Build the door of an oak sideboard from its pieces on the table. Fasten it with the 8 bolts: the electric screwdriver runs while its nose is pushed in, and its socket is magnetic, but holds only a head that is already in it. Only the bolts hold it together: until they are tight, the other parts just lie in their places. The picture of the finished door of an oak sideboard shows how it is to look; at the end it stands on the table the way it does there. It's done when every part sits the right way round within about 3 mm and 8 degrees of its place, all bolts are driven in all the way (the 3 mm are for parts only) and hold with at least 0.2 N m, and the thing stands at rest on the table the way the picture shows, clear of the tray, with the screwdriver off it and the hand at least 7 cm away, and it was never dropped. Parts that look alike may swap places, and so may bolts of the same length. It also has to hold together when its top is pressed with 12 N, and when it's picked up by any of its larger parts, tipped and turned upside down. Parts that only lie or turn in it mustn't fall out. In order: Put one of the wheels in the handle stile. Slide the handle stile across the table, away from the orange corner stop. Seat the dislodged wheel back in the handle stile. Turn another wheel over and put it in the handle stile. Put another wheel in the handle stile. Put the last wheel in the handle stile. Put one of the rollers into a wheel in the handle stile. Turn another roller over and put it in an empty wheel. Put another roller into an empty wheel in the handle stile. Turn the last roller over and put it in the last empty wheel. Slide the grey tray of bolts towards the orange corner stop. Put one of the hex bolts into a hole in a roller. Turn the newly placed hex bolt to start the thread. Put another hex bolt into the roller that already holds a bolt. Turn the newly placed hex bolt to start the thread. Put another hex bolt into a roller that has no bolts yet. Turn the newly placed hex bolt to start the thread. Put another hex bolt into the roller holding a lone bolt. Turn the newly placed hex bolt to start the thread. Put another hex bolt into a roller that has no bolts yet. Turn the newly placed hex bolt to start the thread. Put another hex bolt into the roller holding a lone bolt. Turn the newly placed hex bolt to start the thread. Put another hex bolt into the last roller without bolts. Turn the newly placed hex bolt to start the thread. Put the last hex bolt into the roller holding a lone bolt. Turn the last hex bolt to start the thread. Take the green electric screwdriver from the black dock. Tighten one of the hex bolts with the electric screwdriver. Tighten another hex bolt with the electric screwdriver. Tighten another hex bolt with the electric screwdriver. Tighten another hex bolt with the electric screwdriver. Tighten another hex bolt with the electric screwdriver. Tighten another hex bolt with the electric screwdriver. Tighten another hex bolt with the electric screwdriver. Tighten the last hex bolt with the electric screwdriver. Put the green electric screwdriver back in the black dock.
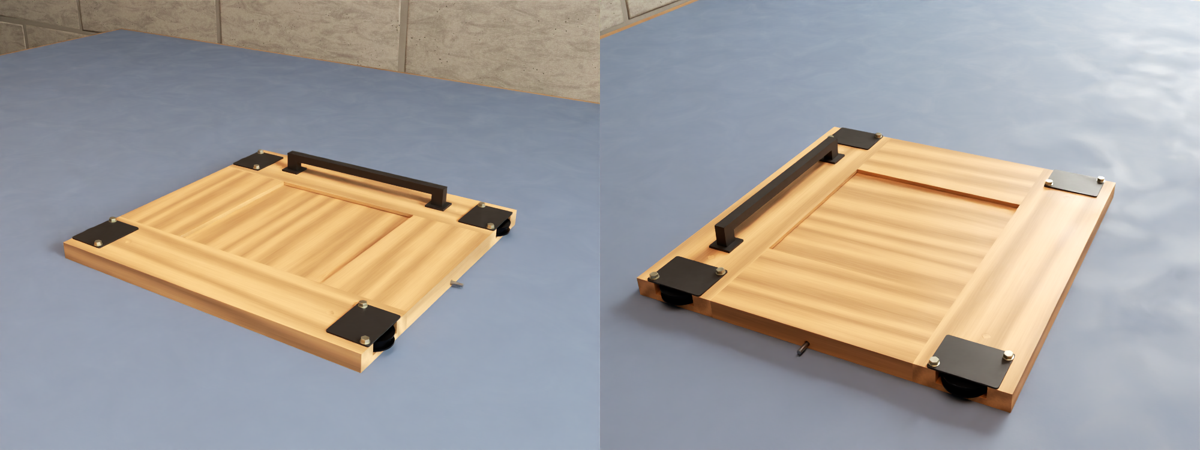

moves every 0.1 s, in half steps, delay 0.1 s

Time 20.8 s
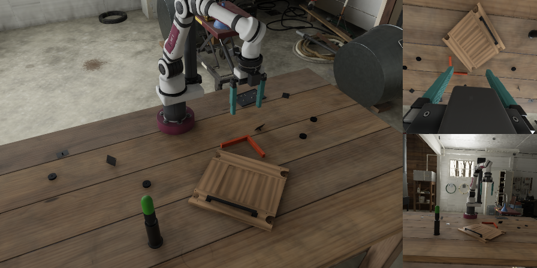C540 R528646456500600500408500460080

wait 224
R494500500
R483502499
R462516495
R441534492500500500464
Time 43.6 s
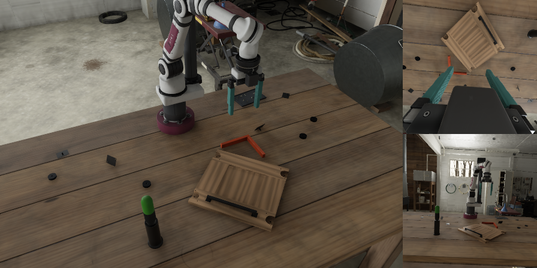C540 R526646456500600500408500460080

R427548491
R419556490
R414560491
R414560491
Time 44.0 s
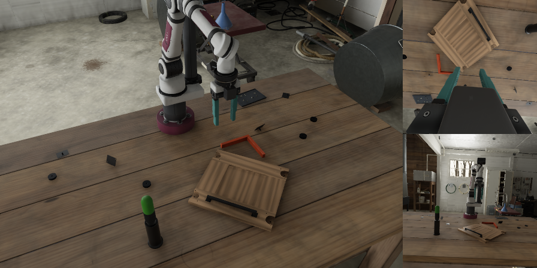C540 R509657454501600500408501460044

R413562493
R410564492
R411562491
R413560487
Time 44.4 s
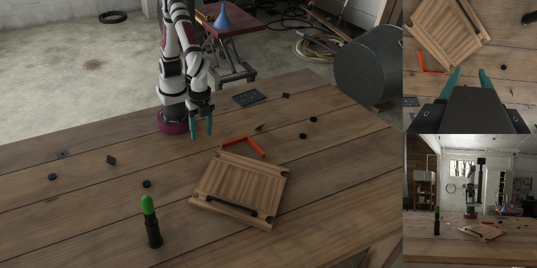C540 R490671452501600501408501460044

R413560487
R413562490
R416564490
R417566489
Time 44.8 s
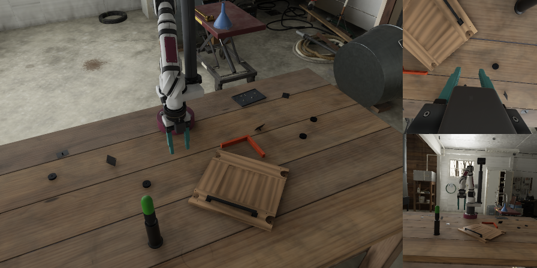C540 R470686450502600501408502460044

R416566487
R414564489
R416564490
R420562492
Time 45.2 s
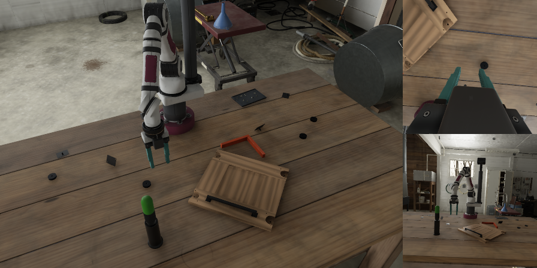C540 R452700448502600501408502460044

R435562495
R455562496
R475550498
R490534501
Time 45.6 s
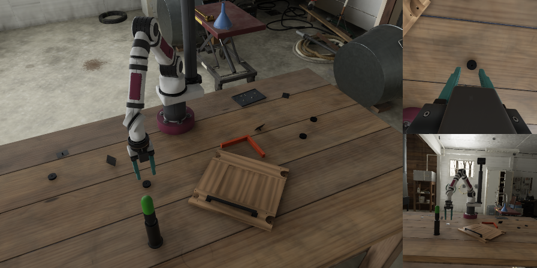C540 R441713447501600501408501460044

R498516501
hold
hold
R500500497
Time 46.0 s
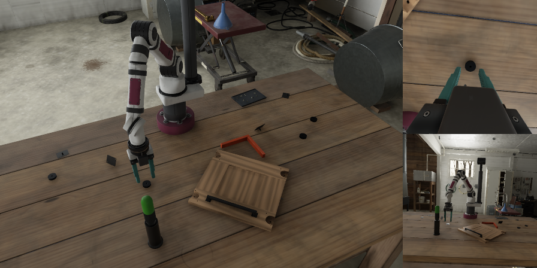C540 R441715447501600500408501460044

hold
hold
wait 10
R500506500
R500512497
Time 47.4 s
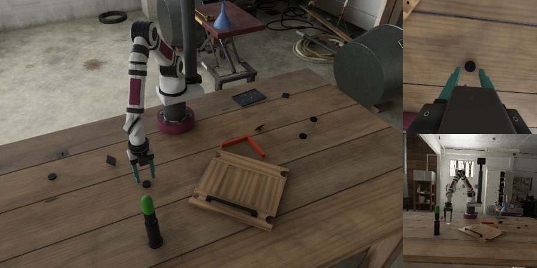C540 R441716447500600500408501460044

R500518497
R500522500
R500520500
R500514497
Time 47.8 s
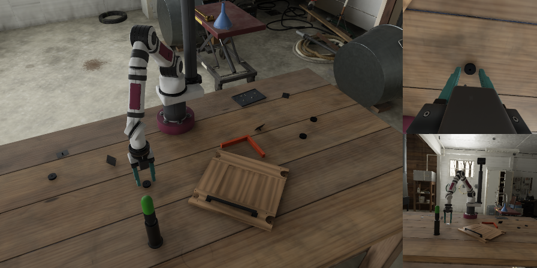C540 R441720447500600500408501460044

hold
R500502500
hold
hold
hold
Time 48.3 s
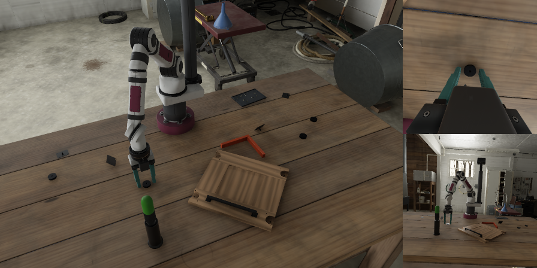C540 R441721447500600500408501460044

hold
hold
R500500500500500500480
hold
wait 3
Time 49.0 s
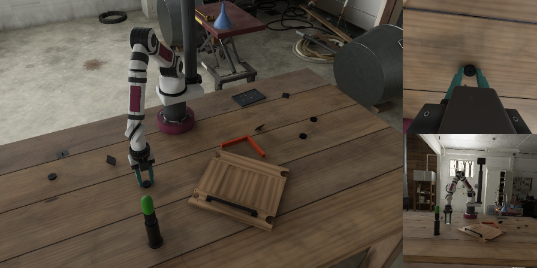C540 R441721447500600500408501460030

hold
R500500500500500500493
R500500500500500500504
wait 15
R502496499
R502488499
R510480497
R532474491
R557474483
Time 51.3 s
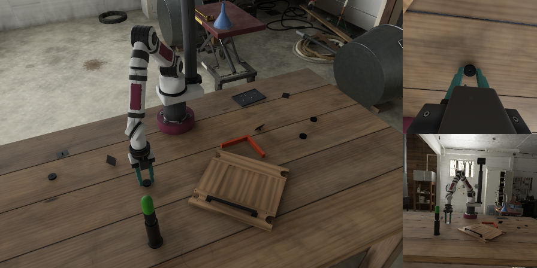C540 R443718446500600500408500460030

R579476475500502500500
R595482470
R602484466
R601486465500502497500
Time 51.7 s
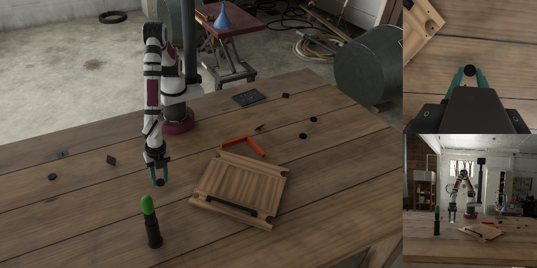C540 R461713440499600500408499461030

R599490466
R592498469
R575508474
R551518480
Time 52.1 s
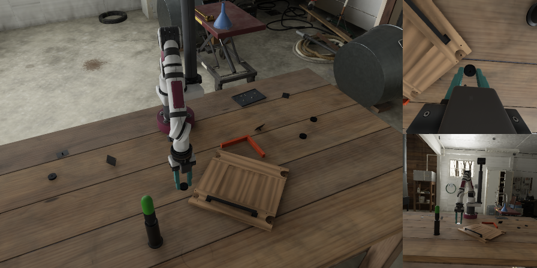C540 R481711433499600501408499462030

R527522488
R510518497
R502510499
R500504500
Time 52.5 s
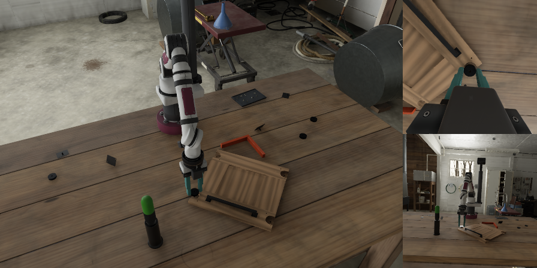C540 R486715431500600501408500462030

hold
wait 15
R499502498
R499506498
R499510498
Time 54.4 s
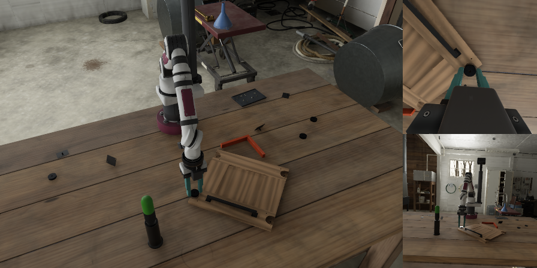C540 R486716431500600501408500462030

R500510500
R500508500
R500506500
hold
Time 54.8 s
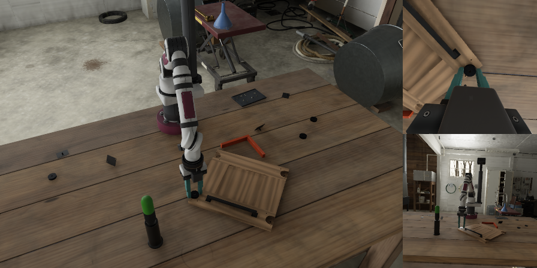C540 R486718431500600501408500462030

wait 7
R500500500500500500514
R500500500500500500507
hold
hold
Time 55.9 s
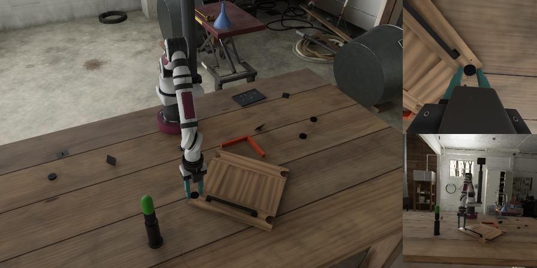C540 R486718431500600500408500462041

hold
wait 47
R500498500
R500490500
R503480500500496500500
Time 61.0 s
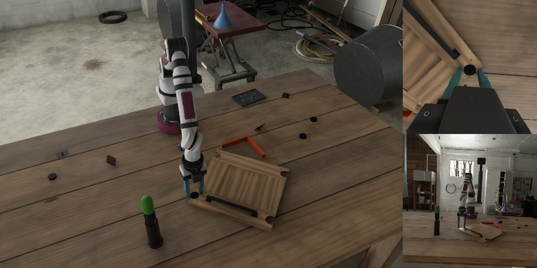C540 R486718431500600500408500462037

R512466495500484500500
R525458489500470500500
R540460485500450500500
R551466480500436500497
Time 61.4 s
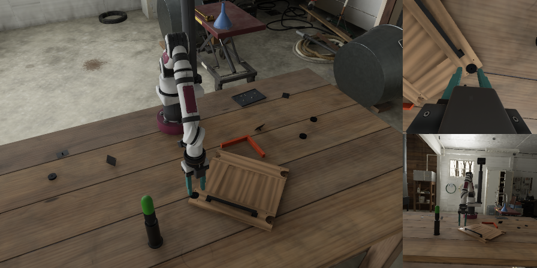C540 R489710429500600500415500447037

R554472478500430500507
R553480476499434498500
R543498482500448497500
R529516488502466499500
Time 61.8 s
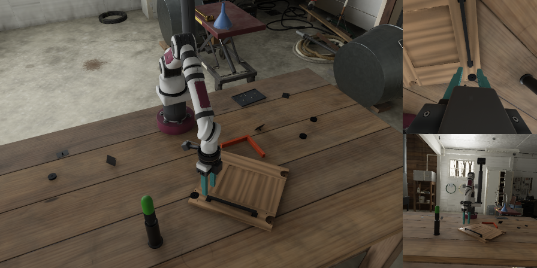C540 R501705425499600500451500413034

R516526494499482498500
R505524496
R500516500
hold
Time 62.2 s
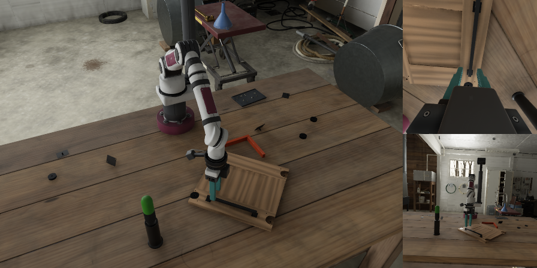C540 R504710424500600500462500408034

R500500500
hold
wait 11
R500506500
R500512500
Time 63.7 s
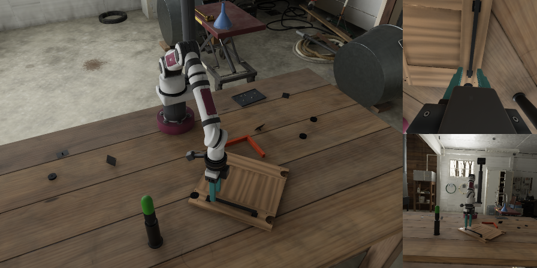C540 R504710424500600500461500408034

R500520500
R499526498
R499524498
R499516498
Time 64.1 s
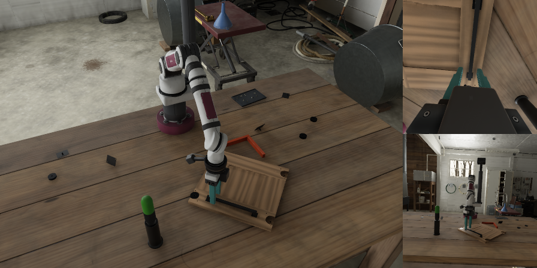C540 R504715423500600500461500408034

R500508500
hold
hold
R500500500500500500466
hold
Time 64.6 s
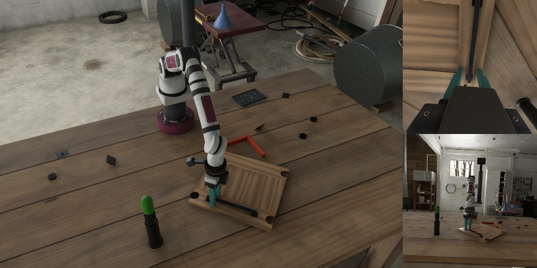C540 R504716423500600500461500408034

hold
hold
hold
hold
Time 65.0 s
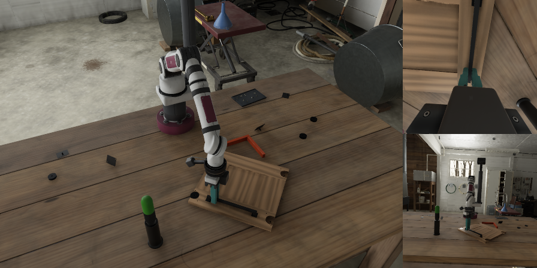C540 R503716423500600500461500408008

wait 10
R494500500500496500500
R486500499501492502500
R473500499501486502500
R462500498498480501500
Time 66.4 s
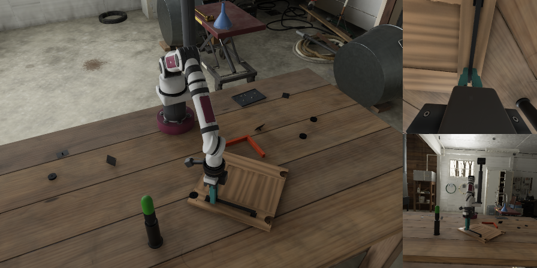C540 R501716423500600501465501406010

R456498498498478501500
R455498496500478503500
R456496495500482503500
R456496495498486501500
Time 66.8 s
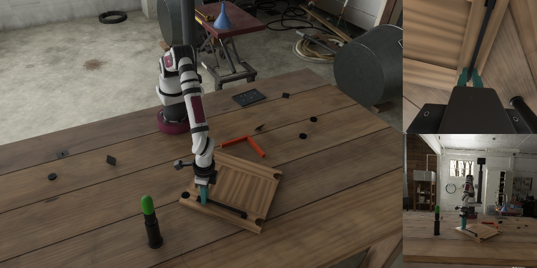C540 R494717423500600501476501403012

R458498496500488500500
R459498498501490502500
R458498496500490503500
R458500494498490501500
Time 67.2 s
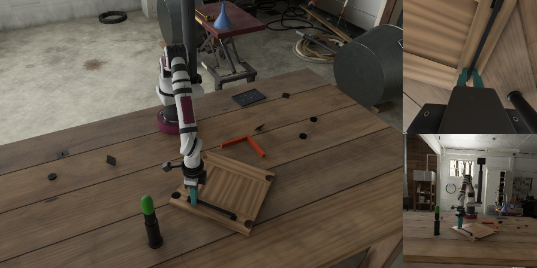C540 R485716423500600501481501402014

R458498496500490500500
R456494498500490503500
R456494498500490503500
R456496495501492502500
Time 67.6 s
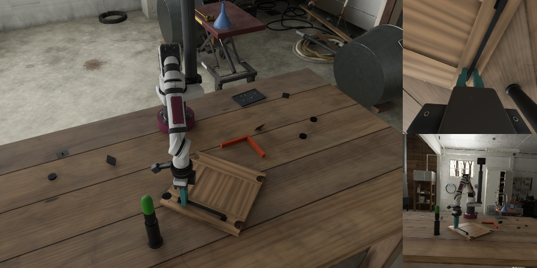C540 R476716422500600501486501401015

R458498496500492503500
R458498496498490501500
R459498498500490500500
R458498496500490500500
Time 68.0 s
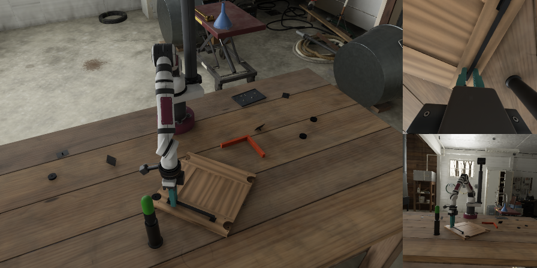C540 R467716421501600501490501400015

R458498496500492503500
R458498496500490503500
R458498496498490501500
R458500496500490500500
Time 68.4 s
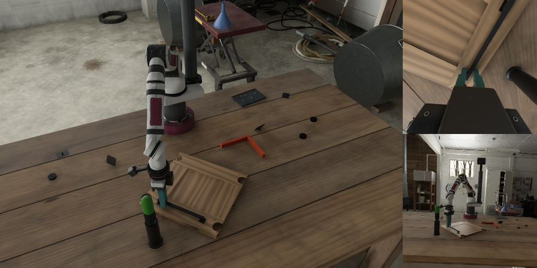C540 R458716421500600500494500400017

R459498498501490502500
R457498499500492503500
R459500498500490503500
R459500498
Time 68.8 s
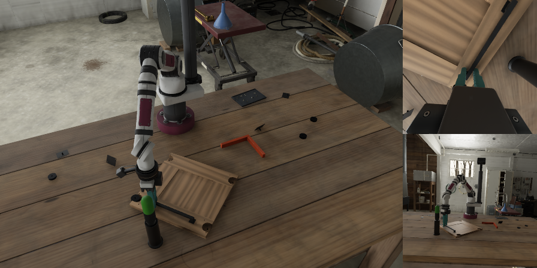C540 R451716420500600500498500400017

R462500498501490502500
R465500498498490501500
R475500498
R484498500
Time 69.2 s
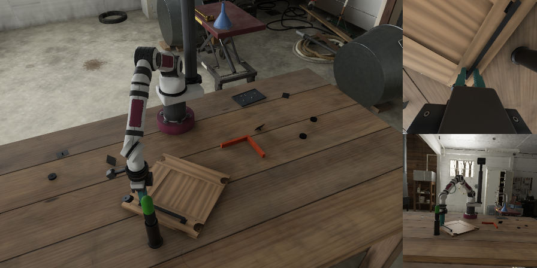C540 R444716420500600500502500400018

R492498499
hold
hold
hold
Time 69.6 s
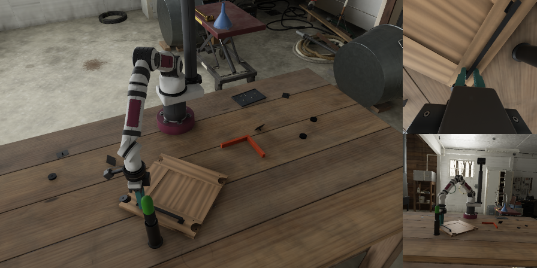C540 R442716420500600501502501400018

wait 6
R500504500500496500515
R500504500500496500508
hold
hold
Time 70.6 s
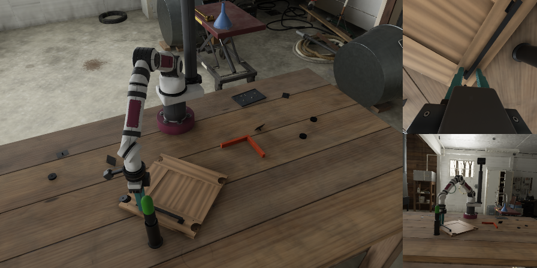C540 R442717420500600501503501400032

R501500502
hold
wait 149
R500496500
R500486500
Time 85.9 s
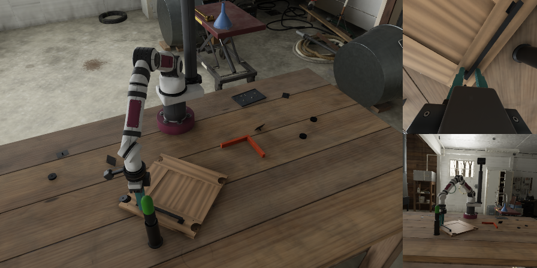C540 R442717420500600501503501400026

R507476502
R518468503500502500500
R536470506500508500500
R559482508500512500500
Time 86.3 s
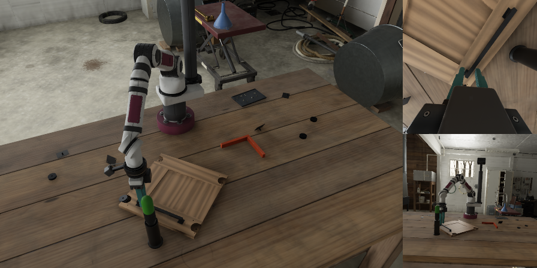C540 R445711421500600500502500400026

R580494511500516500530
R591500515502518499500
R595502517502520499500
R596502518502520499500
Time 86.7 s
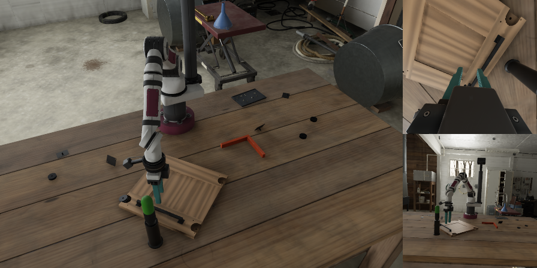C540 R462710423499600500490500401050

R596502518502518499500
R599502515500520497500
R601502514500520497500
R599502515502520499500
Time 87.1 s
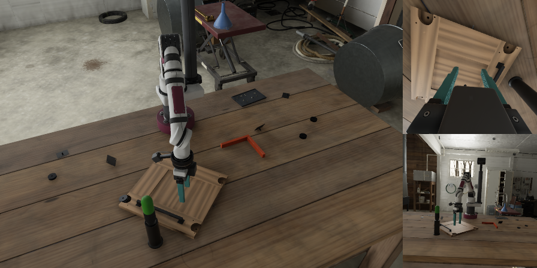C540 R483710427499600500475500403056

R597504515502518499500
R591506512500518497500
R577512511500516497500
R559524508499512498500
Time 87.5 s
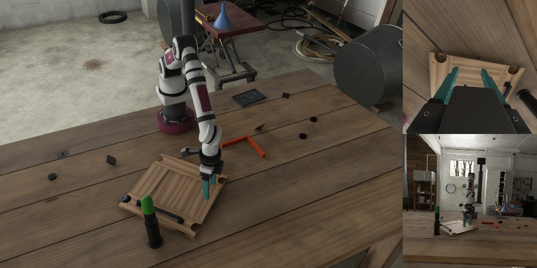C540 R501711429499600501463500407056

R535534504499508498500
R514538501
R503534500
R501524502
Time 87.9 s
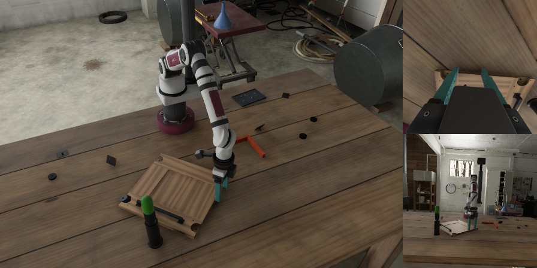C540 R510717430499600500457500410056

R500512500
hold
hold
R500500500
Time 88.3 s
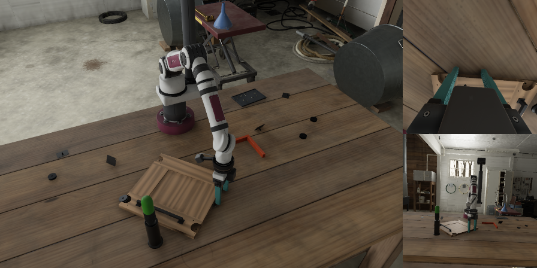C540 R510721431500600500457500410056

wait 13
R498500501
R495500504
R494500508500498500500
R492500512500496500500
R490500516500494500500
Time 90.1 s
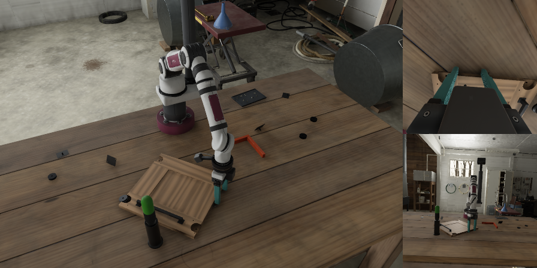C540 R509721432500600500458500409056

R488500520501492502500
R488500523503490500500
R488502520501490502500
R488502520501490502500
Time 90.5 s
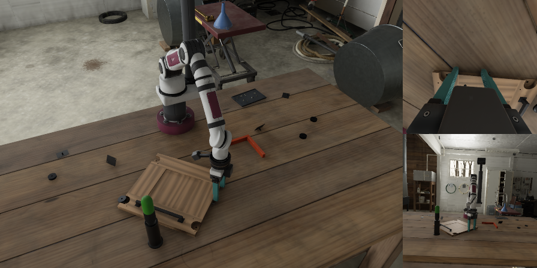C540 R507721435500600500463500407056

R488502523501490502500
R488502523501490502500
R487502522501490502500
R485502523501490502500
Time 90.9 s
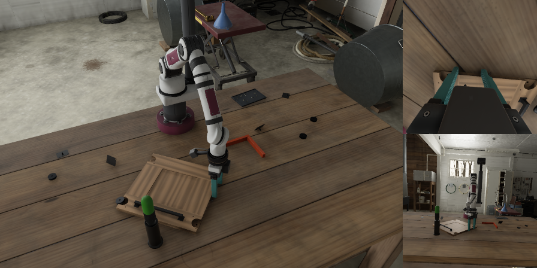C540 R506721439500600500469500405055

R487502522501490502500
R485502523501490502500
R485500523501488502500
R486500520501488502500
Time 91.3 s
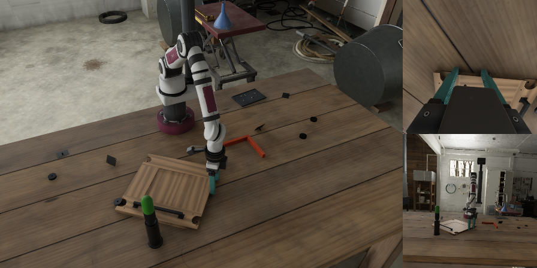C540 R504721443500600499475500403055

R487500519501490502500
R486502520501490502500
R484502521501490502500
R484500519503490500500
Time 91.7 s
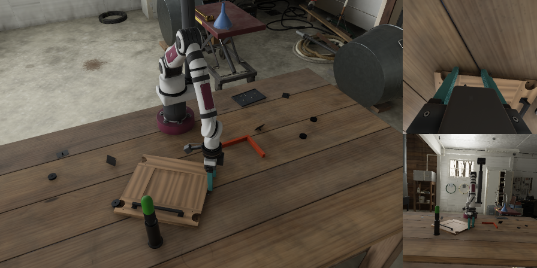C540 R501721448500600500483500402055

R484500519501490502500
R486502517501490502500
R486502517501490502500
R486502514501492502500
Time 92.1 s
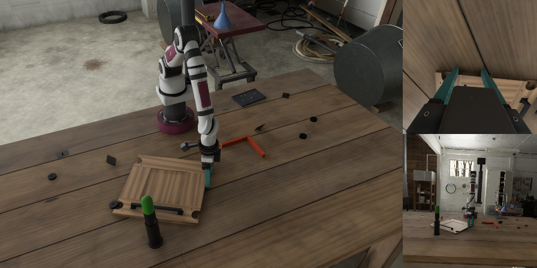C540 R498721451500600500489500401055

R489500512501494502500
hold
R495502504
hold
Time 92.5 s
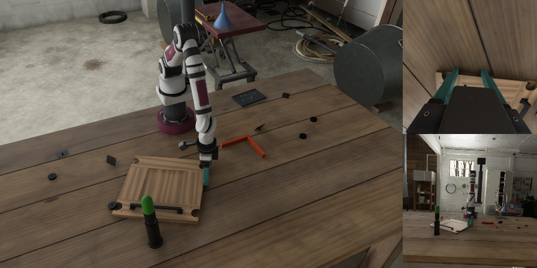C540 R497721453500600500492500400056

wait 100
R498500501
R501494502
R503486500
R497470497
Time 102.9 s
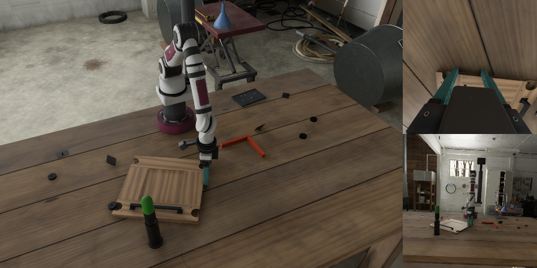C540 R497719453500600501492501400056

R487460490
R460464484500500497500
R435472476499500496488
R416484469499500496500
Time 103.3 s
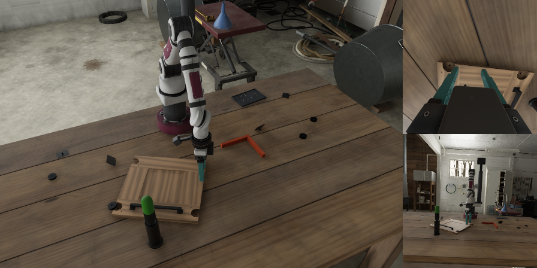C540 R489712450502600500492500400056

R406494467500502494500
R405496465
R405494465499500496500
R405496465499500496500
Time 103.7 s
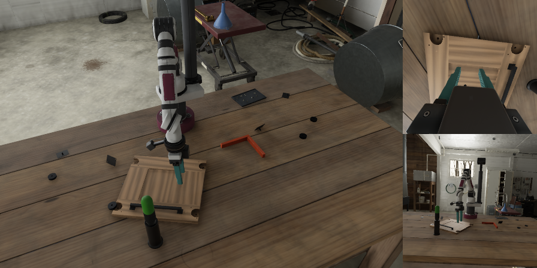C540 R472710443506600500492501400044

R405496465499502496500
R403494466497502497500
R403492466497500497500
R402494465499500496500
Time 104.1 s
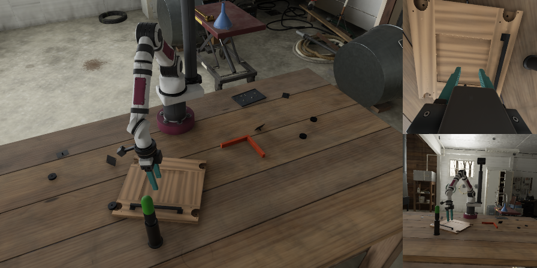C540 R449708435512599500491501400044

R402494465499502496500
R401496466497502497500
R402498465497500497500
R406502467499500496500
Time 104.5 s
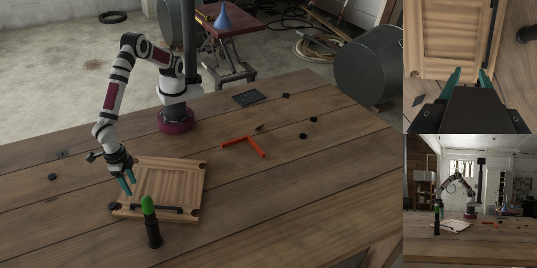C540 R430707429516599499490501400044

R415506470500502497500
R438520476499502498500
R462530483
R484532490
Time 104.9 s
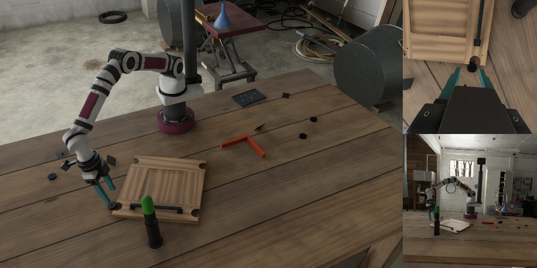C540 R415710424519598499490501401044

R497526497
R502514499
hold
R500500500
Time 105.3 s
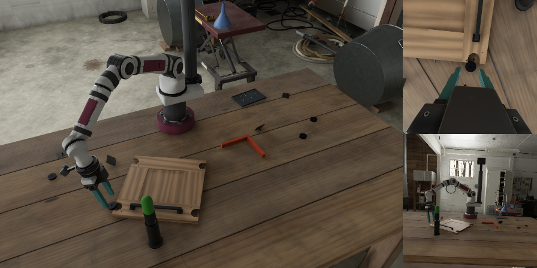C540 R414714423518598499490501401044

hold
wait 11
R500506500
R502512499
R503520497
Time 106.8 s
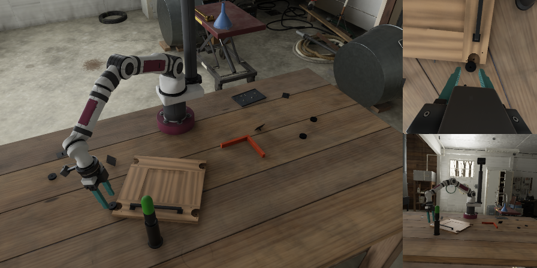C540 R414715423518598499490501401044

R506524498
R506522498
R504516499
R502508499
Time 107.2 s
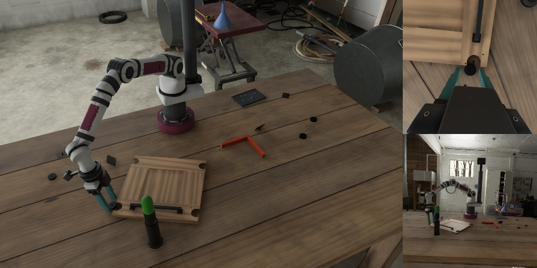C540 R415720422518598499490501401044

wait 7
R500500500500500500481
hold
hold
hold
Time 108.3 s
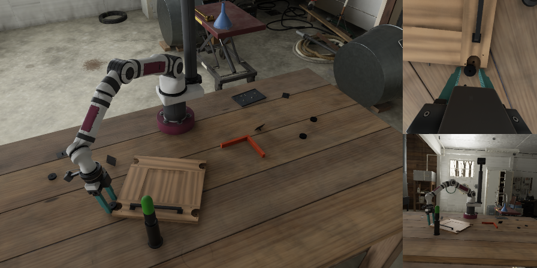C540 R415720422518598499490501401032

hold
hold
R500500500500500500493
R500500500500500500504
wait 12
R500496500
R500490500
R504478499501500504500
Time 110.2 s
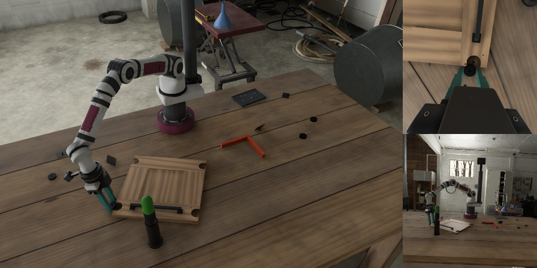C540 R415720422518598499490500401030

R515464496502500514500
R523462493504500520500
R523478493504500523500
R519498494503500519500
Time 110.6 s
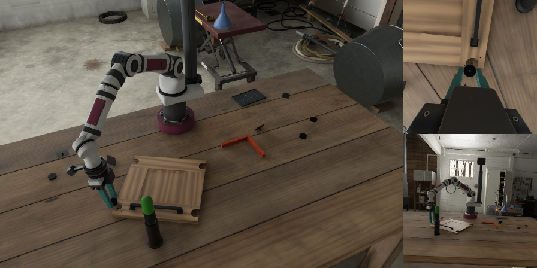C540 R417714421509600499489500401030

R512512495501500510500
R503516497
hold
R500502500500500500500
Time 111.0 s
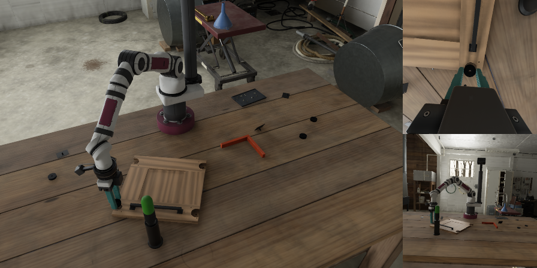C540 R420715420500600501489501401030

hold
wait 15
R500502500
R500506497
R500508497
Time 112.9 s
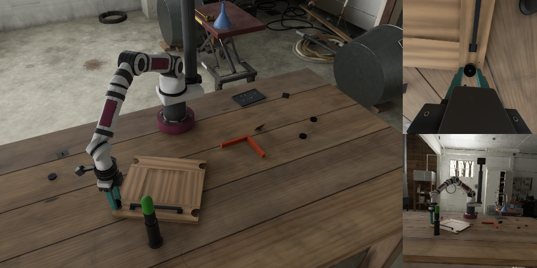C540 R420716420500600501489501401030

R500512497
R500512497
R500508500
R498504501
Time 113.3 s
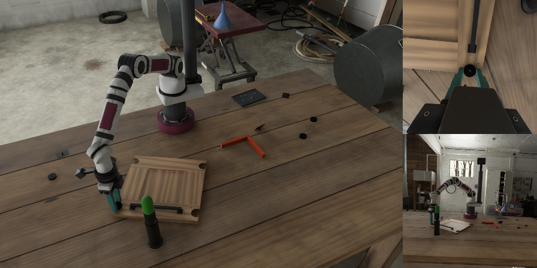C540 R420718420500600501489501401030

hold
R500500500
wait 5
R500500500500500500514
R500500500500500500507
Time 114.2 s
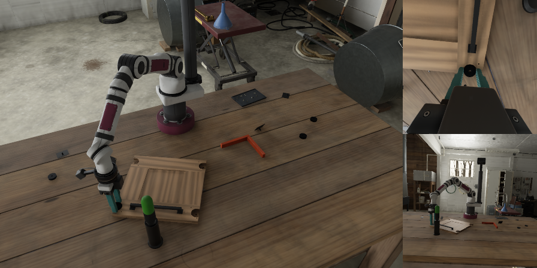C540 R420718420500600501489501401030

hold
hold
hold
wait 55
R500492500
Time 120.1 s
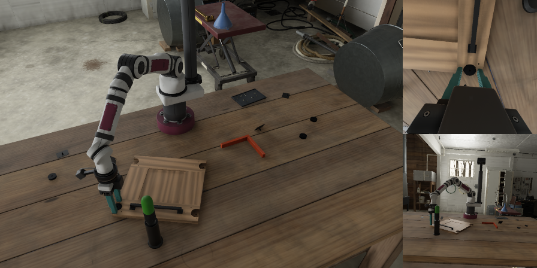C540 R420718420500600501489501401037

R497482503501500502500
R484474509501502507500
R469472516502504512500
R448478528504506520500
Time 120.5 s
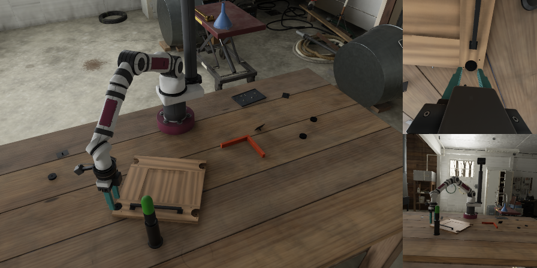C540 R418714421496600501488500401037

R430488541506508529507
R418494546506510535500
R414496547506510535500
R412498548508510535500
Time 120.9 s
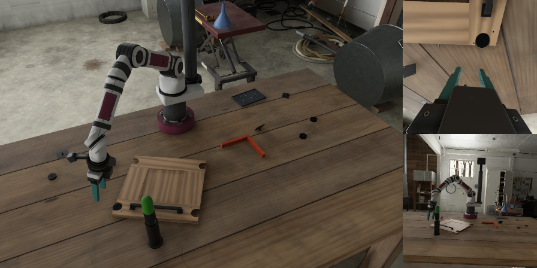C540 R402711430476597505482500402044

R409498548510512536500
R408498549510512536500
R409498553510512536500
R410498552511510535500
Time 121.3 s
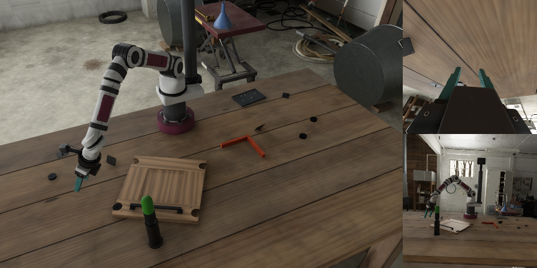C540 R383711440454588513474501404044

R414496549513510537500
R415500548511510535500
R418506543511510532500
R429514537509508526500
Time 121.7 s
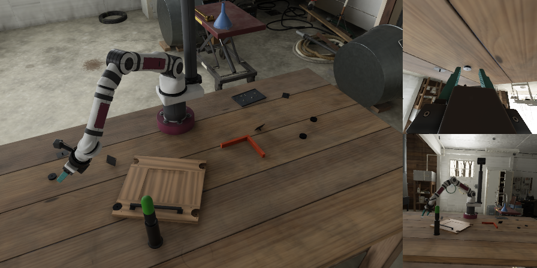C540 R364711451436573524466501406044

R444522529506504519500
R461522519503502510500
R479518510
R491512505
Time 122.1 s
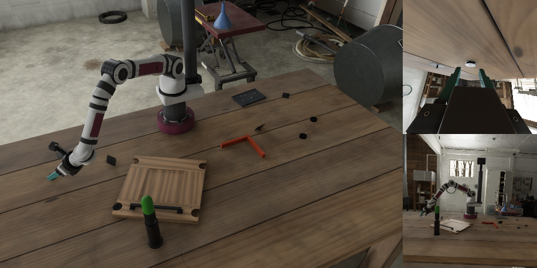C540 R354716456430565529463501407044

hold
hold
R500500500501500502500
hold
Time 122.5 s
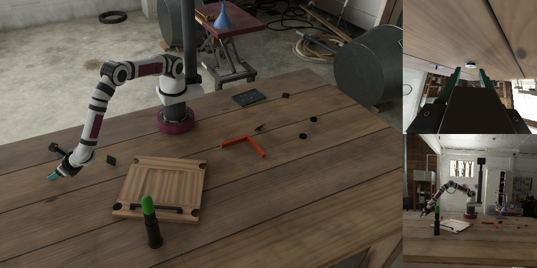C540 R353716457429564529463501407044

hold
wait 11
R496504501
R491508502
R486512502
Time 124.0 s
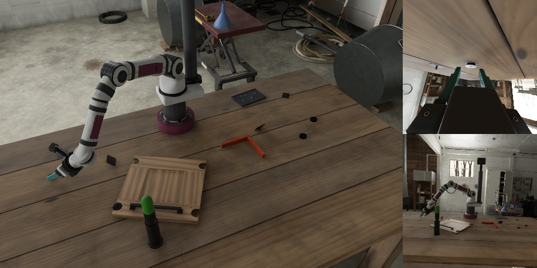C540 R353717457429564530463502407044

R483516504
R484516506
R485512504
hold
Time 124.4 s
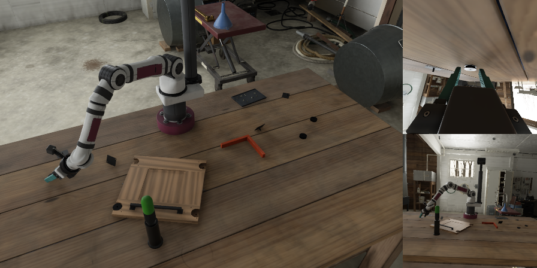C540 R350720458429564530463502407044

hold
R500500500
hold
R500500500500500500480
hold
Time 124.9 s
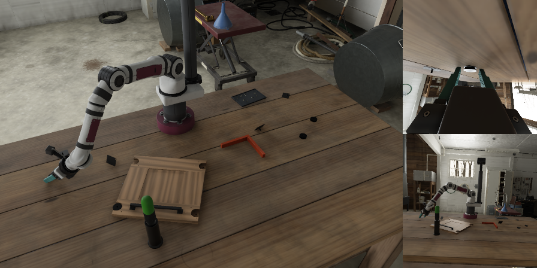C540 R349720458429564530463502407044

hold
hold
hold
hold
R500500500500500500492
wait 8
R500498500499500498500
R502490499
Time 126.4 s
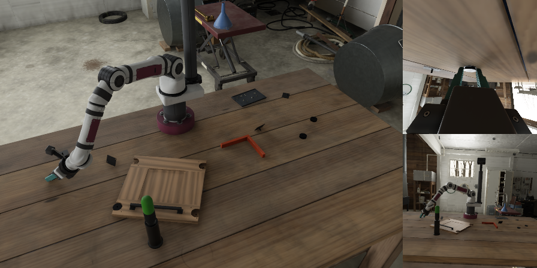C540 R349720458429564529463501407030

R507482502495502491500
R521478506491504477500
R536482512484508459500
R551492517476512444500
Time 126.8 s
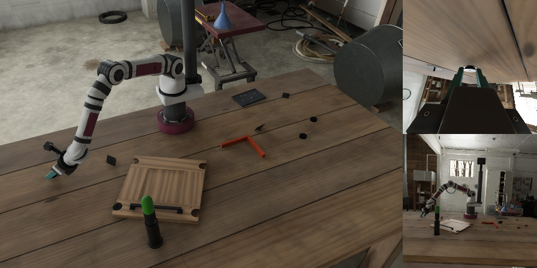C540 R351717458435571527462501408030

R561500517471512435500
R564502514467512433500
R564500514464512433500
R564498514464512433500
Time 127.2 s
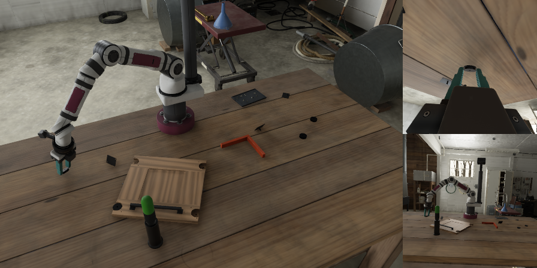C540 R365716463479597512453501412030

R565498515462512433500
R565500515460512434500
R564502514460512437500
R560504512461512441500
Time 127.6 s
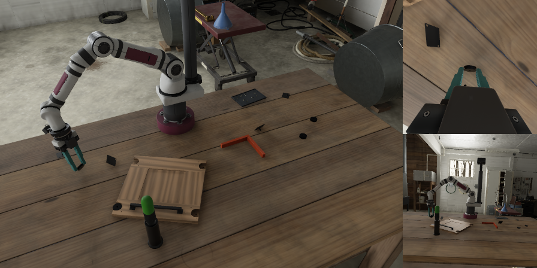C540 R378716466526595484446501416030

R549506511466510453500
R531510508476506468500
R518514506487504482500
R508512504
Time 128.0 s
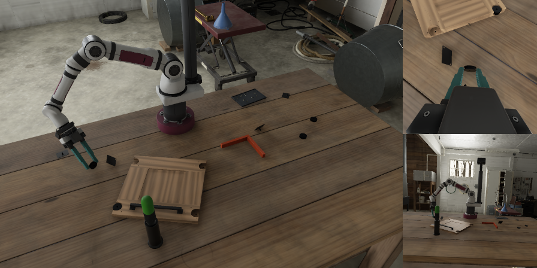C540 R387718468550578463441500419030

R501506502499500498500
hold
R500502500
hold
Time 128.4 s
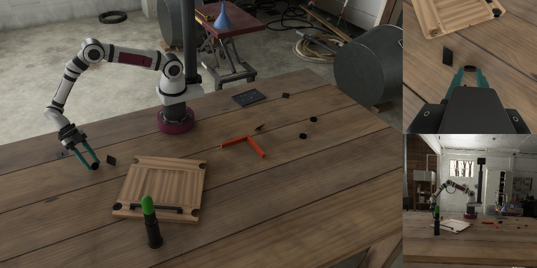C540 R388719468552577462441500420030

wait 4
R500502500500500500514
R500502500500500500511
hold
R500500500
hold
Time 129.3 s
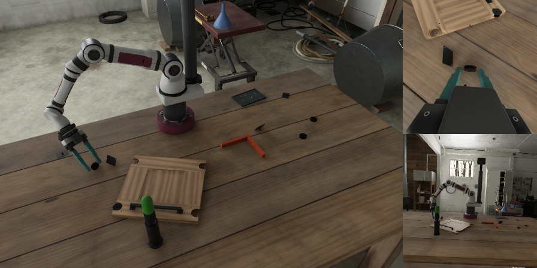C540 R388720468552577462441500420041

R500500500505500506500
R501500502509500514500
R501498502519500526500
R501498502531500539500
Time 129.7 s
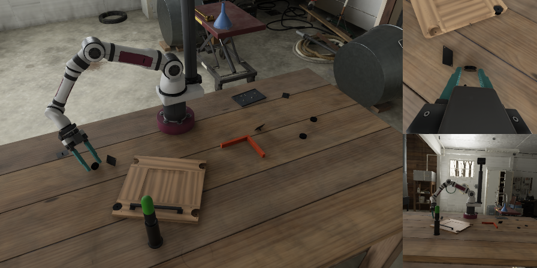C540 R388720469548580464441500420041

R503500500538500549500
R503500500541500552500
R502498499542500553500
R500498497542498556500
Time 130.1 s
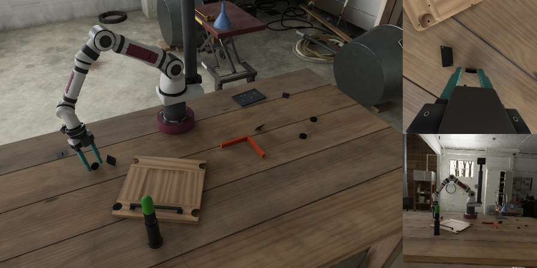C540 R389720469513599492440501420041

R500500497542498556500
R500500497542500556500
R499500498542500556500
R497498497542500556500
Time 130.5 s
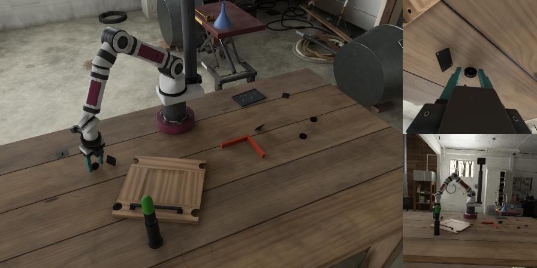C540 R389719468472593522441501420041

R499498498542500556500
R499498498542500559500
R500500500539500556500
R501500502538500551500
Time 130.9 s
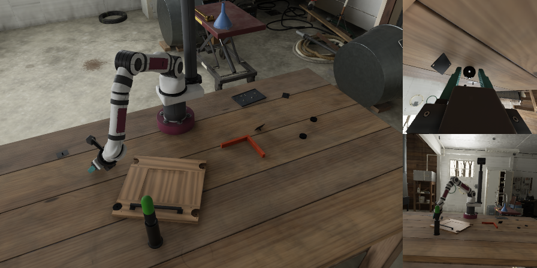C540 R389719467438564547440501420041

R501500502530502542500
R501500502522502529500
R500500503512500514500
hold
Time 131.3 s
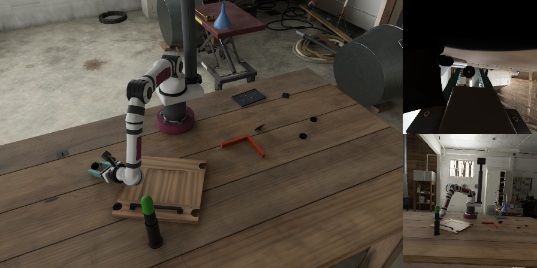C540 R389719467426537557440501420041

R501502502501500502500
hold
hold
R498500501
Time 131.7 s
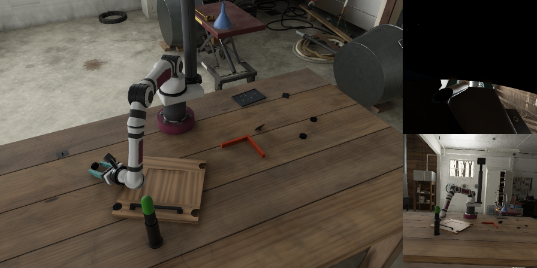C540 R389719467425534557440501420041

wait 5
R501500502
hold
hold
hold
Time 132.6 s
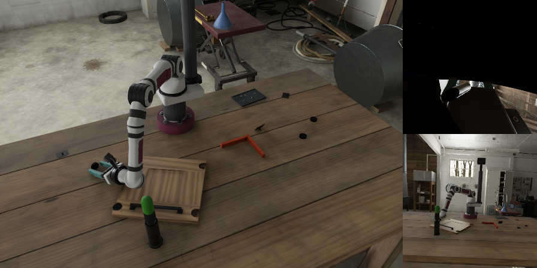C540 R389719467425534557440501420041

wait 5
R500500500500500500482
hold
hold
hold
hold
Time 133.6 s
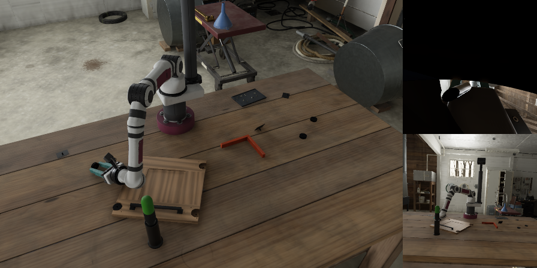C540 R389719467425534557440501420030

hold
R500500500500500500492
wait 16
R500496500
R500488500499500498500
R506478500494500492500
R516470500486500480500
R524468501474500467500
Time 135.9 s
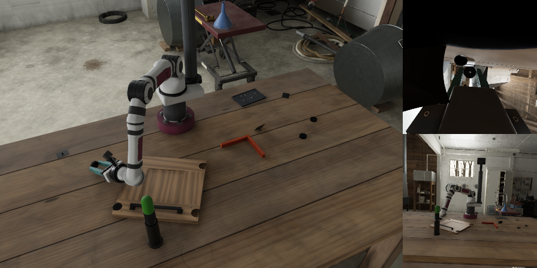C540 R390716468426539555440501420030

R534472503466502453500
R541476502461502444500
R543480501457502440500
R544480502456502438500
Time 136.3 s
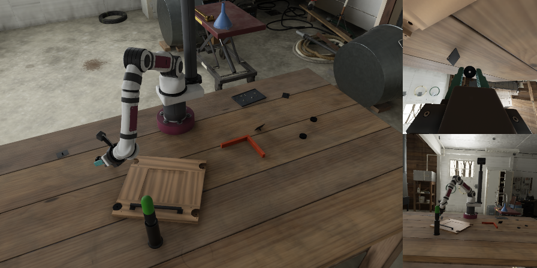C540 R396711468443570543441501419030

R543480501457502440500
R544482502457500440500
R551484504458500441500
R560494509459500445500
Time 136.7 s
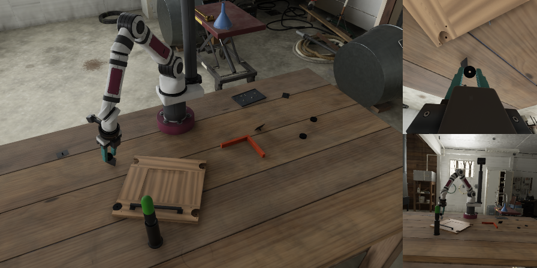C540 R406707469481597515441501419030

R575510515462500449500
R577524516467500457500
R564532517474500467500
R544534512483500477500
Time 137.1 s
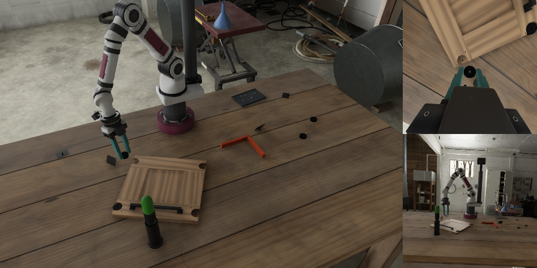C540 R421709472517598488441500419030

R524530506492500488500
R508522504
R501510502499500498500
hold
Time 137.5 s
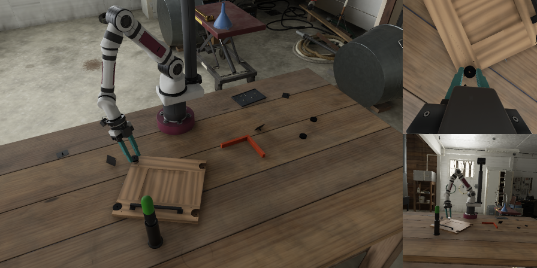C540 R427715474527594481441501419030

hold
hold
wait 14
R500502500
R497508497
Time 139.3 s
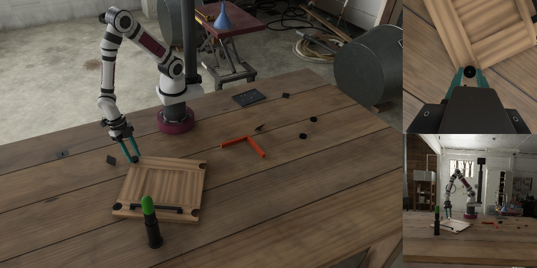C540 R427715474528594480441501419030

R496512498
R499512498
R500508500
hold
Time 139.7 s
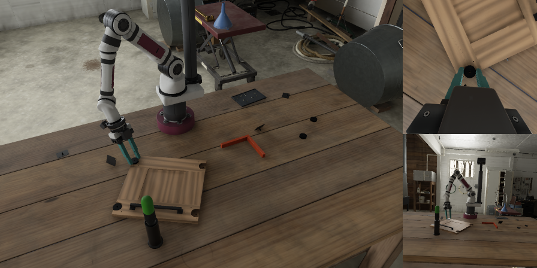C540 R427718473528594480441501419030

R500500500
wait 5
R500500500500498500515
R500500500500498500507
R500500500500500500500
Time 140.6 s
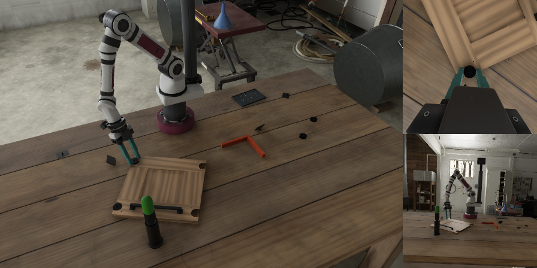C540 R427718473528594481442500419030

hold
hold
hold
hold
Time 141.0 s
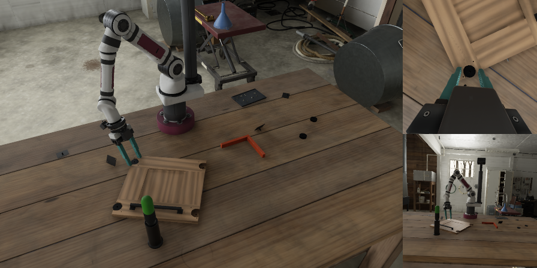C540 R427718473528594481441500419037

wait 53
R500498500
R500488500
R503480497
R511474488
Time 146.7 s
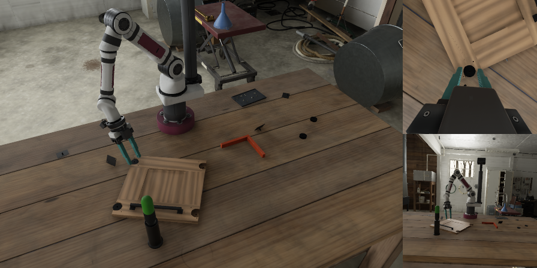C540 R427715473528594480441500419037

R523474475501500502500
R538482458503500503500
R549492446503500503507
R556496445503500503500
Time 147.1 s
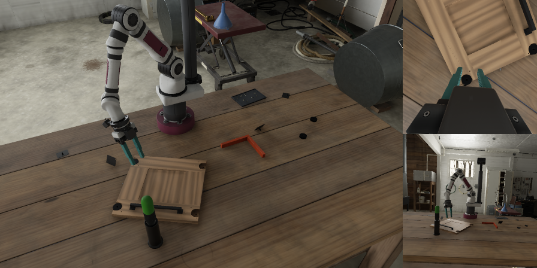C540 R433712466526595482441501419037

R560498447
R564498451500500503500
R568498453500500503500
R571494453501500502500
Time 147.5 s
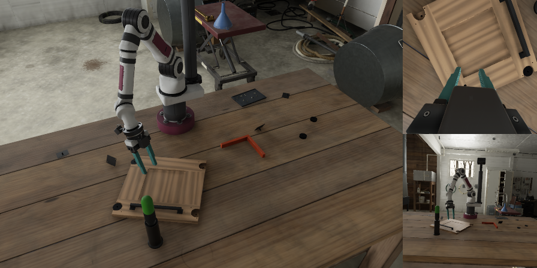C540 R448711454522596484441500419044

R576492457501500502500
R581492460503500503500
R585494465
R591494468501500502500
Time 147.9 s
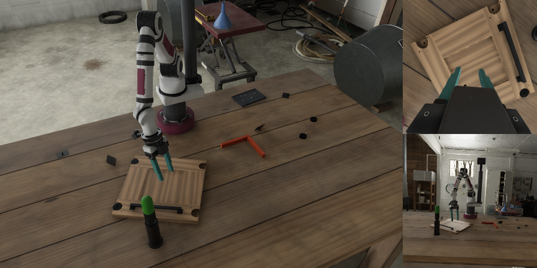C540 R465710446519597486441500419044

R593496474501500502500
R597500478501500502500
R599500484501500502500
R602498490503500500500
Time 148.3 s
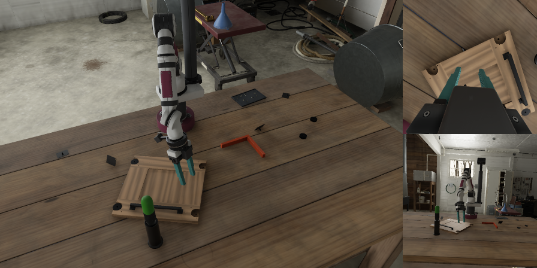C540 R483710441516598488441500419044

R600498494503500500500
R601498501503500503500
R604498509503500503500
R607498515503500500500
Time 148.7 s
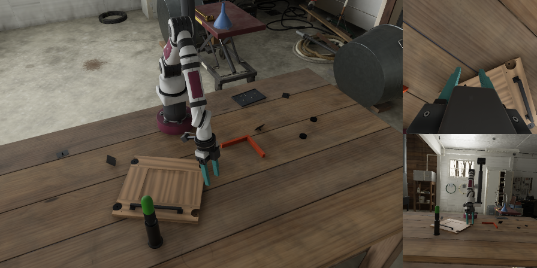C540 R508709441512599490441499419044

R605498519503500500500
R603498526503500500500
R602500531503500500500
R605500537504500502500
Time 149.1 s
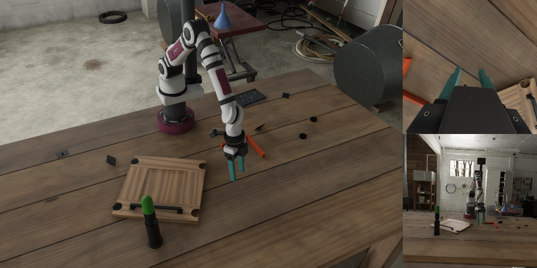C540 R530709446510599492441499419044

R606500542504500502500
R604498548504500502500
R603498557504500502500
R601498564503500500500
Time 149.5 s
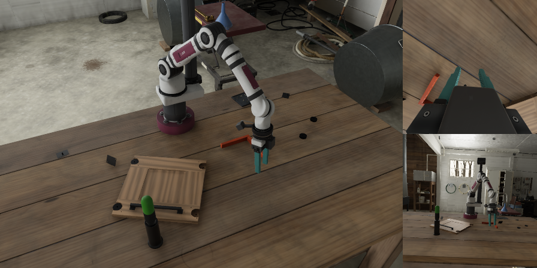C540 R552708456507600494441499420044

R599498568503500500500
R595498572504500502500
R590498579504500502500
R589498587504500502500
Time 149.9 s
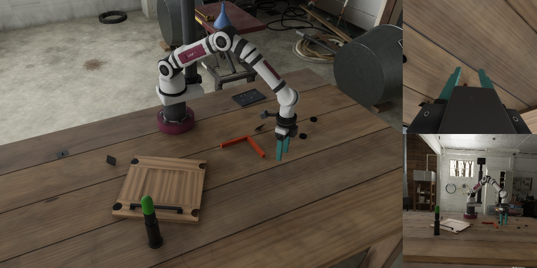C540 R572708472504600496440499420044

R586500592504498502500
R581500599504498502500
R575500604504500502500
R568504605504500502500
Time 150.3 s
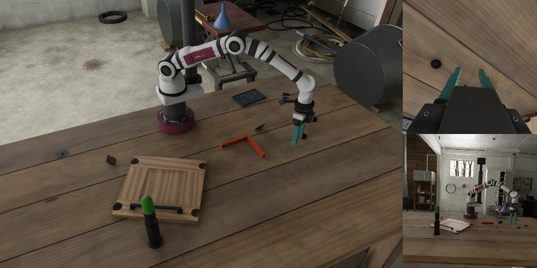C540 R590707493501600498440499420044

R557510598504500502500
R543522576
R531534552504500499500
R518534527
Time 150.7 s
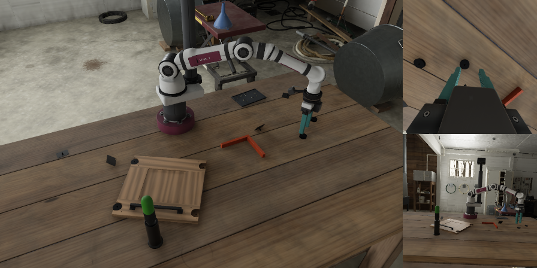C540 R600711509499600499440499420044

R505526509
R500516500
hold
hold
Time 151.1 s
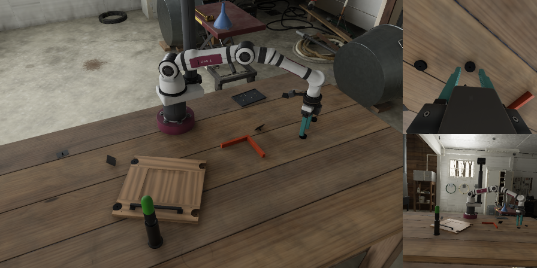C540 R600715510500600500440500420044

hold
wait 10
R500502500
R500506500
R500512500
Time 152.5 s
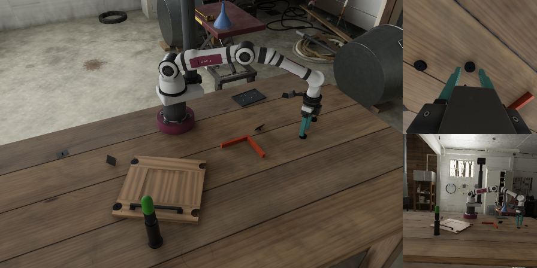C540 R600716510500600500440500420044

R500520500
R500522500
R500518500
R500512500
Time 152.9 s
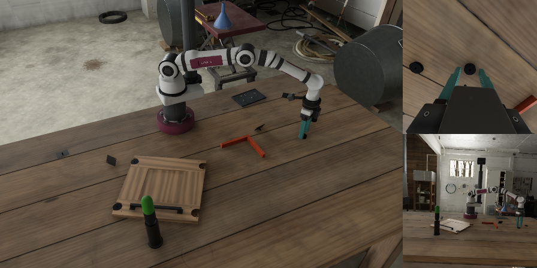C540 R600719510500600500440500420044

hold
hold
R500500500
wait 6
R500502500
hold
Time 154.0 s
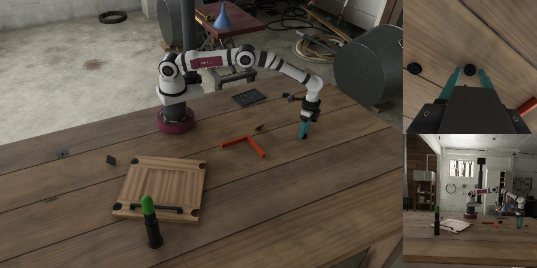C540 R600721510500600500440500420044

hold
R500500500500500500480
hold
hold
hold
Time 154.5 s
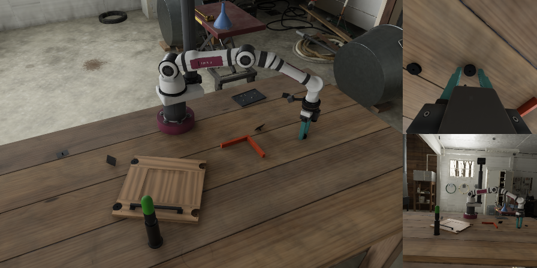C540 R600721510500600500440500420033

hold
hold
R500500500500500500492
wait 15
R500494500
R497486500
R485478492
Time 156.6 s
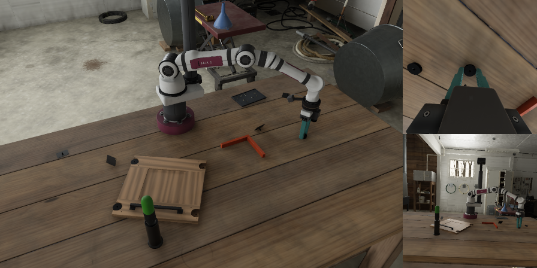C540 R600720510500600500440500420030

R465472483
R441472471
R418476462500500503500
R407480458
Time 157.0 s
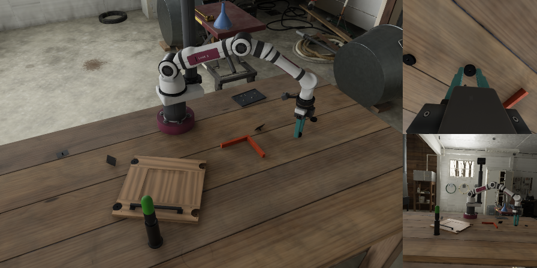C540 R588714504501600500441501420030

R404482455
R404484455
R404484455
R406484454
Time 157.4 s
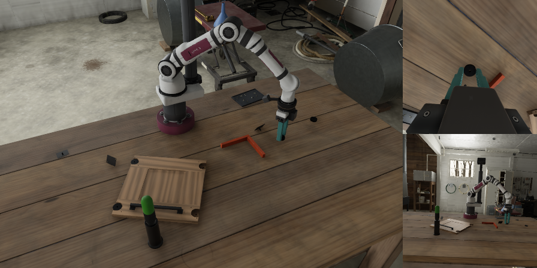C540 R568710495501600500441501419030

R403482454
R403482456
R404484458
R404486458
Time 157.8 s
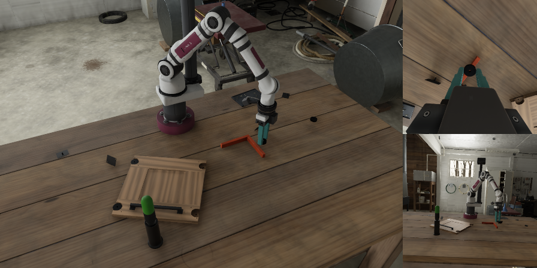C540 R550707487501600500441501419030

R404488458
R401496458
R398504460
R398510463
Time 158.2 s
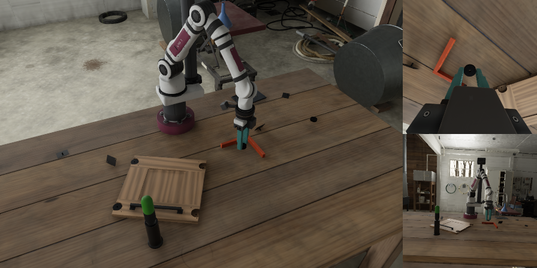C540 R526705477501600501441501420030

R398512463
R398512463
R398512463
R409516467498498504500
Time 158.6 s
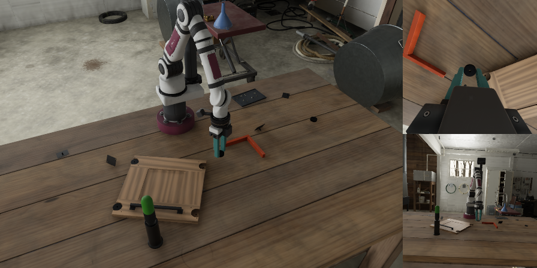C540 R507708470501600501441502420030

R427524475
R452530483
R477528491
R492520496
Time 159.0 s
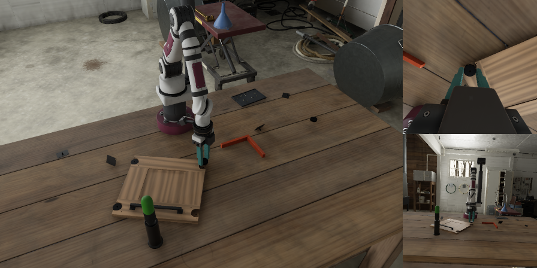C540 R494713466500600501441501419030

hold
hold
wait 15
R500502500
R500506500
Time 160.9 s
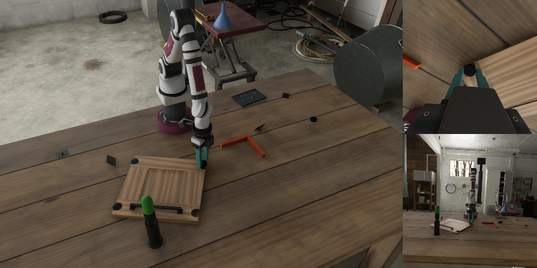C540 R493715466500600500441500419030

R500508500
R501510502
R501512502
R500510500
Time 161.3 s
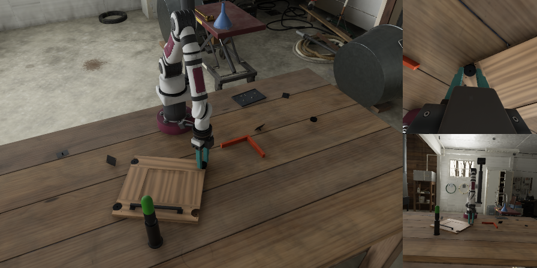C540 R493717466499600500441500419030

R500506500
hold
hold
hold
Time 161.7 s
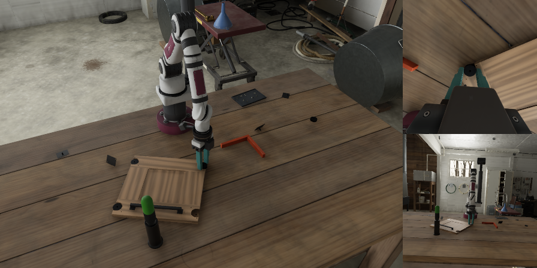C540 R493718466500600500441500419030

hold
hold
hold
hold
R500500500500500500515
R500500500500500500507
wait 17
R500494500
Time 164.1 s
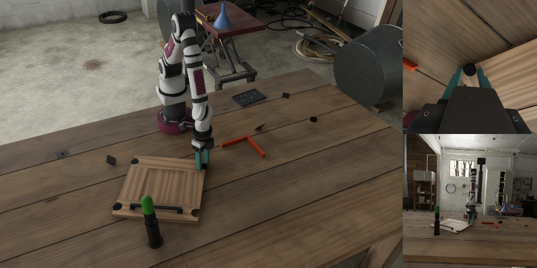C540 R493718466500600500441500419037

R501486502
R511478507499500498500
R527472511
R548474520499500496500
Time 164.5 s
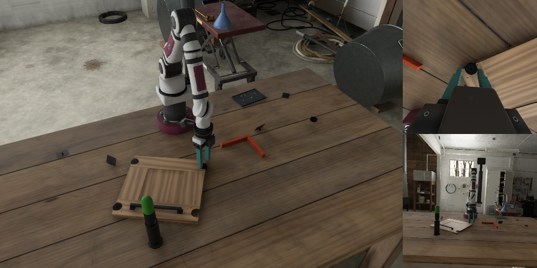C540 R495715467500600500441500419037

R569484528498500494500
R582494535496500493507
R590496539496500493500
R592496540496500493500
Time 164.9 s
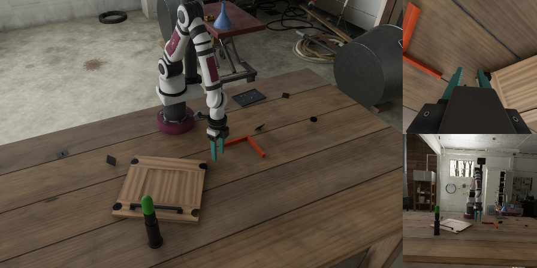C540 R510711473503600497441499419039

R594498543497500490500
R594496546497500490500
R593494548498500491500
R592494550498500491500
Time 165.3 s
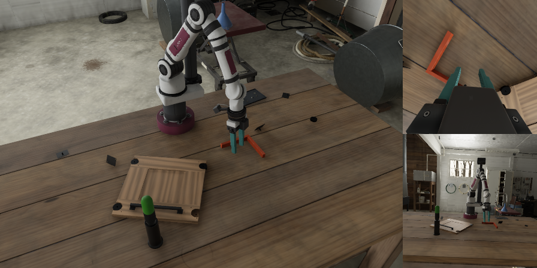C540 R530710482508599493441499419044

R594494552497500490500
R595496553497500490500
R594498552498500491500
R593500555498500491500
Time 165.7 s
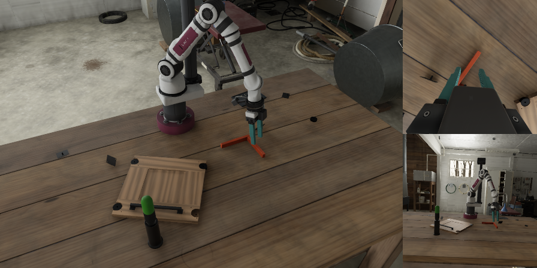C540 R550709493513599489441499419044

R592500556497500490500
R593500558497500490500
R592500559498500491500
R591500562498500491500
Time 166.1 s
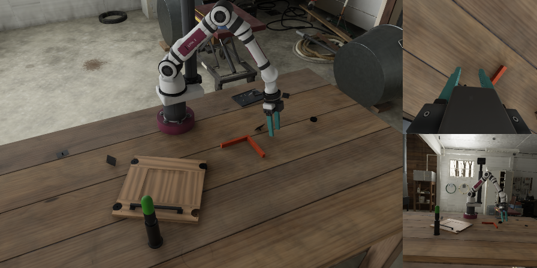C540 R572709506518597485440499420044

R592502566497498490500
R591500567495498491500
R590498566496500493500
R587496565498500491500
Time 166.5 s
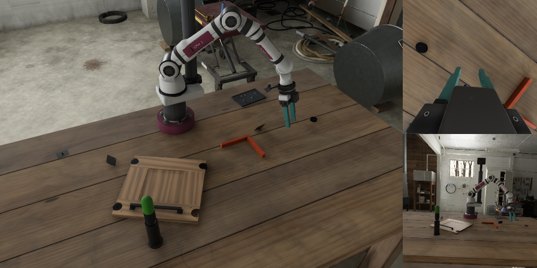C540 R589709519522596482441498420044

R585496570497500490500
R585498570497500490500
R582500567495500491500
R572510557496498493500
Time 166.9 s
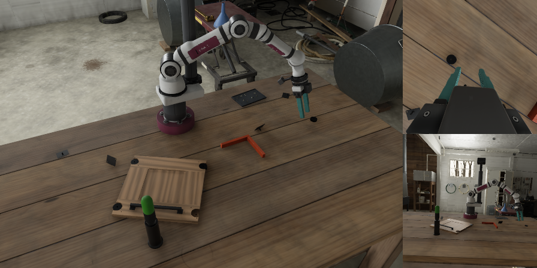C540 R607708533527594479440499420044

R558524540499498493500
R539530522
R521528506
R510520499
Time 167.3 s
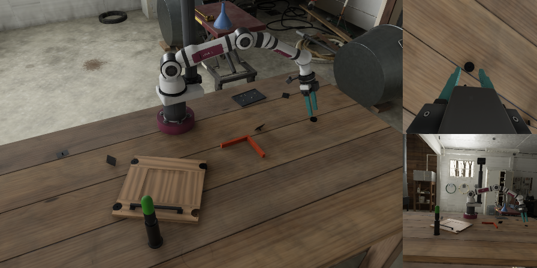C540 R618713540529593478440499420044

R506510498
hold
hold
hold
hold
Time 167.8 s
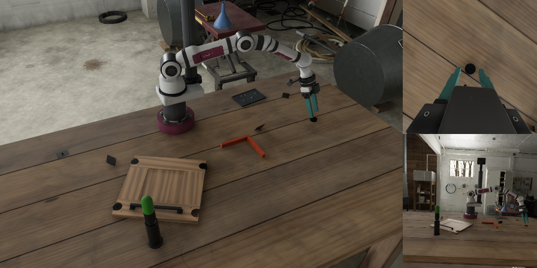C540 R619715540530593478441500420044

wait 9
R500504500
R502510499
R503516495
R505522493
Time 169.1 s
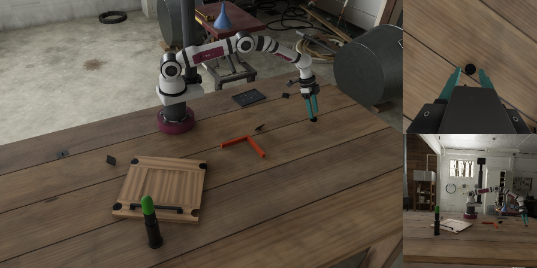C540 R619717539530593478441500420044

R506520495
R505514496
R502508499
hold
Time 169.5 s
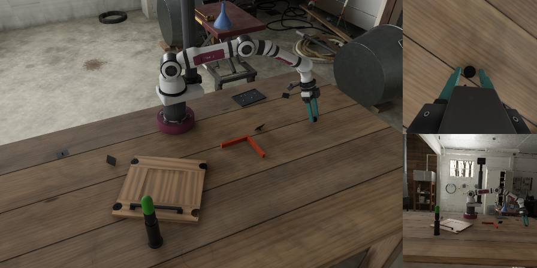C540 R620720538530593478441500420044

hold
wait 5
R502502499
hold
hold
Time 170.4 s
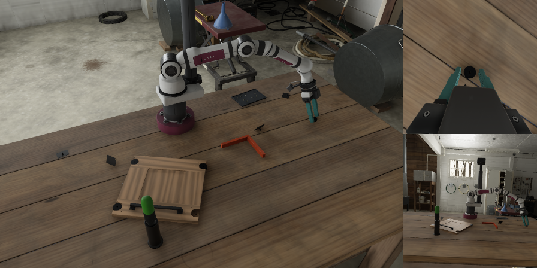C540 R620720538530593478441500420044

R500502500
R500502500500500500480
hold
hold
hold
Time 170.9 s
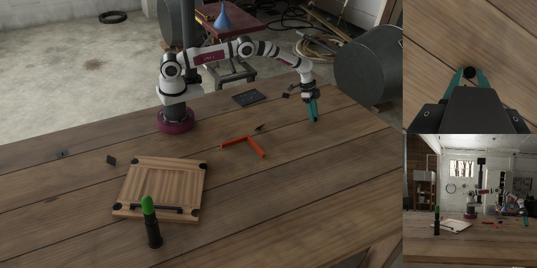C540 R620721538530593478441500420030

hold
R500500500500500500492
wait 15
R499498498
R499490498
R495480494
R480474480500500503500
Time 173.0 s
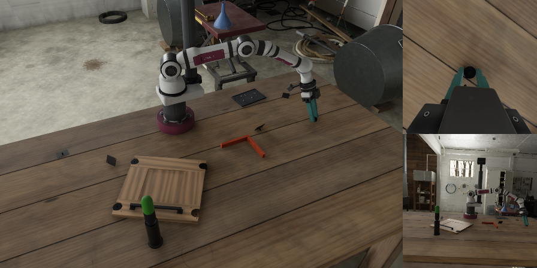C540 R620719538530593478441500420030

R463472463502500506500
R444476446505500509500
R429482434506500510500
R423488431506502510500
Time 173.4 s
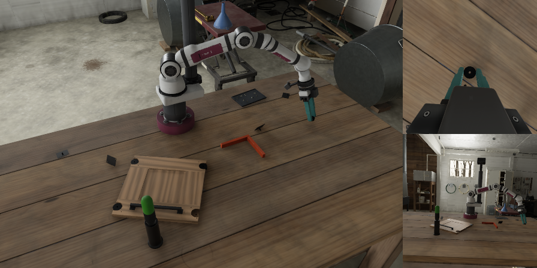C540 R613714531528594480441500419030

R421490431508502512500
R419490429506500513500
R418490428505500512500
R418492428506500510500
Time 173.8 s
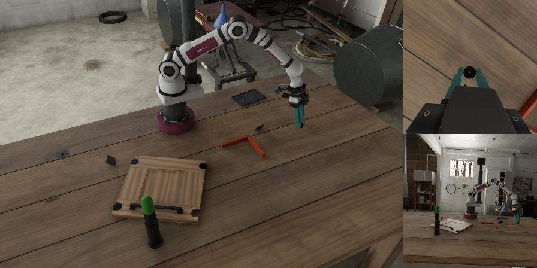C540 R596712516521597485441501419030

R420492427508500512500
R421492425506500513500
R423490424506500513500
R424488425505500512500
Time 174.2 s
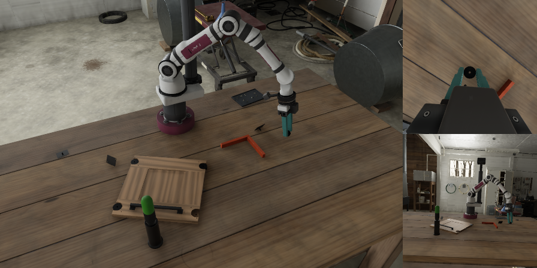C540 R577710498514599491441501419030

R425486427506502510500
R425488427506502510500
R425488427505500512500
R422488427505500512500
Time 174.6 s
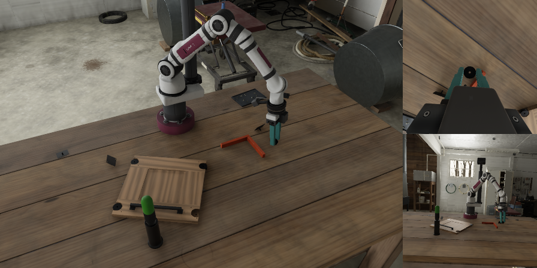C540 R560707483507600496441501420030

R422490427505500509500
R424496428
R425500427496500501500
R425502427493500495500
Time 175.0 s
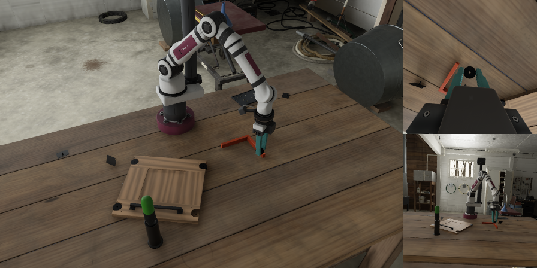C540 R544705467503600499441502419030

R425504427491500492500
R425504424489500491500
R427504423489500491500
R425504424489500491500
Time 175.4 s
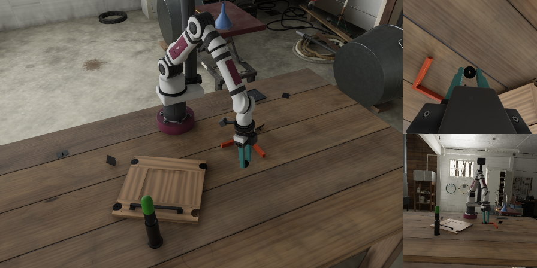C540 R528706452511599494441501419030

R424506423489500491500
R423508424489500491500
R421510425489500491500
R423506424489500491500
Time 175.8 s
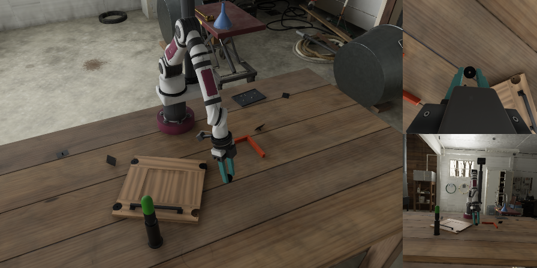C540 R512707436519597487441501419030

R424504423491500489500
R424506423491500489500
R430512426491500492500
R443520441492502494500
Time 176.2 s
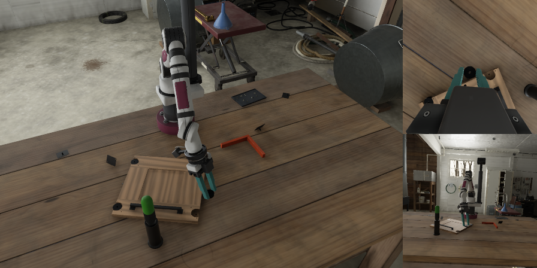C540 R496709420527595482442501419030

R457526458492502494500
R475526477
R489520491
R497512497
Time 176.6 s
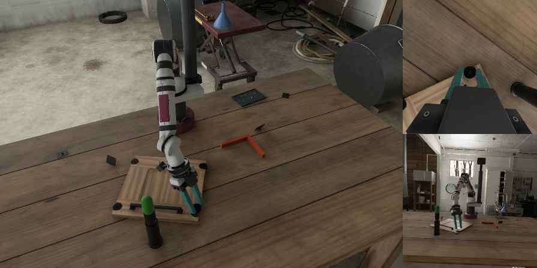C540 R488714412530593478441500419030

hold
hold
hold
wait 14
R500504500
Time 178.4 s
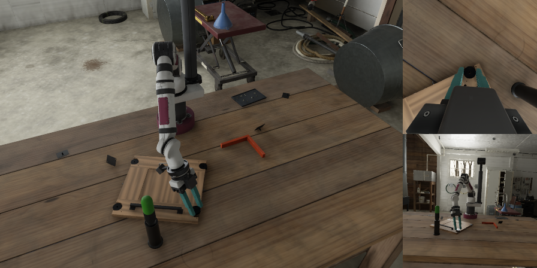C540 R488715412530593478441500419030

R500508497
R500510497
R502510499
hold
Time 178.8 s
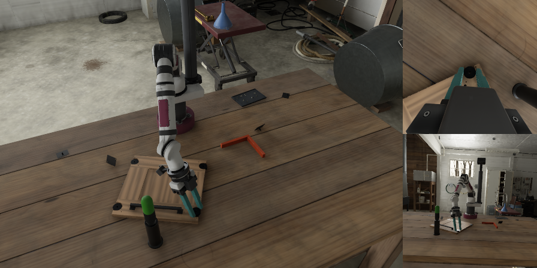C540 R488717412530593478441500419030

R500502500
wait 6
R500500500500500500514
R500500500500500500507
hold
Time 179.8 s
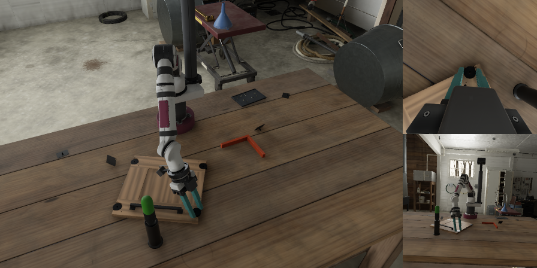C540 R488717412530593478441500419032

hold
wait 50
R500498500
R500490500
R494480502501502502500
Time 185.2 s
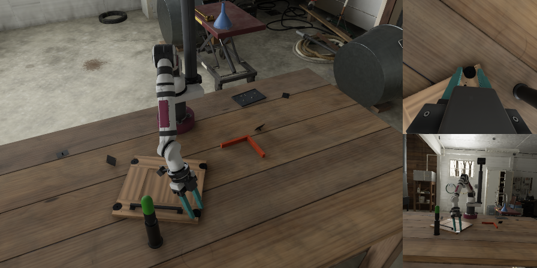C540 R488716412530593478441500419037

R481472511504508505500
R463474521509518511500
R442482536516528516500
R425490548520534520520
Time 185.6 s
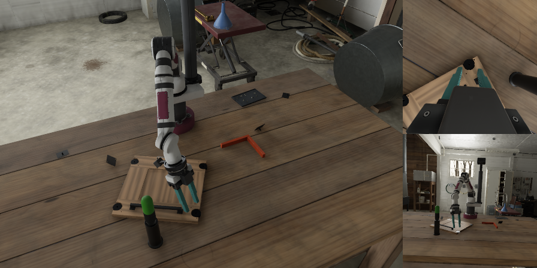C540 R480711416521596481431500427037

R416496553522538520500
R415500554527540519500
R415502554528540518500
R412502554528540518500
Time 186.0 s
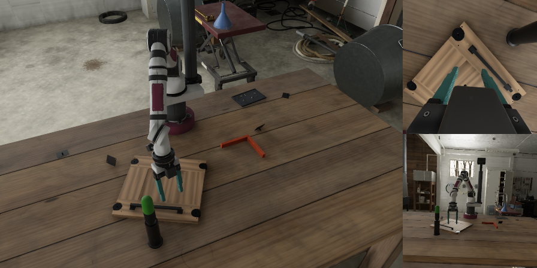C540 R465711426506599492416501447057

R412502554529540515500
R413502555532540513500
R414502557532540510500
R414500557533540508500
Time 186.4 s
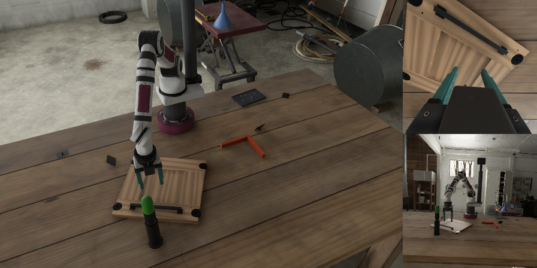C540 R444711439498599515403502478057

R414500557532540507500
R413500558532540504500
R412498556533540501500
R413498555533540499500
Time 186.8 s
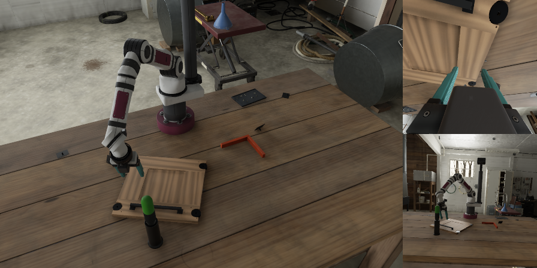C540 R425710451504593538400502508057

R415500554531538497500
R417502554532538494500
R420506554530538493500
R427510553525534492500
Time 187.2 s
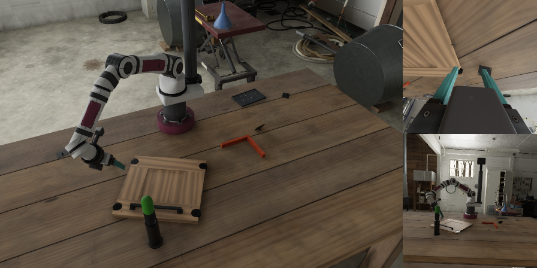C540 R410710461520583552406502533057

R448520544518524493500
R472526535512516495500
R491526523
R499520514503502500500
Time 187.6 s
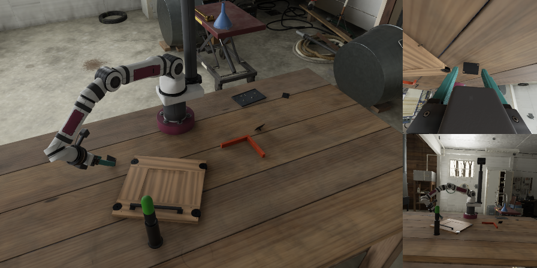C540 R400715471533575557413501549057

R502510506
hold
hold
hold
hold
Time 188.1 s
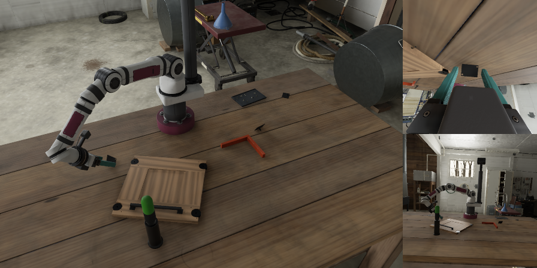C540 R400716471533575557413501549057

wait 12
R500504503
R502508506
R505512509
R506514510
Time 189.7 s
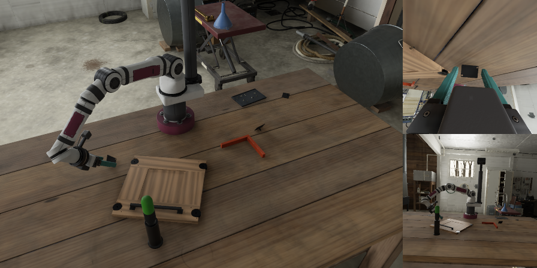C540 R401718472533575557413501549057

R505514509
R504510507
R502506506
hold
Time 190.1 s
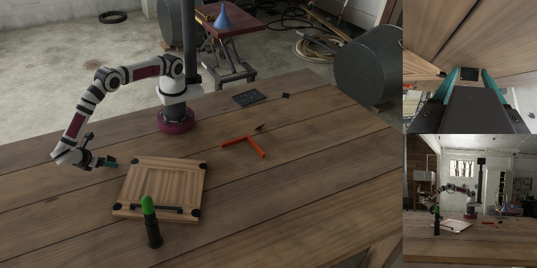C540 R402720474533575557413501549057

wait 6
R500500500500500500481
hold
hold
hold
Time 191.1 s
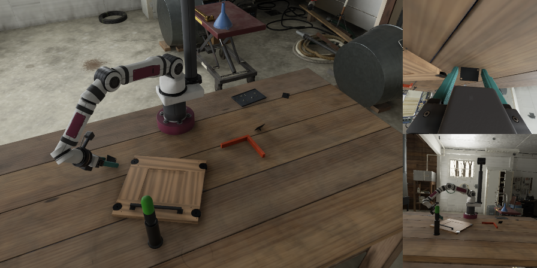C540 R402720474533575557413501549046

hold
hold
hold
R500500500500500500490
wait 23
R499494498
R499486498
R498472491497504503500
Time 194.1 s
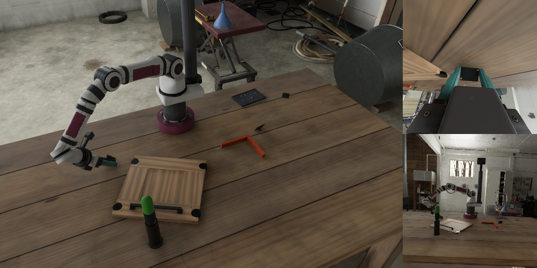C540 R402719474533575557413501549045

R493456480491512505500
R486448462483524511500
R483448446476536518500
R489456447471542525500
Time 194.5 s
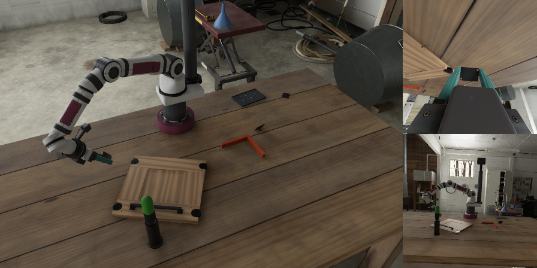C540 R399709466534584542422500563045

R501466455469546531500
R515478469470548536500
R528488484471550537500
R536496493475552539500
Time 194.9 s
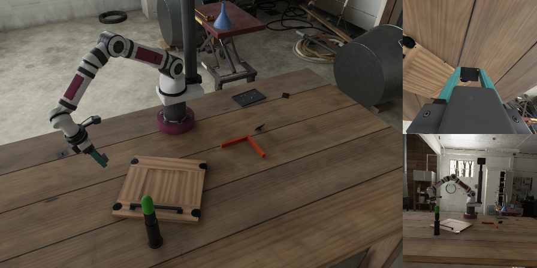C540 R401704460522596516445499583045

R540498498482550541500
R545502509488548542500
R552506524491546539500
R558512540494542536500
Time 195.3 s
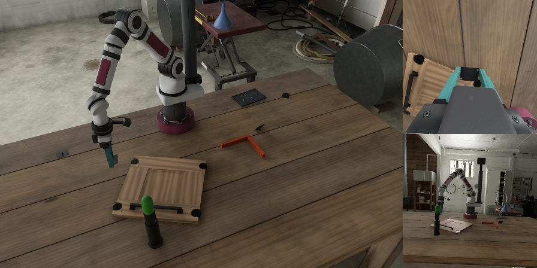C540 R412704462490599499483499599045

R564516554497538534500
R557524552499532527500
R543532542498526520500
R527532529500518513500
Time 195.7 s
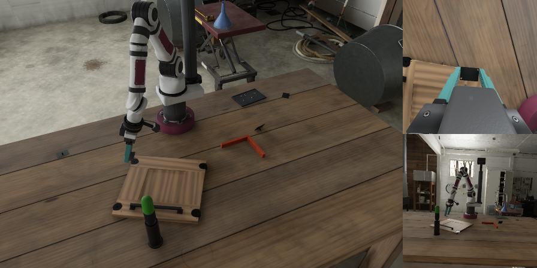C540 R423708471470595501504500600045

R513528515
R504518507501504502500
R500508503500502500500
hold
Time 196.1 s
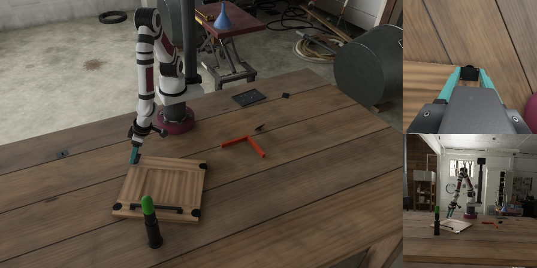C540 R426713474466594504510500600045

R500500500
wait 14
R500502500
R498506501
R498510501
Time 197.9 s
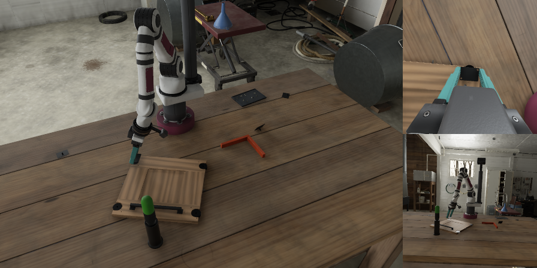C540 R426713474466594503510500599045

R498510501
R500508500
R500506500
R500504500
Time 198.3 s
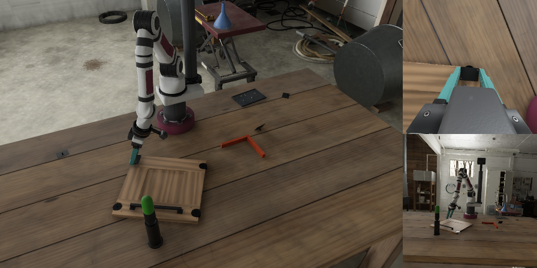C540 R426715474466594504510500599045

hold
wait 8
R502502499
R500500497
hold
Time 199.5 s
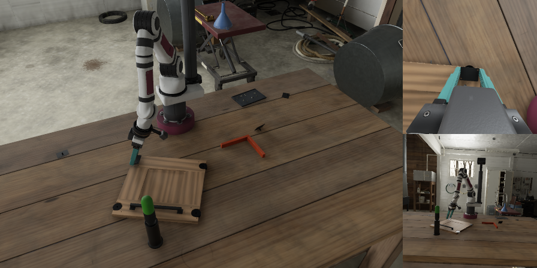C540 R426715474466594504510500599045

R500504500
hold
hold
hold
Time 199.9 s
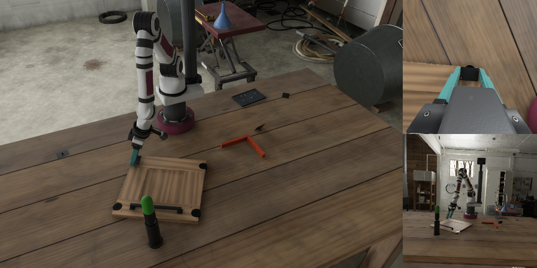C540 R426716474466594503510500599045

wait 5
R500502500
R501504502
R501506502
R501506502
R502504499
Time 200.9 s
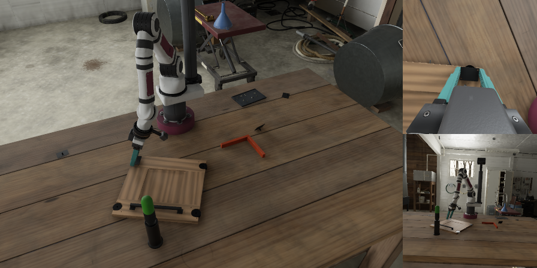C540 R426717474466594504510500599045

R502504499
R500504500
hold
hold
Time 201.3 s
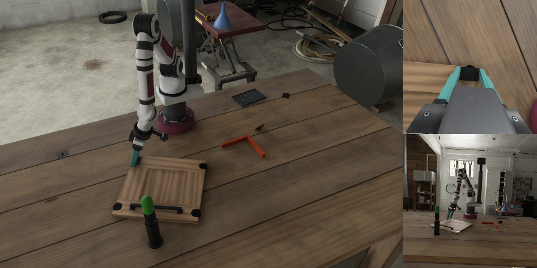C540 R426717474466594503510500599045

hold
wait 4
R500500500500500500514
R500500500500500500508
hold
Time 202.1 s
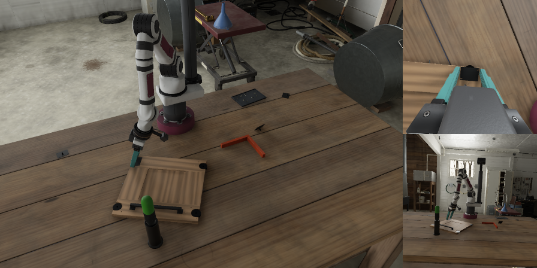C540 R426718474466594503510500599060

hold
hold
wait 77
R503492500
R501482502
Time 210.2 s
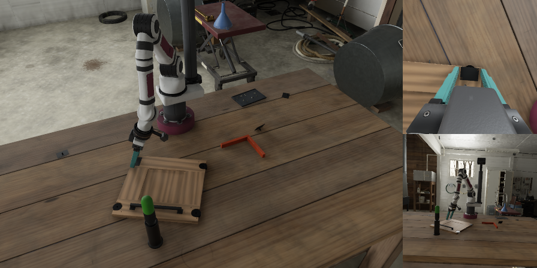C540 R426717474466594503510500599053

R491472505500506494500
R475468511498514488500
R454470520496526483500
R437474527495534475481
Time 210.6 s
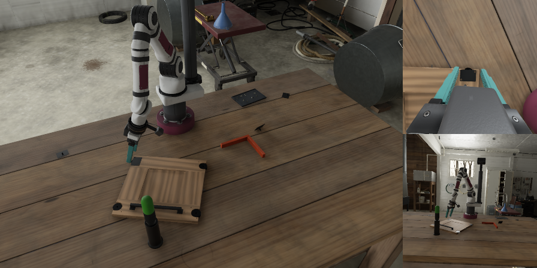C540 R422711476472596504517501598053

R424476530492538472500
R416478531490538472500
R414484531487536472500
R414492531487534472500
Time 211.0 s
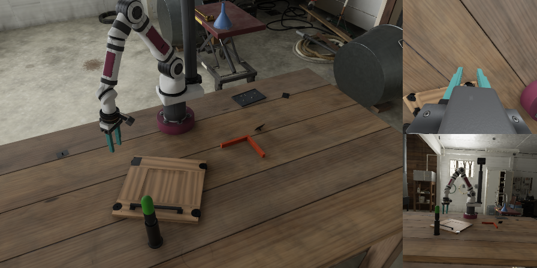C540 R404706483498600500547501588034

R413500527484528472500
R410506521480524473482
R409508519478522474500
R410508521477522472500
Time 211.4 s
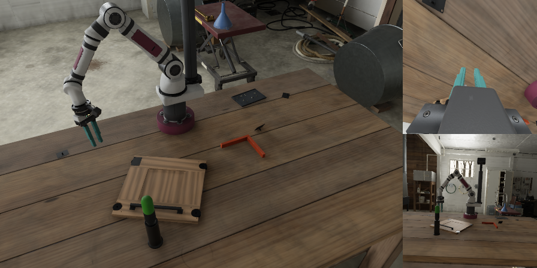C540 R384707488518597484563501577016

R409510519475522474500
R408510518474522475500
R408512515474520475500
R408514515472520476500
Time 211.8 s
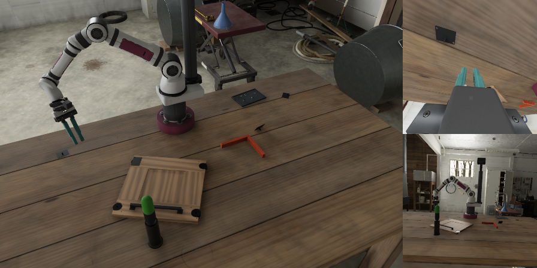C540 R365708492533586462575500566016

R414516513472522479500
R424520509475520482500
R448526500478516487500
R469532492485512492500
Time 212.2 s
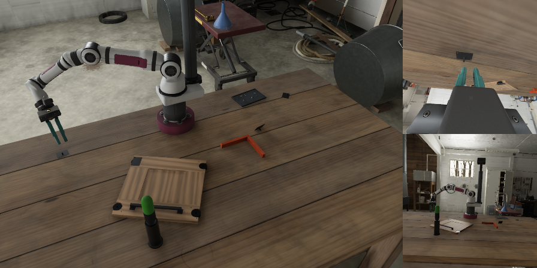C540 R349712494538572442583500556016

R488530489
R501524489
hold
R502506499
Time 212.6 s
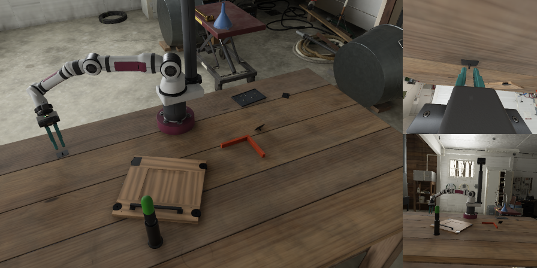C540 R348716492538570439584501554016

hold
hold
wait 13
R500502497
R502504493
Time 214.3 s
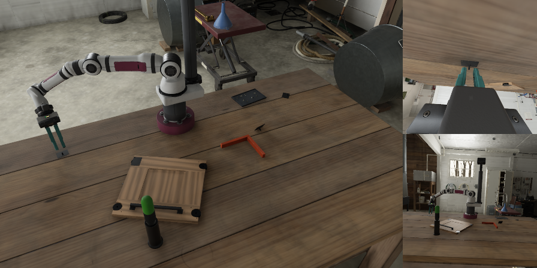C540 R348716492538570439585501553016

R505508490
R507514486
R507516486
R505512488
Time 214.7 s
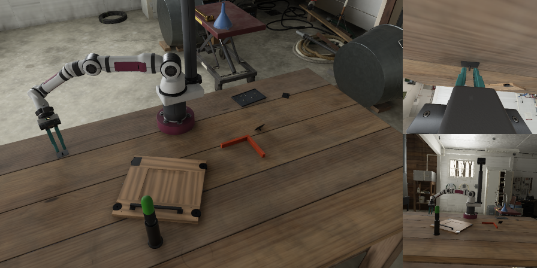C540 R349719489538570439584501553016

R504508492
hold
hold
R500500500499500498484
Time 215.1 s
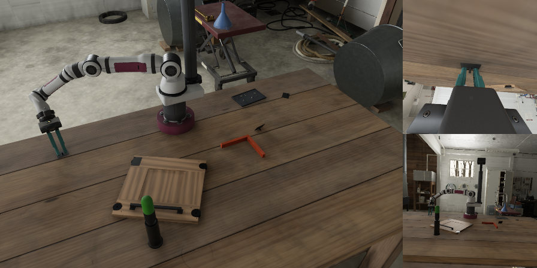C540 R350720488538570439585501553016

hold
R500500500500500500500
hold
hold
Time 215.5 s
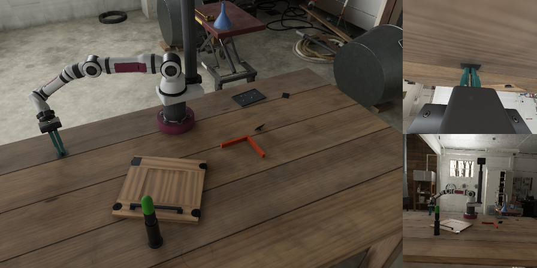C540 R350720488538569439585500553004

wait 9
R500496500
R502490499501500502500
R506484495507500505500
R512478487520500512500
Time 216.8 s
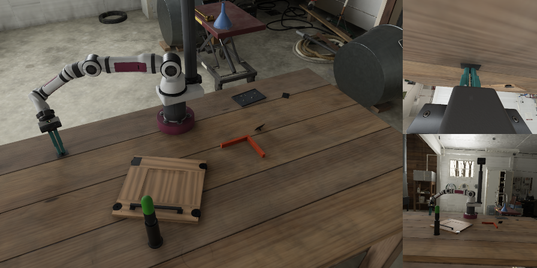C540 R350719488537571440585501553004

R522476476535500520500
R534478469547498528500
R540482464557498533500
R541484462562500536500
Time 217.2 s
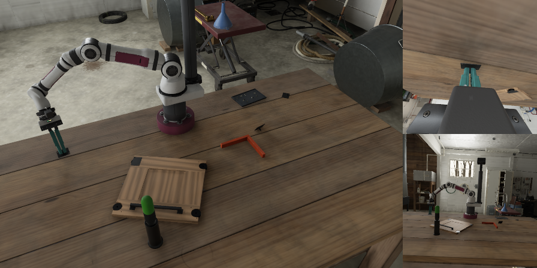C540 R354715483526587458585501553004

R540488464562500536500
R541492465559498536500
R543500464561498538500
R543508464561500538500
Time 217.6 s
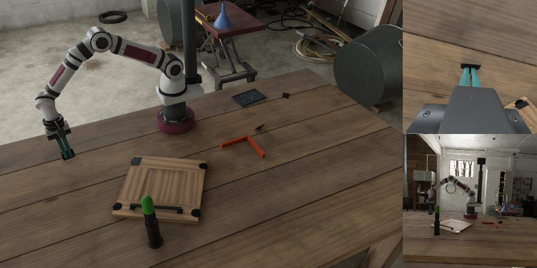C540 R364712474496600507584500554004

R543512467561500538500
R542516470561500538500
R539518472556500539500
R533518474550500534500
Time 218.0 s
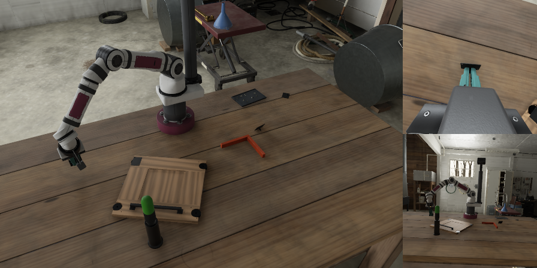C540 R374715467470582549584498554004

R527518480538500526500
R517520489522500513500
R506518498510500505500
R500512500504500502500
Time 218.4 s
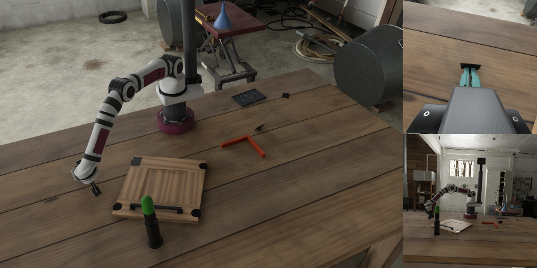C540 R379718463459563566584500554004

R500506500
hold
hold
hold
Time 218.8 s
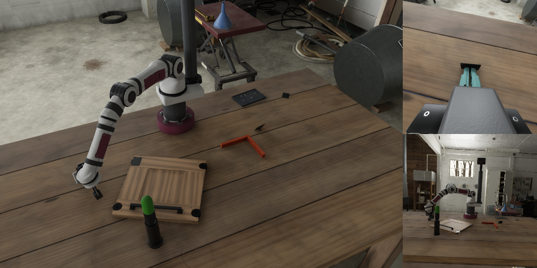C540 R379720463458562567584499554004

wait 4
R500500500500500500514
R500500500500500500509
hold
hold
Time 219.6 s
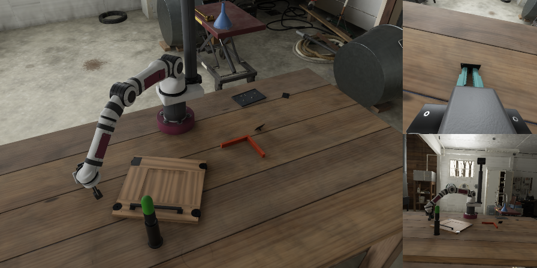C540 R379720463458562567584499554013

hold
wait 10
R499498498
R500496497
R505494493
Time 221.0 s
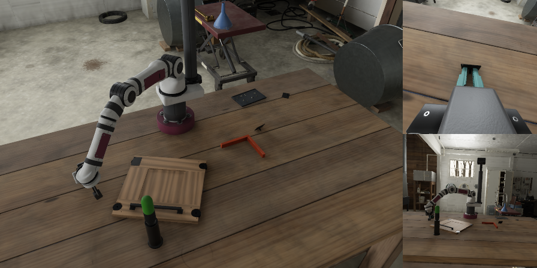C540 R379720463458562567584499554013

R507490489
R504480486496500498500
R503472485493500495500
R494470484481500487500
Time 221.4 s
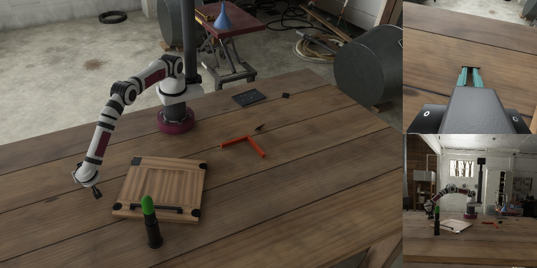C540 R380715460459564565584499554013

R483472486466500479522
R468478487453500469500
R461484488443502464500
R457486486439502462500
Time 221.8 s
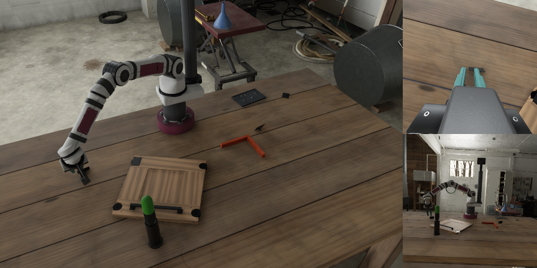C540 R375711458472585545584499554027

R456486485438500461500
R461490491438500461500
R472492500436500462500
R489498515436500462500
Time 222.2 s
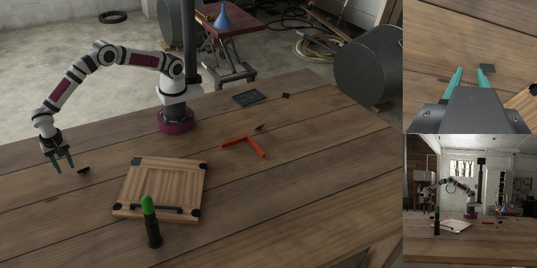C540 R367709456500600502584499554035

R506506532438500461522
R518510540438500461500
R525512542438500461500
R528512542438500461500
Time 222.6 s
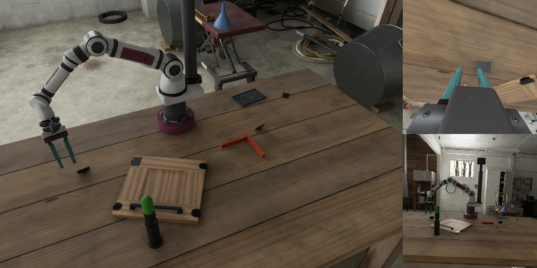C540 R369710464530583453584500554050

R529514541439500462500
R526518528450500469500
R525524511465500477500
R521526498480500486500
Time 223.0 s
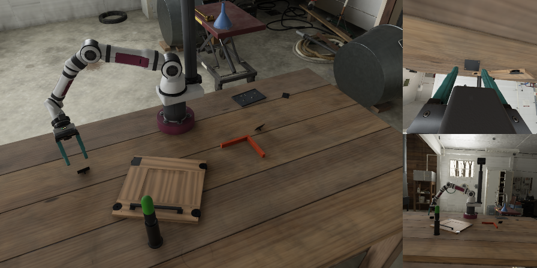C540 R374714469544554428585501553057

R515522490
R508512491
hold
hold
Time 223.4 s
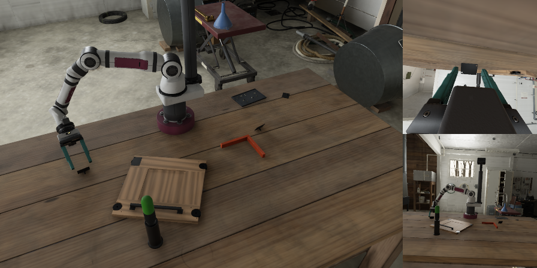C540 R376717468546548425585501553057

hold
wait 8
R502504496
R505506490
R507508486
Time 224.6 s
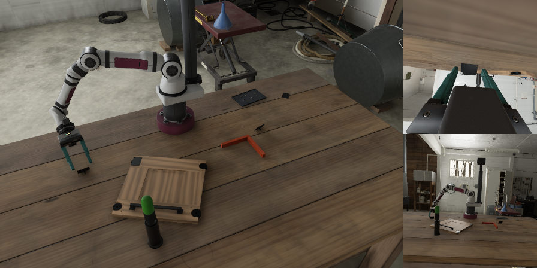C540 R377718467546548426585500553057

R509510482500502500500
R507510484
R505508488
R504504492
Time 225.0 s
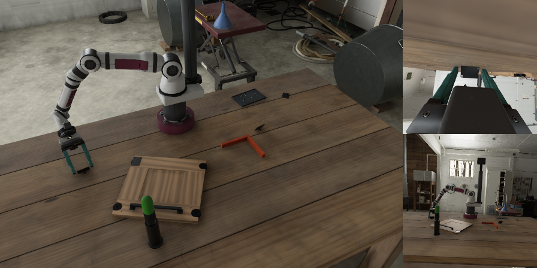C540 R378720464546548425585500552057

hold
R500500500
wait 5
R500500500500502500481
hold
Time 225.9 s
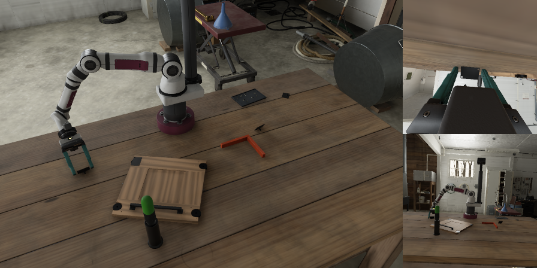C540 R379720463545548425585500552057

hold
hold
hold
hold
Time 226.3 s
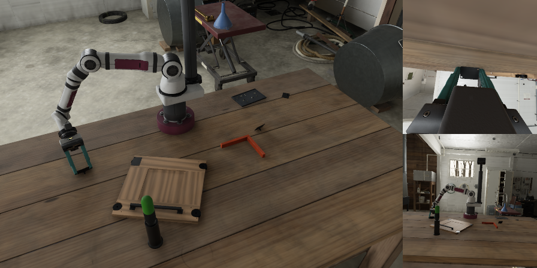C540 R379720463545548425586500551046

hold
R500500500500500500490
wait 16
R500494500
R500484500500498500500
R508476491505494503500
R519470479511488507500
R533472464520478514500
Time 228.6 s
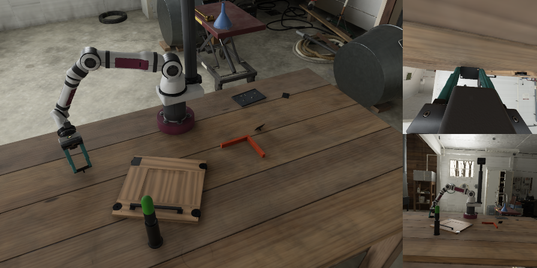C540 R379717462546550426585501553046

R550482450529468522500
R562490440532462528500
R565492437533460533500
R564492436530462535500
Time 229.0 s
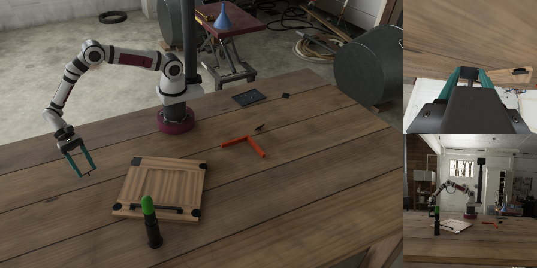C540 R389713452550570449571501570046

R562492434527462538500
R562492434524460540500
R564492436522460542500
R565494437518460543500
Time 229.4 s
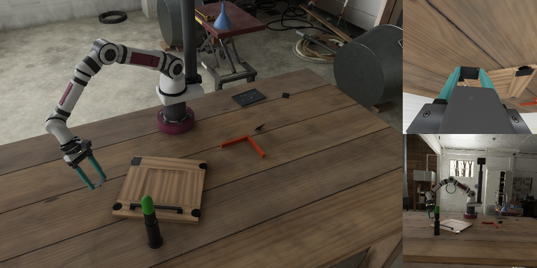C540 R403711438537591480547501588046

R564496436513462544500
R555502441509466539500
R545510451506472532500
R531518469504482520500
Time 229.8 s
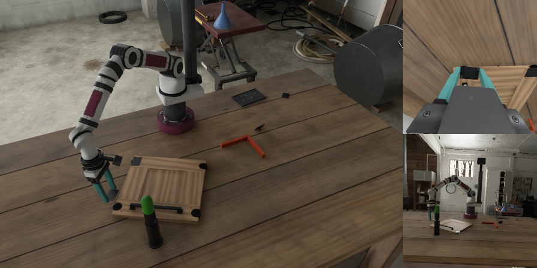C540 R416711424509600498520500598046

R515520487501492510500
R505514496
R502506499
hold
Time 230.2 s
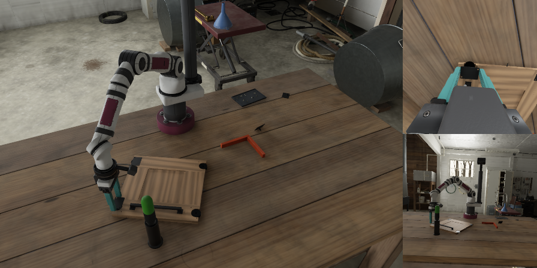C540 R420714420499600500511500599046

hold
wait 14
R498502501
R498508501
R500510500
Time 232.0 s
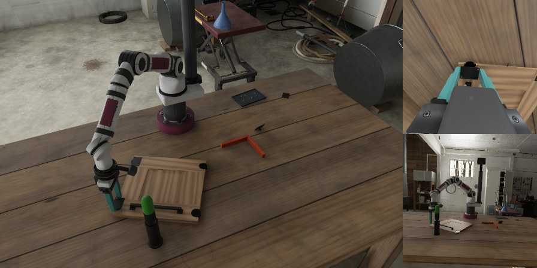C540 R420715420499600500511500599046

R500508500
R500506500
R500506500
hold
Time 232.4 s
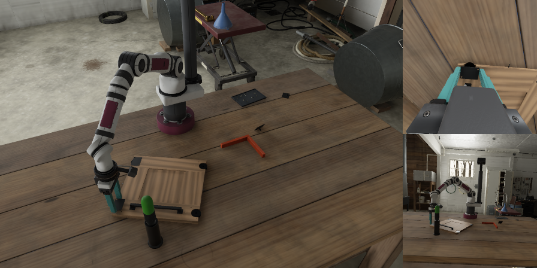C540 R420716420499600500511500599046

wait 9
R500502497
R500500497
R500504497
R500506500
hold
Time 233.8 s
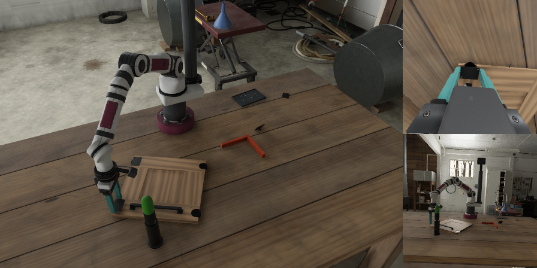C540 R420716420499600500511500599046

hold
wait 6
R500502500
R501506502
R501506502
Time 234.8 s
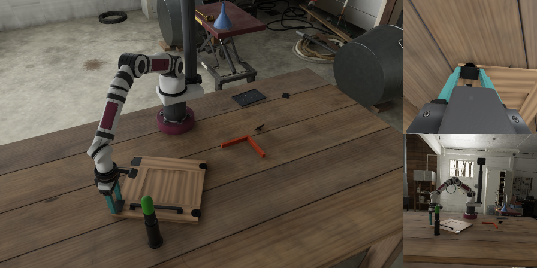C540 R420717420499600500511500599046

R501506502
R500506500
R500504500
R500502500
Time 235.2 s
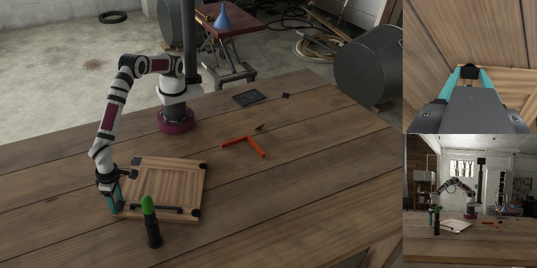C540 R420718420499600500511500599046

R500502500
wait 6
R500502500500498500514
R500502500500498500508
hold
hold
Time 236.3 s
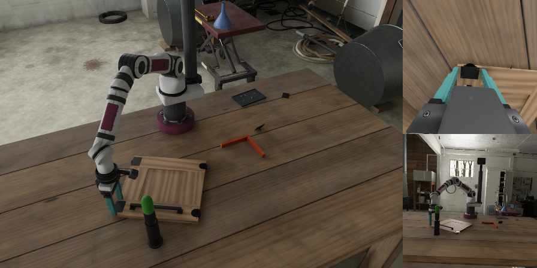C540 R420718420499600500511500599055

hold
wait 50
R500500500
R500492500
R504480502
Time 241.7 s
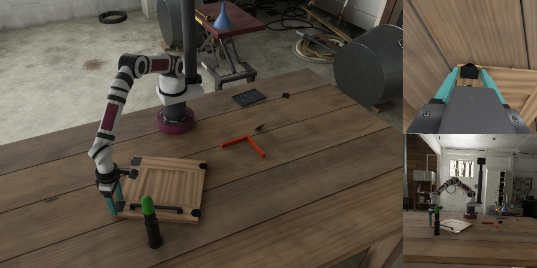C540 R420718420499600500511500599054

R517470511500494500500
R533466524500486500500
R554472539501478502500
R571478550503472500505
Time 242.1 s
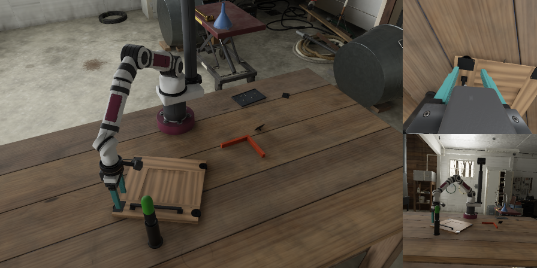C540 R427711425499600499501501600054

R581486555502468499500
R585490557502466499500
R587492560503464497500
R587492560503464497497
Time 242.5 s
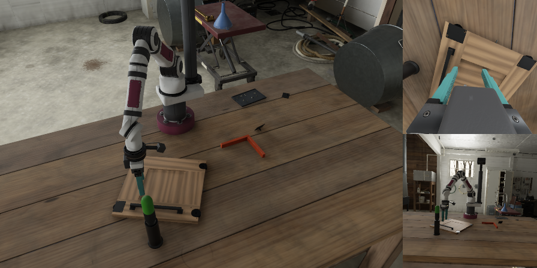C540 R445709437499600499476501597059

R587492557502466499500
R587492557502466499500
R586492558503466497500
R586492558503466497500
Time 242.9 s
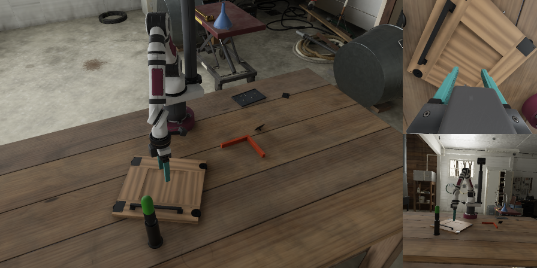C540 R464707449499600499452501588056

R584492560503466497500
R584492562503466497500
R586490561503466497500
R587490560503464497500
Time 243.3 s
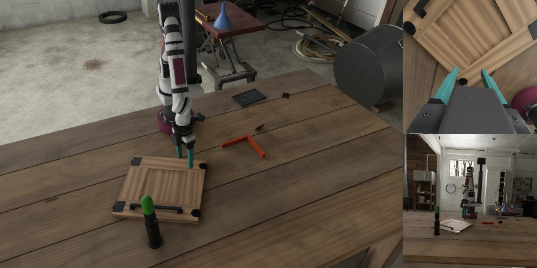C540 R482705462499600499432500573056

R586492561503464497500
R584492562502466499500
R584496560499464498500
R583500555497460500500
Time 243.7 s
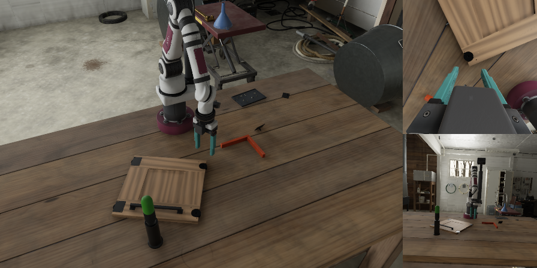C540 R500703474498600498415500552056

R584502552496458501500
R584506552494456502505
R583506555493454501500
R582506559492454499500
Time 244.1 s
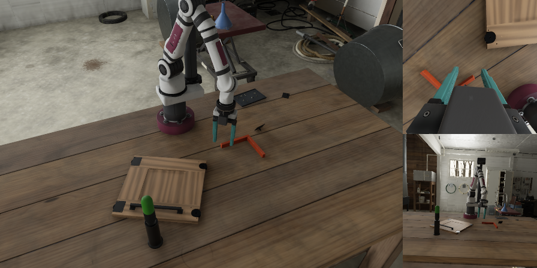C540 R517704486496600491403499522056

R580508563490454498500
R578508570490454498505
R573508574492454496497
R570508577492454496500
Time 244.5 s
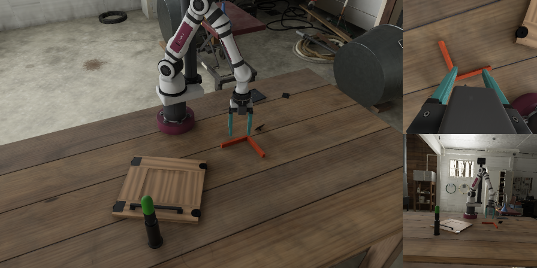C540 R534706500501598482401499489061

R567510582490454495500
R561510585490454495500
R555512587492456494500
R548516582495460494500
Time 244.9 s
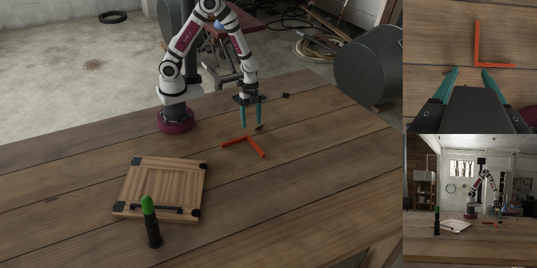C540 R547708517510596475410499457058

R538526560496470495500
R525534536499480496500
R515532518
R508524506502496499500
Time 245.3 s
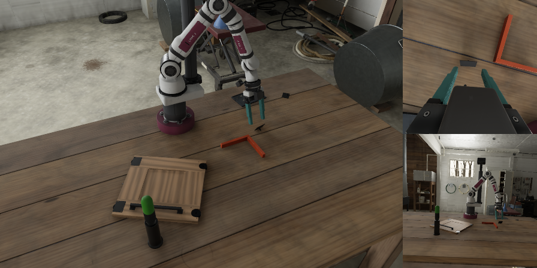C540 R553714526516595475418499443058

R503512500
R502504499
hold
hold
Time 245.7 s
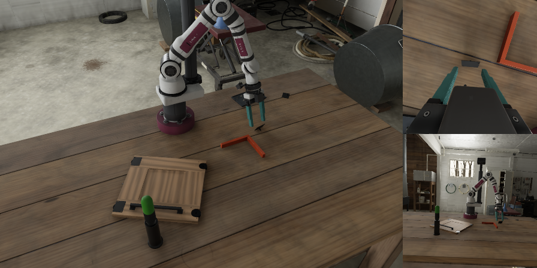C540 R553716526517595475418500443058

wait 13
R500504500
R500510497
R502518496
R503522495
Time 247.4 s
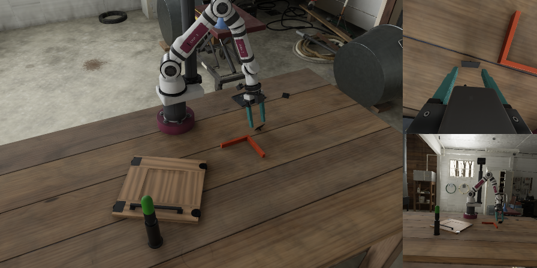C540 R554717526517595475418500443058

R503518495
R502514496
R502508499
hold
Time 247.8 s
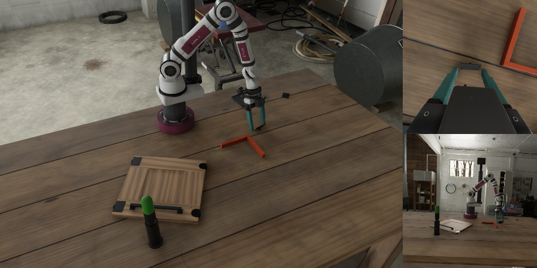C540 R554721525517595476418500443058

hold
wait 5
R500500500500500500481
hold
hold
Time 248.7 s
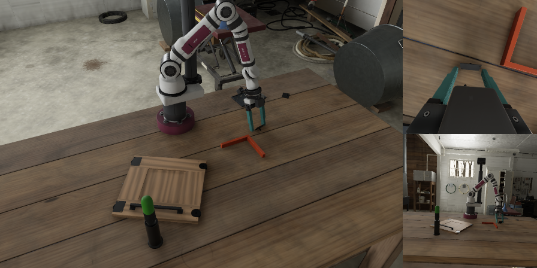C540 R554721525517595475418500443055

hold
hold
hold
hold
R500500500500500500490
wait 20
R500498500
R502488499500502500500
R499478496501504502500
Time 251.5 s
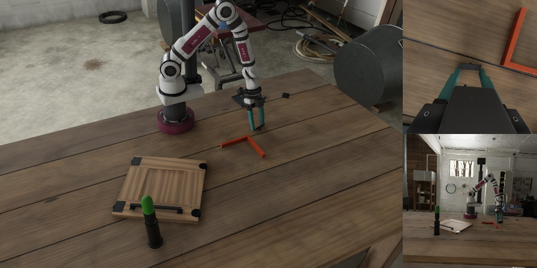C540 R554720525517595475418500443045

R490468482505514503500
R479464468511528507500
R466468450519544510500
R457474434525558511500
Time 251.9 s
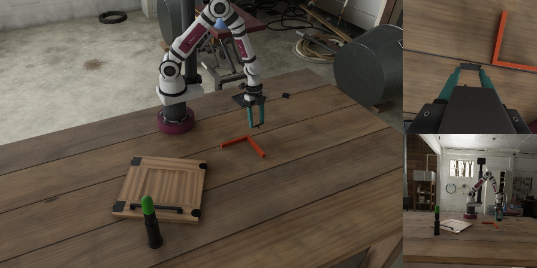C540 R551714520510597480410500456045

R455474425529564507500
R453474422531566505500
R453476419531568503500
R453480419530568498500
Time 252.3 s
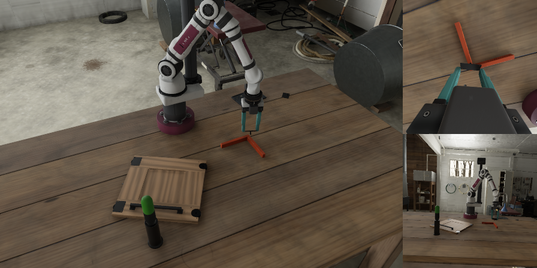C540 R541708504501600501400501503045

R451482421529566494500
R447484425528566492500
R440490433527568488500
R434498441523568483500
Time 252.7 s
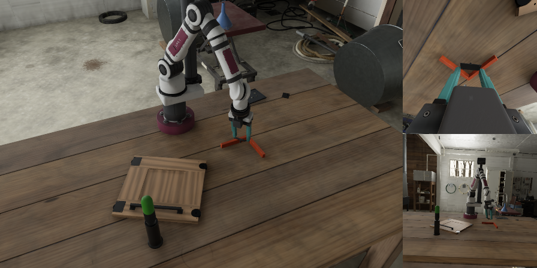C540 R530704488513597521414501551045

R429506450520566480500
R427510454519566479500
R427510457518566477500
R427510460515566474500
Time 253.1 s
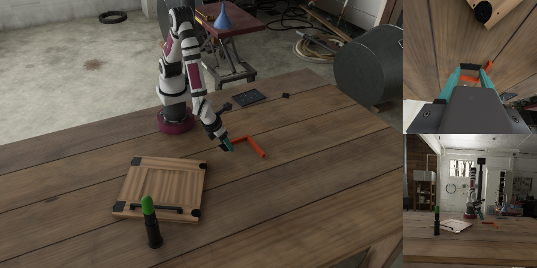C540 R515705477541588523449502586045

R425512461511568473500
R427516460506564474500
R438524466502554477500
R454528476500540484500
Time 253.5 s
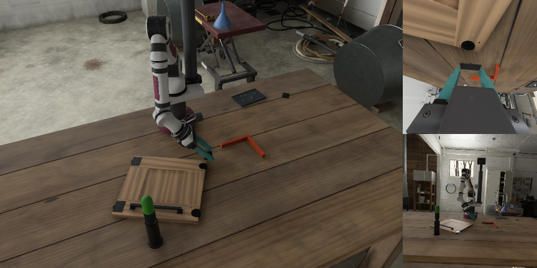C540 R500707468566575503495501600045

R474528488501524492500
R490524498
hold
R498504501
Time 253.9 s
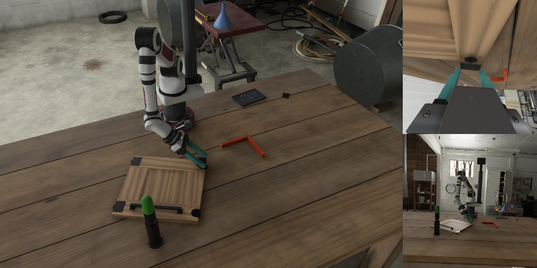C540 R495713466570571493510501600045

R498502501500502500500
hold
hold
hold
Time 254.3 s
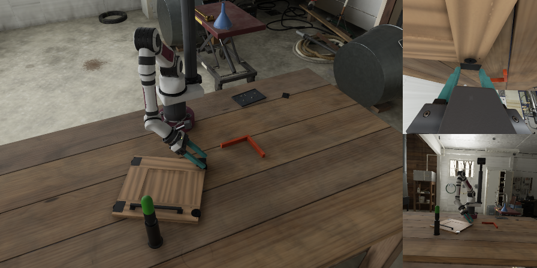C540 R495713466570571492511501599045

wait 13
R500502500
R499506498
R499508498
R500508500
R500506500
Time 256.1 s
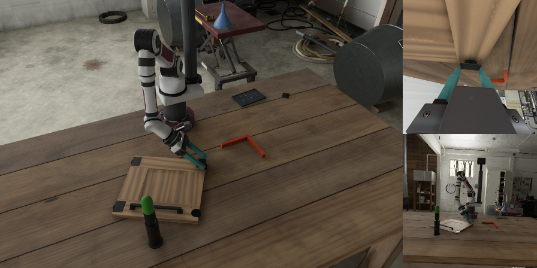C540 R495714466570571492511501599045

R500504500
R500504500
hold
hold
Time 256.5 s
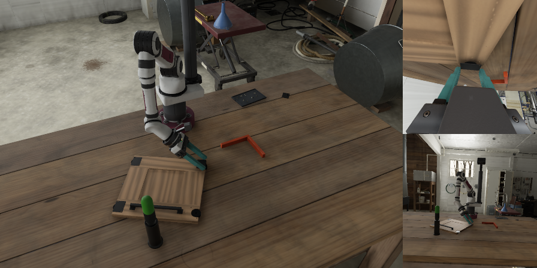C540 R495715466570571492511501599045

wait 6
R500504500
R499506498
R497506500
R498506501
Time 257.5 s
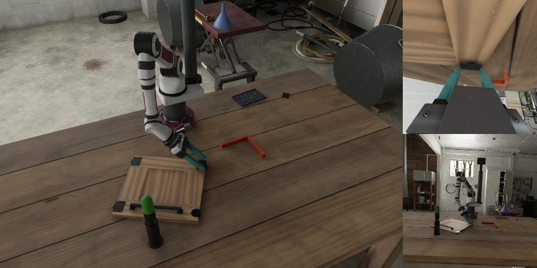C540 R495716466570571492511501599045

R501506502
R501506502
R500506500
hold
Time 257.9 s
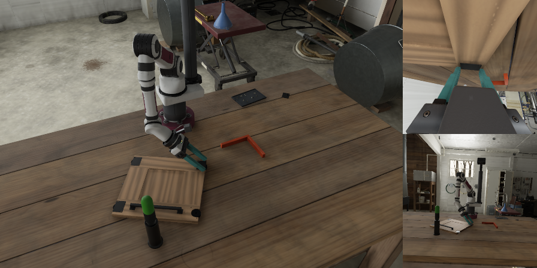C540 R495717466570571492511501599045

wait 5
R500502500501500502515
R500502500501500502508
hold
hold
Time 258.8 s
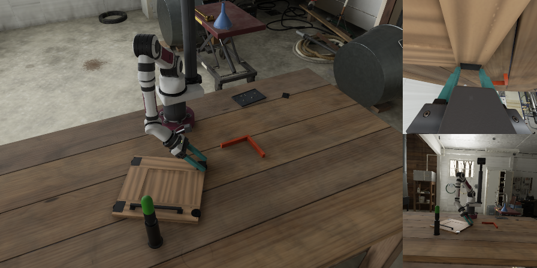C540 R495717466570571492511501599045

hold
hold
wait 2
R500502500500500500500
hold
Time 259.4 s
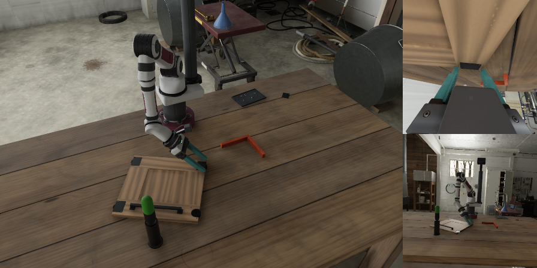C540 R495717466570571492511501599053

hold
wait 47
R499498498
R494488500
R500478503500496500500
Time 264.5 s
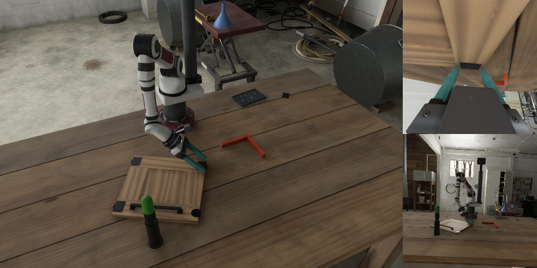C540 R495717466570571492511501599053

R512472508499494498500
R536478512500490497500
R558490516502484496463
R572496520500482494500
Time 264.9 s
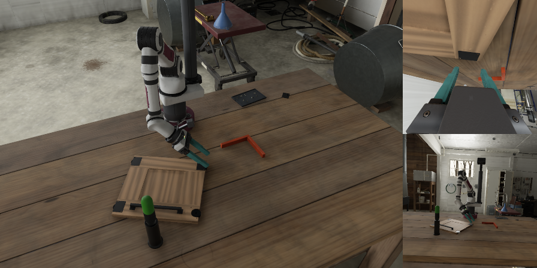C540 R500712468571571496505501600053

R582498525500482494500
R583498530500482494500
R581498534499482493500
R581500537499482493500
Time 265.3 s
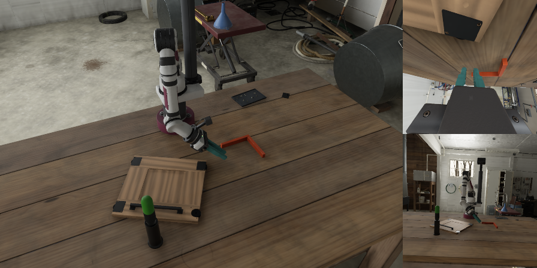C540 R519711475573568507489501599016

R579502541502482493500
R578502546502480493500
R579500554502480493500
R579500559502482493500
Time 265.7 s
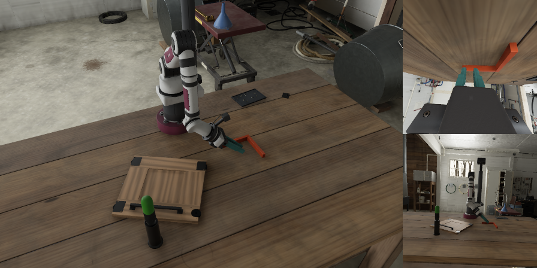C540 R536712484573565519475500597016

R581498562502482493500
R581498565500482494500
R578498570502482493500
R575496576502480493500
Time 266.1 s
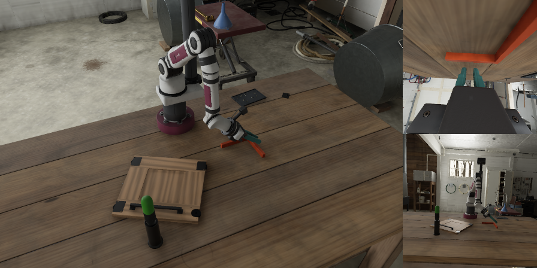C540 R553712498572563529463500593016

R571498581502480493500
R568498584502482493500
R565498586503482495500
R562498589503482495500
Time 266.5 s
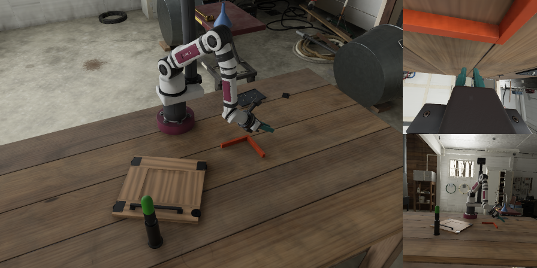C540 R568712516570560540450501587016

R559500594505480493500
R554500595505480493500
R550500599503482495500
R547500602503482495500
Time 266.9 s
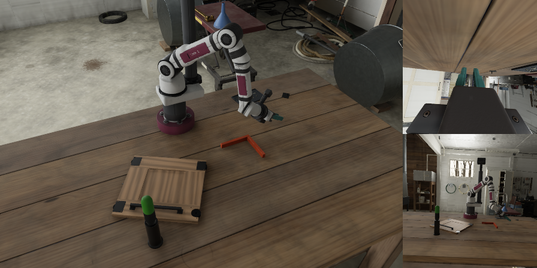C540 R580712537565557550438501579016

R544500604505482496500
R539500608505482496500
R537502612505480496500
R532504612505482496500
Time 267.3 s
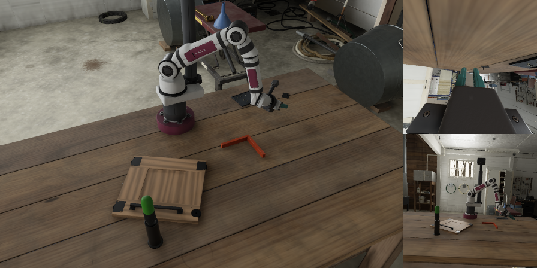C540 R589712560558554561428500569016

R526504611505482496500
R520508598505484496500
R517516582505488496500
R515518558
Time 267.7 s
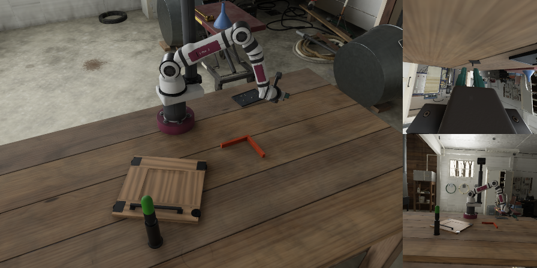C540 R594714581552551568420500561016

R513520534
R507514515
hold
R500502500
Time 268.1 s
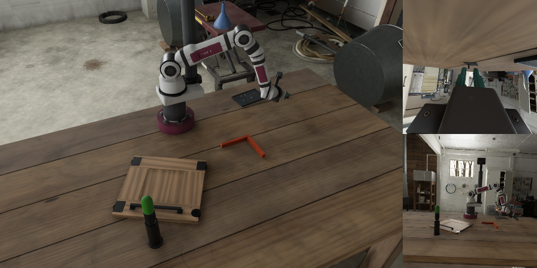C540 R596717586552550569420500560016

hold
hold
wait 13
R503502503
R506504508
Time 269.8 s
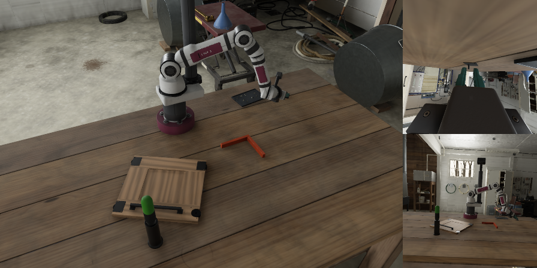C540 R596717586552550569420500560016

R509508511
R512510514
R512510514
R511508509
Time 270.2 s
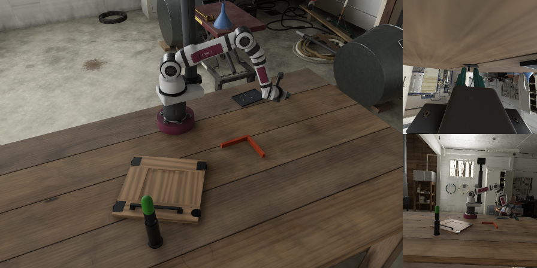C540 R598719588552550569420500560016

hold
hold
R500500500499500498484
hold
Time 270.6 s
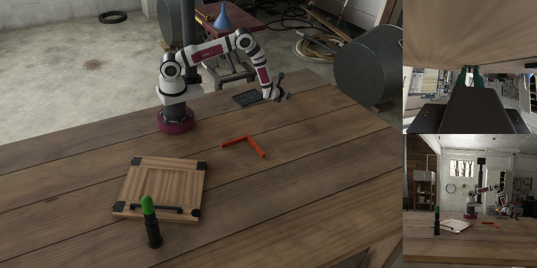C540 R599720589552550569420500560016

R500500500500500500500
hold
hold
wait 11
R500494497500498500500
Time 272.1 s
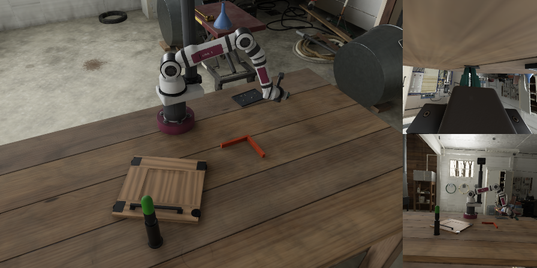C540 R599720589552550569420501560004

R496486493500496500500
R487482475500488500500
R476484453500480500500
R466492432500470500500
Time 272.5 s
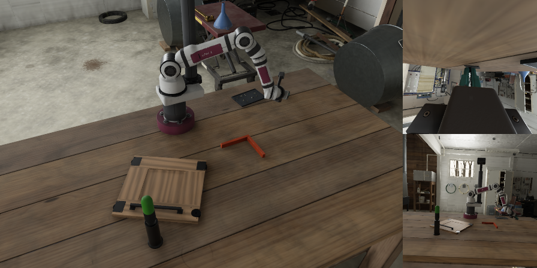C540 R597717585548550572417501555004

R459498417498462501500
R452502409498460501500
R451506408498460501500
R449506409500458503500
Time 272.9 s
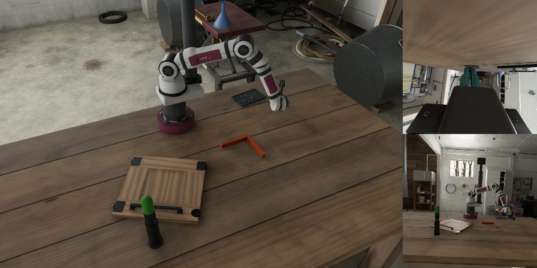C540 R587716565525551583404502528004

R449506409500458503500
R453506417498462501500
R458508426498466501500
R469510448498476501500
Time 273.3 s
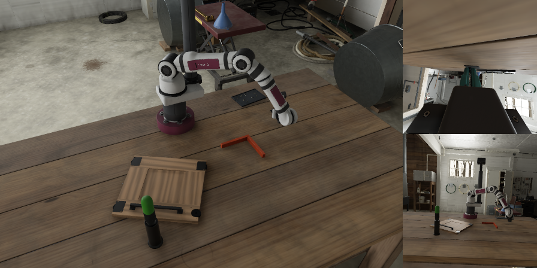C540 R578717549504551586400501504004

R483514470500486500500
R492512488
R498508494500498500500
hold
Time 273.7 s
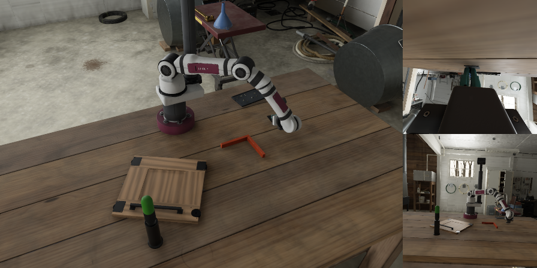C540 R575720543496551586400501495004

R500502500
hold
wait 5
R500500500500500500515
R500500500500500500511
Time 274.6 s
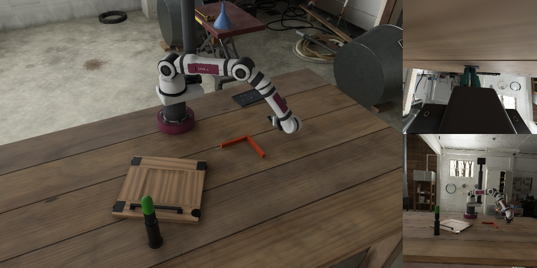C540 R575720543496551586400501494004

hold
hold
hold
hold
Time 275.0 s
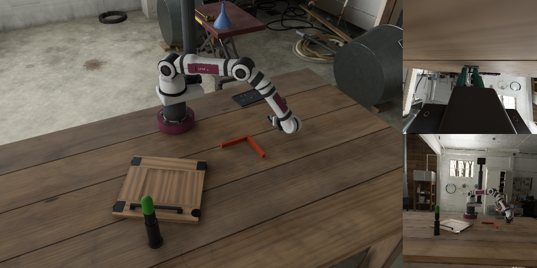C540 R575720543496551586400501494015

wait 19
R500500500500500500504
R500500500497506500500
R500500500497518500500
R498498501497536500497
R498498501496554501500
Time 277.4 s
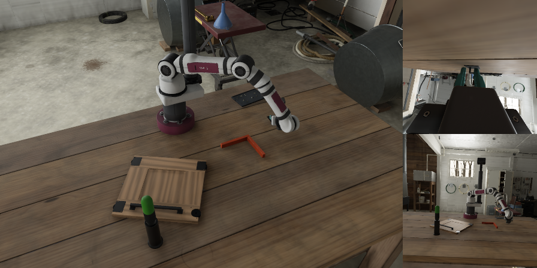C540 R575720543504552585400501504019

R500498500494566502500
R499496498493572504500
R497496500494574505500
R496498501495574507500
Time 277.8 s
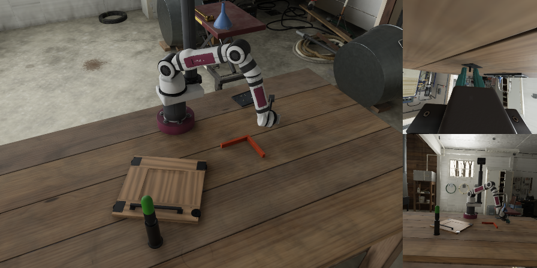C540 R575719543543556571414501552016

R497500500495572507500
R497500497495570507500
R497500497497558505500
R497500497498542504500
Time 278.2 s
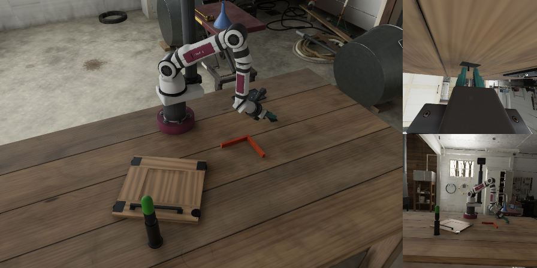C540 R574719544568560542447500585016

R500500497498524501500
hold
R500500500500502500500
R500500500
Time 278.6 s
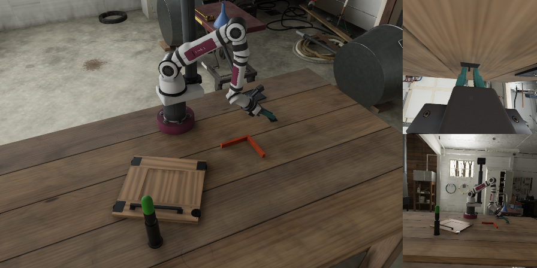C540 R573719543574562527465501594016

hold
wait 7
R504504499500504500500
R508508501500508500500
R508508501500506500500
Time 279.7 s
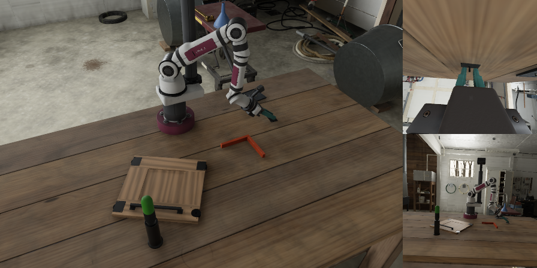C540 R574720543574562525468500595016

hold
hold
R500500500500502500484
hold
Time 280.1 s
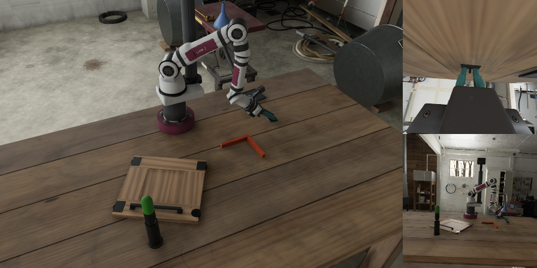C540 R575720543575562524469501595016

R500500500500500500500
hold
hold
hold
hold
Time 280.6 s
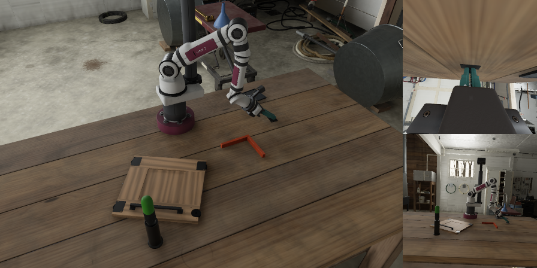C540 R575720543575562524469501595004

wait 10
R500496500
R499488498498498501500
R497478487497494505500
R491470468498486513500
R480462446494478521500
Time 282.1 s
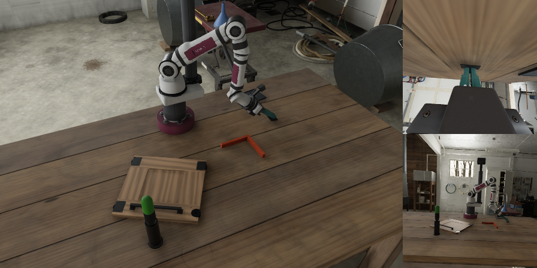C540 R574718542573563525467501595004

R468460425488470529500
R462462412483466530500
R463468406480468530500
R464472408478468529500
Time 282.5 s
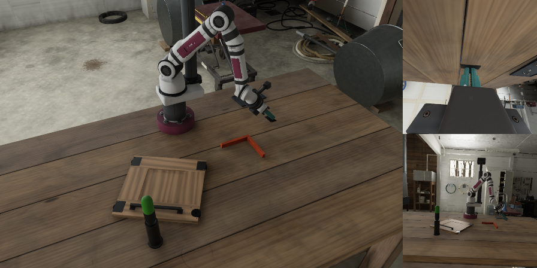C540 R568709528555577533448500586004

R464470408475466529500
R458474407470466533500
R451490414463466537500
R444506421456466537500
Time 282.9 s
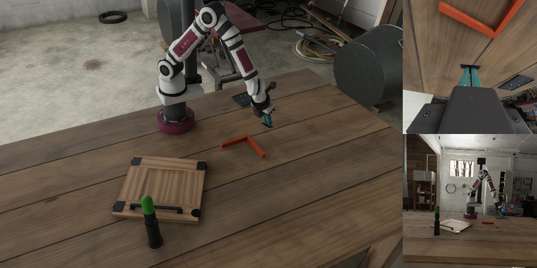C540 R559702506525593527427501568004

R441522430449468538500
R440530438444468539500
R438532442440468538500
R437532444436468533500
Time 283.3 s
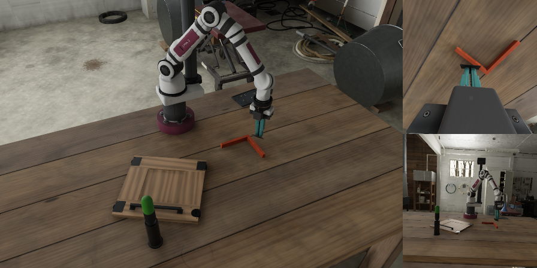C540 R548706493499600498414500551004

R437532444432468528500
R441532445434468524500
R447530453440470519500
R461528463451476513500
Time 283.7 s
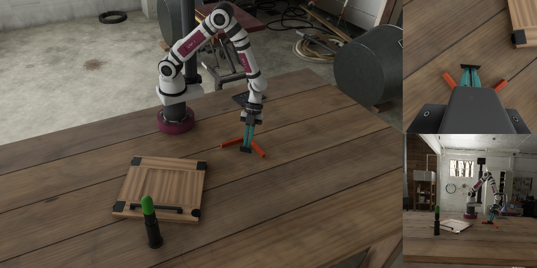C540 R534713480485586452404499529004

R476524478468484506500
R488520489484492503500
R495514497
R499510498
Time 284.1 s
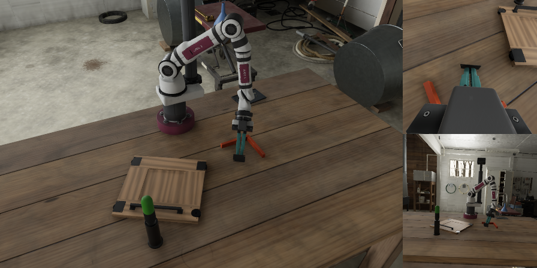C540 R528719475487570430401499517004

hold
hold
hold
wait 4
R500500500500498500514
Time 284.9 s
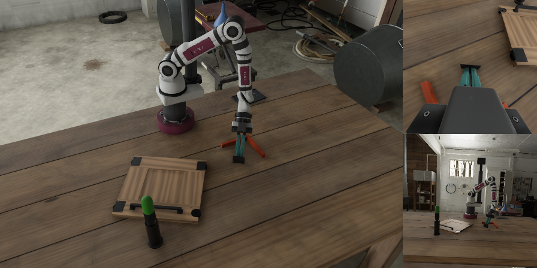C540 R528720475487570430401499517004

R500500500500498500509
hold
hold
hold
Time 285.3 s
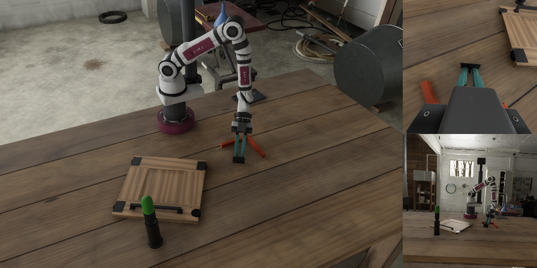C540 R528720475488570430401499516013

hold
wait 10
R500498503
R501496504
R501492507
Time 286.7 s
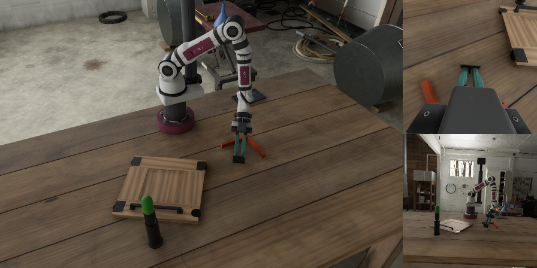C540 R528720475488570430401499516013

R502484509
R503472513503500500500
R502462512510502499500
R500446506526502497500
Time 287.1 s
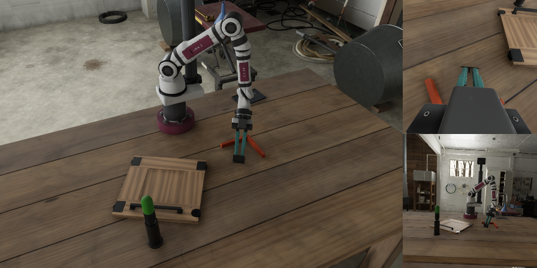C540 R529715478488572431401499516013

R497436497539502493500
R498440491549500493500
R500446487555500490511
R501458483559502489500
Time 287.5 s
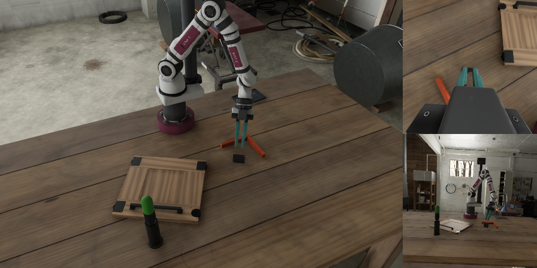C540 R528702477491590456401499517013

R502474480563500488533
R500488482566500489500
R500498484568500487500
R498502486569498486500
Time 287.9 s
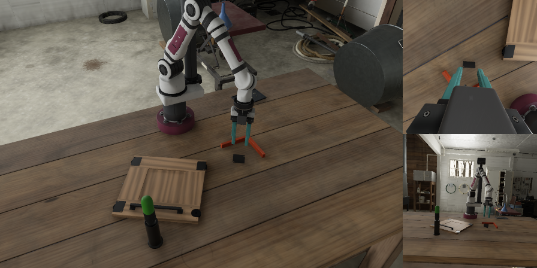C540 R528697473498600496402499518044

R497502481569498486500
R497512481568500487500
R497528481568500487500
R496548485568500487500
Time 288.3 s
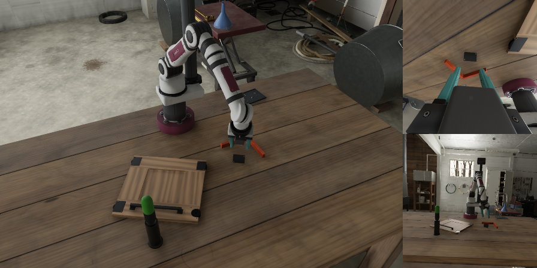C540 R528699468509585552402500517046

R495566491566498489511
R494570500553500492500
R496566511537500495500
R499550517522500495500
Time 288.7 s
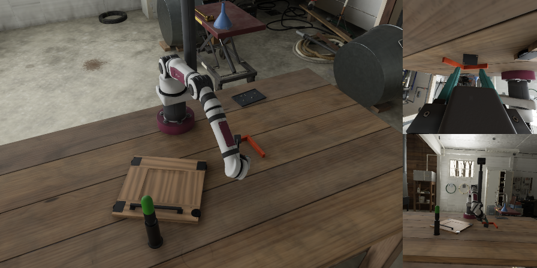C540 R527711467515554583402500517054

R501534517509500498500
R500518513
R500508506
hold
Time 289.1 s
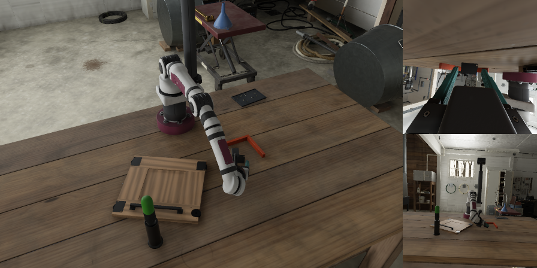C540 R527717470516548586402501517057

hold
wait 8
R503502503
R504504507
R503506513
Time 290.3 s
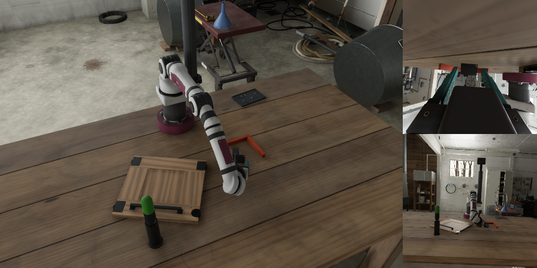C540 R527718470515548586401501517057

R506510519
R506510519
R504508515
R502506509
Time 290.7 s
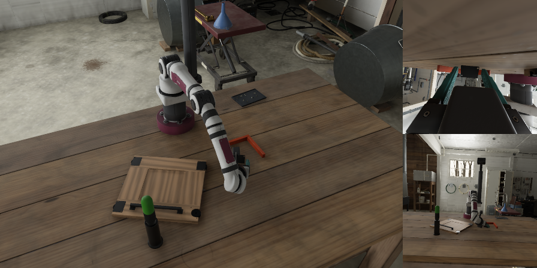C540 R528720474515548586401501517057

hold
hold
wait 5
R500500500500498500481
hold
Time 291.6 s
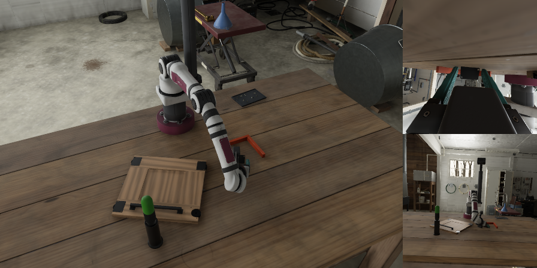C540 R528720474515548586401501517057

hold
hold
hold
hold
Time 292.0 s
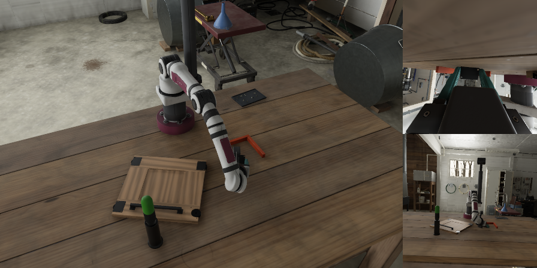C540 R528720474515548586401501516046

hold
R500500500500500500490
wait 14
R500496500
R500486497
R495478491496496501500
R486470478488484502500
R474472459481468503500
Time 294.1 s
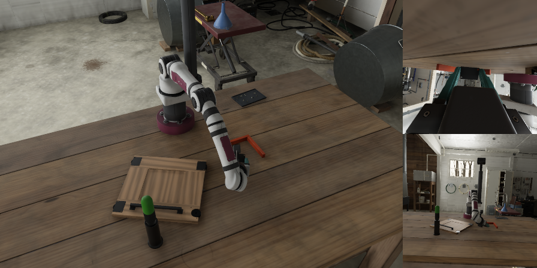C540 R528717473512551585401501514046

R460480440472454500500
R451488426463444497500
R449492420461440494500
R447494419461438491500
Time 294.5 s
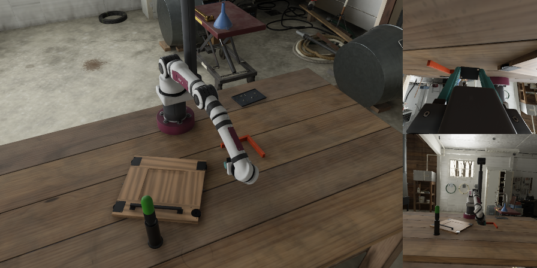C540 R519713459486569571402501479046

R446494420461436485500
R446494417463436481500
R447494416465436477500
R446494415468436472500
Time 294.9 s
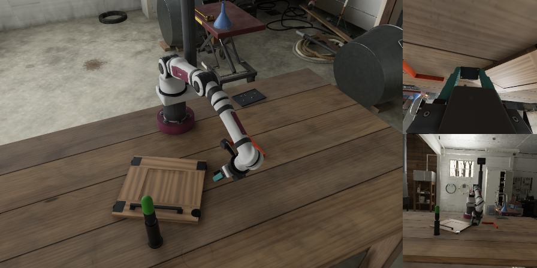C540 R508711444470585544419501442046

R445492416470438468500
R444494419474438467500
R444496419480438464500
R450500425484444466500
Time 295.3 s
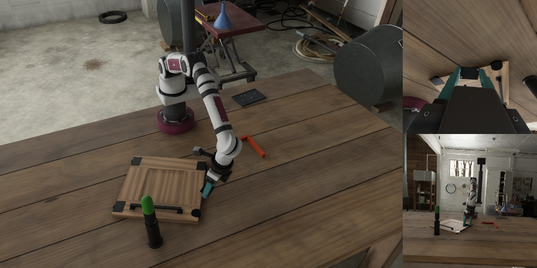C540 R495710424481598510459502409046

R460510437488454471500
R473518455492468478500
R486520478495484488500
R495516491496494495500
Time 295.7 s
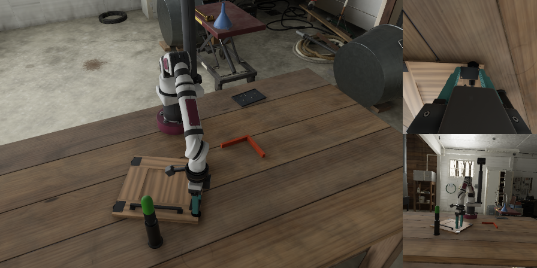C540 R488712413498600501487501401046

hold
hold
hold
hold
hold
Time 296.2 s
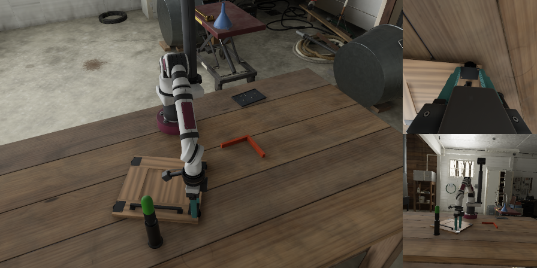C540 R487714412500600500489500401046

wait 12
R500504500
R500508500
R500510497
R500508497
R499506498
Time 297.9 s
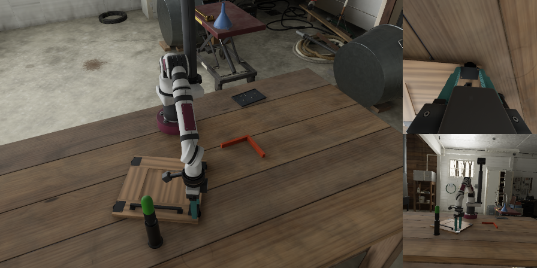C540 R487716412500600500489500401046

R500506500
R500506500
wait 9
R501502502
R501500502
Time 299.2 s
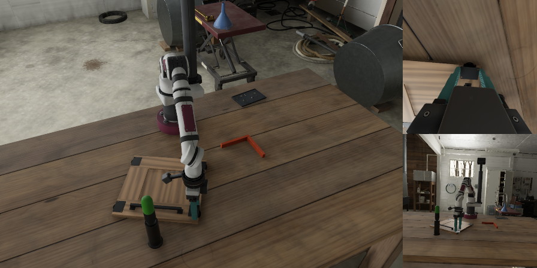C540 R487716412500600499489500401046

R501502502
R500504500
R500504500
hold
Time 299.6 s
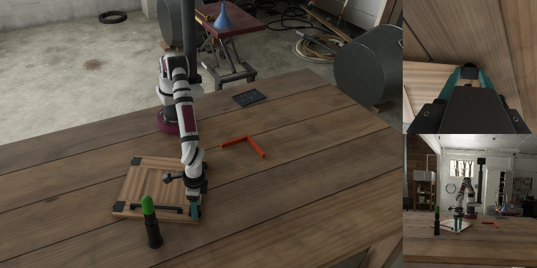C540 R487717412500600500489500401046

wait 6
R500502500
R499506498
R499506498
R499504498
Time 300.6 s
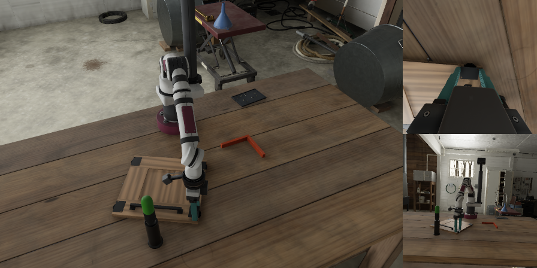C540 R487718412500600500489500401046

R500504500
R500504500
hold
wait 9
R500500503
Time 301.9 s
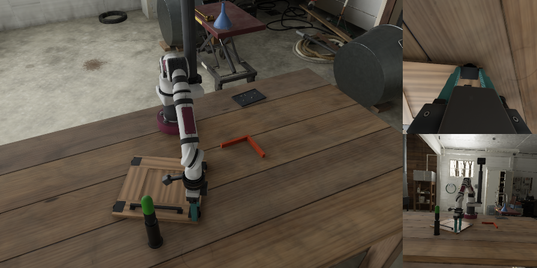C540 R487718412500600500489500401046

R500502503
R500504500
hold
hold
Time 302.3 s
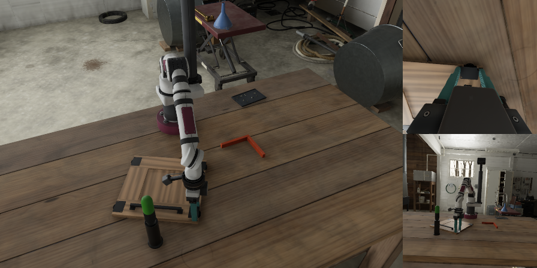C540 R487718412500600500489500401046

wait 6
R500502500500500500514
R500502500500500500508
hold
hold
hold
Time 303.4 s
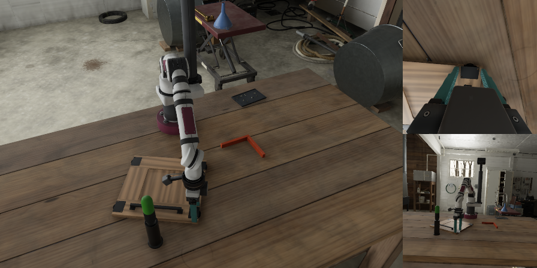C540 R487718412500600500489500401054

R500502500
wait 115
R500494500
R500484503
R506472516500502503500
R511466532500504503500
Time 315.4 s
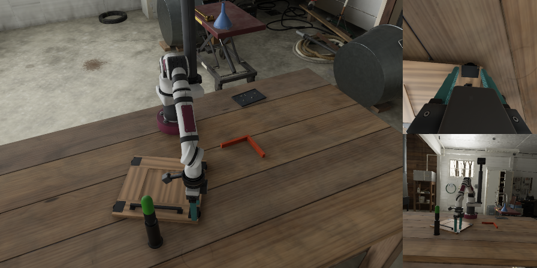C540 R487716413500600500489500401054

R520476554501510504500
R528488576504514507461
R531496589503516510500
R532500596503516510500
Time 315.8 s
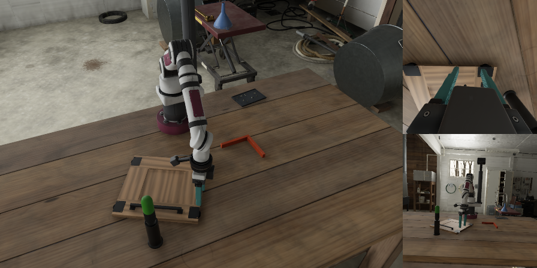C540 R492712426496600500481499402054

R533498601505516509500
R534494602506516508500
R534494602506518508500
R534496602508518509500
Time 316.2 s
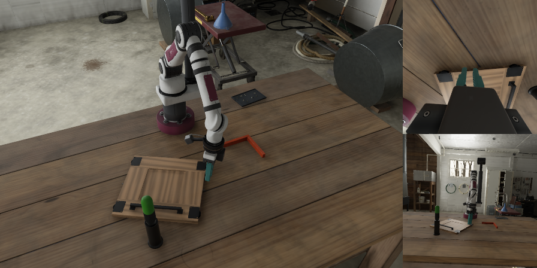C540 R500711450488599503468499405015

R534498602508518509500
R534500599506518508500
R534500599506516508500
R534500597508516509500
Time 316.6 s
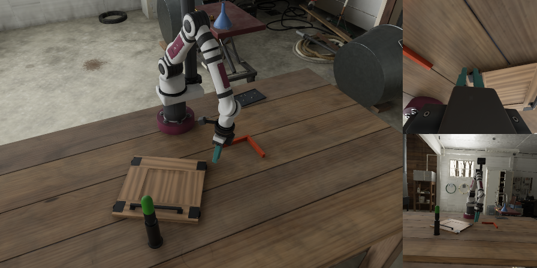C540 R507710471482598507456499410015

R534500599508518509500
R534500602508518506500
R534498602508518506500
R535498601508518506500
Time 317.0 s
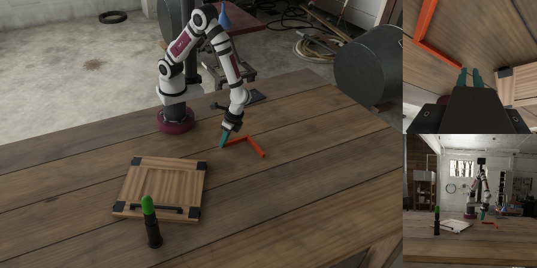C540 R514710490478597512446499416015

R535500601510518505500
R531500602511518507500
R531500602511518507500
R534500599510518505500
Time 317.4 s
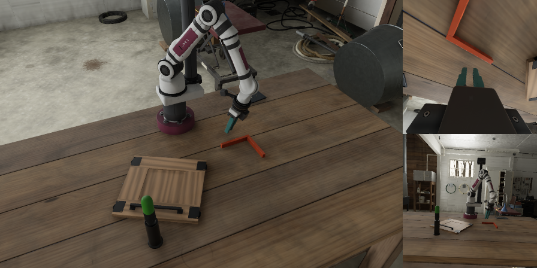C540 R522710514474594521435499424015

R537500600510518505500
R537498600511518507500
R536496598512518505500
R537496597511518504500
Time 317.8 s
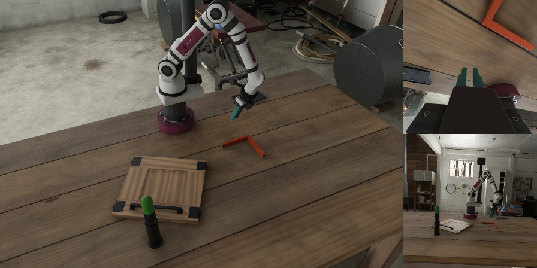C540 R528710532473592527427499432015

R536498598511518504500
R534498599511518504500
R533500598511518504500
R532502594511518504500
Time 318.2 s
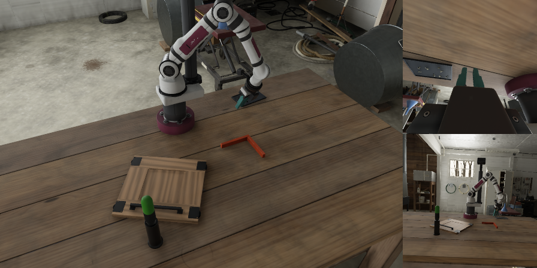C540 R537710556473589537418499443015

R525512579510514502500
R512524561507510502500
R503528537506506500500
R498524520
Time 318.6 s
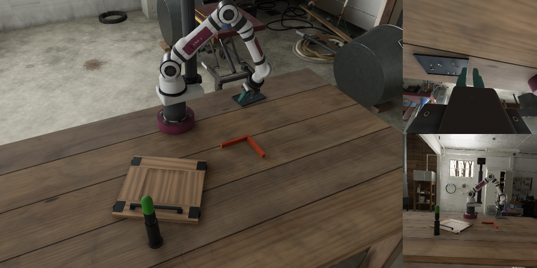C540 R540713568474587542414499448015

R499514508502502499500
hold
R500500500
hold
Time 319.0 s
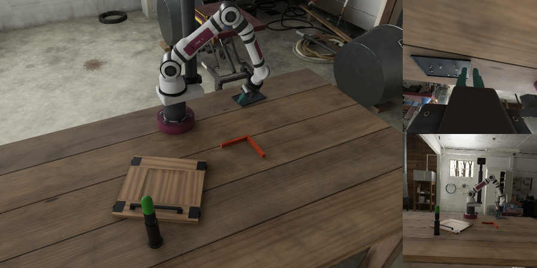C540 R539716570475587543414500449015

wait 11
R498502501
R497504503
R497508505
R497512505
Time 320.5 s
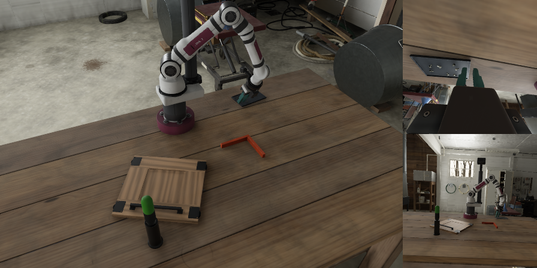C540 R539716570475587543414500450015

R498514507
R496514508
R496512508
R497508505
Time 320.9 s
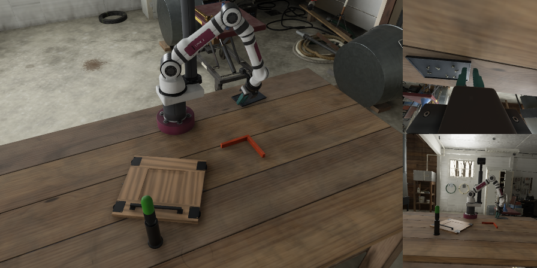C540 R538719572475587543414500449015

hold
R500502500
R500500500500500500486
R500500500
hold
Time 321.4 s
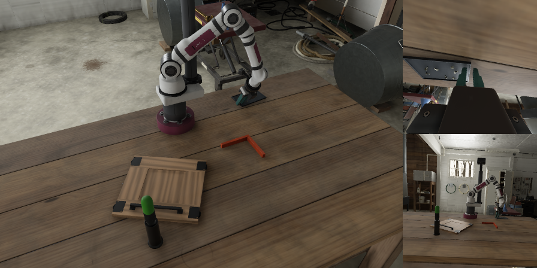C540 R538720572475587543414500449015

hold
hold
hold
hold
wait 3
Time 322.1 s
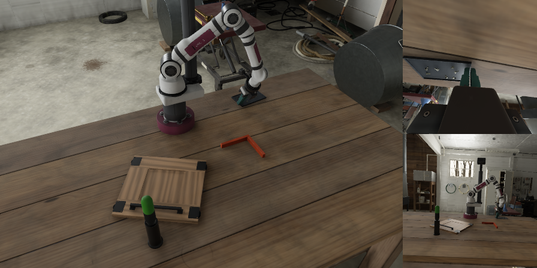C540 R538720572475587543414501450003

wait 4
R499500496
R501500492
R500500484500502500500
R499500474500504500500
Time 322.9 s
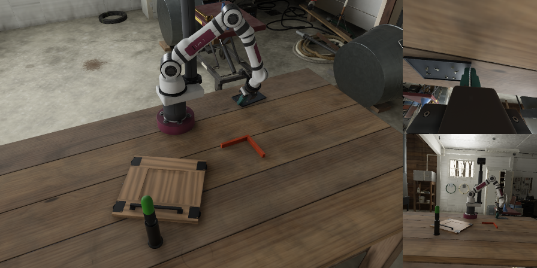C540 R538720571476586544414501450003

R497500466498506501500
R496500459497506503500
R499502456497506500500
R498502454496508501500
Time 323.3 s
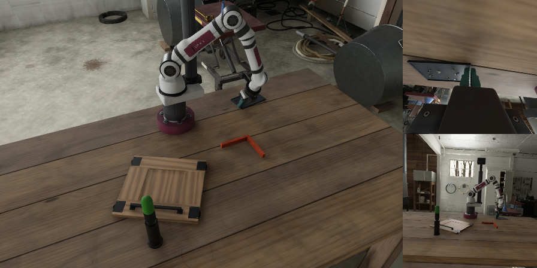C540 R538720565477586546412501453004

R498502454496508501500
R499500456497506500500
R498500454497506500500
R495500454494506502500
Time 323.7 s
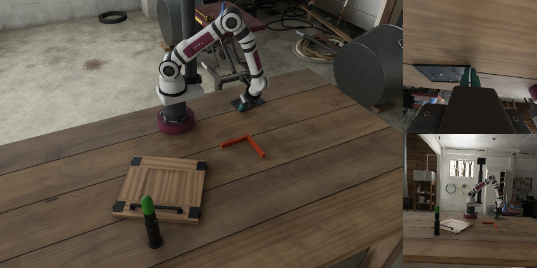C540 R538720556479586547409501458004

R495502454496508501500
R497502453496508501500
R499504456497506500500
R499508456494506500500
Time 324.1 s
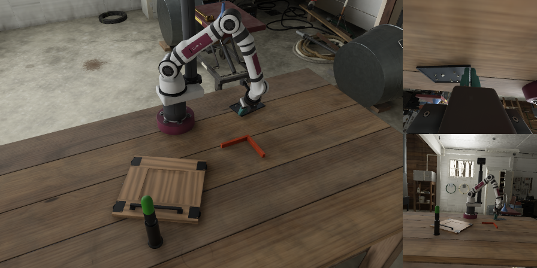C540 R537720547481586547407501462000

R499506459497506500500
R499500459499506498500
R500500516500498500500
hold
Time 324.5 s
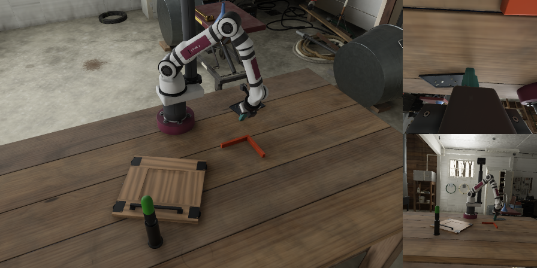C540 R537720543483586547407501464000

R500500513
hold
hold
hold
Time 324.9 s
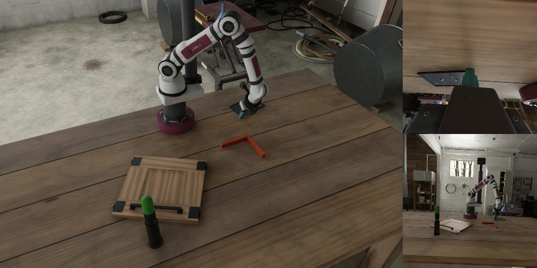C540 R537720544482586547407500464000

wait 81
R500498500
R499492498
R502486499500502500500
R514476501496510498500
R529466507490522498500
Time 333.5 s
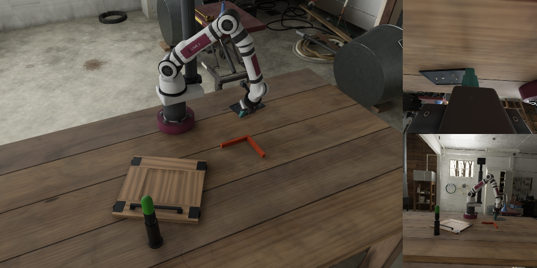C540 R538717544484587546406501467000

R550460513485538497500
R568458519482552497514
R577460524477562498508
R577464526476564499500
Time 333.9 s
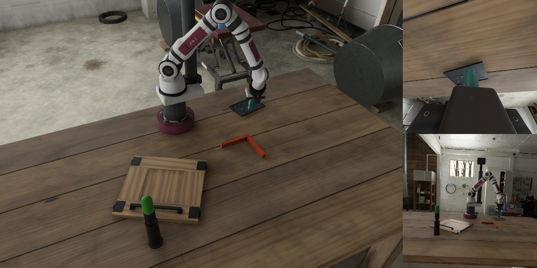C540 R552708548500593536400499502000

R559474526476564502500
R535486526477566507500
R507502523478566508500
R484512519478566511508
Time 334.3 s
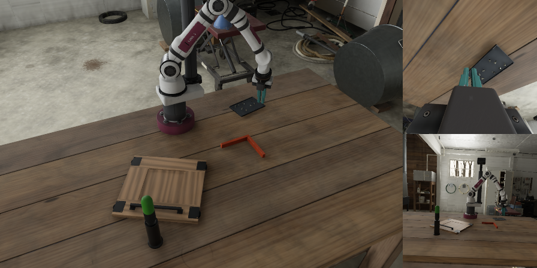C540 R560705553508598518410500543006

R473520518482562513500
R472524516485558513500
R478532511489544512500
R487538506494528508500
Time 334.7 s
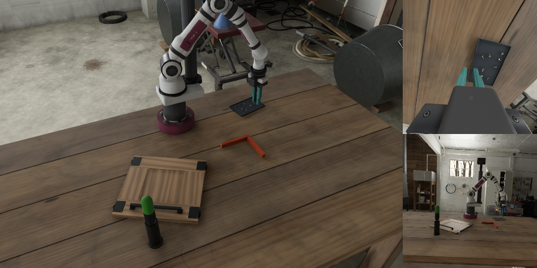C540 R554711557503600501439501579014

R494534502497514505500
R498524501
R498512501
R500504500
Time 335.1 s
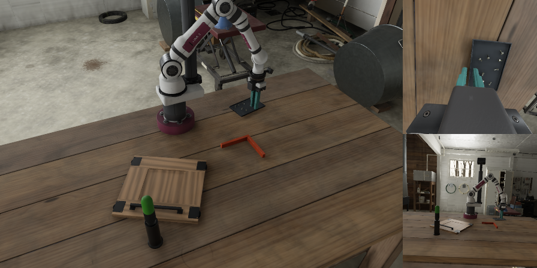C540 R553716557500600499444501583014

hold
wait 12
R500502500
R500506500
R498510501
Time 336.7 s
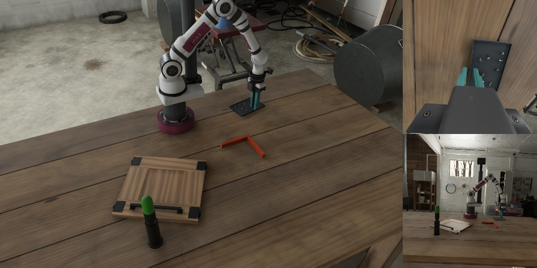C540 R554717557500600499444501583014

R498514501
R498516501
R500514500
R500510500
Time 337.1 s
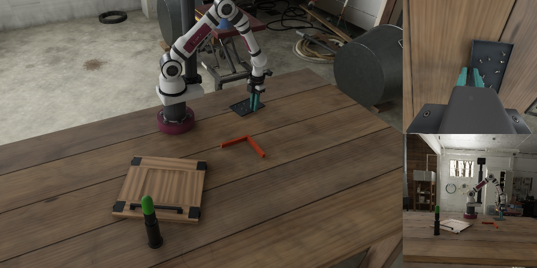C540 R553719557500600499444501583014

R500508500
hold
hold
R500500500500500500486
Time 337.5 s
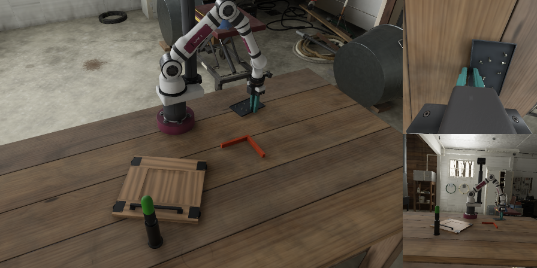C540 R553721557500600499444501583014

hold
hold
hold
hold
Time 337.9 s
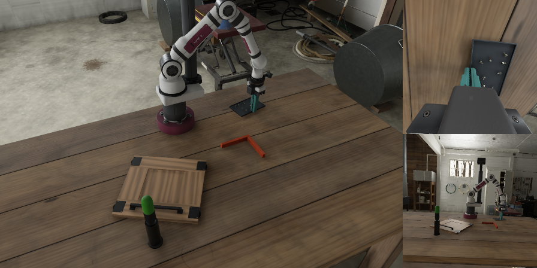C540 R553721557500600499444501583003

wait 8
R500500500
R502500496500502500500
R501500489500506500500
R503500482500510500500
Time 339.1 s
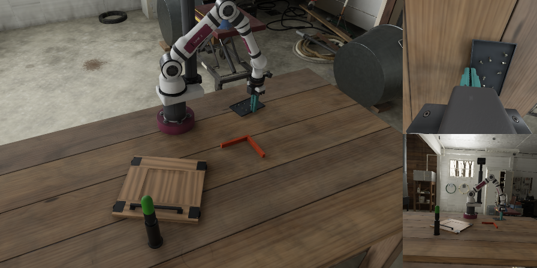C540 R553721557500600500444500583003

R504498473499512498500
R505498469499514498500
R506498466500514500500
R507498462497514500500
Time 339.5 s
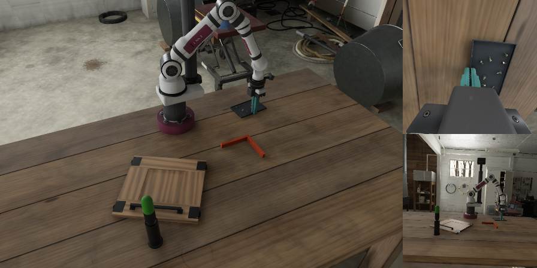C540 R554721553500600500451500587003

R508500459497514500500
R509500458497514500500
R509500458499512498500
R509500455497512497500
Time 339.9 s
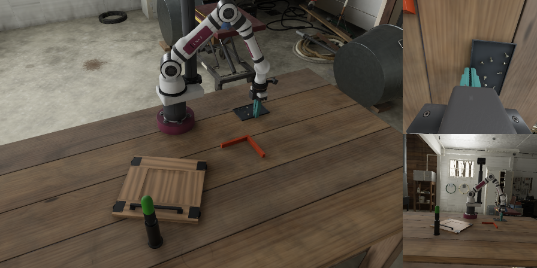C540 R555721546499600501460499592003

R508498454497512500500
R507498455497508500500
R506500458497508500500
R505500456496508498500
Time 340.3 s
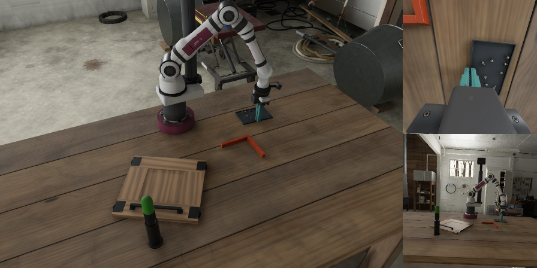C540 R556721537499600501468499595003

R506500458499506498500
R505500459497506500500
R506500464497506500500
R505500469496506498500
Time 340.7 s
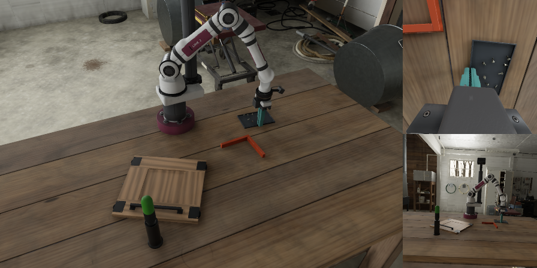C540 R557721530500600501472499596003

R505500475
R503500482497502500500
R502500490
hold
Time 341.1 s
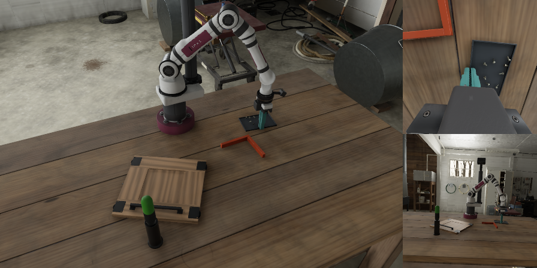C540 R558721525500600500475500597003

hold
hold
hold
hold
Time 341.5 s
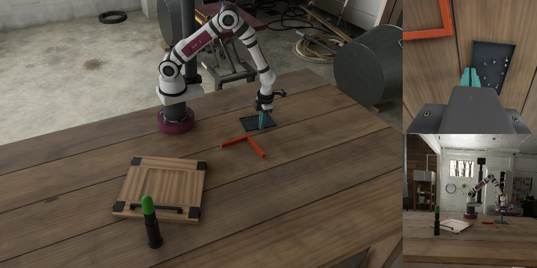C540 R558721525500600500475500597003

hold
hold
hold
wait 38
R500498500499500498515
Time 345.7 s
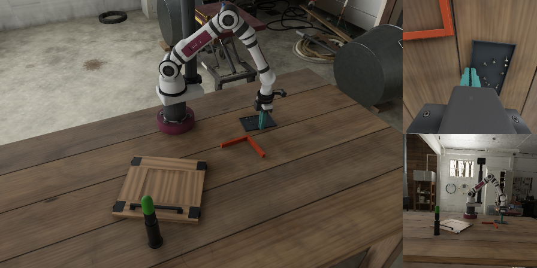C540 R558721525500600500475500597003

R498498501499500498509
hold
hold
hold
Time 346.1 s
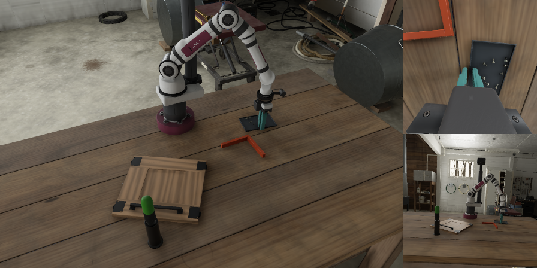C540 R557721525500600499475501597012

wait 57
R498492504
R494482508500496503500
R481470524498486507500
R468462543498476510503
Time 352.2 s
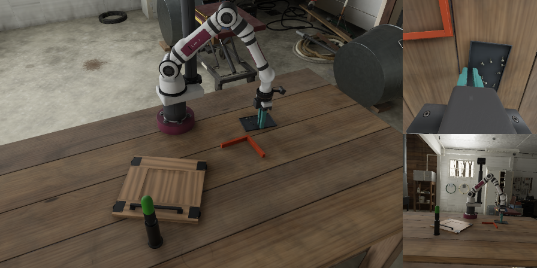C540 R556718526499600499472501596012

R465474548498474510500
R468494543498478510500
R479512528498486507496
R489522512
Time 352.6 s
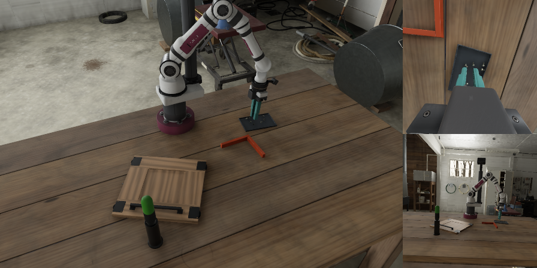C540 R549715536493600495456501590015

R497518503501498502500
hold
hold
hold
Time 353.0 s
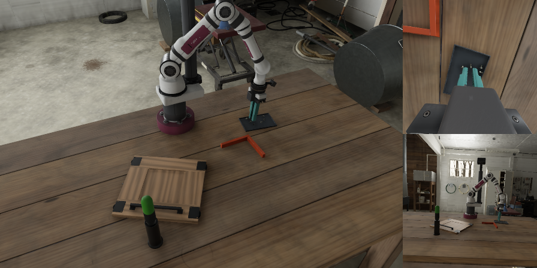C540 R549717536492600496455500589011

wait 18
R500502500
R500504503
R500510503
R500516503
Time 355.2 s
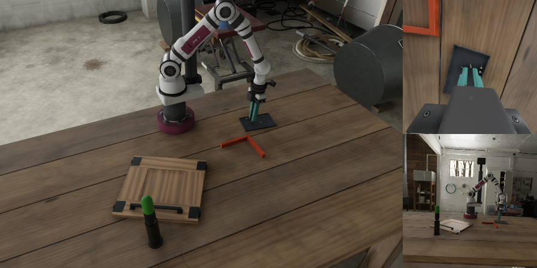C540 R549718537492600496455500589011

R500516503
R501514502
R500508500
R500504500
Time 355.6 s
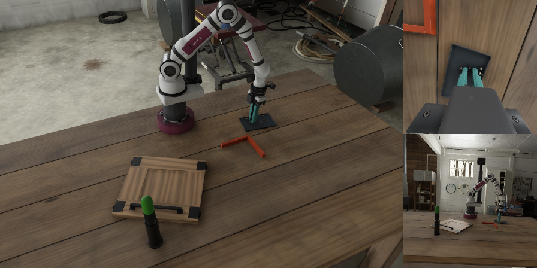C540 R549721537492600496455500589011

hold
hold
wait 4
R500500500500498500489
hold
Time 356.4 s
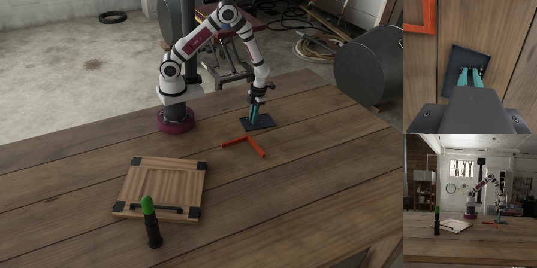C540 R549721537492600496455500589011

hold
hold
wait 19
R499494498
R497484497502502499500
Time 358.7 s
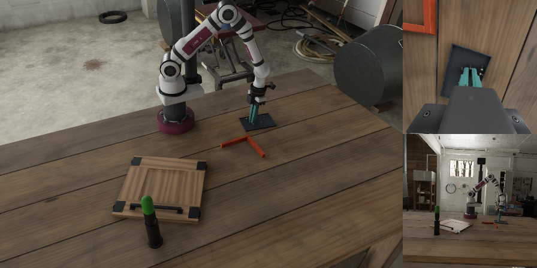C540 R549721537492600496454500589006

R493472485502504493500
R486460465505506488500
R475454445509510479500
R465454430512514474500
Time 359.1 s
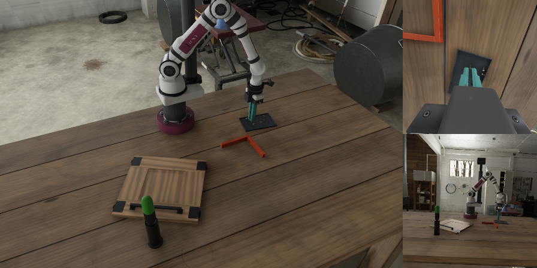C540 R546713530503600501459500591006

R460454421512516471500
R462454417511516470500
R462456417508516469500
R459460414507516468500
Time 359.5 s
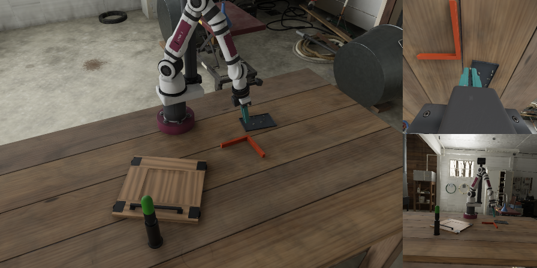C540 R538703515524597509468499595006

R458464413507516468500
R459464414506518466500
R453476419504518465500
R445496423506518464500
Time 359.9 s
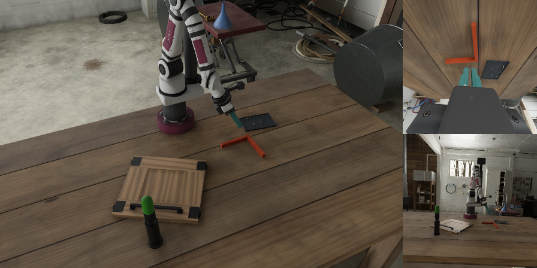C540 R527695495552585510482500598006

R438514427505518462500
R429524432502518462500
R423528442500520463500
R417530452500520463500
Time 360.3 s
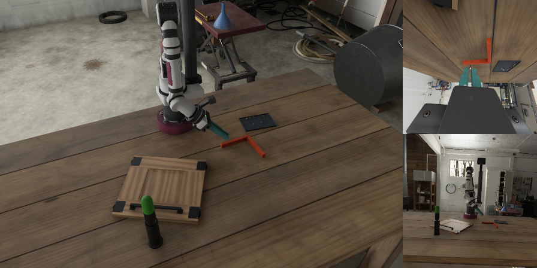C540 R515698483573568505493500600006

R415532459499518462500
R414536463497518463500
R423540471499516467500
R441542479498512476500
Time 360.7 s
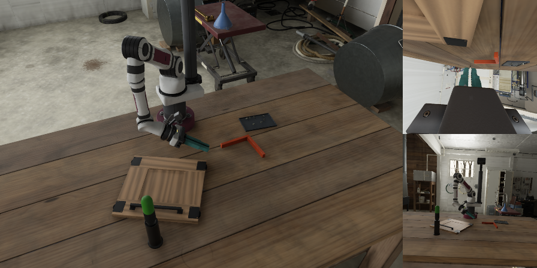C540 R496705474590544494507501600006

R463540487498508486500
R485532494500504494500
R496520498
R500510500500502500500
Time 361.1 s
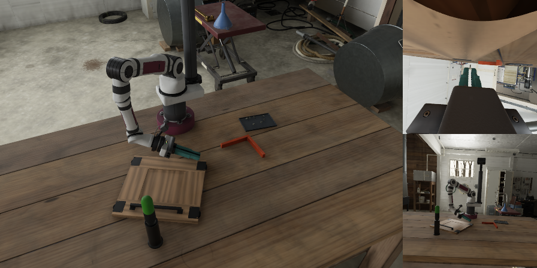C540 R490713472593535489512500599006

hold
R500500500
hold
hold
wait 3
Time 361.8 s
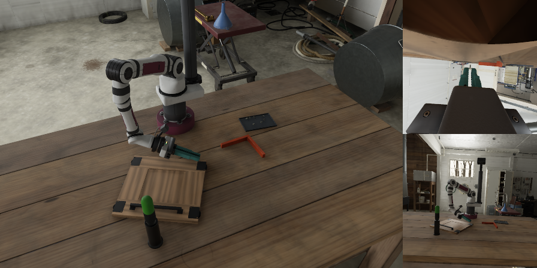C540 R490713472593534488512500599006

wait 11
R500502500
R500504497
R500504497
R500506500
R500506500
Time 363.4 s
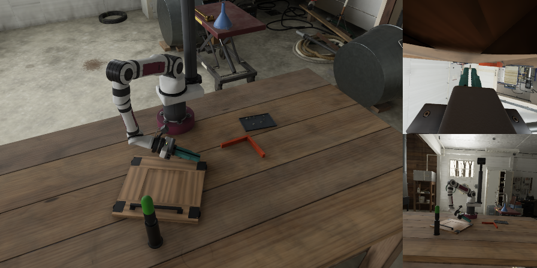C540 R490714472593534488512500599006

R502504499
hold
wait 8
R500498500
hold
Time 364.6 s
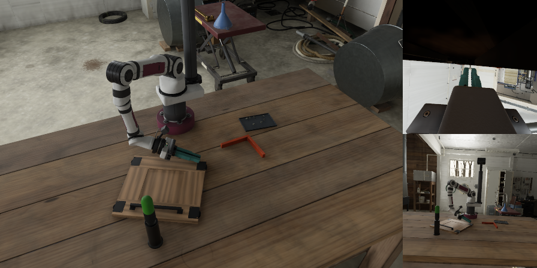C540 R490715471593534488512500599006

hold
hold
R498502501
R498504501
hold
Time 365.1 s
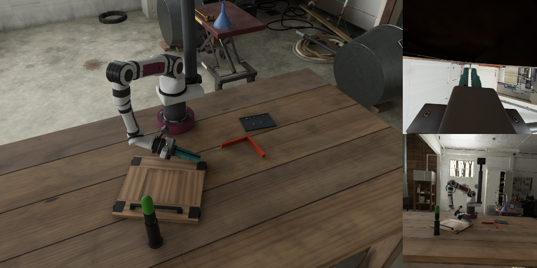C540 R490715472593534488512500599006

hold
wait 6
R502502499
R502504499
hold
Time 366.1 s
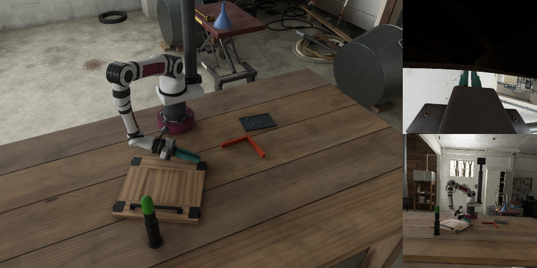C540 R490715471593534488512500599006

R500502500
R500502500
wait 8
R498500501
hold
hold
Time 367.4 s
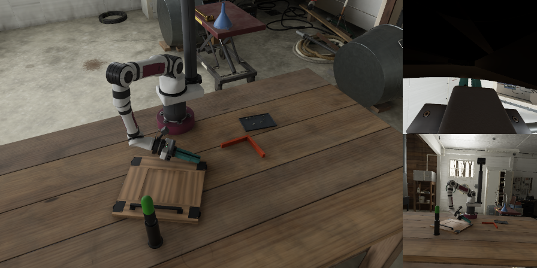C540 R490716472593534488512500599006

hold
hold
hold
hold
hold
hold
hold
hold
R502500499
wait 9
R500500503
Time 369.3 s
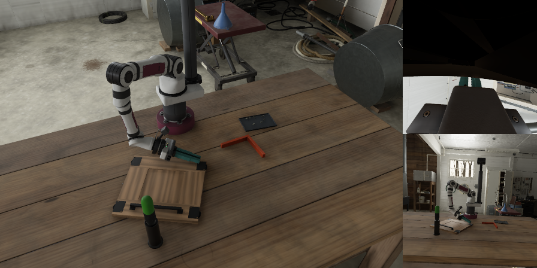C540 R490716471593534488512500599006

hold
hold
hold
hold
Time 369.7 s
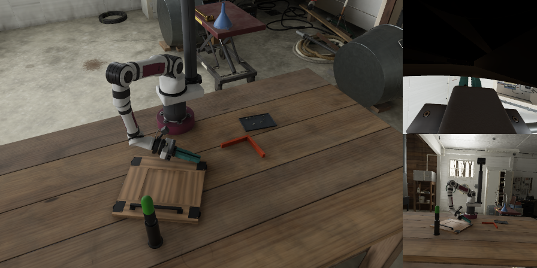C540 R490716472593534488512500599006

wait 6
R500500497
R499500496
hold
hold
hold
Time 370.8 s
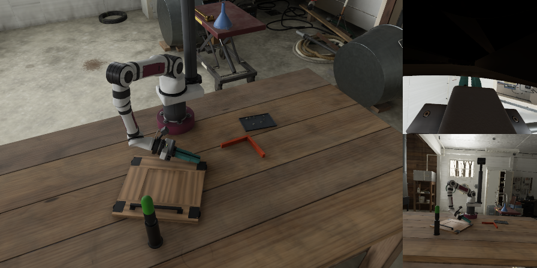C540 R490716471593534488512500599006

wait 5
R501500502
R503500503
hold
hold
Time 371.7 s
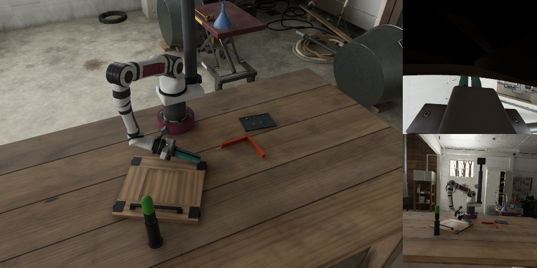C540 R490716472593534488512501599006

hold
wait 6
R497500500
R496502498
hold
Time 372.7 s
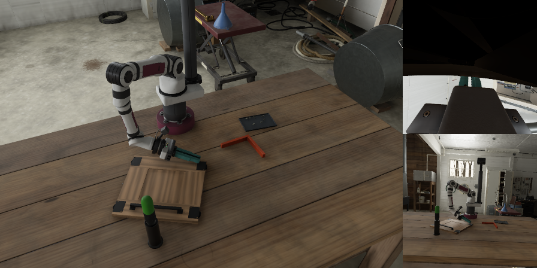C540 R490716472593534488512500599006

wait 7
R500500500
R503500500
hold
hold
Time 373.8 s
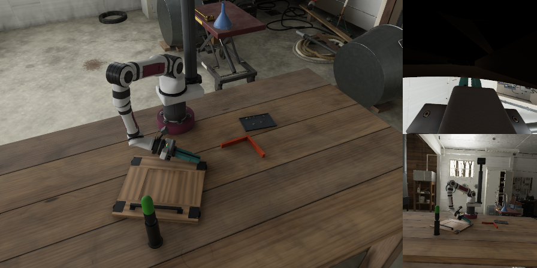C540 R490716472593534488512500599006

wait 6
R500502500
R498502501
R497500500
hold
hold
hold
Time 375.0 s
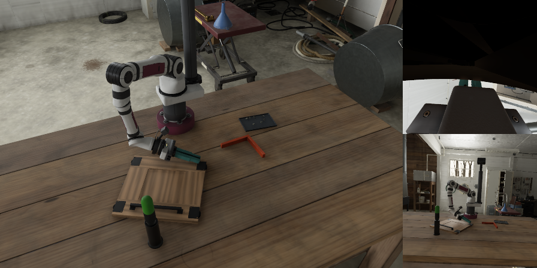C540 R490716472593534488512500599006

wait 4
R498500501498500501514
R498500501498500501511
hold
hold
hold
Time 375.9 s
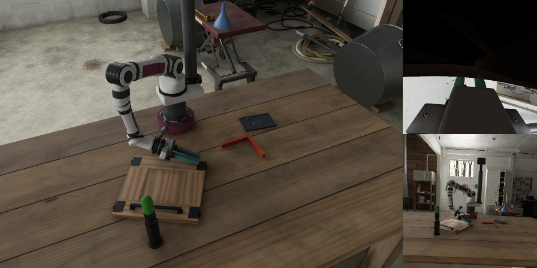C540 R490716472593535488512501599017

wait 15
R500496500
R500490500
R502480496501494502500
R505468493503486503500
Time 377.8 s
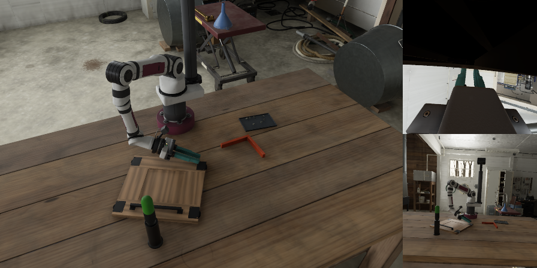C540 R490715472593535488512501599017

R508462485501468507500
R511460475498446513500
R514462467496428517500
R515462461494416518500
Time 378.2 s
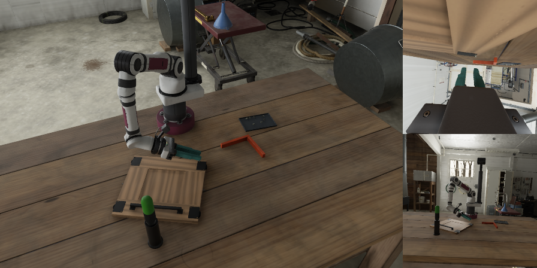C540 R491707468591541511488501599017

R513464460490410519500
R514466457486410517500
R513468463483410514500
R511474473482410513500
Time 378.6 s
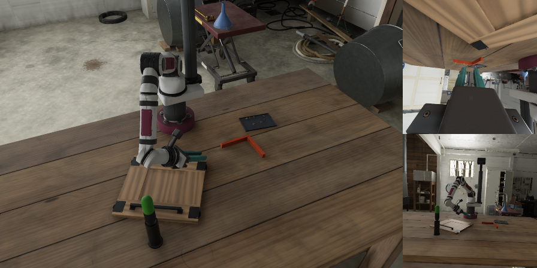C540 R494699459560555558430501571017

R509484482479410510500
R506494492478410505500
R503500497477410501500
R500500500477410498500
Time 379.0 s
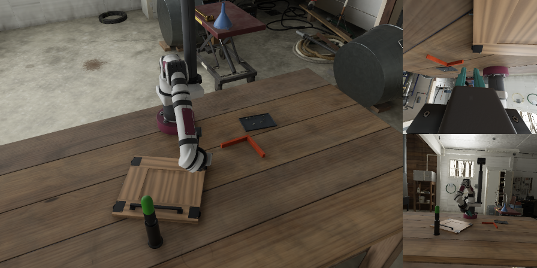C540 R496695455502570572400500503017

R498500501479410494500
R499500498479408491500
R500498497481410487500
R502498499484410484500
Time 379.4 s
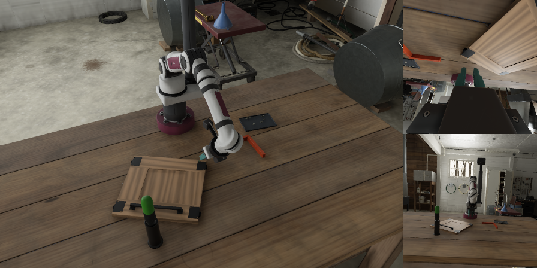C540 R495695455464581547421501439017

R500498500487410482500
R500498500489410481500
R500498500492412478500
R502500499496412477500
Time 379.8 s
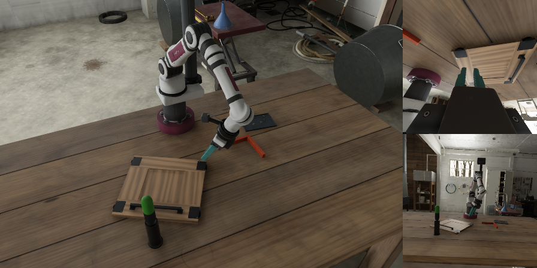C540 R495695455457590511477501403017

R500504503502412477500
R496510511505410478500
R491520523508410478500
R487530534512410480500
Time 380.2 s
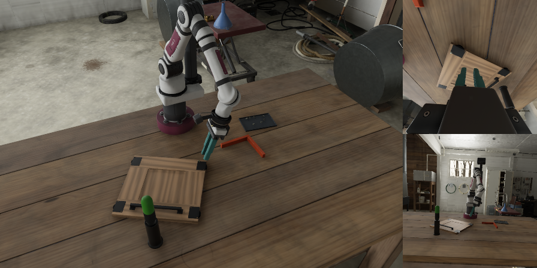C540 R495696456471595490536501407017

R485536539517412483500
R484540540520410486500
R484538540519414489500
R484536540519418492500
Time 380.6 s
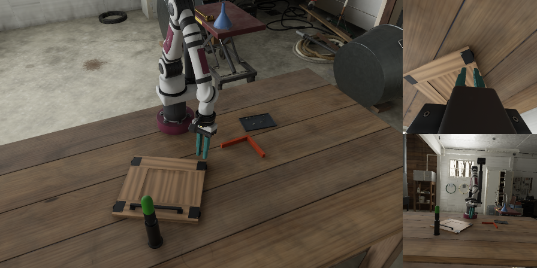C540 R492705465494599490590501457017

R487536532516434494500
R490538522512454498500
R493536511506474500500
R498528504
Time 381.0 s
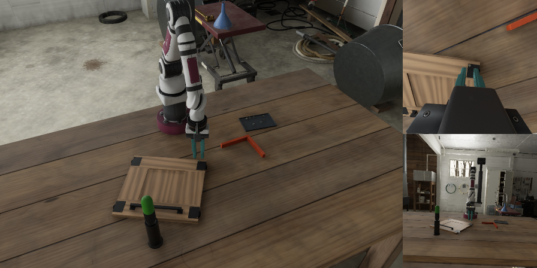C540 R489712471500600499600500496017

R501518502500498500500
R500512500
hold
hold
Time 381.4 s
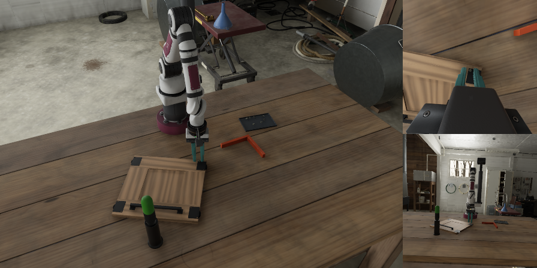C540 R489717472499600500600501501017

hold
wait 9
R503502500
hold
hold
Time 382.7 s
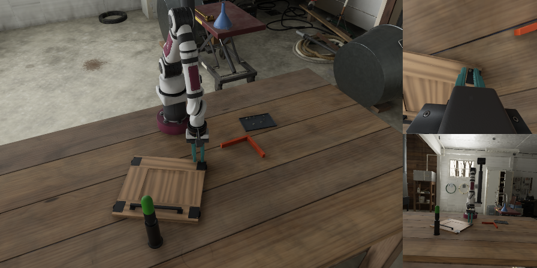C540 R489717472499600500600501501017

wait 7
R500500500500500500483
hold
hold
hold
hold
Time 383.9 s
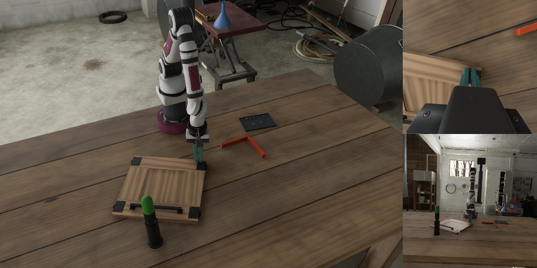C540 R489717472499600500600501501005

hold
hold
hold
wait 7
R500502500500512500500
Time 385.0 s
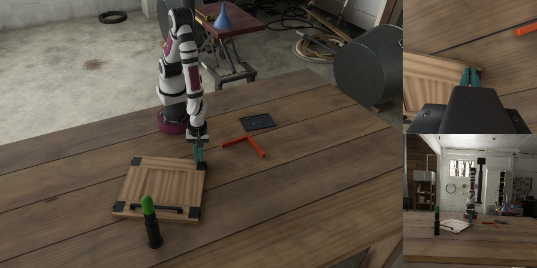C540 R489717472499600500600501501005

R500504500500528500500
R501504502500548500500
R500504500500566500500
R500504500502582499500
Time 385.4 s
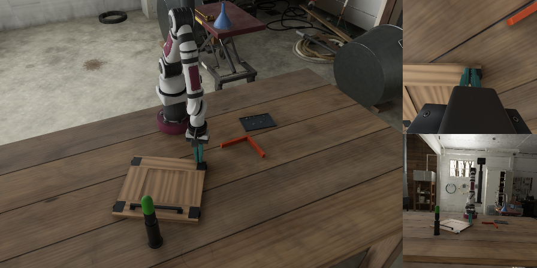C540 R489717472499600500595500468005

R500504500502594499500
R500504500500598500500
R500504500501598502500
R500504500501598502500
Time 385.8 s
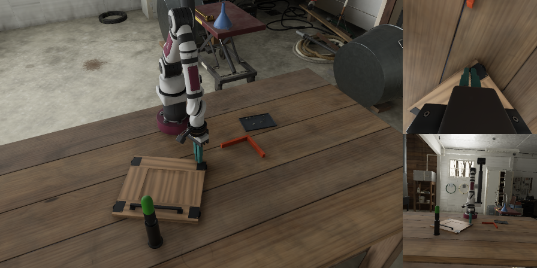C540 R489717471500600500558500419005

R500504500500598500500
R500504500500600500500
R500504500500600500500
R500504500500598500500
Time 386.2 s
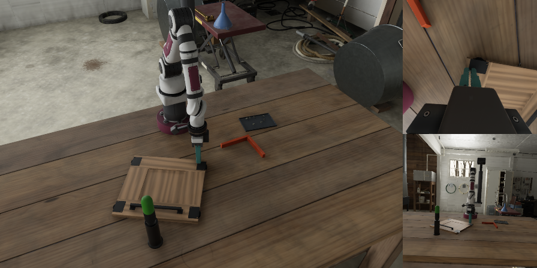C540 R489717471500600500480500402005

R500504500500598500500
R500504500500598500500
R500504500500600500500
R500504500500600500500
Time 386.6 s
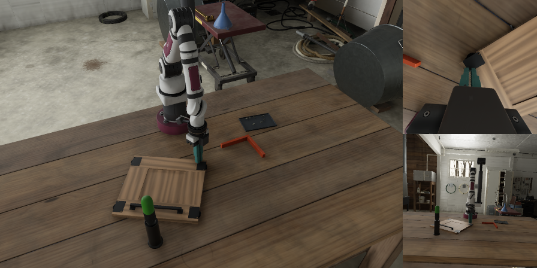C540 R489717471500600500425500434005

R500504500500598500500
R502504499500598500500
R502504499500600500500
R500504500500600500500
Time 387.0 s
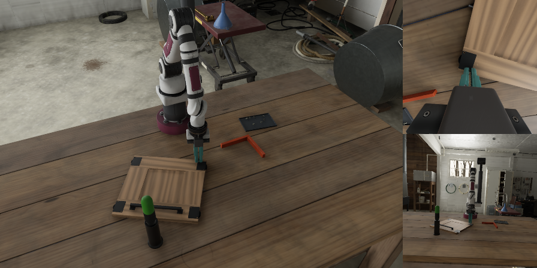C540 R489717471500600500400500501005

R499504498499598498500
R500504500499598498500
R500504500500600500500
R500504500500600500500
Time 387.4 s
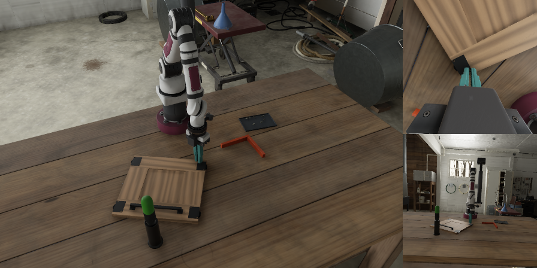C540 R489717472500600500427500568005

R500504500500600500500
R500504500500598500500
R500504500500598500500
R500504500500600500500
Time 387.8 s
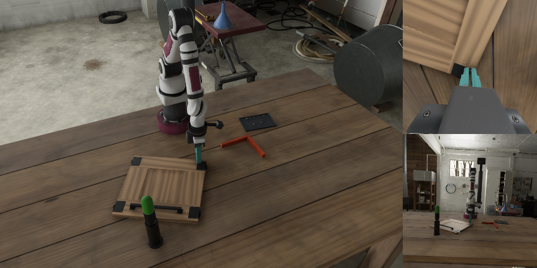C540 R489717472500600500491500600005

R500504500500600500500
R500504500500592500500
R500504500498584501500
R500502500498570501500
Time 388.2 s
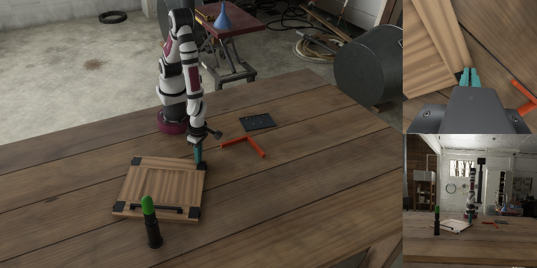C540 R489717472500600500558500581005

R500502500500552500500
R500502500500530500500
R500502500500512500500
hold
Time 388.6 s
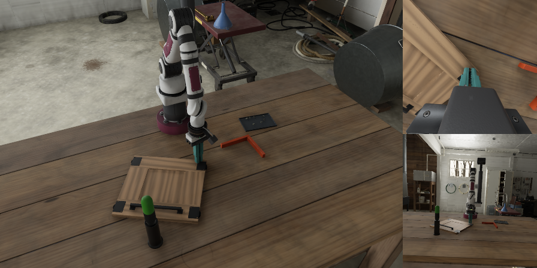C540 R489717472499600500581501558005

hold
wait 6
R500500500500500500514
R500500500500500500508
hold
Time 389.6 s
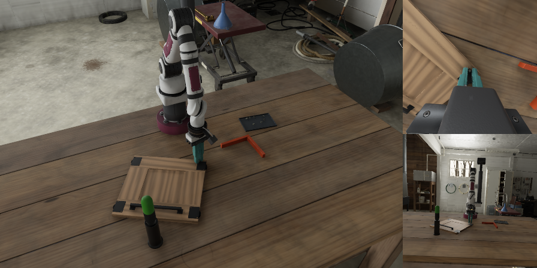C540 R489717472499600500581500558017

hold
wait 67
R501498502
R503492500
R510486505500492500500
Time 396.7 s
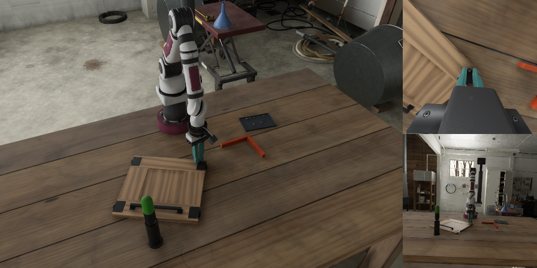C540 R489717472499600500581500558013

R527482514500476500500
R549482524501462502500
R569488536501446502500
R580496545503436500503
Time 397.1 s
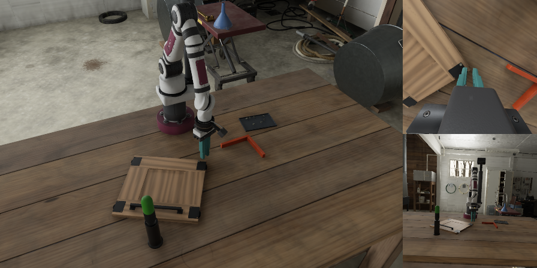C540 R497713475498600500567501574013

R582498551503430500500
R583498555503430500500
R583496558503430500495
R584496562503430500500
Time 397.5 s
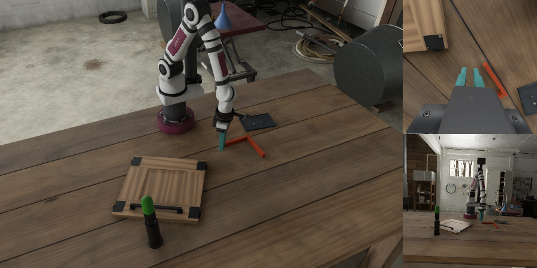C540 R517712488496600499516502599016

R582498569503430500500
R582498575503432500505
R583498579503430500515
R581498581503430500500
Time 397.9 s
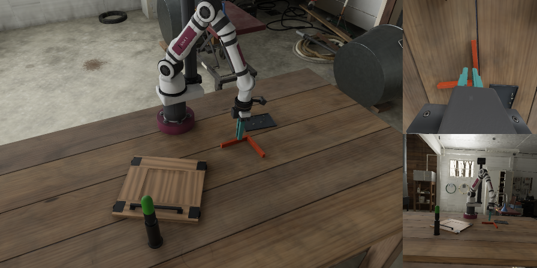C540 R535712503494600496465502594010

R577498582503430500500
R574496584503430500491
R569496588503430500500
R566498591501430502500
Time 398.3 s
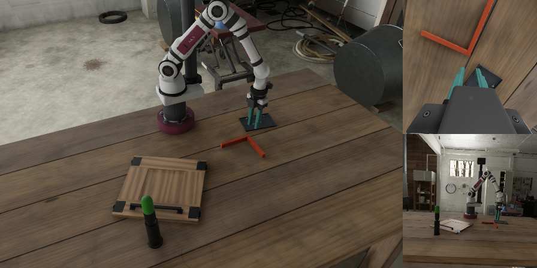C540 R550711521495600493423500563015

R563500593500432500500
R554506588502438499500
R541518570502450499500
R527526548502466499500
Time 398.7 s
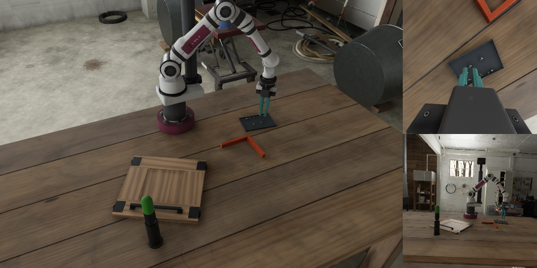C540 R561711537497600490404500527011

R514528522502484499500
R504522507502494499500
R500512500
hold
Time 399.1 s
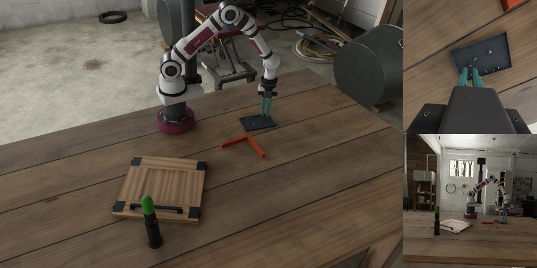C540 R563717542499600490401500516011

R500500500
hold
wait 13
R500504500
R500510500500502500500
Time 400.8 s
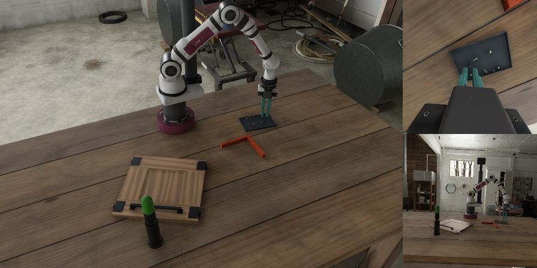C540 R563717542499600491401500516011

R502516499500504500500
R500518497500504500500
R500514497
R500510497502502499500
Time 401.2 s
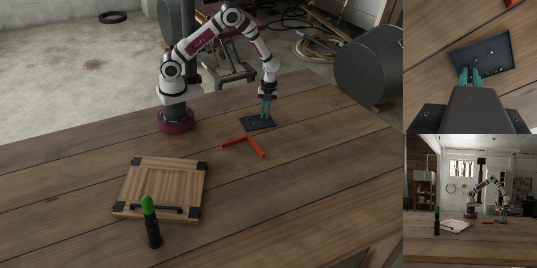C540 R563720541498600491402500518011

R500506500
hold
hold
hold
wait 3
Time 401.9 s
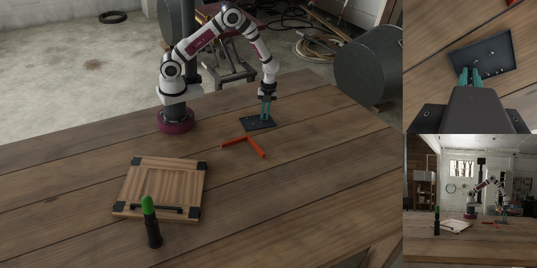C540 R563721541499600491402501519011

R500500500500500500490
hold
hold
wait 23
R499492498
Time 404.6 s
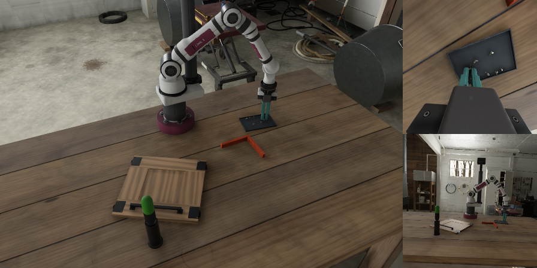C540 R563721541499600491402501519006

R495484494503502500500
R483474480507508499500
R470468465513516497500
R456470448522522495500
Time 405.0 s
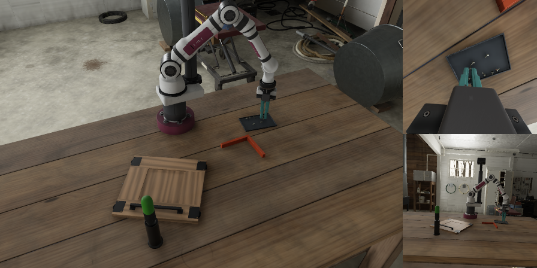C540 R560716537501600497403501525006

R444476437526528494500
R439478431526530491500
R439478428526530491500
R441476430527532488500
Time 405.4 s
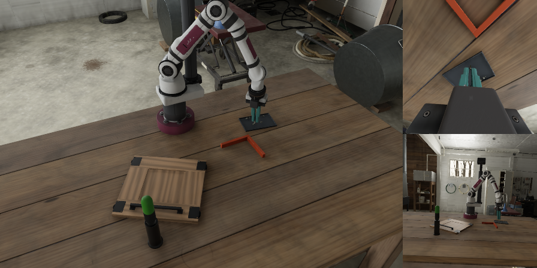C540 R547711523510598517411501545006

R441476430525532487500
R439478428524530485500
R441482427523530483500
R438484427521532482500
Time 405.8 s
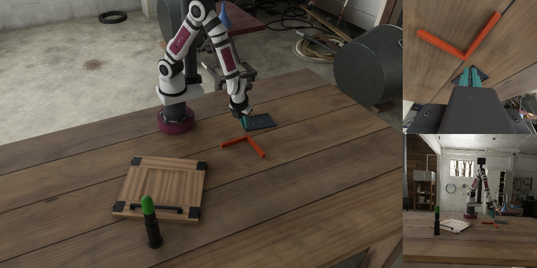C540 R536706509525592530422501563006

R435486426520532480500
R435494426522534476500
R437500425522536473500
R438506424520538470500
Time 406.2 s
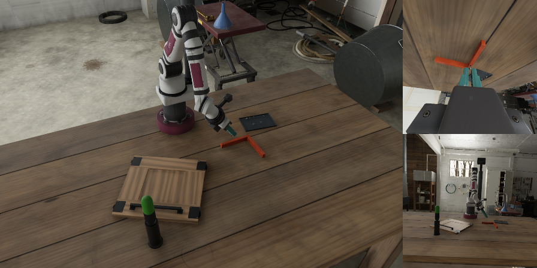C540 R522703494549579536441501580006

R437510425518538469500
R435512424517540467500
R436512421513540466500
R437512422510540465500
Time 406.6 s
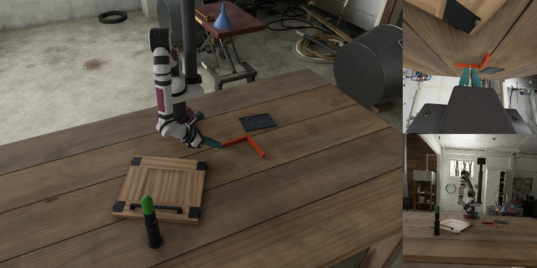C540 R508705477576559527466500594006

R437516425507538465500
R448524439504532471500
R464532457502524480500
R481530474501514489500
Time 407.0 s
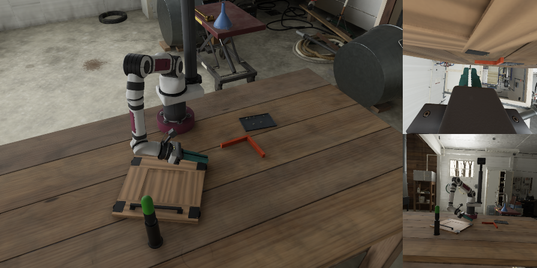C540 R496710462593536507492501600006

R494524490
R499514498
hold
hold
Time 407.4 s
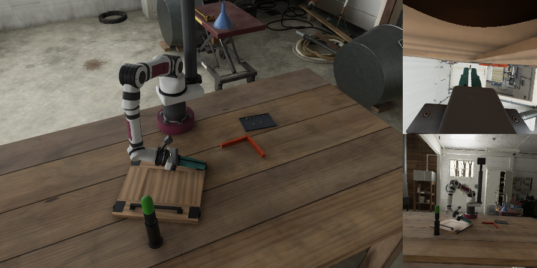C540 R495713461594535505495501600006

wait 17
R502502499
R502504499
R500508500
R500508500
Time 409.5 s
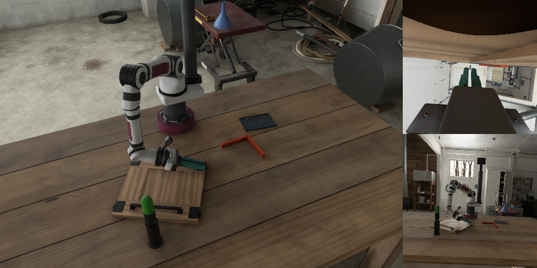C540 R495714461594535505495500600006

R500508500
R500506500
hold
hold
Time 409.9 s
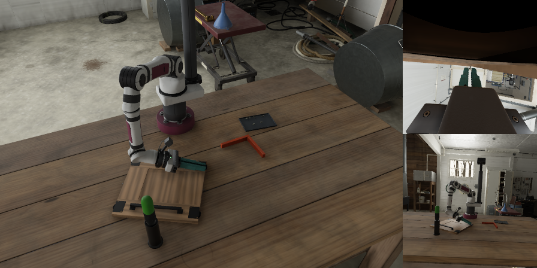C540 R495715461594535505495500600006

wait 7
R500502500
R500504500
R500504500
hold
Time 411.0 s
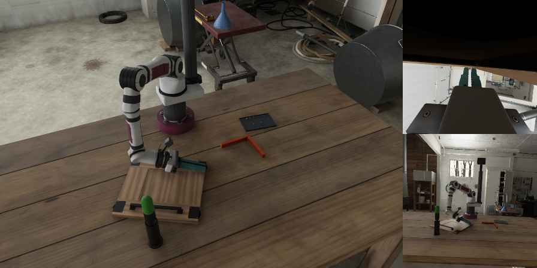C540 R495716461594535505495500600006

R502502499
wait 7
R502502499498500501514
R502502499498500501511
hold
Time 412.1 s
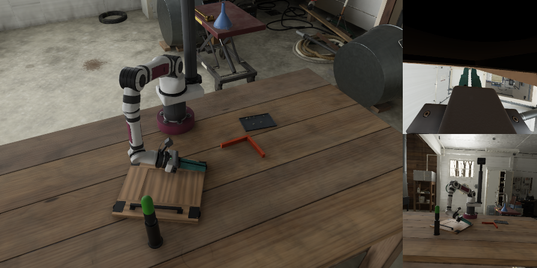C540 R495716461594535505494501600014

hold
hold
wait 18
R500498500
R500494500
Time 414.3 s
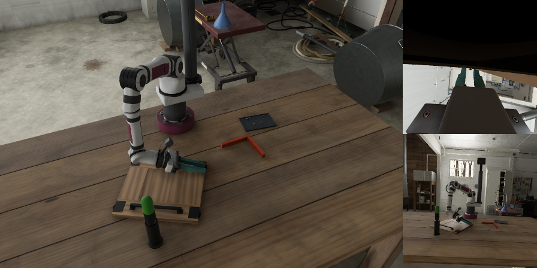C540 R495716461593535505495501600017

R500486500500498500500
R498474501501492502500
R498464501500480506500
R500456500498456510500
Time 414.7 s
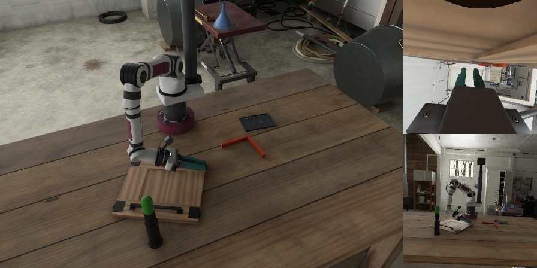C540 R495712461593536509490501599017

R500454500494434515500
R500456503491418518500
R500456503488410520500
R500456503484406519500
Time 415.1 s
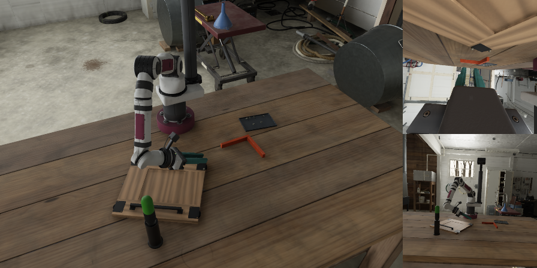C540 R495701461566551555435501576017

R498456501482406515500
R500456500481408511500
R501456502480408507500
R501456502477406501500
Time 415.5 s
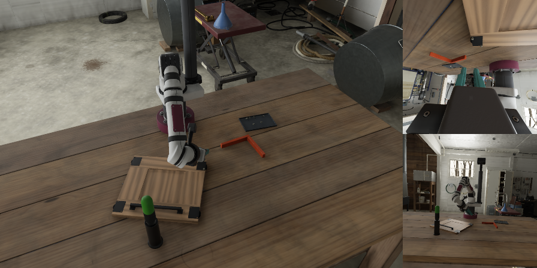C540 R494691461513566574402500517017

R500456500477406498500
R500456500478406495500
R500460500478408492500
R500474500480408488500
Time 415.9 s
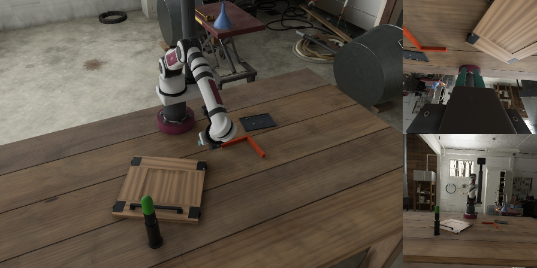C540 R494682461469578554414501450017

R499492498483406486500
R499514498487408482500
R502530499489408478500
R502538499492408475500
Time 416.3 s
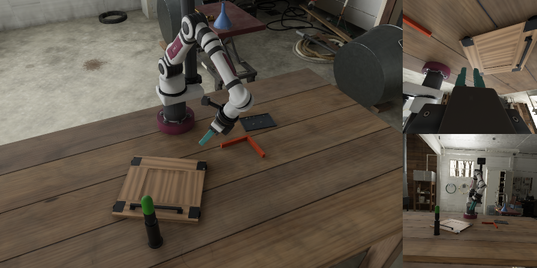C540 R494683460455587522459501409017

R502542499495408475500
R502544499501410476500
R500542500505410475500
R500542500509408477500
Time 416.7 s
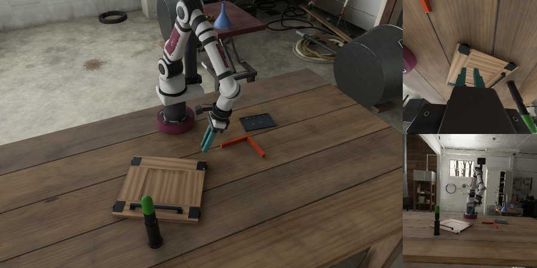C540 R494692461467594492527502404017

R500542500513408478500
R502542499516410481500
R500544497517410483500
R499546498520410486500
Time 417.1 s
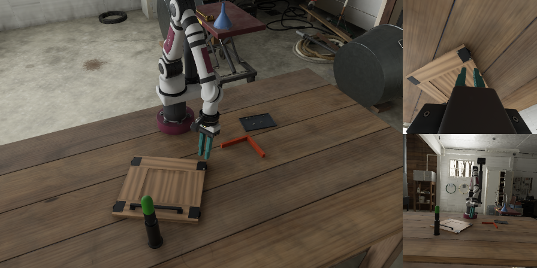C540 R494703461492599490587502450017

R499544498519418492500
R500542500515438496500
R500540500510458497500
R500534500504478499500
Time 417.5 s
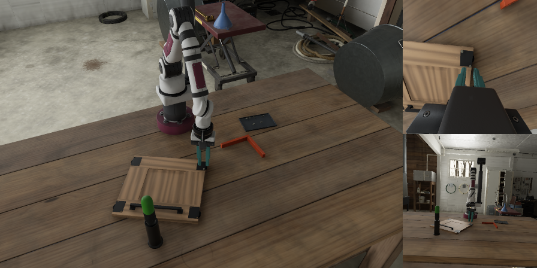C540 R494712461499600499600501492017

R500526500
R500516500
R500508500
hold
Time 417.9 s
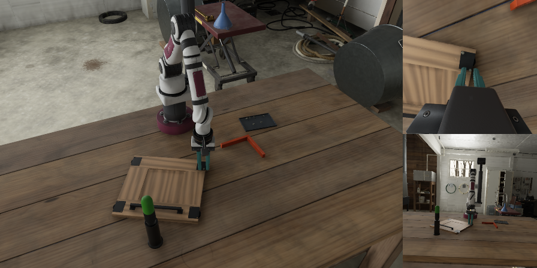C540 R494717461499600500600501498017

hold
R500500500
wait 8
R500500500500500500483
hold
hold
hold
hold
hold
hold
hold
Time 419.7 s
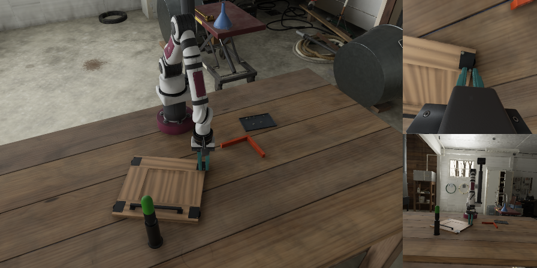C540 R494717461499600500600501498005

hold
hold
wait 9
R500502500500512500500
R500504500500528500500
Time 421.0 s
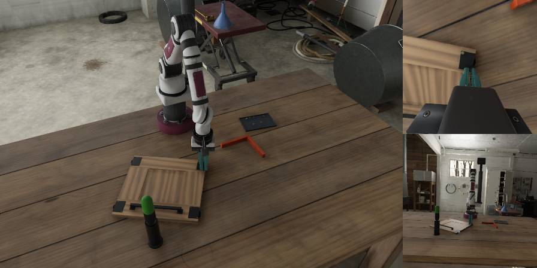C540 R494717461499600500600501497005

R500504500500548500500
R500504500500566500500
R500504500500582500500
R500504500500592500500
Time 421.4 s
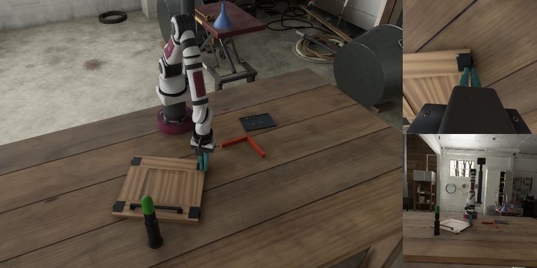C540 R494717461500600500594500465005

R500504500500596500500
R500504500500598500500
R500504500500600500500
R500504500500600500500
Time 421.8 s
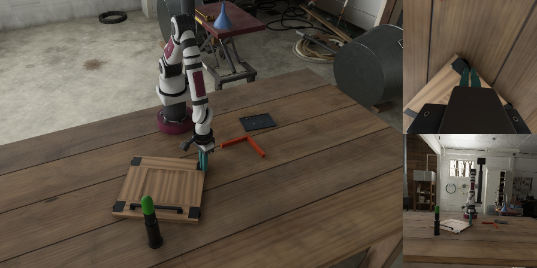C540 R494717461500600500541500409005

R500504500500600500500
R500504500500598500500
R502504499500598500500
R503504500500598500500
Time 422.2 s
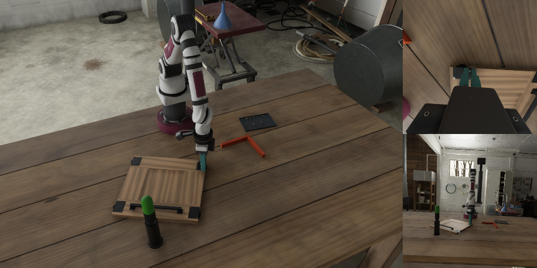C540 R494717461500600500477500403005

R503504500499600498500
R502504499499600498500
R502504499500598500500
R502504499500598500500
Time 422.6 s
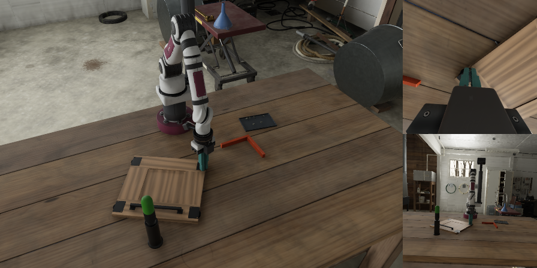C540 R494717461500600500418500443005

R503504497499598498500
R503504497499600498500
R502504499499600498500
R502504499499598498500
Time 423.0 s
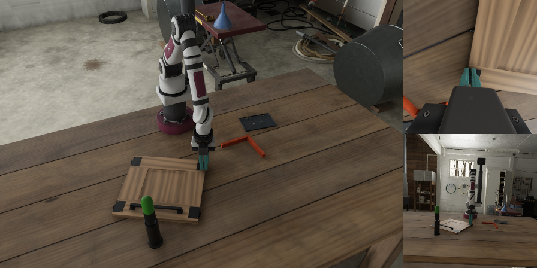C540 R494717461500600500403500522005

R502504499500598500500
R500506497500598500500
R500506497500598500500
R500504497498600501500
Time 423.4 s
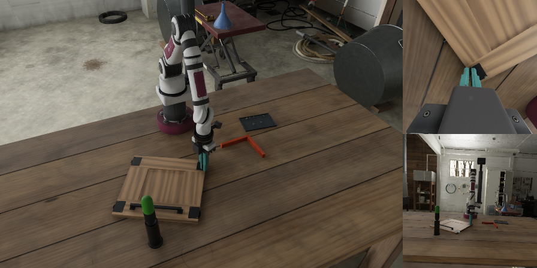C540 R494717461500600501442500582005

R500504497498600501500
R500504497497598500500
R500504497498598501500
R500504497498598501500
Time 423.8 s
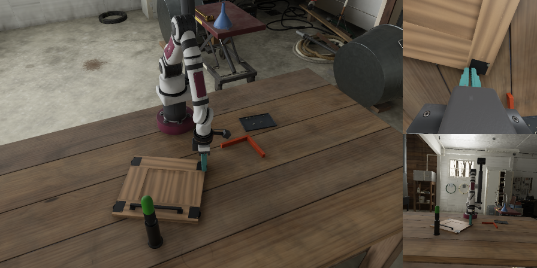C540 R494717461500600500503500600005

R500504497498594501500
R500506497499586498500
R500506497499568498500
R500506497498552501500
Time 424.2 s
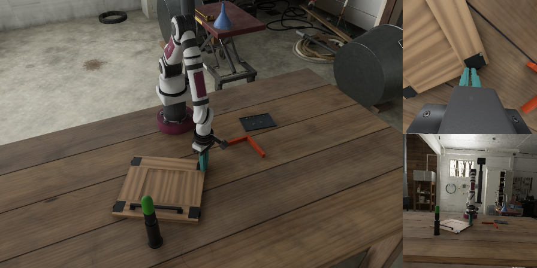C540 R494717461500600500566500575005

R500506497498530501500
R500506497500512500500
hold
hold
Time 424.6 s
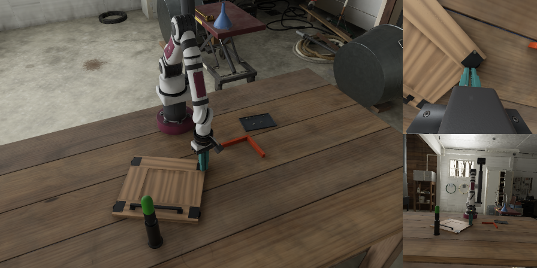C540 R494717461500600501583500556005

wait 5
R500504497
R499502498497500500514
R499502498497500500508
R500502497500500500500
hold
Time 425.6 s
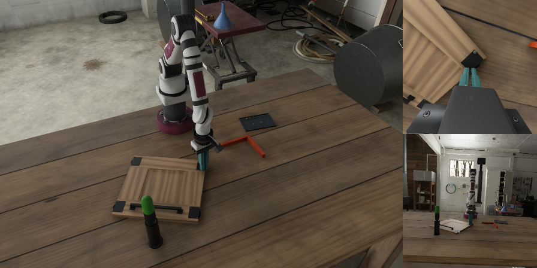C540 R494717461500600499583500556010

hold
hold
hold
hold
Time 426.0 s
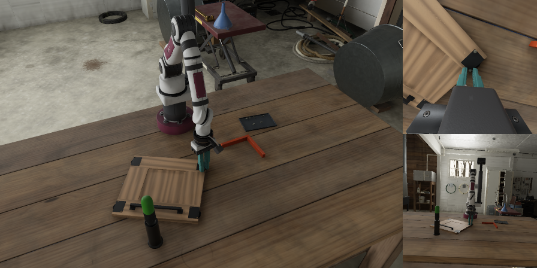C540 R494718461500600500583500556013

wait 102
R501494502500498500500
R503488503500496500500
R508484506500484500500
R515482511500468500500
R524486519501448502500
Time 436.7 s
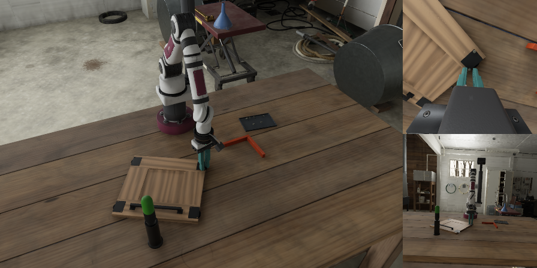C540 R495715461500600500580500561013

R531492524501436502503
R536496527501428502500
R536498530503426500497
R536500533503428500500
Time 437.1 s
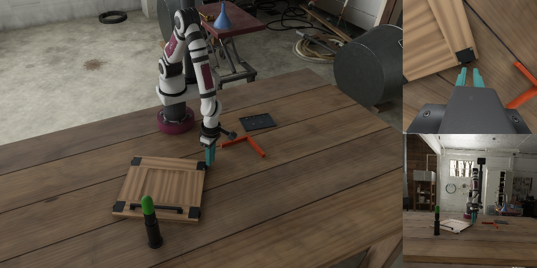C540 R501713466498600500545501589016

R536500533500428500500
R533500530500428500500
R532500528503426500500
R533498530503428500500
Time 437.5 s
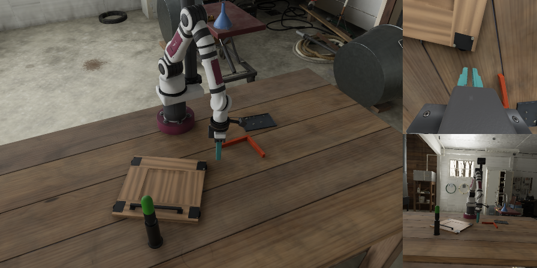C540 R509713473497600499492501600011

R533498533500428500500
R534498534500428500500
R534498534500428500500
R531500534500428500500
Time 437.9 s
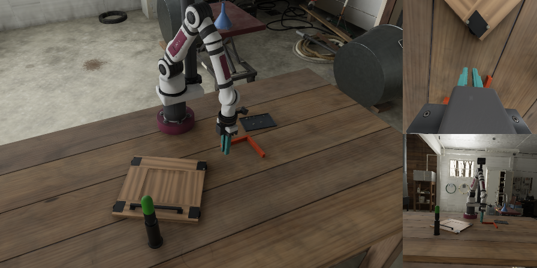C540 R517713480497600497435500576011

R528500534500428500500
R528498534500426500500
R528498534500426500500
R528498536501428502500
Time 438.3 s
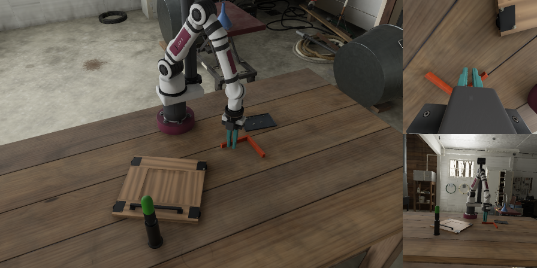C540 R523712488499600495405500530011

R529498538502428499500
R529498538502428499500
R527498538500428500500
R527498538500428500500
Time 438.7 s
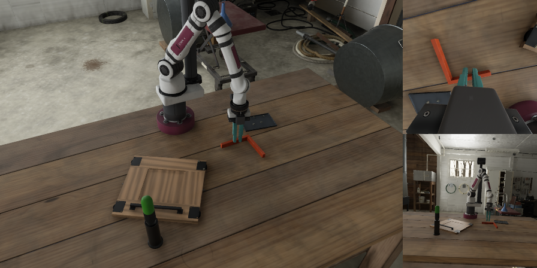C540 R529712495501600495401500483011

R527500538502428499500
R527500538502426499500
R525498539500426497500
R524498540500428497500
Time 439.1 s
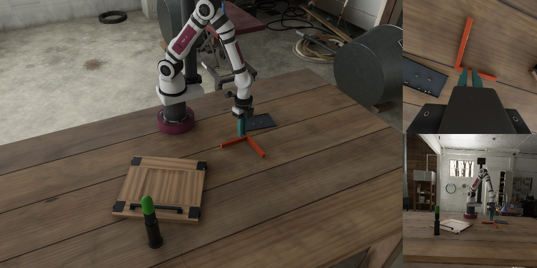C540 R535712503503600495425499434011

R524498540500428500500
R524498540502428499500
R522498542502428499500
R522498542500426497500
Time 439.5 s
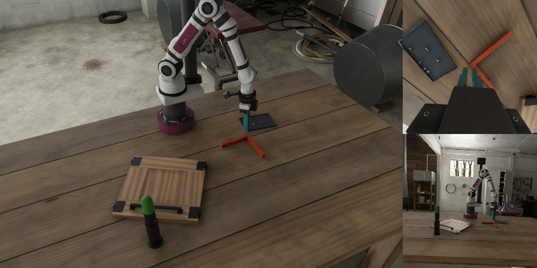C540 R540711511506600498471500404011

R521498540502426499500
R521498540502428499500
R519500541502428499500
R516502541502428499500
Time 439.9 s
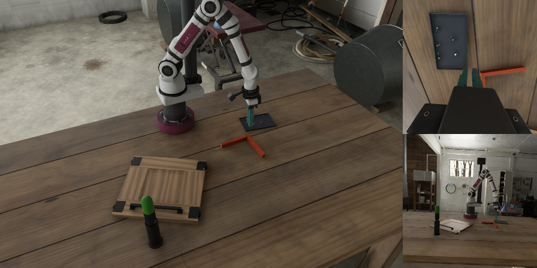C540 R545711521507600502532500405011

R518504540503430497500
R514512532503442497500
R511522522502460499500
R508526512502478499500
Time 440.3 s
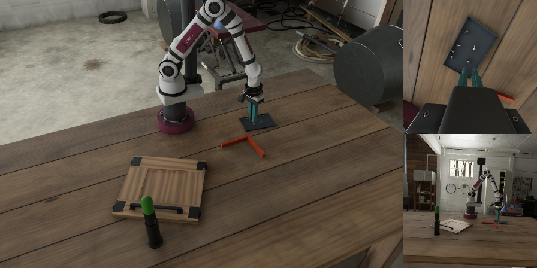C540 R548713529506600506571500430011

R501524504
R500516500500498500500
hold
hold
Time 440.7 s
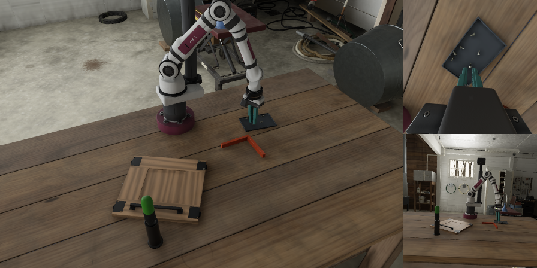C540 R549717530505600507576500435011

hold
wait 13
R500502500500502500500
R500508500500504500500
R500514500500506500500
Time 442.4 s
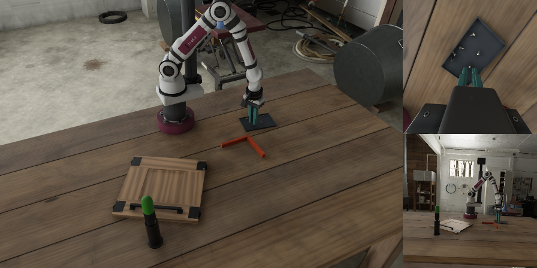C540 R549718530505600506575500434011

R500516500500508500500
R500514500500508500500
R500510500500506500500
R500506500500504500500
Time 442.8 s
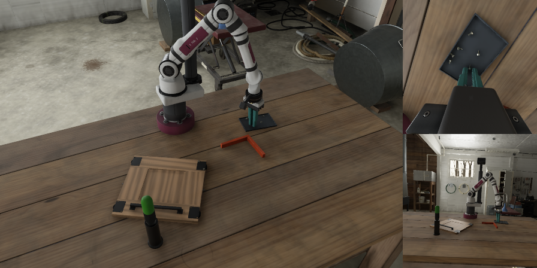C540 R549721530505600506572500430011

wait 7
R500500500500500500490
hold
hold
hold
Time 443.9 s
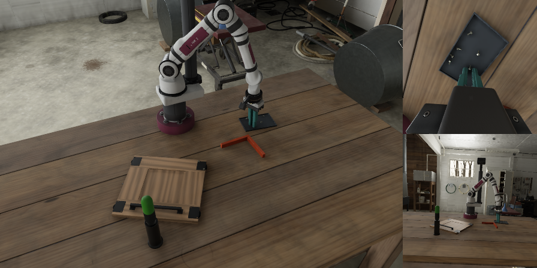C540 R549721530506600506571500429009

hold
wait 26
R499492498500502500500
R495484494498506501500
R483476480495518504500
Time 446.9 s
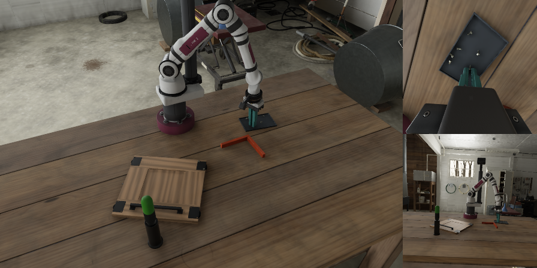C540 R549720530506600506570500429006

R471472462494534508500
R459474443492550515500
R449480430490562522500
R444484424489568525500
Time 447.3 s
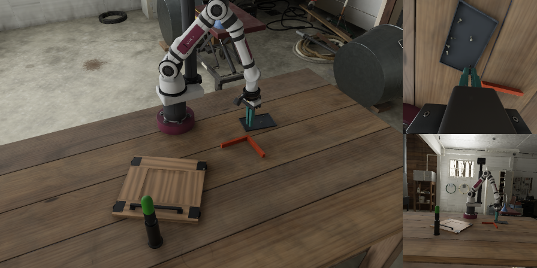C540 R542714520499600501546501411006

R444484421492568525500
R446484420495568525500
R444484421496568527500
R444484421501568526500
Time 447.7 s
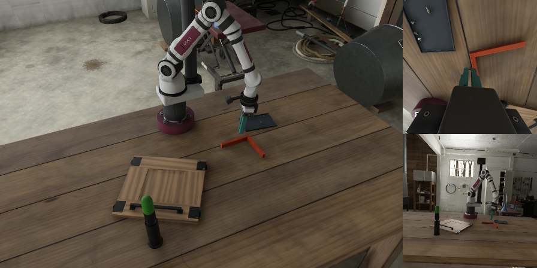C540 R532711506485599502503502400006

R444486421502568524500
R445486423507568523500
R445484423509568523500
R445484423512568521500
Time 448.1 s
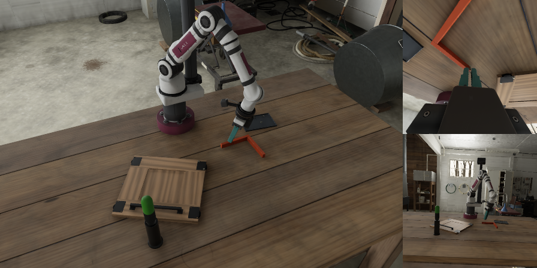C540 R518707487471594520448502415006

R443484423514568520500
R439484428517568517500
R436488439520568514500
R430496460520568512500
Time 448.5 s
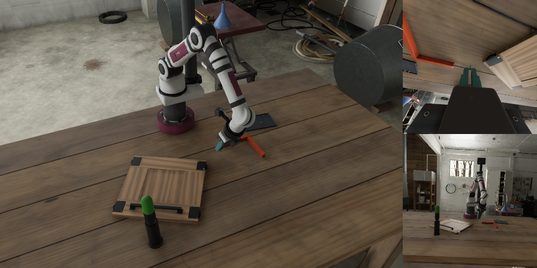C540 R506704471476586545413502451006

R422504479521568509500
R415506493522568505500
R411506500523568502500
R409506501523568499500
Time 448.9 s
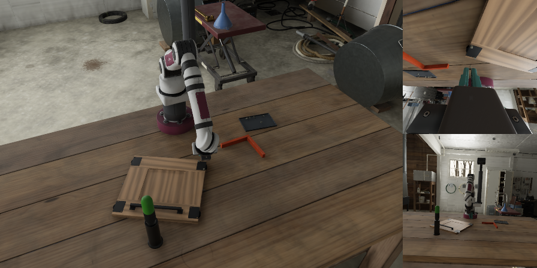C540 R491704468498578563400501495006

R411506500523568496500
R409506501523566493500
R410506502521566490500
R413506503519568489500
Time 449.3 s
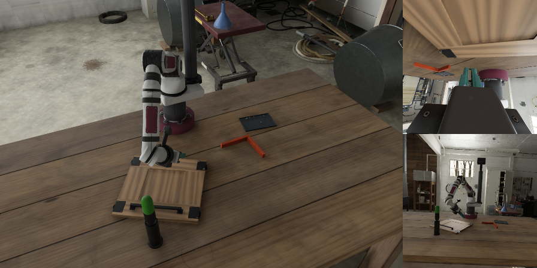C540 R471705468535565567411501545006

R412504501517568486500
R409504501514566483500
R409506501513566481500
R409508501512566480500
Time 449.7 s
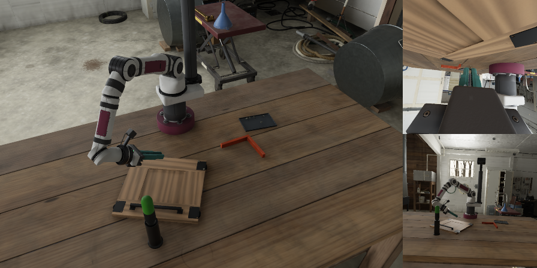C540 R452706468572551547444502583006

R413512503507562481500
R433522501504550483500
R453530500502536490500
R476528499502520496500
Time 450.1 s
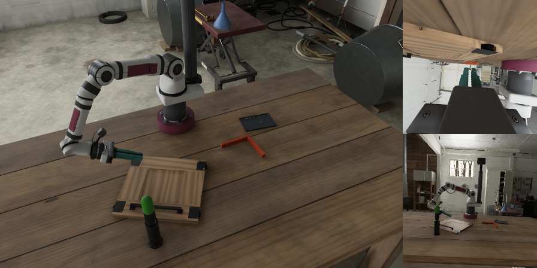C540 R435709469592537513486501599006

R493522498
R500514500
hold
R500500500
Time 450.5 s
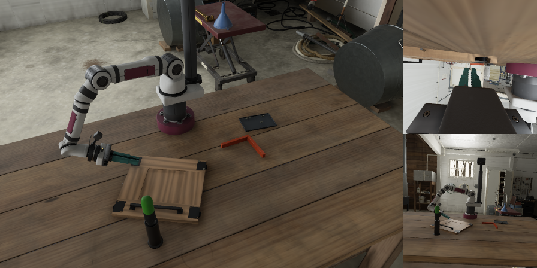C540 R432713469594535505494500600006

hold
hold
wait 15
R500502500
R499504498
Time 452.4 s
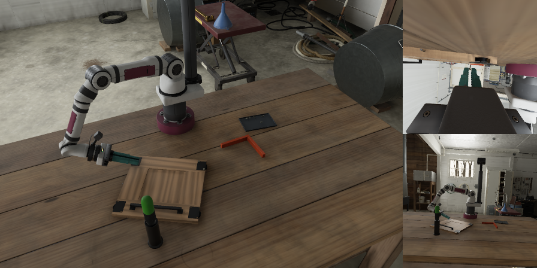C540 R432713469593535505494500600006

R499508498
R499510498
R499508498
R500506500
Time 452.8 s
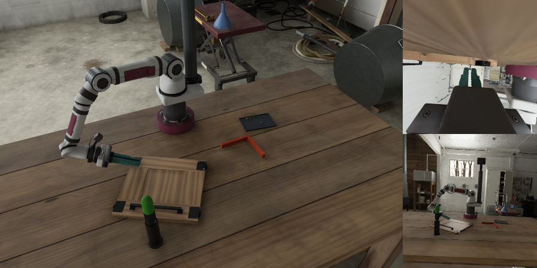C540 R431715468594535505494500600006

hold
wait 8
R500502500
hold
R500502500
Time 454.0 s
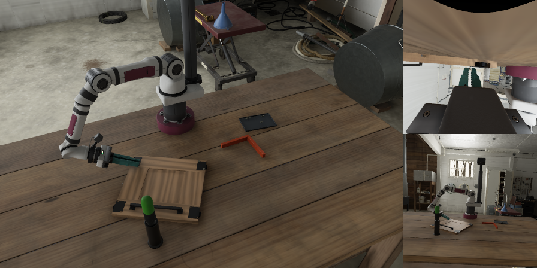C540 R431716468593535505494500600006

R500502500
R500502500
hold
hold
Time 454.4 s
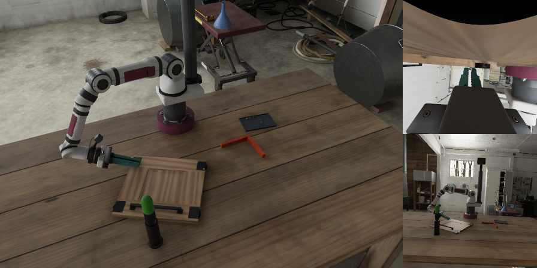C540 R431716468594535505494500600006

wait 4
R500502500500500500514
R500502500500500500511
hold
hold
hold
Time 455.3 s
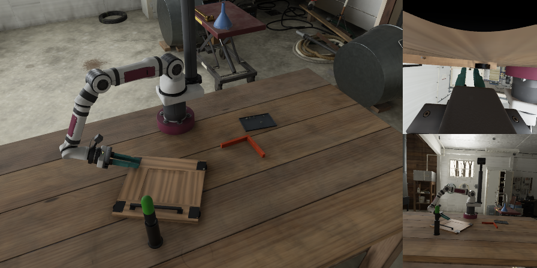C540 R431716468594535505494500600017

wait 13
R500498500
R500492500
R500484500
R498474501500492503500
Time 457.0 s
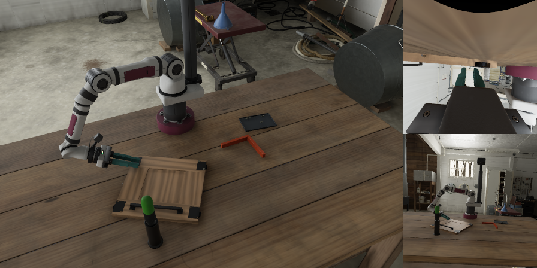C540 R431715468594535505494500600017

R497464500498480507500
R500456500498458513500
R500450500494436518500
R500448500490420522500
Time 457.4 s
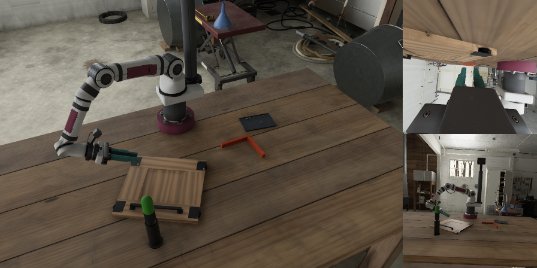C540 R431705469584544531465501594017

R500448500485412523500
R500448500483408520500
R502448499480408517500
R503446500476408515500
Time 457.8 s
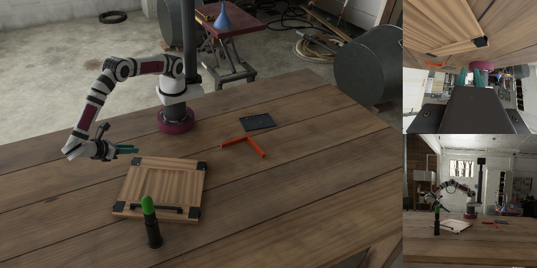C540 R431694468541562567415501552017

R503446500474408509500
R500446500473410505500
R500452500473410499500
R500468500475410495500
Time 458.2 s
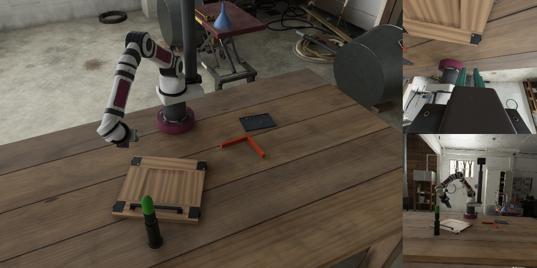C540 R431684468497576565400501495017

R499488498474410491500
R499516498476410487500
R499538498477410482500
R500546500481410477500
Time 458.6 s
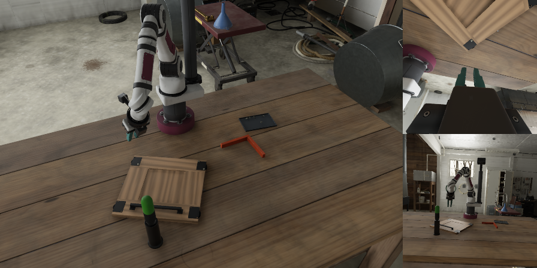C540 R431685468466589532433501426017

R502548499484412474500
R500550497490412472500
R499552498494410471500
R499552498497410471500
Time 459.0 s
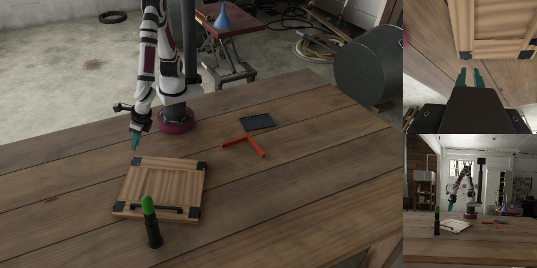C540 R431697468475597504494502400017

R500552500500412472500
R499550498506414474500
R499546498509420477500
R500544500507438484500
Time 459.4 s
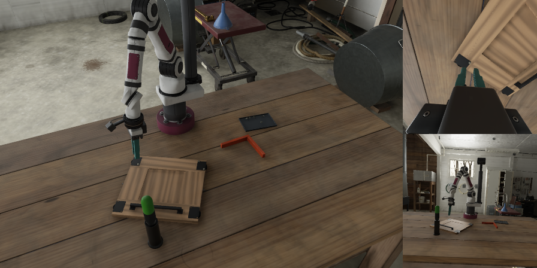C540 R431708468495600498554501416017

R500542500505460490500
R502536499505480496500
R502528499
R500518500
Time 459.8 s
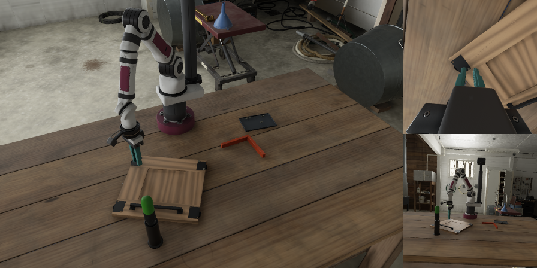C540 R431716468500600501569501428017

R500510500
R500504500
hold
hold
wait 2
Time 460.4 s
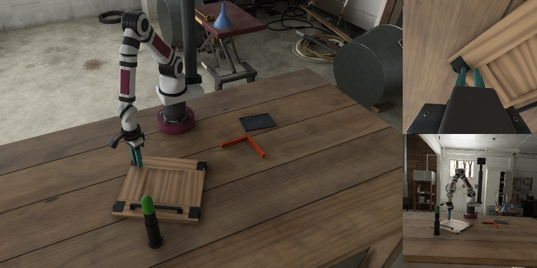C540 R431717468500600501569501427017

hold
hold
hold
hold
hold
hold
hold
R498500501
hold
R498500501
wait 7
R500500500500500500483
hold
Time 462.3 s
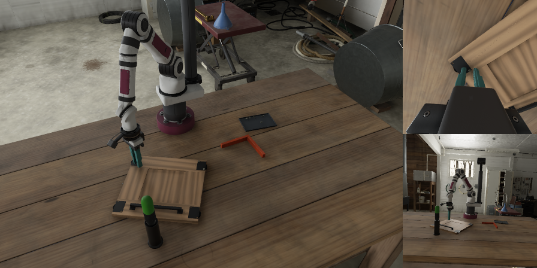C540 R431717468500600501569501427017

hold
hold
hold
hold
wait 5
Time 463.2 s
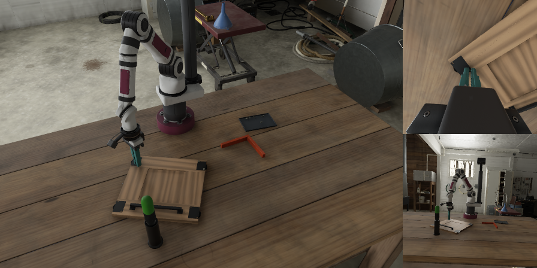C540 R431717468499600501569501427005

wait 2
R500502500499512498500
R500504500499528498500
R500504500500548500500
R500504500500566500500
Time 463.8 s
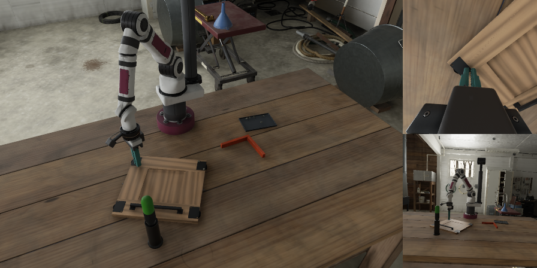C540 R431717468500600500558500418005

R500504500500582500500
R500504500500592500500
R500504500501598502500
R500504500501600502500
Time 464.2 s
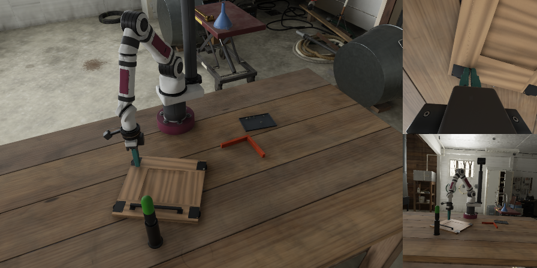C540 R431717468500600501490501401005

R500504500500600500500
R500504500500598500500
R500504500500598500500
R500504500500600500500
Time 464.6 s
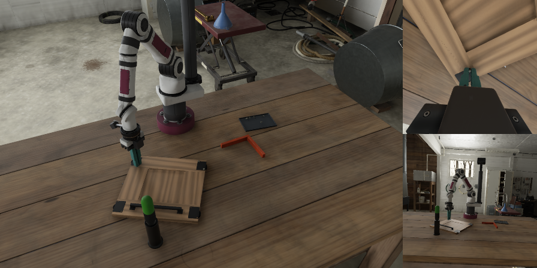C540 R430717468500600501432501427005

R500504500500600500500
R500506500500598500500
R500506500500598500500
R500506500500600500500
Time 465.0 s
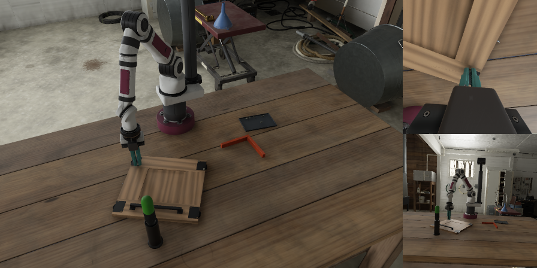C540 R430717468500600501400500491005

R500506500500598500500
R500506500500598500500
R500506500500598500500
R502506499498600501500
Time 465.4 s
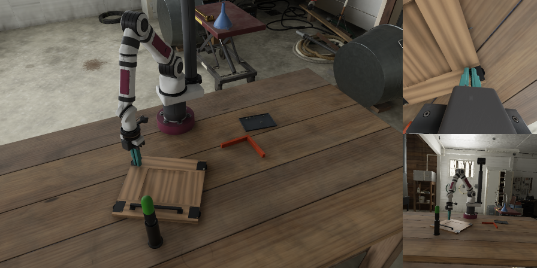C540 R430717468500600501420500560005

R502506499498600501500
R500504500499598498500
R500504500499598498500
R500504500500600500500
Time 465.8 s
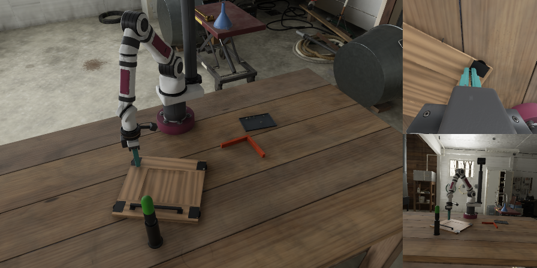C540 R430717468500600500481500598005

R500504500500600500500
R500506500500598500500
R500504500500598500500
R500504500500598500500
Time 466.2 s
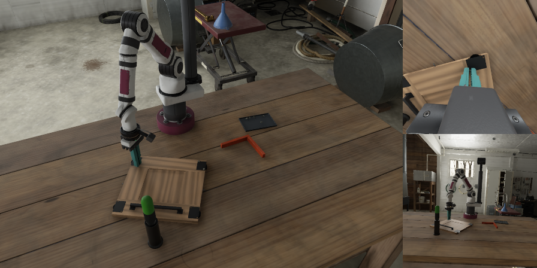C540 R431717468500600500552500585005

R500504500498600501500
R500506500498600501500
R499506498500592500500
R499504498500584500500
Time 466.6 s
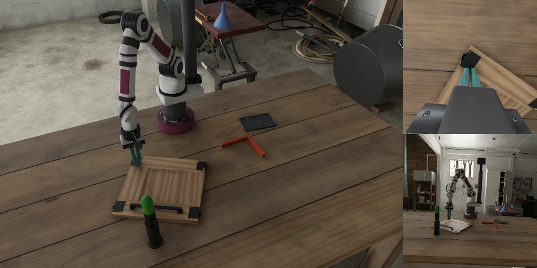C540 R431717468500600500596500528005

R499506498500570500500
R499506498498552501500
R499506498498530501500
R499506498498512501500
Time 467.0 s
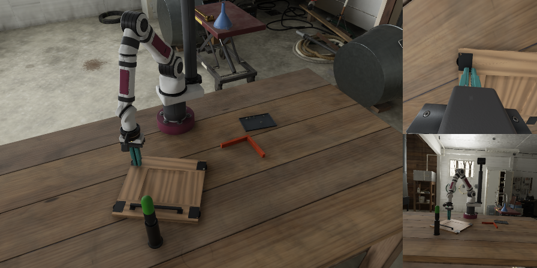C540 R431717468500600500598500482005

hold
hold
R499506498500500500500
hold
hold
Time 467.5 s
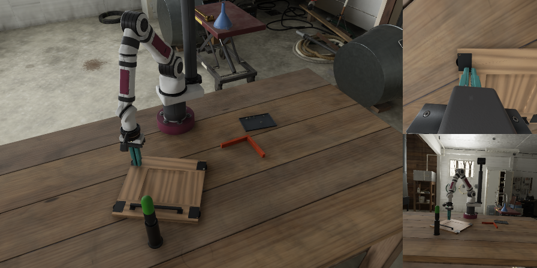C540 R431717468500600501598500480005

hold
hold
R499504498
R499502498498500501514
R499502498498500501508
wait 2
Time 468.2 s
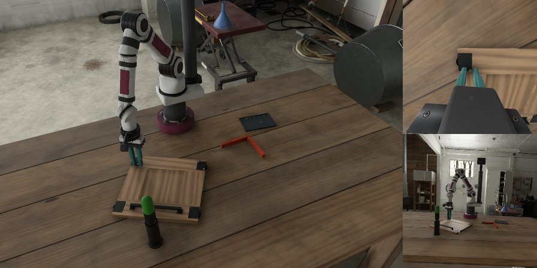C540 R430717468499600500598501480019

hold
hold
hold
hold
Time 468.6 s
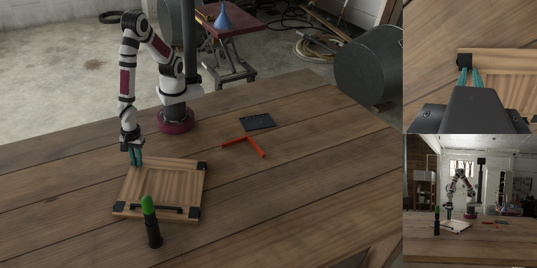C540 R430718468499600500598501480013

hold
hold
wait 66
R500496500
R501490502500498500500
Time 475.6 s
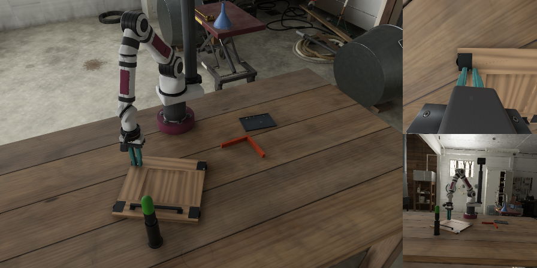C540 R430717468499600500598501480013

R509486498502490499500
R521482490502476499500
R534484482500458500500
R547490476500442500500
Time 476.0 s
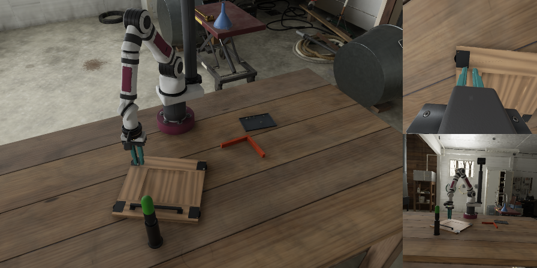C540 R435714466499600500600501498013

R559496474502432499503
R562498474502428499500
R565498474502426499500
R566500479502428499495
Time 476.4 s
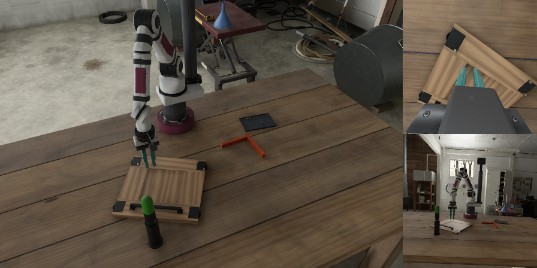C540 R448713461498600501587501549016

R568500482500428497500
R569500486500428497500
R570500490502428499500
R570498493500428500500
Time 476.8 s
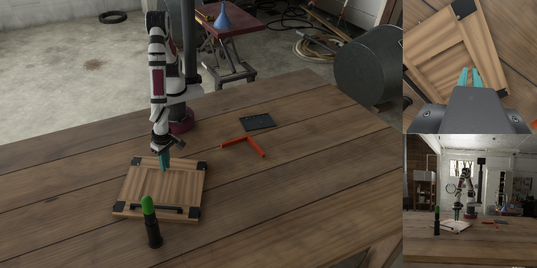C540 R460713458497600501556501583011

R571498495499426498500
R572498499500428497500
R574498503502428499500
R573500506502428499500
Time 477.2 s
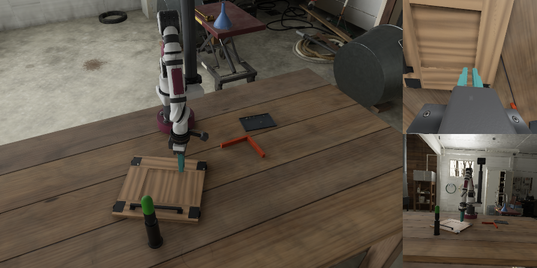C540 R475712457496600500505500600011

R573502509500428497500
R573502512500428497500
R573500515500428500500
R572498517500428500500
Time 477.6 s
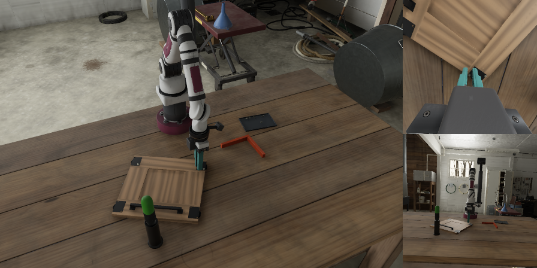C540 R493712459496600498447500585011

R572498523500426497500
R570502530500426497500
R570502533502428499500
R568500537502428499500
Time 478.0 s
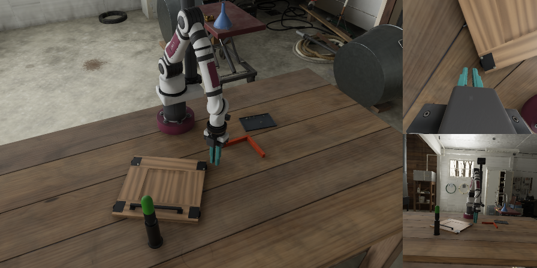C540 R508712465497600496410499544011

R565500540500428497500
R563500541500428497500
R562498542500426500500
R560498546500426500500
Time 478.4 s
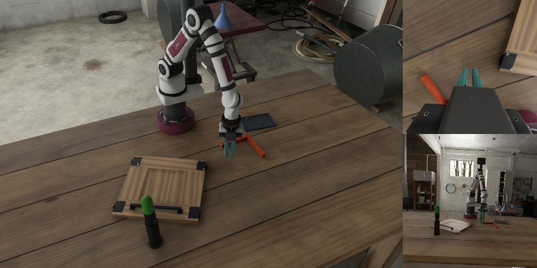C540 R520712472500600494400499499011

R560498549500428497500
R558500553500428497500
R555500556502428499500
R553500560502428499500
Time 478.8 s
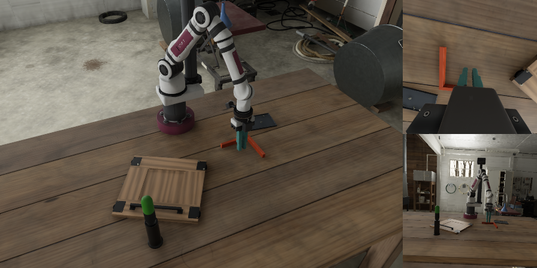C540 R534711485503600494419499441011

R550500562502426499500
R547498565502426496500
R543498566502428496500
R541500567502428499500
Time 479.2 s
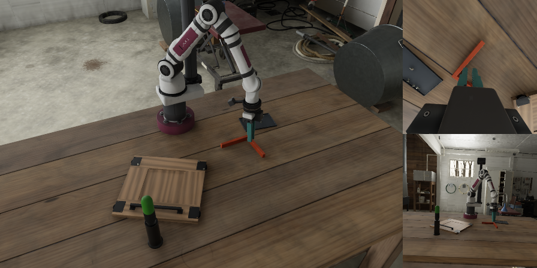C540 R543711496506600496455499411011

R540502569502428499500
R537500571503428497500
R534498574503428497500
R530498576502426499500
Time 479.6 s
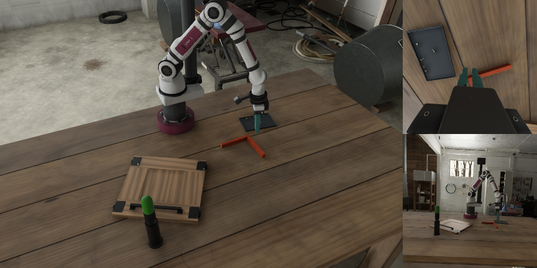C540 R551711511507600500507499400011

R525500579502428499500
R522502578503430497500
R518510568504438499500
R514522554503452500500
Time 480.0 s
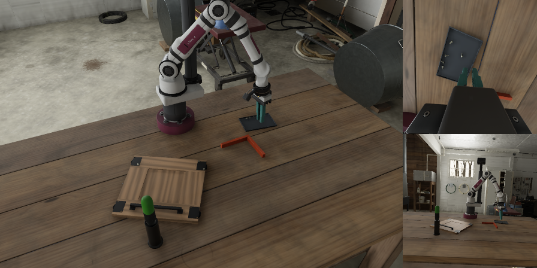C540 R557712529506600504561500421011

R507528533502470499500
R503526516
R501518504
R500508500502500499500
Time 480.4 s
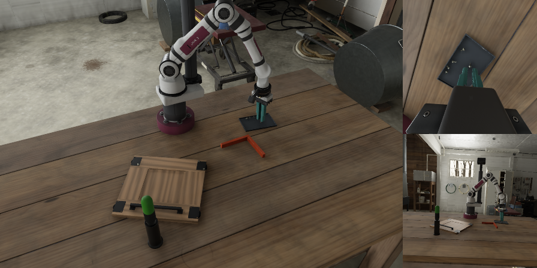C540 R558717534505600505571500429011

hold
R500500500
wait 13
R500502500
R500506500
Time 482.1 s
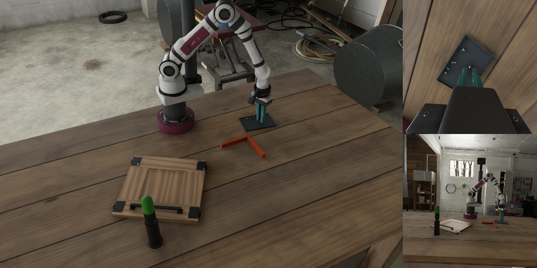C540 R558717534506600506571500429011

R500510500500502500500
R502514499
R502516499500502500500
R499514498
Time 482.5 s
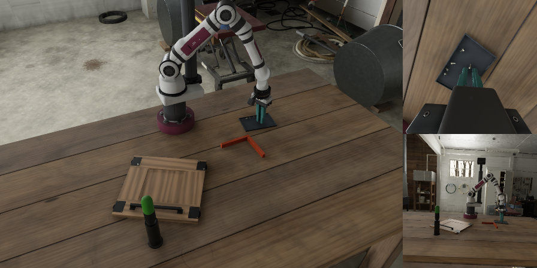C540 R558720534506600506570500429011

R499508498500502500500
hold
R500502500
hold
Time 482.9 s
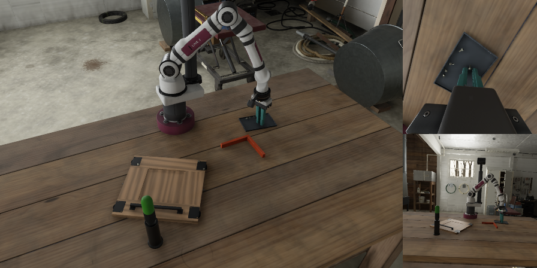C540 R558721534506600506569500428011

hold
hold
hold
hold
R500502500500500500489
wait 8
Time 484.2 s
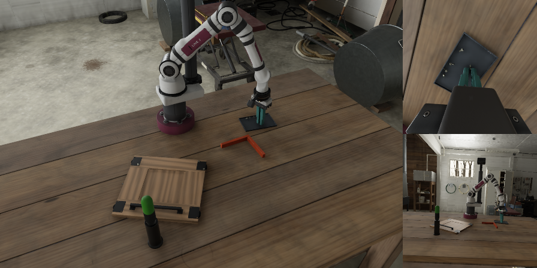C540 R558721534506600506569500428006

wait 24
R499496498
R495486497500504500500
R483476486498516504500
R467470473494532508500
R447474456492548515500
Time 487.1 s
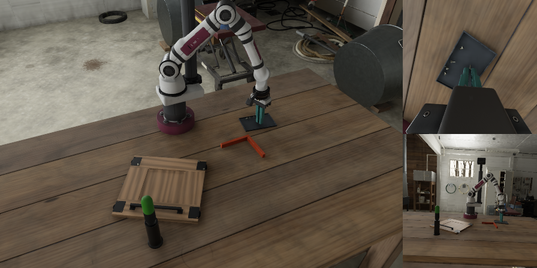C540 R556718532506600505565500424006

R430480442490560519500
R423484434491568523500
R422484432492572525500
R420482434495572528500
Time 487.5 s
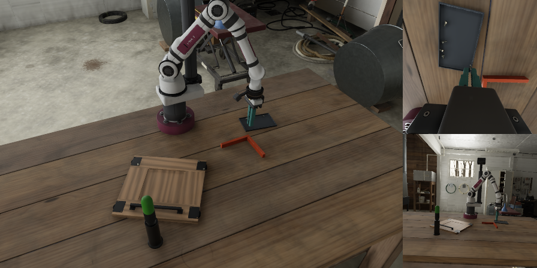C540 R543713521495600500528501404006

R420482434499570527500
R420482437501570526500
R421484438503570526500
R421484438508570525500
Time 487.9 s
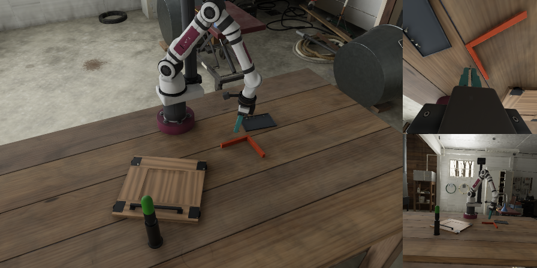C540 R524709505477597509469502405006

R420484437511572522500
R420484437512570521500
R422484435514568520500
R419486438517570517500
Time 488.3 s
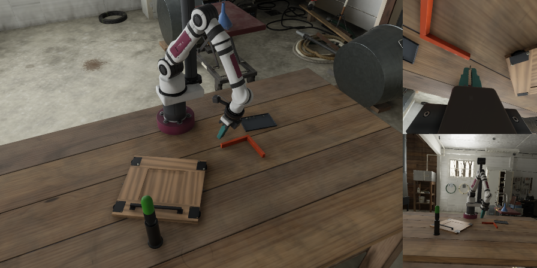C540 R507705491474591532425502434006

R418488443520570514500
R418494459522570510500
R417500476522570508500
R416504487522570505500
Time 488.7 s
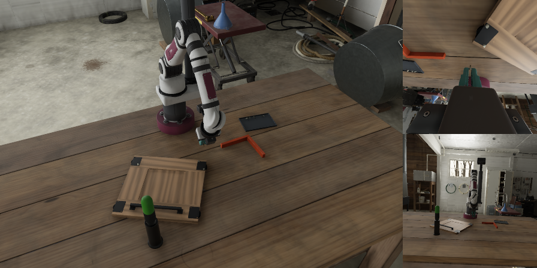C540 R489703481491582557402502482006

R417508492523570502500
R418508496523568499500
R418506496523568496500
R418504496522570492500
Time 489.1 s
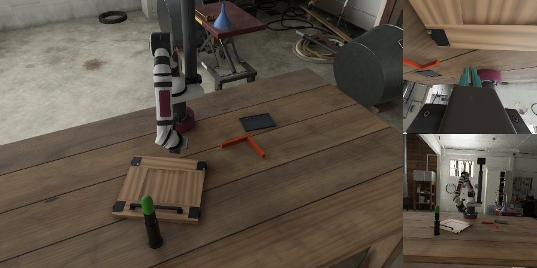C540 R473705480520573566404502528006

R418506496519570489500
R419508497518570487500
R418508496516568484500
R415506496513568481500
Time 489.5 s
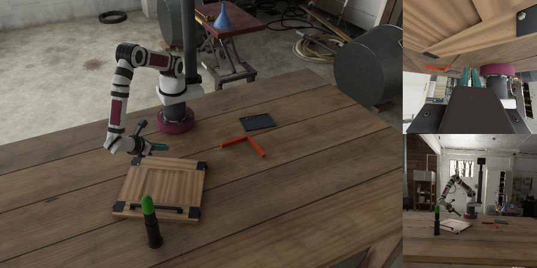C540 R454706479564558551436501577006

R415506496510570481500
R418508499507570481500
R421508499506568479500
R435516500503558482500
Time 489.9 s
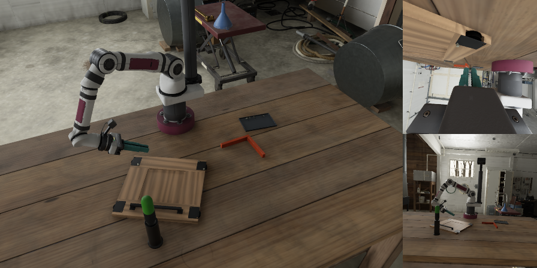C540 R438707479587545520477501597006

R450524500500544487500
R469526497499526493500
R486526499500512497500
R497518500
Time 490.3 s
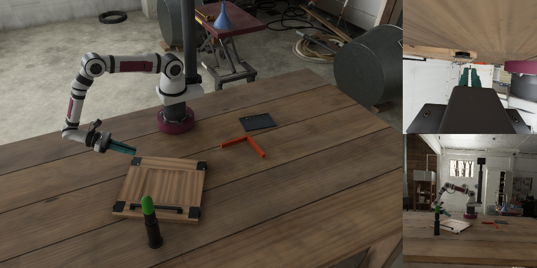C540 R427712479593534489511501599006

hold
hold
hold
hold
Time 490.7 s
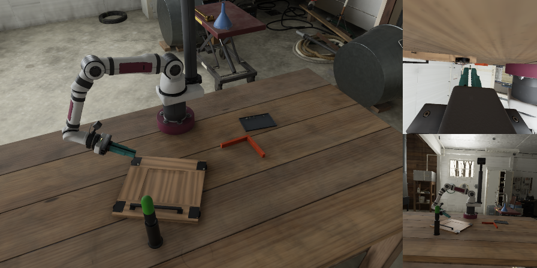C540 R427714479593535489512501599006

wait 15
R500502500
R498504501
R498506501
R498508501
hold
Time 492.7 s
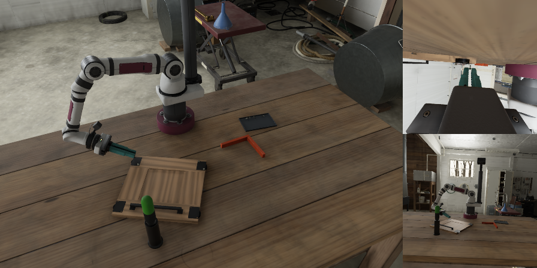C540 R426714479593535489512501599006

R500504500
hold
hold
hold
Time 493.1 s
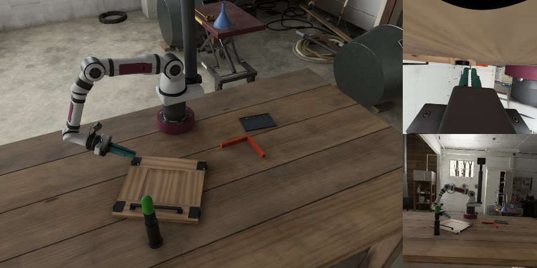C540 R426715479593535489512501599006

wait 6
R500502500
hold
R500504500
hold
hold
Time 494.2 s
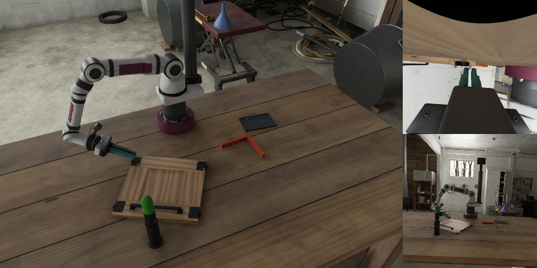C540 R426716479593534488512501599006

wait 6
R498500501500500500514
R498500501500500500511
R500502500
hold
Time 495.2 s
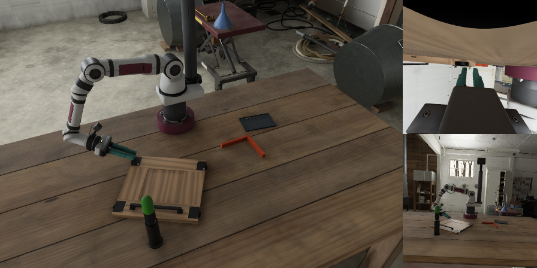C540 R426716479593534488512501599017

R500500500
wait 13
R500496500
R500490500
R497480497500496503500
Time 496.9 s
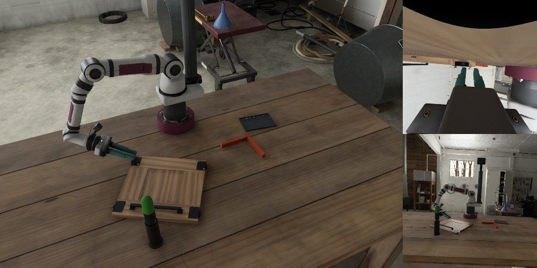C540 R426716479593534488512501599017

R496470493501488504500
R491462484501470510500
R481456471499446517500
R475452464497426521500
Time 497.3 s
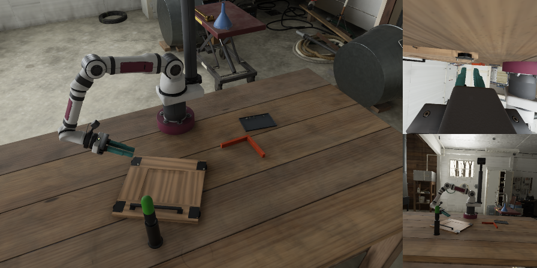C540 R424708476591540504496501600017

R474452457492416522500
R475458455488410523500
R478464461482408523500
R483472470480408520500
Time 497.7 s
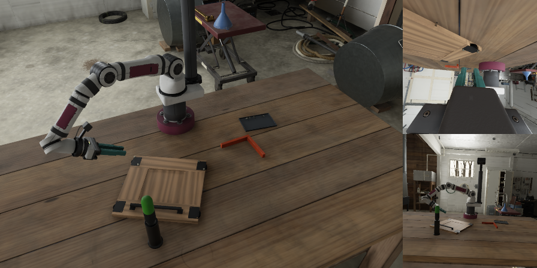C540 R418698467564557551437501578017

R490482482477408517500
R496492493475408511500
R499496498472408508500
R499498498471410503500
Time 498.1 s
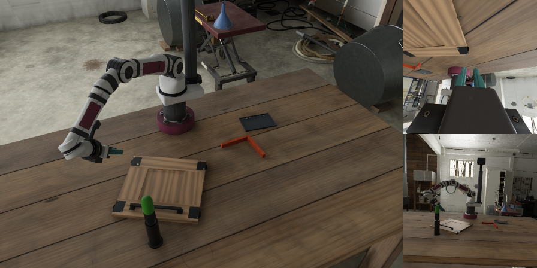C540 R417695464514573567402501519017

R499500498472410498500
R499500498472410492500
R499498498474410488500
R499498498476408484500
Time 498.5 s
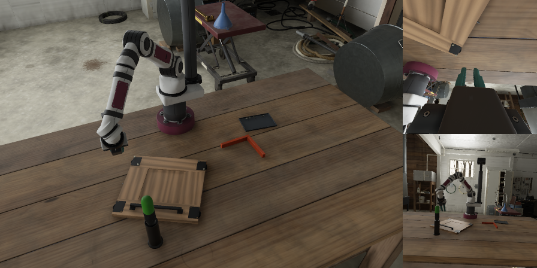C540 R416695464480584550408501460017

R500500500478408480500
R505506506482410476500
R509514514488410473500
R515526527492410472500
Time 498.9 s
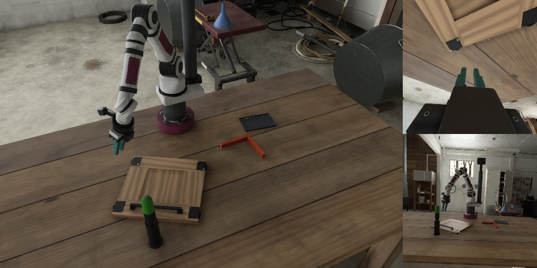C540 R417696465471595513463501407017

R521538540497410471500
R525544545501410473500
R526546543506412474500
R523546536508426478500
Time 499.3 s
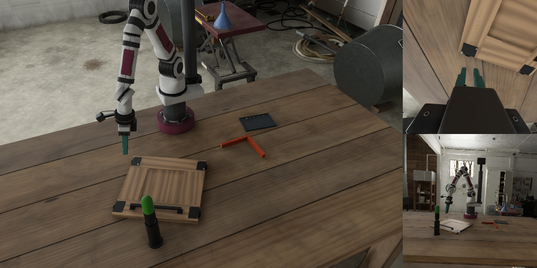C540 R422705473489599498529501404017

R519544526507446484500
R511540517505468490500
R504532507503486497500
R501524502
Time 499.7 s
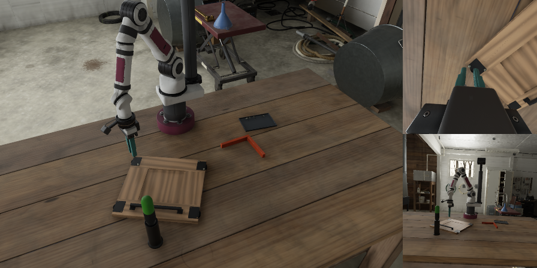C540 R425714479500600500560500420017

R503516500500500500500
R502508499
R500502500
hold
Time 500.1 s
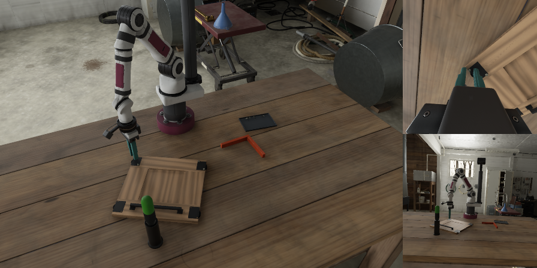C540 R426717479500600501561501421017

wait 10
R501500502
hold
hold
hold
hold
hold
hold
hold
hold
hold
R498502501
hold
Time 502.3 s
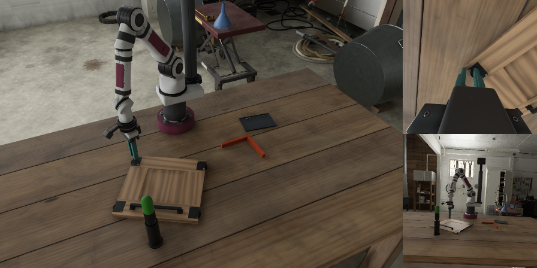C540 R426717479500600500561501421017

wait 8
R500500500500500500483
hold
hold
hold
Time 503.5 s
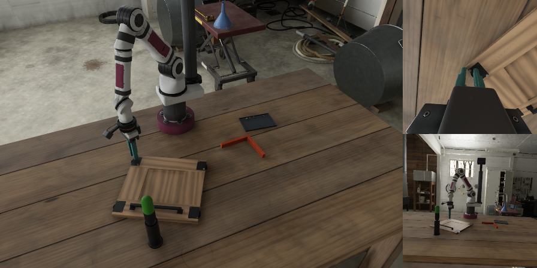C540 R426717479500600500561501421011

hold
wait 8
R500500500500504500500
R500502500500520500500
R500504500500538500500
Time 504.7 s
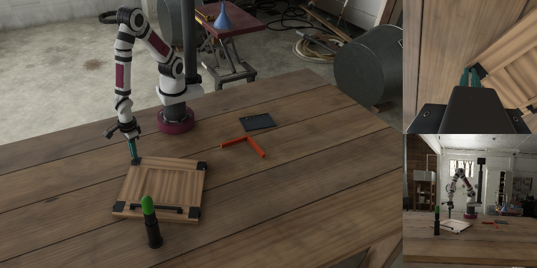C540 R426717479500600500560501420005

R498504501500558500500
R498504501500574500500
R498504501500588500500
R498504501501596502500
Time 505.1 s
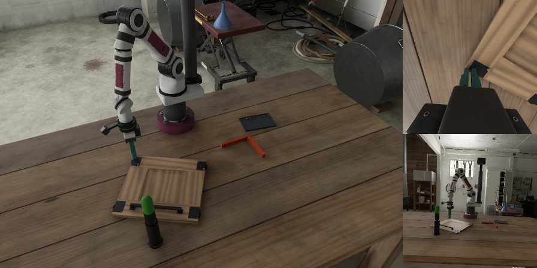C540 R426717479500600500523500403005

R498504501501598502500
R497504500500598500500
R497504500500600500500
R498504501501600502500
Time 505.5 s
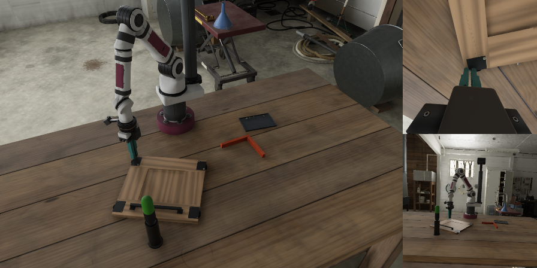C540 R425717479500600500454500411005

R498504501501598502500
R498504501500598500500
R498504501500598500500
R497504500500600500500
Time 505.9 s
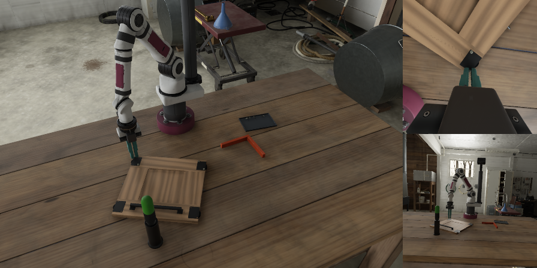C540 R425717479500600500406500466005

R497504500502600499500
R498504501500600500500
R498504501501598502500
R498504501501598502500
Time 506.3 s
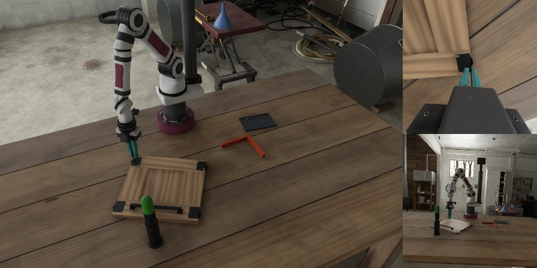C540 R425717479500600499411501546005

R498504501500600500500
R498504501500598500500
R498506501501598502500
R500506500501600502500
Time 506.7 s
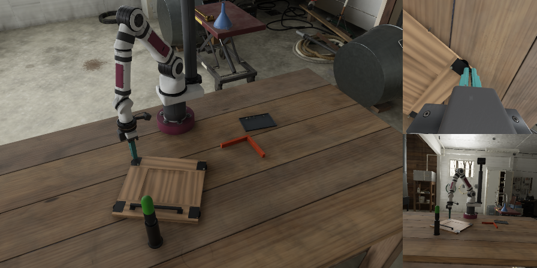C540 R425717479501600500465501594005

R499504498500600500500
R499504498500598500500
R497504500500598500500
R497504500498600501500
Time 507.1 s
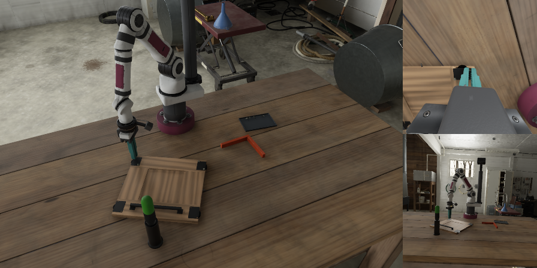C540 R426717479500600500537500593005

R498504501498600501500
R498504501501598502500
R498504501501598502500
R498504501501596502500
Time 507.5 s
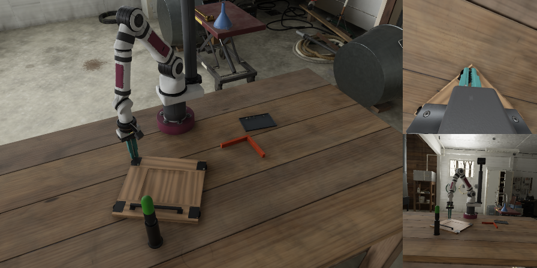C540 R426717479500600500586500551005

R498504501500590500500
R498504501500578500500
R498504501501560502500
R498504501501542502500
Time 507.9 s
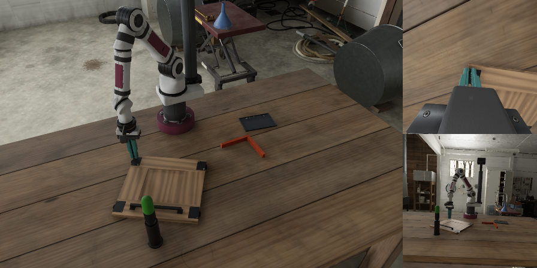C540 R426717479500600500599500483005

hold
R498504501500506500500
hold
hold
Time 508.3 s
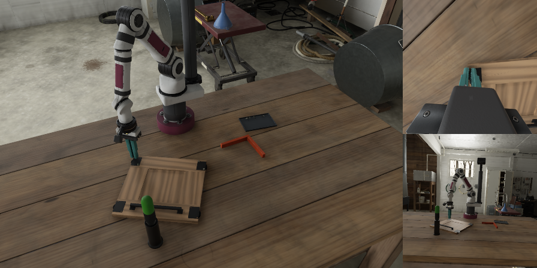C540 R426717479500600500595500470005

hold
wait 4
R500502500501500502515
R500502500501500502508
hold
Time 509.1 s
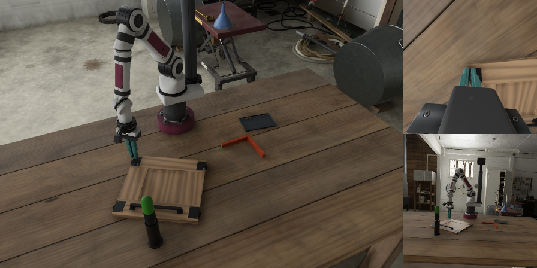C540 R426717479500600500595500470016

hold
hold
hold
hold
hold
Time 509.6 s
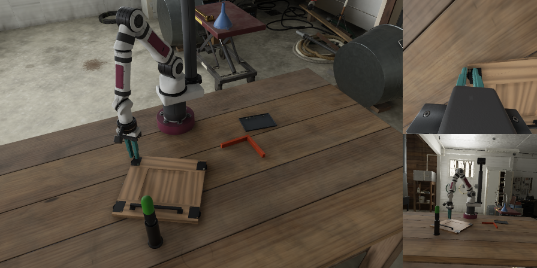C540 R426717479500600501595500470013

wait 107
R500494500
R502486499500496500500
R509482492500482500500
R518480485500466500500
R528486477500448500500
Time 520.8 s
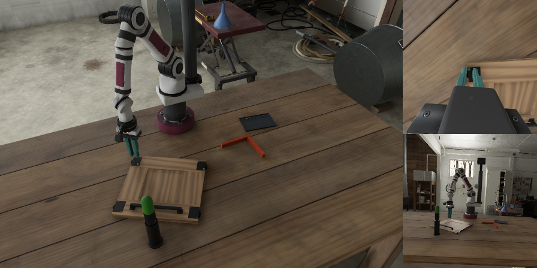C540 R426715478500600501597501475013

R536494472500434500497
R542498470502428499507
R547498468500426497500
R548498470500426497500
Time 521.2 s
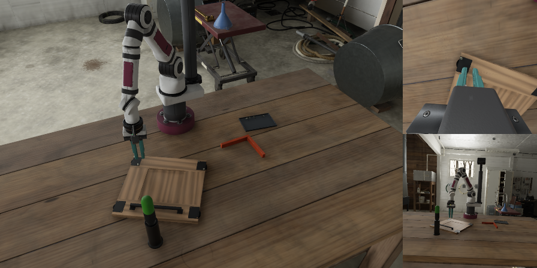C540 R434713473498600501598501520013

R549500474502428499500
R549502474499426498500
R550502476499426498500
R552500477500426497500
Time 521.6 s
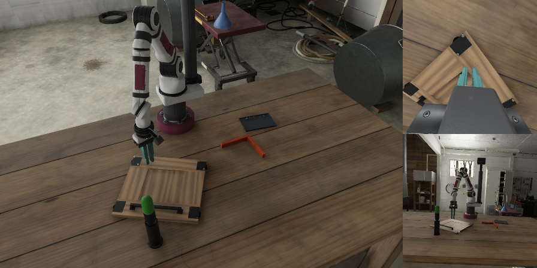C540 R445713466498600501567501574010

R553498479502426499500
R554498480500426500500
R557500483499426498500
R559502487500426497500
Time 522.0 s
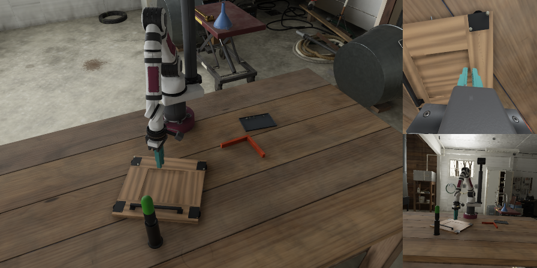C540 R455712462497600501525500597010

R559500489500426497500
R559500492499426498500
R557500493500426500500
R557500496500426500500
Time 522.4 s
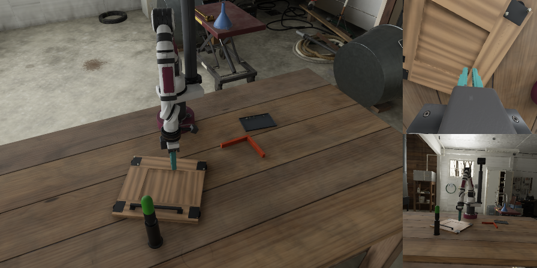C540 R468712459497600499470500595010

R558498498500426497500
R558500501500426497500
R559502502499424498500
R559502505499426498500
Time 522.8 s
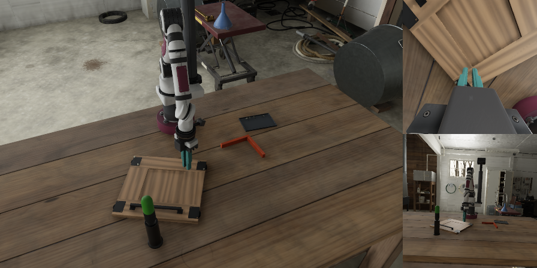C540 R480712459497600498424500565010

R559498508500426500500
R560498509502426499500
R562500511500426497500
R561502514500426497500
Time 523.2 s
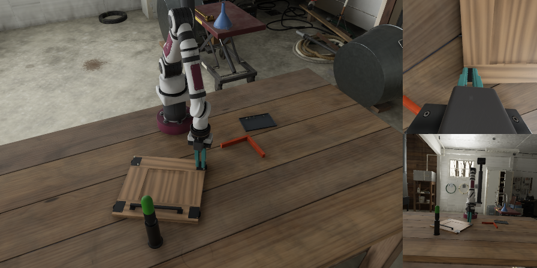C540 R493712460499600496401499515010

R558500516499426498500
R558500519499426498500
R559500523500426497500
R560500528500424497500
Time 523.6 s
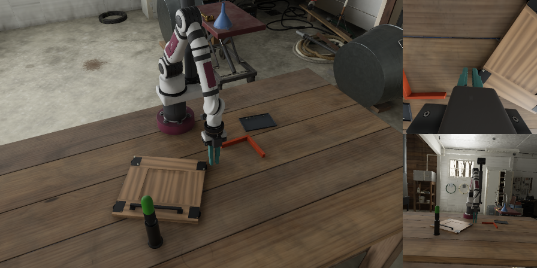C540 R507712464501600496411499455010

R561500529500426497500
R561500532502426499500
R560498533502426499500
R557498536500426497500
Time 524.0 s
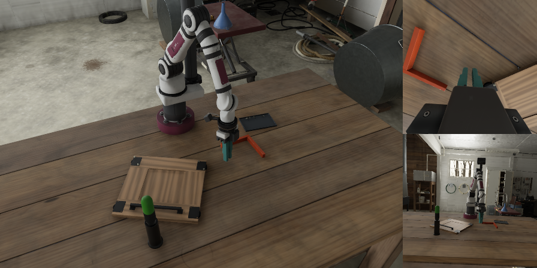C540 R518712470503600497443499418010

R555498537500426497500
R552500540500426497500
R552500543503426497500
R550500544503426497500
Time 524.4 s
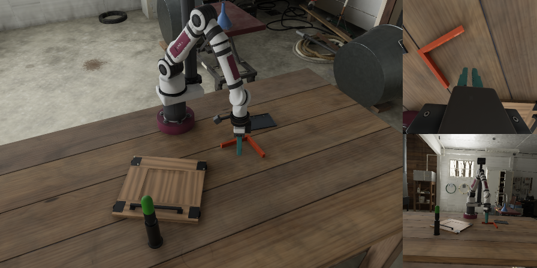C540 R532712479505600500502500400010

R547500547502426499500
R547500549500424497500
R545500551503426497500
R542500553503426497500
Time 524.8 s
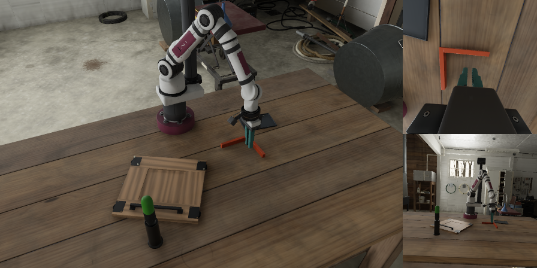C540 R542712489504600503555500416010

R541498557502426499500
R540498560502426499500
R539500561503426497500
R536500561503426497500
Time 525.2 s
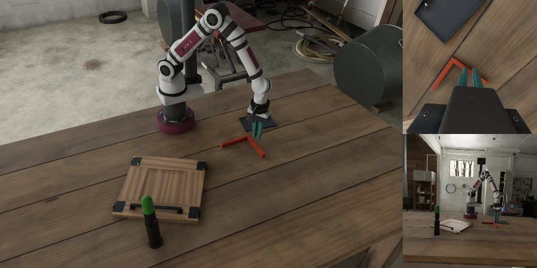C540 R550711500502600505587501451010

R530500564503426500500
R529500565503426500500
R527500566503426497500
R526500567503426497500
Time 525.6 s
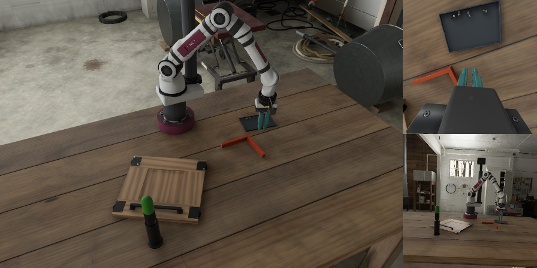C540 R557711513498600506600502505010

R524500569503426500500
R519500573503426500500
R516498575503426500500
R512500573503426500500
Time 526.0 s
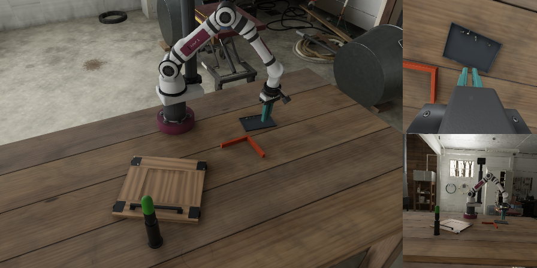C540 R562711528495600505582501557010

R512504571503430500500
R509514558503442500500
R506524542503458500500
R505528525503476500500
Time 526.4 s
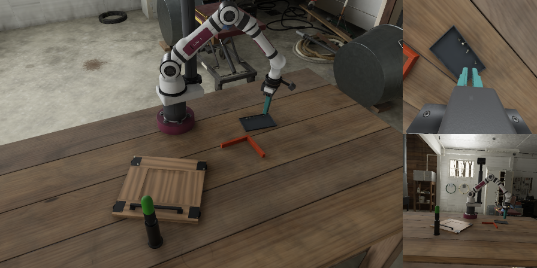C540 R564713543491600502541502591010

R502524509
R500516503502498499500
hold
hold
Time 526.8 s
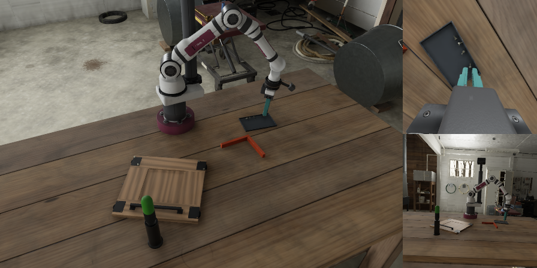C540 R565717546491600502534501594010

hold
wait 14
R500498500500506500500
R500494500499514498500
R499492498499530498500
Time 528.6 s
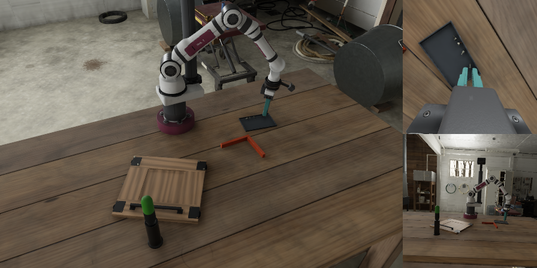C540 R564717546492600503537501593010

R499490498499548498505
R497490500497562497500
R496492498497568497500
R494492500497570497500
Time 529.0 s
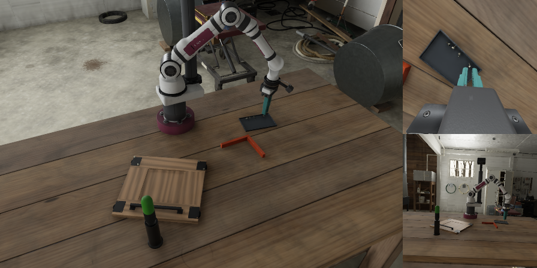C540 R564715545495600504564501577014

R494492500496572498500
R497490500496572498500
R494490500497572500500
R494492500497572500500
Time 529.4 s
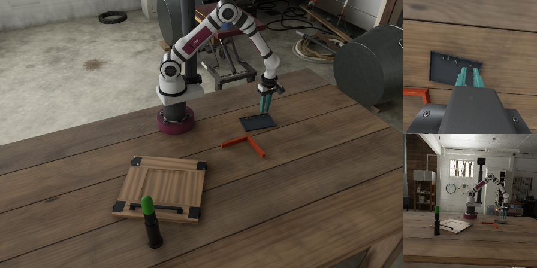C540 R563713545499600503596500526015

R496494498496570501500
R499504498496560501500
R500516500497544500500
R500524500498526501500
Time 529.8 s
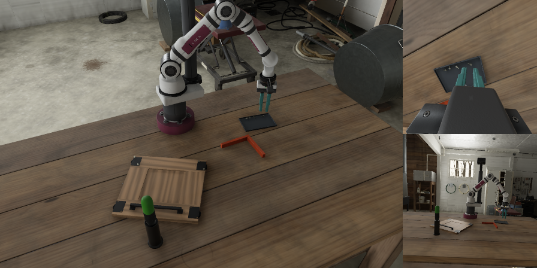C540 R563712545500600501599500483015

R500524500500512500500
R500518500500504500500
hold
R500500500
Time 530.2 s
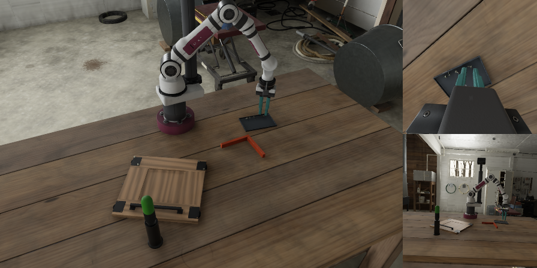C540 R562717545500600500596500470015

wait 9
R500502500
R499504498
R499508498500498500500
R500514500
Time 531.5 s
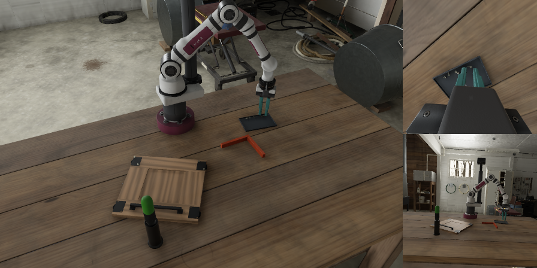C540 R562718545500600500596500471015

R500518500500498500500
R498516501500498500500
R497510500500498500500
hold
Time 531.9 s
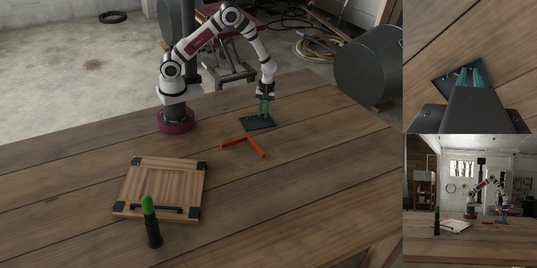C540 R562721545499600500596500472015

hold
R502500499500500500485
hold
R500500500
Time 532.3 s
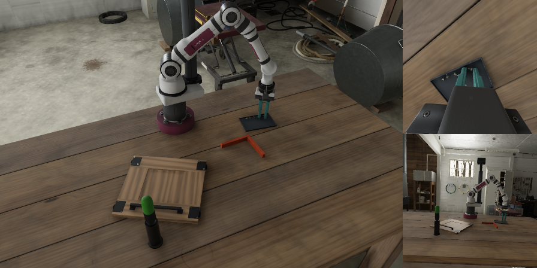C540 R562721545499600500596501473014

hold
hold
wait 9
R500496500500498500500
R500492500500494500500
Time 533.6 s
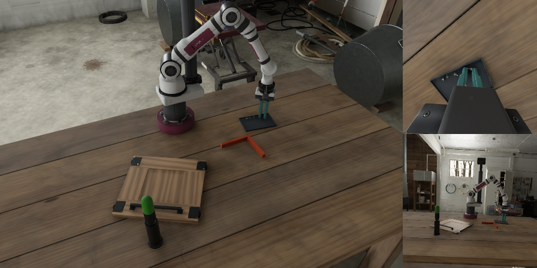C540 R562721545499600500596501473011

R502490499500482500500
R503492497500468500500
R505494496500454500500
R506500495500446500500
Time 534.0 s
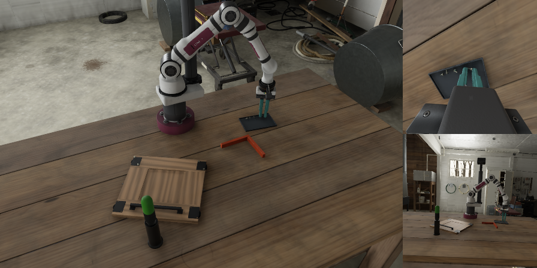C540 R562719544499600500600501491011

R505504496500454500500
R503508497500468500500
R502510499500482500500
R499508498
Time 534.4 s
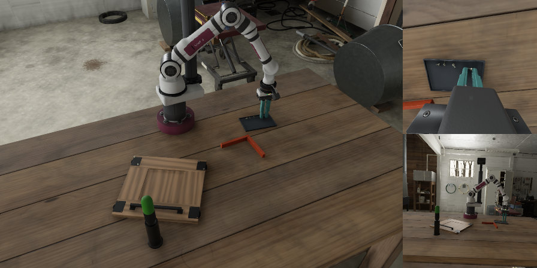C540 R563721544499600500598501522011

R500504500
hold
hold
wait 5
R500500500500498500514
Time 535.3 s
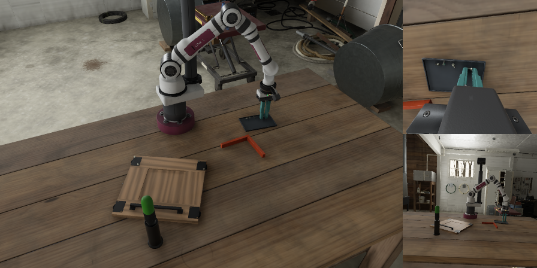C540 R563721544499600500598501522011

R500500500500498500506
hold
hold
hold
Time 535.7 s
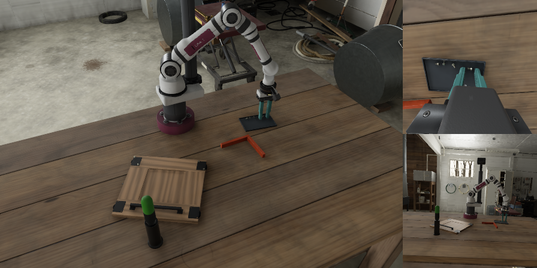C540 R563721544499600500597501523017

hold
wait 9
R500498500500502500500
R500492500500506500500
R500486500500518500500
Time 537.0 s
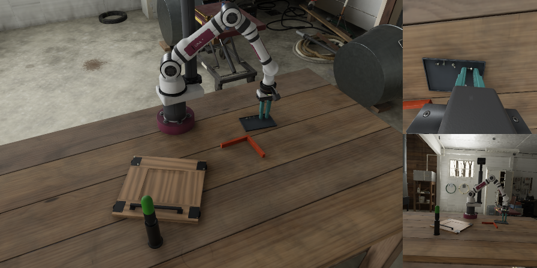C540 R563721544499600500598501522017

R500484500500534500500
R500486500502550499494
R503492500502564499500
R501496502501570502500
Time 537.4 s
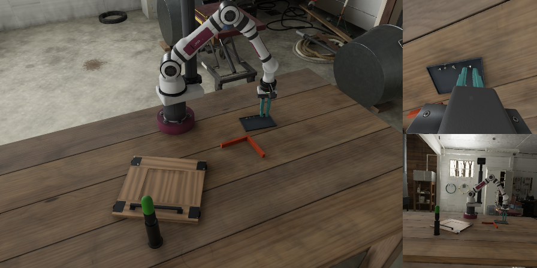C540 R563718544500600500600500492011

R500496500501572502500
R500496500502572499500
R501496502502572499500
R501496502502572499500
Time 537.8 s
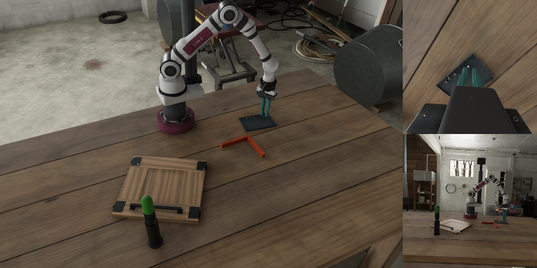C540 R564717544501600501577500436011

R503496500500572500500
R501496502500572500500
R503496503502572499500
R501496502502572499500
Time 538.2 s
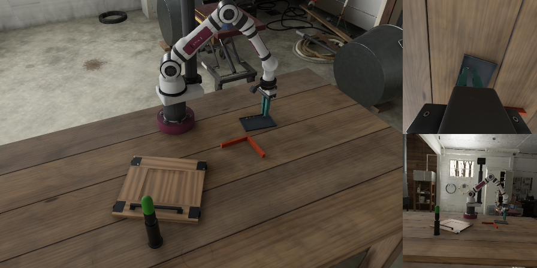C540 R564716544502600501539500408011

R501496502502572499500
R501496502499572498500
R500496500499572498500
R500496500502572499500
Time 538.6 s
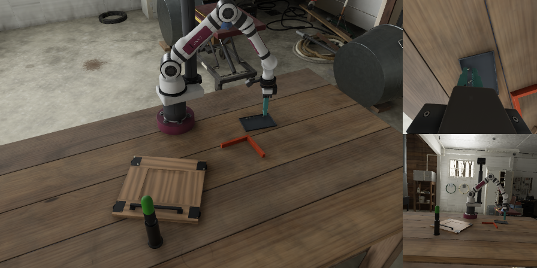C540 R564715544504600499479500402011

R501496502502572499500
R501496502499572498500
R501496502499572498500
R501496502500572500500
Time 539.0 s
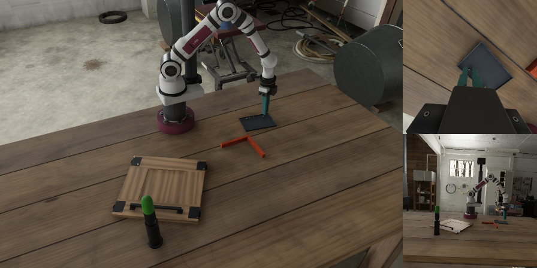C540 R564714544504600497436500423011

R501496502500572500500
R500496500499572498500
R500496500497572500500
R500496500500572500500
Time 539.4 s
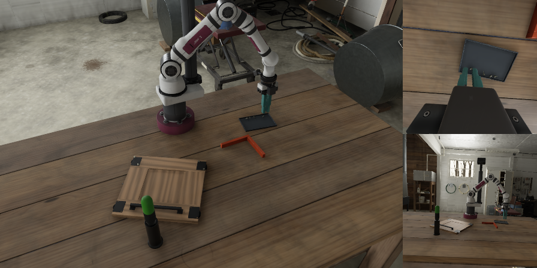C540 R565713545502600494404500473011

R500496500500572500500
R501496502497572500500
R501496502497572500500
R501496502500572500500
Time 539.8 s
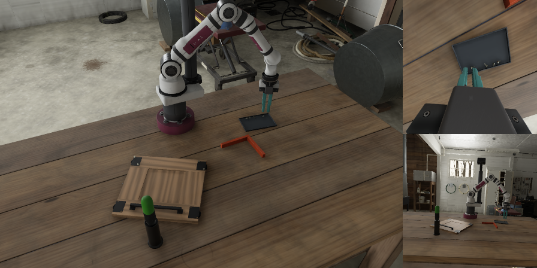C540 R565713545499600493402500521011

R501496502500572500500
R501496502498572501500
R500496500498572501500
R501498502500572500500
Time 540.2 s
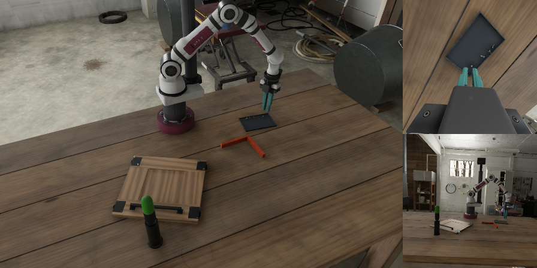C540 R565711545494600494432500573011

R501498502500570500500
R500504500498562501500
R500516500498548501500
R501524502500530500500
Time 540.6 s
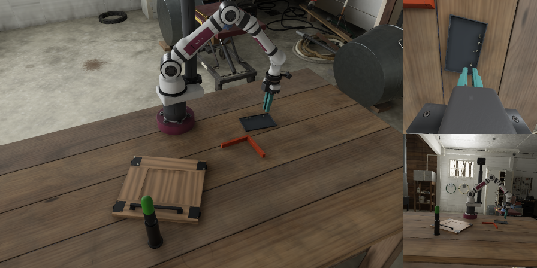C540 R565712545492600497468500595011

R501526502500514500500
R500520500
hold
R500502500
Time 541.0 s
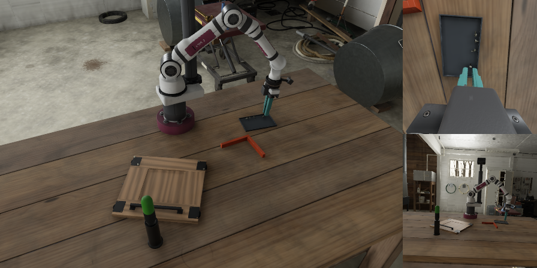C540 R565717545491600498478500598011

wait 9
R500502500
R500506500
R500512500500502500500
R498518501500504500500
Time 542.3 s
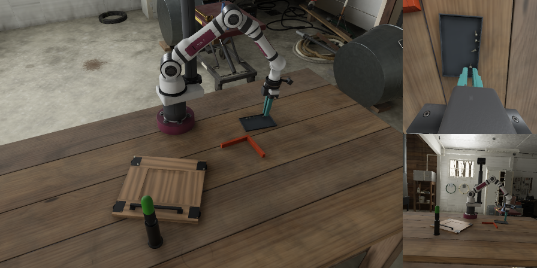C540 R565718545491600498478500598011

R498518501
R500512500
R500506500
hold
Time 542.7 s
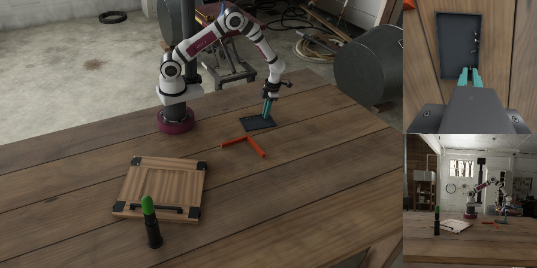C540 R565721546491600498479500598011

hold
R500502500500502500500
hold
hold
hold
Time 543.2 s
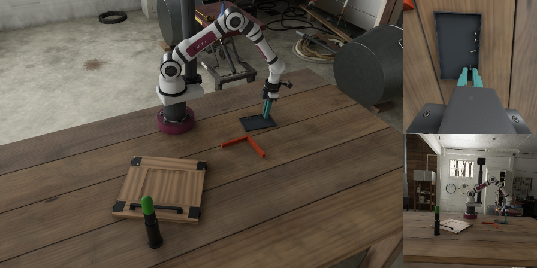C540 R565721546491600498480500598011

hold
hold
R500502500500500500490
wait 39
R500500500
R499492498500498500500
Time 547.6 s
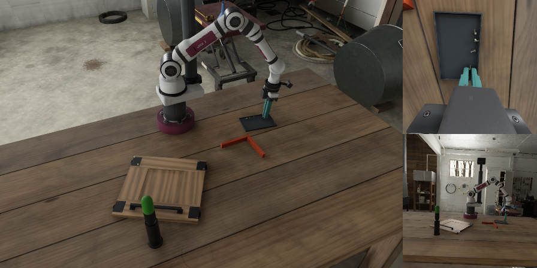C540 R565721546491600498480500598006

R496482493500492500500
R488474473502478499500
R480472451500464497500
R471476428500448497500
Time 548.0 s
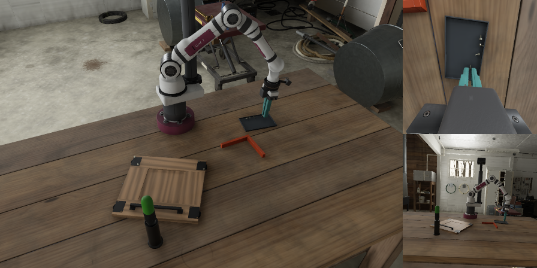C540 R563717542493600498469500595006

R464480410500434500500
R460480403500428500500
R460478403499426498500
R460478403502426499500
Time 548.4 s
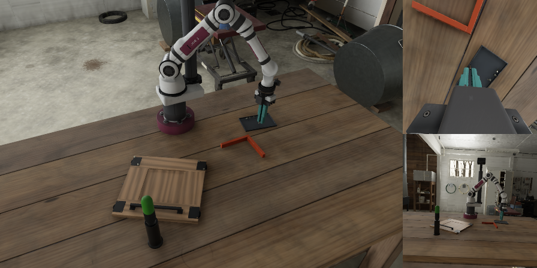C540 R555712523497600497428500570006

R460480406500426500500
R460480406500426500500
R461480402501426502500
R461482402501428502500
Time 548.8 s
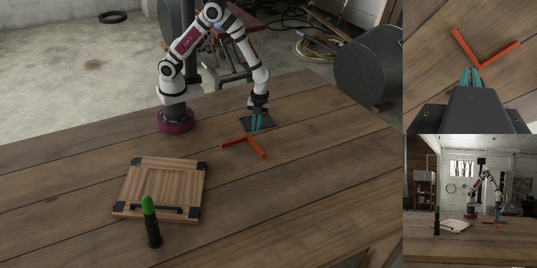C540 R547708503500600498402501521006

R460484403501428502500
R456484404505428503500
R451486408512430505500
R445494413520434512500
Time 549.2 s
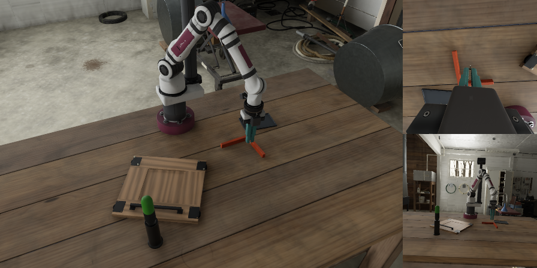C540 R538704482499600503405501468006

R440500420525436518500
R437504422529438525500
R436506421527438529500
R434508422526438533500
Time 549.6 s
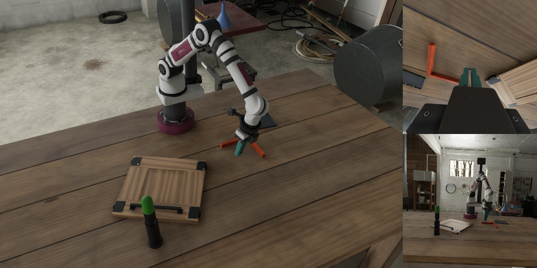C540 R523704463477595521434501425006

R433510423523438536500
R433510423518438540500
R433508423512438542500
R433508423508438543500
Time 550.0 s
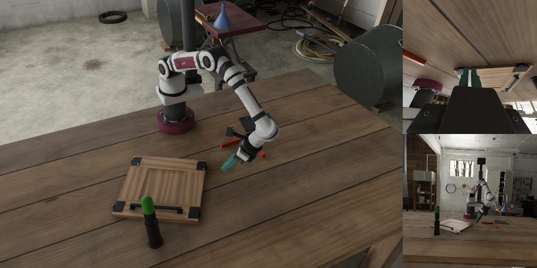C540 R509706446443581517474501404006

R434508425503436544500
R434506425498436544500
R434504425492436543500
R434506425489438543500
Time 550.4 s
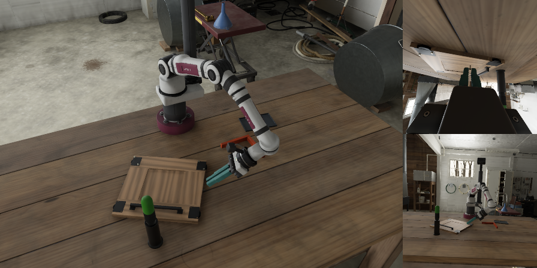C540 R494707430420558485519501402006

R441510430487442540500
R452518443486452530500
R467526457488464520500
R482526476493478511500
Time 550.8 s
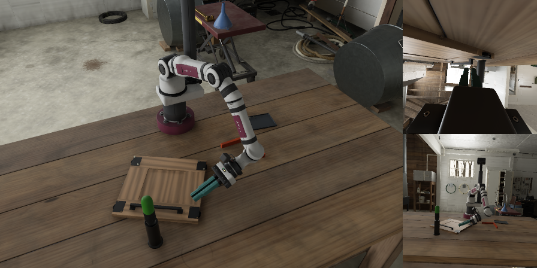C540 R484710419419538455549501413006

R494522490498490504500
R499512498
hold
R500502500
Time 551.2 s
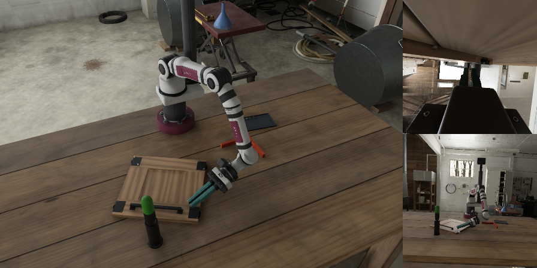C540 R483714417421535449555501416006

hold
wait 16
R500502500
R500504500
R500504500
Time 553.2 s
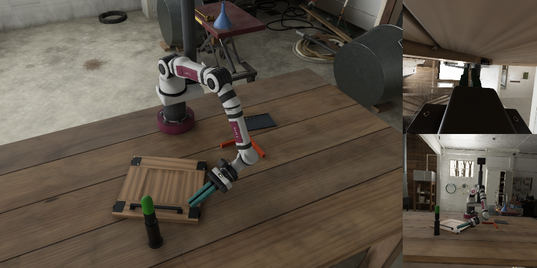C540 R483714417421535449555501416006

R500504500
R500506500
hold
hold
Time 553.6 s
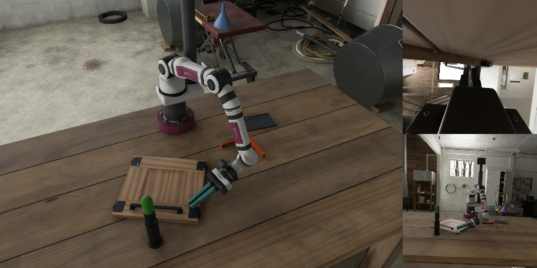C540 R482715417421535449555501416006

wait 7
R500502500
hold
R500504500
R500506500
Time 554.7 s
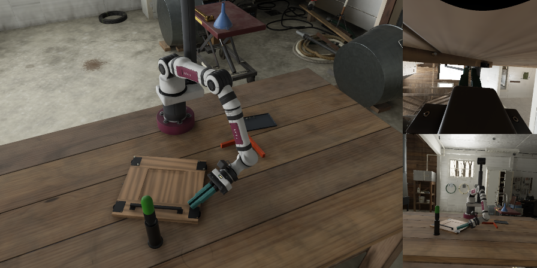C540 R483716417421535449555501416006

R497504500
hold
hold
R500504500
hold
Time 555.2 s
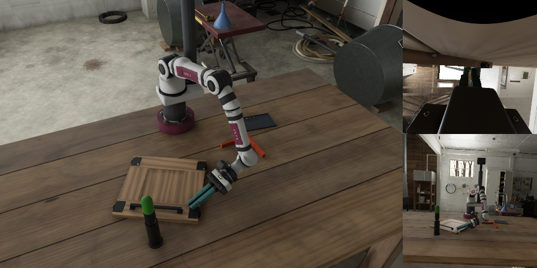C540 R482716417421535449555501416006

hold
hold
hold
hold
hold
hold
R501502502
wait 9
R499500498
hold
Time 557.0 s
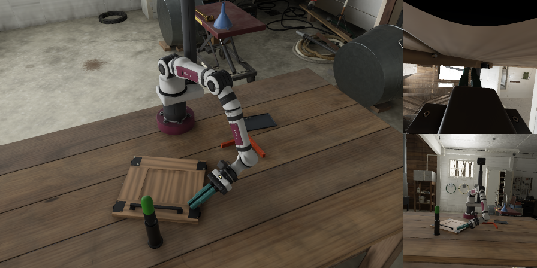C540 R482716417421535449555501416006

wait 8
R499502498500500500515
R499502498500500500511
hold
hold
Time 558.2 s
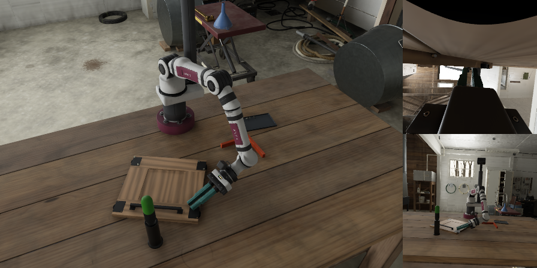C540 R482716417421535449555501416017

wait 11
R500496500
R500490500
R501482502502500499500
R501472502505498493500
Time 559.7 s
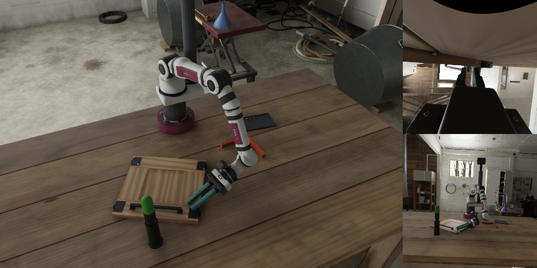C540 R482715417421535449555501416017

R501462502513496481500
R501456502524494464500
R500452503538490449500
R498448504549488437500
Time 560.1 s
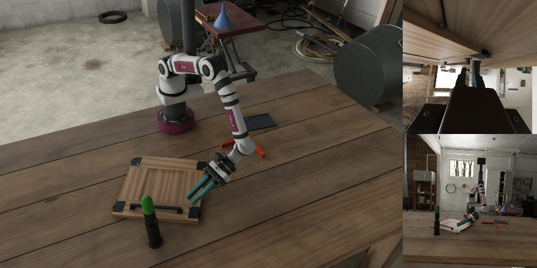C540 R482706417432556452558502419017

R501450502551480439500
R503456497547470447500
R505478496539458459500
R505508496534448469500
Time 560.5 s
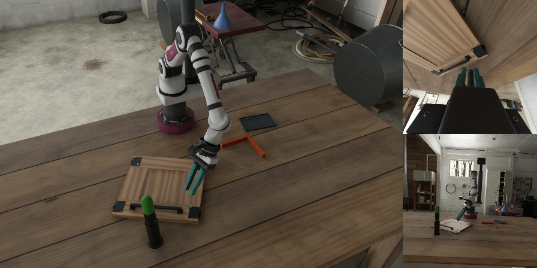C540 R482697418465588469570503429017

R503538497533452474500
R502562499537462476500
R501570502536472480500
R501564502525482487500
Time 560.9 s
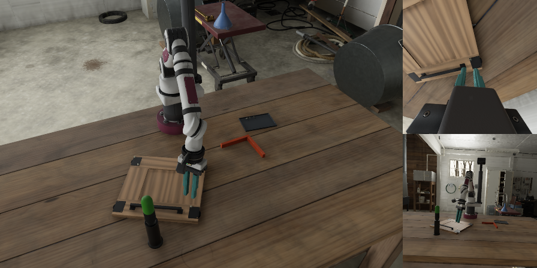C540 R483706417494599491591501458017

R500550500515492493500
R500536500
R500522500
R500512500
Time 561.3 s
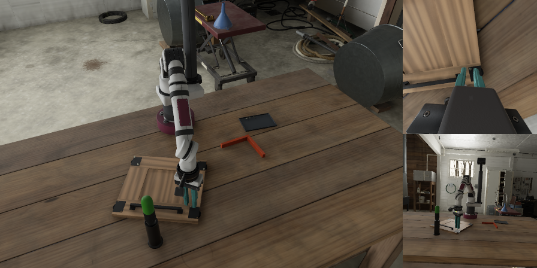C540 R483715418499600501593501464017

R500506500
hold
hold
hold
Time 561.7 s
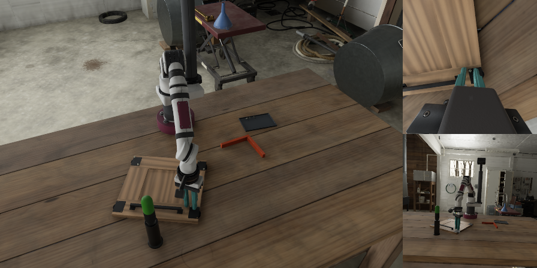C540 R483717418499600500593501464017

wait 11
R500498500
hold
hold
hold
hold
hold
hold
R500500500500500500483
hold
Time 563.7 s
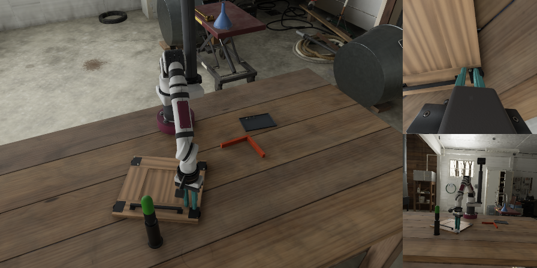C540 R483717418499600500593501464017

hold
hold
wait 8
R500500500500502500500
R502502499500514500500
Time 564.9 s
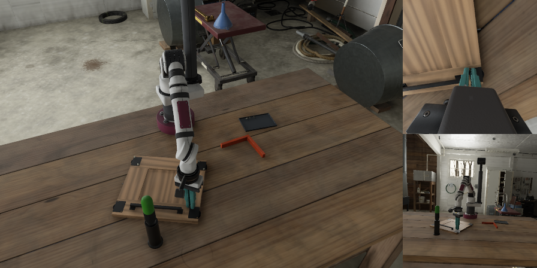C540 R483717418499600500593501464005

R500504497500532500500
R499504498500552500500
R499504498500570500500
R499504498498584501500
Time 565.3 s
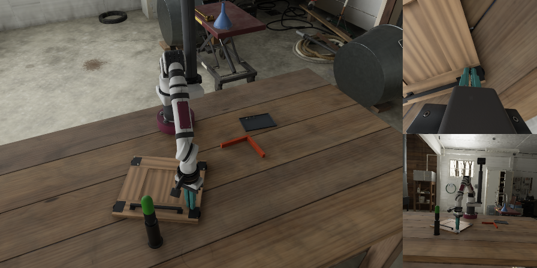C540 R483717418500600501583501444005

R500504500498594501500
R500502500500598500500
R498502501500598500500
R498502501500598500500
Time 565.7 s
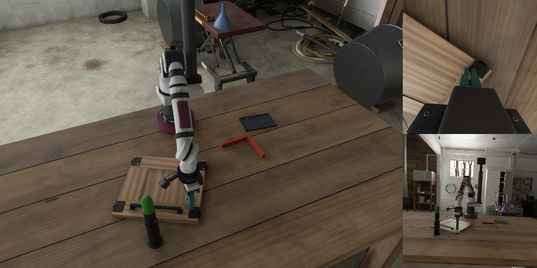C540 R483717417500600500529500404005

R500502500500598500500
R500502500500598500500
R500502500500598500500
R500502500500598500500
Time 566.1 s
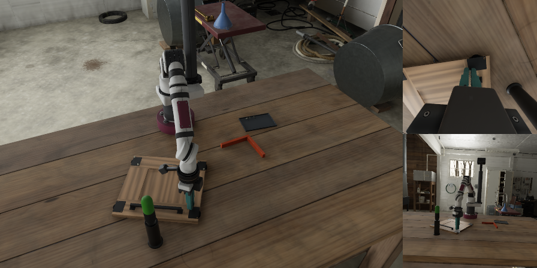C540 R483717418500600500458500409005

R500502500500598500500
R500504500500598500500
R500504500500598500500
R500504500500598500500
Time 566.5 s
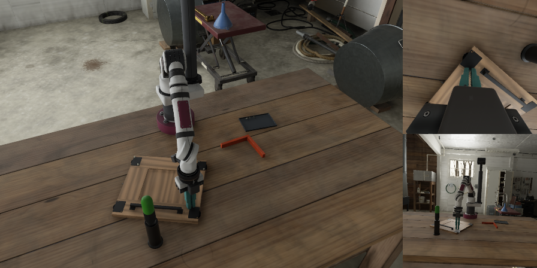C540 R483717418500600500408500461005

R500504500500598500500
R500504500500598500500
R500504500500598500500
R500504500500598500500
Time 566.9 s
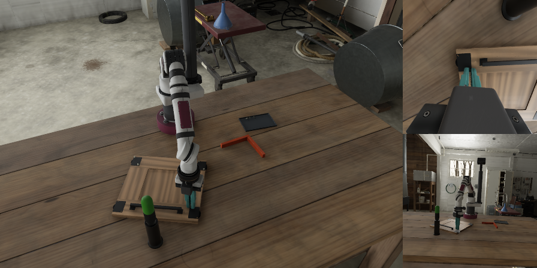C540 R483717418500600500406500533005

R500504500499598498500
R500502500499598498500
R500502500500598500500
R500502500500598500500
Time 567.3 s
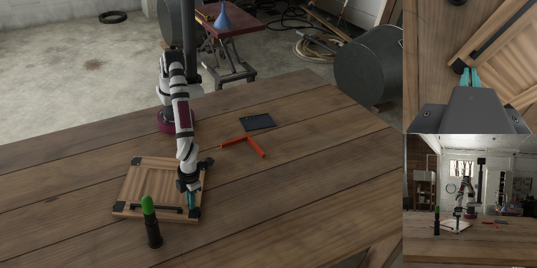C540 R483717418500600500461500592005

R500502500500598500500
R500502500500598500500
R500502500500598500500
R500502500500598500500
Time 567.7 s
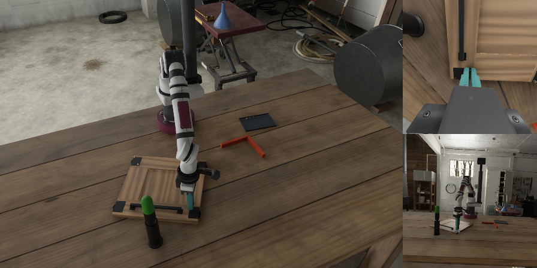C540 R483717418500600500533500594005

R500502500500596500500
R498502501500590500500
R498502501500580500500
R498502501500564500500
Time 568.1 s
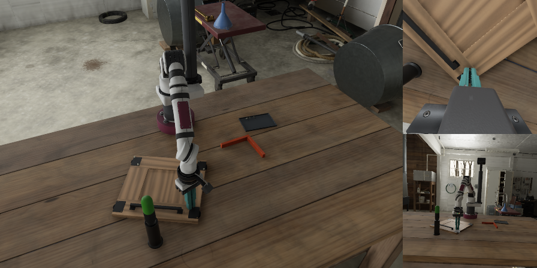C540 R483717418500600500582500557005

R500502500500548500500
R500502500500526500500
hold
hold
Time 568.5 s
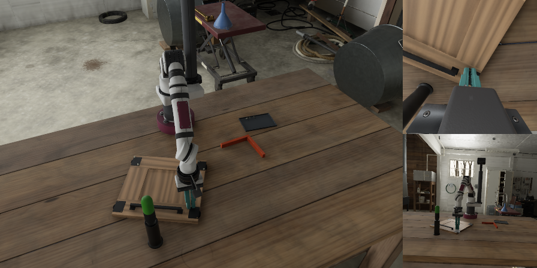C540 R483717418500600500597500524005

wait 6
R500500500
R500500500500500500514
R500500500500500500508
hold
hold
hold
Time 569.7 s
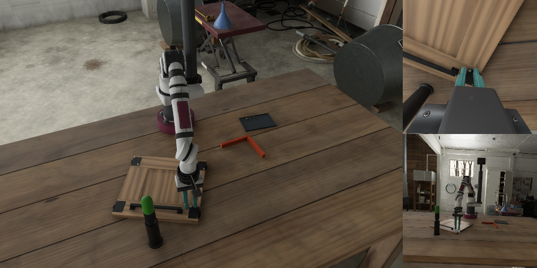C540 R483717418500600500597500524019

hold
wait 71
R500494503500498500500
R502488506500496500500
R511482519501482502500
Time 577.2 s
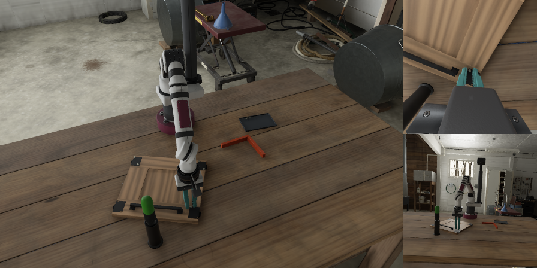C540 R483716418500600500597500525013

R524482540501466502500
R536486564503448500500
R546492582503434500497
R552496590503428500507
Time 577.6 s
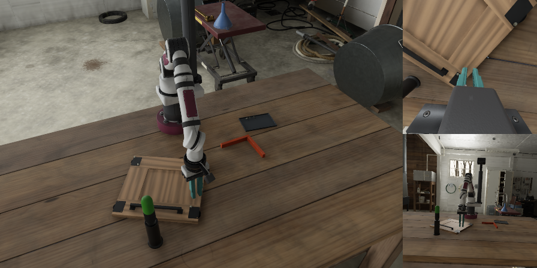C540 R490713431499600500581501558013

R552498592503426500500
R549498592504426502500
R549498589504426502500
R551498588504426502500
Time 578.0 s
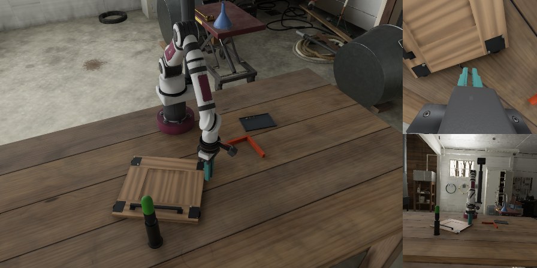C540 R500712448497600499545502589010

R551498588503426500500
R549498586503426500500
R549500586504424502500
R548500588504424502500
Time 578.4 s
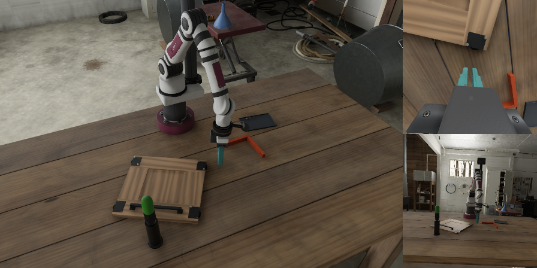C540 R512712469496600498484501599010

R546500589503426500500
R548500591503426500500
R549498592503426500500
R549500592503426500500
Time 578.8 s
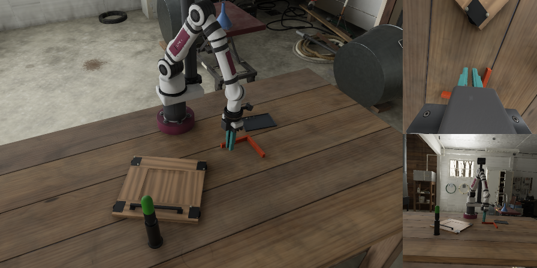C540 R522712488496600496434500575010

R551502591502424499500
R552500592500424500500
R552500592501426502500
R552500592503426500500
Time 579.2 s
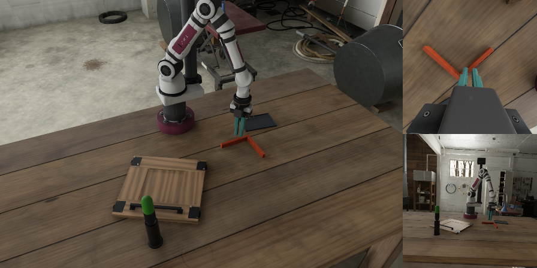C540 R532711505497600492406500535010

R550498594502426499500
R549498592502426499500
R552498590503424500500
R554500588503426500500
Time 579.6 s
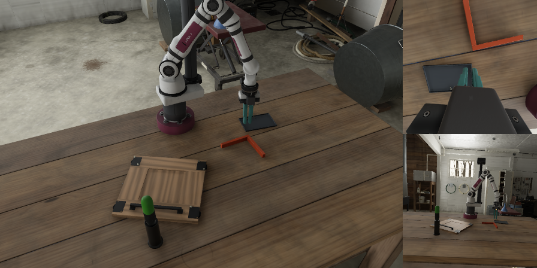C540 R543711524501600491402499481010

R554502585503428497500
R542514572503440497500
R531524552502456499500
R517528530502476499500
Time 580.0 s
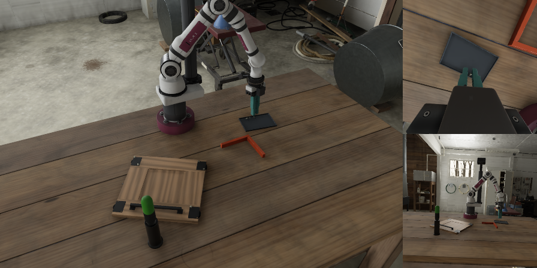C540 R553714542505600492424499435010

R508524512
R501514504
R500504500502498499500
hold
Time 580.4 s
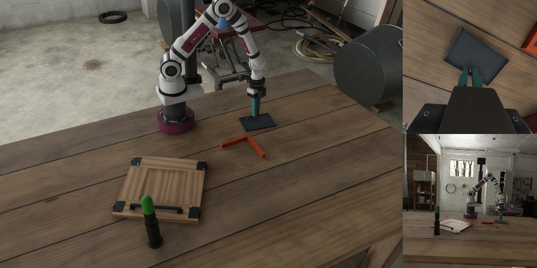C540 R554717543506600493427500432010

R500500500
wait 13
R500502500
R500506500500502500500
R500510500500504500500
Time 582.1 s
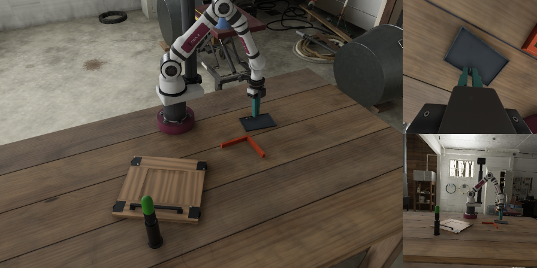C540 R554717543506600493427500432010

R498516501500504500500
R498516501500504500500
R499512498500504500500
R499508498500504500500
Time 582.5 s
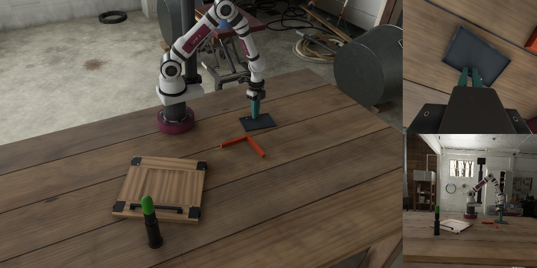C540 R554720543506600493424500435010

hold
hold
R500500500500500500490
hold
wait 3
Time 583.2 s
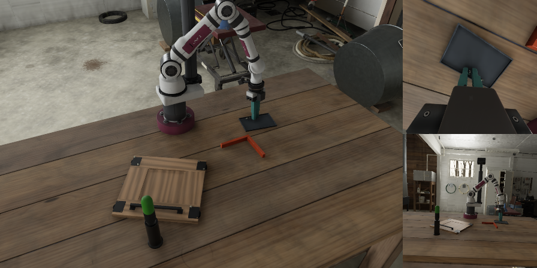C540 R553721543506600493424500436010

hold
hold
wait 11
R500496500
R503492497
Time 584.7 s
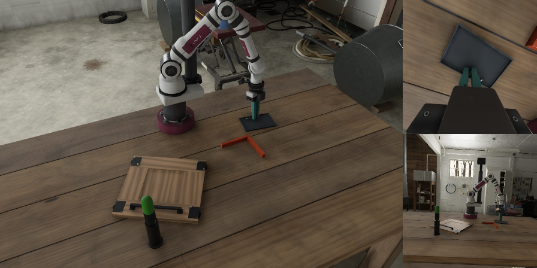C540 R553721543506600493424500436006

R505490490500496500500
R508494485500494500500
R508500485500494500500
R505506488
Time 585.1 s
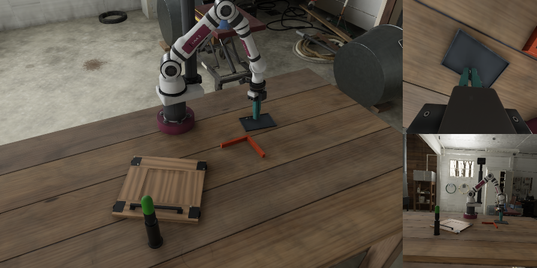C540 R555720541506600494426500433006

R503508495
R502508499
R502504499500498500500
hold
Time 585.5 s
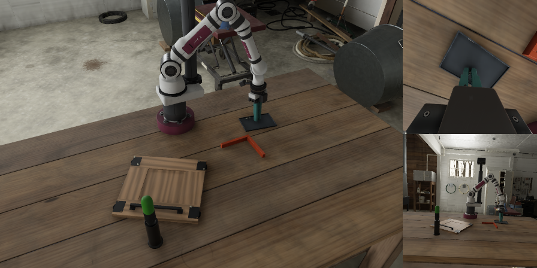C540 R555721540506600494427500432006

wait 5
R500500500500500500515
R500500500500500500505
hold
hold
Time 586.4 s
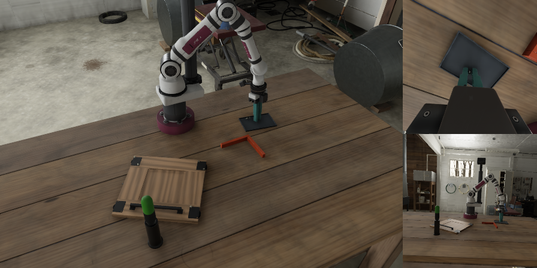C540 R555721540506600494427500432021

hold
hold
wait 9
R498498501
R497488503
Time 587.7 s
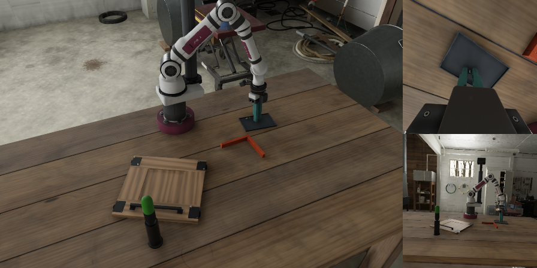C540 R555721540506600494427500432011

R495478504
R491480511
R486488514
R488494510
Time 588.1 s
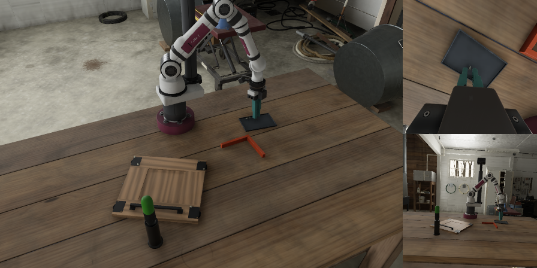C540 R554717541506600494427500432011

hold
hold
hold
hold
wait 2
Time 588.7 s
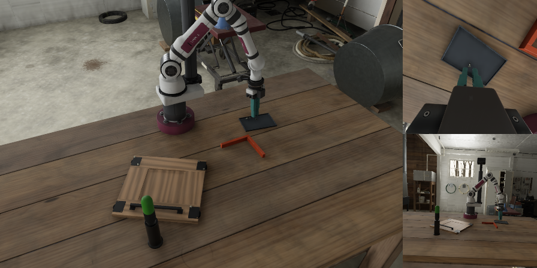C540 R553717542506600494427500432011

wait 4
R500502500
R500504500
R500508500
R503514500
R504518499500498500500
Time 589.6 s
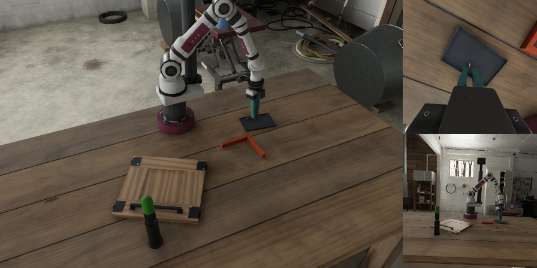C540 R553718542506600494427500432011

R502514499
R500510500
hold
hold
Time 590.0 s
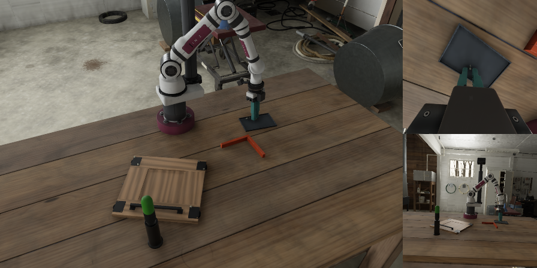C540 R553721542506600494427500431011

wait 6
R500500500500500500489
hold
hold
hold
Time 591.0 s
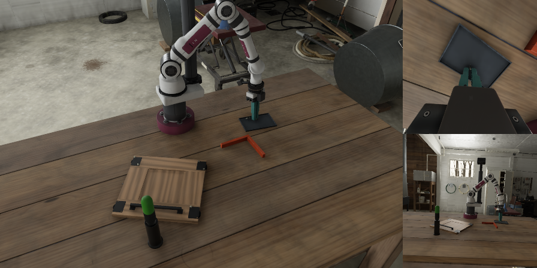C540 R553721542506600494427500431006

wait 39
R500498500
R499490498500498500500
R494480490500494500500
R484472469501490502500
R473468449501482502500
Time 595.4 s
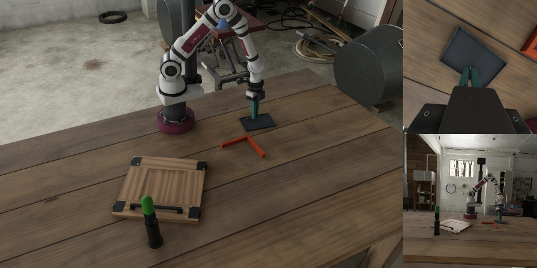C540 R552718540506600494429500429006

R463470432501476502500
R459474420501470504500
R456476414500468506500
R455478412500468506500
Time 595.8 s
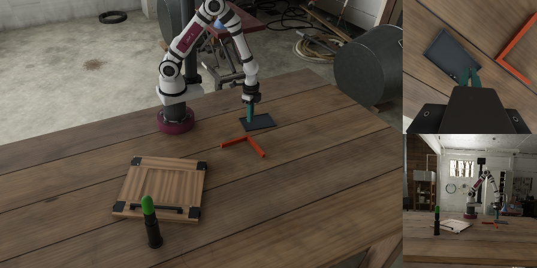C540 R544712525506600498444502417006

R452478412500468506500
R448478413498466507500
R446480415498466507500
R448482413498468507500
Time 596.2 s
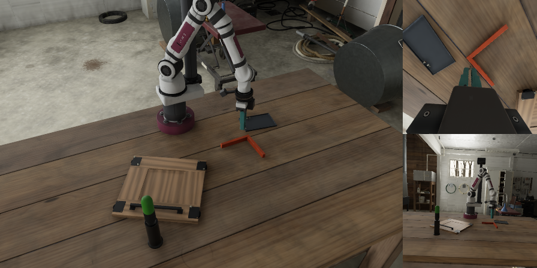C540 R534707507503600501467502406006

R449482415499470508500
R449484415499470514500
R452490415498472523500
R456496411500474531500
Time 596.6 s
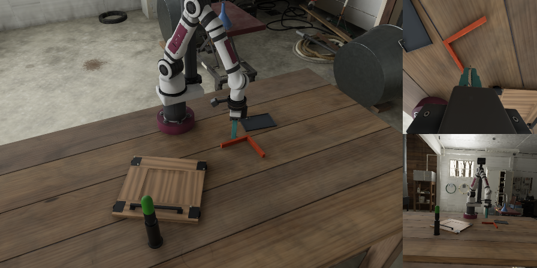C540 R522703487494600502491501400006

R458502407498476538500
R458506404497476539500
R457508403495476541500
R458508404492478541500
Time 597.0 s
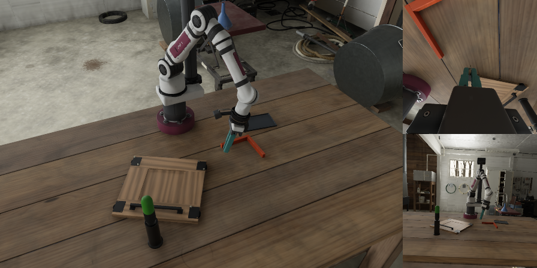C540 R513704467466594499508502400006

R460506406490478540500
R463504406490476540500
R464504405490476540500
R464506405487476540500
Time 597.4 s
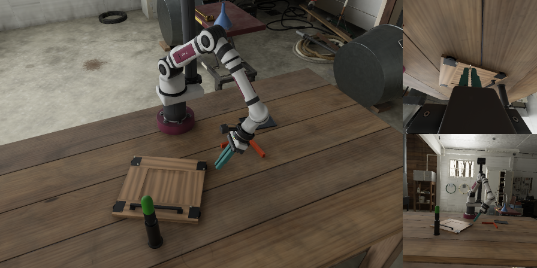C540 R504705447442580488524502403006

R461508404485474539500
R458508404484474537500
R458506404481476537500
R461506404480476535500
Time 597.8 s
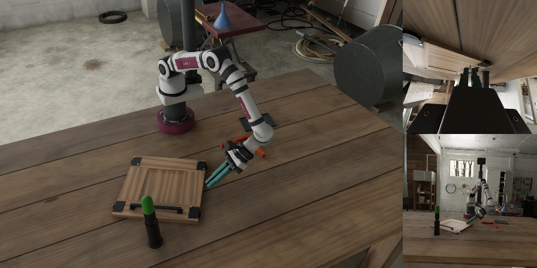C540 R495707426426560470539502408006

R465508409480476535500
R470512421482476531500
R476520437485480523500
R484526456489486515500
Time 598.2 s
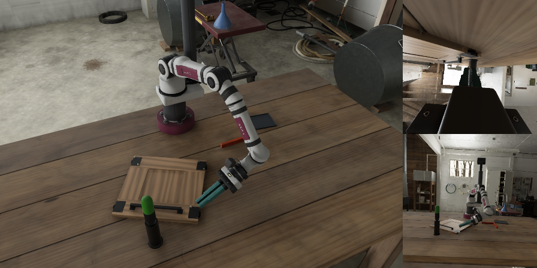C540 R488709410421539453552502415006

R492524478494494508500
R498518494
hold
hold
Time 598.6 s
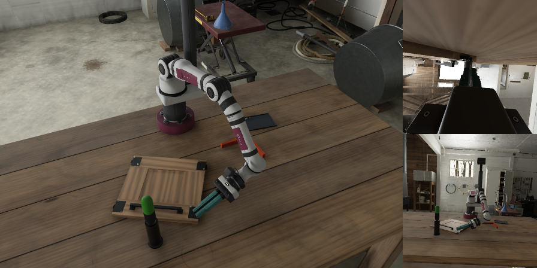C540 R487713407421535450554501416006

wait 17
R499502498
R500504497
R502506499
R502506499
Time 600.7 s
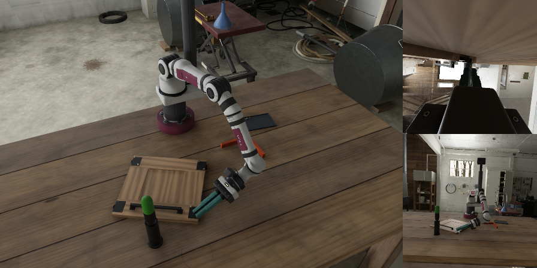C540 R487714407421535450554501416006

R502508499
hold
R500504500500498500500
hold
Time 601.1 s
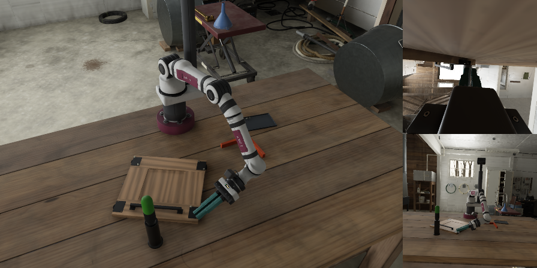C540 R487715407421535450554501416006

hold
hold
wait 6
R500502500
hold
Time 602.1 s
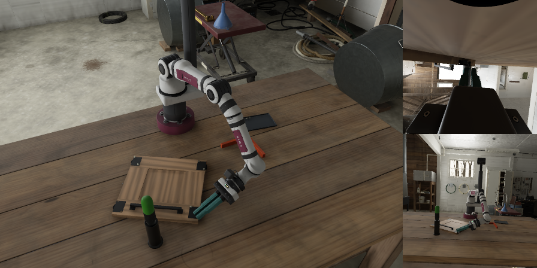C540 R487715407421535449555501416006

R498502501
R498502501
R500502500
hold
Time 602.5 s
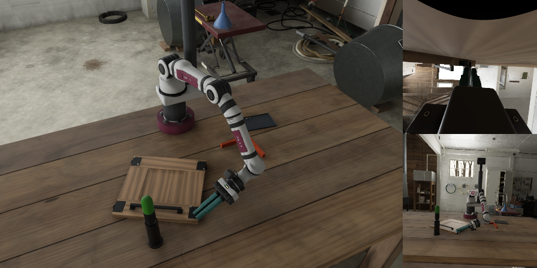C540 R487716407421535449555501416006

hold
hold
hold
hold
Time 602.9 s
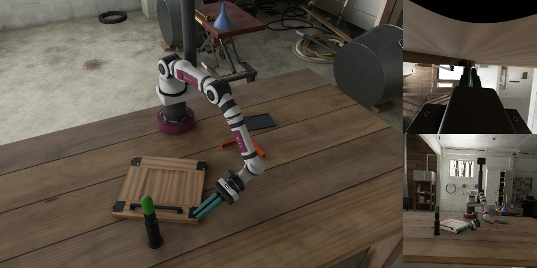C540 R487716407421535449555501416006

hold
R500500500500500500514
R500500500500500500511
hold
hold
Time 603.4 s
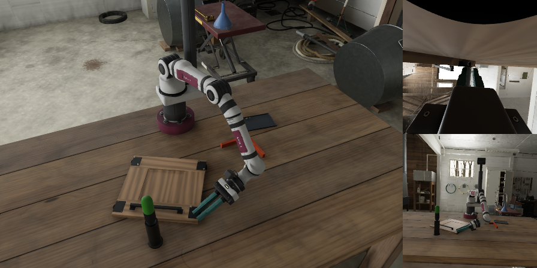C540 R487716407421535449555501416017

hold
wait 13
R500492500
R500484500502500499500
R500470500505500490500
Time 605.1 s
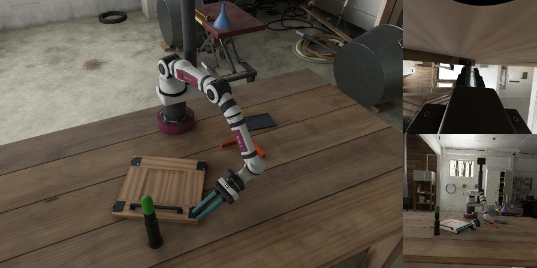C540 R487714407422535449555501416017

R500458500514498480500
R500450500529492460500
R498446501543488443500
R500446503552486435500
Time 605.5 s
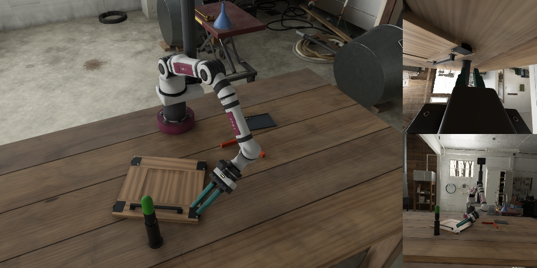C540 R487706407434559453559502419017

R501452502554478434500
R504468499549462446500
R504492499542450460500
R503530500540450466500
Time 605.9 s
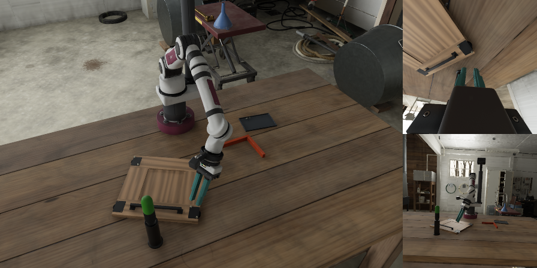C540 R488698407478594475579502438017

R503562500541456471500
R502574499536470477500
R500568500528482484500
R501554502515492490500
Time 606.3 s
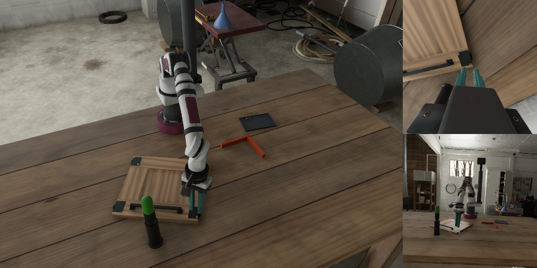C540 R488710407497600496591501458017

R501538502
R499522498
R499512498500500500500
hold
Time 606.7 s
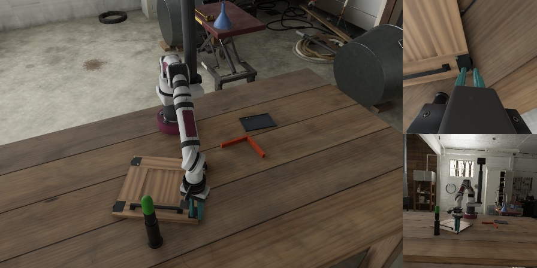C540 R488717407500600500592501460017

hold
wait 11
R503500500
hold
R500500500
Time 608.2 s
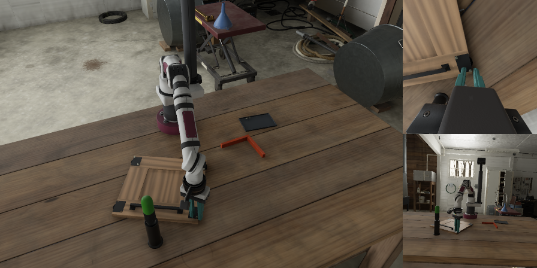C540 R488717407499600500592501460017

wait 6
R500500500500500500483
hold
hold
hold
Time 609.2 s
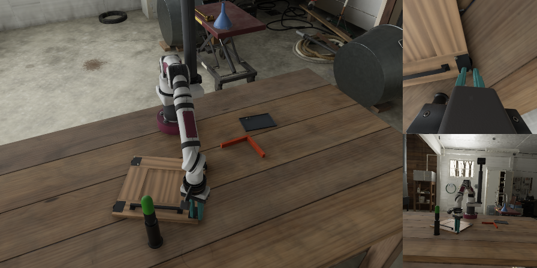C540 R488717407499600500592501460005

hold
hold
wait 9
R500502500500512500500
R500502500500530500500
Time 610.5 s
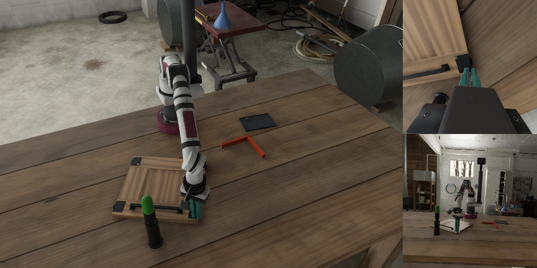C540 R488717407499600500591501459005

R500502500500552500500
R500502500500568500500
R500504500500582500500
R500504500501592502500
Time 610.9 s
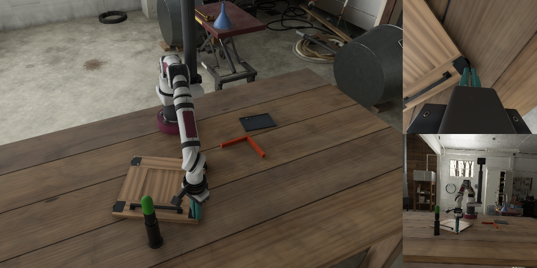C540 R488717407500600500566500425005

R500504500501598502500
R500504500500598500500
R500504500500600500500
R500504500500600500500
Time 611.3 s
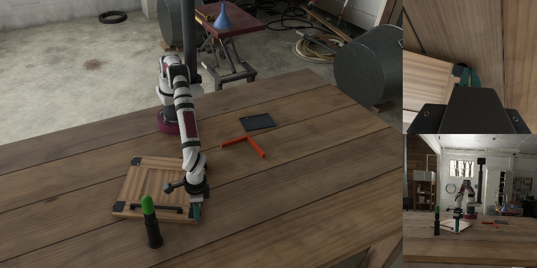C540 R488717407500600500490500400005

R500504500500598500500
R500504500500598500500
R500504500500598500500
R500504500500598500500
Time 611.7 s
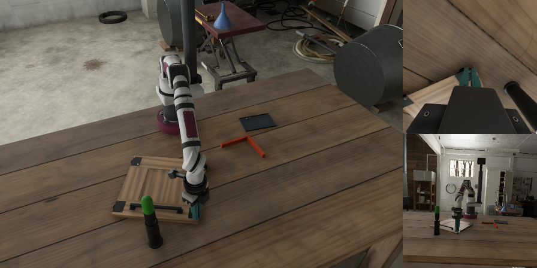C540 R488717407500600500426500433005

R500504500502598499500
R500504500502598499500
R500504500500598500500
R500504500500598500500
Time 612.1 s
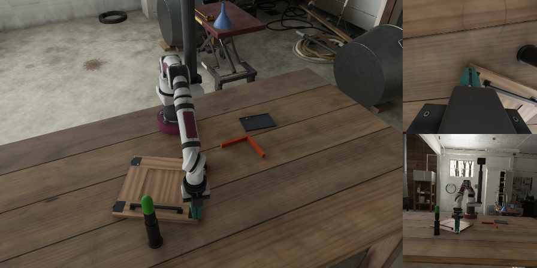C540 R488717407500600500400500499005

R500504500500600500500
R500504500500600500500
R500504500500598500500
R500504500500598500500
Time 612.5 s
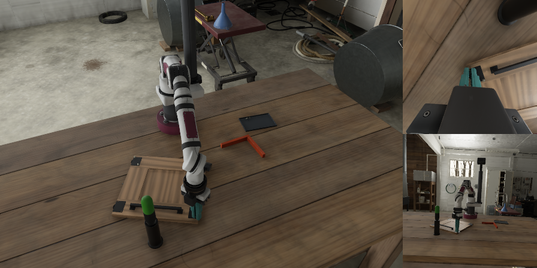C540 R488717407500600500426500567005

R500504500500598500500
R500504500500598500500
R500504500500600500500
R500504500500600500500
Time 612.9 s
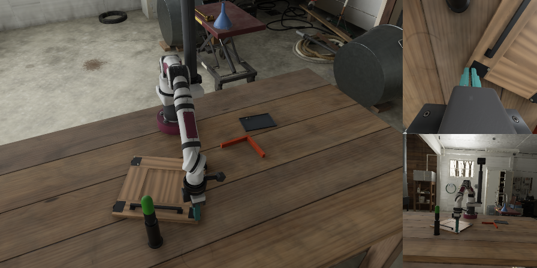C540 R488717407500600500490500600005

R500504500498598501500
R500504500498598501500
R500504500499598498500
R500504500499598498500
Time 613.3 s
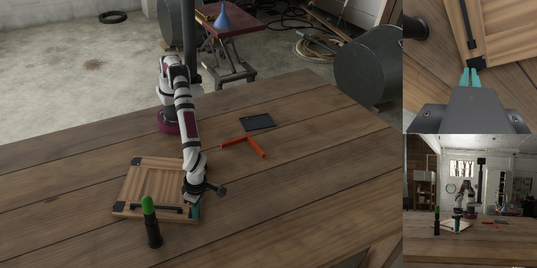C540 R488717407500600500559500581005

R500504500500592500500
R499504498500584500500
R499504498500568500500
R499504498500550500500
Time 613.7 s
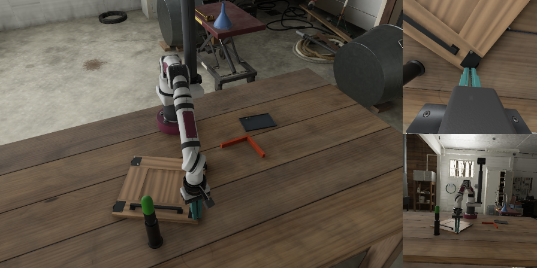C540 R488717407500600500593500536005

R499504498498528501500
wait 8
R500502500
R500502500500500500515
R500502500500500500508
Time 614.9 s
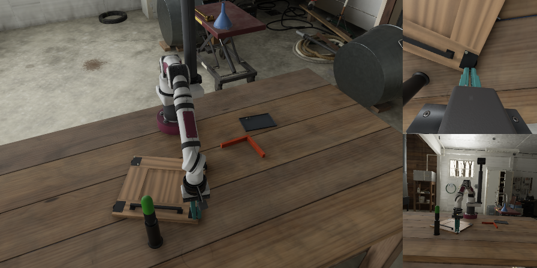C540 R488717407499600500598501520005

hold
R500500500
hold
hold
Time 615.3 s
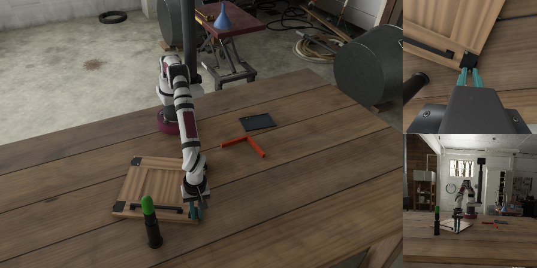C540 R488717407499600500598501520013

hold
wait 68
R500496500
R501490502
R508484512500496500500
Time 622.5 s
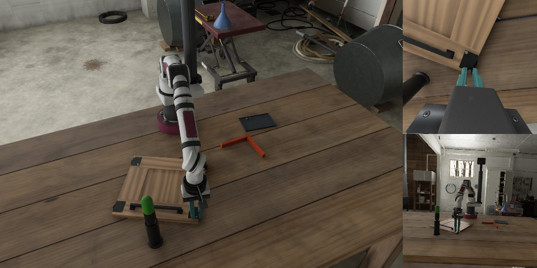C540 R488717407499600500598501520013

R520482530500488500500
R534482550500480500500
R547488571501474502500
R552496587503470500487
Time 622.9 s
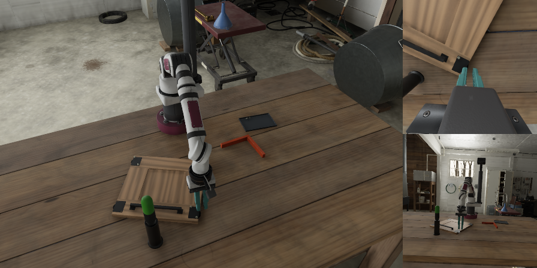C540 R493713415499600499595501530013

R553502594503468500500
R553502597503466500500
R554498598502466499500
R554498601502466499500
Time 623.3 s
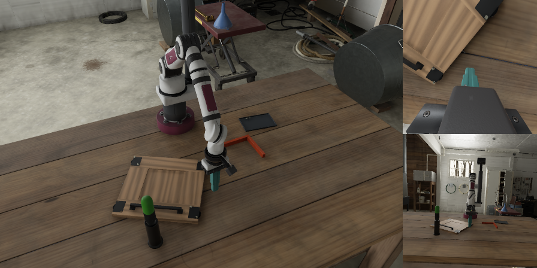C540 R505713435499600499585501552000

R551500601503466500500
R550500602503466500500
R550500602504466499500
R547500602504466499500
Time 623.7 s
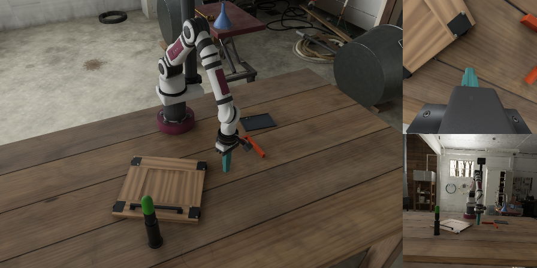C540 R516713457499600498569502572000

R544500602503466500500
R542500603503466500500
R538500601504466499500
R537500600504468499500
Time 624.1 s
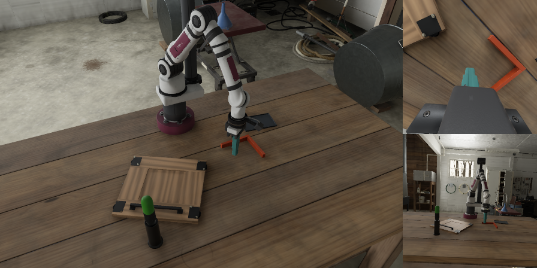C540 R526713481499600498546502589000

R537500602502466499500
R535500604503466500500
R532498603504466499500
R530498603504466499500
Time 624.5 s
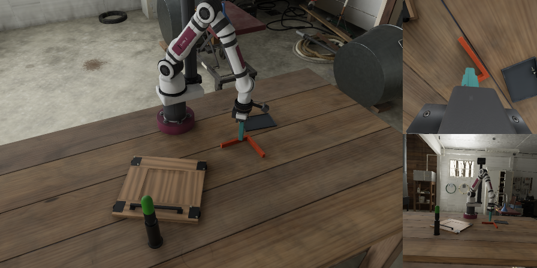C540 R533712500499600498526502597000

R528500602504466499500
R528500602504466499500
R527500600504466499500
R524500597504468499500
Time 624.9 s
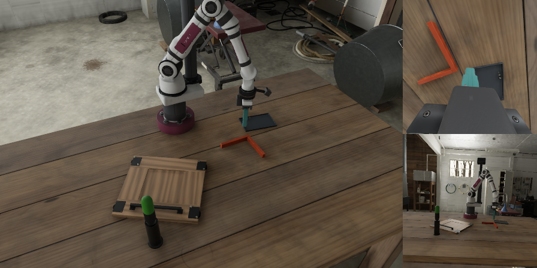C540 R539712522500600498501502600000

R523504593503470500500
R519512578503474500500
R511524553504482499500
R507530530504488499500
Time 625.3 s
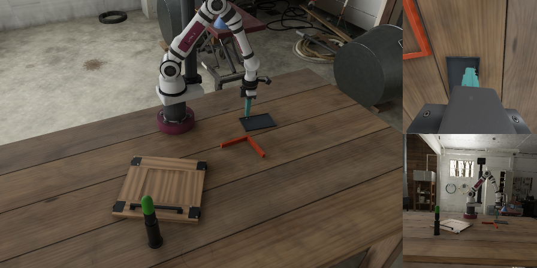C540 R543714540500600498480502598000

R504528515
R502520506
R501512502
hold
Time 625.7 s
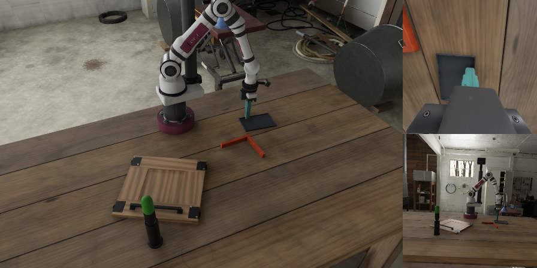C540 R544719542500600499477500597000

R500502500
hold
hold
hold
hold
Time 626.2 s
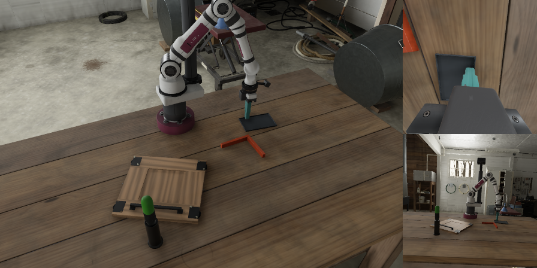C540 R544720542500600500477500597000

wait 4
R499500496
R499502493
R499502490
R498502488
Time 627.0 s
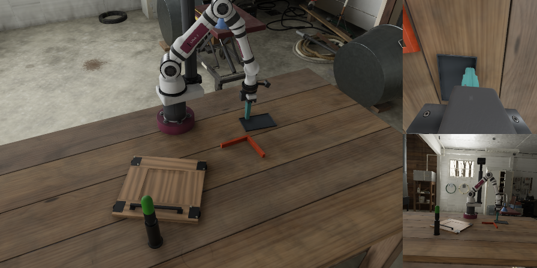C540 R544720541500600500477500597000

R496502485
R496502485
R498502488
R499502490
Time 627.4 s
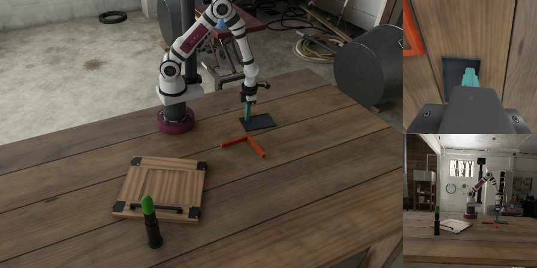C540 R543720539500600500477500597000

R499502493
R499502496
hold
hold
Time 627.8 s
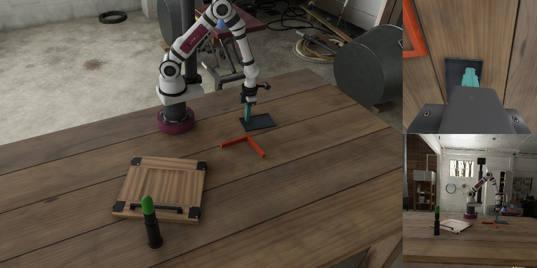C540 R543720537500600500477500597000

hold
hold
hold
hold
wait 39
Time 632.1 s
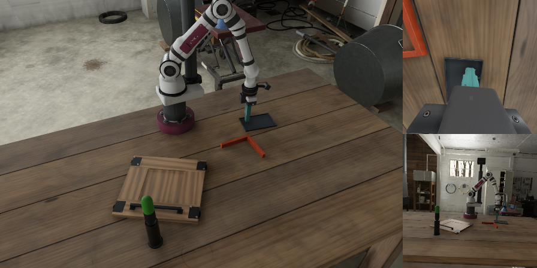C540 R543720537500600500477500597000

hold
hold
hold
hold
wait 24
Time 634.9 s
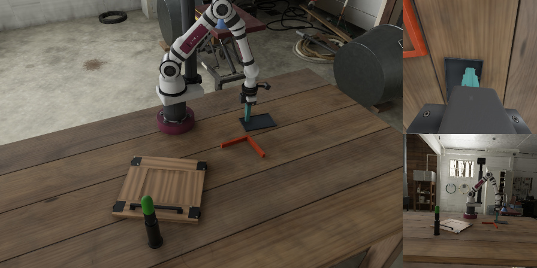C540 R543720537500600500477500597000

hold
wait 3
R500498500
R500494500500498500500
R500486500500488500500
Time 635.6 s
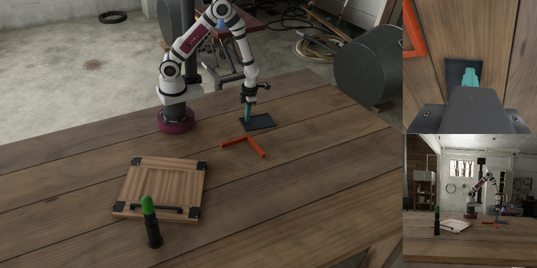C540 R543719537500600500476500597000

R500482500500476500500
R501482502500460500500
R500486503500444500516
R500488503500436500500
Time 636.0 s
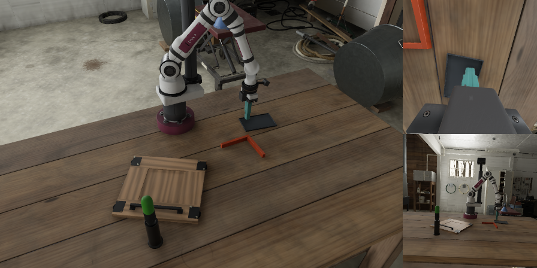C540 R543716537500600500455500589000

R500486503500434500500
R500486503500432500500
R500490503500432500500
R500492503500434500500
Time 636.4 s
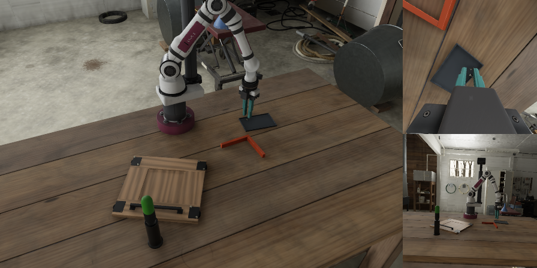C540 R543713538500600500421500561016

R500496503500438500500
R500508503500452500500
R501520502500466500500
R500522500500482500500
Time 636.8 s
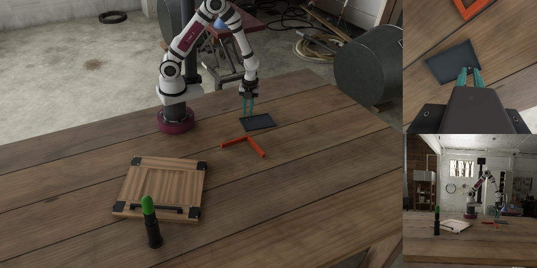C540 R543714539501600500402501518016

R500520500500494500500
R500512500
hold
hold
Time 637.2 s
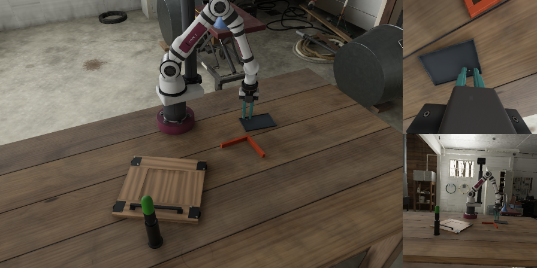C540 R543717539501600500401501513016

R500500500
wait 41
R500502500
R500506500500504500500
R500510500500508500500
R498514501500510500500
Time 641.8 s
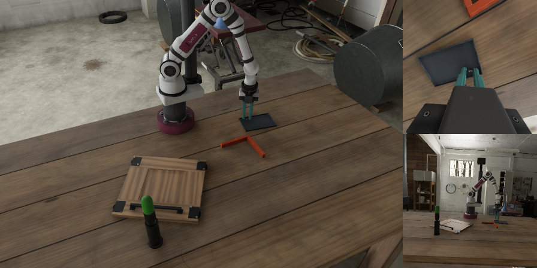C540 R543718539500600500401500516016

R496516501500512500500
R496514501500510500500
R500510500500508500500
hold
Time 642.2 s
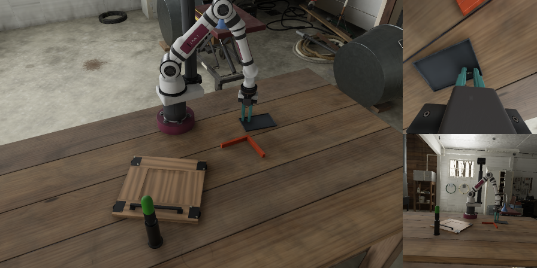C540 R542721539500600500402500522016

hold
hold
R500500500500500500484
hold
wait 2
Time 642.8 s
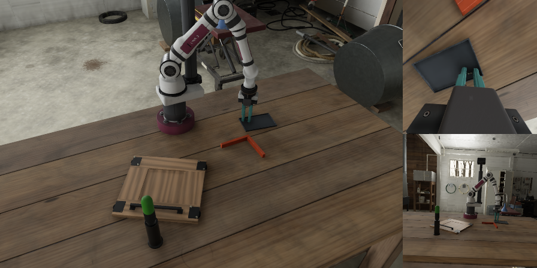C540 R543721539500600500403500524014

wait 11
R500498500
R499494498500502500500
R499492498500512500500
R497490497500524500500
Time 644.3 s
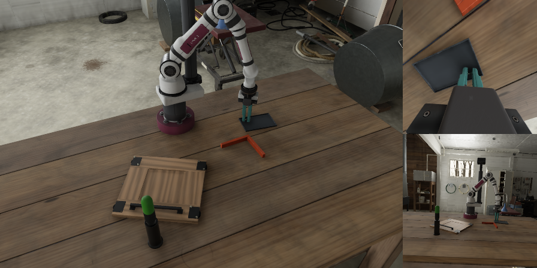C540 R542721539500600500403500524011

R497494497500536500500
R496498495500544500500
R496504495500542500500
R497508497500532500500
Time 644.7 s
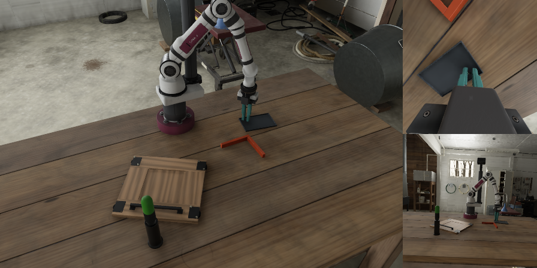C540 R542719538500600500412500547011

R499508498500518500500
R497506500
R497504500
hold
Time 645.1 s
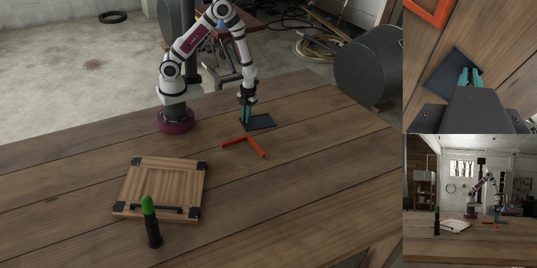C540 R541721537500600500420500561011

hold
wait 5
R500500500500500500515
R500500500500500500506
hold
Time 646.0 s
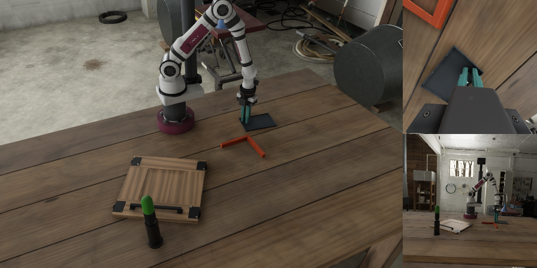C540 R541721537501600500420500560019

hold
hold
hold
hold
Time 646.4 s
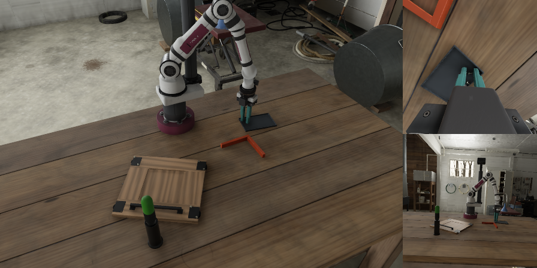C540 R541721537500600500420500560017

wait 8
R500498500
R502492499500496500500
R503488500498488501500
R501486502498472501500
R501486502500454500494
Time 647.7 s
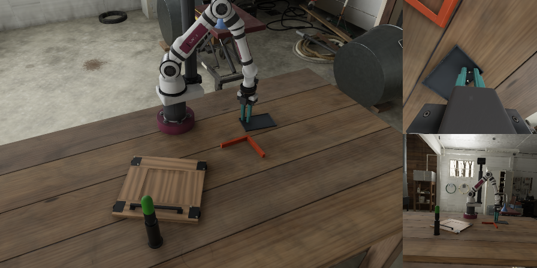C540 R542719538500600499414500552017

R502490499500440500500
R502494499498432501500
R502496499498428501504
R500496500498428501500
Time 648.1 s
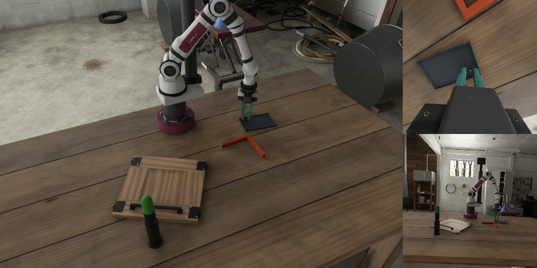C540 R542717537500600499400500505017

R501496502499428498500
R501496502499428498500
R503496500497428500500
R503496500498428501500
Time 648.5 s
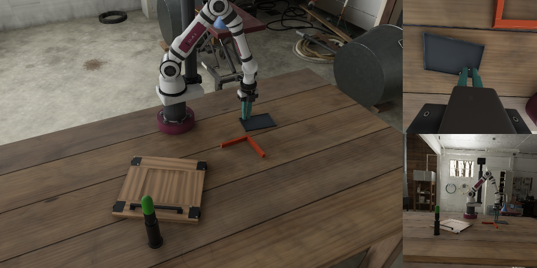C540 R542716537501600498409500458011

R503496500500428500500
R502496499499428498500
R500496500499428498500
R501496502500428500500
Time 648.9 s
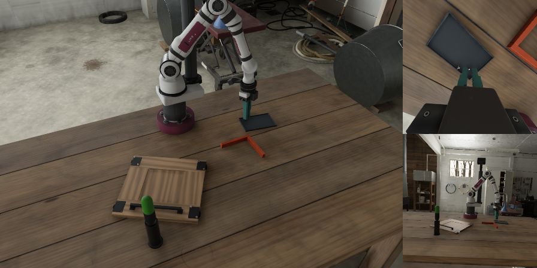C540 R543716537503600498444500417011

R502496499500428500500
R502496499499428498500
R502496499499428498500
R503496500499428498500
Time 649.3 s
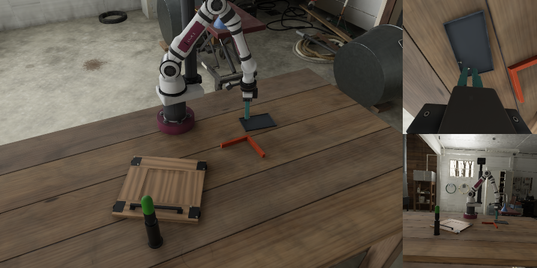C540 R543715537504600500495500400011

R503496500502428499500
R502496499502428499500
R502496499500428497500
R501496502499428498500
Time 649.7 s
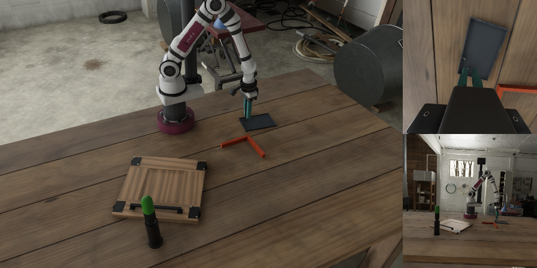C540 R544714537504600503553500415011

R501496502500428500500
R500496500502428499500
R502496499502428499500
R503496500500428500500
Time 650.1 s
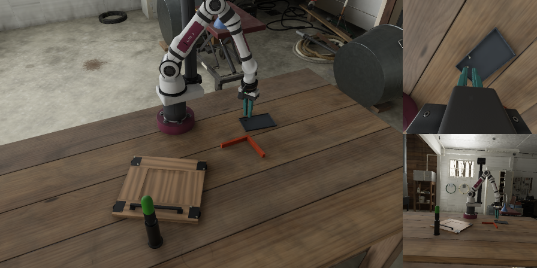C540 R544713537503600505586500449011

R503496500500426500500
R500496500502428499500
R500496500503428500500
R503496500501428502500
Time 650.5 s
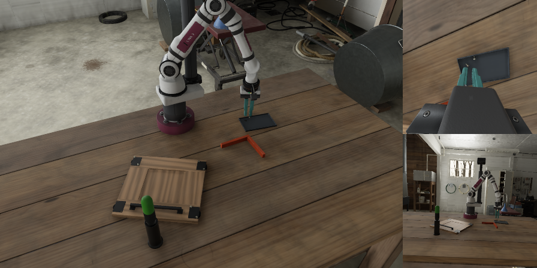C540 R544712538499600507600500508011

R502496499500428500500
R502496499502428499500
R502498499503430500500
R502502499501434502500
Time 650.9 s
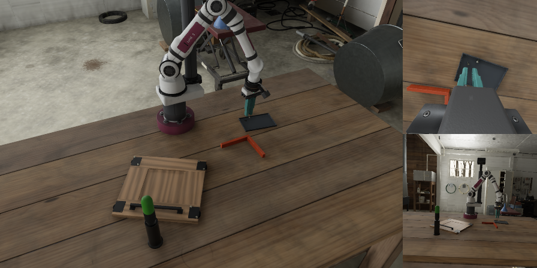C540 R544711537495600507581500558011

R500512500500448500500
R500522500500464500500
R498526501500480500500
R498524501
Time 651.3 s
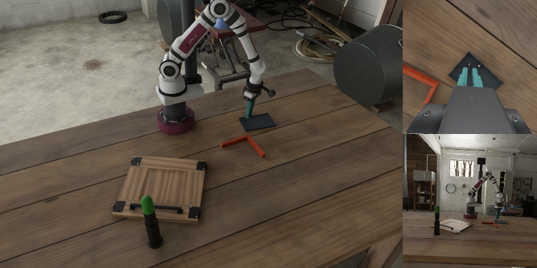C540 R544715537492600505561501579011

hold
R500504500
hold
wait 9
R500506500
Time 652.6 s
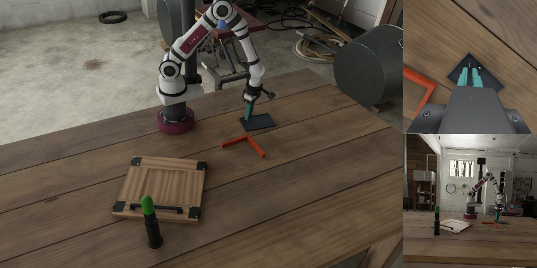C540 R544717537493600505561501580011

R499512498
R499516498
R497516500
R498514501
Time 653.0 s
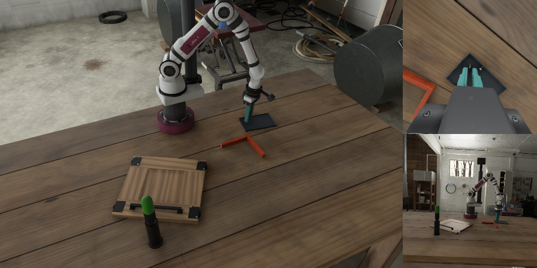C540 R544720537493600505561501580011

R500508500
R500504500
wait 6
R500502500500500500490
hold
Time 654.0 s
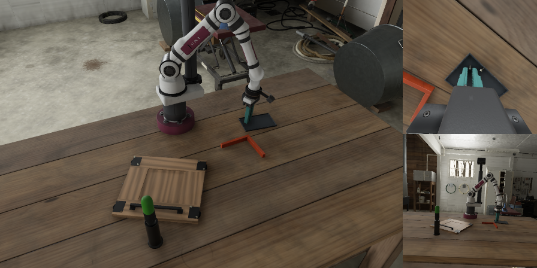C540 R544721537493600505561501579011

hold
hold
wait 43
R500498500
R499490498500502500500
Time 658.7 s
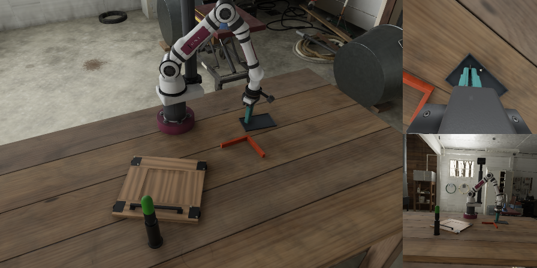C540 R544721537493600505561500579006

R498478491499508498500
R496468480497524497500
R491462468493540495500
R487462456490556495500
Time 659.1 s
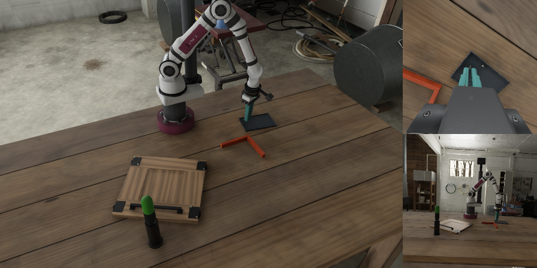C540 R543716534496600504570500571006

R482466447488566495500
R482468445485572494500
R483468446483572496500
R482468445483572499500
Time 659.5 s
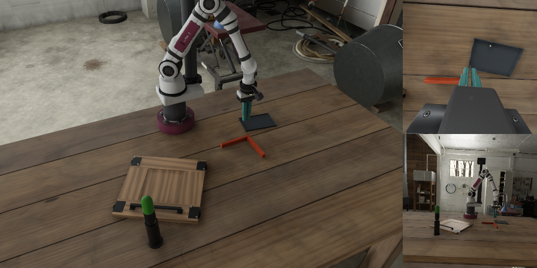C540 R540708523501600496596500529006

R481468443484572500500
R481468440484572503500
R479468441484572506500
R479466441482574507500
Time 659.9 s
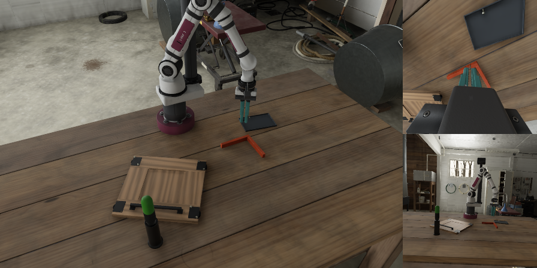C540 R535700510495599486595501470006

R479466441484574509500
R478468440485572510500
R475470440486572512500
R475468440489572515500
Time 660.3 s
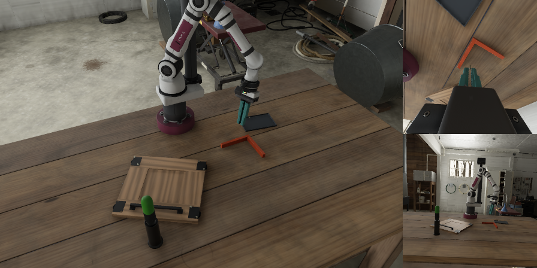C540 R530693497479596483565501424006

R474466441490572516500
R472466442493574516500
R472468445493572516500
R473468447496572517500
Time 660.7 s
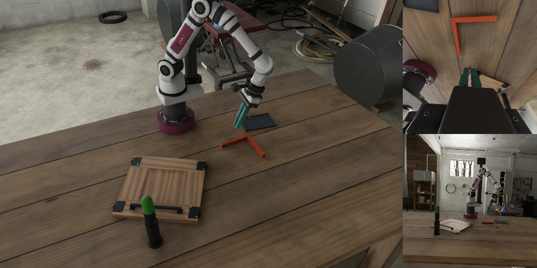C540 R524686485462593495517501401006

R472468445499572517500
R472468445501572517500
R470470446503572516500
R466476447506572516500
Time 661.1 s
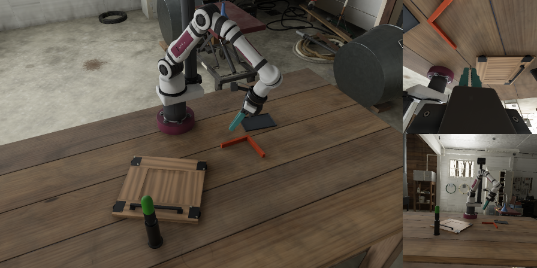C540 R518679473456588519463501407006

R459488448507572515500
R447504450509572514500
R437516454510572512500
R430524457512572511500
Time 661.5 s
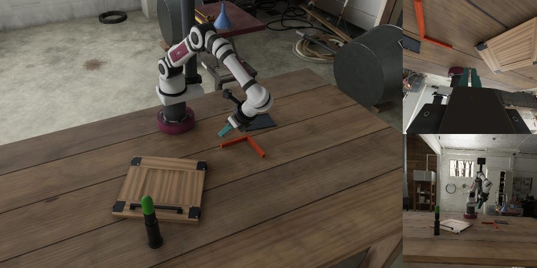C540 R507678462466581547420501440006

R427528457512570508500
R429528456512570505500
R431528456514570504500
R431526456515570503500
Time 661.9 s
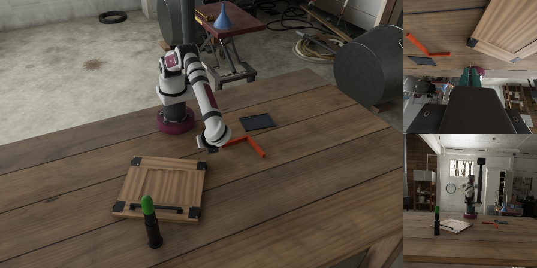C540 R493684454490575565401501483006

R429524456514570501500
R429524456512572498500
R427524457512572495500
R427524457513572494500
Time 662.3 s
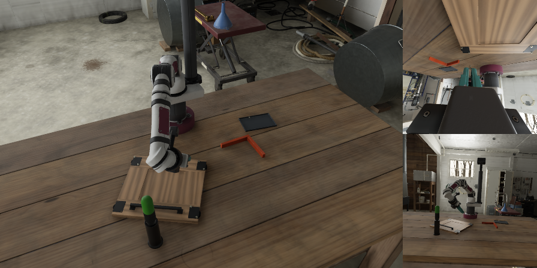C540 R476689444532566568410501543006

R428524458512572492500
R428526458511572491500
R427528457508572491500
R429530456505572488500
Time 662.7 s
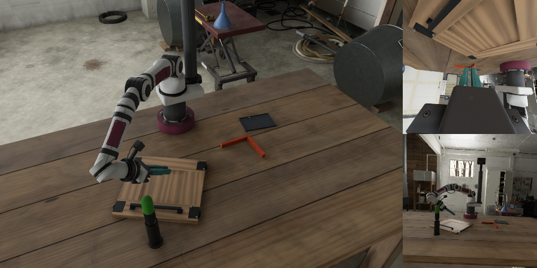C540 R462694436564558550439500579006

R430530454504572486500
R432528453502572487500
R430526452502574487500
R429526453500574487500
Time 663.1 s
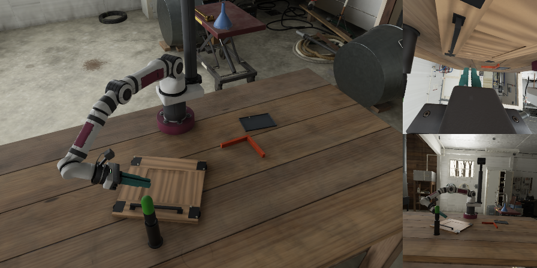C540 R445701426588548505495500600006

R429526453497574487500
R430526454495572488500
R433530457494568490500
R446536467494554492500
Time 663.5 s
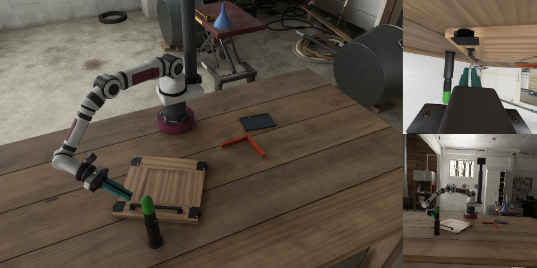C540 R430707417583538458545500589006

R463538478496538495500
R483532489499520498500
R496522495
R500512497501502502500
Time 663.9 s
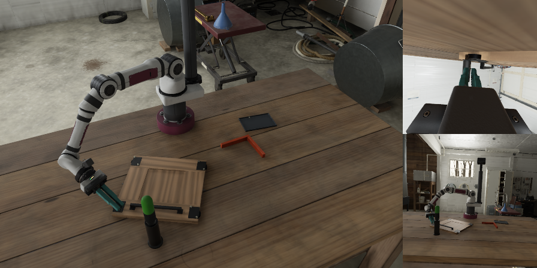C540 R425713414575535444560500580006

hold
hold
R501500502
hold
hold
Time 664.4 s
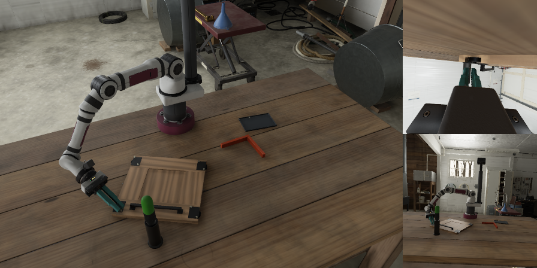C540 R426714414575535444560500580006

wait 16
R500500500500500497500
R499502498502500496500
R499504498502500496500
R498508501
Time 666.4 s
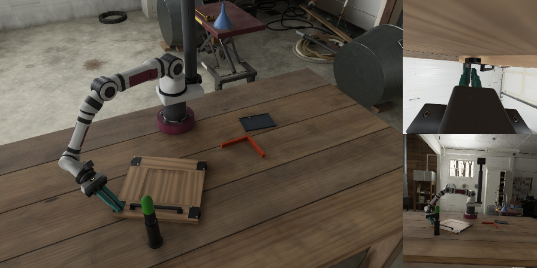C540 R425714414575534444560498580006

R498508501
R500506500
hold
hold
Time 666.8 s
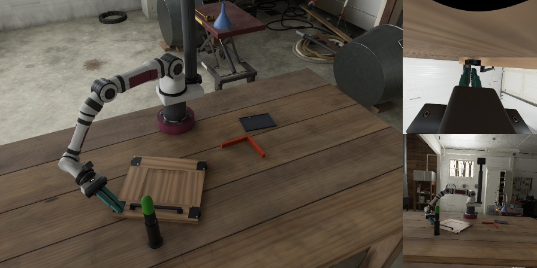C540 R425715414576533444560498580006

hold
hold
hold
hold
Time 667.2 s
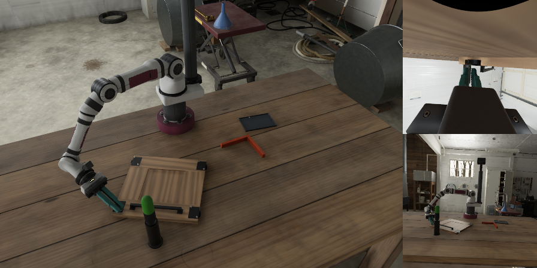C540 R425715414576533444560498580006

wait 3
R500504500
R500502500
hold
R498502501
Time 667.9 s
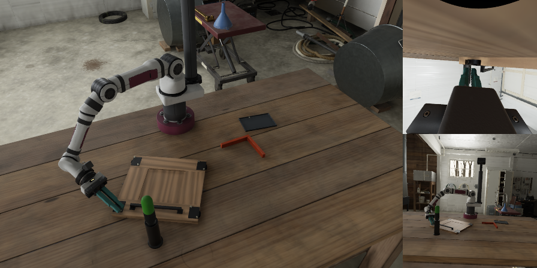C540 R425715414576534444560498580006

R498504501
R500504500
hold
hold
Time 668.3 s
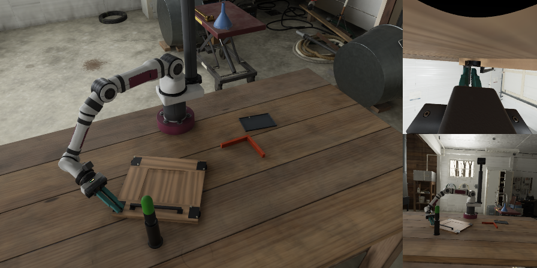C540 R425715414576534444560498580006

R500500500502500499500
hold
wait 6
R498502501
hold
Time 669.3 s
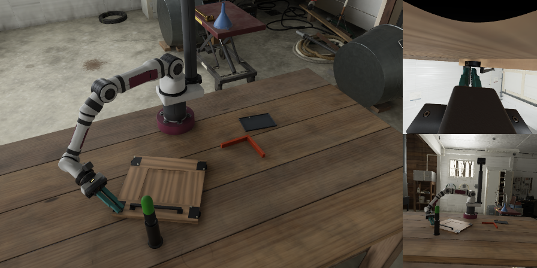C540 R425715414576534444560497580006

R500502500
hold
R501502502
hold
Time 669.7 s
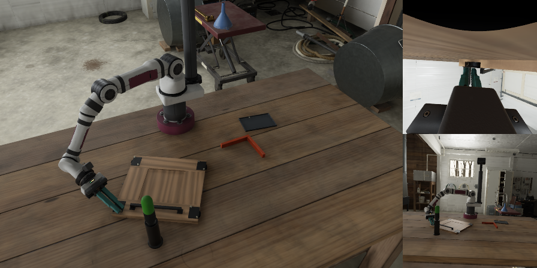C540 R425716414576534444560497580006

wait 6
R498502501
hold
hold
hold
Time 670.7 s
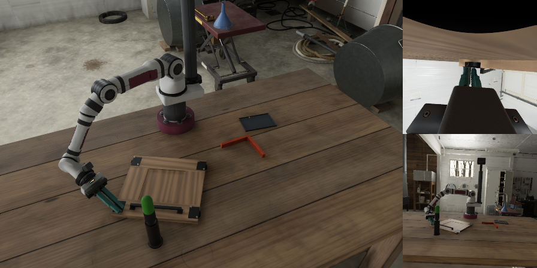C540 R425716414576533444560497580006

hold
hold
hold
hold
hold
hold
hold
R501502502
hold
R503502500
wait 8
R501500502
R500500500
hold
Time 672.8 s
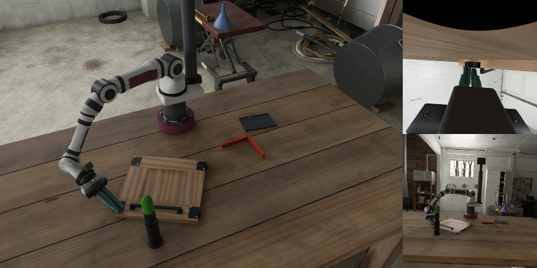C540 R425716414576534444560497580006

hold
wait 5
R500500500500500500515
R500500500500500500511
hold
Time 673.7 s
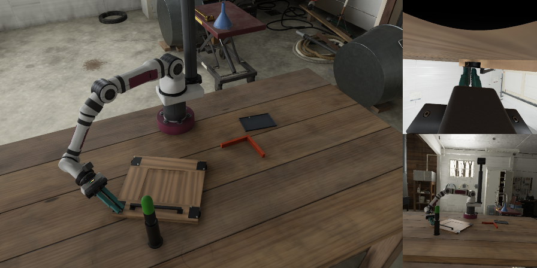C540 R425716414576534444560497580008

hold
hold
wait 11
R501494502
R501486502
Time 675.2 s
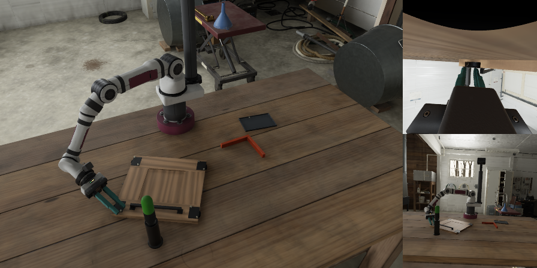C540 R425716414576534444560497580017

R500478503503494503500
R501472507504484507500
R507474518510464518500
R512482529515442527500
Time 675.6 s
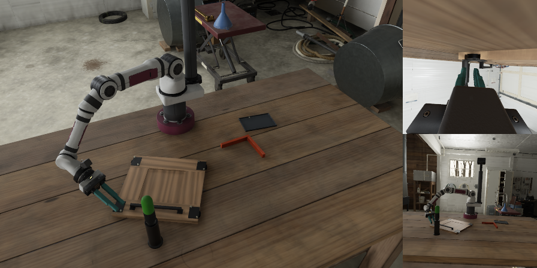C540 R425711415579538452553498585017

R514490538515428537500
R513494544511420543500
R513494547505416546500
R512494548497416547500
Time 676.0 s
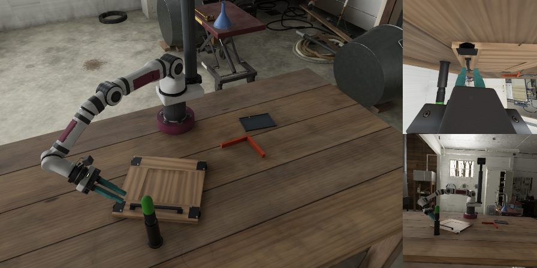C540 R428708424577564499503498600017

R512494548489416546500
R513494549482414544500
R514492548477412541500
R513492547470412536500
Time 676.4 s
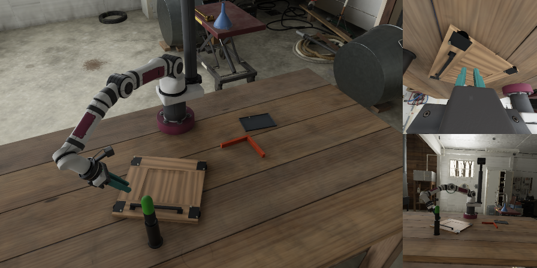C540 R430707433541587529444499583017

R515490545465412530500
R516490544460412524500
R513492537460412515500
R509494526464412507500
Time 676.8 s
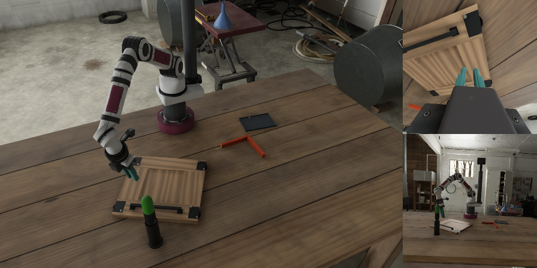C540 R433705443505599516405500533017

R502498506474410501500
R493504482486408499500
R489506465496406498500
R487508456500404500500
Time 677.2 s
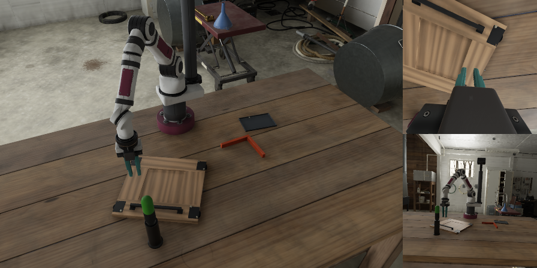C540 R433705442500600500406500465017

R484510453500404500500
R484510453500404500500
R484508453497404500500
R483508452497404500500
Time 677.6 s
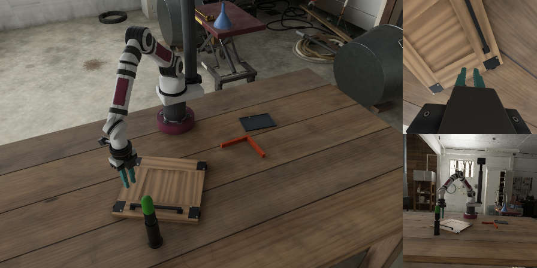C540 R430707433500600502445501417017

R483508449498406501500
R486508449498406501500
R486508452497406500500
R485510455499412498500
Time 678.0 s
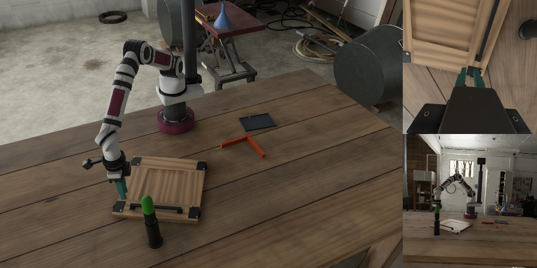C540 R427709421500600501522501402017

R489518465498432501500
R493526477498454501500
R497528487497476500500
R500528494
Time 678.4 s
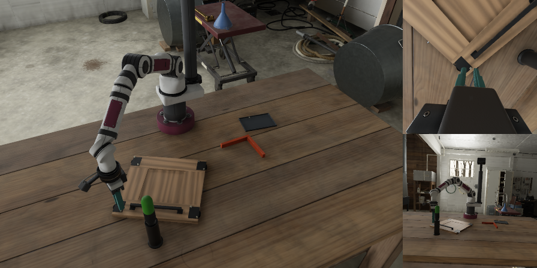C540 R425713415499600501562501422017

R502520499
R500512500500500500500
hold
hold
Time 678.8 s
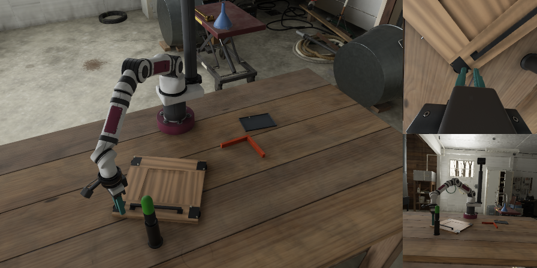C540 R425717414500600501564501423017

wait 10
R498502501
R500502503
hold
hold
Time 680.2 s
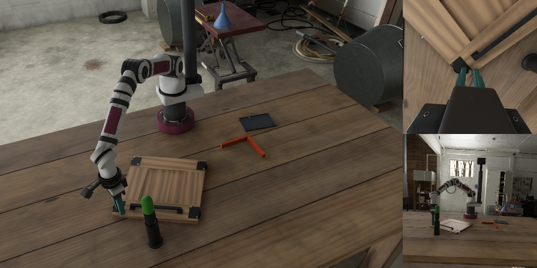C540 R424717415500600501564501423017

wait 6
R500500500500500500483
hold
hold
hold
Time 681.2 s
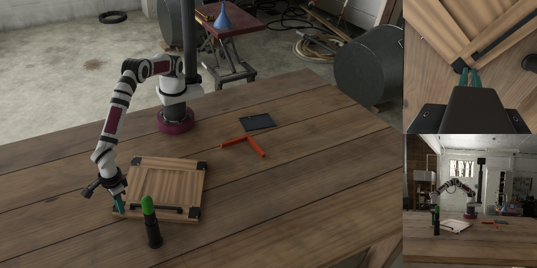C540 R425717415500600501564501423006

hold
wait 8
R500502500500514500500
R501504502500530500500
R501504502500550500500
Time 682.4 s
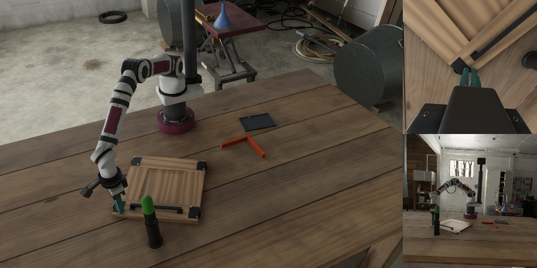C540 R424717414500600500555500416005

R501504502500568500500
R501502502502584499500
R501502502502594499500
R501502502502598499500
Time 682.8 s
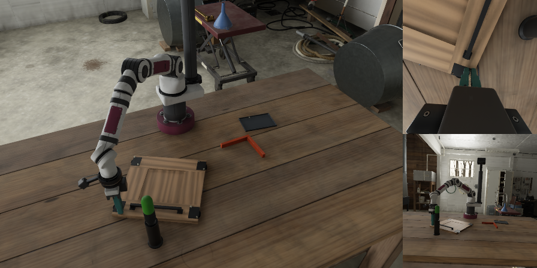C540 R424717414500600500498500400005

R501502502500598500500
R500504500500598500500
R500504500502596499500
R500504500502598499500
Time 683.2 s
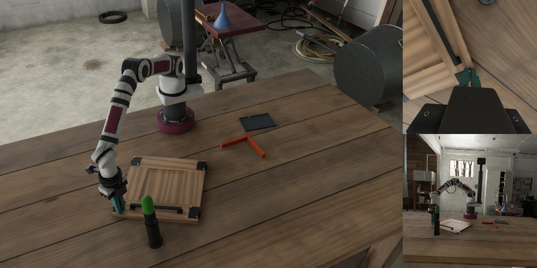C540 R424717414500600500432500427005

R500504500500598500500
R500504500500598500500
R500504500500598500500
R500504500500598500500
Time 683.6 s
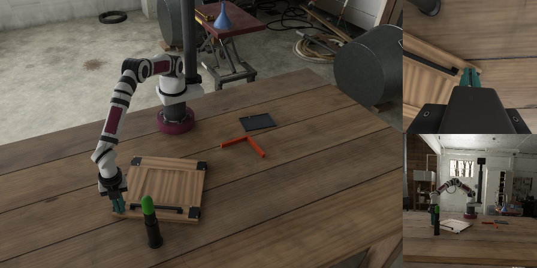C540 R424717414500600500402500483005

R500504500500598500500
R500504500500596500500
R498504501500598500500
R498504501500598500500
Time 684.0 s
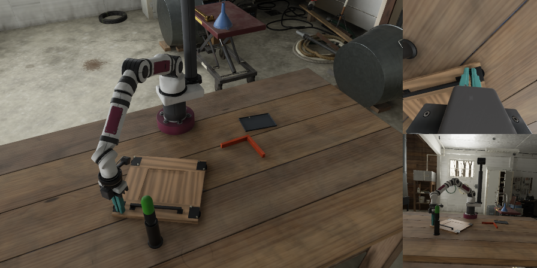C540 R424717414500600500421500561005

R498504501500598500500
R498504501500598500500
R498504501500598500500
R498504501500596500500
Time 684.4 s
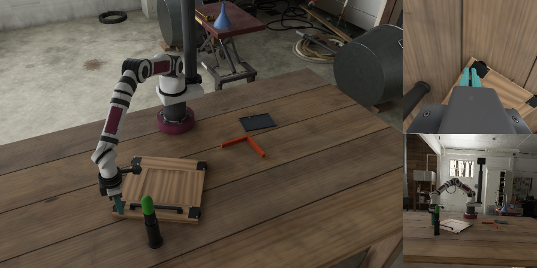C540 R424717415500600500482500598005

R500504500500596500500
R501504502500598500500
R500504503500598500500
R500506503500598500500
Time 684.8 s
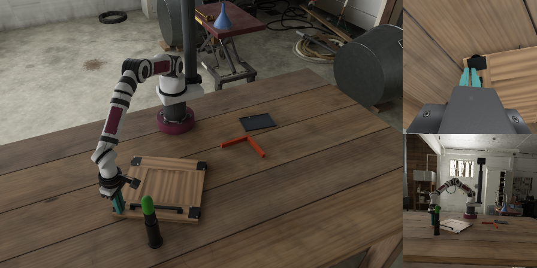C540 R424717415499600500553501585005

R500506503500598500500
R500506503502598499500
R500506503502598499500
R498506501501592502500
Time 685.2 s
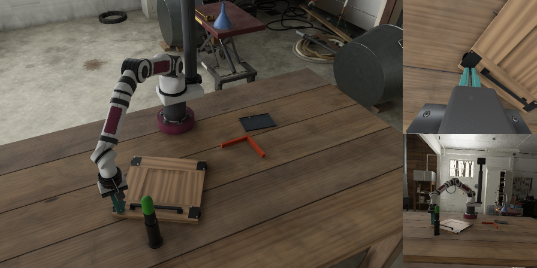C540 R424717415500600500593500536005

R498506501501582502500
R498506501500566500500
R498506501500548500500
R498506501500526500500
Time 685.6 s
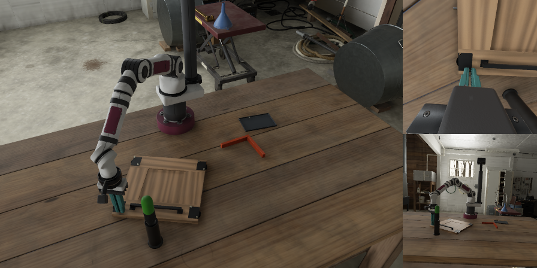C540 R424717415500600500598500481005

R500506500501510502500
hold
hold
hold
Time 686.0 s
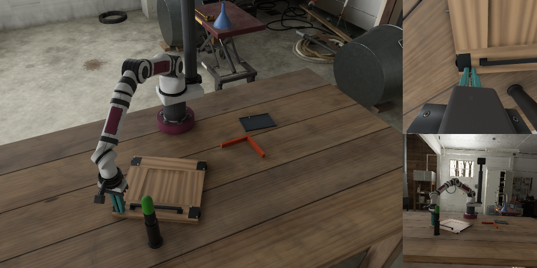C540 R424717415499600500596501472005

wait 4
R501504502
R501502502500498500514
R501502502500498500508
hold
hold
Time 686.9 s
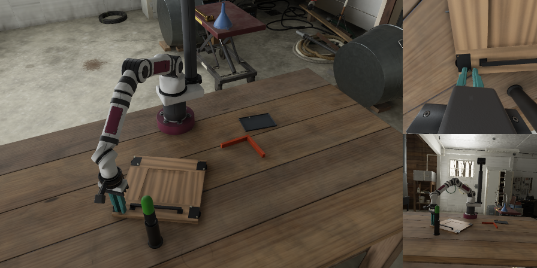C540 R425717415499600500596501473018

hold
hold
hold
hold
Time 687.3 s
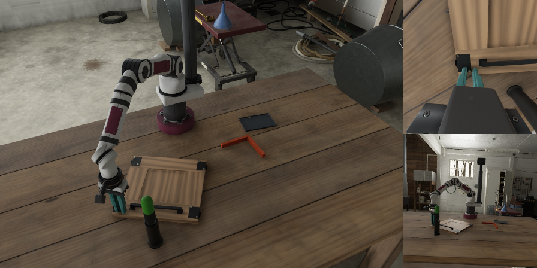C540 R425717415499600500596501473013

hold
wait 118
R500494500
R503486503500498500500
R518478509500484500500
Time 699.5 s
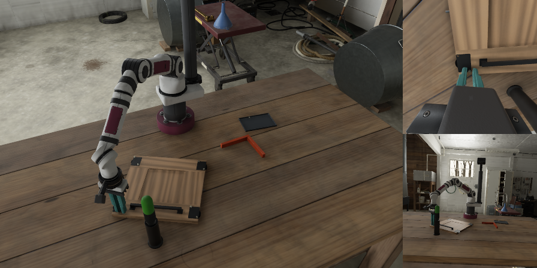C540 R425717415499600500596501473013

R537468516502468499500
R558466525502452499500
R572470533502438499500
R582472538503428500500
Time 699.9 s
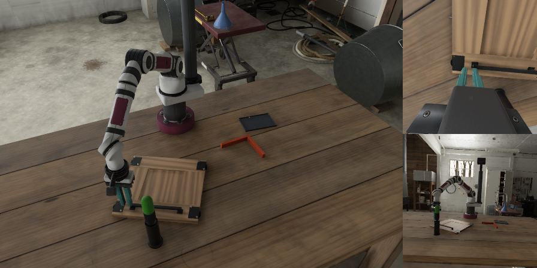C540 R432711418499600500600501495013

R583472537503426500500
R585472538502426499500
R589474537503424497500
R589474537504424499500
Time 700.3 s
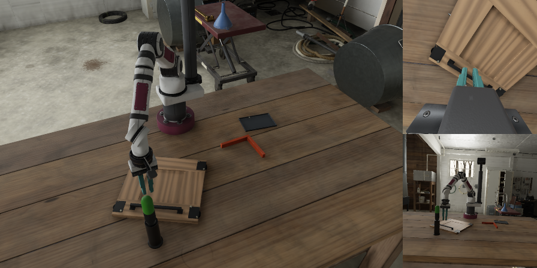C540 R452704427498600500584502554013

R586474537503426500500
R586474537502426499500
R586476537503424497500
R580480539504424499500
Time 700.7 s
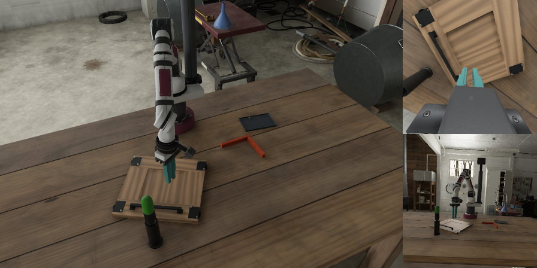C540 R468699434497600499549502587013

R575484542503426500500
R567490543502426499500
R559498542502426499503
R555500543503424500500
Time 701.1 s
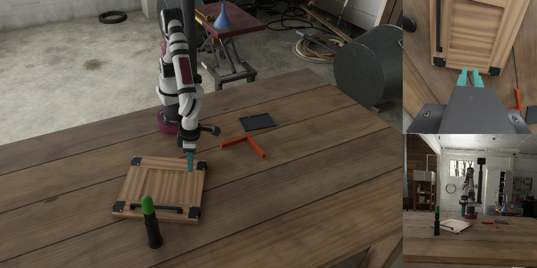C540 R486696444497600498488501599013

R553500547503424500500
R551500548502426499495
R548500548502426499500
R548502548502424499500
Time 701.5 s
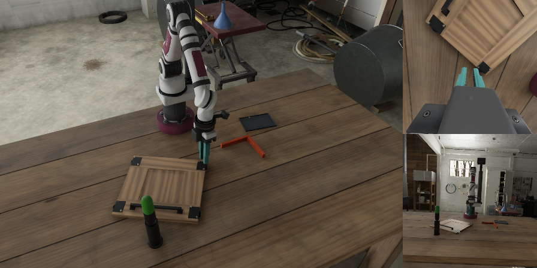C540 R497696453497600497437500578015

R547502549500424500500
R545502551500426500500
R544500549502426499500
R543500550502426499500
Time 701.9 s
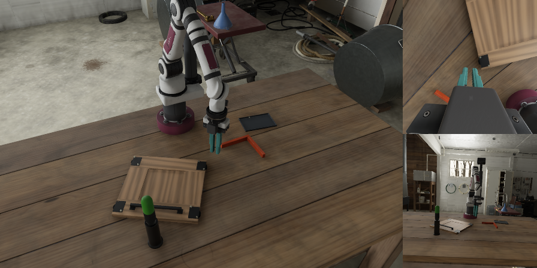C540 R507696464498600495405500532011

R544500552502424499500
R542500553502424499500
R541500552500426500500
R540500553500426500500
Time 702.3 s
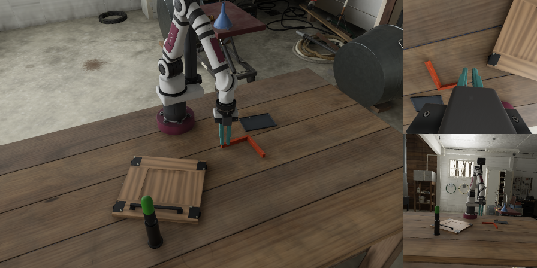C540 R515696474501600495401500484011

R538500557502424499500
R536500556502424499500
R535502554502426499500
R532500554502426499500
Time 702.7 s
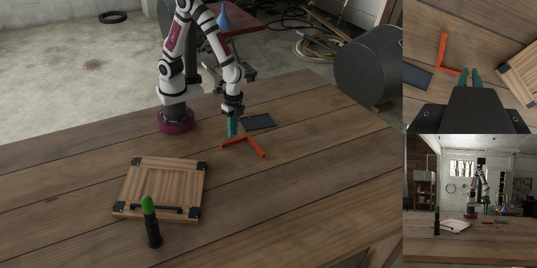C540 R524696487503600495430499429011

R532498554502424499500
R532498557503424497500
R529500559503426497500
R528506558502426499500
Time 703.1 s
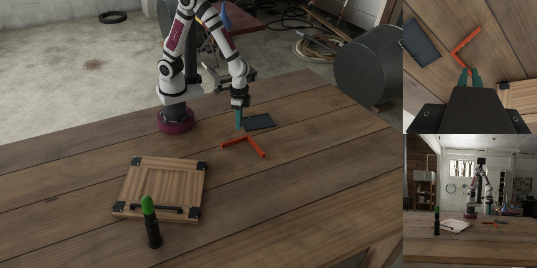C540 R530695497505600498472499404011

R526510556502424499500
R525516557503424497500
R524520556503424497500
R524522556502424499500
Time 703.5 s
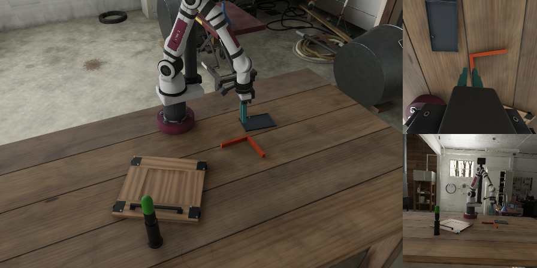C540 R536698511506600502534500406011

R522522557502426499500
R521524559503426497500
R521524559503424497500
R519522557503424500500
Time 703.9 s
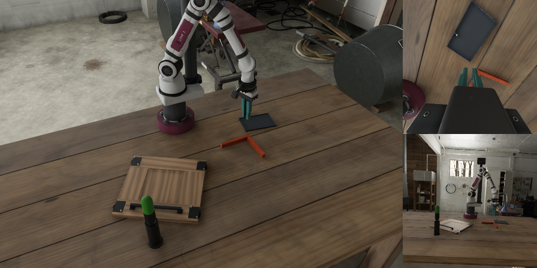C540 R541703523504600505579500438011

R521522556503426500500
R522524557504426499500
R522524557503428497500
R519528550503438497500
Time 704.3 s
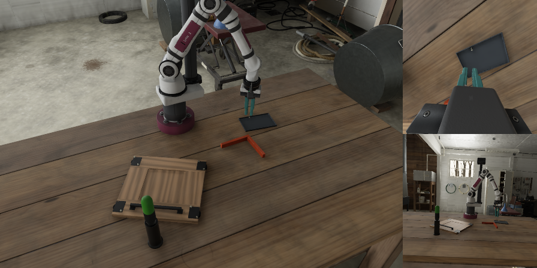C540 R545708535500600507599501489011

R514536535503452500500
R510536521502472499500
R505528509502488499500
R501516502
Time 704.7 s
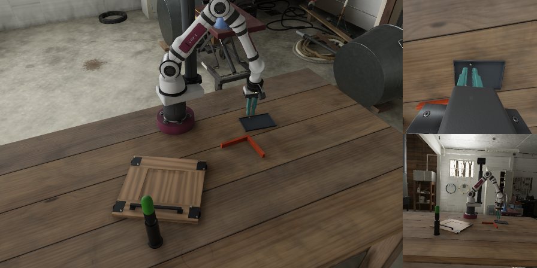C540 R547715542497600508598501519011

R500506500
hold
hold
hold
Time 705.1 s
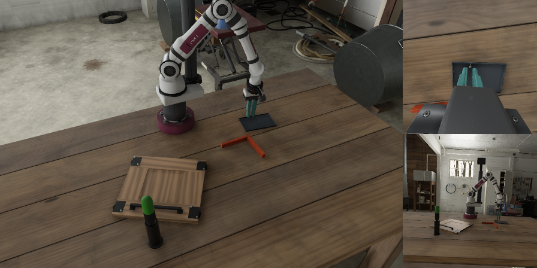C540 R547717542498600508598501519011

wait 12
R500502500
R500506500500502500500
R500512500
R500516500500504500500
R500516500502506499500
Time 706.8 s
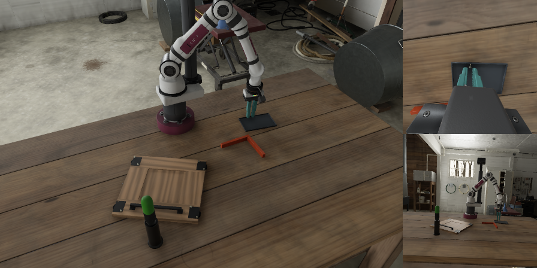C540 R547718542498600508598501518011

R500514500
R500510500500502500500
hold
hold
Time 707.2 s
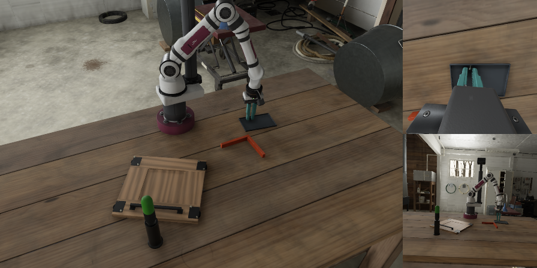C540 R547721542498600509599501515011

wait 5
R500500500500500500489
hold
hold
hold
hold
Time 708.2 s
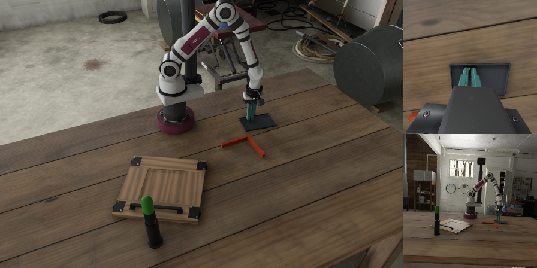C540 R547721542498600509599501515006

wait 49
R500498500
R500490497499502498500
R498482491497508500500
R492474478494522500500
R483470465492536499500
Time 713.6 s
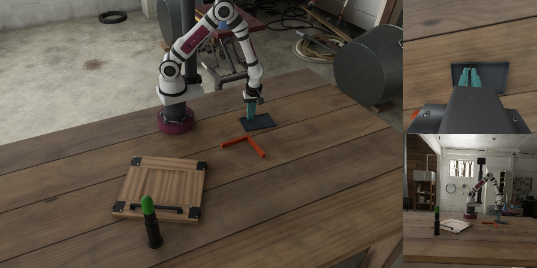C540 R547718540499600507599500511006

R477472448487552503500
R471478438484564506500
R469480432482570507500
R466480432482572507500
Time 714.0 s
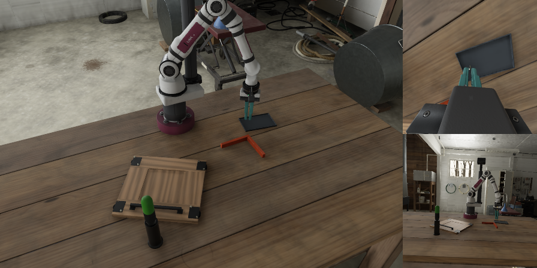C540 R542713529499600499595501470006

R466480432482572510500
R469478432485570513500
R469478432486570514500
R469480432487572516500
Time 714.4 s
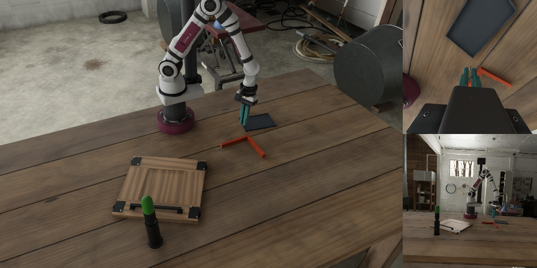C540 R536709516491599492572501430006

R469482432489572517500
R469480432490570519500
R469478432493570519500
R467478433497570518500
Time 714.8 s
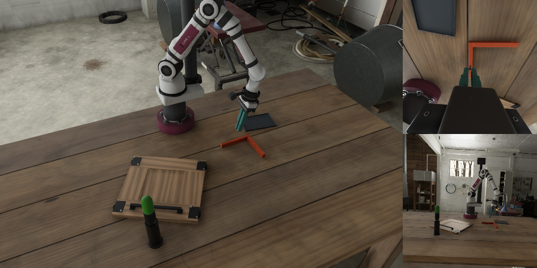C540 R529704502475597494526501404006

R467478433500570518500
R467478433501572520500
R466478432504572520500
R466478432507570518500
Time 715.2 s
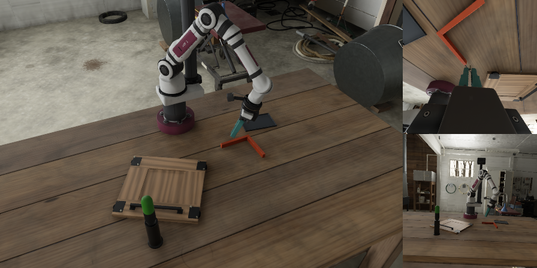C540 R521698485463592514467501406006

R466478432509570516500
R462482433510570515500
R451490439512570514500
R441498445512570511500
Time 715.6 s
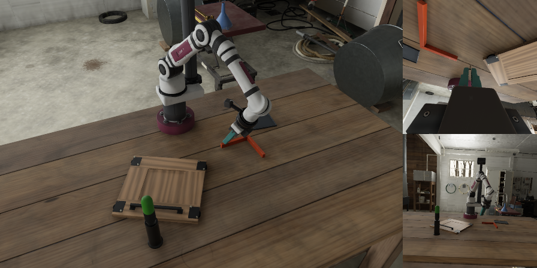C540 R514694473466586537428501430006

R427506451515570508500
R419510456516570507500
R415514459517570504500
R415514459517570504500
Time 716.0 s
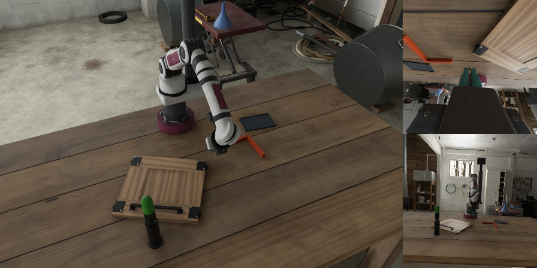C540 R497695461490578562401501483006

R417514460517570501500
R417512460516570497500
R417512460515570496500
R415514459516570494500
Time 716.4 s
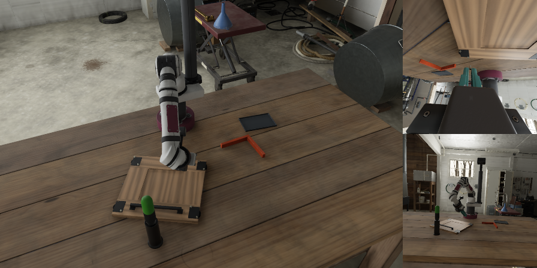C540 R481697453522570568404501529006

R417516460514570491500
R414518460512570490500
R413518459511570488500
R414518457510570487500
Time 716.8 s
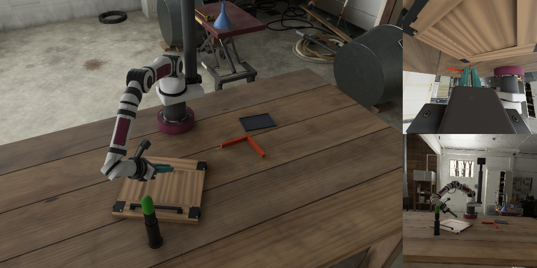C540 R463701445559560554432500573006

R415516459506572485500
R415516459503572485500
R414516457503572485500
R414516457500572484500
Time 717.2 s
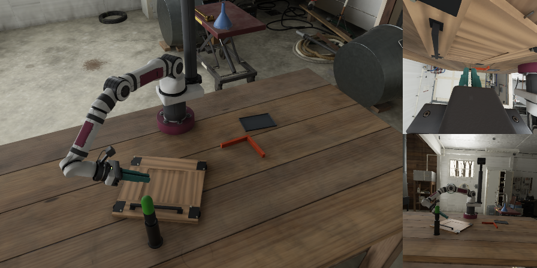C540 R442704435587548513485500599006

R417516458497570484500
R423518458496566485500
R436526465497554490500
R455532475498538494500
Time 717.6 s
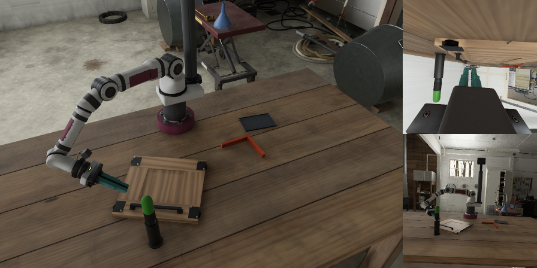C540 R427707428589538474528500596006

R476530487497522497500
R490522495
R499514498
hold
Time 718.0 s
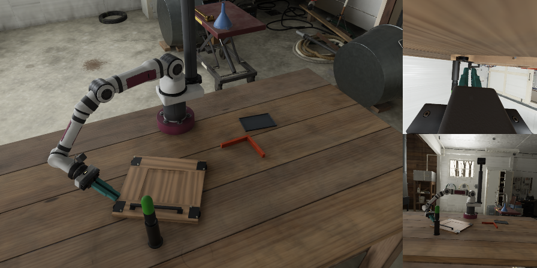C540 R421713425583535457545500589006

hold
hold
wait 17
R497502500
R497504500
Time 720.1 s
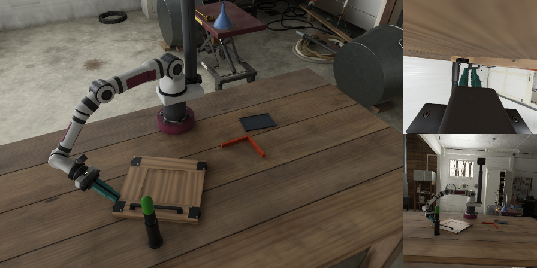C540 R421714425583535457545501589006

R498506501
R500506503
R498504501
R500504500
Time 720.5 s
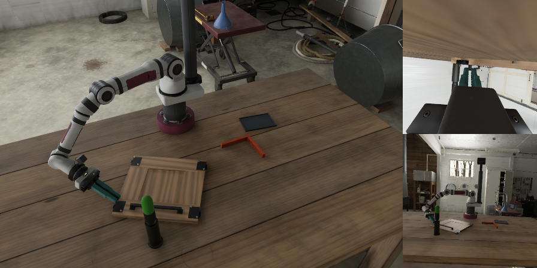C540 R420715425583535457545501589006

R500502500
hold
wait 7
R500502500
R500504500
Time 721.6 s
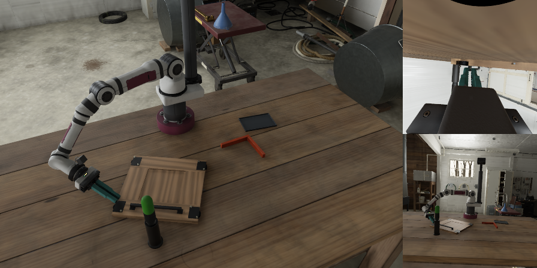C540 R420715425583535457545501589006

R500504500
hold
R500502500
hold
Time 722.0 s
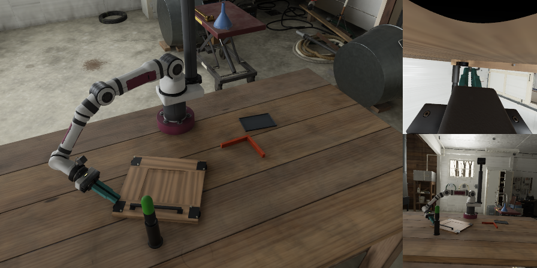C540 R420716425583535457545501589006

hold
hold
hold
hold
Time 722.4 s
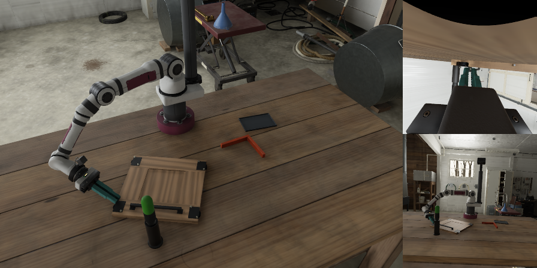C540 R420716425583535457545501589006

hold
R500502500500500500515
R500502500500500500511
hold
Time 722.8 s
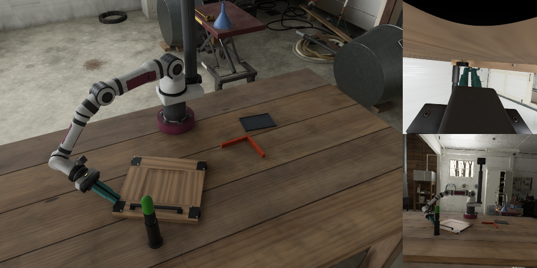C540 R420716425583535457545501589006

hold
hold
hold
hold
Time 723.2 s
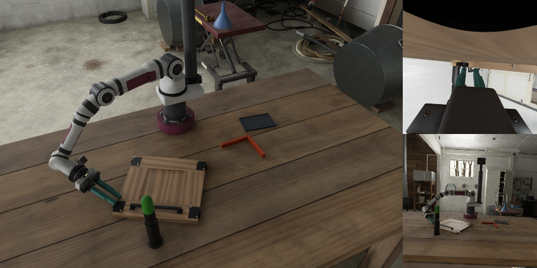C540 R420716425583535457545501589017

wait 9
R500498500
R500492500
R500486500
R500478503503492503500
R502472509505482509500
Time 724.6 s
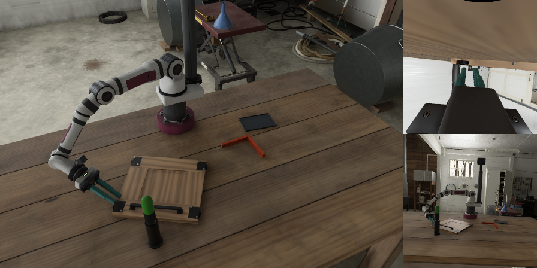C540 R420715425583535457545501589017

R510476521507462520500
R514484532509440532500
R515490542506424542500
R516494547502418548500
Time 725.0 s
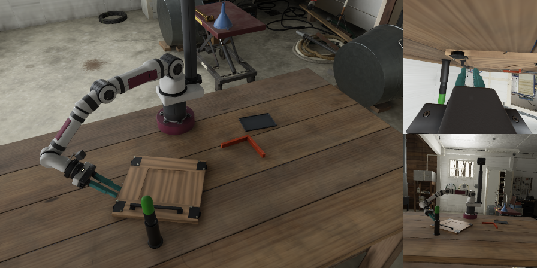C540 R422709430584553489512501599017

R517494545494416549500
R517490545488412547500
R517490548479412544500
R517490548474412540500
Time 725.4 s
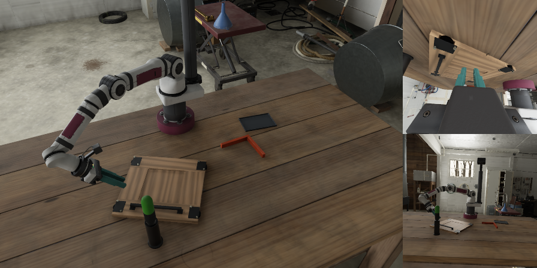C540 R425708438559577525459501591017

R517492545467412536500
R516492544462412529500
R515490545458414522500
R515490542456414516500
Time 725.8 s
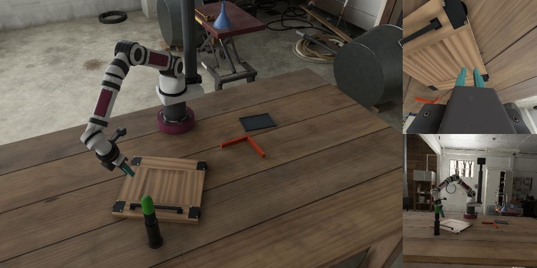C540 R429706449513596525408501540017

R512494529461410507500
R506498510472408500500
R494502487483408499500
R487506466493406498500
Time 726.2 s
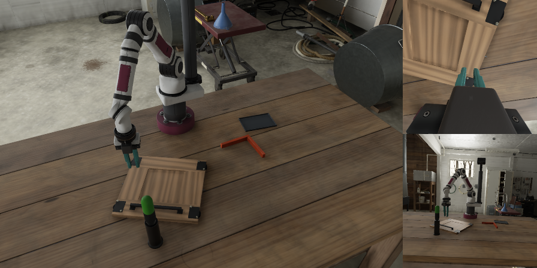C540 R431705454500600504402500482017

R481508453499402498500
R480508449500402500500
R480508449500402500500
R479510450500402500500
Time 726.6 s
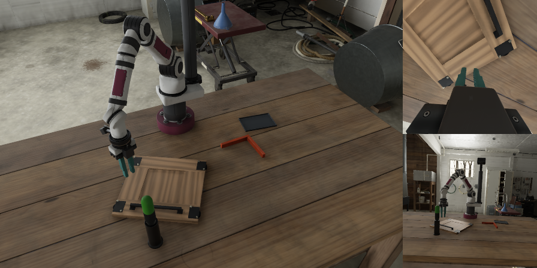C540 R427707445500600501438501421017

R477510448497402500500
R479508447497402500500
R480510449498404501500
R481512450498408501500
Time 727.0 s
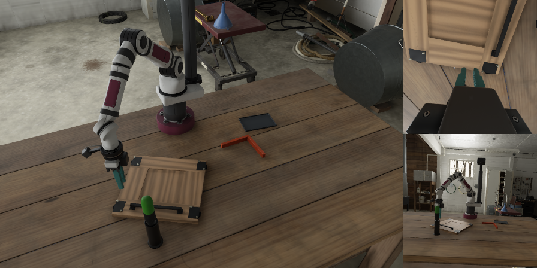C540 R423709434500600501507501400017

R485516460497426500500
R490524472497448500500
R493528485498472501500
R496528495
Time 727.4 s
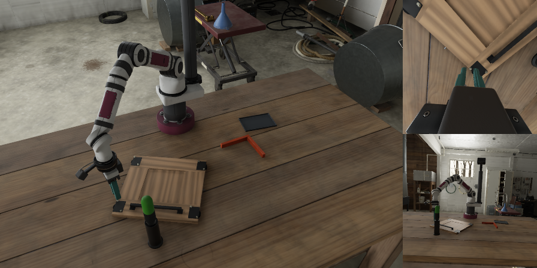C540 R420713425500600501561501421017

R500520500
R500512500
R500506500
hold
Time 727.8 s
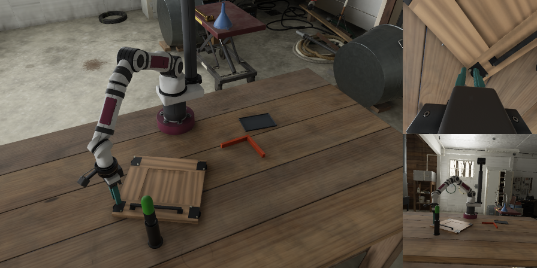C540 R419717425499600501562501422017

hold
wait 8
R500500500500500500483
hold
hold
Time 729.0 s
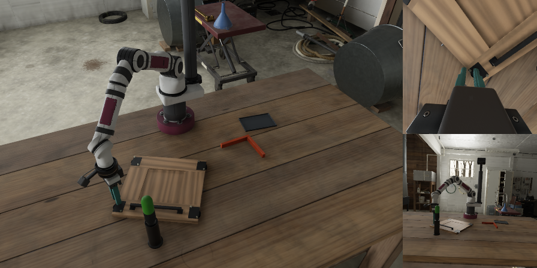C540 R419717425499600501562501421017

hold
hold
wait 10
R500500500500512500500
R500502500500530500500
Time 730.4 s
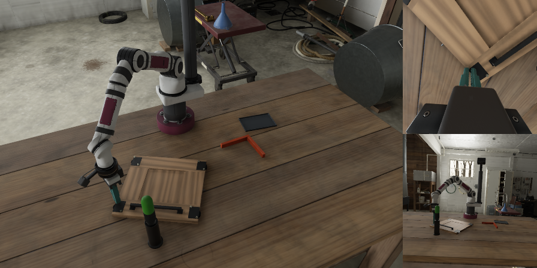C540 R419717425499600501561501421005

R500504500500550500500
R500502500500568500500
R498502501500584500500
R498502501500592500500
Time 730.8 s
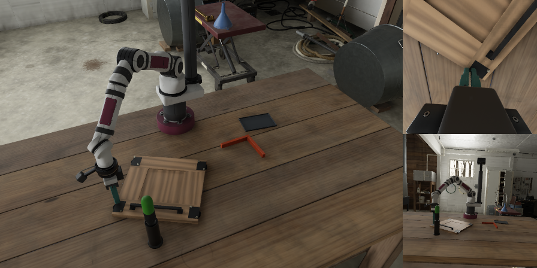C540 R419717425500600501531501405005

R500502500500596500500
R500502500500598500500
R500502503500600500500
R500504503500600500500
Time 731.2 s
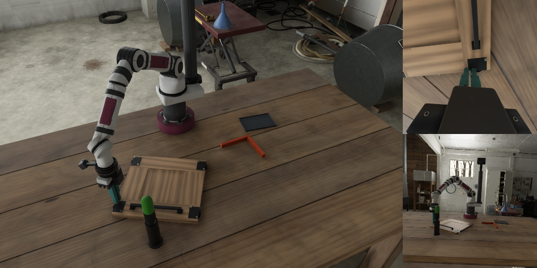C540 R419717425500600500461500408005

R500504503502598499500
R500502503502596499500
R500504503503598500500
R501504502503598500500
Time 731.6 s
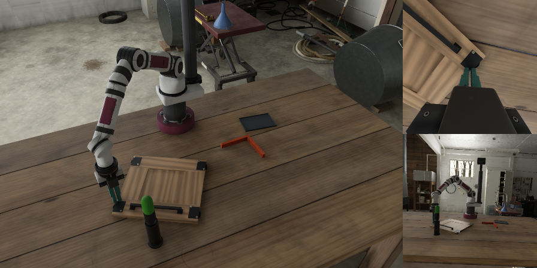C540 R419717425500600499409500458005

R500504503500598500500
R500504503500598500500
R498504501502598499500
R500504500502598499500
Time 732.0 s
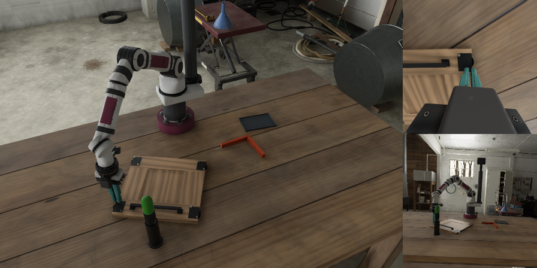C540 R419717425500600499408500539005

R500504500500598500500
R500504500500596500500
R501504502500598500500
R501504502500598500500
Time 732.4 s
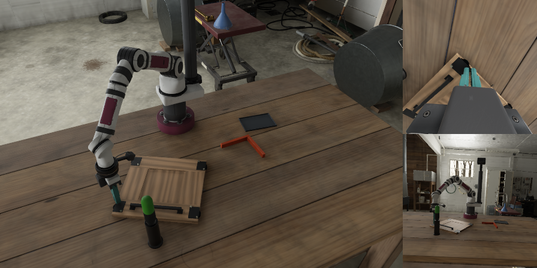C540 R419717425500600500457500591005

R501504502502598499500
R500504500502598499500
R500504500500598500500
R500504500500596500500
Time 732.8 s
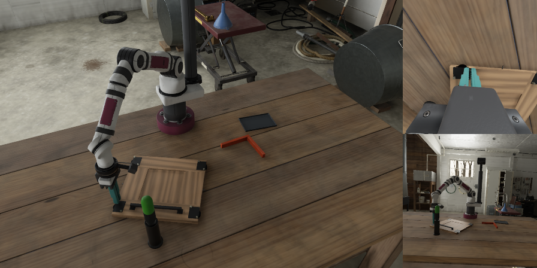C540 R419717425500600500521500598005

R500504500500598500500
R500504500500598500500
R500504500500598500500
R500504500500596500500
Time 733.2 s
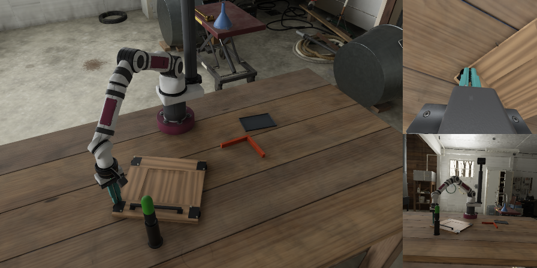C540 R419717425500600500581500559005

R500504500500592500500
R500504500500584500500
R500504500500566500500
R500504500500548500500
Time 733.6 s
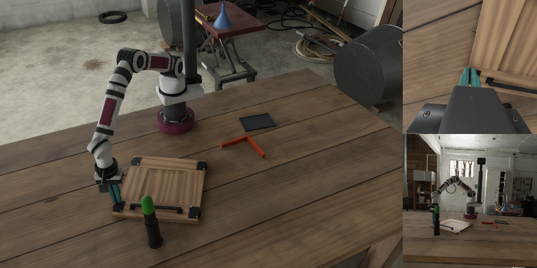C540 R419717425500600500600500494005

R500504500500526500500
R500504500500510500500
hold
hold
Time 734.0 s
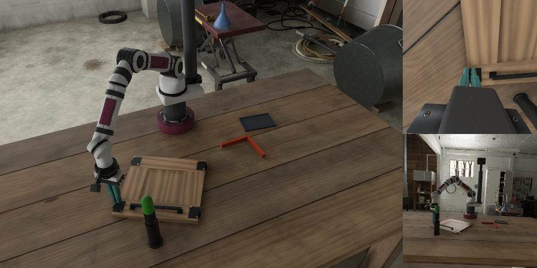C540 R419717425500600500596500471005

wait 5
R500502500
R500500500500498500514
R500500500500498500508
hold
hold
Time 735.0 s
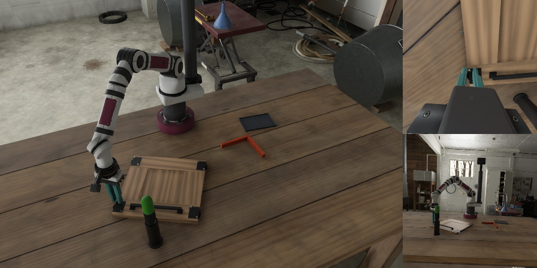C540 R419717425500600500596500471013

hold
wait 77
R500498500
R500492500
R502482499500496500500
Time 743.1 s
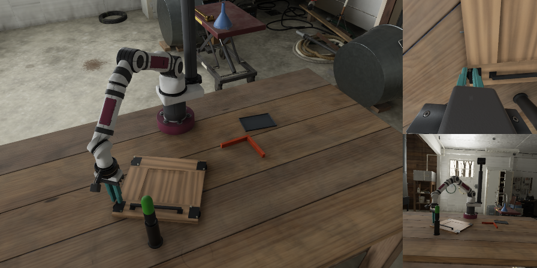C540 R419716425500600500596500472013

R508464494501484502500
R514446488503468500500
R519432482504450499500
R522422476507438499524
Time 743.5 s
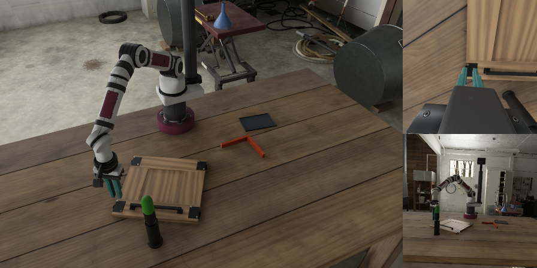C540 R422706422499600502600501494013

R525418474506432500500
R526418472506430500500
R525420474507430502500
R524420472507430502500
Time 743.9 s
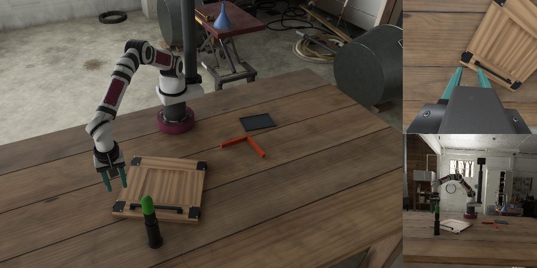C540 R427690417497600505592501538037

R528420471507428502500
R528422471505428503500
R528424471504430505500
R526428472504430505500
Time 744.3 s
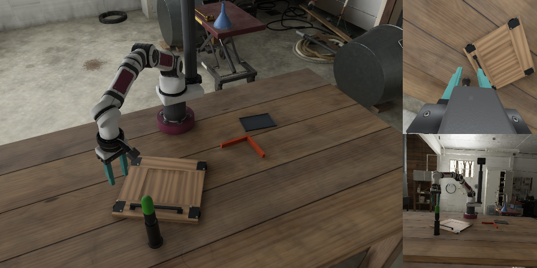C540 R432672411491599506560501580037

R528444474504430505500
R529464475502428506500
R529486475502428506500
R530502477500430506523
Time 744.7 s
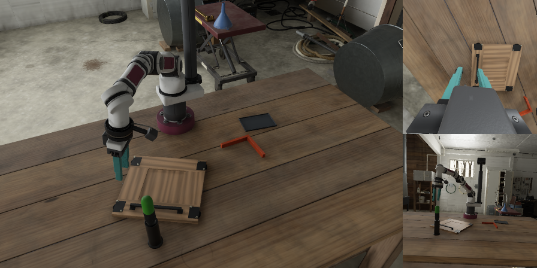C540 R438661406485599501511500599037

R530508477500430506500
R530506477500430506500
R533508477497430505500
R532508479495430504500
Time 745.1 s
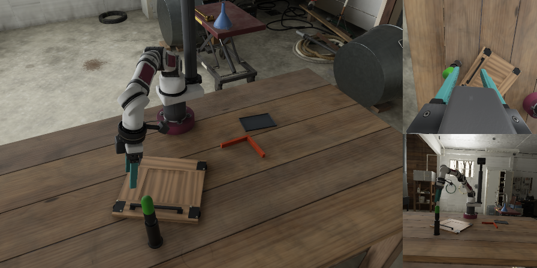C540 R445663401482598493459499591059

R533508477495430504500
R535508476495432504500
R533510477495434504500
R529514478496438501500
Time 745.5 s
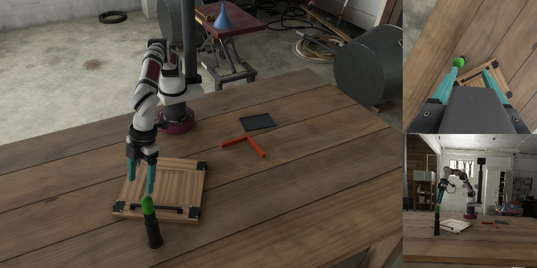C540 R453665395486597480415499553060

R520522480496452501500
R513532484497470500500
R505532488499486498500
R499524493
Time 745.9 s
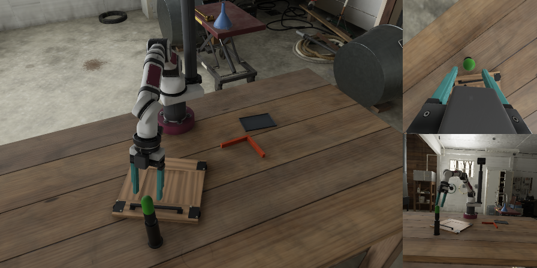C540 R456671391492597476405500530060

R497512497
hold
R500500500
hold
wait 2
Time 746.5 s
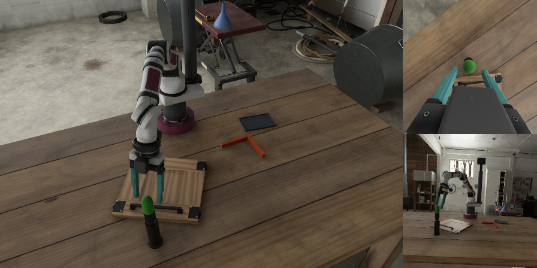C540 R456673391492597476405500530060

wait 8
R500502500
R500508497
R499516496
R499526493
R499536490
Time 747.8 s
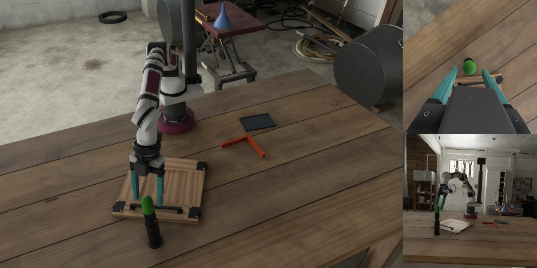C540 R456675390492597476405500530060

R498544488
R498546488
R498542488
R498536488
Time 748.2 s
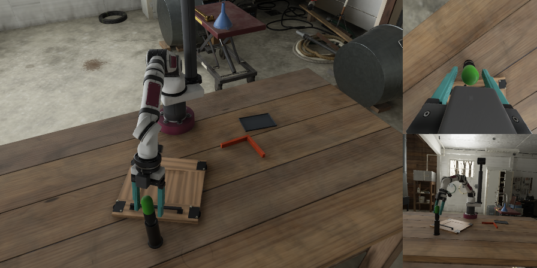C540 R455686388492597476405500530060

R498526491
R499518496
hold
hold
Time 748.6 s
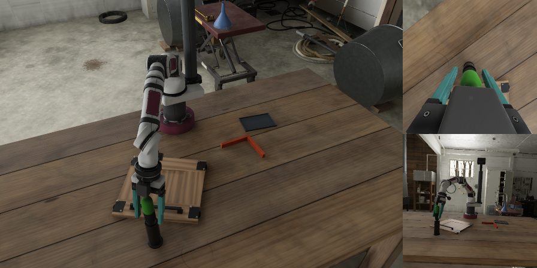C540 R455690387492597476405500530060

hold
R500500500498500501460
R500500500500500500460
R500500500500500500460
R500500500500500500460
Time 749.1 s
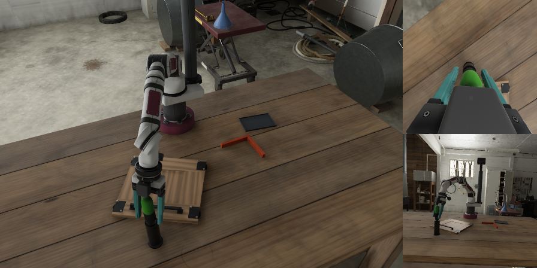C540 R455690387492597475405500530049

R500500500500500500466
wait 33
R500498500
R500494500
R500484500
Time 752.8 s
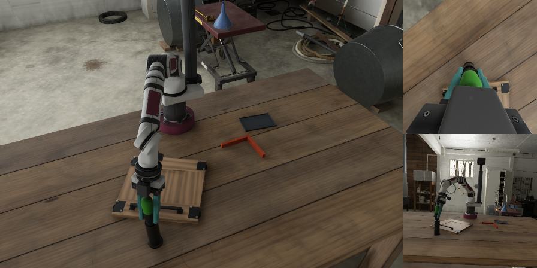C540 R455690386492597475405500530032

R502470499
R502456499
R499442498
R498430501
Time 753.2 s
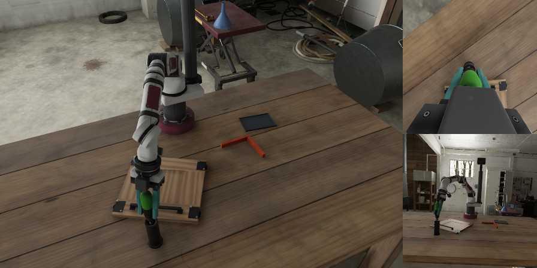C540 R455681386492597475405500530032

R500420503
R502418509
R501426523
R495438538
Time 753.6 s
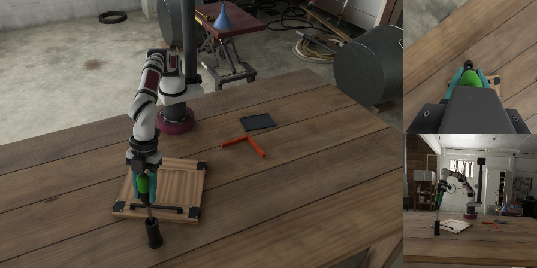C540 R455664389492596475405500530032

R480448551
R463456555
R440466550
R424478543
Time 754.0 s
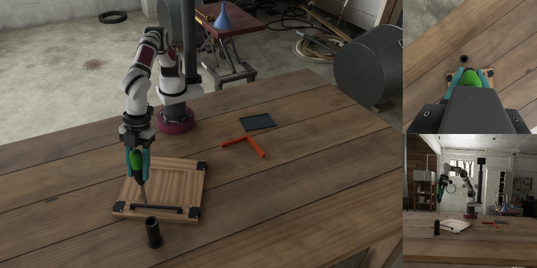C540 R447655399492596474405500530032

R417494538501498502500
R420512536
R432536531
R447558527
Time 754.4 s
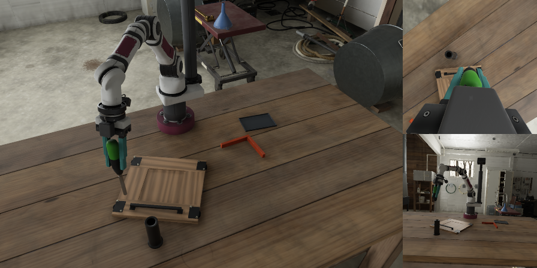C540 R433656406492596475404500529032

R461576522
R470584517
R480580514
R486566512
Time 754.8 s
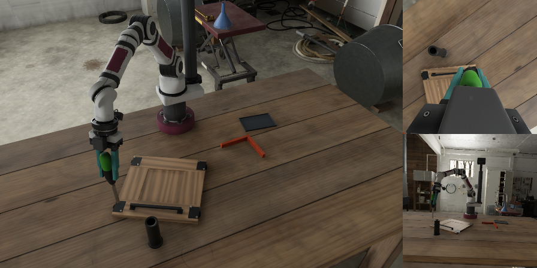C540 R425673410492596475404500529032

R492546506
R497526503
hold
hold
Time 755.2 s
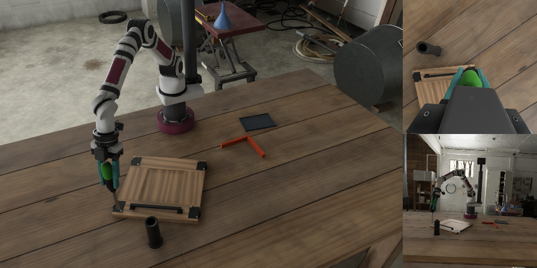C540 R423682412492596475404500529032

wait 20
R501500502
R500502503
R500504503
R500506503
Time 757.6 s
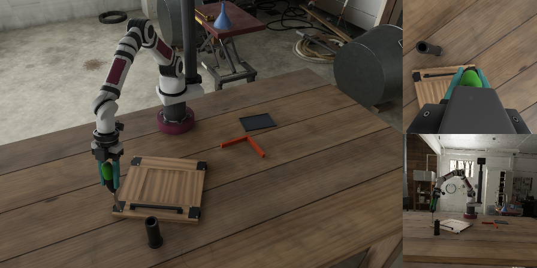C540 R423682412492596475404500529032

R503508503502500499500
R503508503
R501508502
R501508502
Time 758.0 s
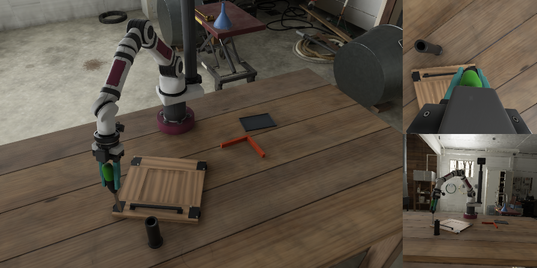C540 R424684412493597476404500529032

R501506502
R501504502
R500502500
R500502500
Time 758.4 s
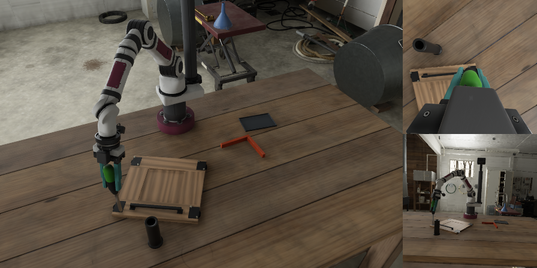C540 R424686413493597476404500529032

R500502500
R500504500
R500506500
R500508500
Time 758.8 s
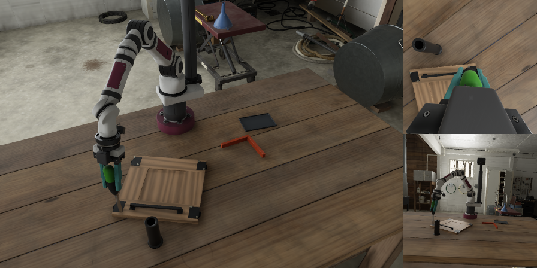C540 R424686413493597476404500529032

R500508500
R500510500
hold
R501510502
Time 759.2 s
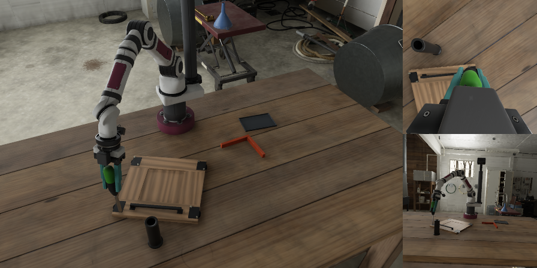C540 R424687412492597475404499529032

hold
R502510499
R500510500500500500500
hold
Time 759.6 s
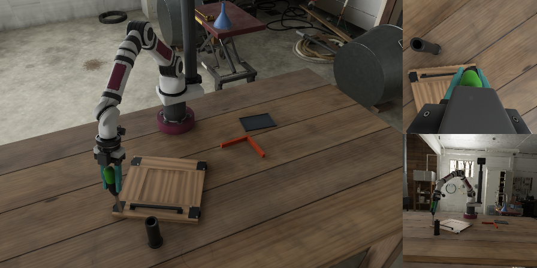C540 R424687413492597476404500529032

hold
hold
hold
R500508500
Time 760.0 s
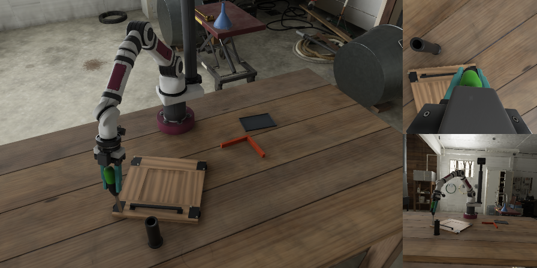C540 R424687413492597476404500529032

R498508501
hold
hold
hold
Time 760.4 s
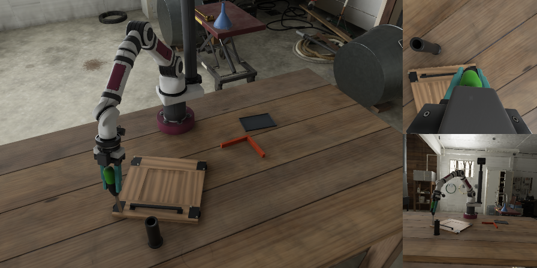C540 R424688413493597476404500529032

hold
hold
hold
R500508500
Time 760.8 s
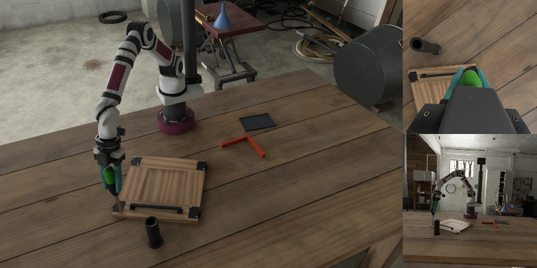C540 R424688413493597476404500529032

hold
hold
R498508501
hold
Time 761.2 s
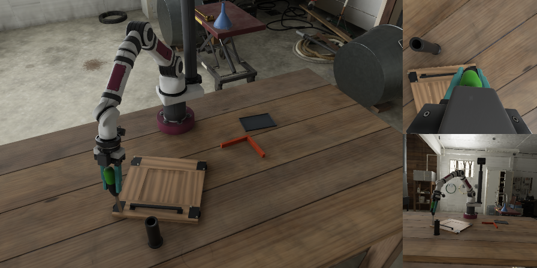C540 R424688413493597476404500529032

hold
R500508500
hold
hold
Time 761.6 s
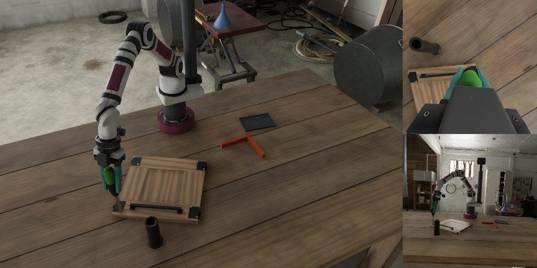C540 R424688413493597476404500529032

hold
hold
hold
hold
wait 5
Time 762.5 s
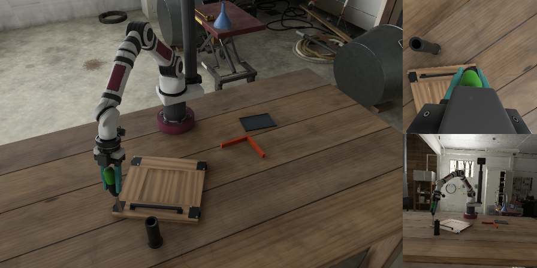C540 R424688413493597476404500528032

hold
hold
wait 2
R500504500
R500502500
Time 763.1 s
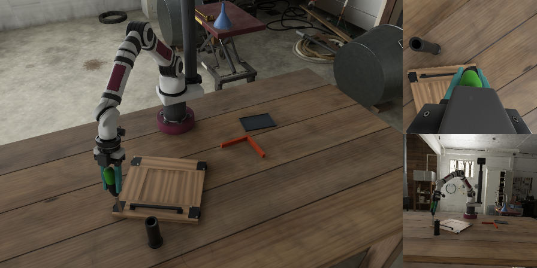C540 R424688413493597476404500529032

R500498500
R500494500
R500494500
R500494500
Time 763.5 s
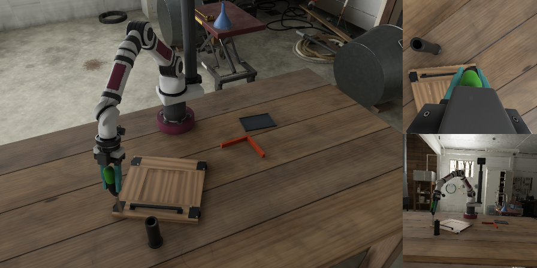C540 R424687413493597476404500529032

hold
hold
hold
hold
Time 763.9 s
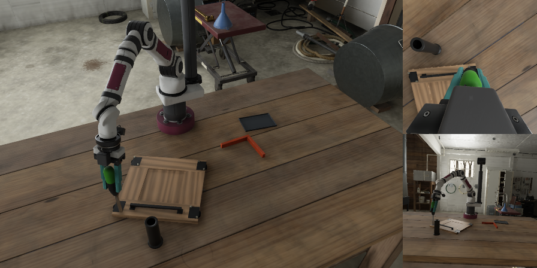C540 R424687413493597476404500529032

R501492502
hold
hold
hold
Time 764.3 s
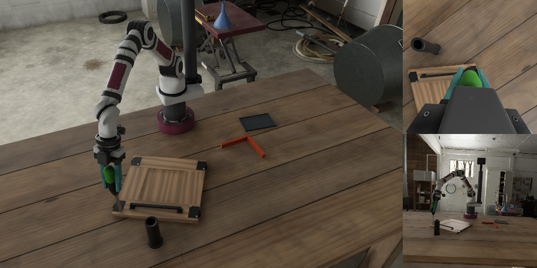C540 R424687413492597476404500529032

hold
hold
hold
hold
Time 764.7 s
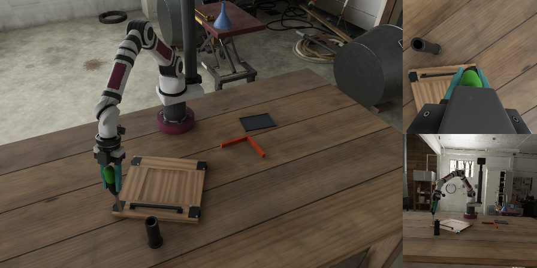C540 R424687413492597476404500529032

hold
hold
hold
hold
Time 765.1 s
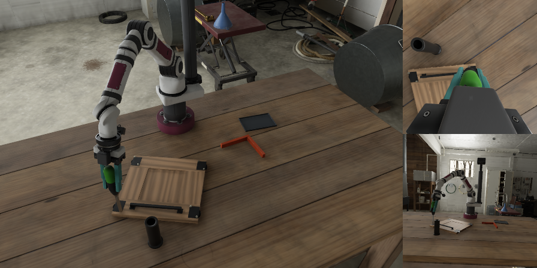C540 R424687413492597476404500529032

hold
R500494500
hold
R501494502
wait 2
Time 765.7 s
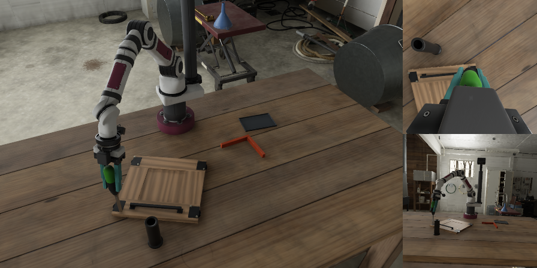C540 R424686413492597476404499529032

hold
hold
hold
hold
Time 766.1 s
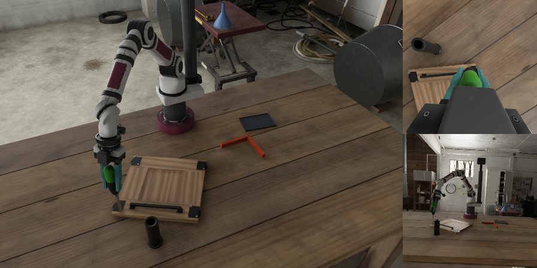C540 R424686413492597476404499529032

hold
hold
hold
hold
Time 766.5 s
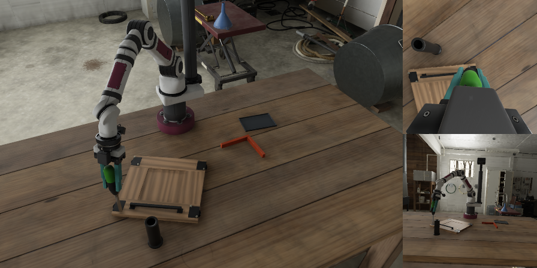C540 R424686413492597476404499529032

hold
R500496500
hold
R500498500
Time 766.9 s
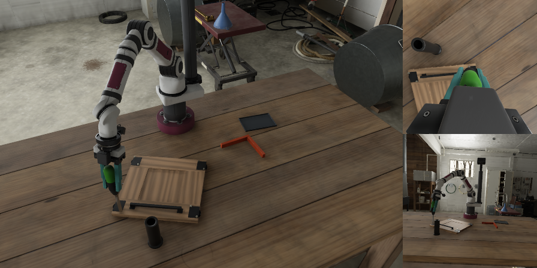C540 R424686413492597476404500529032

hold
R498500501
R498502501
R500502500
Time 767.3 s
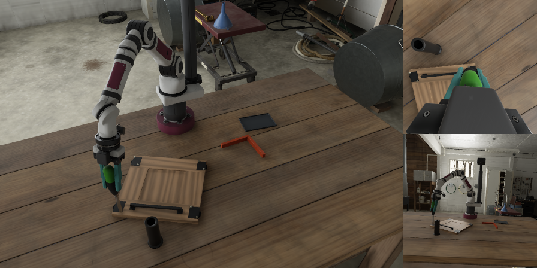C540 R424687413493597476404500529032

hold
hold
hold
hold
hold
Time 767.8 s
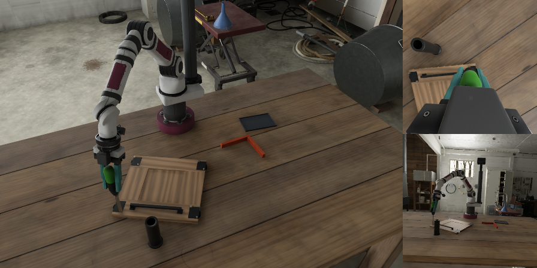C540 R424687413493597476404500529032

hold
hold
hold
hold
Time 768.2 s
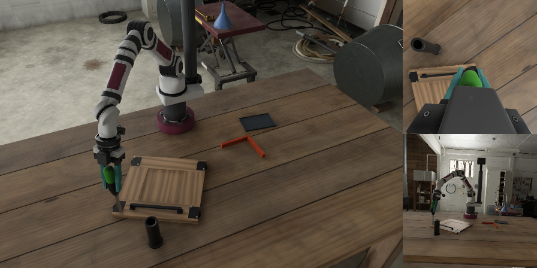C540 R424687413493597476404500529032

hold
hold
hold
R500496500
hold
R500498500
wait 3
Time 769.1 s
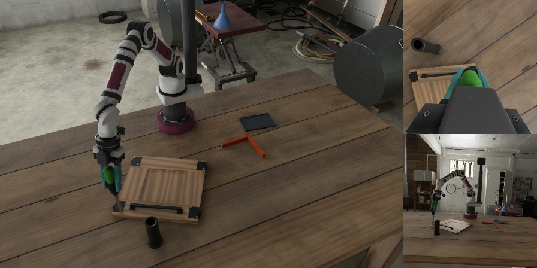C540 R424687413493597476404500529032

hold
hold
hold
hold
hold
hold
R500496500
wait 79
R498494501
R498484504
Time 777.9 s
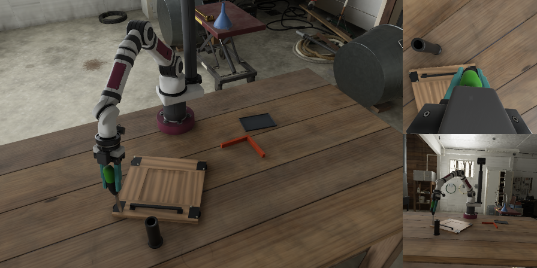C540 R424686413493597476404500529032

R493480514500502500500
R483482533500506500500
R478486545500510500500
R478492542502508499500
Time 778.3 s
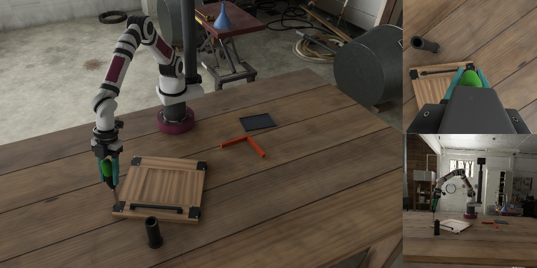C540 R421683417492597475405500531032

R485498531503506500500
R492500515
hold
hold
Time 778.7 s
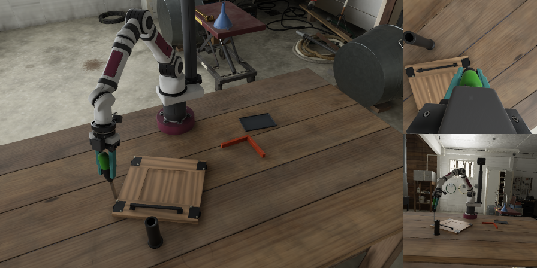C540 R418682423491597477406500535032

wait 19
R501500502
R501502502
R500504500
R498506501
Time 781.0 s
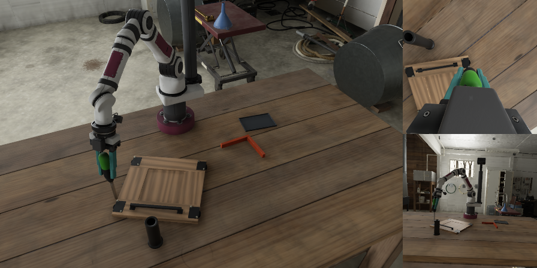C540 R419683423491597477406499535032

R500508503
R501508502
R501508502
R501506502
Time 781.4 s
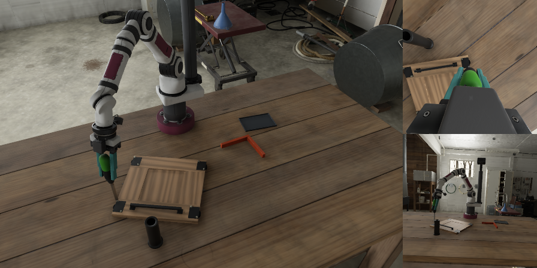C540 R419685423491597477406499535032

R500504500
R500502500
R500502500
R501502502
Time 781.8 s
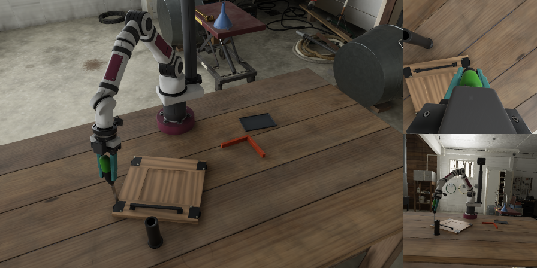C540 R419686423491597477406499535032

R501504502
R500506500
R500506500
R500508500
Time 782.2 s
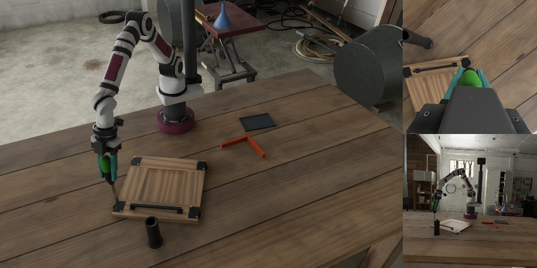C540 R419686423491597477406499535032

R500510500
R502510499
R501508502500500500500
R501508502
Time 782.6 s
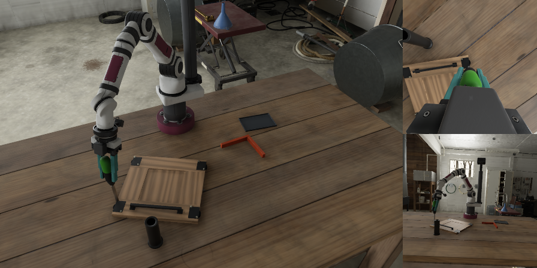C540 R419687423491597476406499535032

hold
hold
R500506503
R500508503
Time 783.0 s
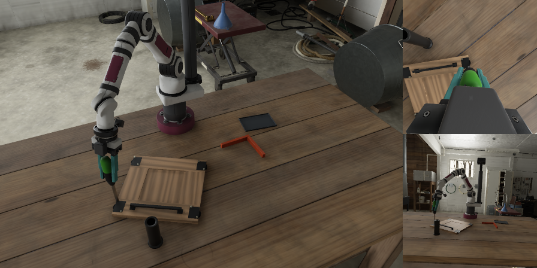C540 R419687423491597476406499535032

hold
hold
hold
R500508500
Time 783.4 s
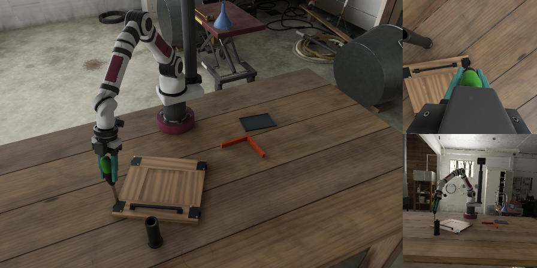C540 R419687423491597476406500535032

hold
hold
hold
hold
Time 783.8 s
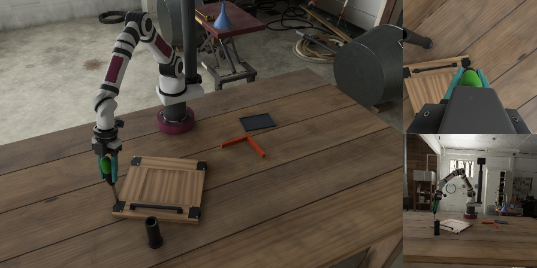C540 R419688423491597476406500535032

hold
hold
hold
R500508500
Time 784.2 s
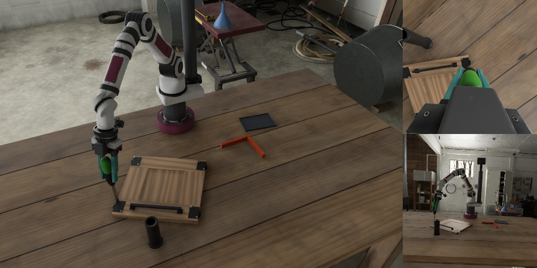C540 R419688423491597476406500535032

hold
hold
R500508500
hold
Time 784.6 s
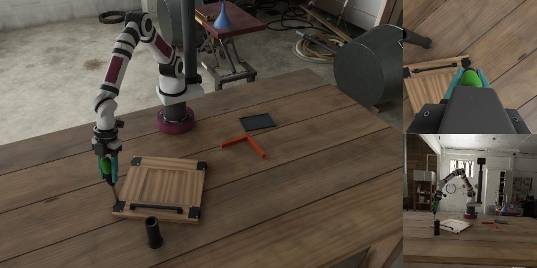C540 R419688423491597476406500535032

hold
hold
hold
hold
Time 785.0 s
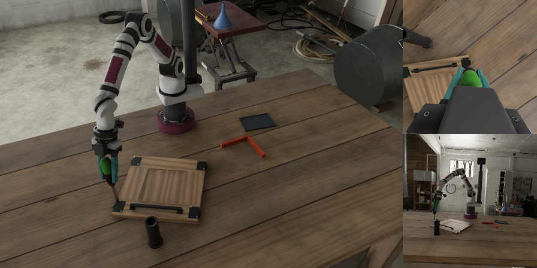C540 R419688423491597476406500534032

hold
hold
hold
hold
hold
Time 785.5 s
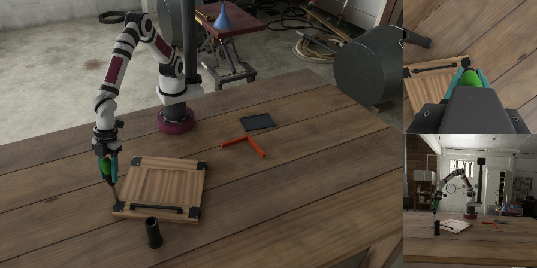C540 R419688423491597476406500535032

hold
hold
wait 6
R500504500
R500500500
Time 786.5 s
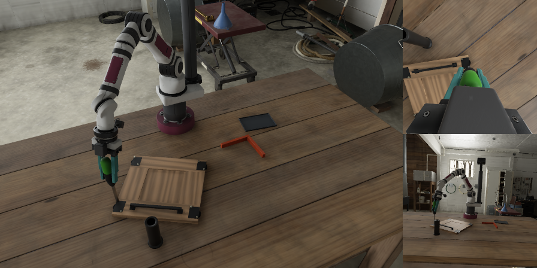C540 R419688423491597476406500535032

R500496500
R500494500
R501496502
R500494500
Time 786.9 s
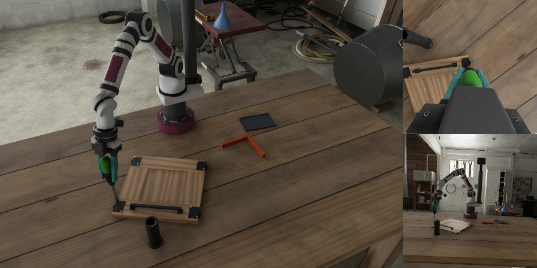C540 R419687423491597476406500535032

hold
hold
hold
R500496500
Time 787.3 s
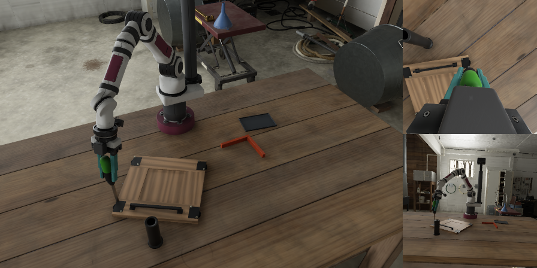C540 R419687423491597476406500535032

hold
hold
hold
R500498503
hold
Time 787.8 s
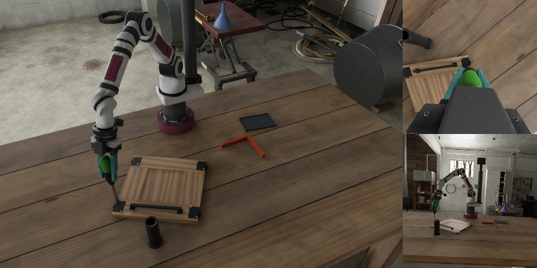C540 R419686423491597476406500535032

R500498500
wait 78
R500496500
R500490503
R502484509
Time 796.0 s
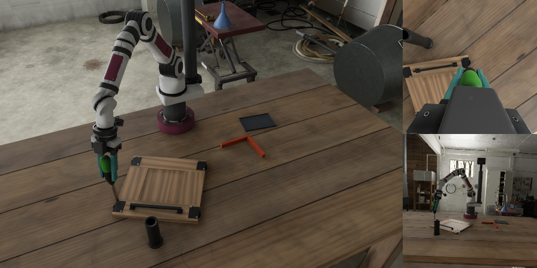C540 R419686423491597476406500535032

R506478529500502500500
R510476549
R517480570502504499500
R522486588
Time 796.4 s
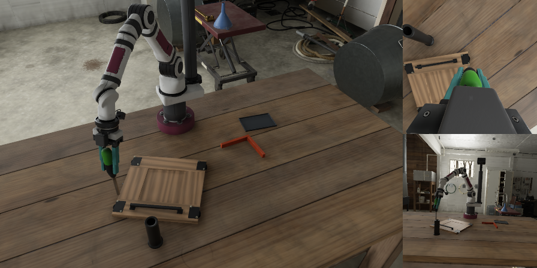C540 R420682429490596476407500536032

R525486594502504499500
R526486596503504500500
R523488596503504500500
R521492590504504499500
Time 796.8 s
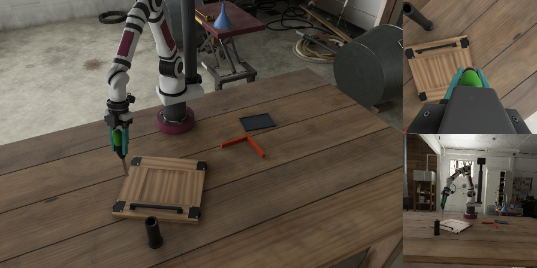C540 R426679451490596476408500538032

R518504574504504499500
R515516555502504499500
R509518532502502499500
R502514512
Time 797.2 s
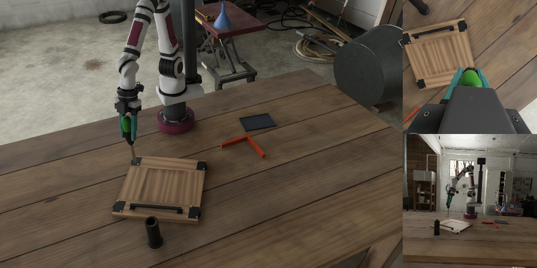C540 R429680465490597476409500541032

R500508503
hold
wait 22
R500500500
R501504502
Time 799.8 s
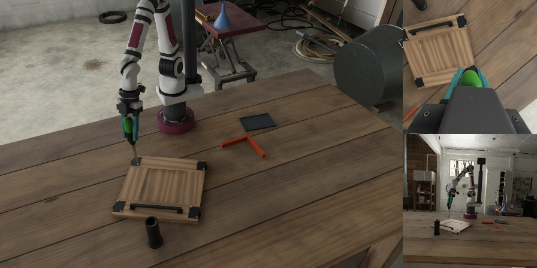C540 R429682466490597477409500541032

R501506502
R503508503
R503508503
R503508503
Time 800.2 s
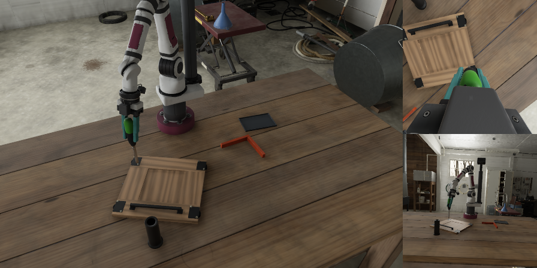C540 R430684466490597477409500541032

R501508502
R501506502
R498504501
R498502501
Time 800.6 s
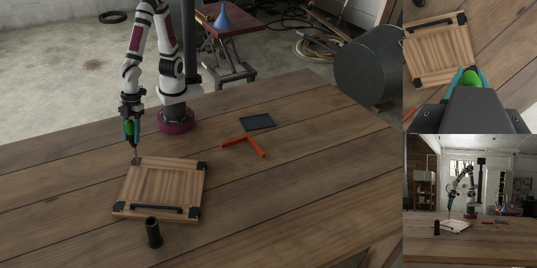C540 R430686467490597477409500541032

R500502500
R500502500
R500504500
R500506500
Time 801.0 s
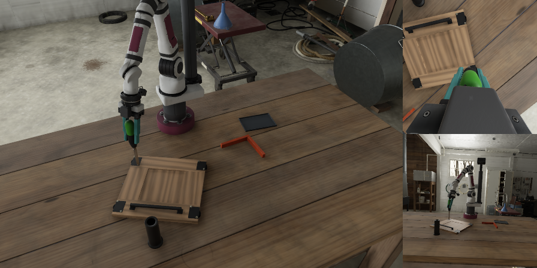C540 R430686467490597477409500541032

R500506500
R500508500
hold
R500508500
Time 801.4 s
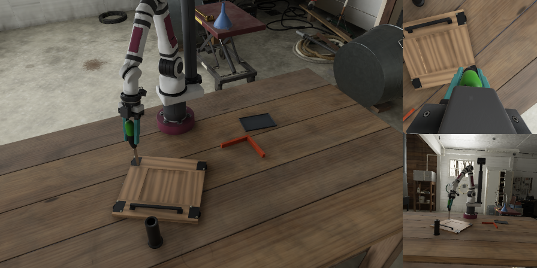C540 R430687466490597477409500541032

R500508500
R500508500
hold
R501506502
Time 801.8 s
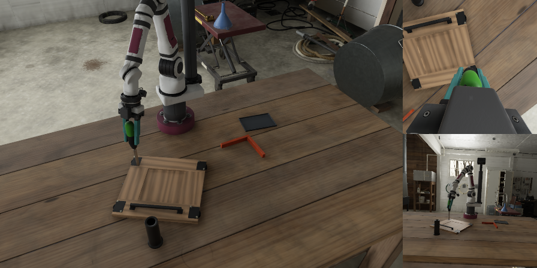C540 R430687466490597477409500541032

hold
hold
hold
R501508502
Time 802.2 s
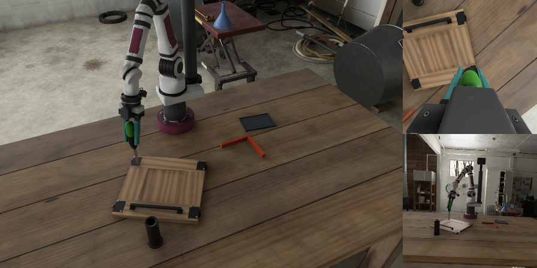C540 R430687467490597477409500541032

hold
hold
hold
hold
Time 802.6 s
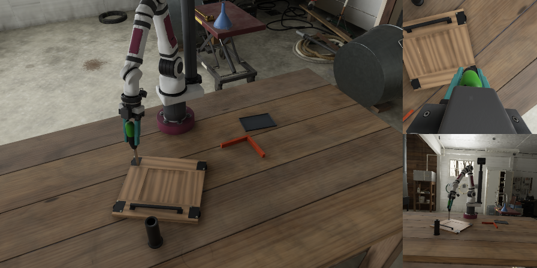C540 R430688467489597477409500541032

hold
R501508502
hold
hold
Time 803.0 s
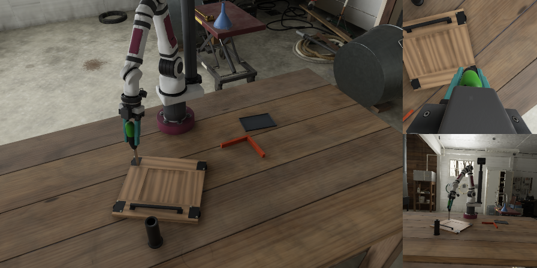C540 R430688467489597477409500541032

hold
hold
R500508503
hold
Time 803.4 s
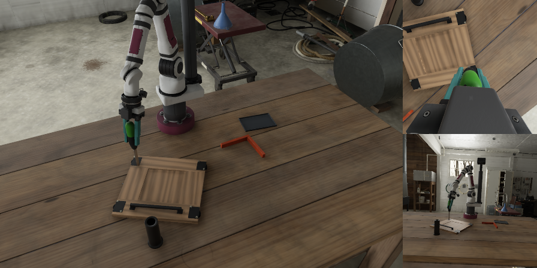C540 R430688467489597477409500541032

hold
R501508502
hold
hold
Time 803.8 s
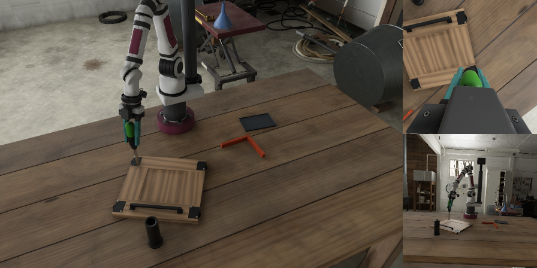C540 R430688467490597476408500540032

hold
hold
hold
hold
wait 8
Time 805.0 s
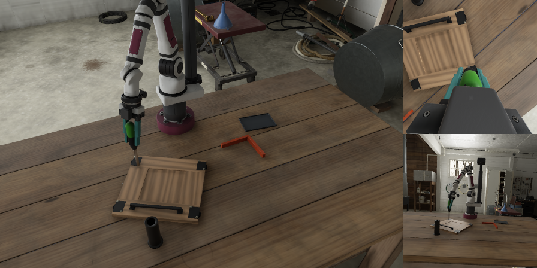C540 R430688467489597476409500541032

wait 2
R500504500
R500500500
R500498503
R500496503
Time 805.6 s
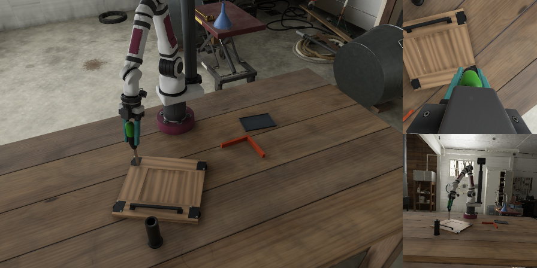C540 R430687467490597477409500541032

R500494503
R500494500
R500494500
hold
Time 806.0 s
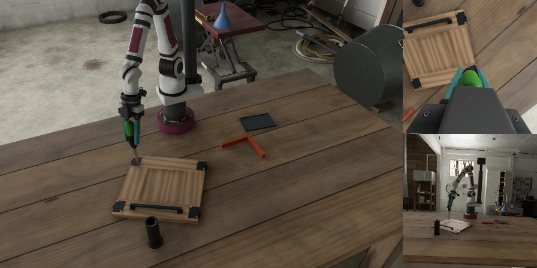C540 R430687467490597477409500541032

hold
R500496500
hold
hold
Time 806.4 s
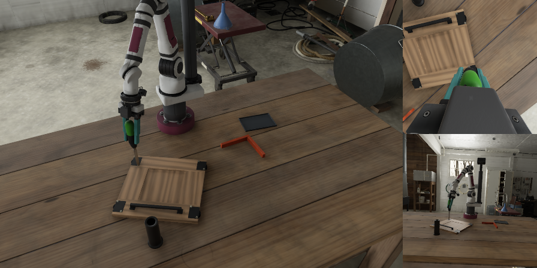C540 R430686467490597477409500541032

R501498502
hold
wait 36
R500492500
R500482500500498500500
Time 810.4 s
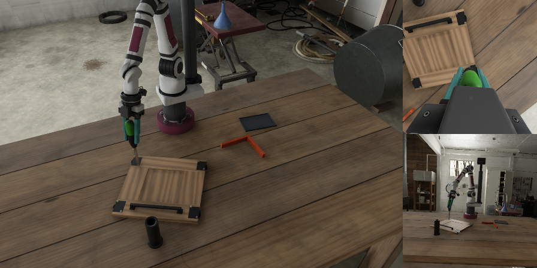C540 R430686467490597477409500541032

R497462505500488500500
R493438514500474500500
R491434521500458500500
R489452527500448500500
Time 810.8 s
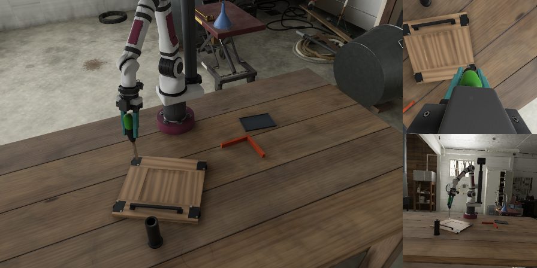C540 R429678468492597476405500532032

R489490527501444502500
R489530527501446502500
R492548525500456500500
R496540517500470500500
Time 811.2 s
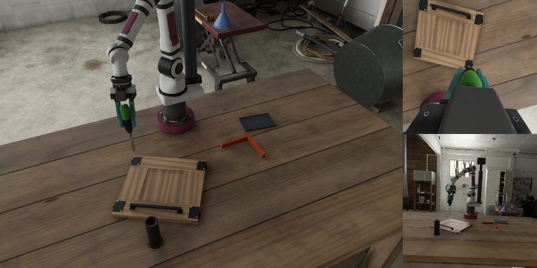C540 R427676474502597475400500492032

R498524510501482502500
hold
R498500501
hold
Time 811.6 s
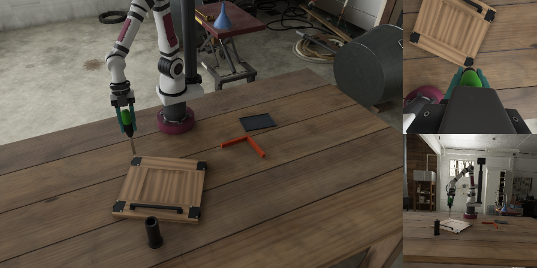C540 R426682477506597476403500477032

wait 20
R500500500
R500502500500498500500
R500504500
R498506501
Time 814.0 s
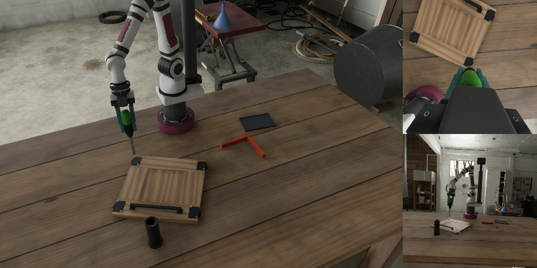C540 R426682476506597476403500477032

R498508501
R500510503
R500508503
R500506500
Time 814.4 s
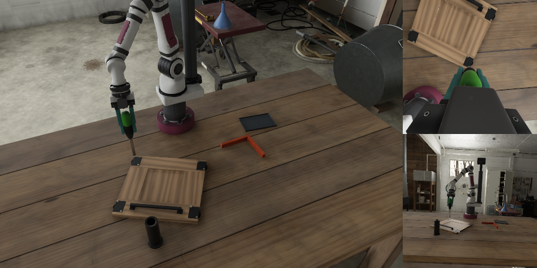C540 R426685477506597476403500477032

R500506500
R500504500
R498502501
R498502501
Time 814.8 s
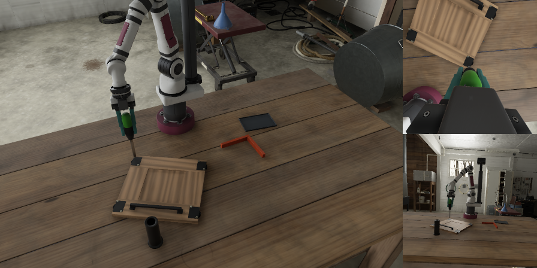C540 R426686477506597476403500477032

R500504500
hold
R500506500
R500508500
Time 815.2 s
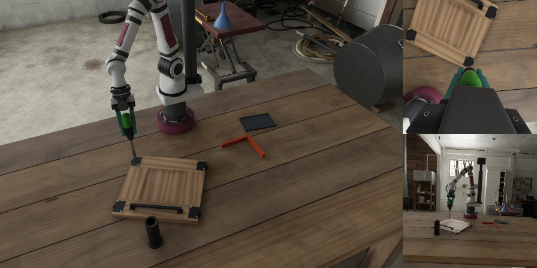C540 R426686477506597476403500477032

R500508500
R501508502
R500508500
hold
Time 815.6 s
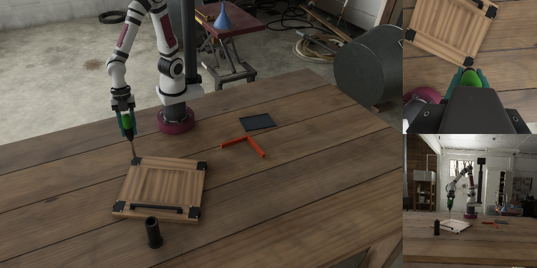C540 R426687477506597475403500477032

R500506500
R501506502
hold
R500506500
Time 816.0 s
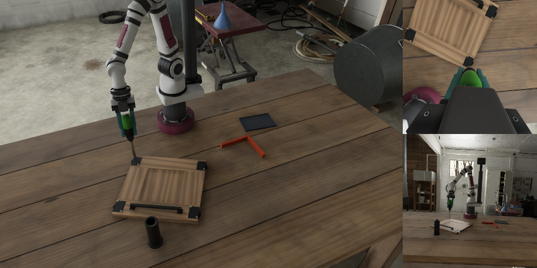C540 R426687477506597475403500477032

hold
hold
R500506500
hold
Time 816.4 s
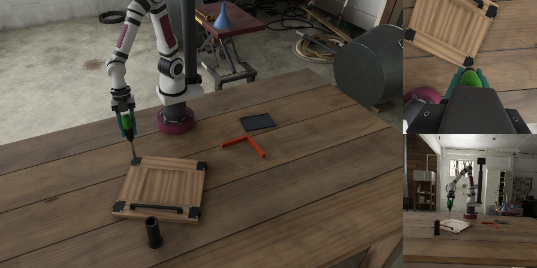C540 R426688477506597476403501477032

hold
R500506500
hold
hold
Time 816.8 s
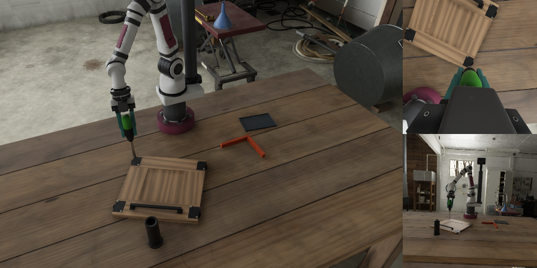C540 R426688477506597476403501477032

R501506502
hold
hold
R500508500
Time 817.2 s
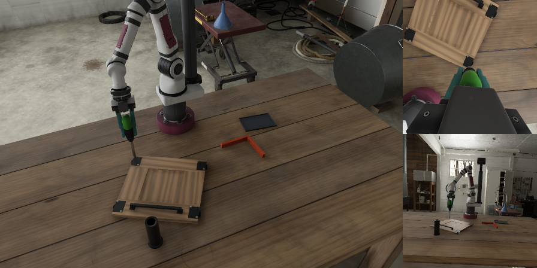C540 R426688477506597475403500477032

hold
hold
hold
hold
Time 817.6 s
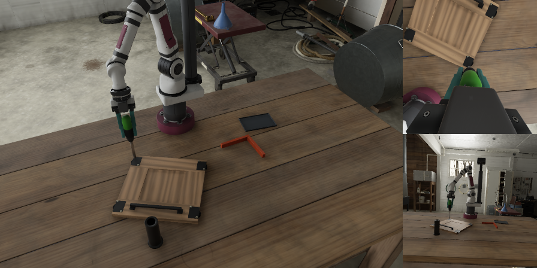C540 R426688477506597476403501477032

R501508502
hold
hold
hold
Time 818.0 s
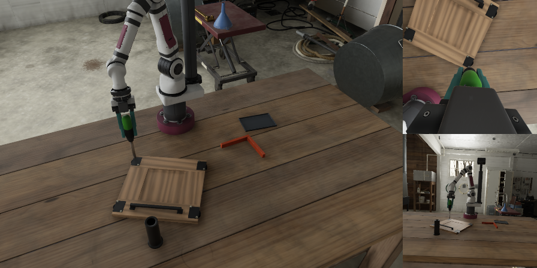C540 R426688477506597475403500476032

hold
hold
hold
hold
hold
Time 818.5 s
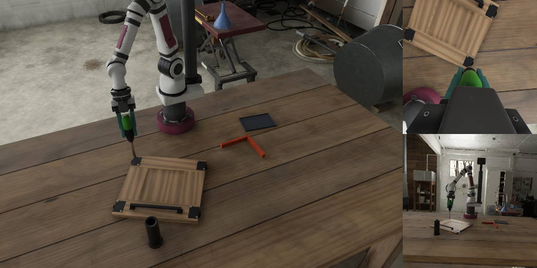C540 R426688477506597475403500477032

hold
hold
hold
hold
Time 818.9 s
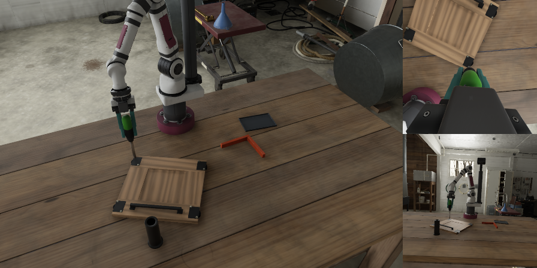C540 R426688477506597475403500477032

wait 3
R501506502
R500504500
R500500500
R498496501
R500494503
R498496501
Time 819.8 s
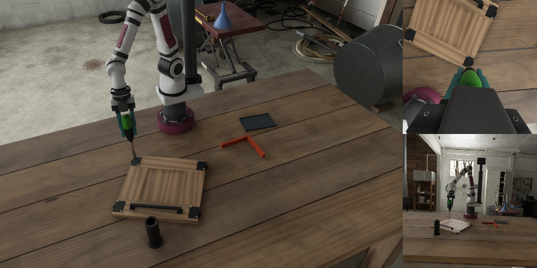C540 R426687477507597475403501477032

R499494498
hold
R500494500
hold
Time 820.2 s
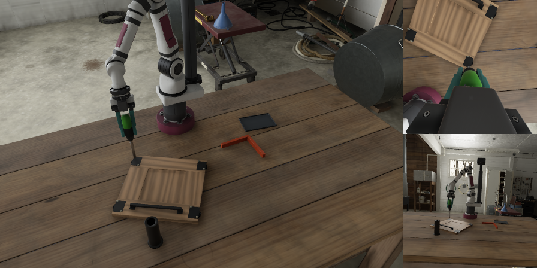C540 R426687477507597476403501477032

hold
R500498500
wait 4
R501498502
hold
hold
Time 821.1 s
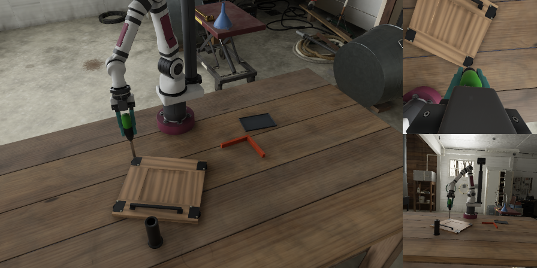C540 R426686477506597476403500477032

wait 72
R502492499
R506484495500502500500
R522478486500506500500
R540478476500508500500
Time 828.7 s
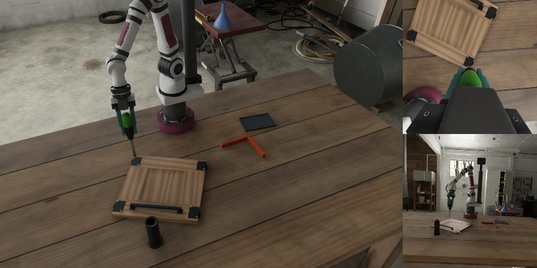C540 R427684476506597476402500478032

R561482470499510498500
R581486466499514498500
R591490468499516498500
R593490474497514497500
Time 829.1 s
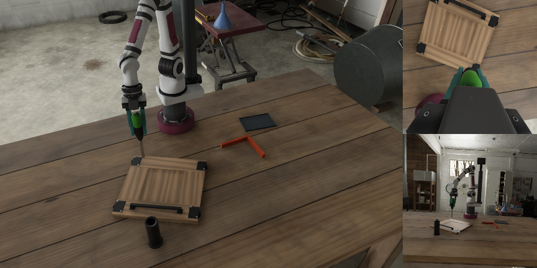C540 R439681470502597476401499486032

R597490481497514497500
R602492487499514496500
R604494493500514494500
R604492499500516494500
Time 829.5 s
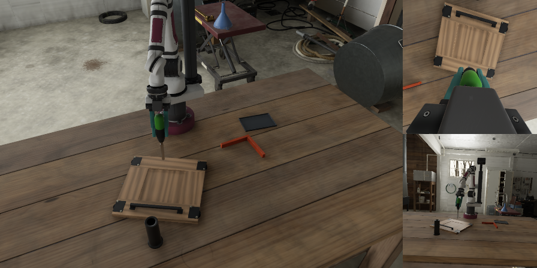C540 R459680466498597475400498497032

R601494509500516497500
R598496517499514496500
R581506518500510494500
R557516515502508496500
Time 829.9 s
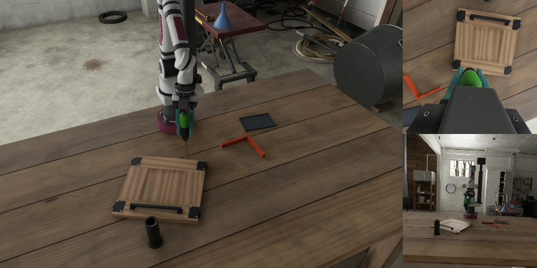C540 R483678467496596474401498510032

R533518508
R514516504
R504510502
hold
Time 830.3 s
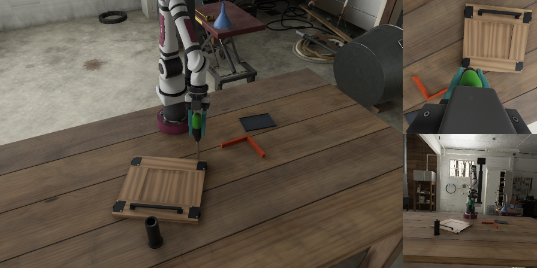C540 R489682469496597475401499513032

hold
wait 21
R498500501
R498502501
R501504502
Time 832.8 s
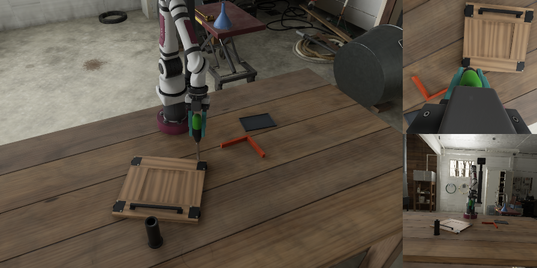C540 R489683469496597475401500513032

R501506502
R500508503
R501508504
R503508503
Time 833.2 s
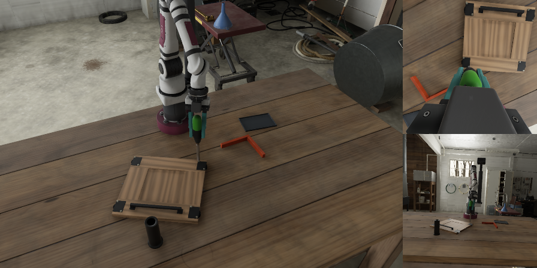C540 R489684469496597475401500513032

R501506502
R501504502
R500502500
R500502500
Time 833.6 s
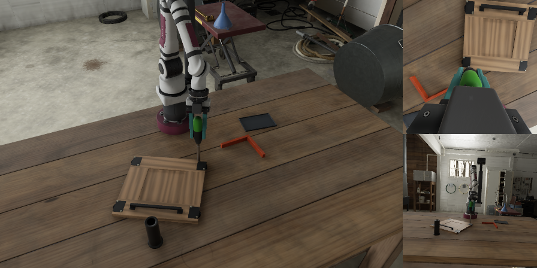C540 R489686470496597475401500513032

R500502500
R500504500
R500506500
R500506500
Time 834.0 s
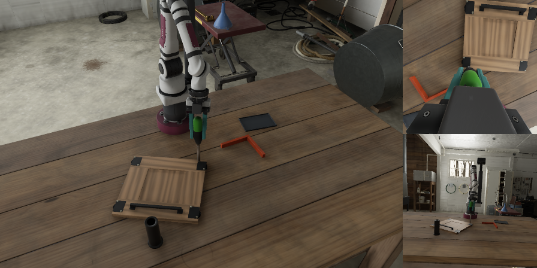C540 R489686470496597475401500513032

R500508500
R500508500
R500506500
R500506500
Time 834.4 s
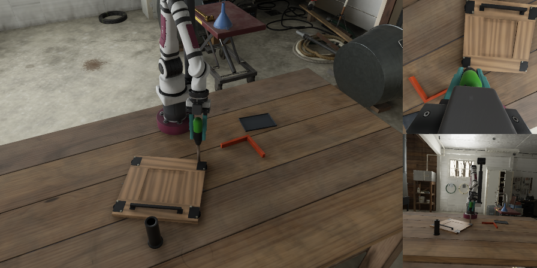C540 R489687470496597475401499513032

R500508500
hold
R498506501
hold
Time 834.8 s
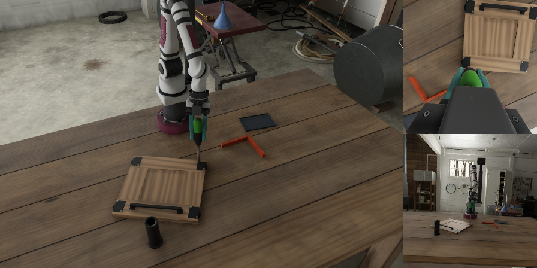C540 R489687470496597474401500513032

hold
hold
R500506500
hold
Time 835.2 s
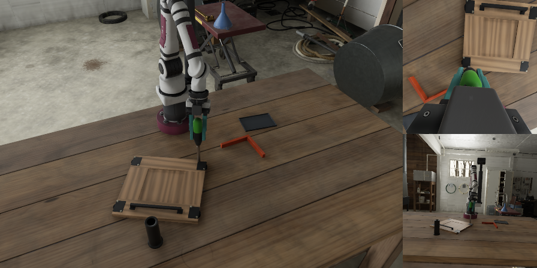C540 R489688470496597474401500513032

hold
R500506500
hold
R500506500
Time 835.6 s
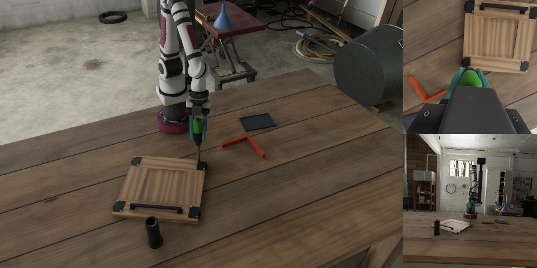C540 R489688470496597475401500513032

hold
R500506500
hold
R500506500
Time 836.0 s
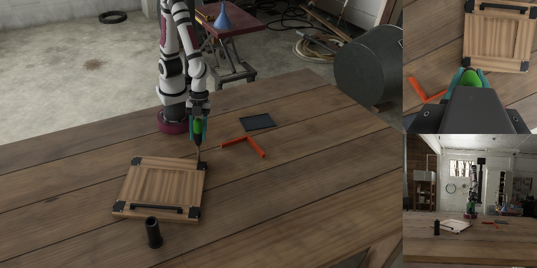C540 R489688470496597475401499513032

R498506501
R498508501
hold
hold
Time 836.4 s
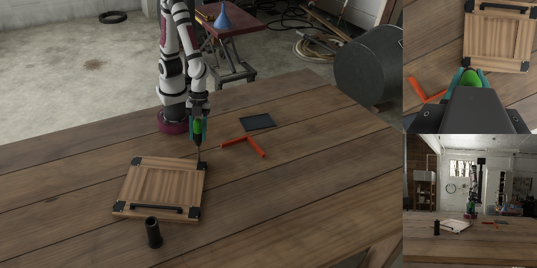C540 R489688470496597474401500513032

hold
hold
R499508498
hold
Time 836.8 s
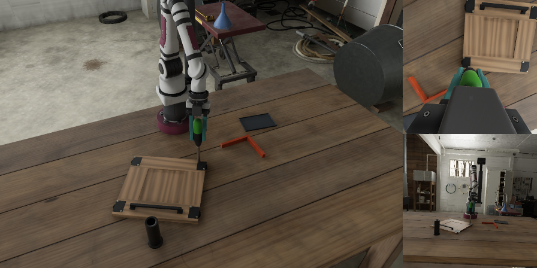C540 R489688470496597475401500513032

R498508501
hold
hold
hold
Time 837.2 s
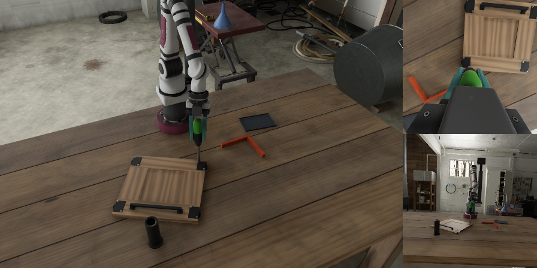C540 R489688470496597474401500513032

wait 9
R500506500
R499504498
R499500498
R498496501
R498494501
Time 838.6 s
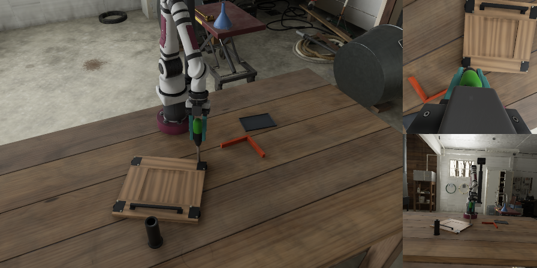C540 R489688469497597475401500513032

R497494500
R499494498
R500492500
hold
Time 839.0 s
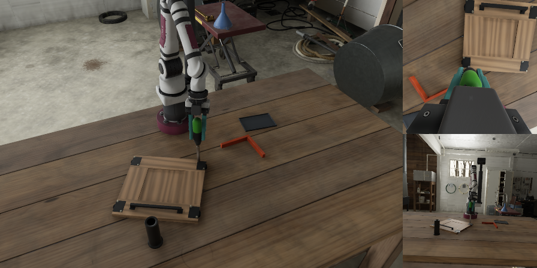C540 R489687470497597475401500513032

hold
hold
hold
hold
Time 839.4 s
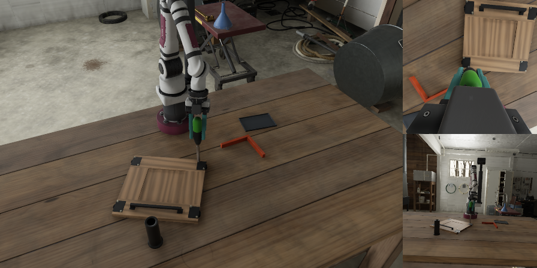C540 R489686470496597475401500513032

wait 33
R500496500
R502488499
R505478493
R512478474
R521484454
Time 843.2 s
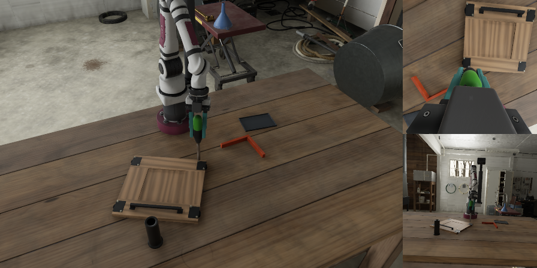C540 R490683467496597475401500513032

R521492451
R517496462499498498500
R510498478
R504498492
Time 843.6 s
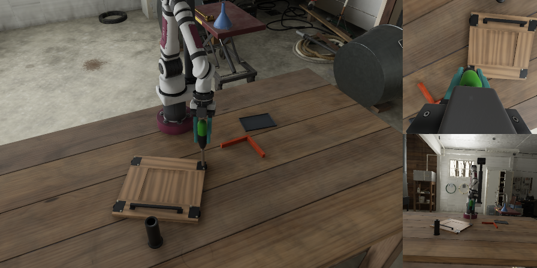C540 R494682459497597475401500512032

hold
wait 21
R500500500
R500502500
R500506500
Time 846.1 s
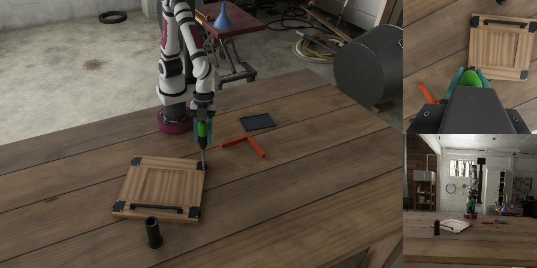C540 R494682459497597475401500512032

R501508502
R500508503
R500508503
R501506502
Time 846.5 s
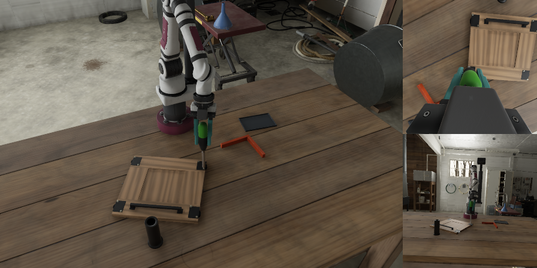C540 R494684459497597475401500512032

R501504502
R500504500
R500504500
R500502500
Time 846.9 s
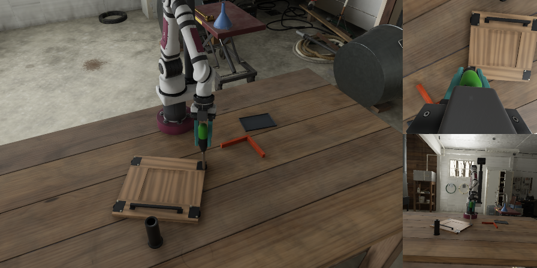C540 R494686459497597475401500512032

R500502500
R498502501
R498504501
R500502500
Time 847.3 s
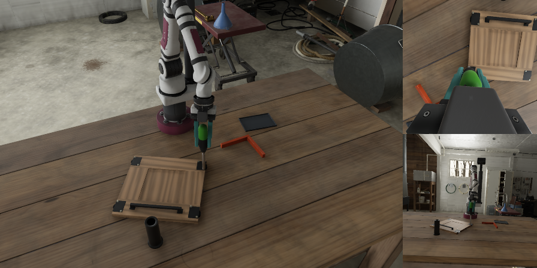C540 R494687459497597475401500512032

R500504500
R500506500
R500506500
R500508500
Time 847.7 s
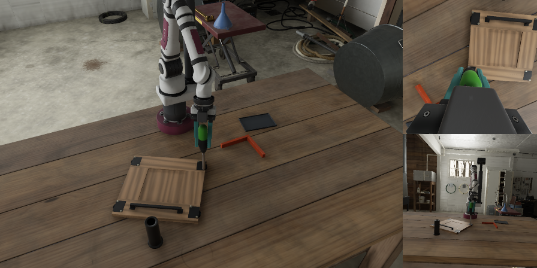C540 R494687459497597475401500512032

hold
R498506501
R498506501
R500508500
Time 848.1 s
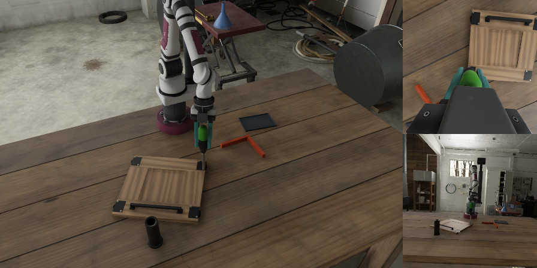C540 R494687459497597475401500512032

hold
hold
hold
hold
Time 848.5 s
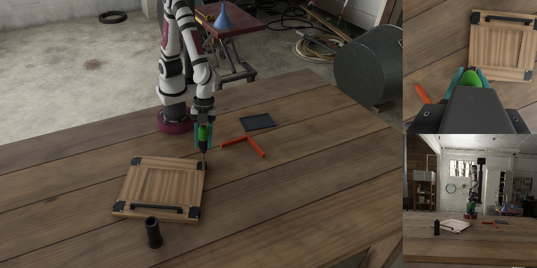C540 R494688459497597475401500512032

R500506500
hold
R500508500
hold
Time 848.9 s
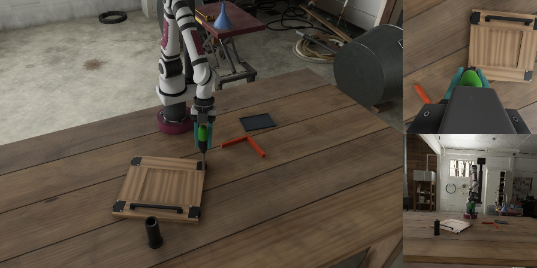C540 R494688459497597475401500512032

hold
hold
hold
hold
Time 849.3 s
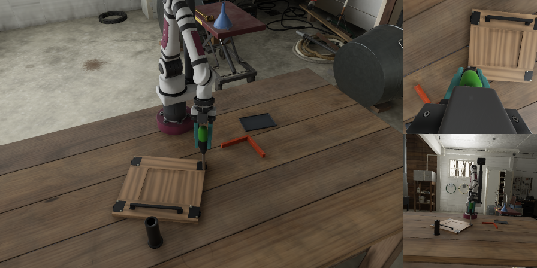C540 R494688459497597475401500512032

hold
R500506500
hold
R500508500
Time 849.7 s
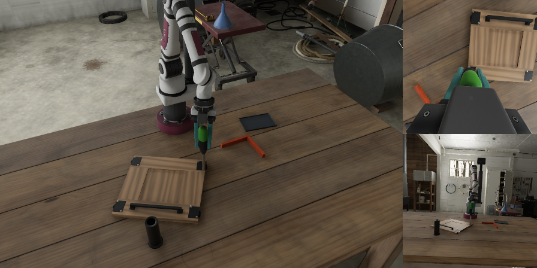C540 R494688459497597475401500512032

hold
hold
hold
hold
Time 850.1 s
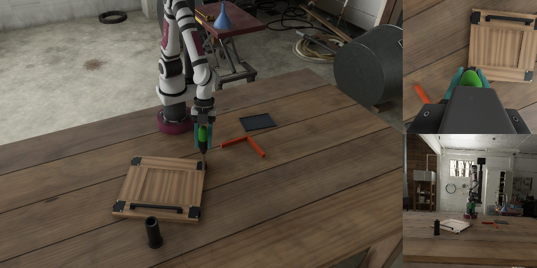C540 R494688459497597475401500511032

hold
hold
hold
hold
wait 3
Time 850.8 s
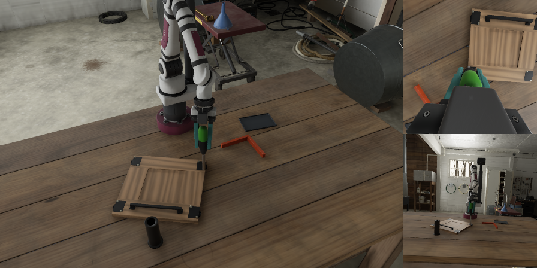C540 R494688459497597475401500512032

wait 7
R500504500
R500500500
R500496500
R500494500
R500494500
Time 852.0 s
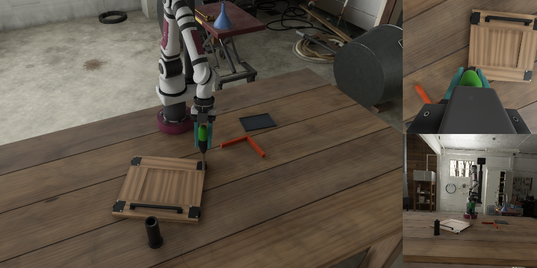C540 R494687459497597475401500512032

hold
hold
hold
hold
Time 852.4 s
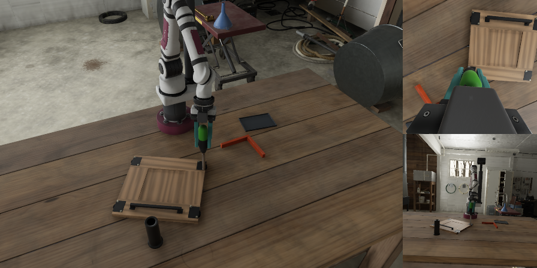C540 R494687459497597475401500512032

R500494500
hold
hold
hold
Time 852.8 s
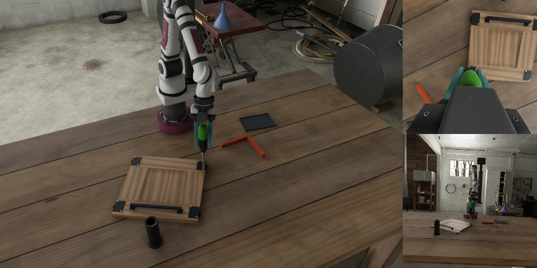C540 R494686459497597475401500512032

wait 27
R500494500
R500488497
R497480484
R489476465
R482478442498498501500
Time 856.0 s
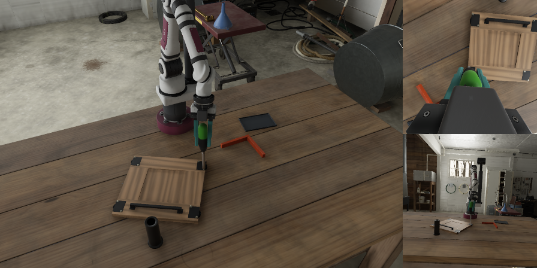C540 R493684457497597475401500512032

R478482422
R476484410498498501500
R472486405
R471488407497498500500
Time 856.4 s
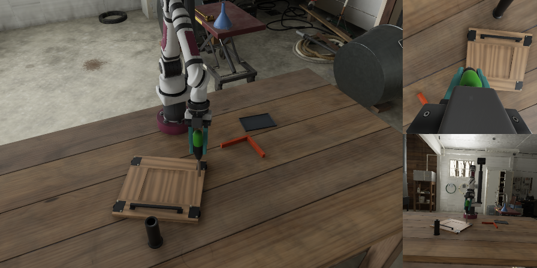C540 R488680440497597476401500511032

R474490407
R479496416497498500500
R482506432
R487514453496498501500
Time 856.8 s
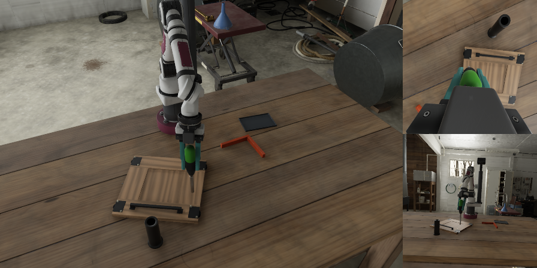C540 R483679421498597476400500509032

R495516475
R501512489
R502506496500500500500
hold
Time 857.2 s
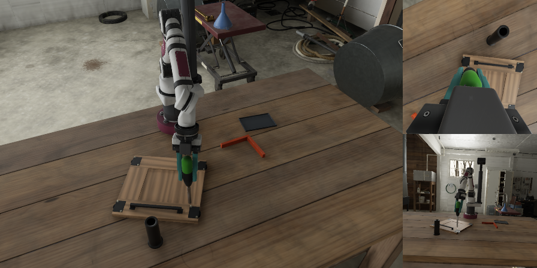C540 R482682416498597474400500509032

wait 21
R500500500
R500502500
R502504499
R502506499
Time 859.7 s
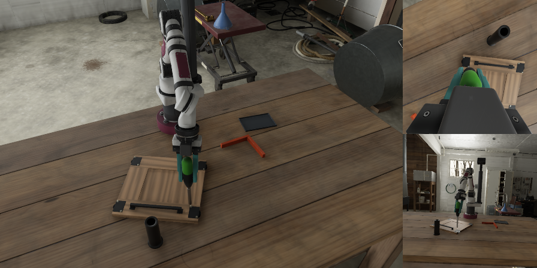C540 R482683416498597474400500509032

R502508499
R501508502
R501508502
R502506499
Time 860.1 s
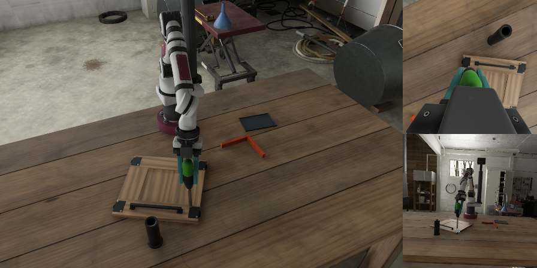C540 R482685416498597474400500508032

hold
R500502500
R500502500
R500504500
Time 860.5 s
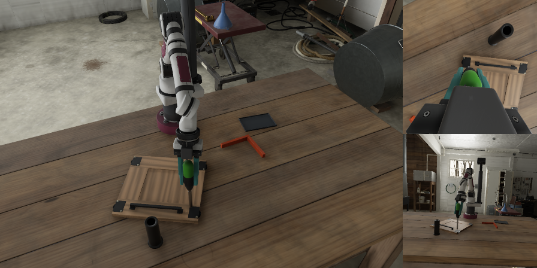C540 R483686416498597474400500509032

hold
R500506500
R500508500
hold
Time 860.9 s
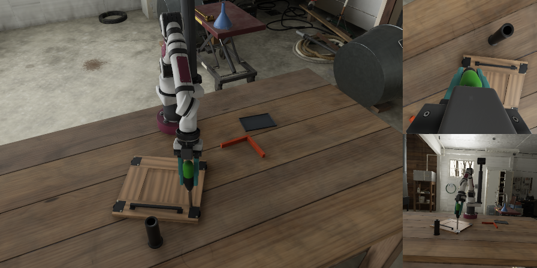C540 R483686416498597474400500509032

R500508500
hold
R501510502
hold
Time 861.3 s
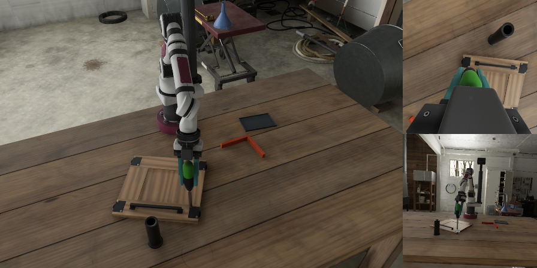C540 R483687416498597475400500509032

R500508500
hold
R500508500
hold
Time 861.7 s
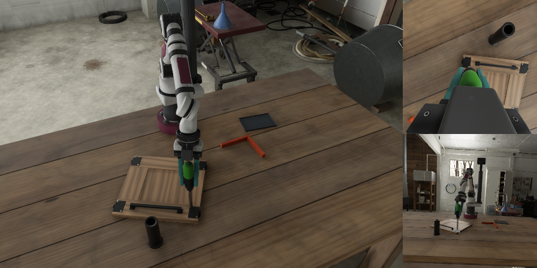C540 R483687416498597475400500508032

hold
hold
hold
R500508500
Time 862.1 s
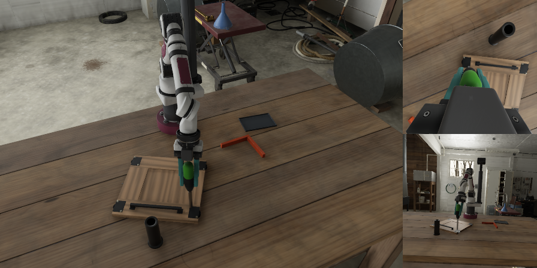C540 R483687416498597475400500508032

hold
hold
hold
R500508500
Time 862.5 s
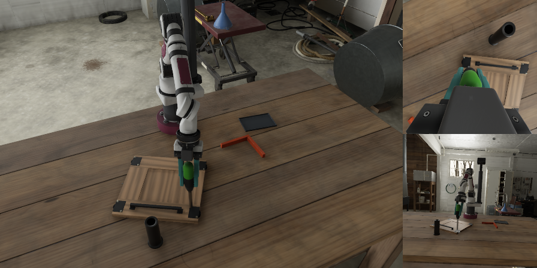C540 R483688416498597475400500508032

hold
hold
hold
hold
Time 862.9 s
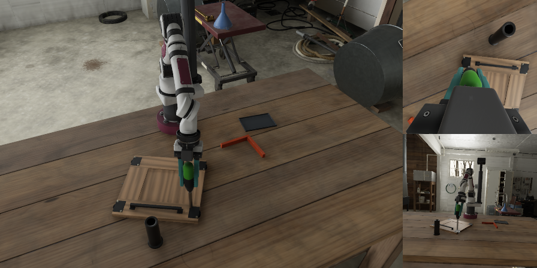C540 R483688416498597475400500508032

hold
hold
R500508500
hold
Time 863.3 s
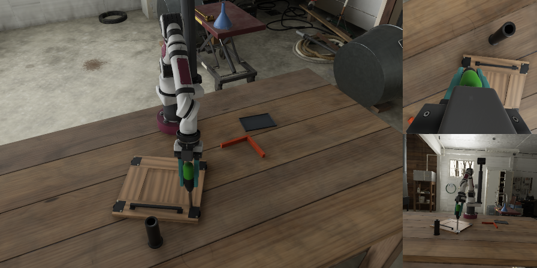C540 R483688416498597475400500508032

R500508500
R500508500
hold
hold
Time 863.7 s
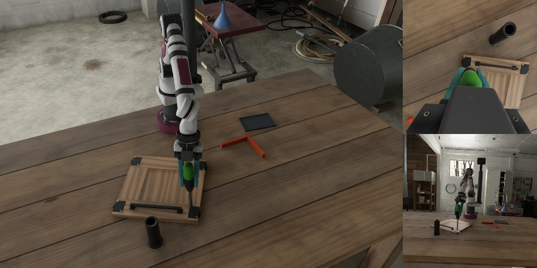C540 R483688416498597474400500507032

hold
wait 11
R500506500
R500504500
R500500500
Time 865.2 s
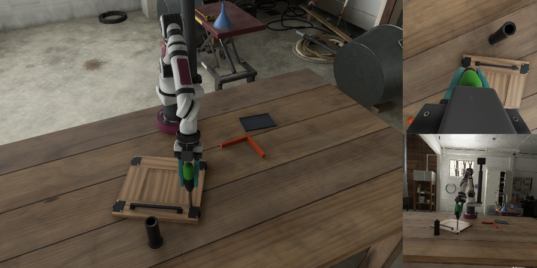C540 R483688416498597474400500508032

R500496500
R500494500
R500494500
R500492500
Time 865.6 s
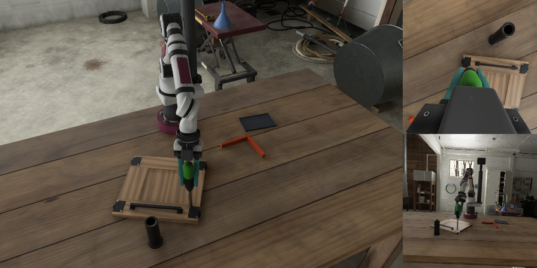C540 R483687416498597474400500508032

hold
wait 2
R500494500
hold
R500494500
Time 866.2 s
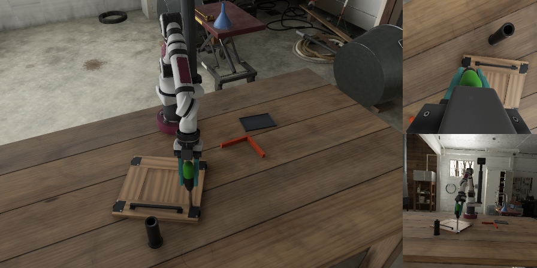C540 R483687416498597475400500508032

hold
R500494500
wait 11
R500494500
hold
R500496500
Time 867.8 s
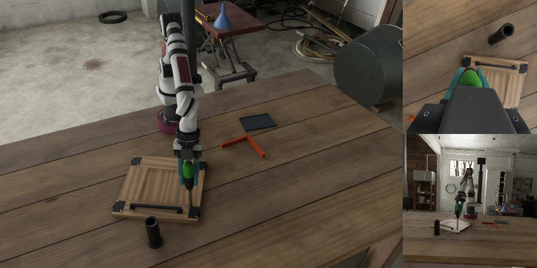C540 R483686416498597474400500509032

hold
hold
hold
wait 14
R502490499
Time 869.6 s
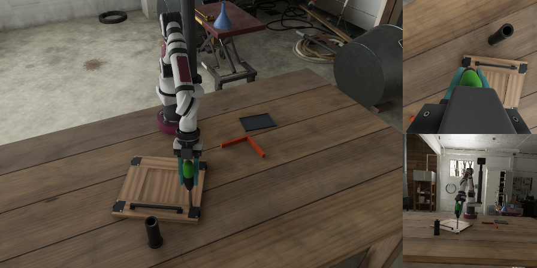C540 R483686416498597474400500509032

R503480495
R510480478500498500500
R519486458
R522492452500496500500
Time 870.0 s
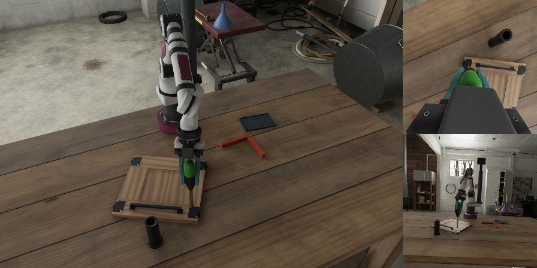C540 R484683412498597475400500508032

R521496456
R512498471
hold
hold
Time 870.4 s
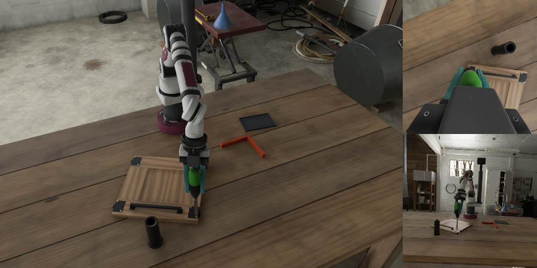C540 R488682405498597475400500506032

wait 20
R500500500
hold
R500504500
R500506500
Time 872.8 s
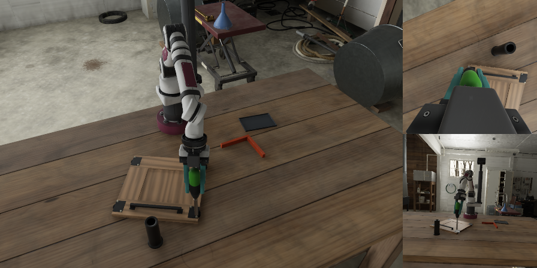C540 R488682405498597475400500506032

R501508502
R500508503
R500508503
R500506503
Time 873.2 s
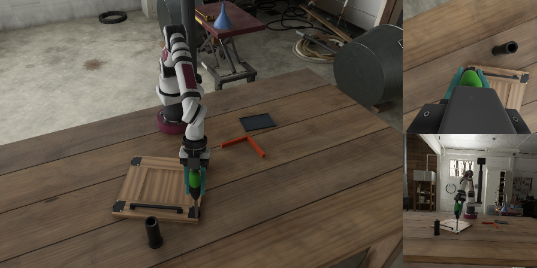C540 R488684405498597475400500506032

R501504502
R500502500
R500502500
R500504500
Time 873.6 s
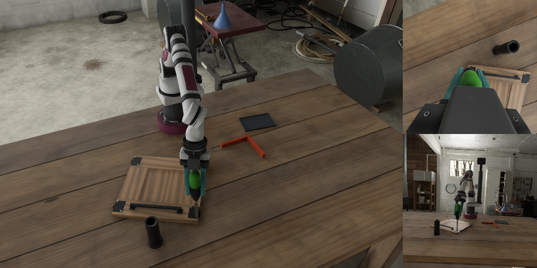C540 R488686405498597475400500506032

R500504500
R500504500
hold
R500504500
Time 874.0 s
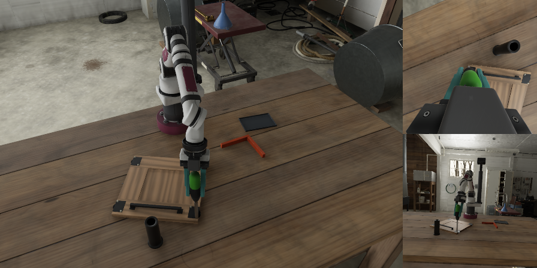C540 R488686405498597475400500506032

R500506500
R500506500
R500506500
R500508500
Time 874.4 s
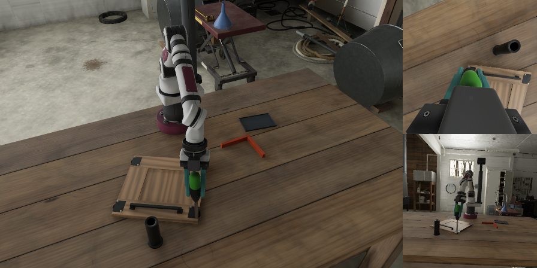C540 R488687405498597475400500506032

hold
hold
R499506498
R499508498
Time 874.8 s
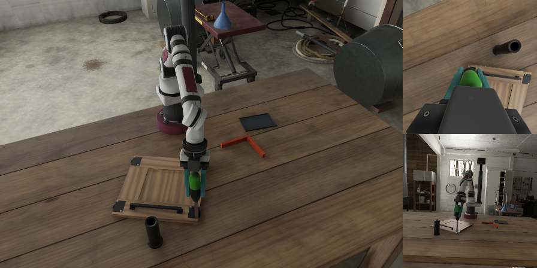C540 R488687405498597475400500506032

hold
hold
R500508500
hold
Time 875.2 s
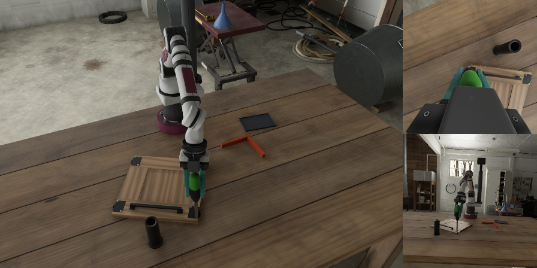C540 R488688405498597475400500506032

hold
hold
R500508500
hold
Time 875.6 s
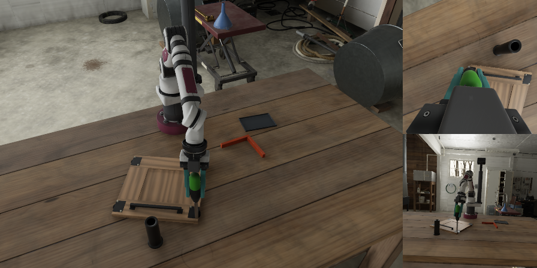C540 R488688405498597475400500506032

R500508500
hold
hold
hold
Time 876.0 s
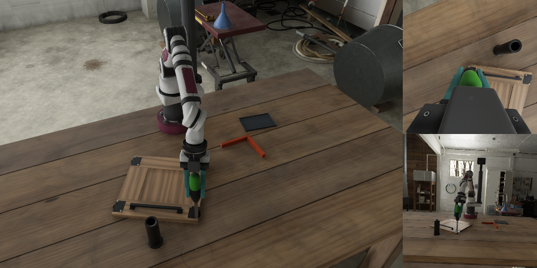C540 R488688405498597475400500506032

hold
hold
R500508500
hold
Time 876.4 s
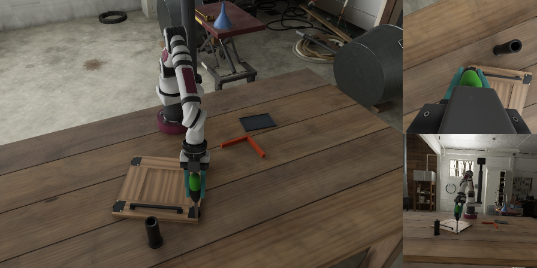C540 R488688405498597475400500506032

R500508500
hold
hold
hold
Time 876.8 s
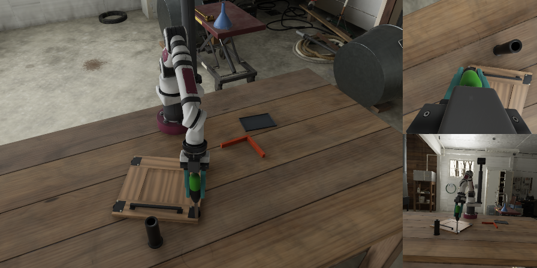C540 R488688405498597475400500506032

hold
hold
hold
hold
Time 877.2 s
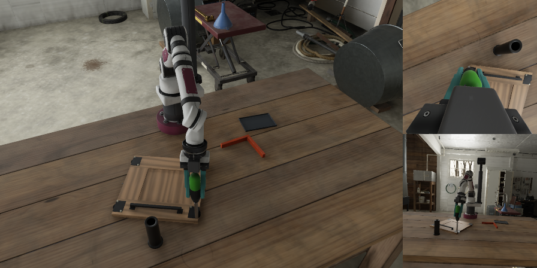C540 R488688405498597475400500506032

hold
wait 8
R499504498
R500502500
R500498500
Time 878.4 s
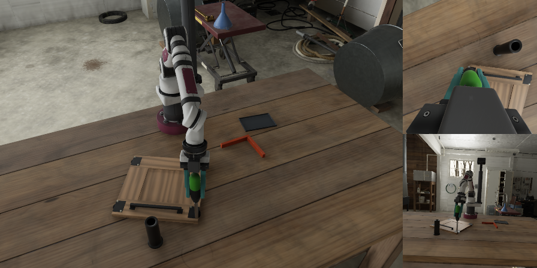C540 R488688405498597475400500506032

R500496500
R500496497
R500494497
hold
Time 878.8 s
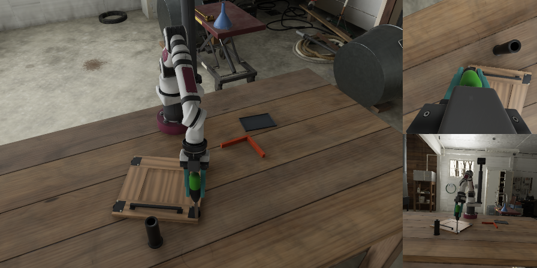C540 R488687405498597475400500506032

hold
R500492500
hold
hold
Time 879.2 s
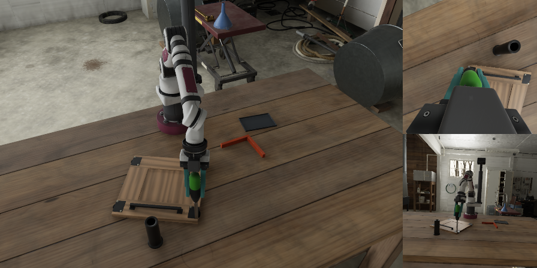C540 R488686405498597475400500506032

hold
R501498502
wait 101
R500496500
R500488500
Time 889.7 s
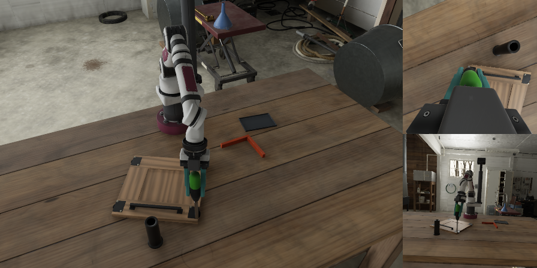C540 R488686405498597475400500506032

R497474500
R493450498
R489426493
R485410492
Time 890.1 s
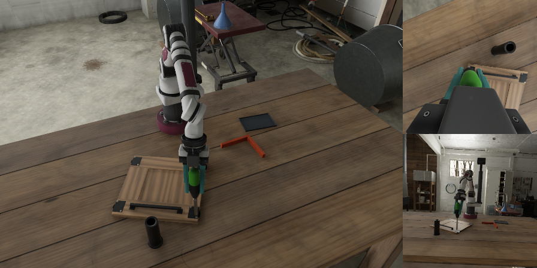C540 R487681405498597475400500506032

R482402491
R479398494
R476400494498498501500
R469410492
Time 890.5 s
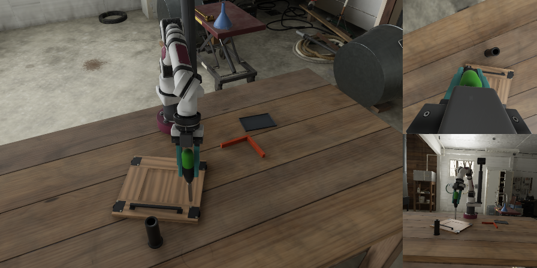C540 R483657403498597475400500506032

R457426486
R438454479500500500500
R424486475500498500500
R422518479
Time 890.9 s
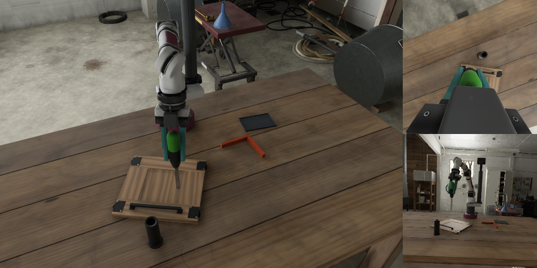C540 R474645401499597475400500505032

R430544483
R446558480
R460562474
R476552463498498501500
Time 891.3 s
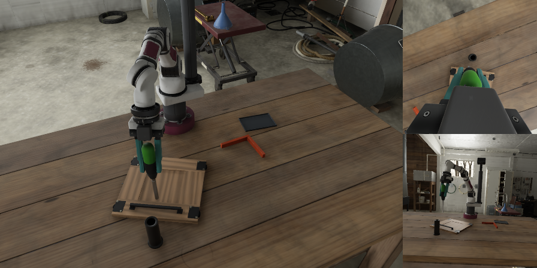C540 R459653396499597475400500504032

R487538453
R495522460
R498512473
R501506486
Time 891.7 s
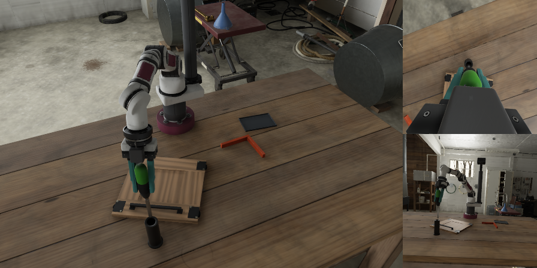C540 R455661388499597475400500503032

hold
R502498499
hold
hold
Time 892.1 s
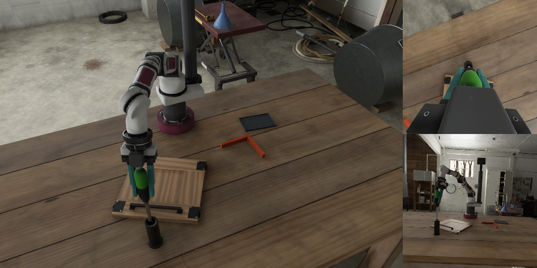C540 R455662386499597474400500504032

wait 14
R500504500
R500510500
R500522500
R500536500
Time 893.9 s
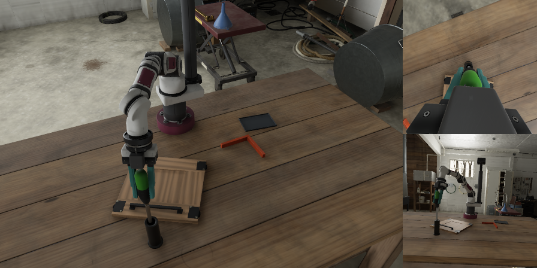C540 R455664386499597474400500503032

R500546500
R500550500
R500552500
R501552502
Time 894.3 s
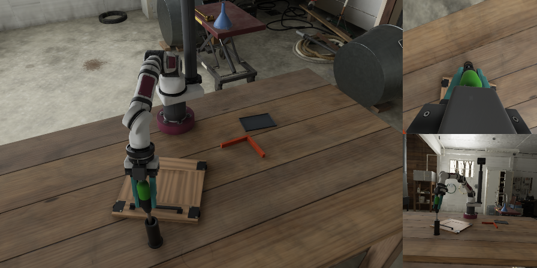C540 R455677386499597474400500503032

R500544503
R500534503
R500526503
R501524502
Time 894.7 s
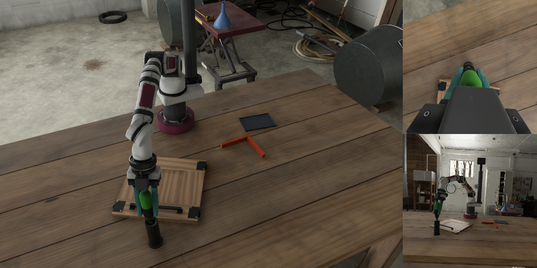C540 R455684386499597474400500503032

R502520499
R502518499
R500512500
R500508500
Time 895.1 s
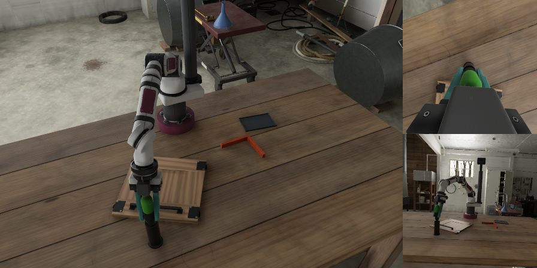C540 R456689386499597474400500503032

hold
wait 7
R500500500500500500524
hold
hold
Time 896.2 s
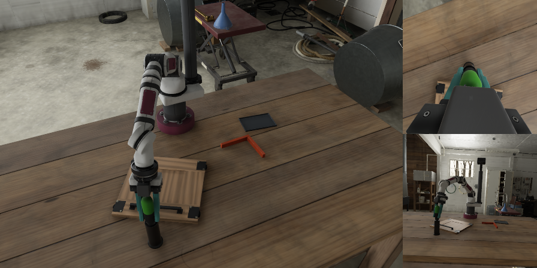C540 R456690386499597474400500503037

hold
hold
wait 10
R500496500
R500486503
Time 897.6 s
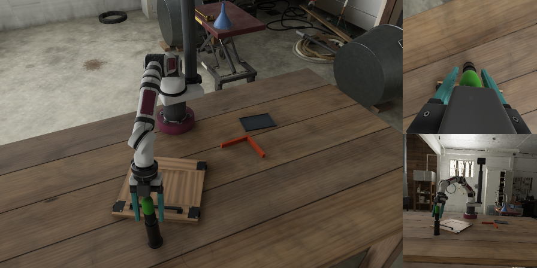C540 R456690386499597474400500503056

R500470506
R499456508
R500446513
R502440514
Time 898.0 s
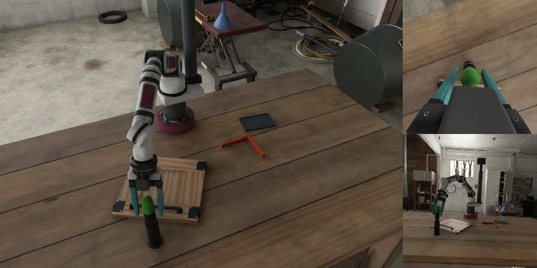C540 R455682388499597474400500503056

R502440514
R500446513
R498460510
R498472507
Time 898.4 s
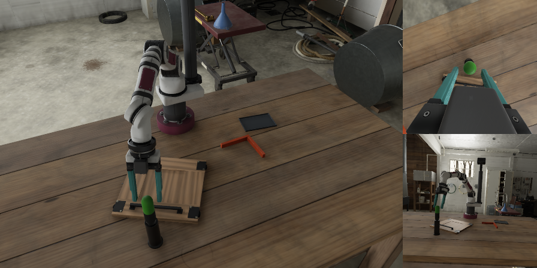C540 R456670391499596474400500503056

R500484503
hold
hold
hold
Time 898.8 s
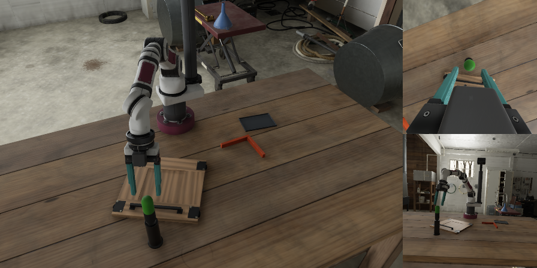C540 R456667391499597474400500503056

hold
hold
hold
hold
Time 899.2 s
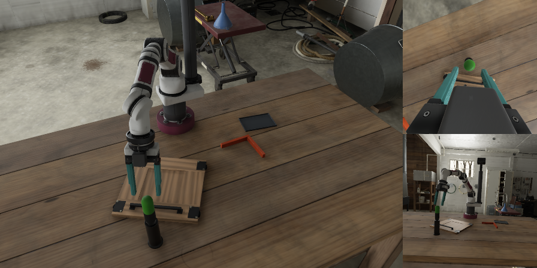C540 R456667391499597474400500503056

hold
hold
hold
hold
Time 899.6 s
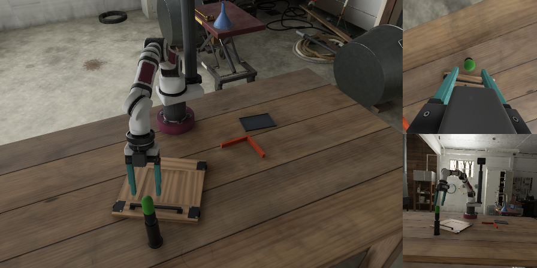C540 R456667391499597474400500503056

done
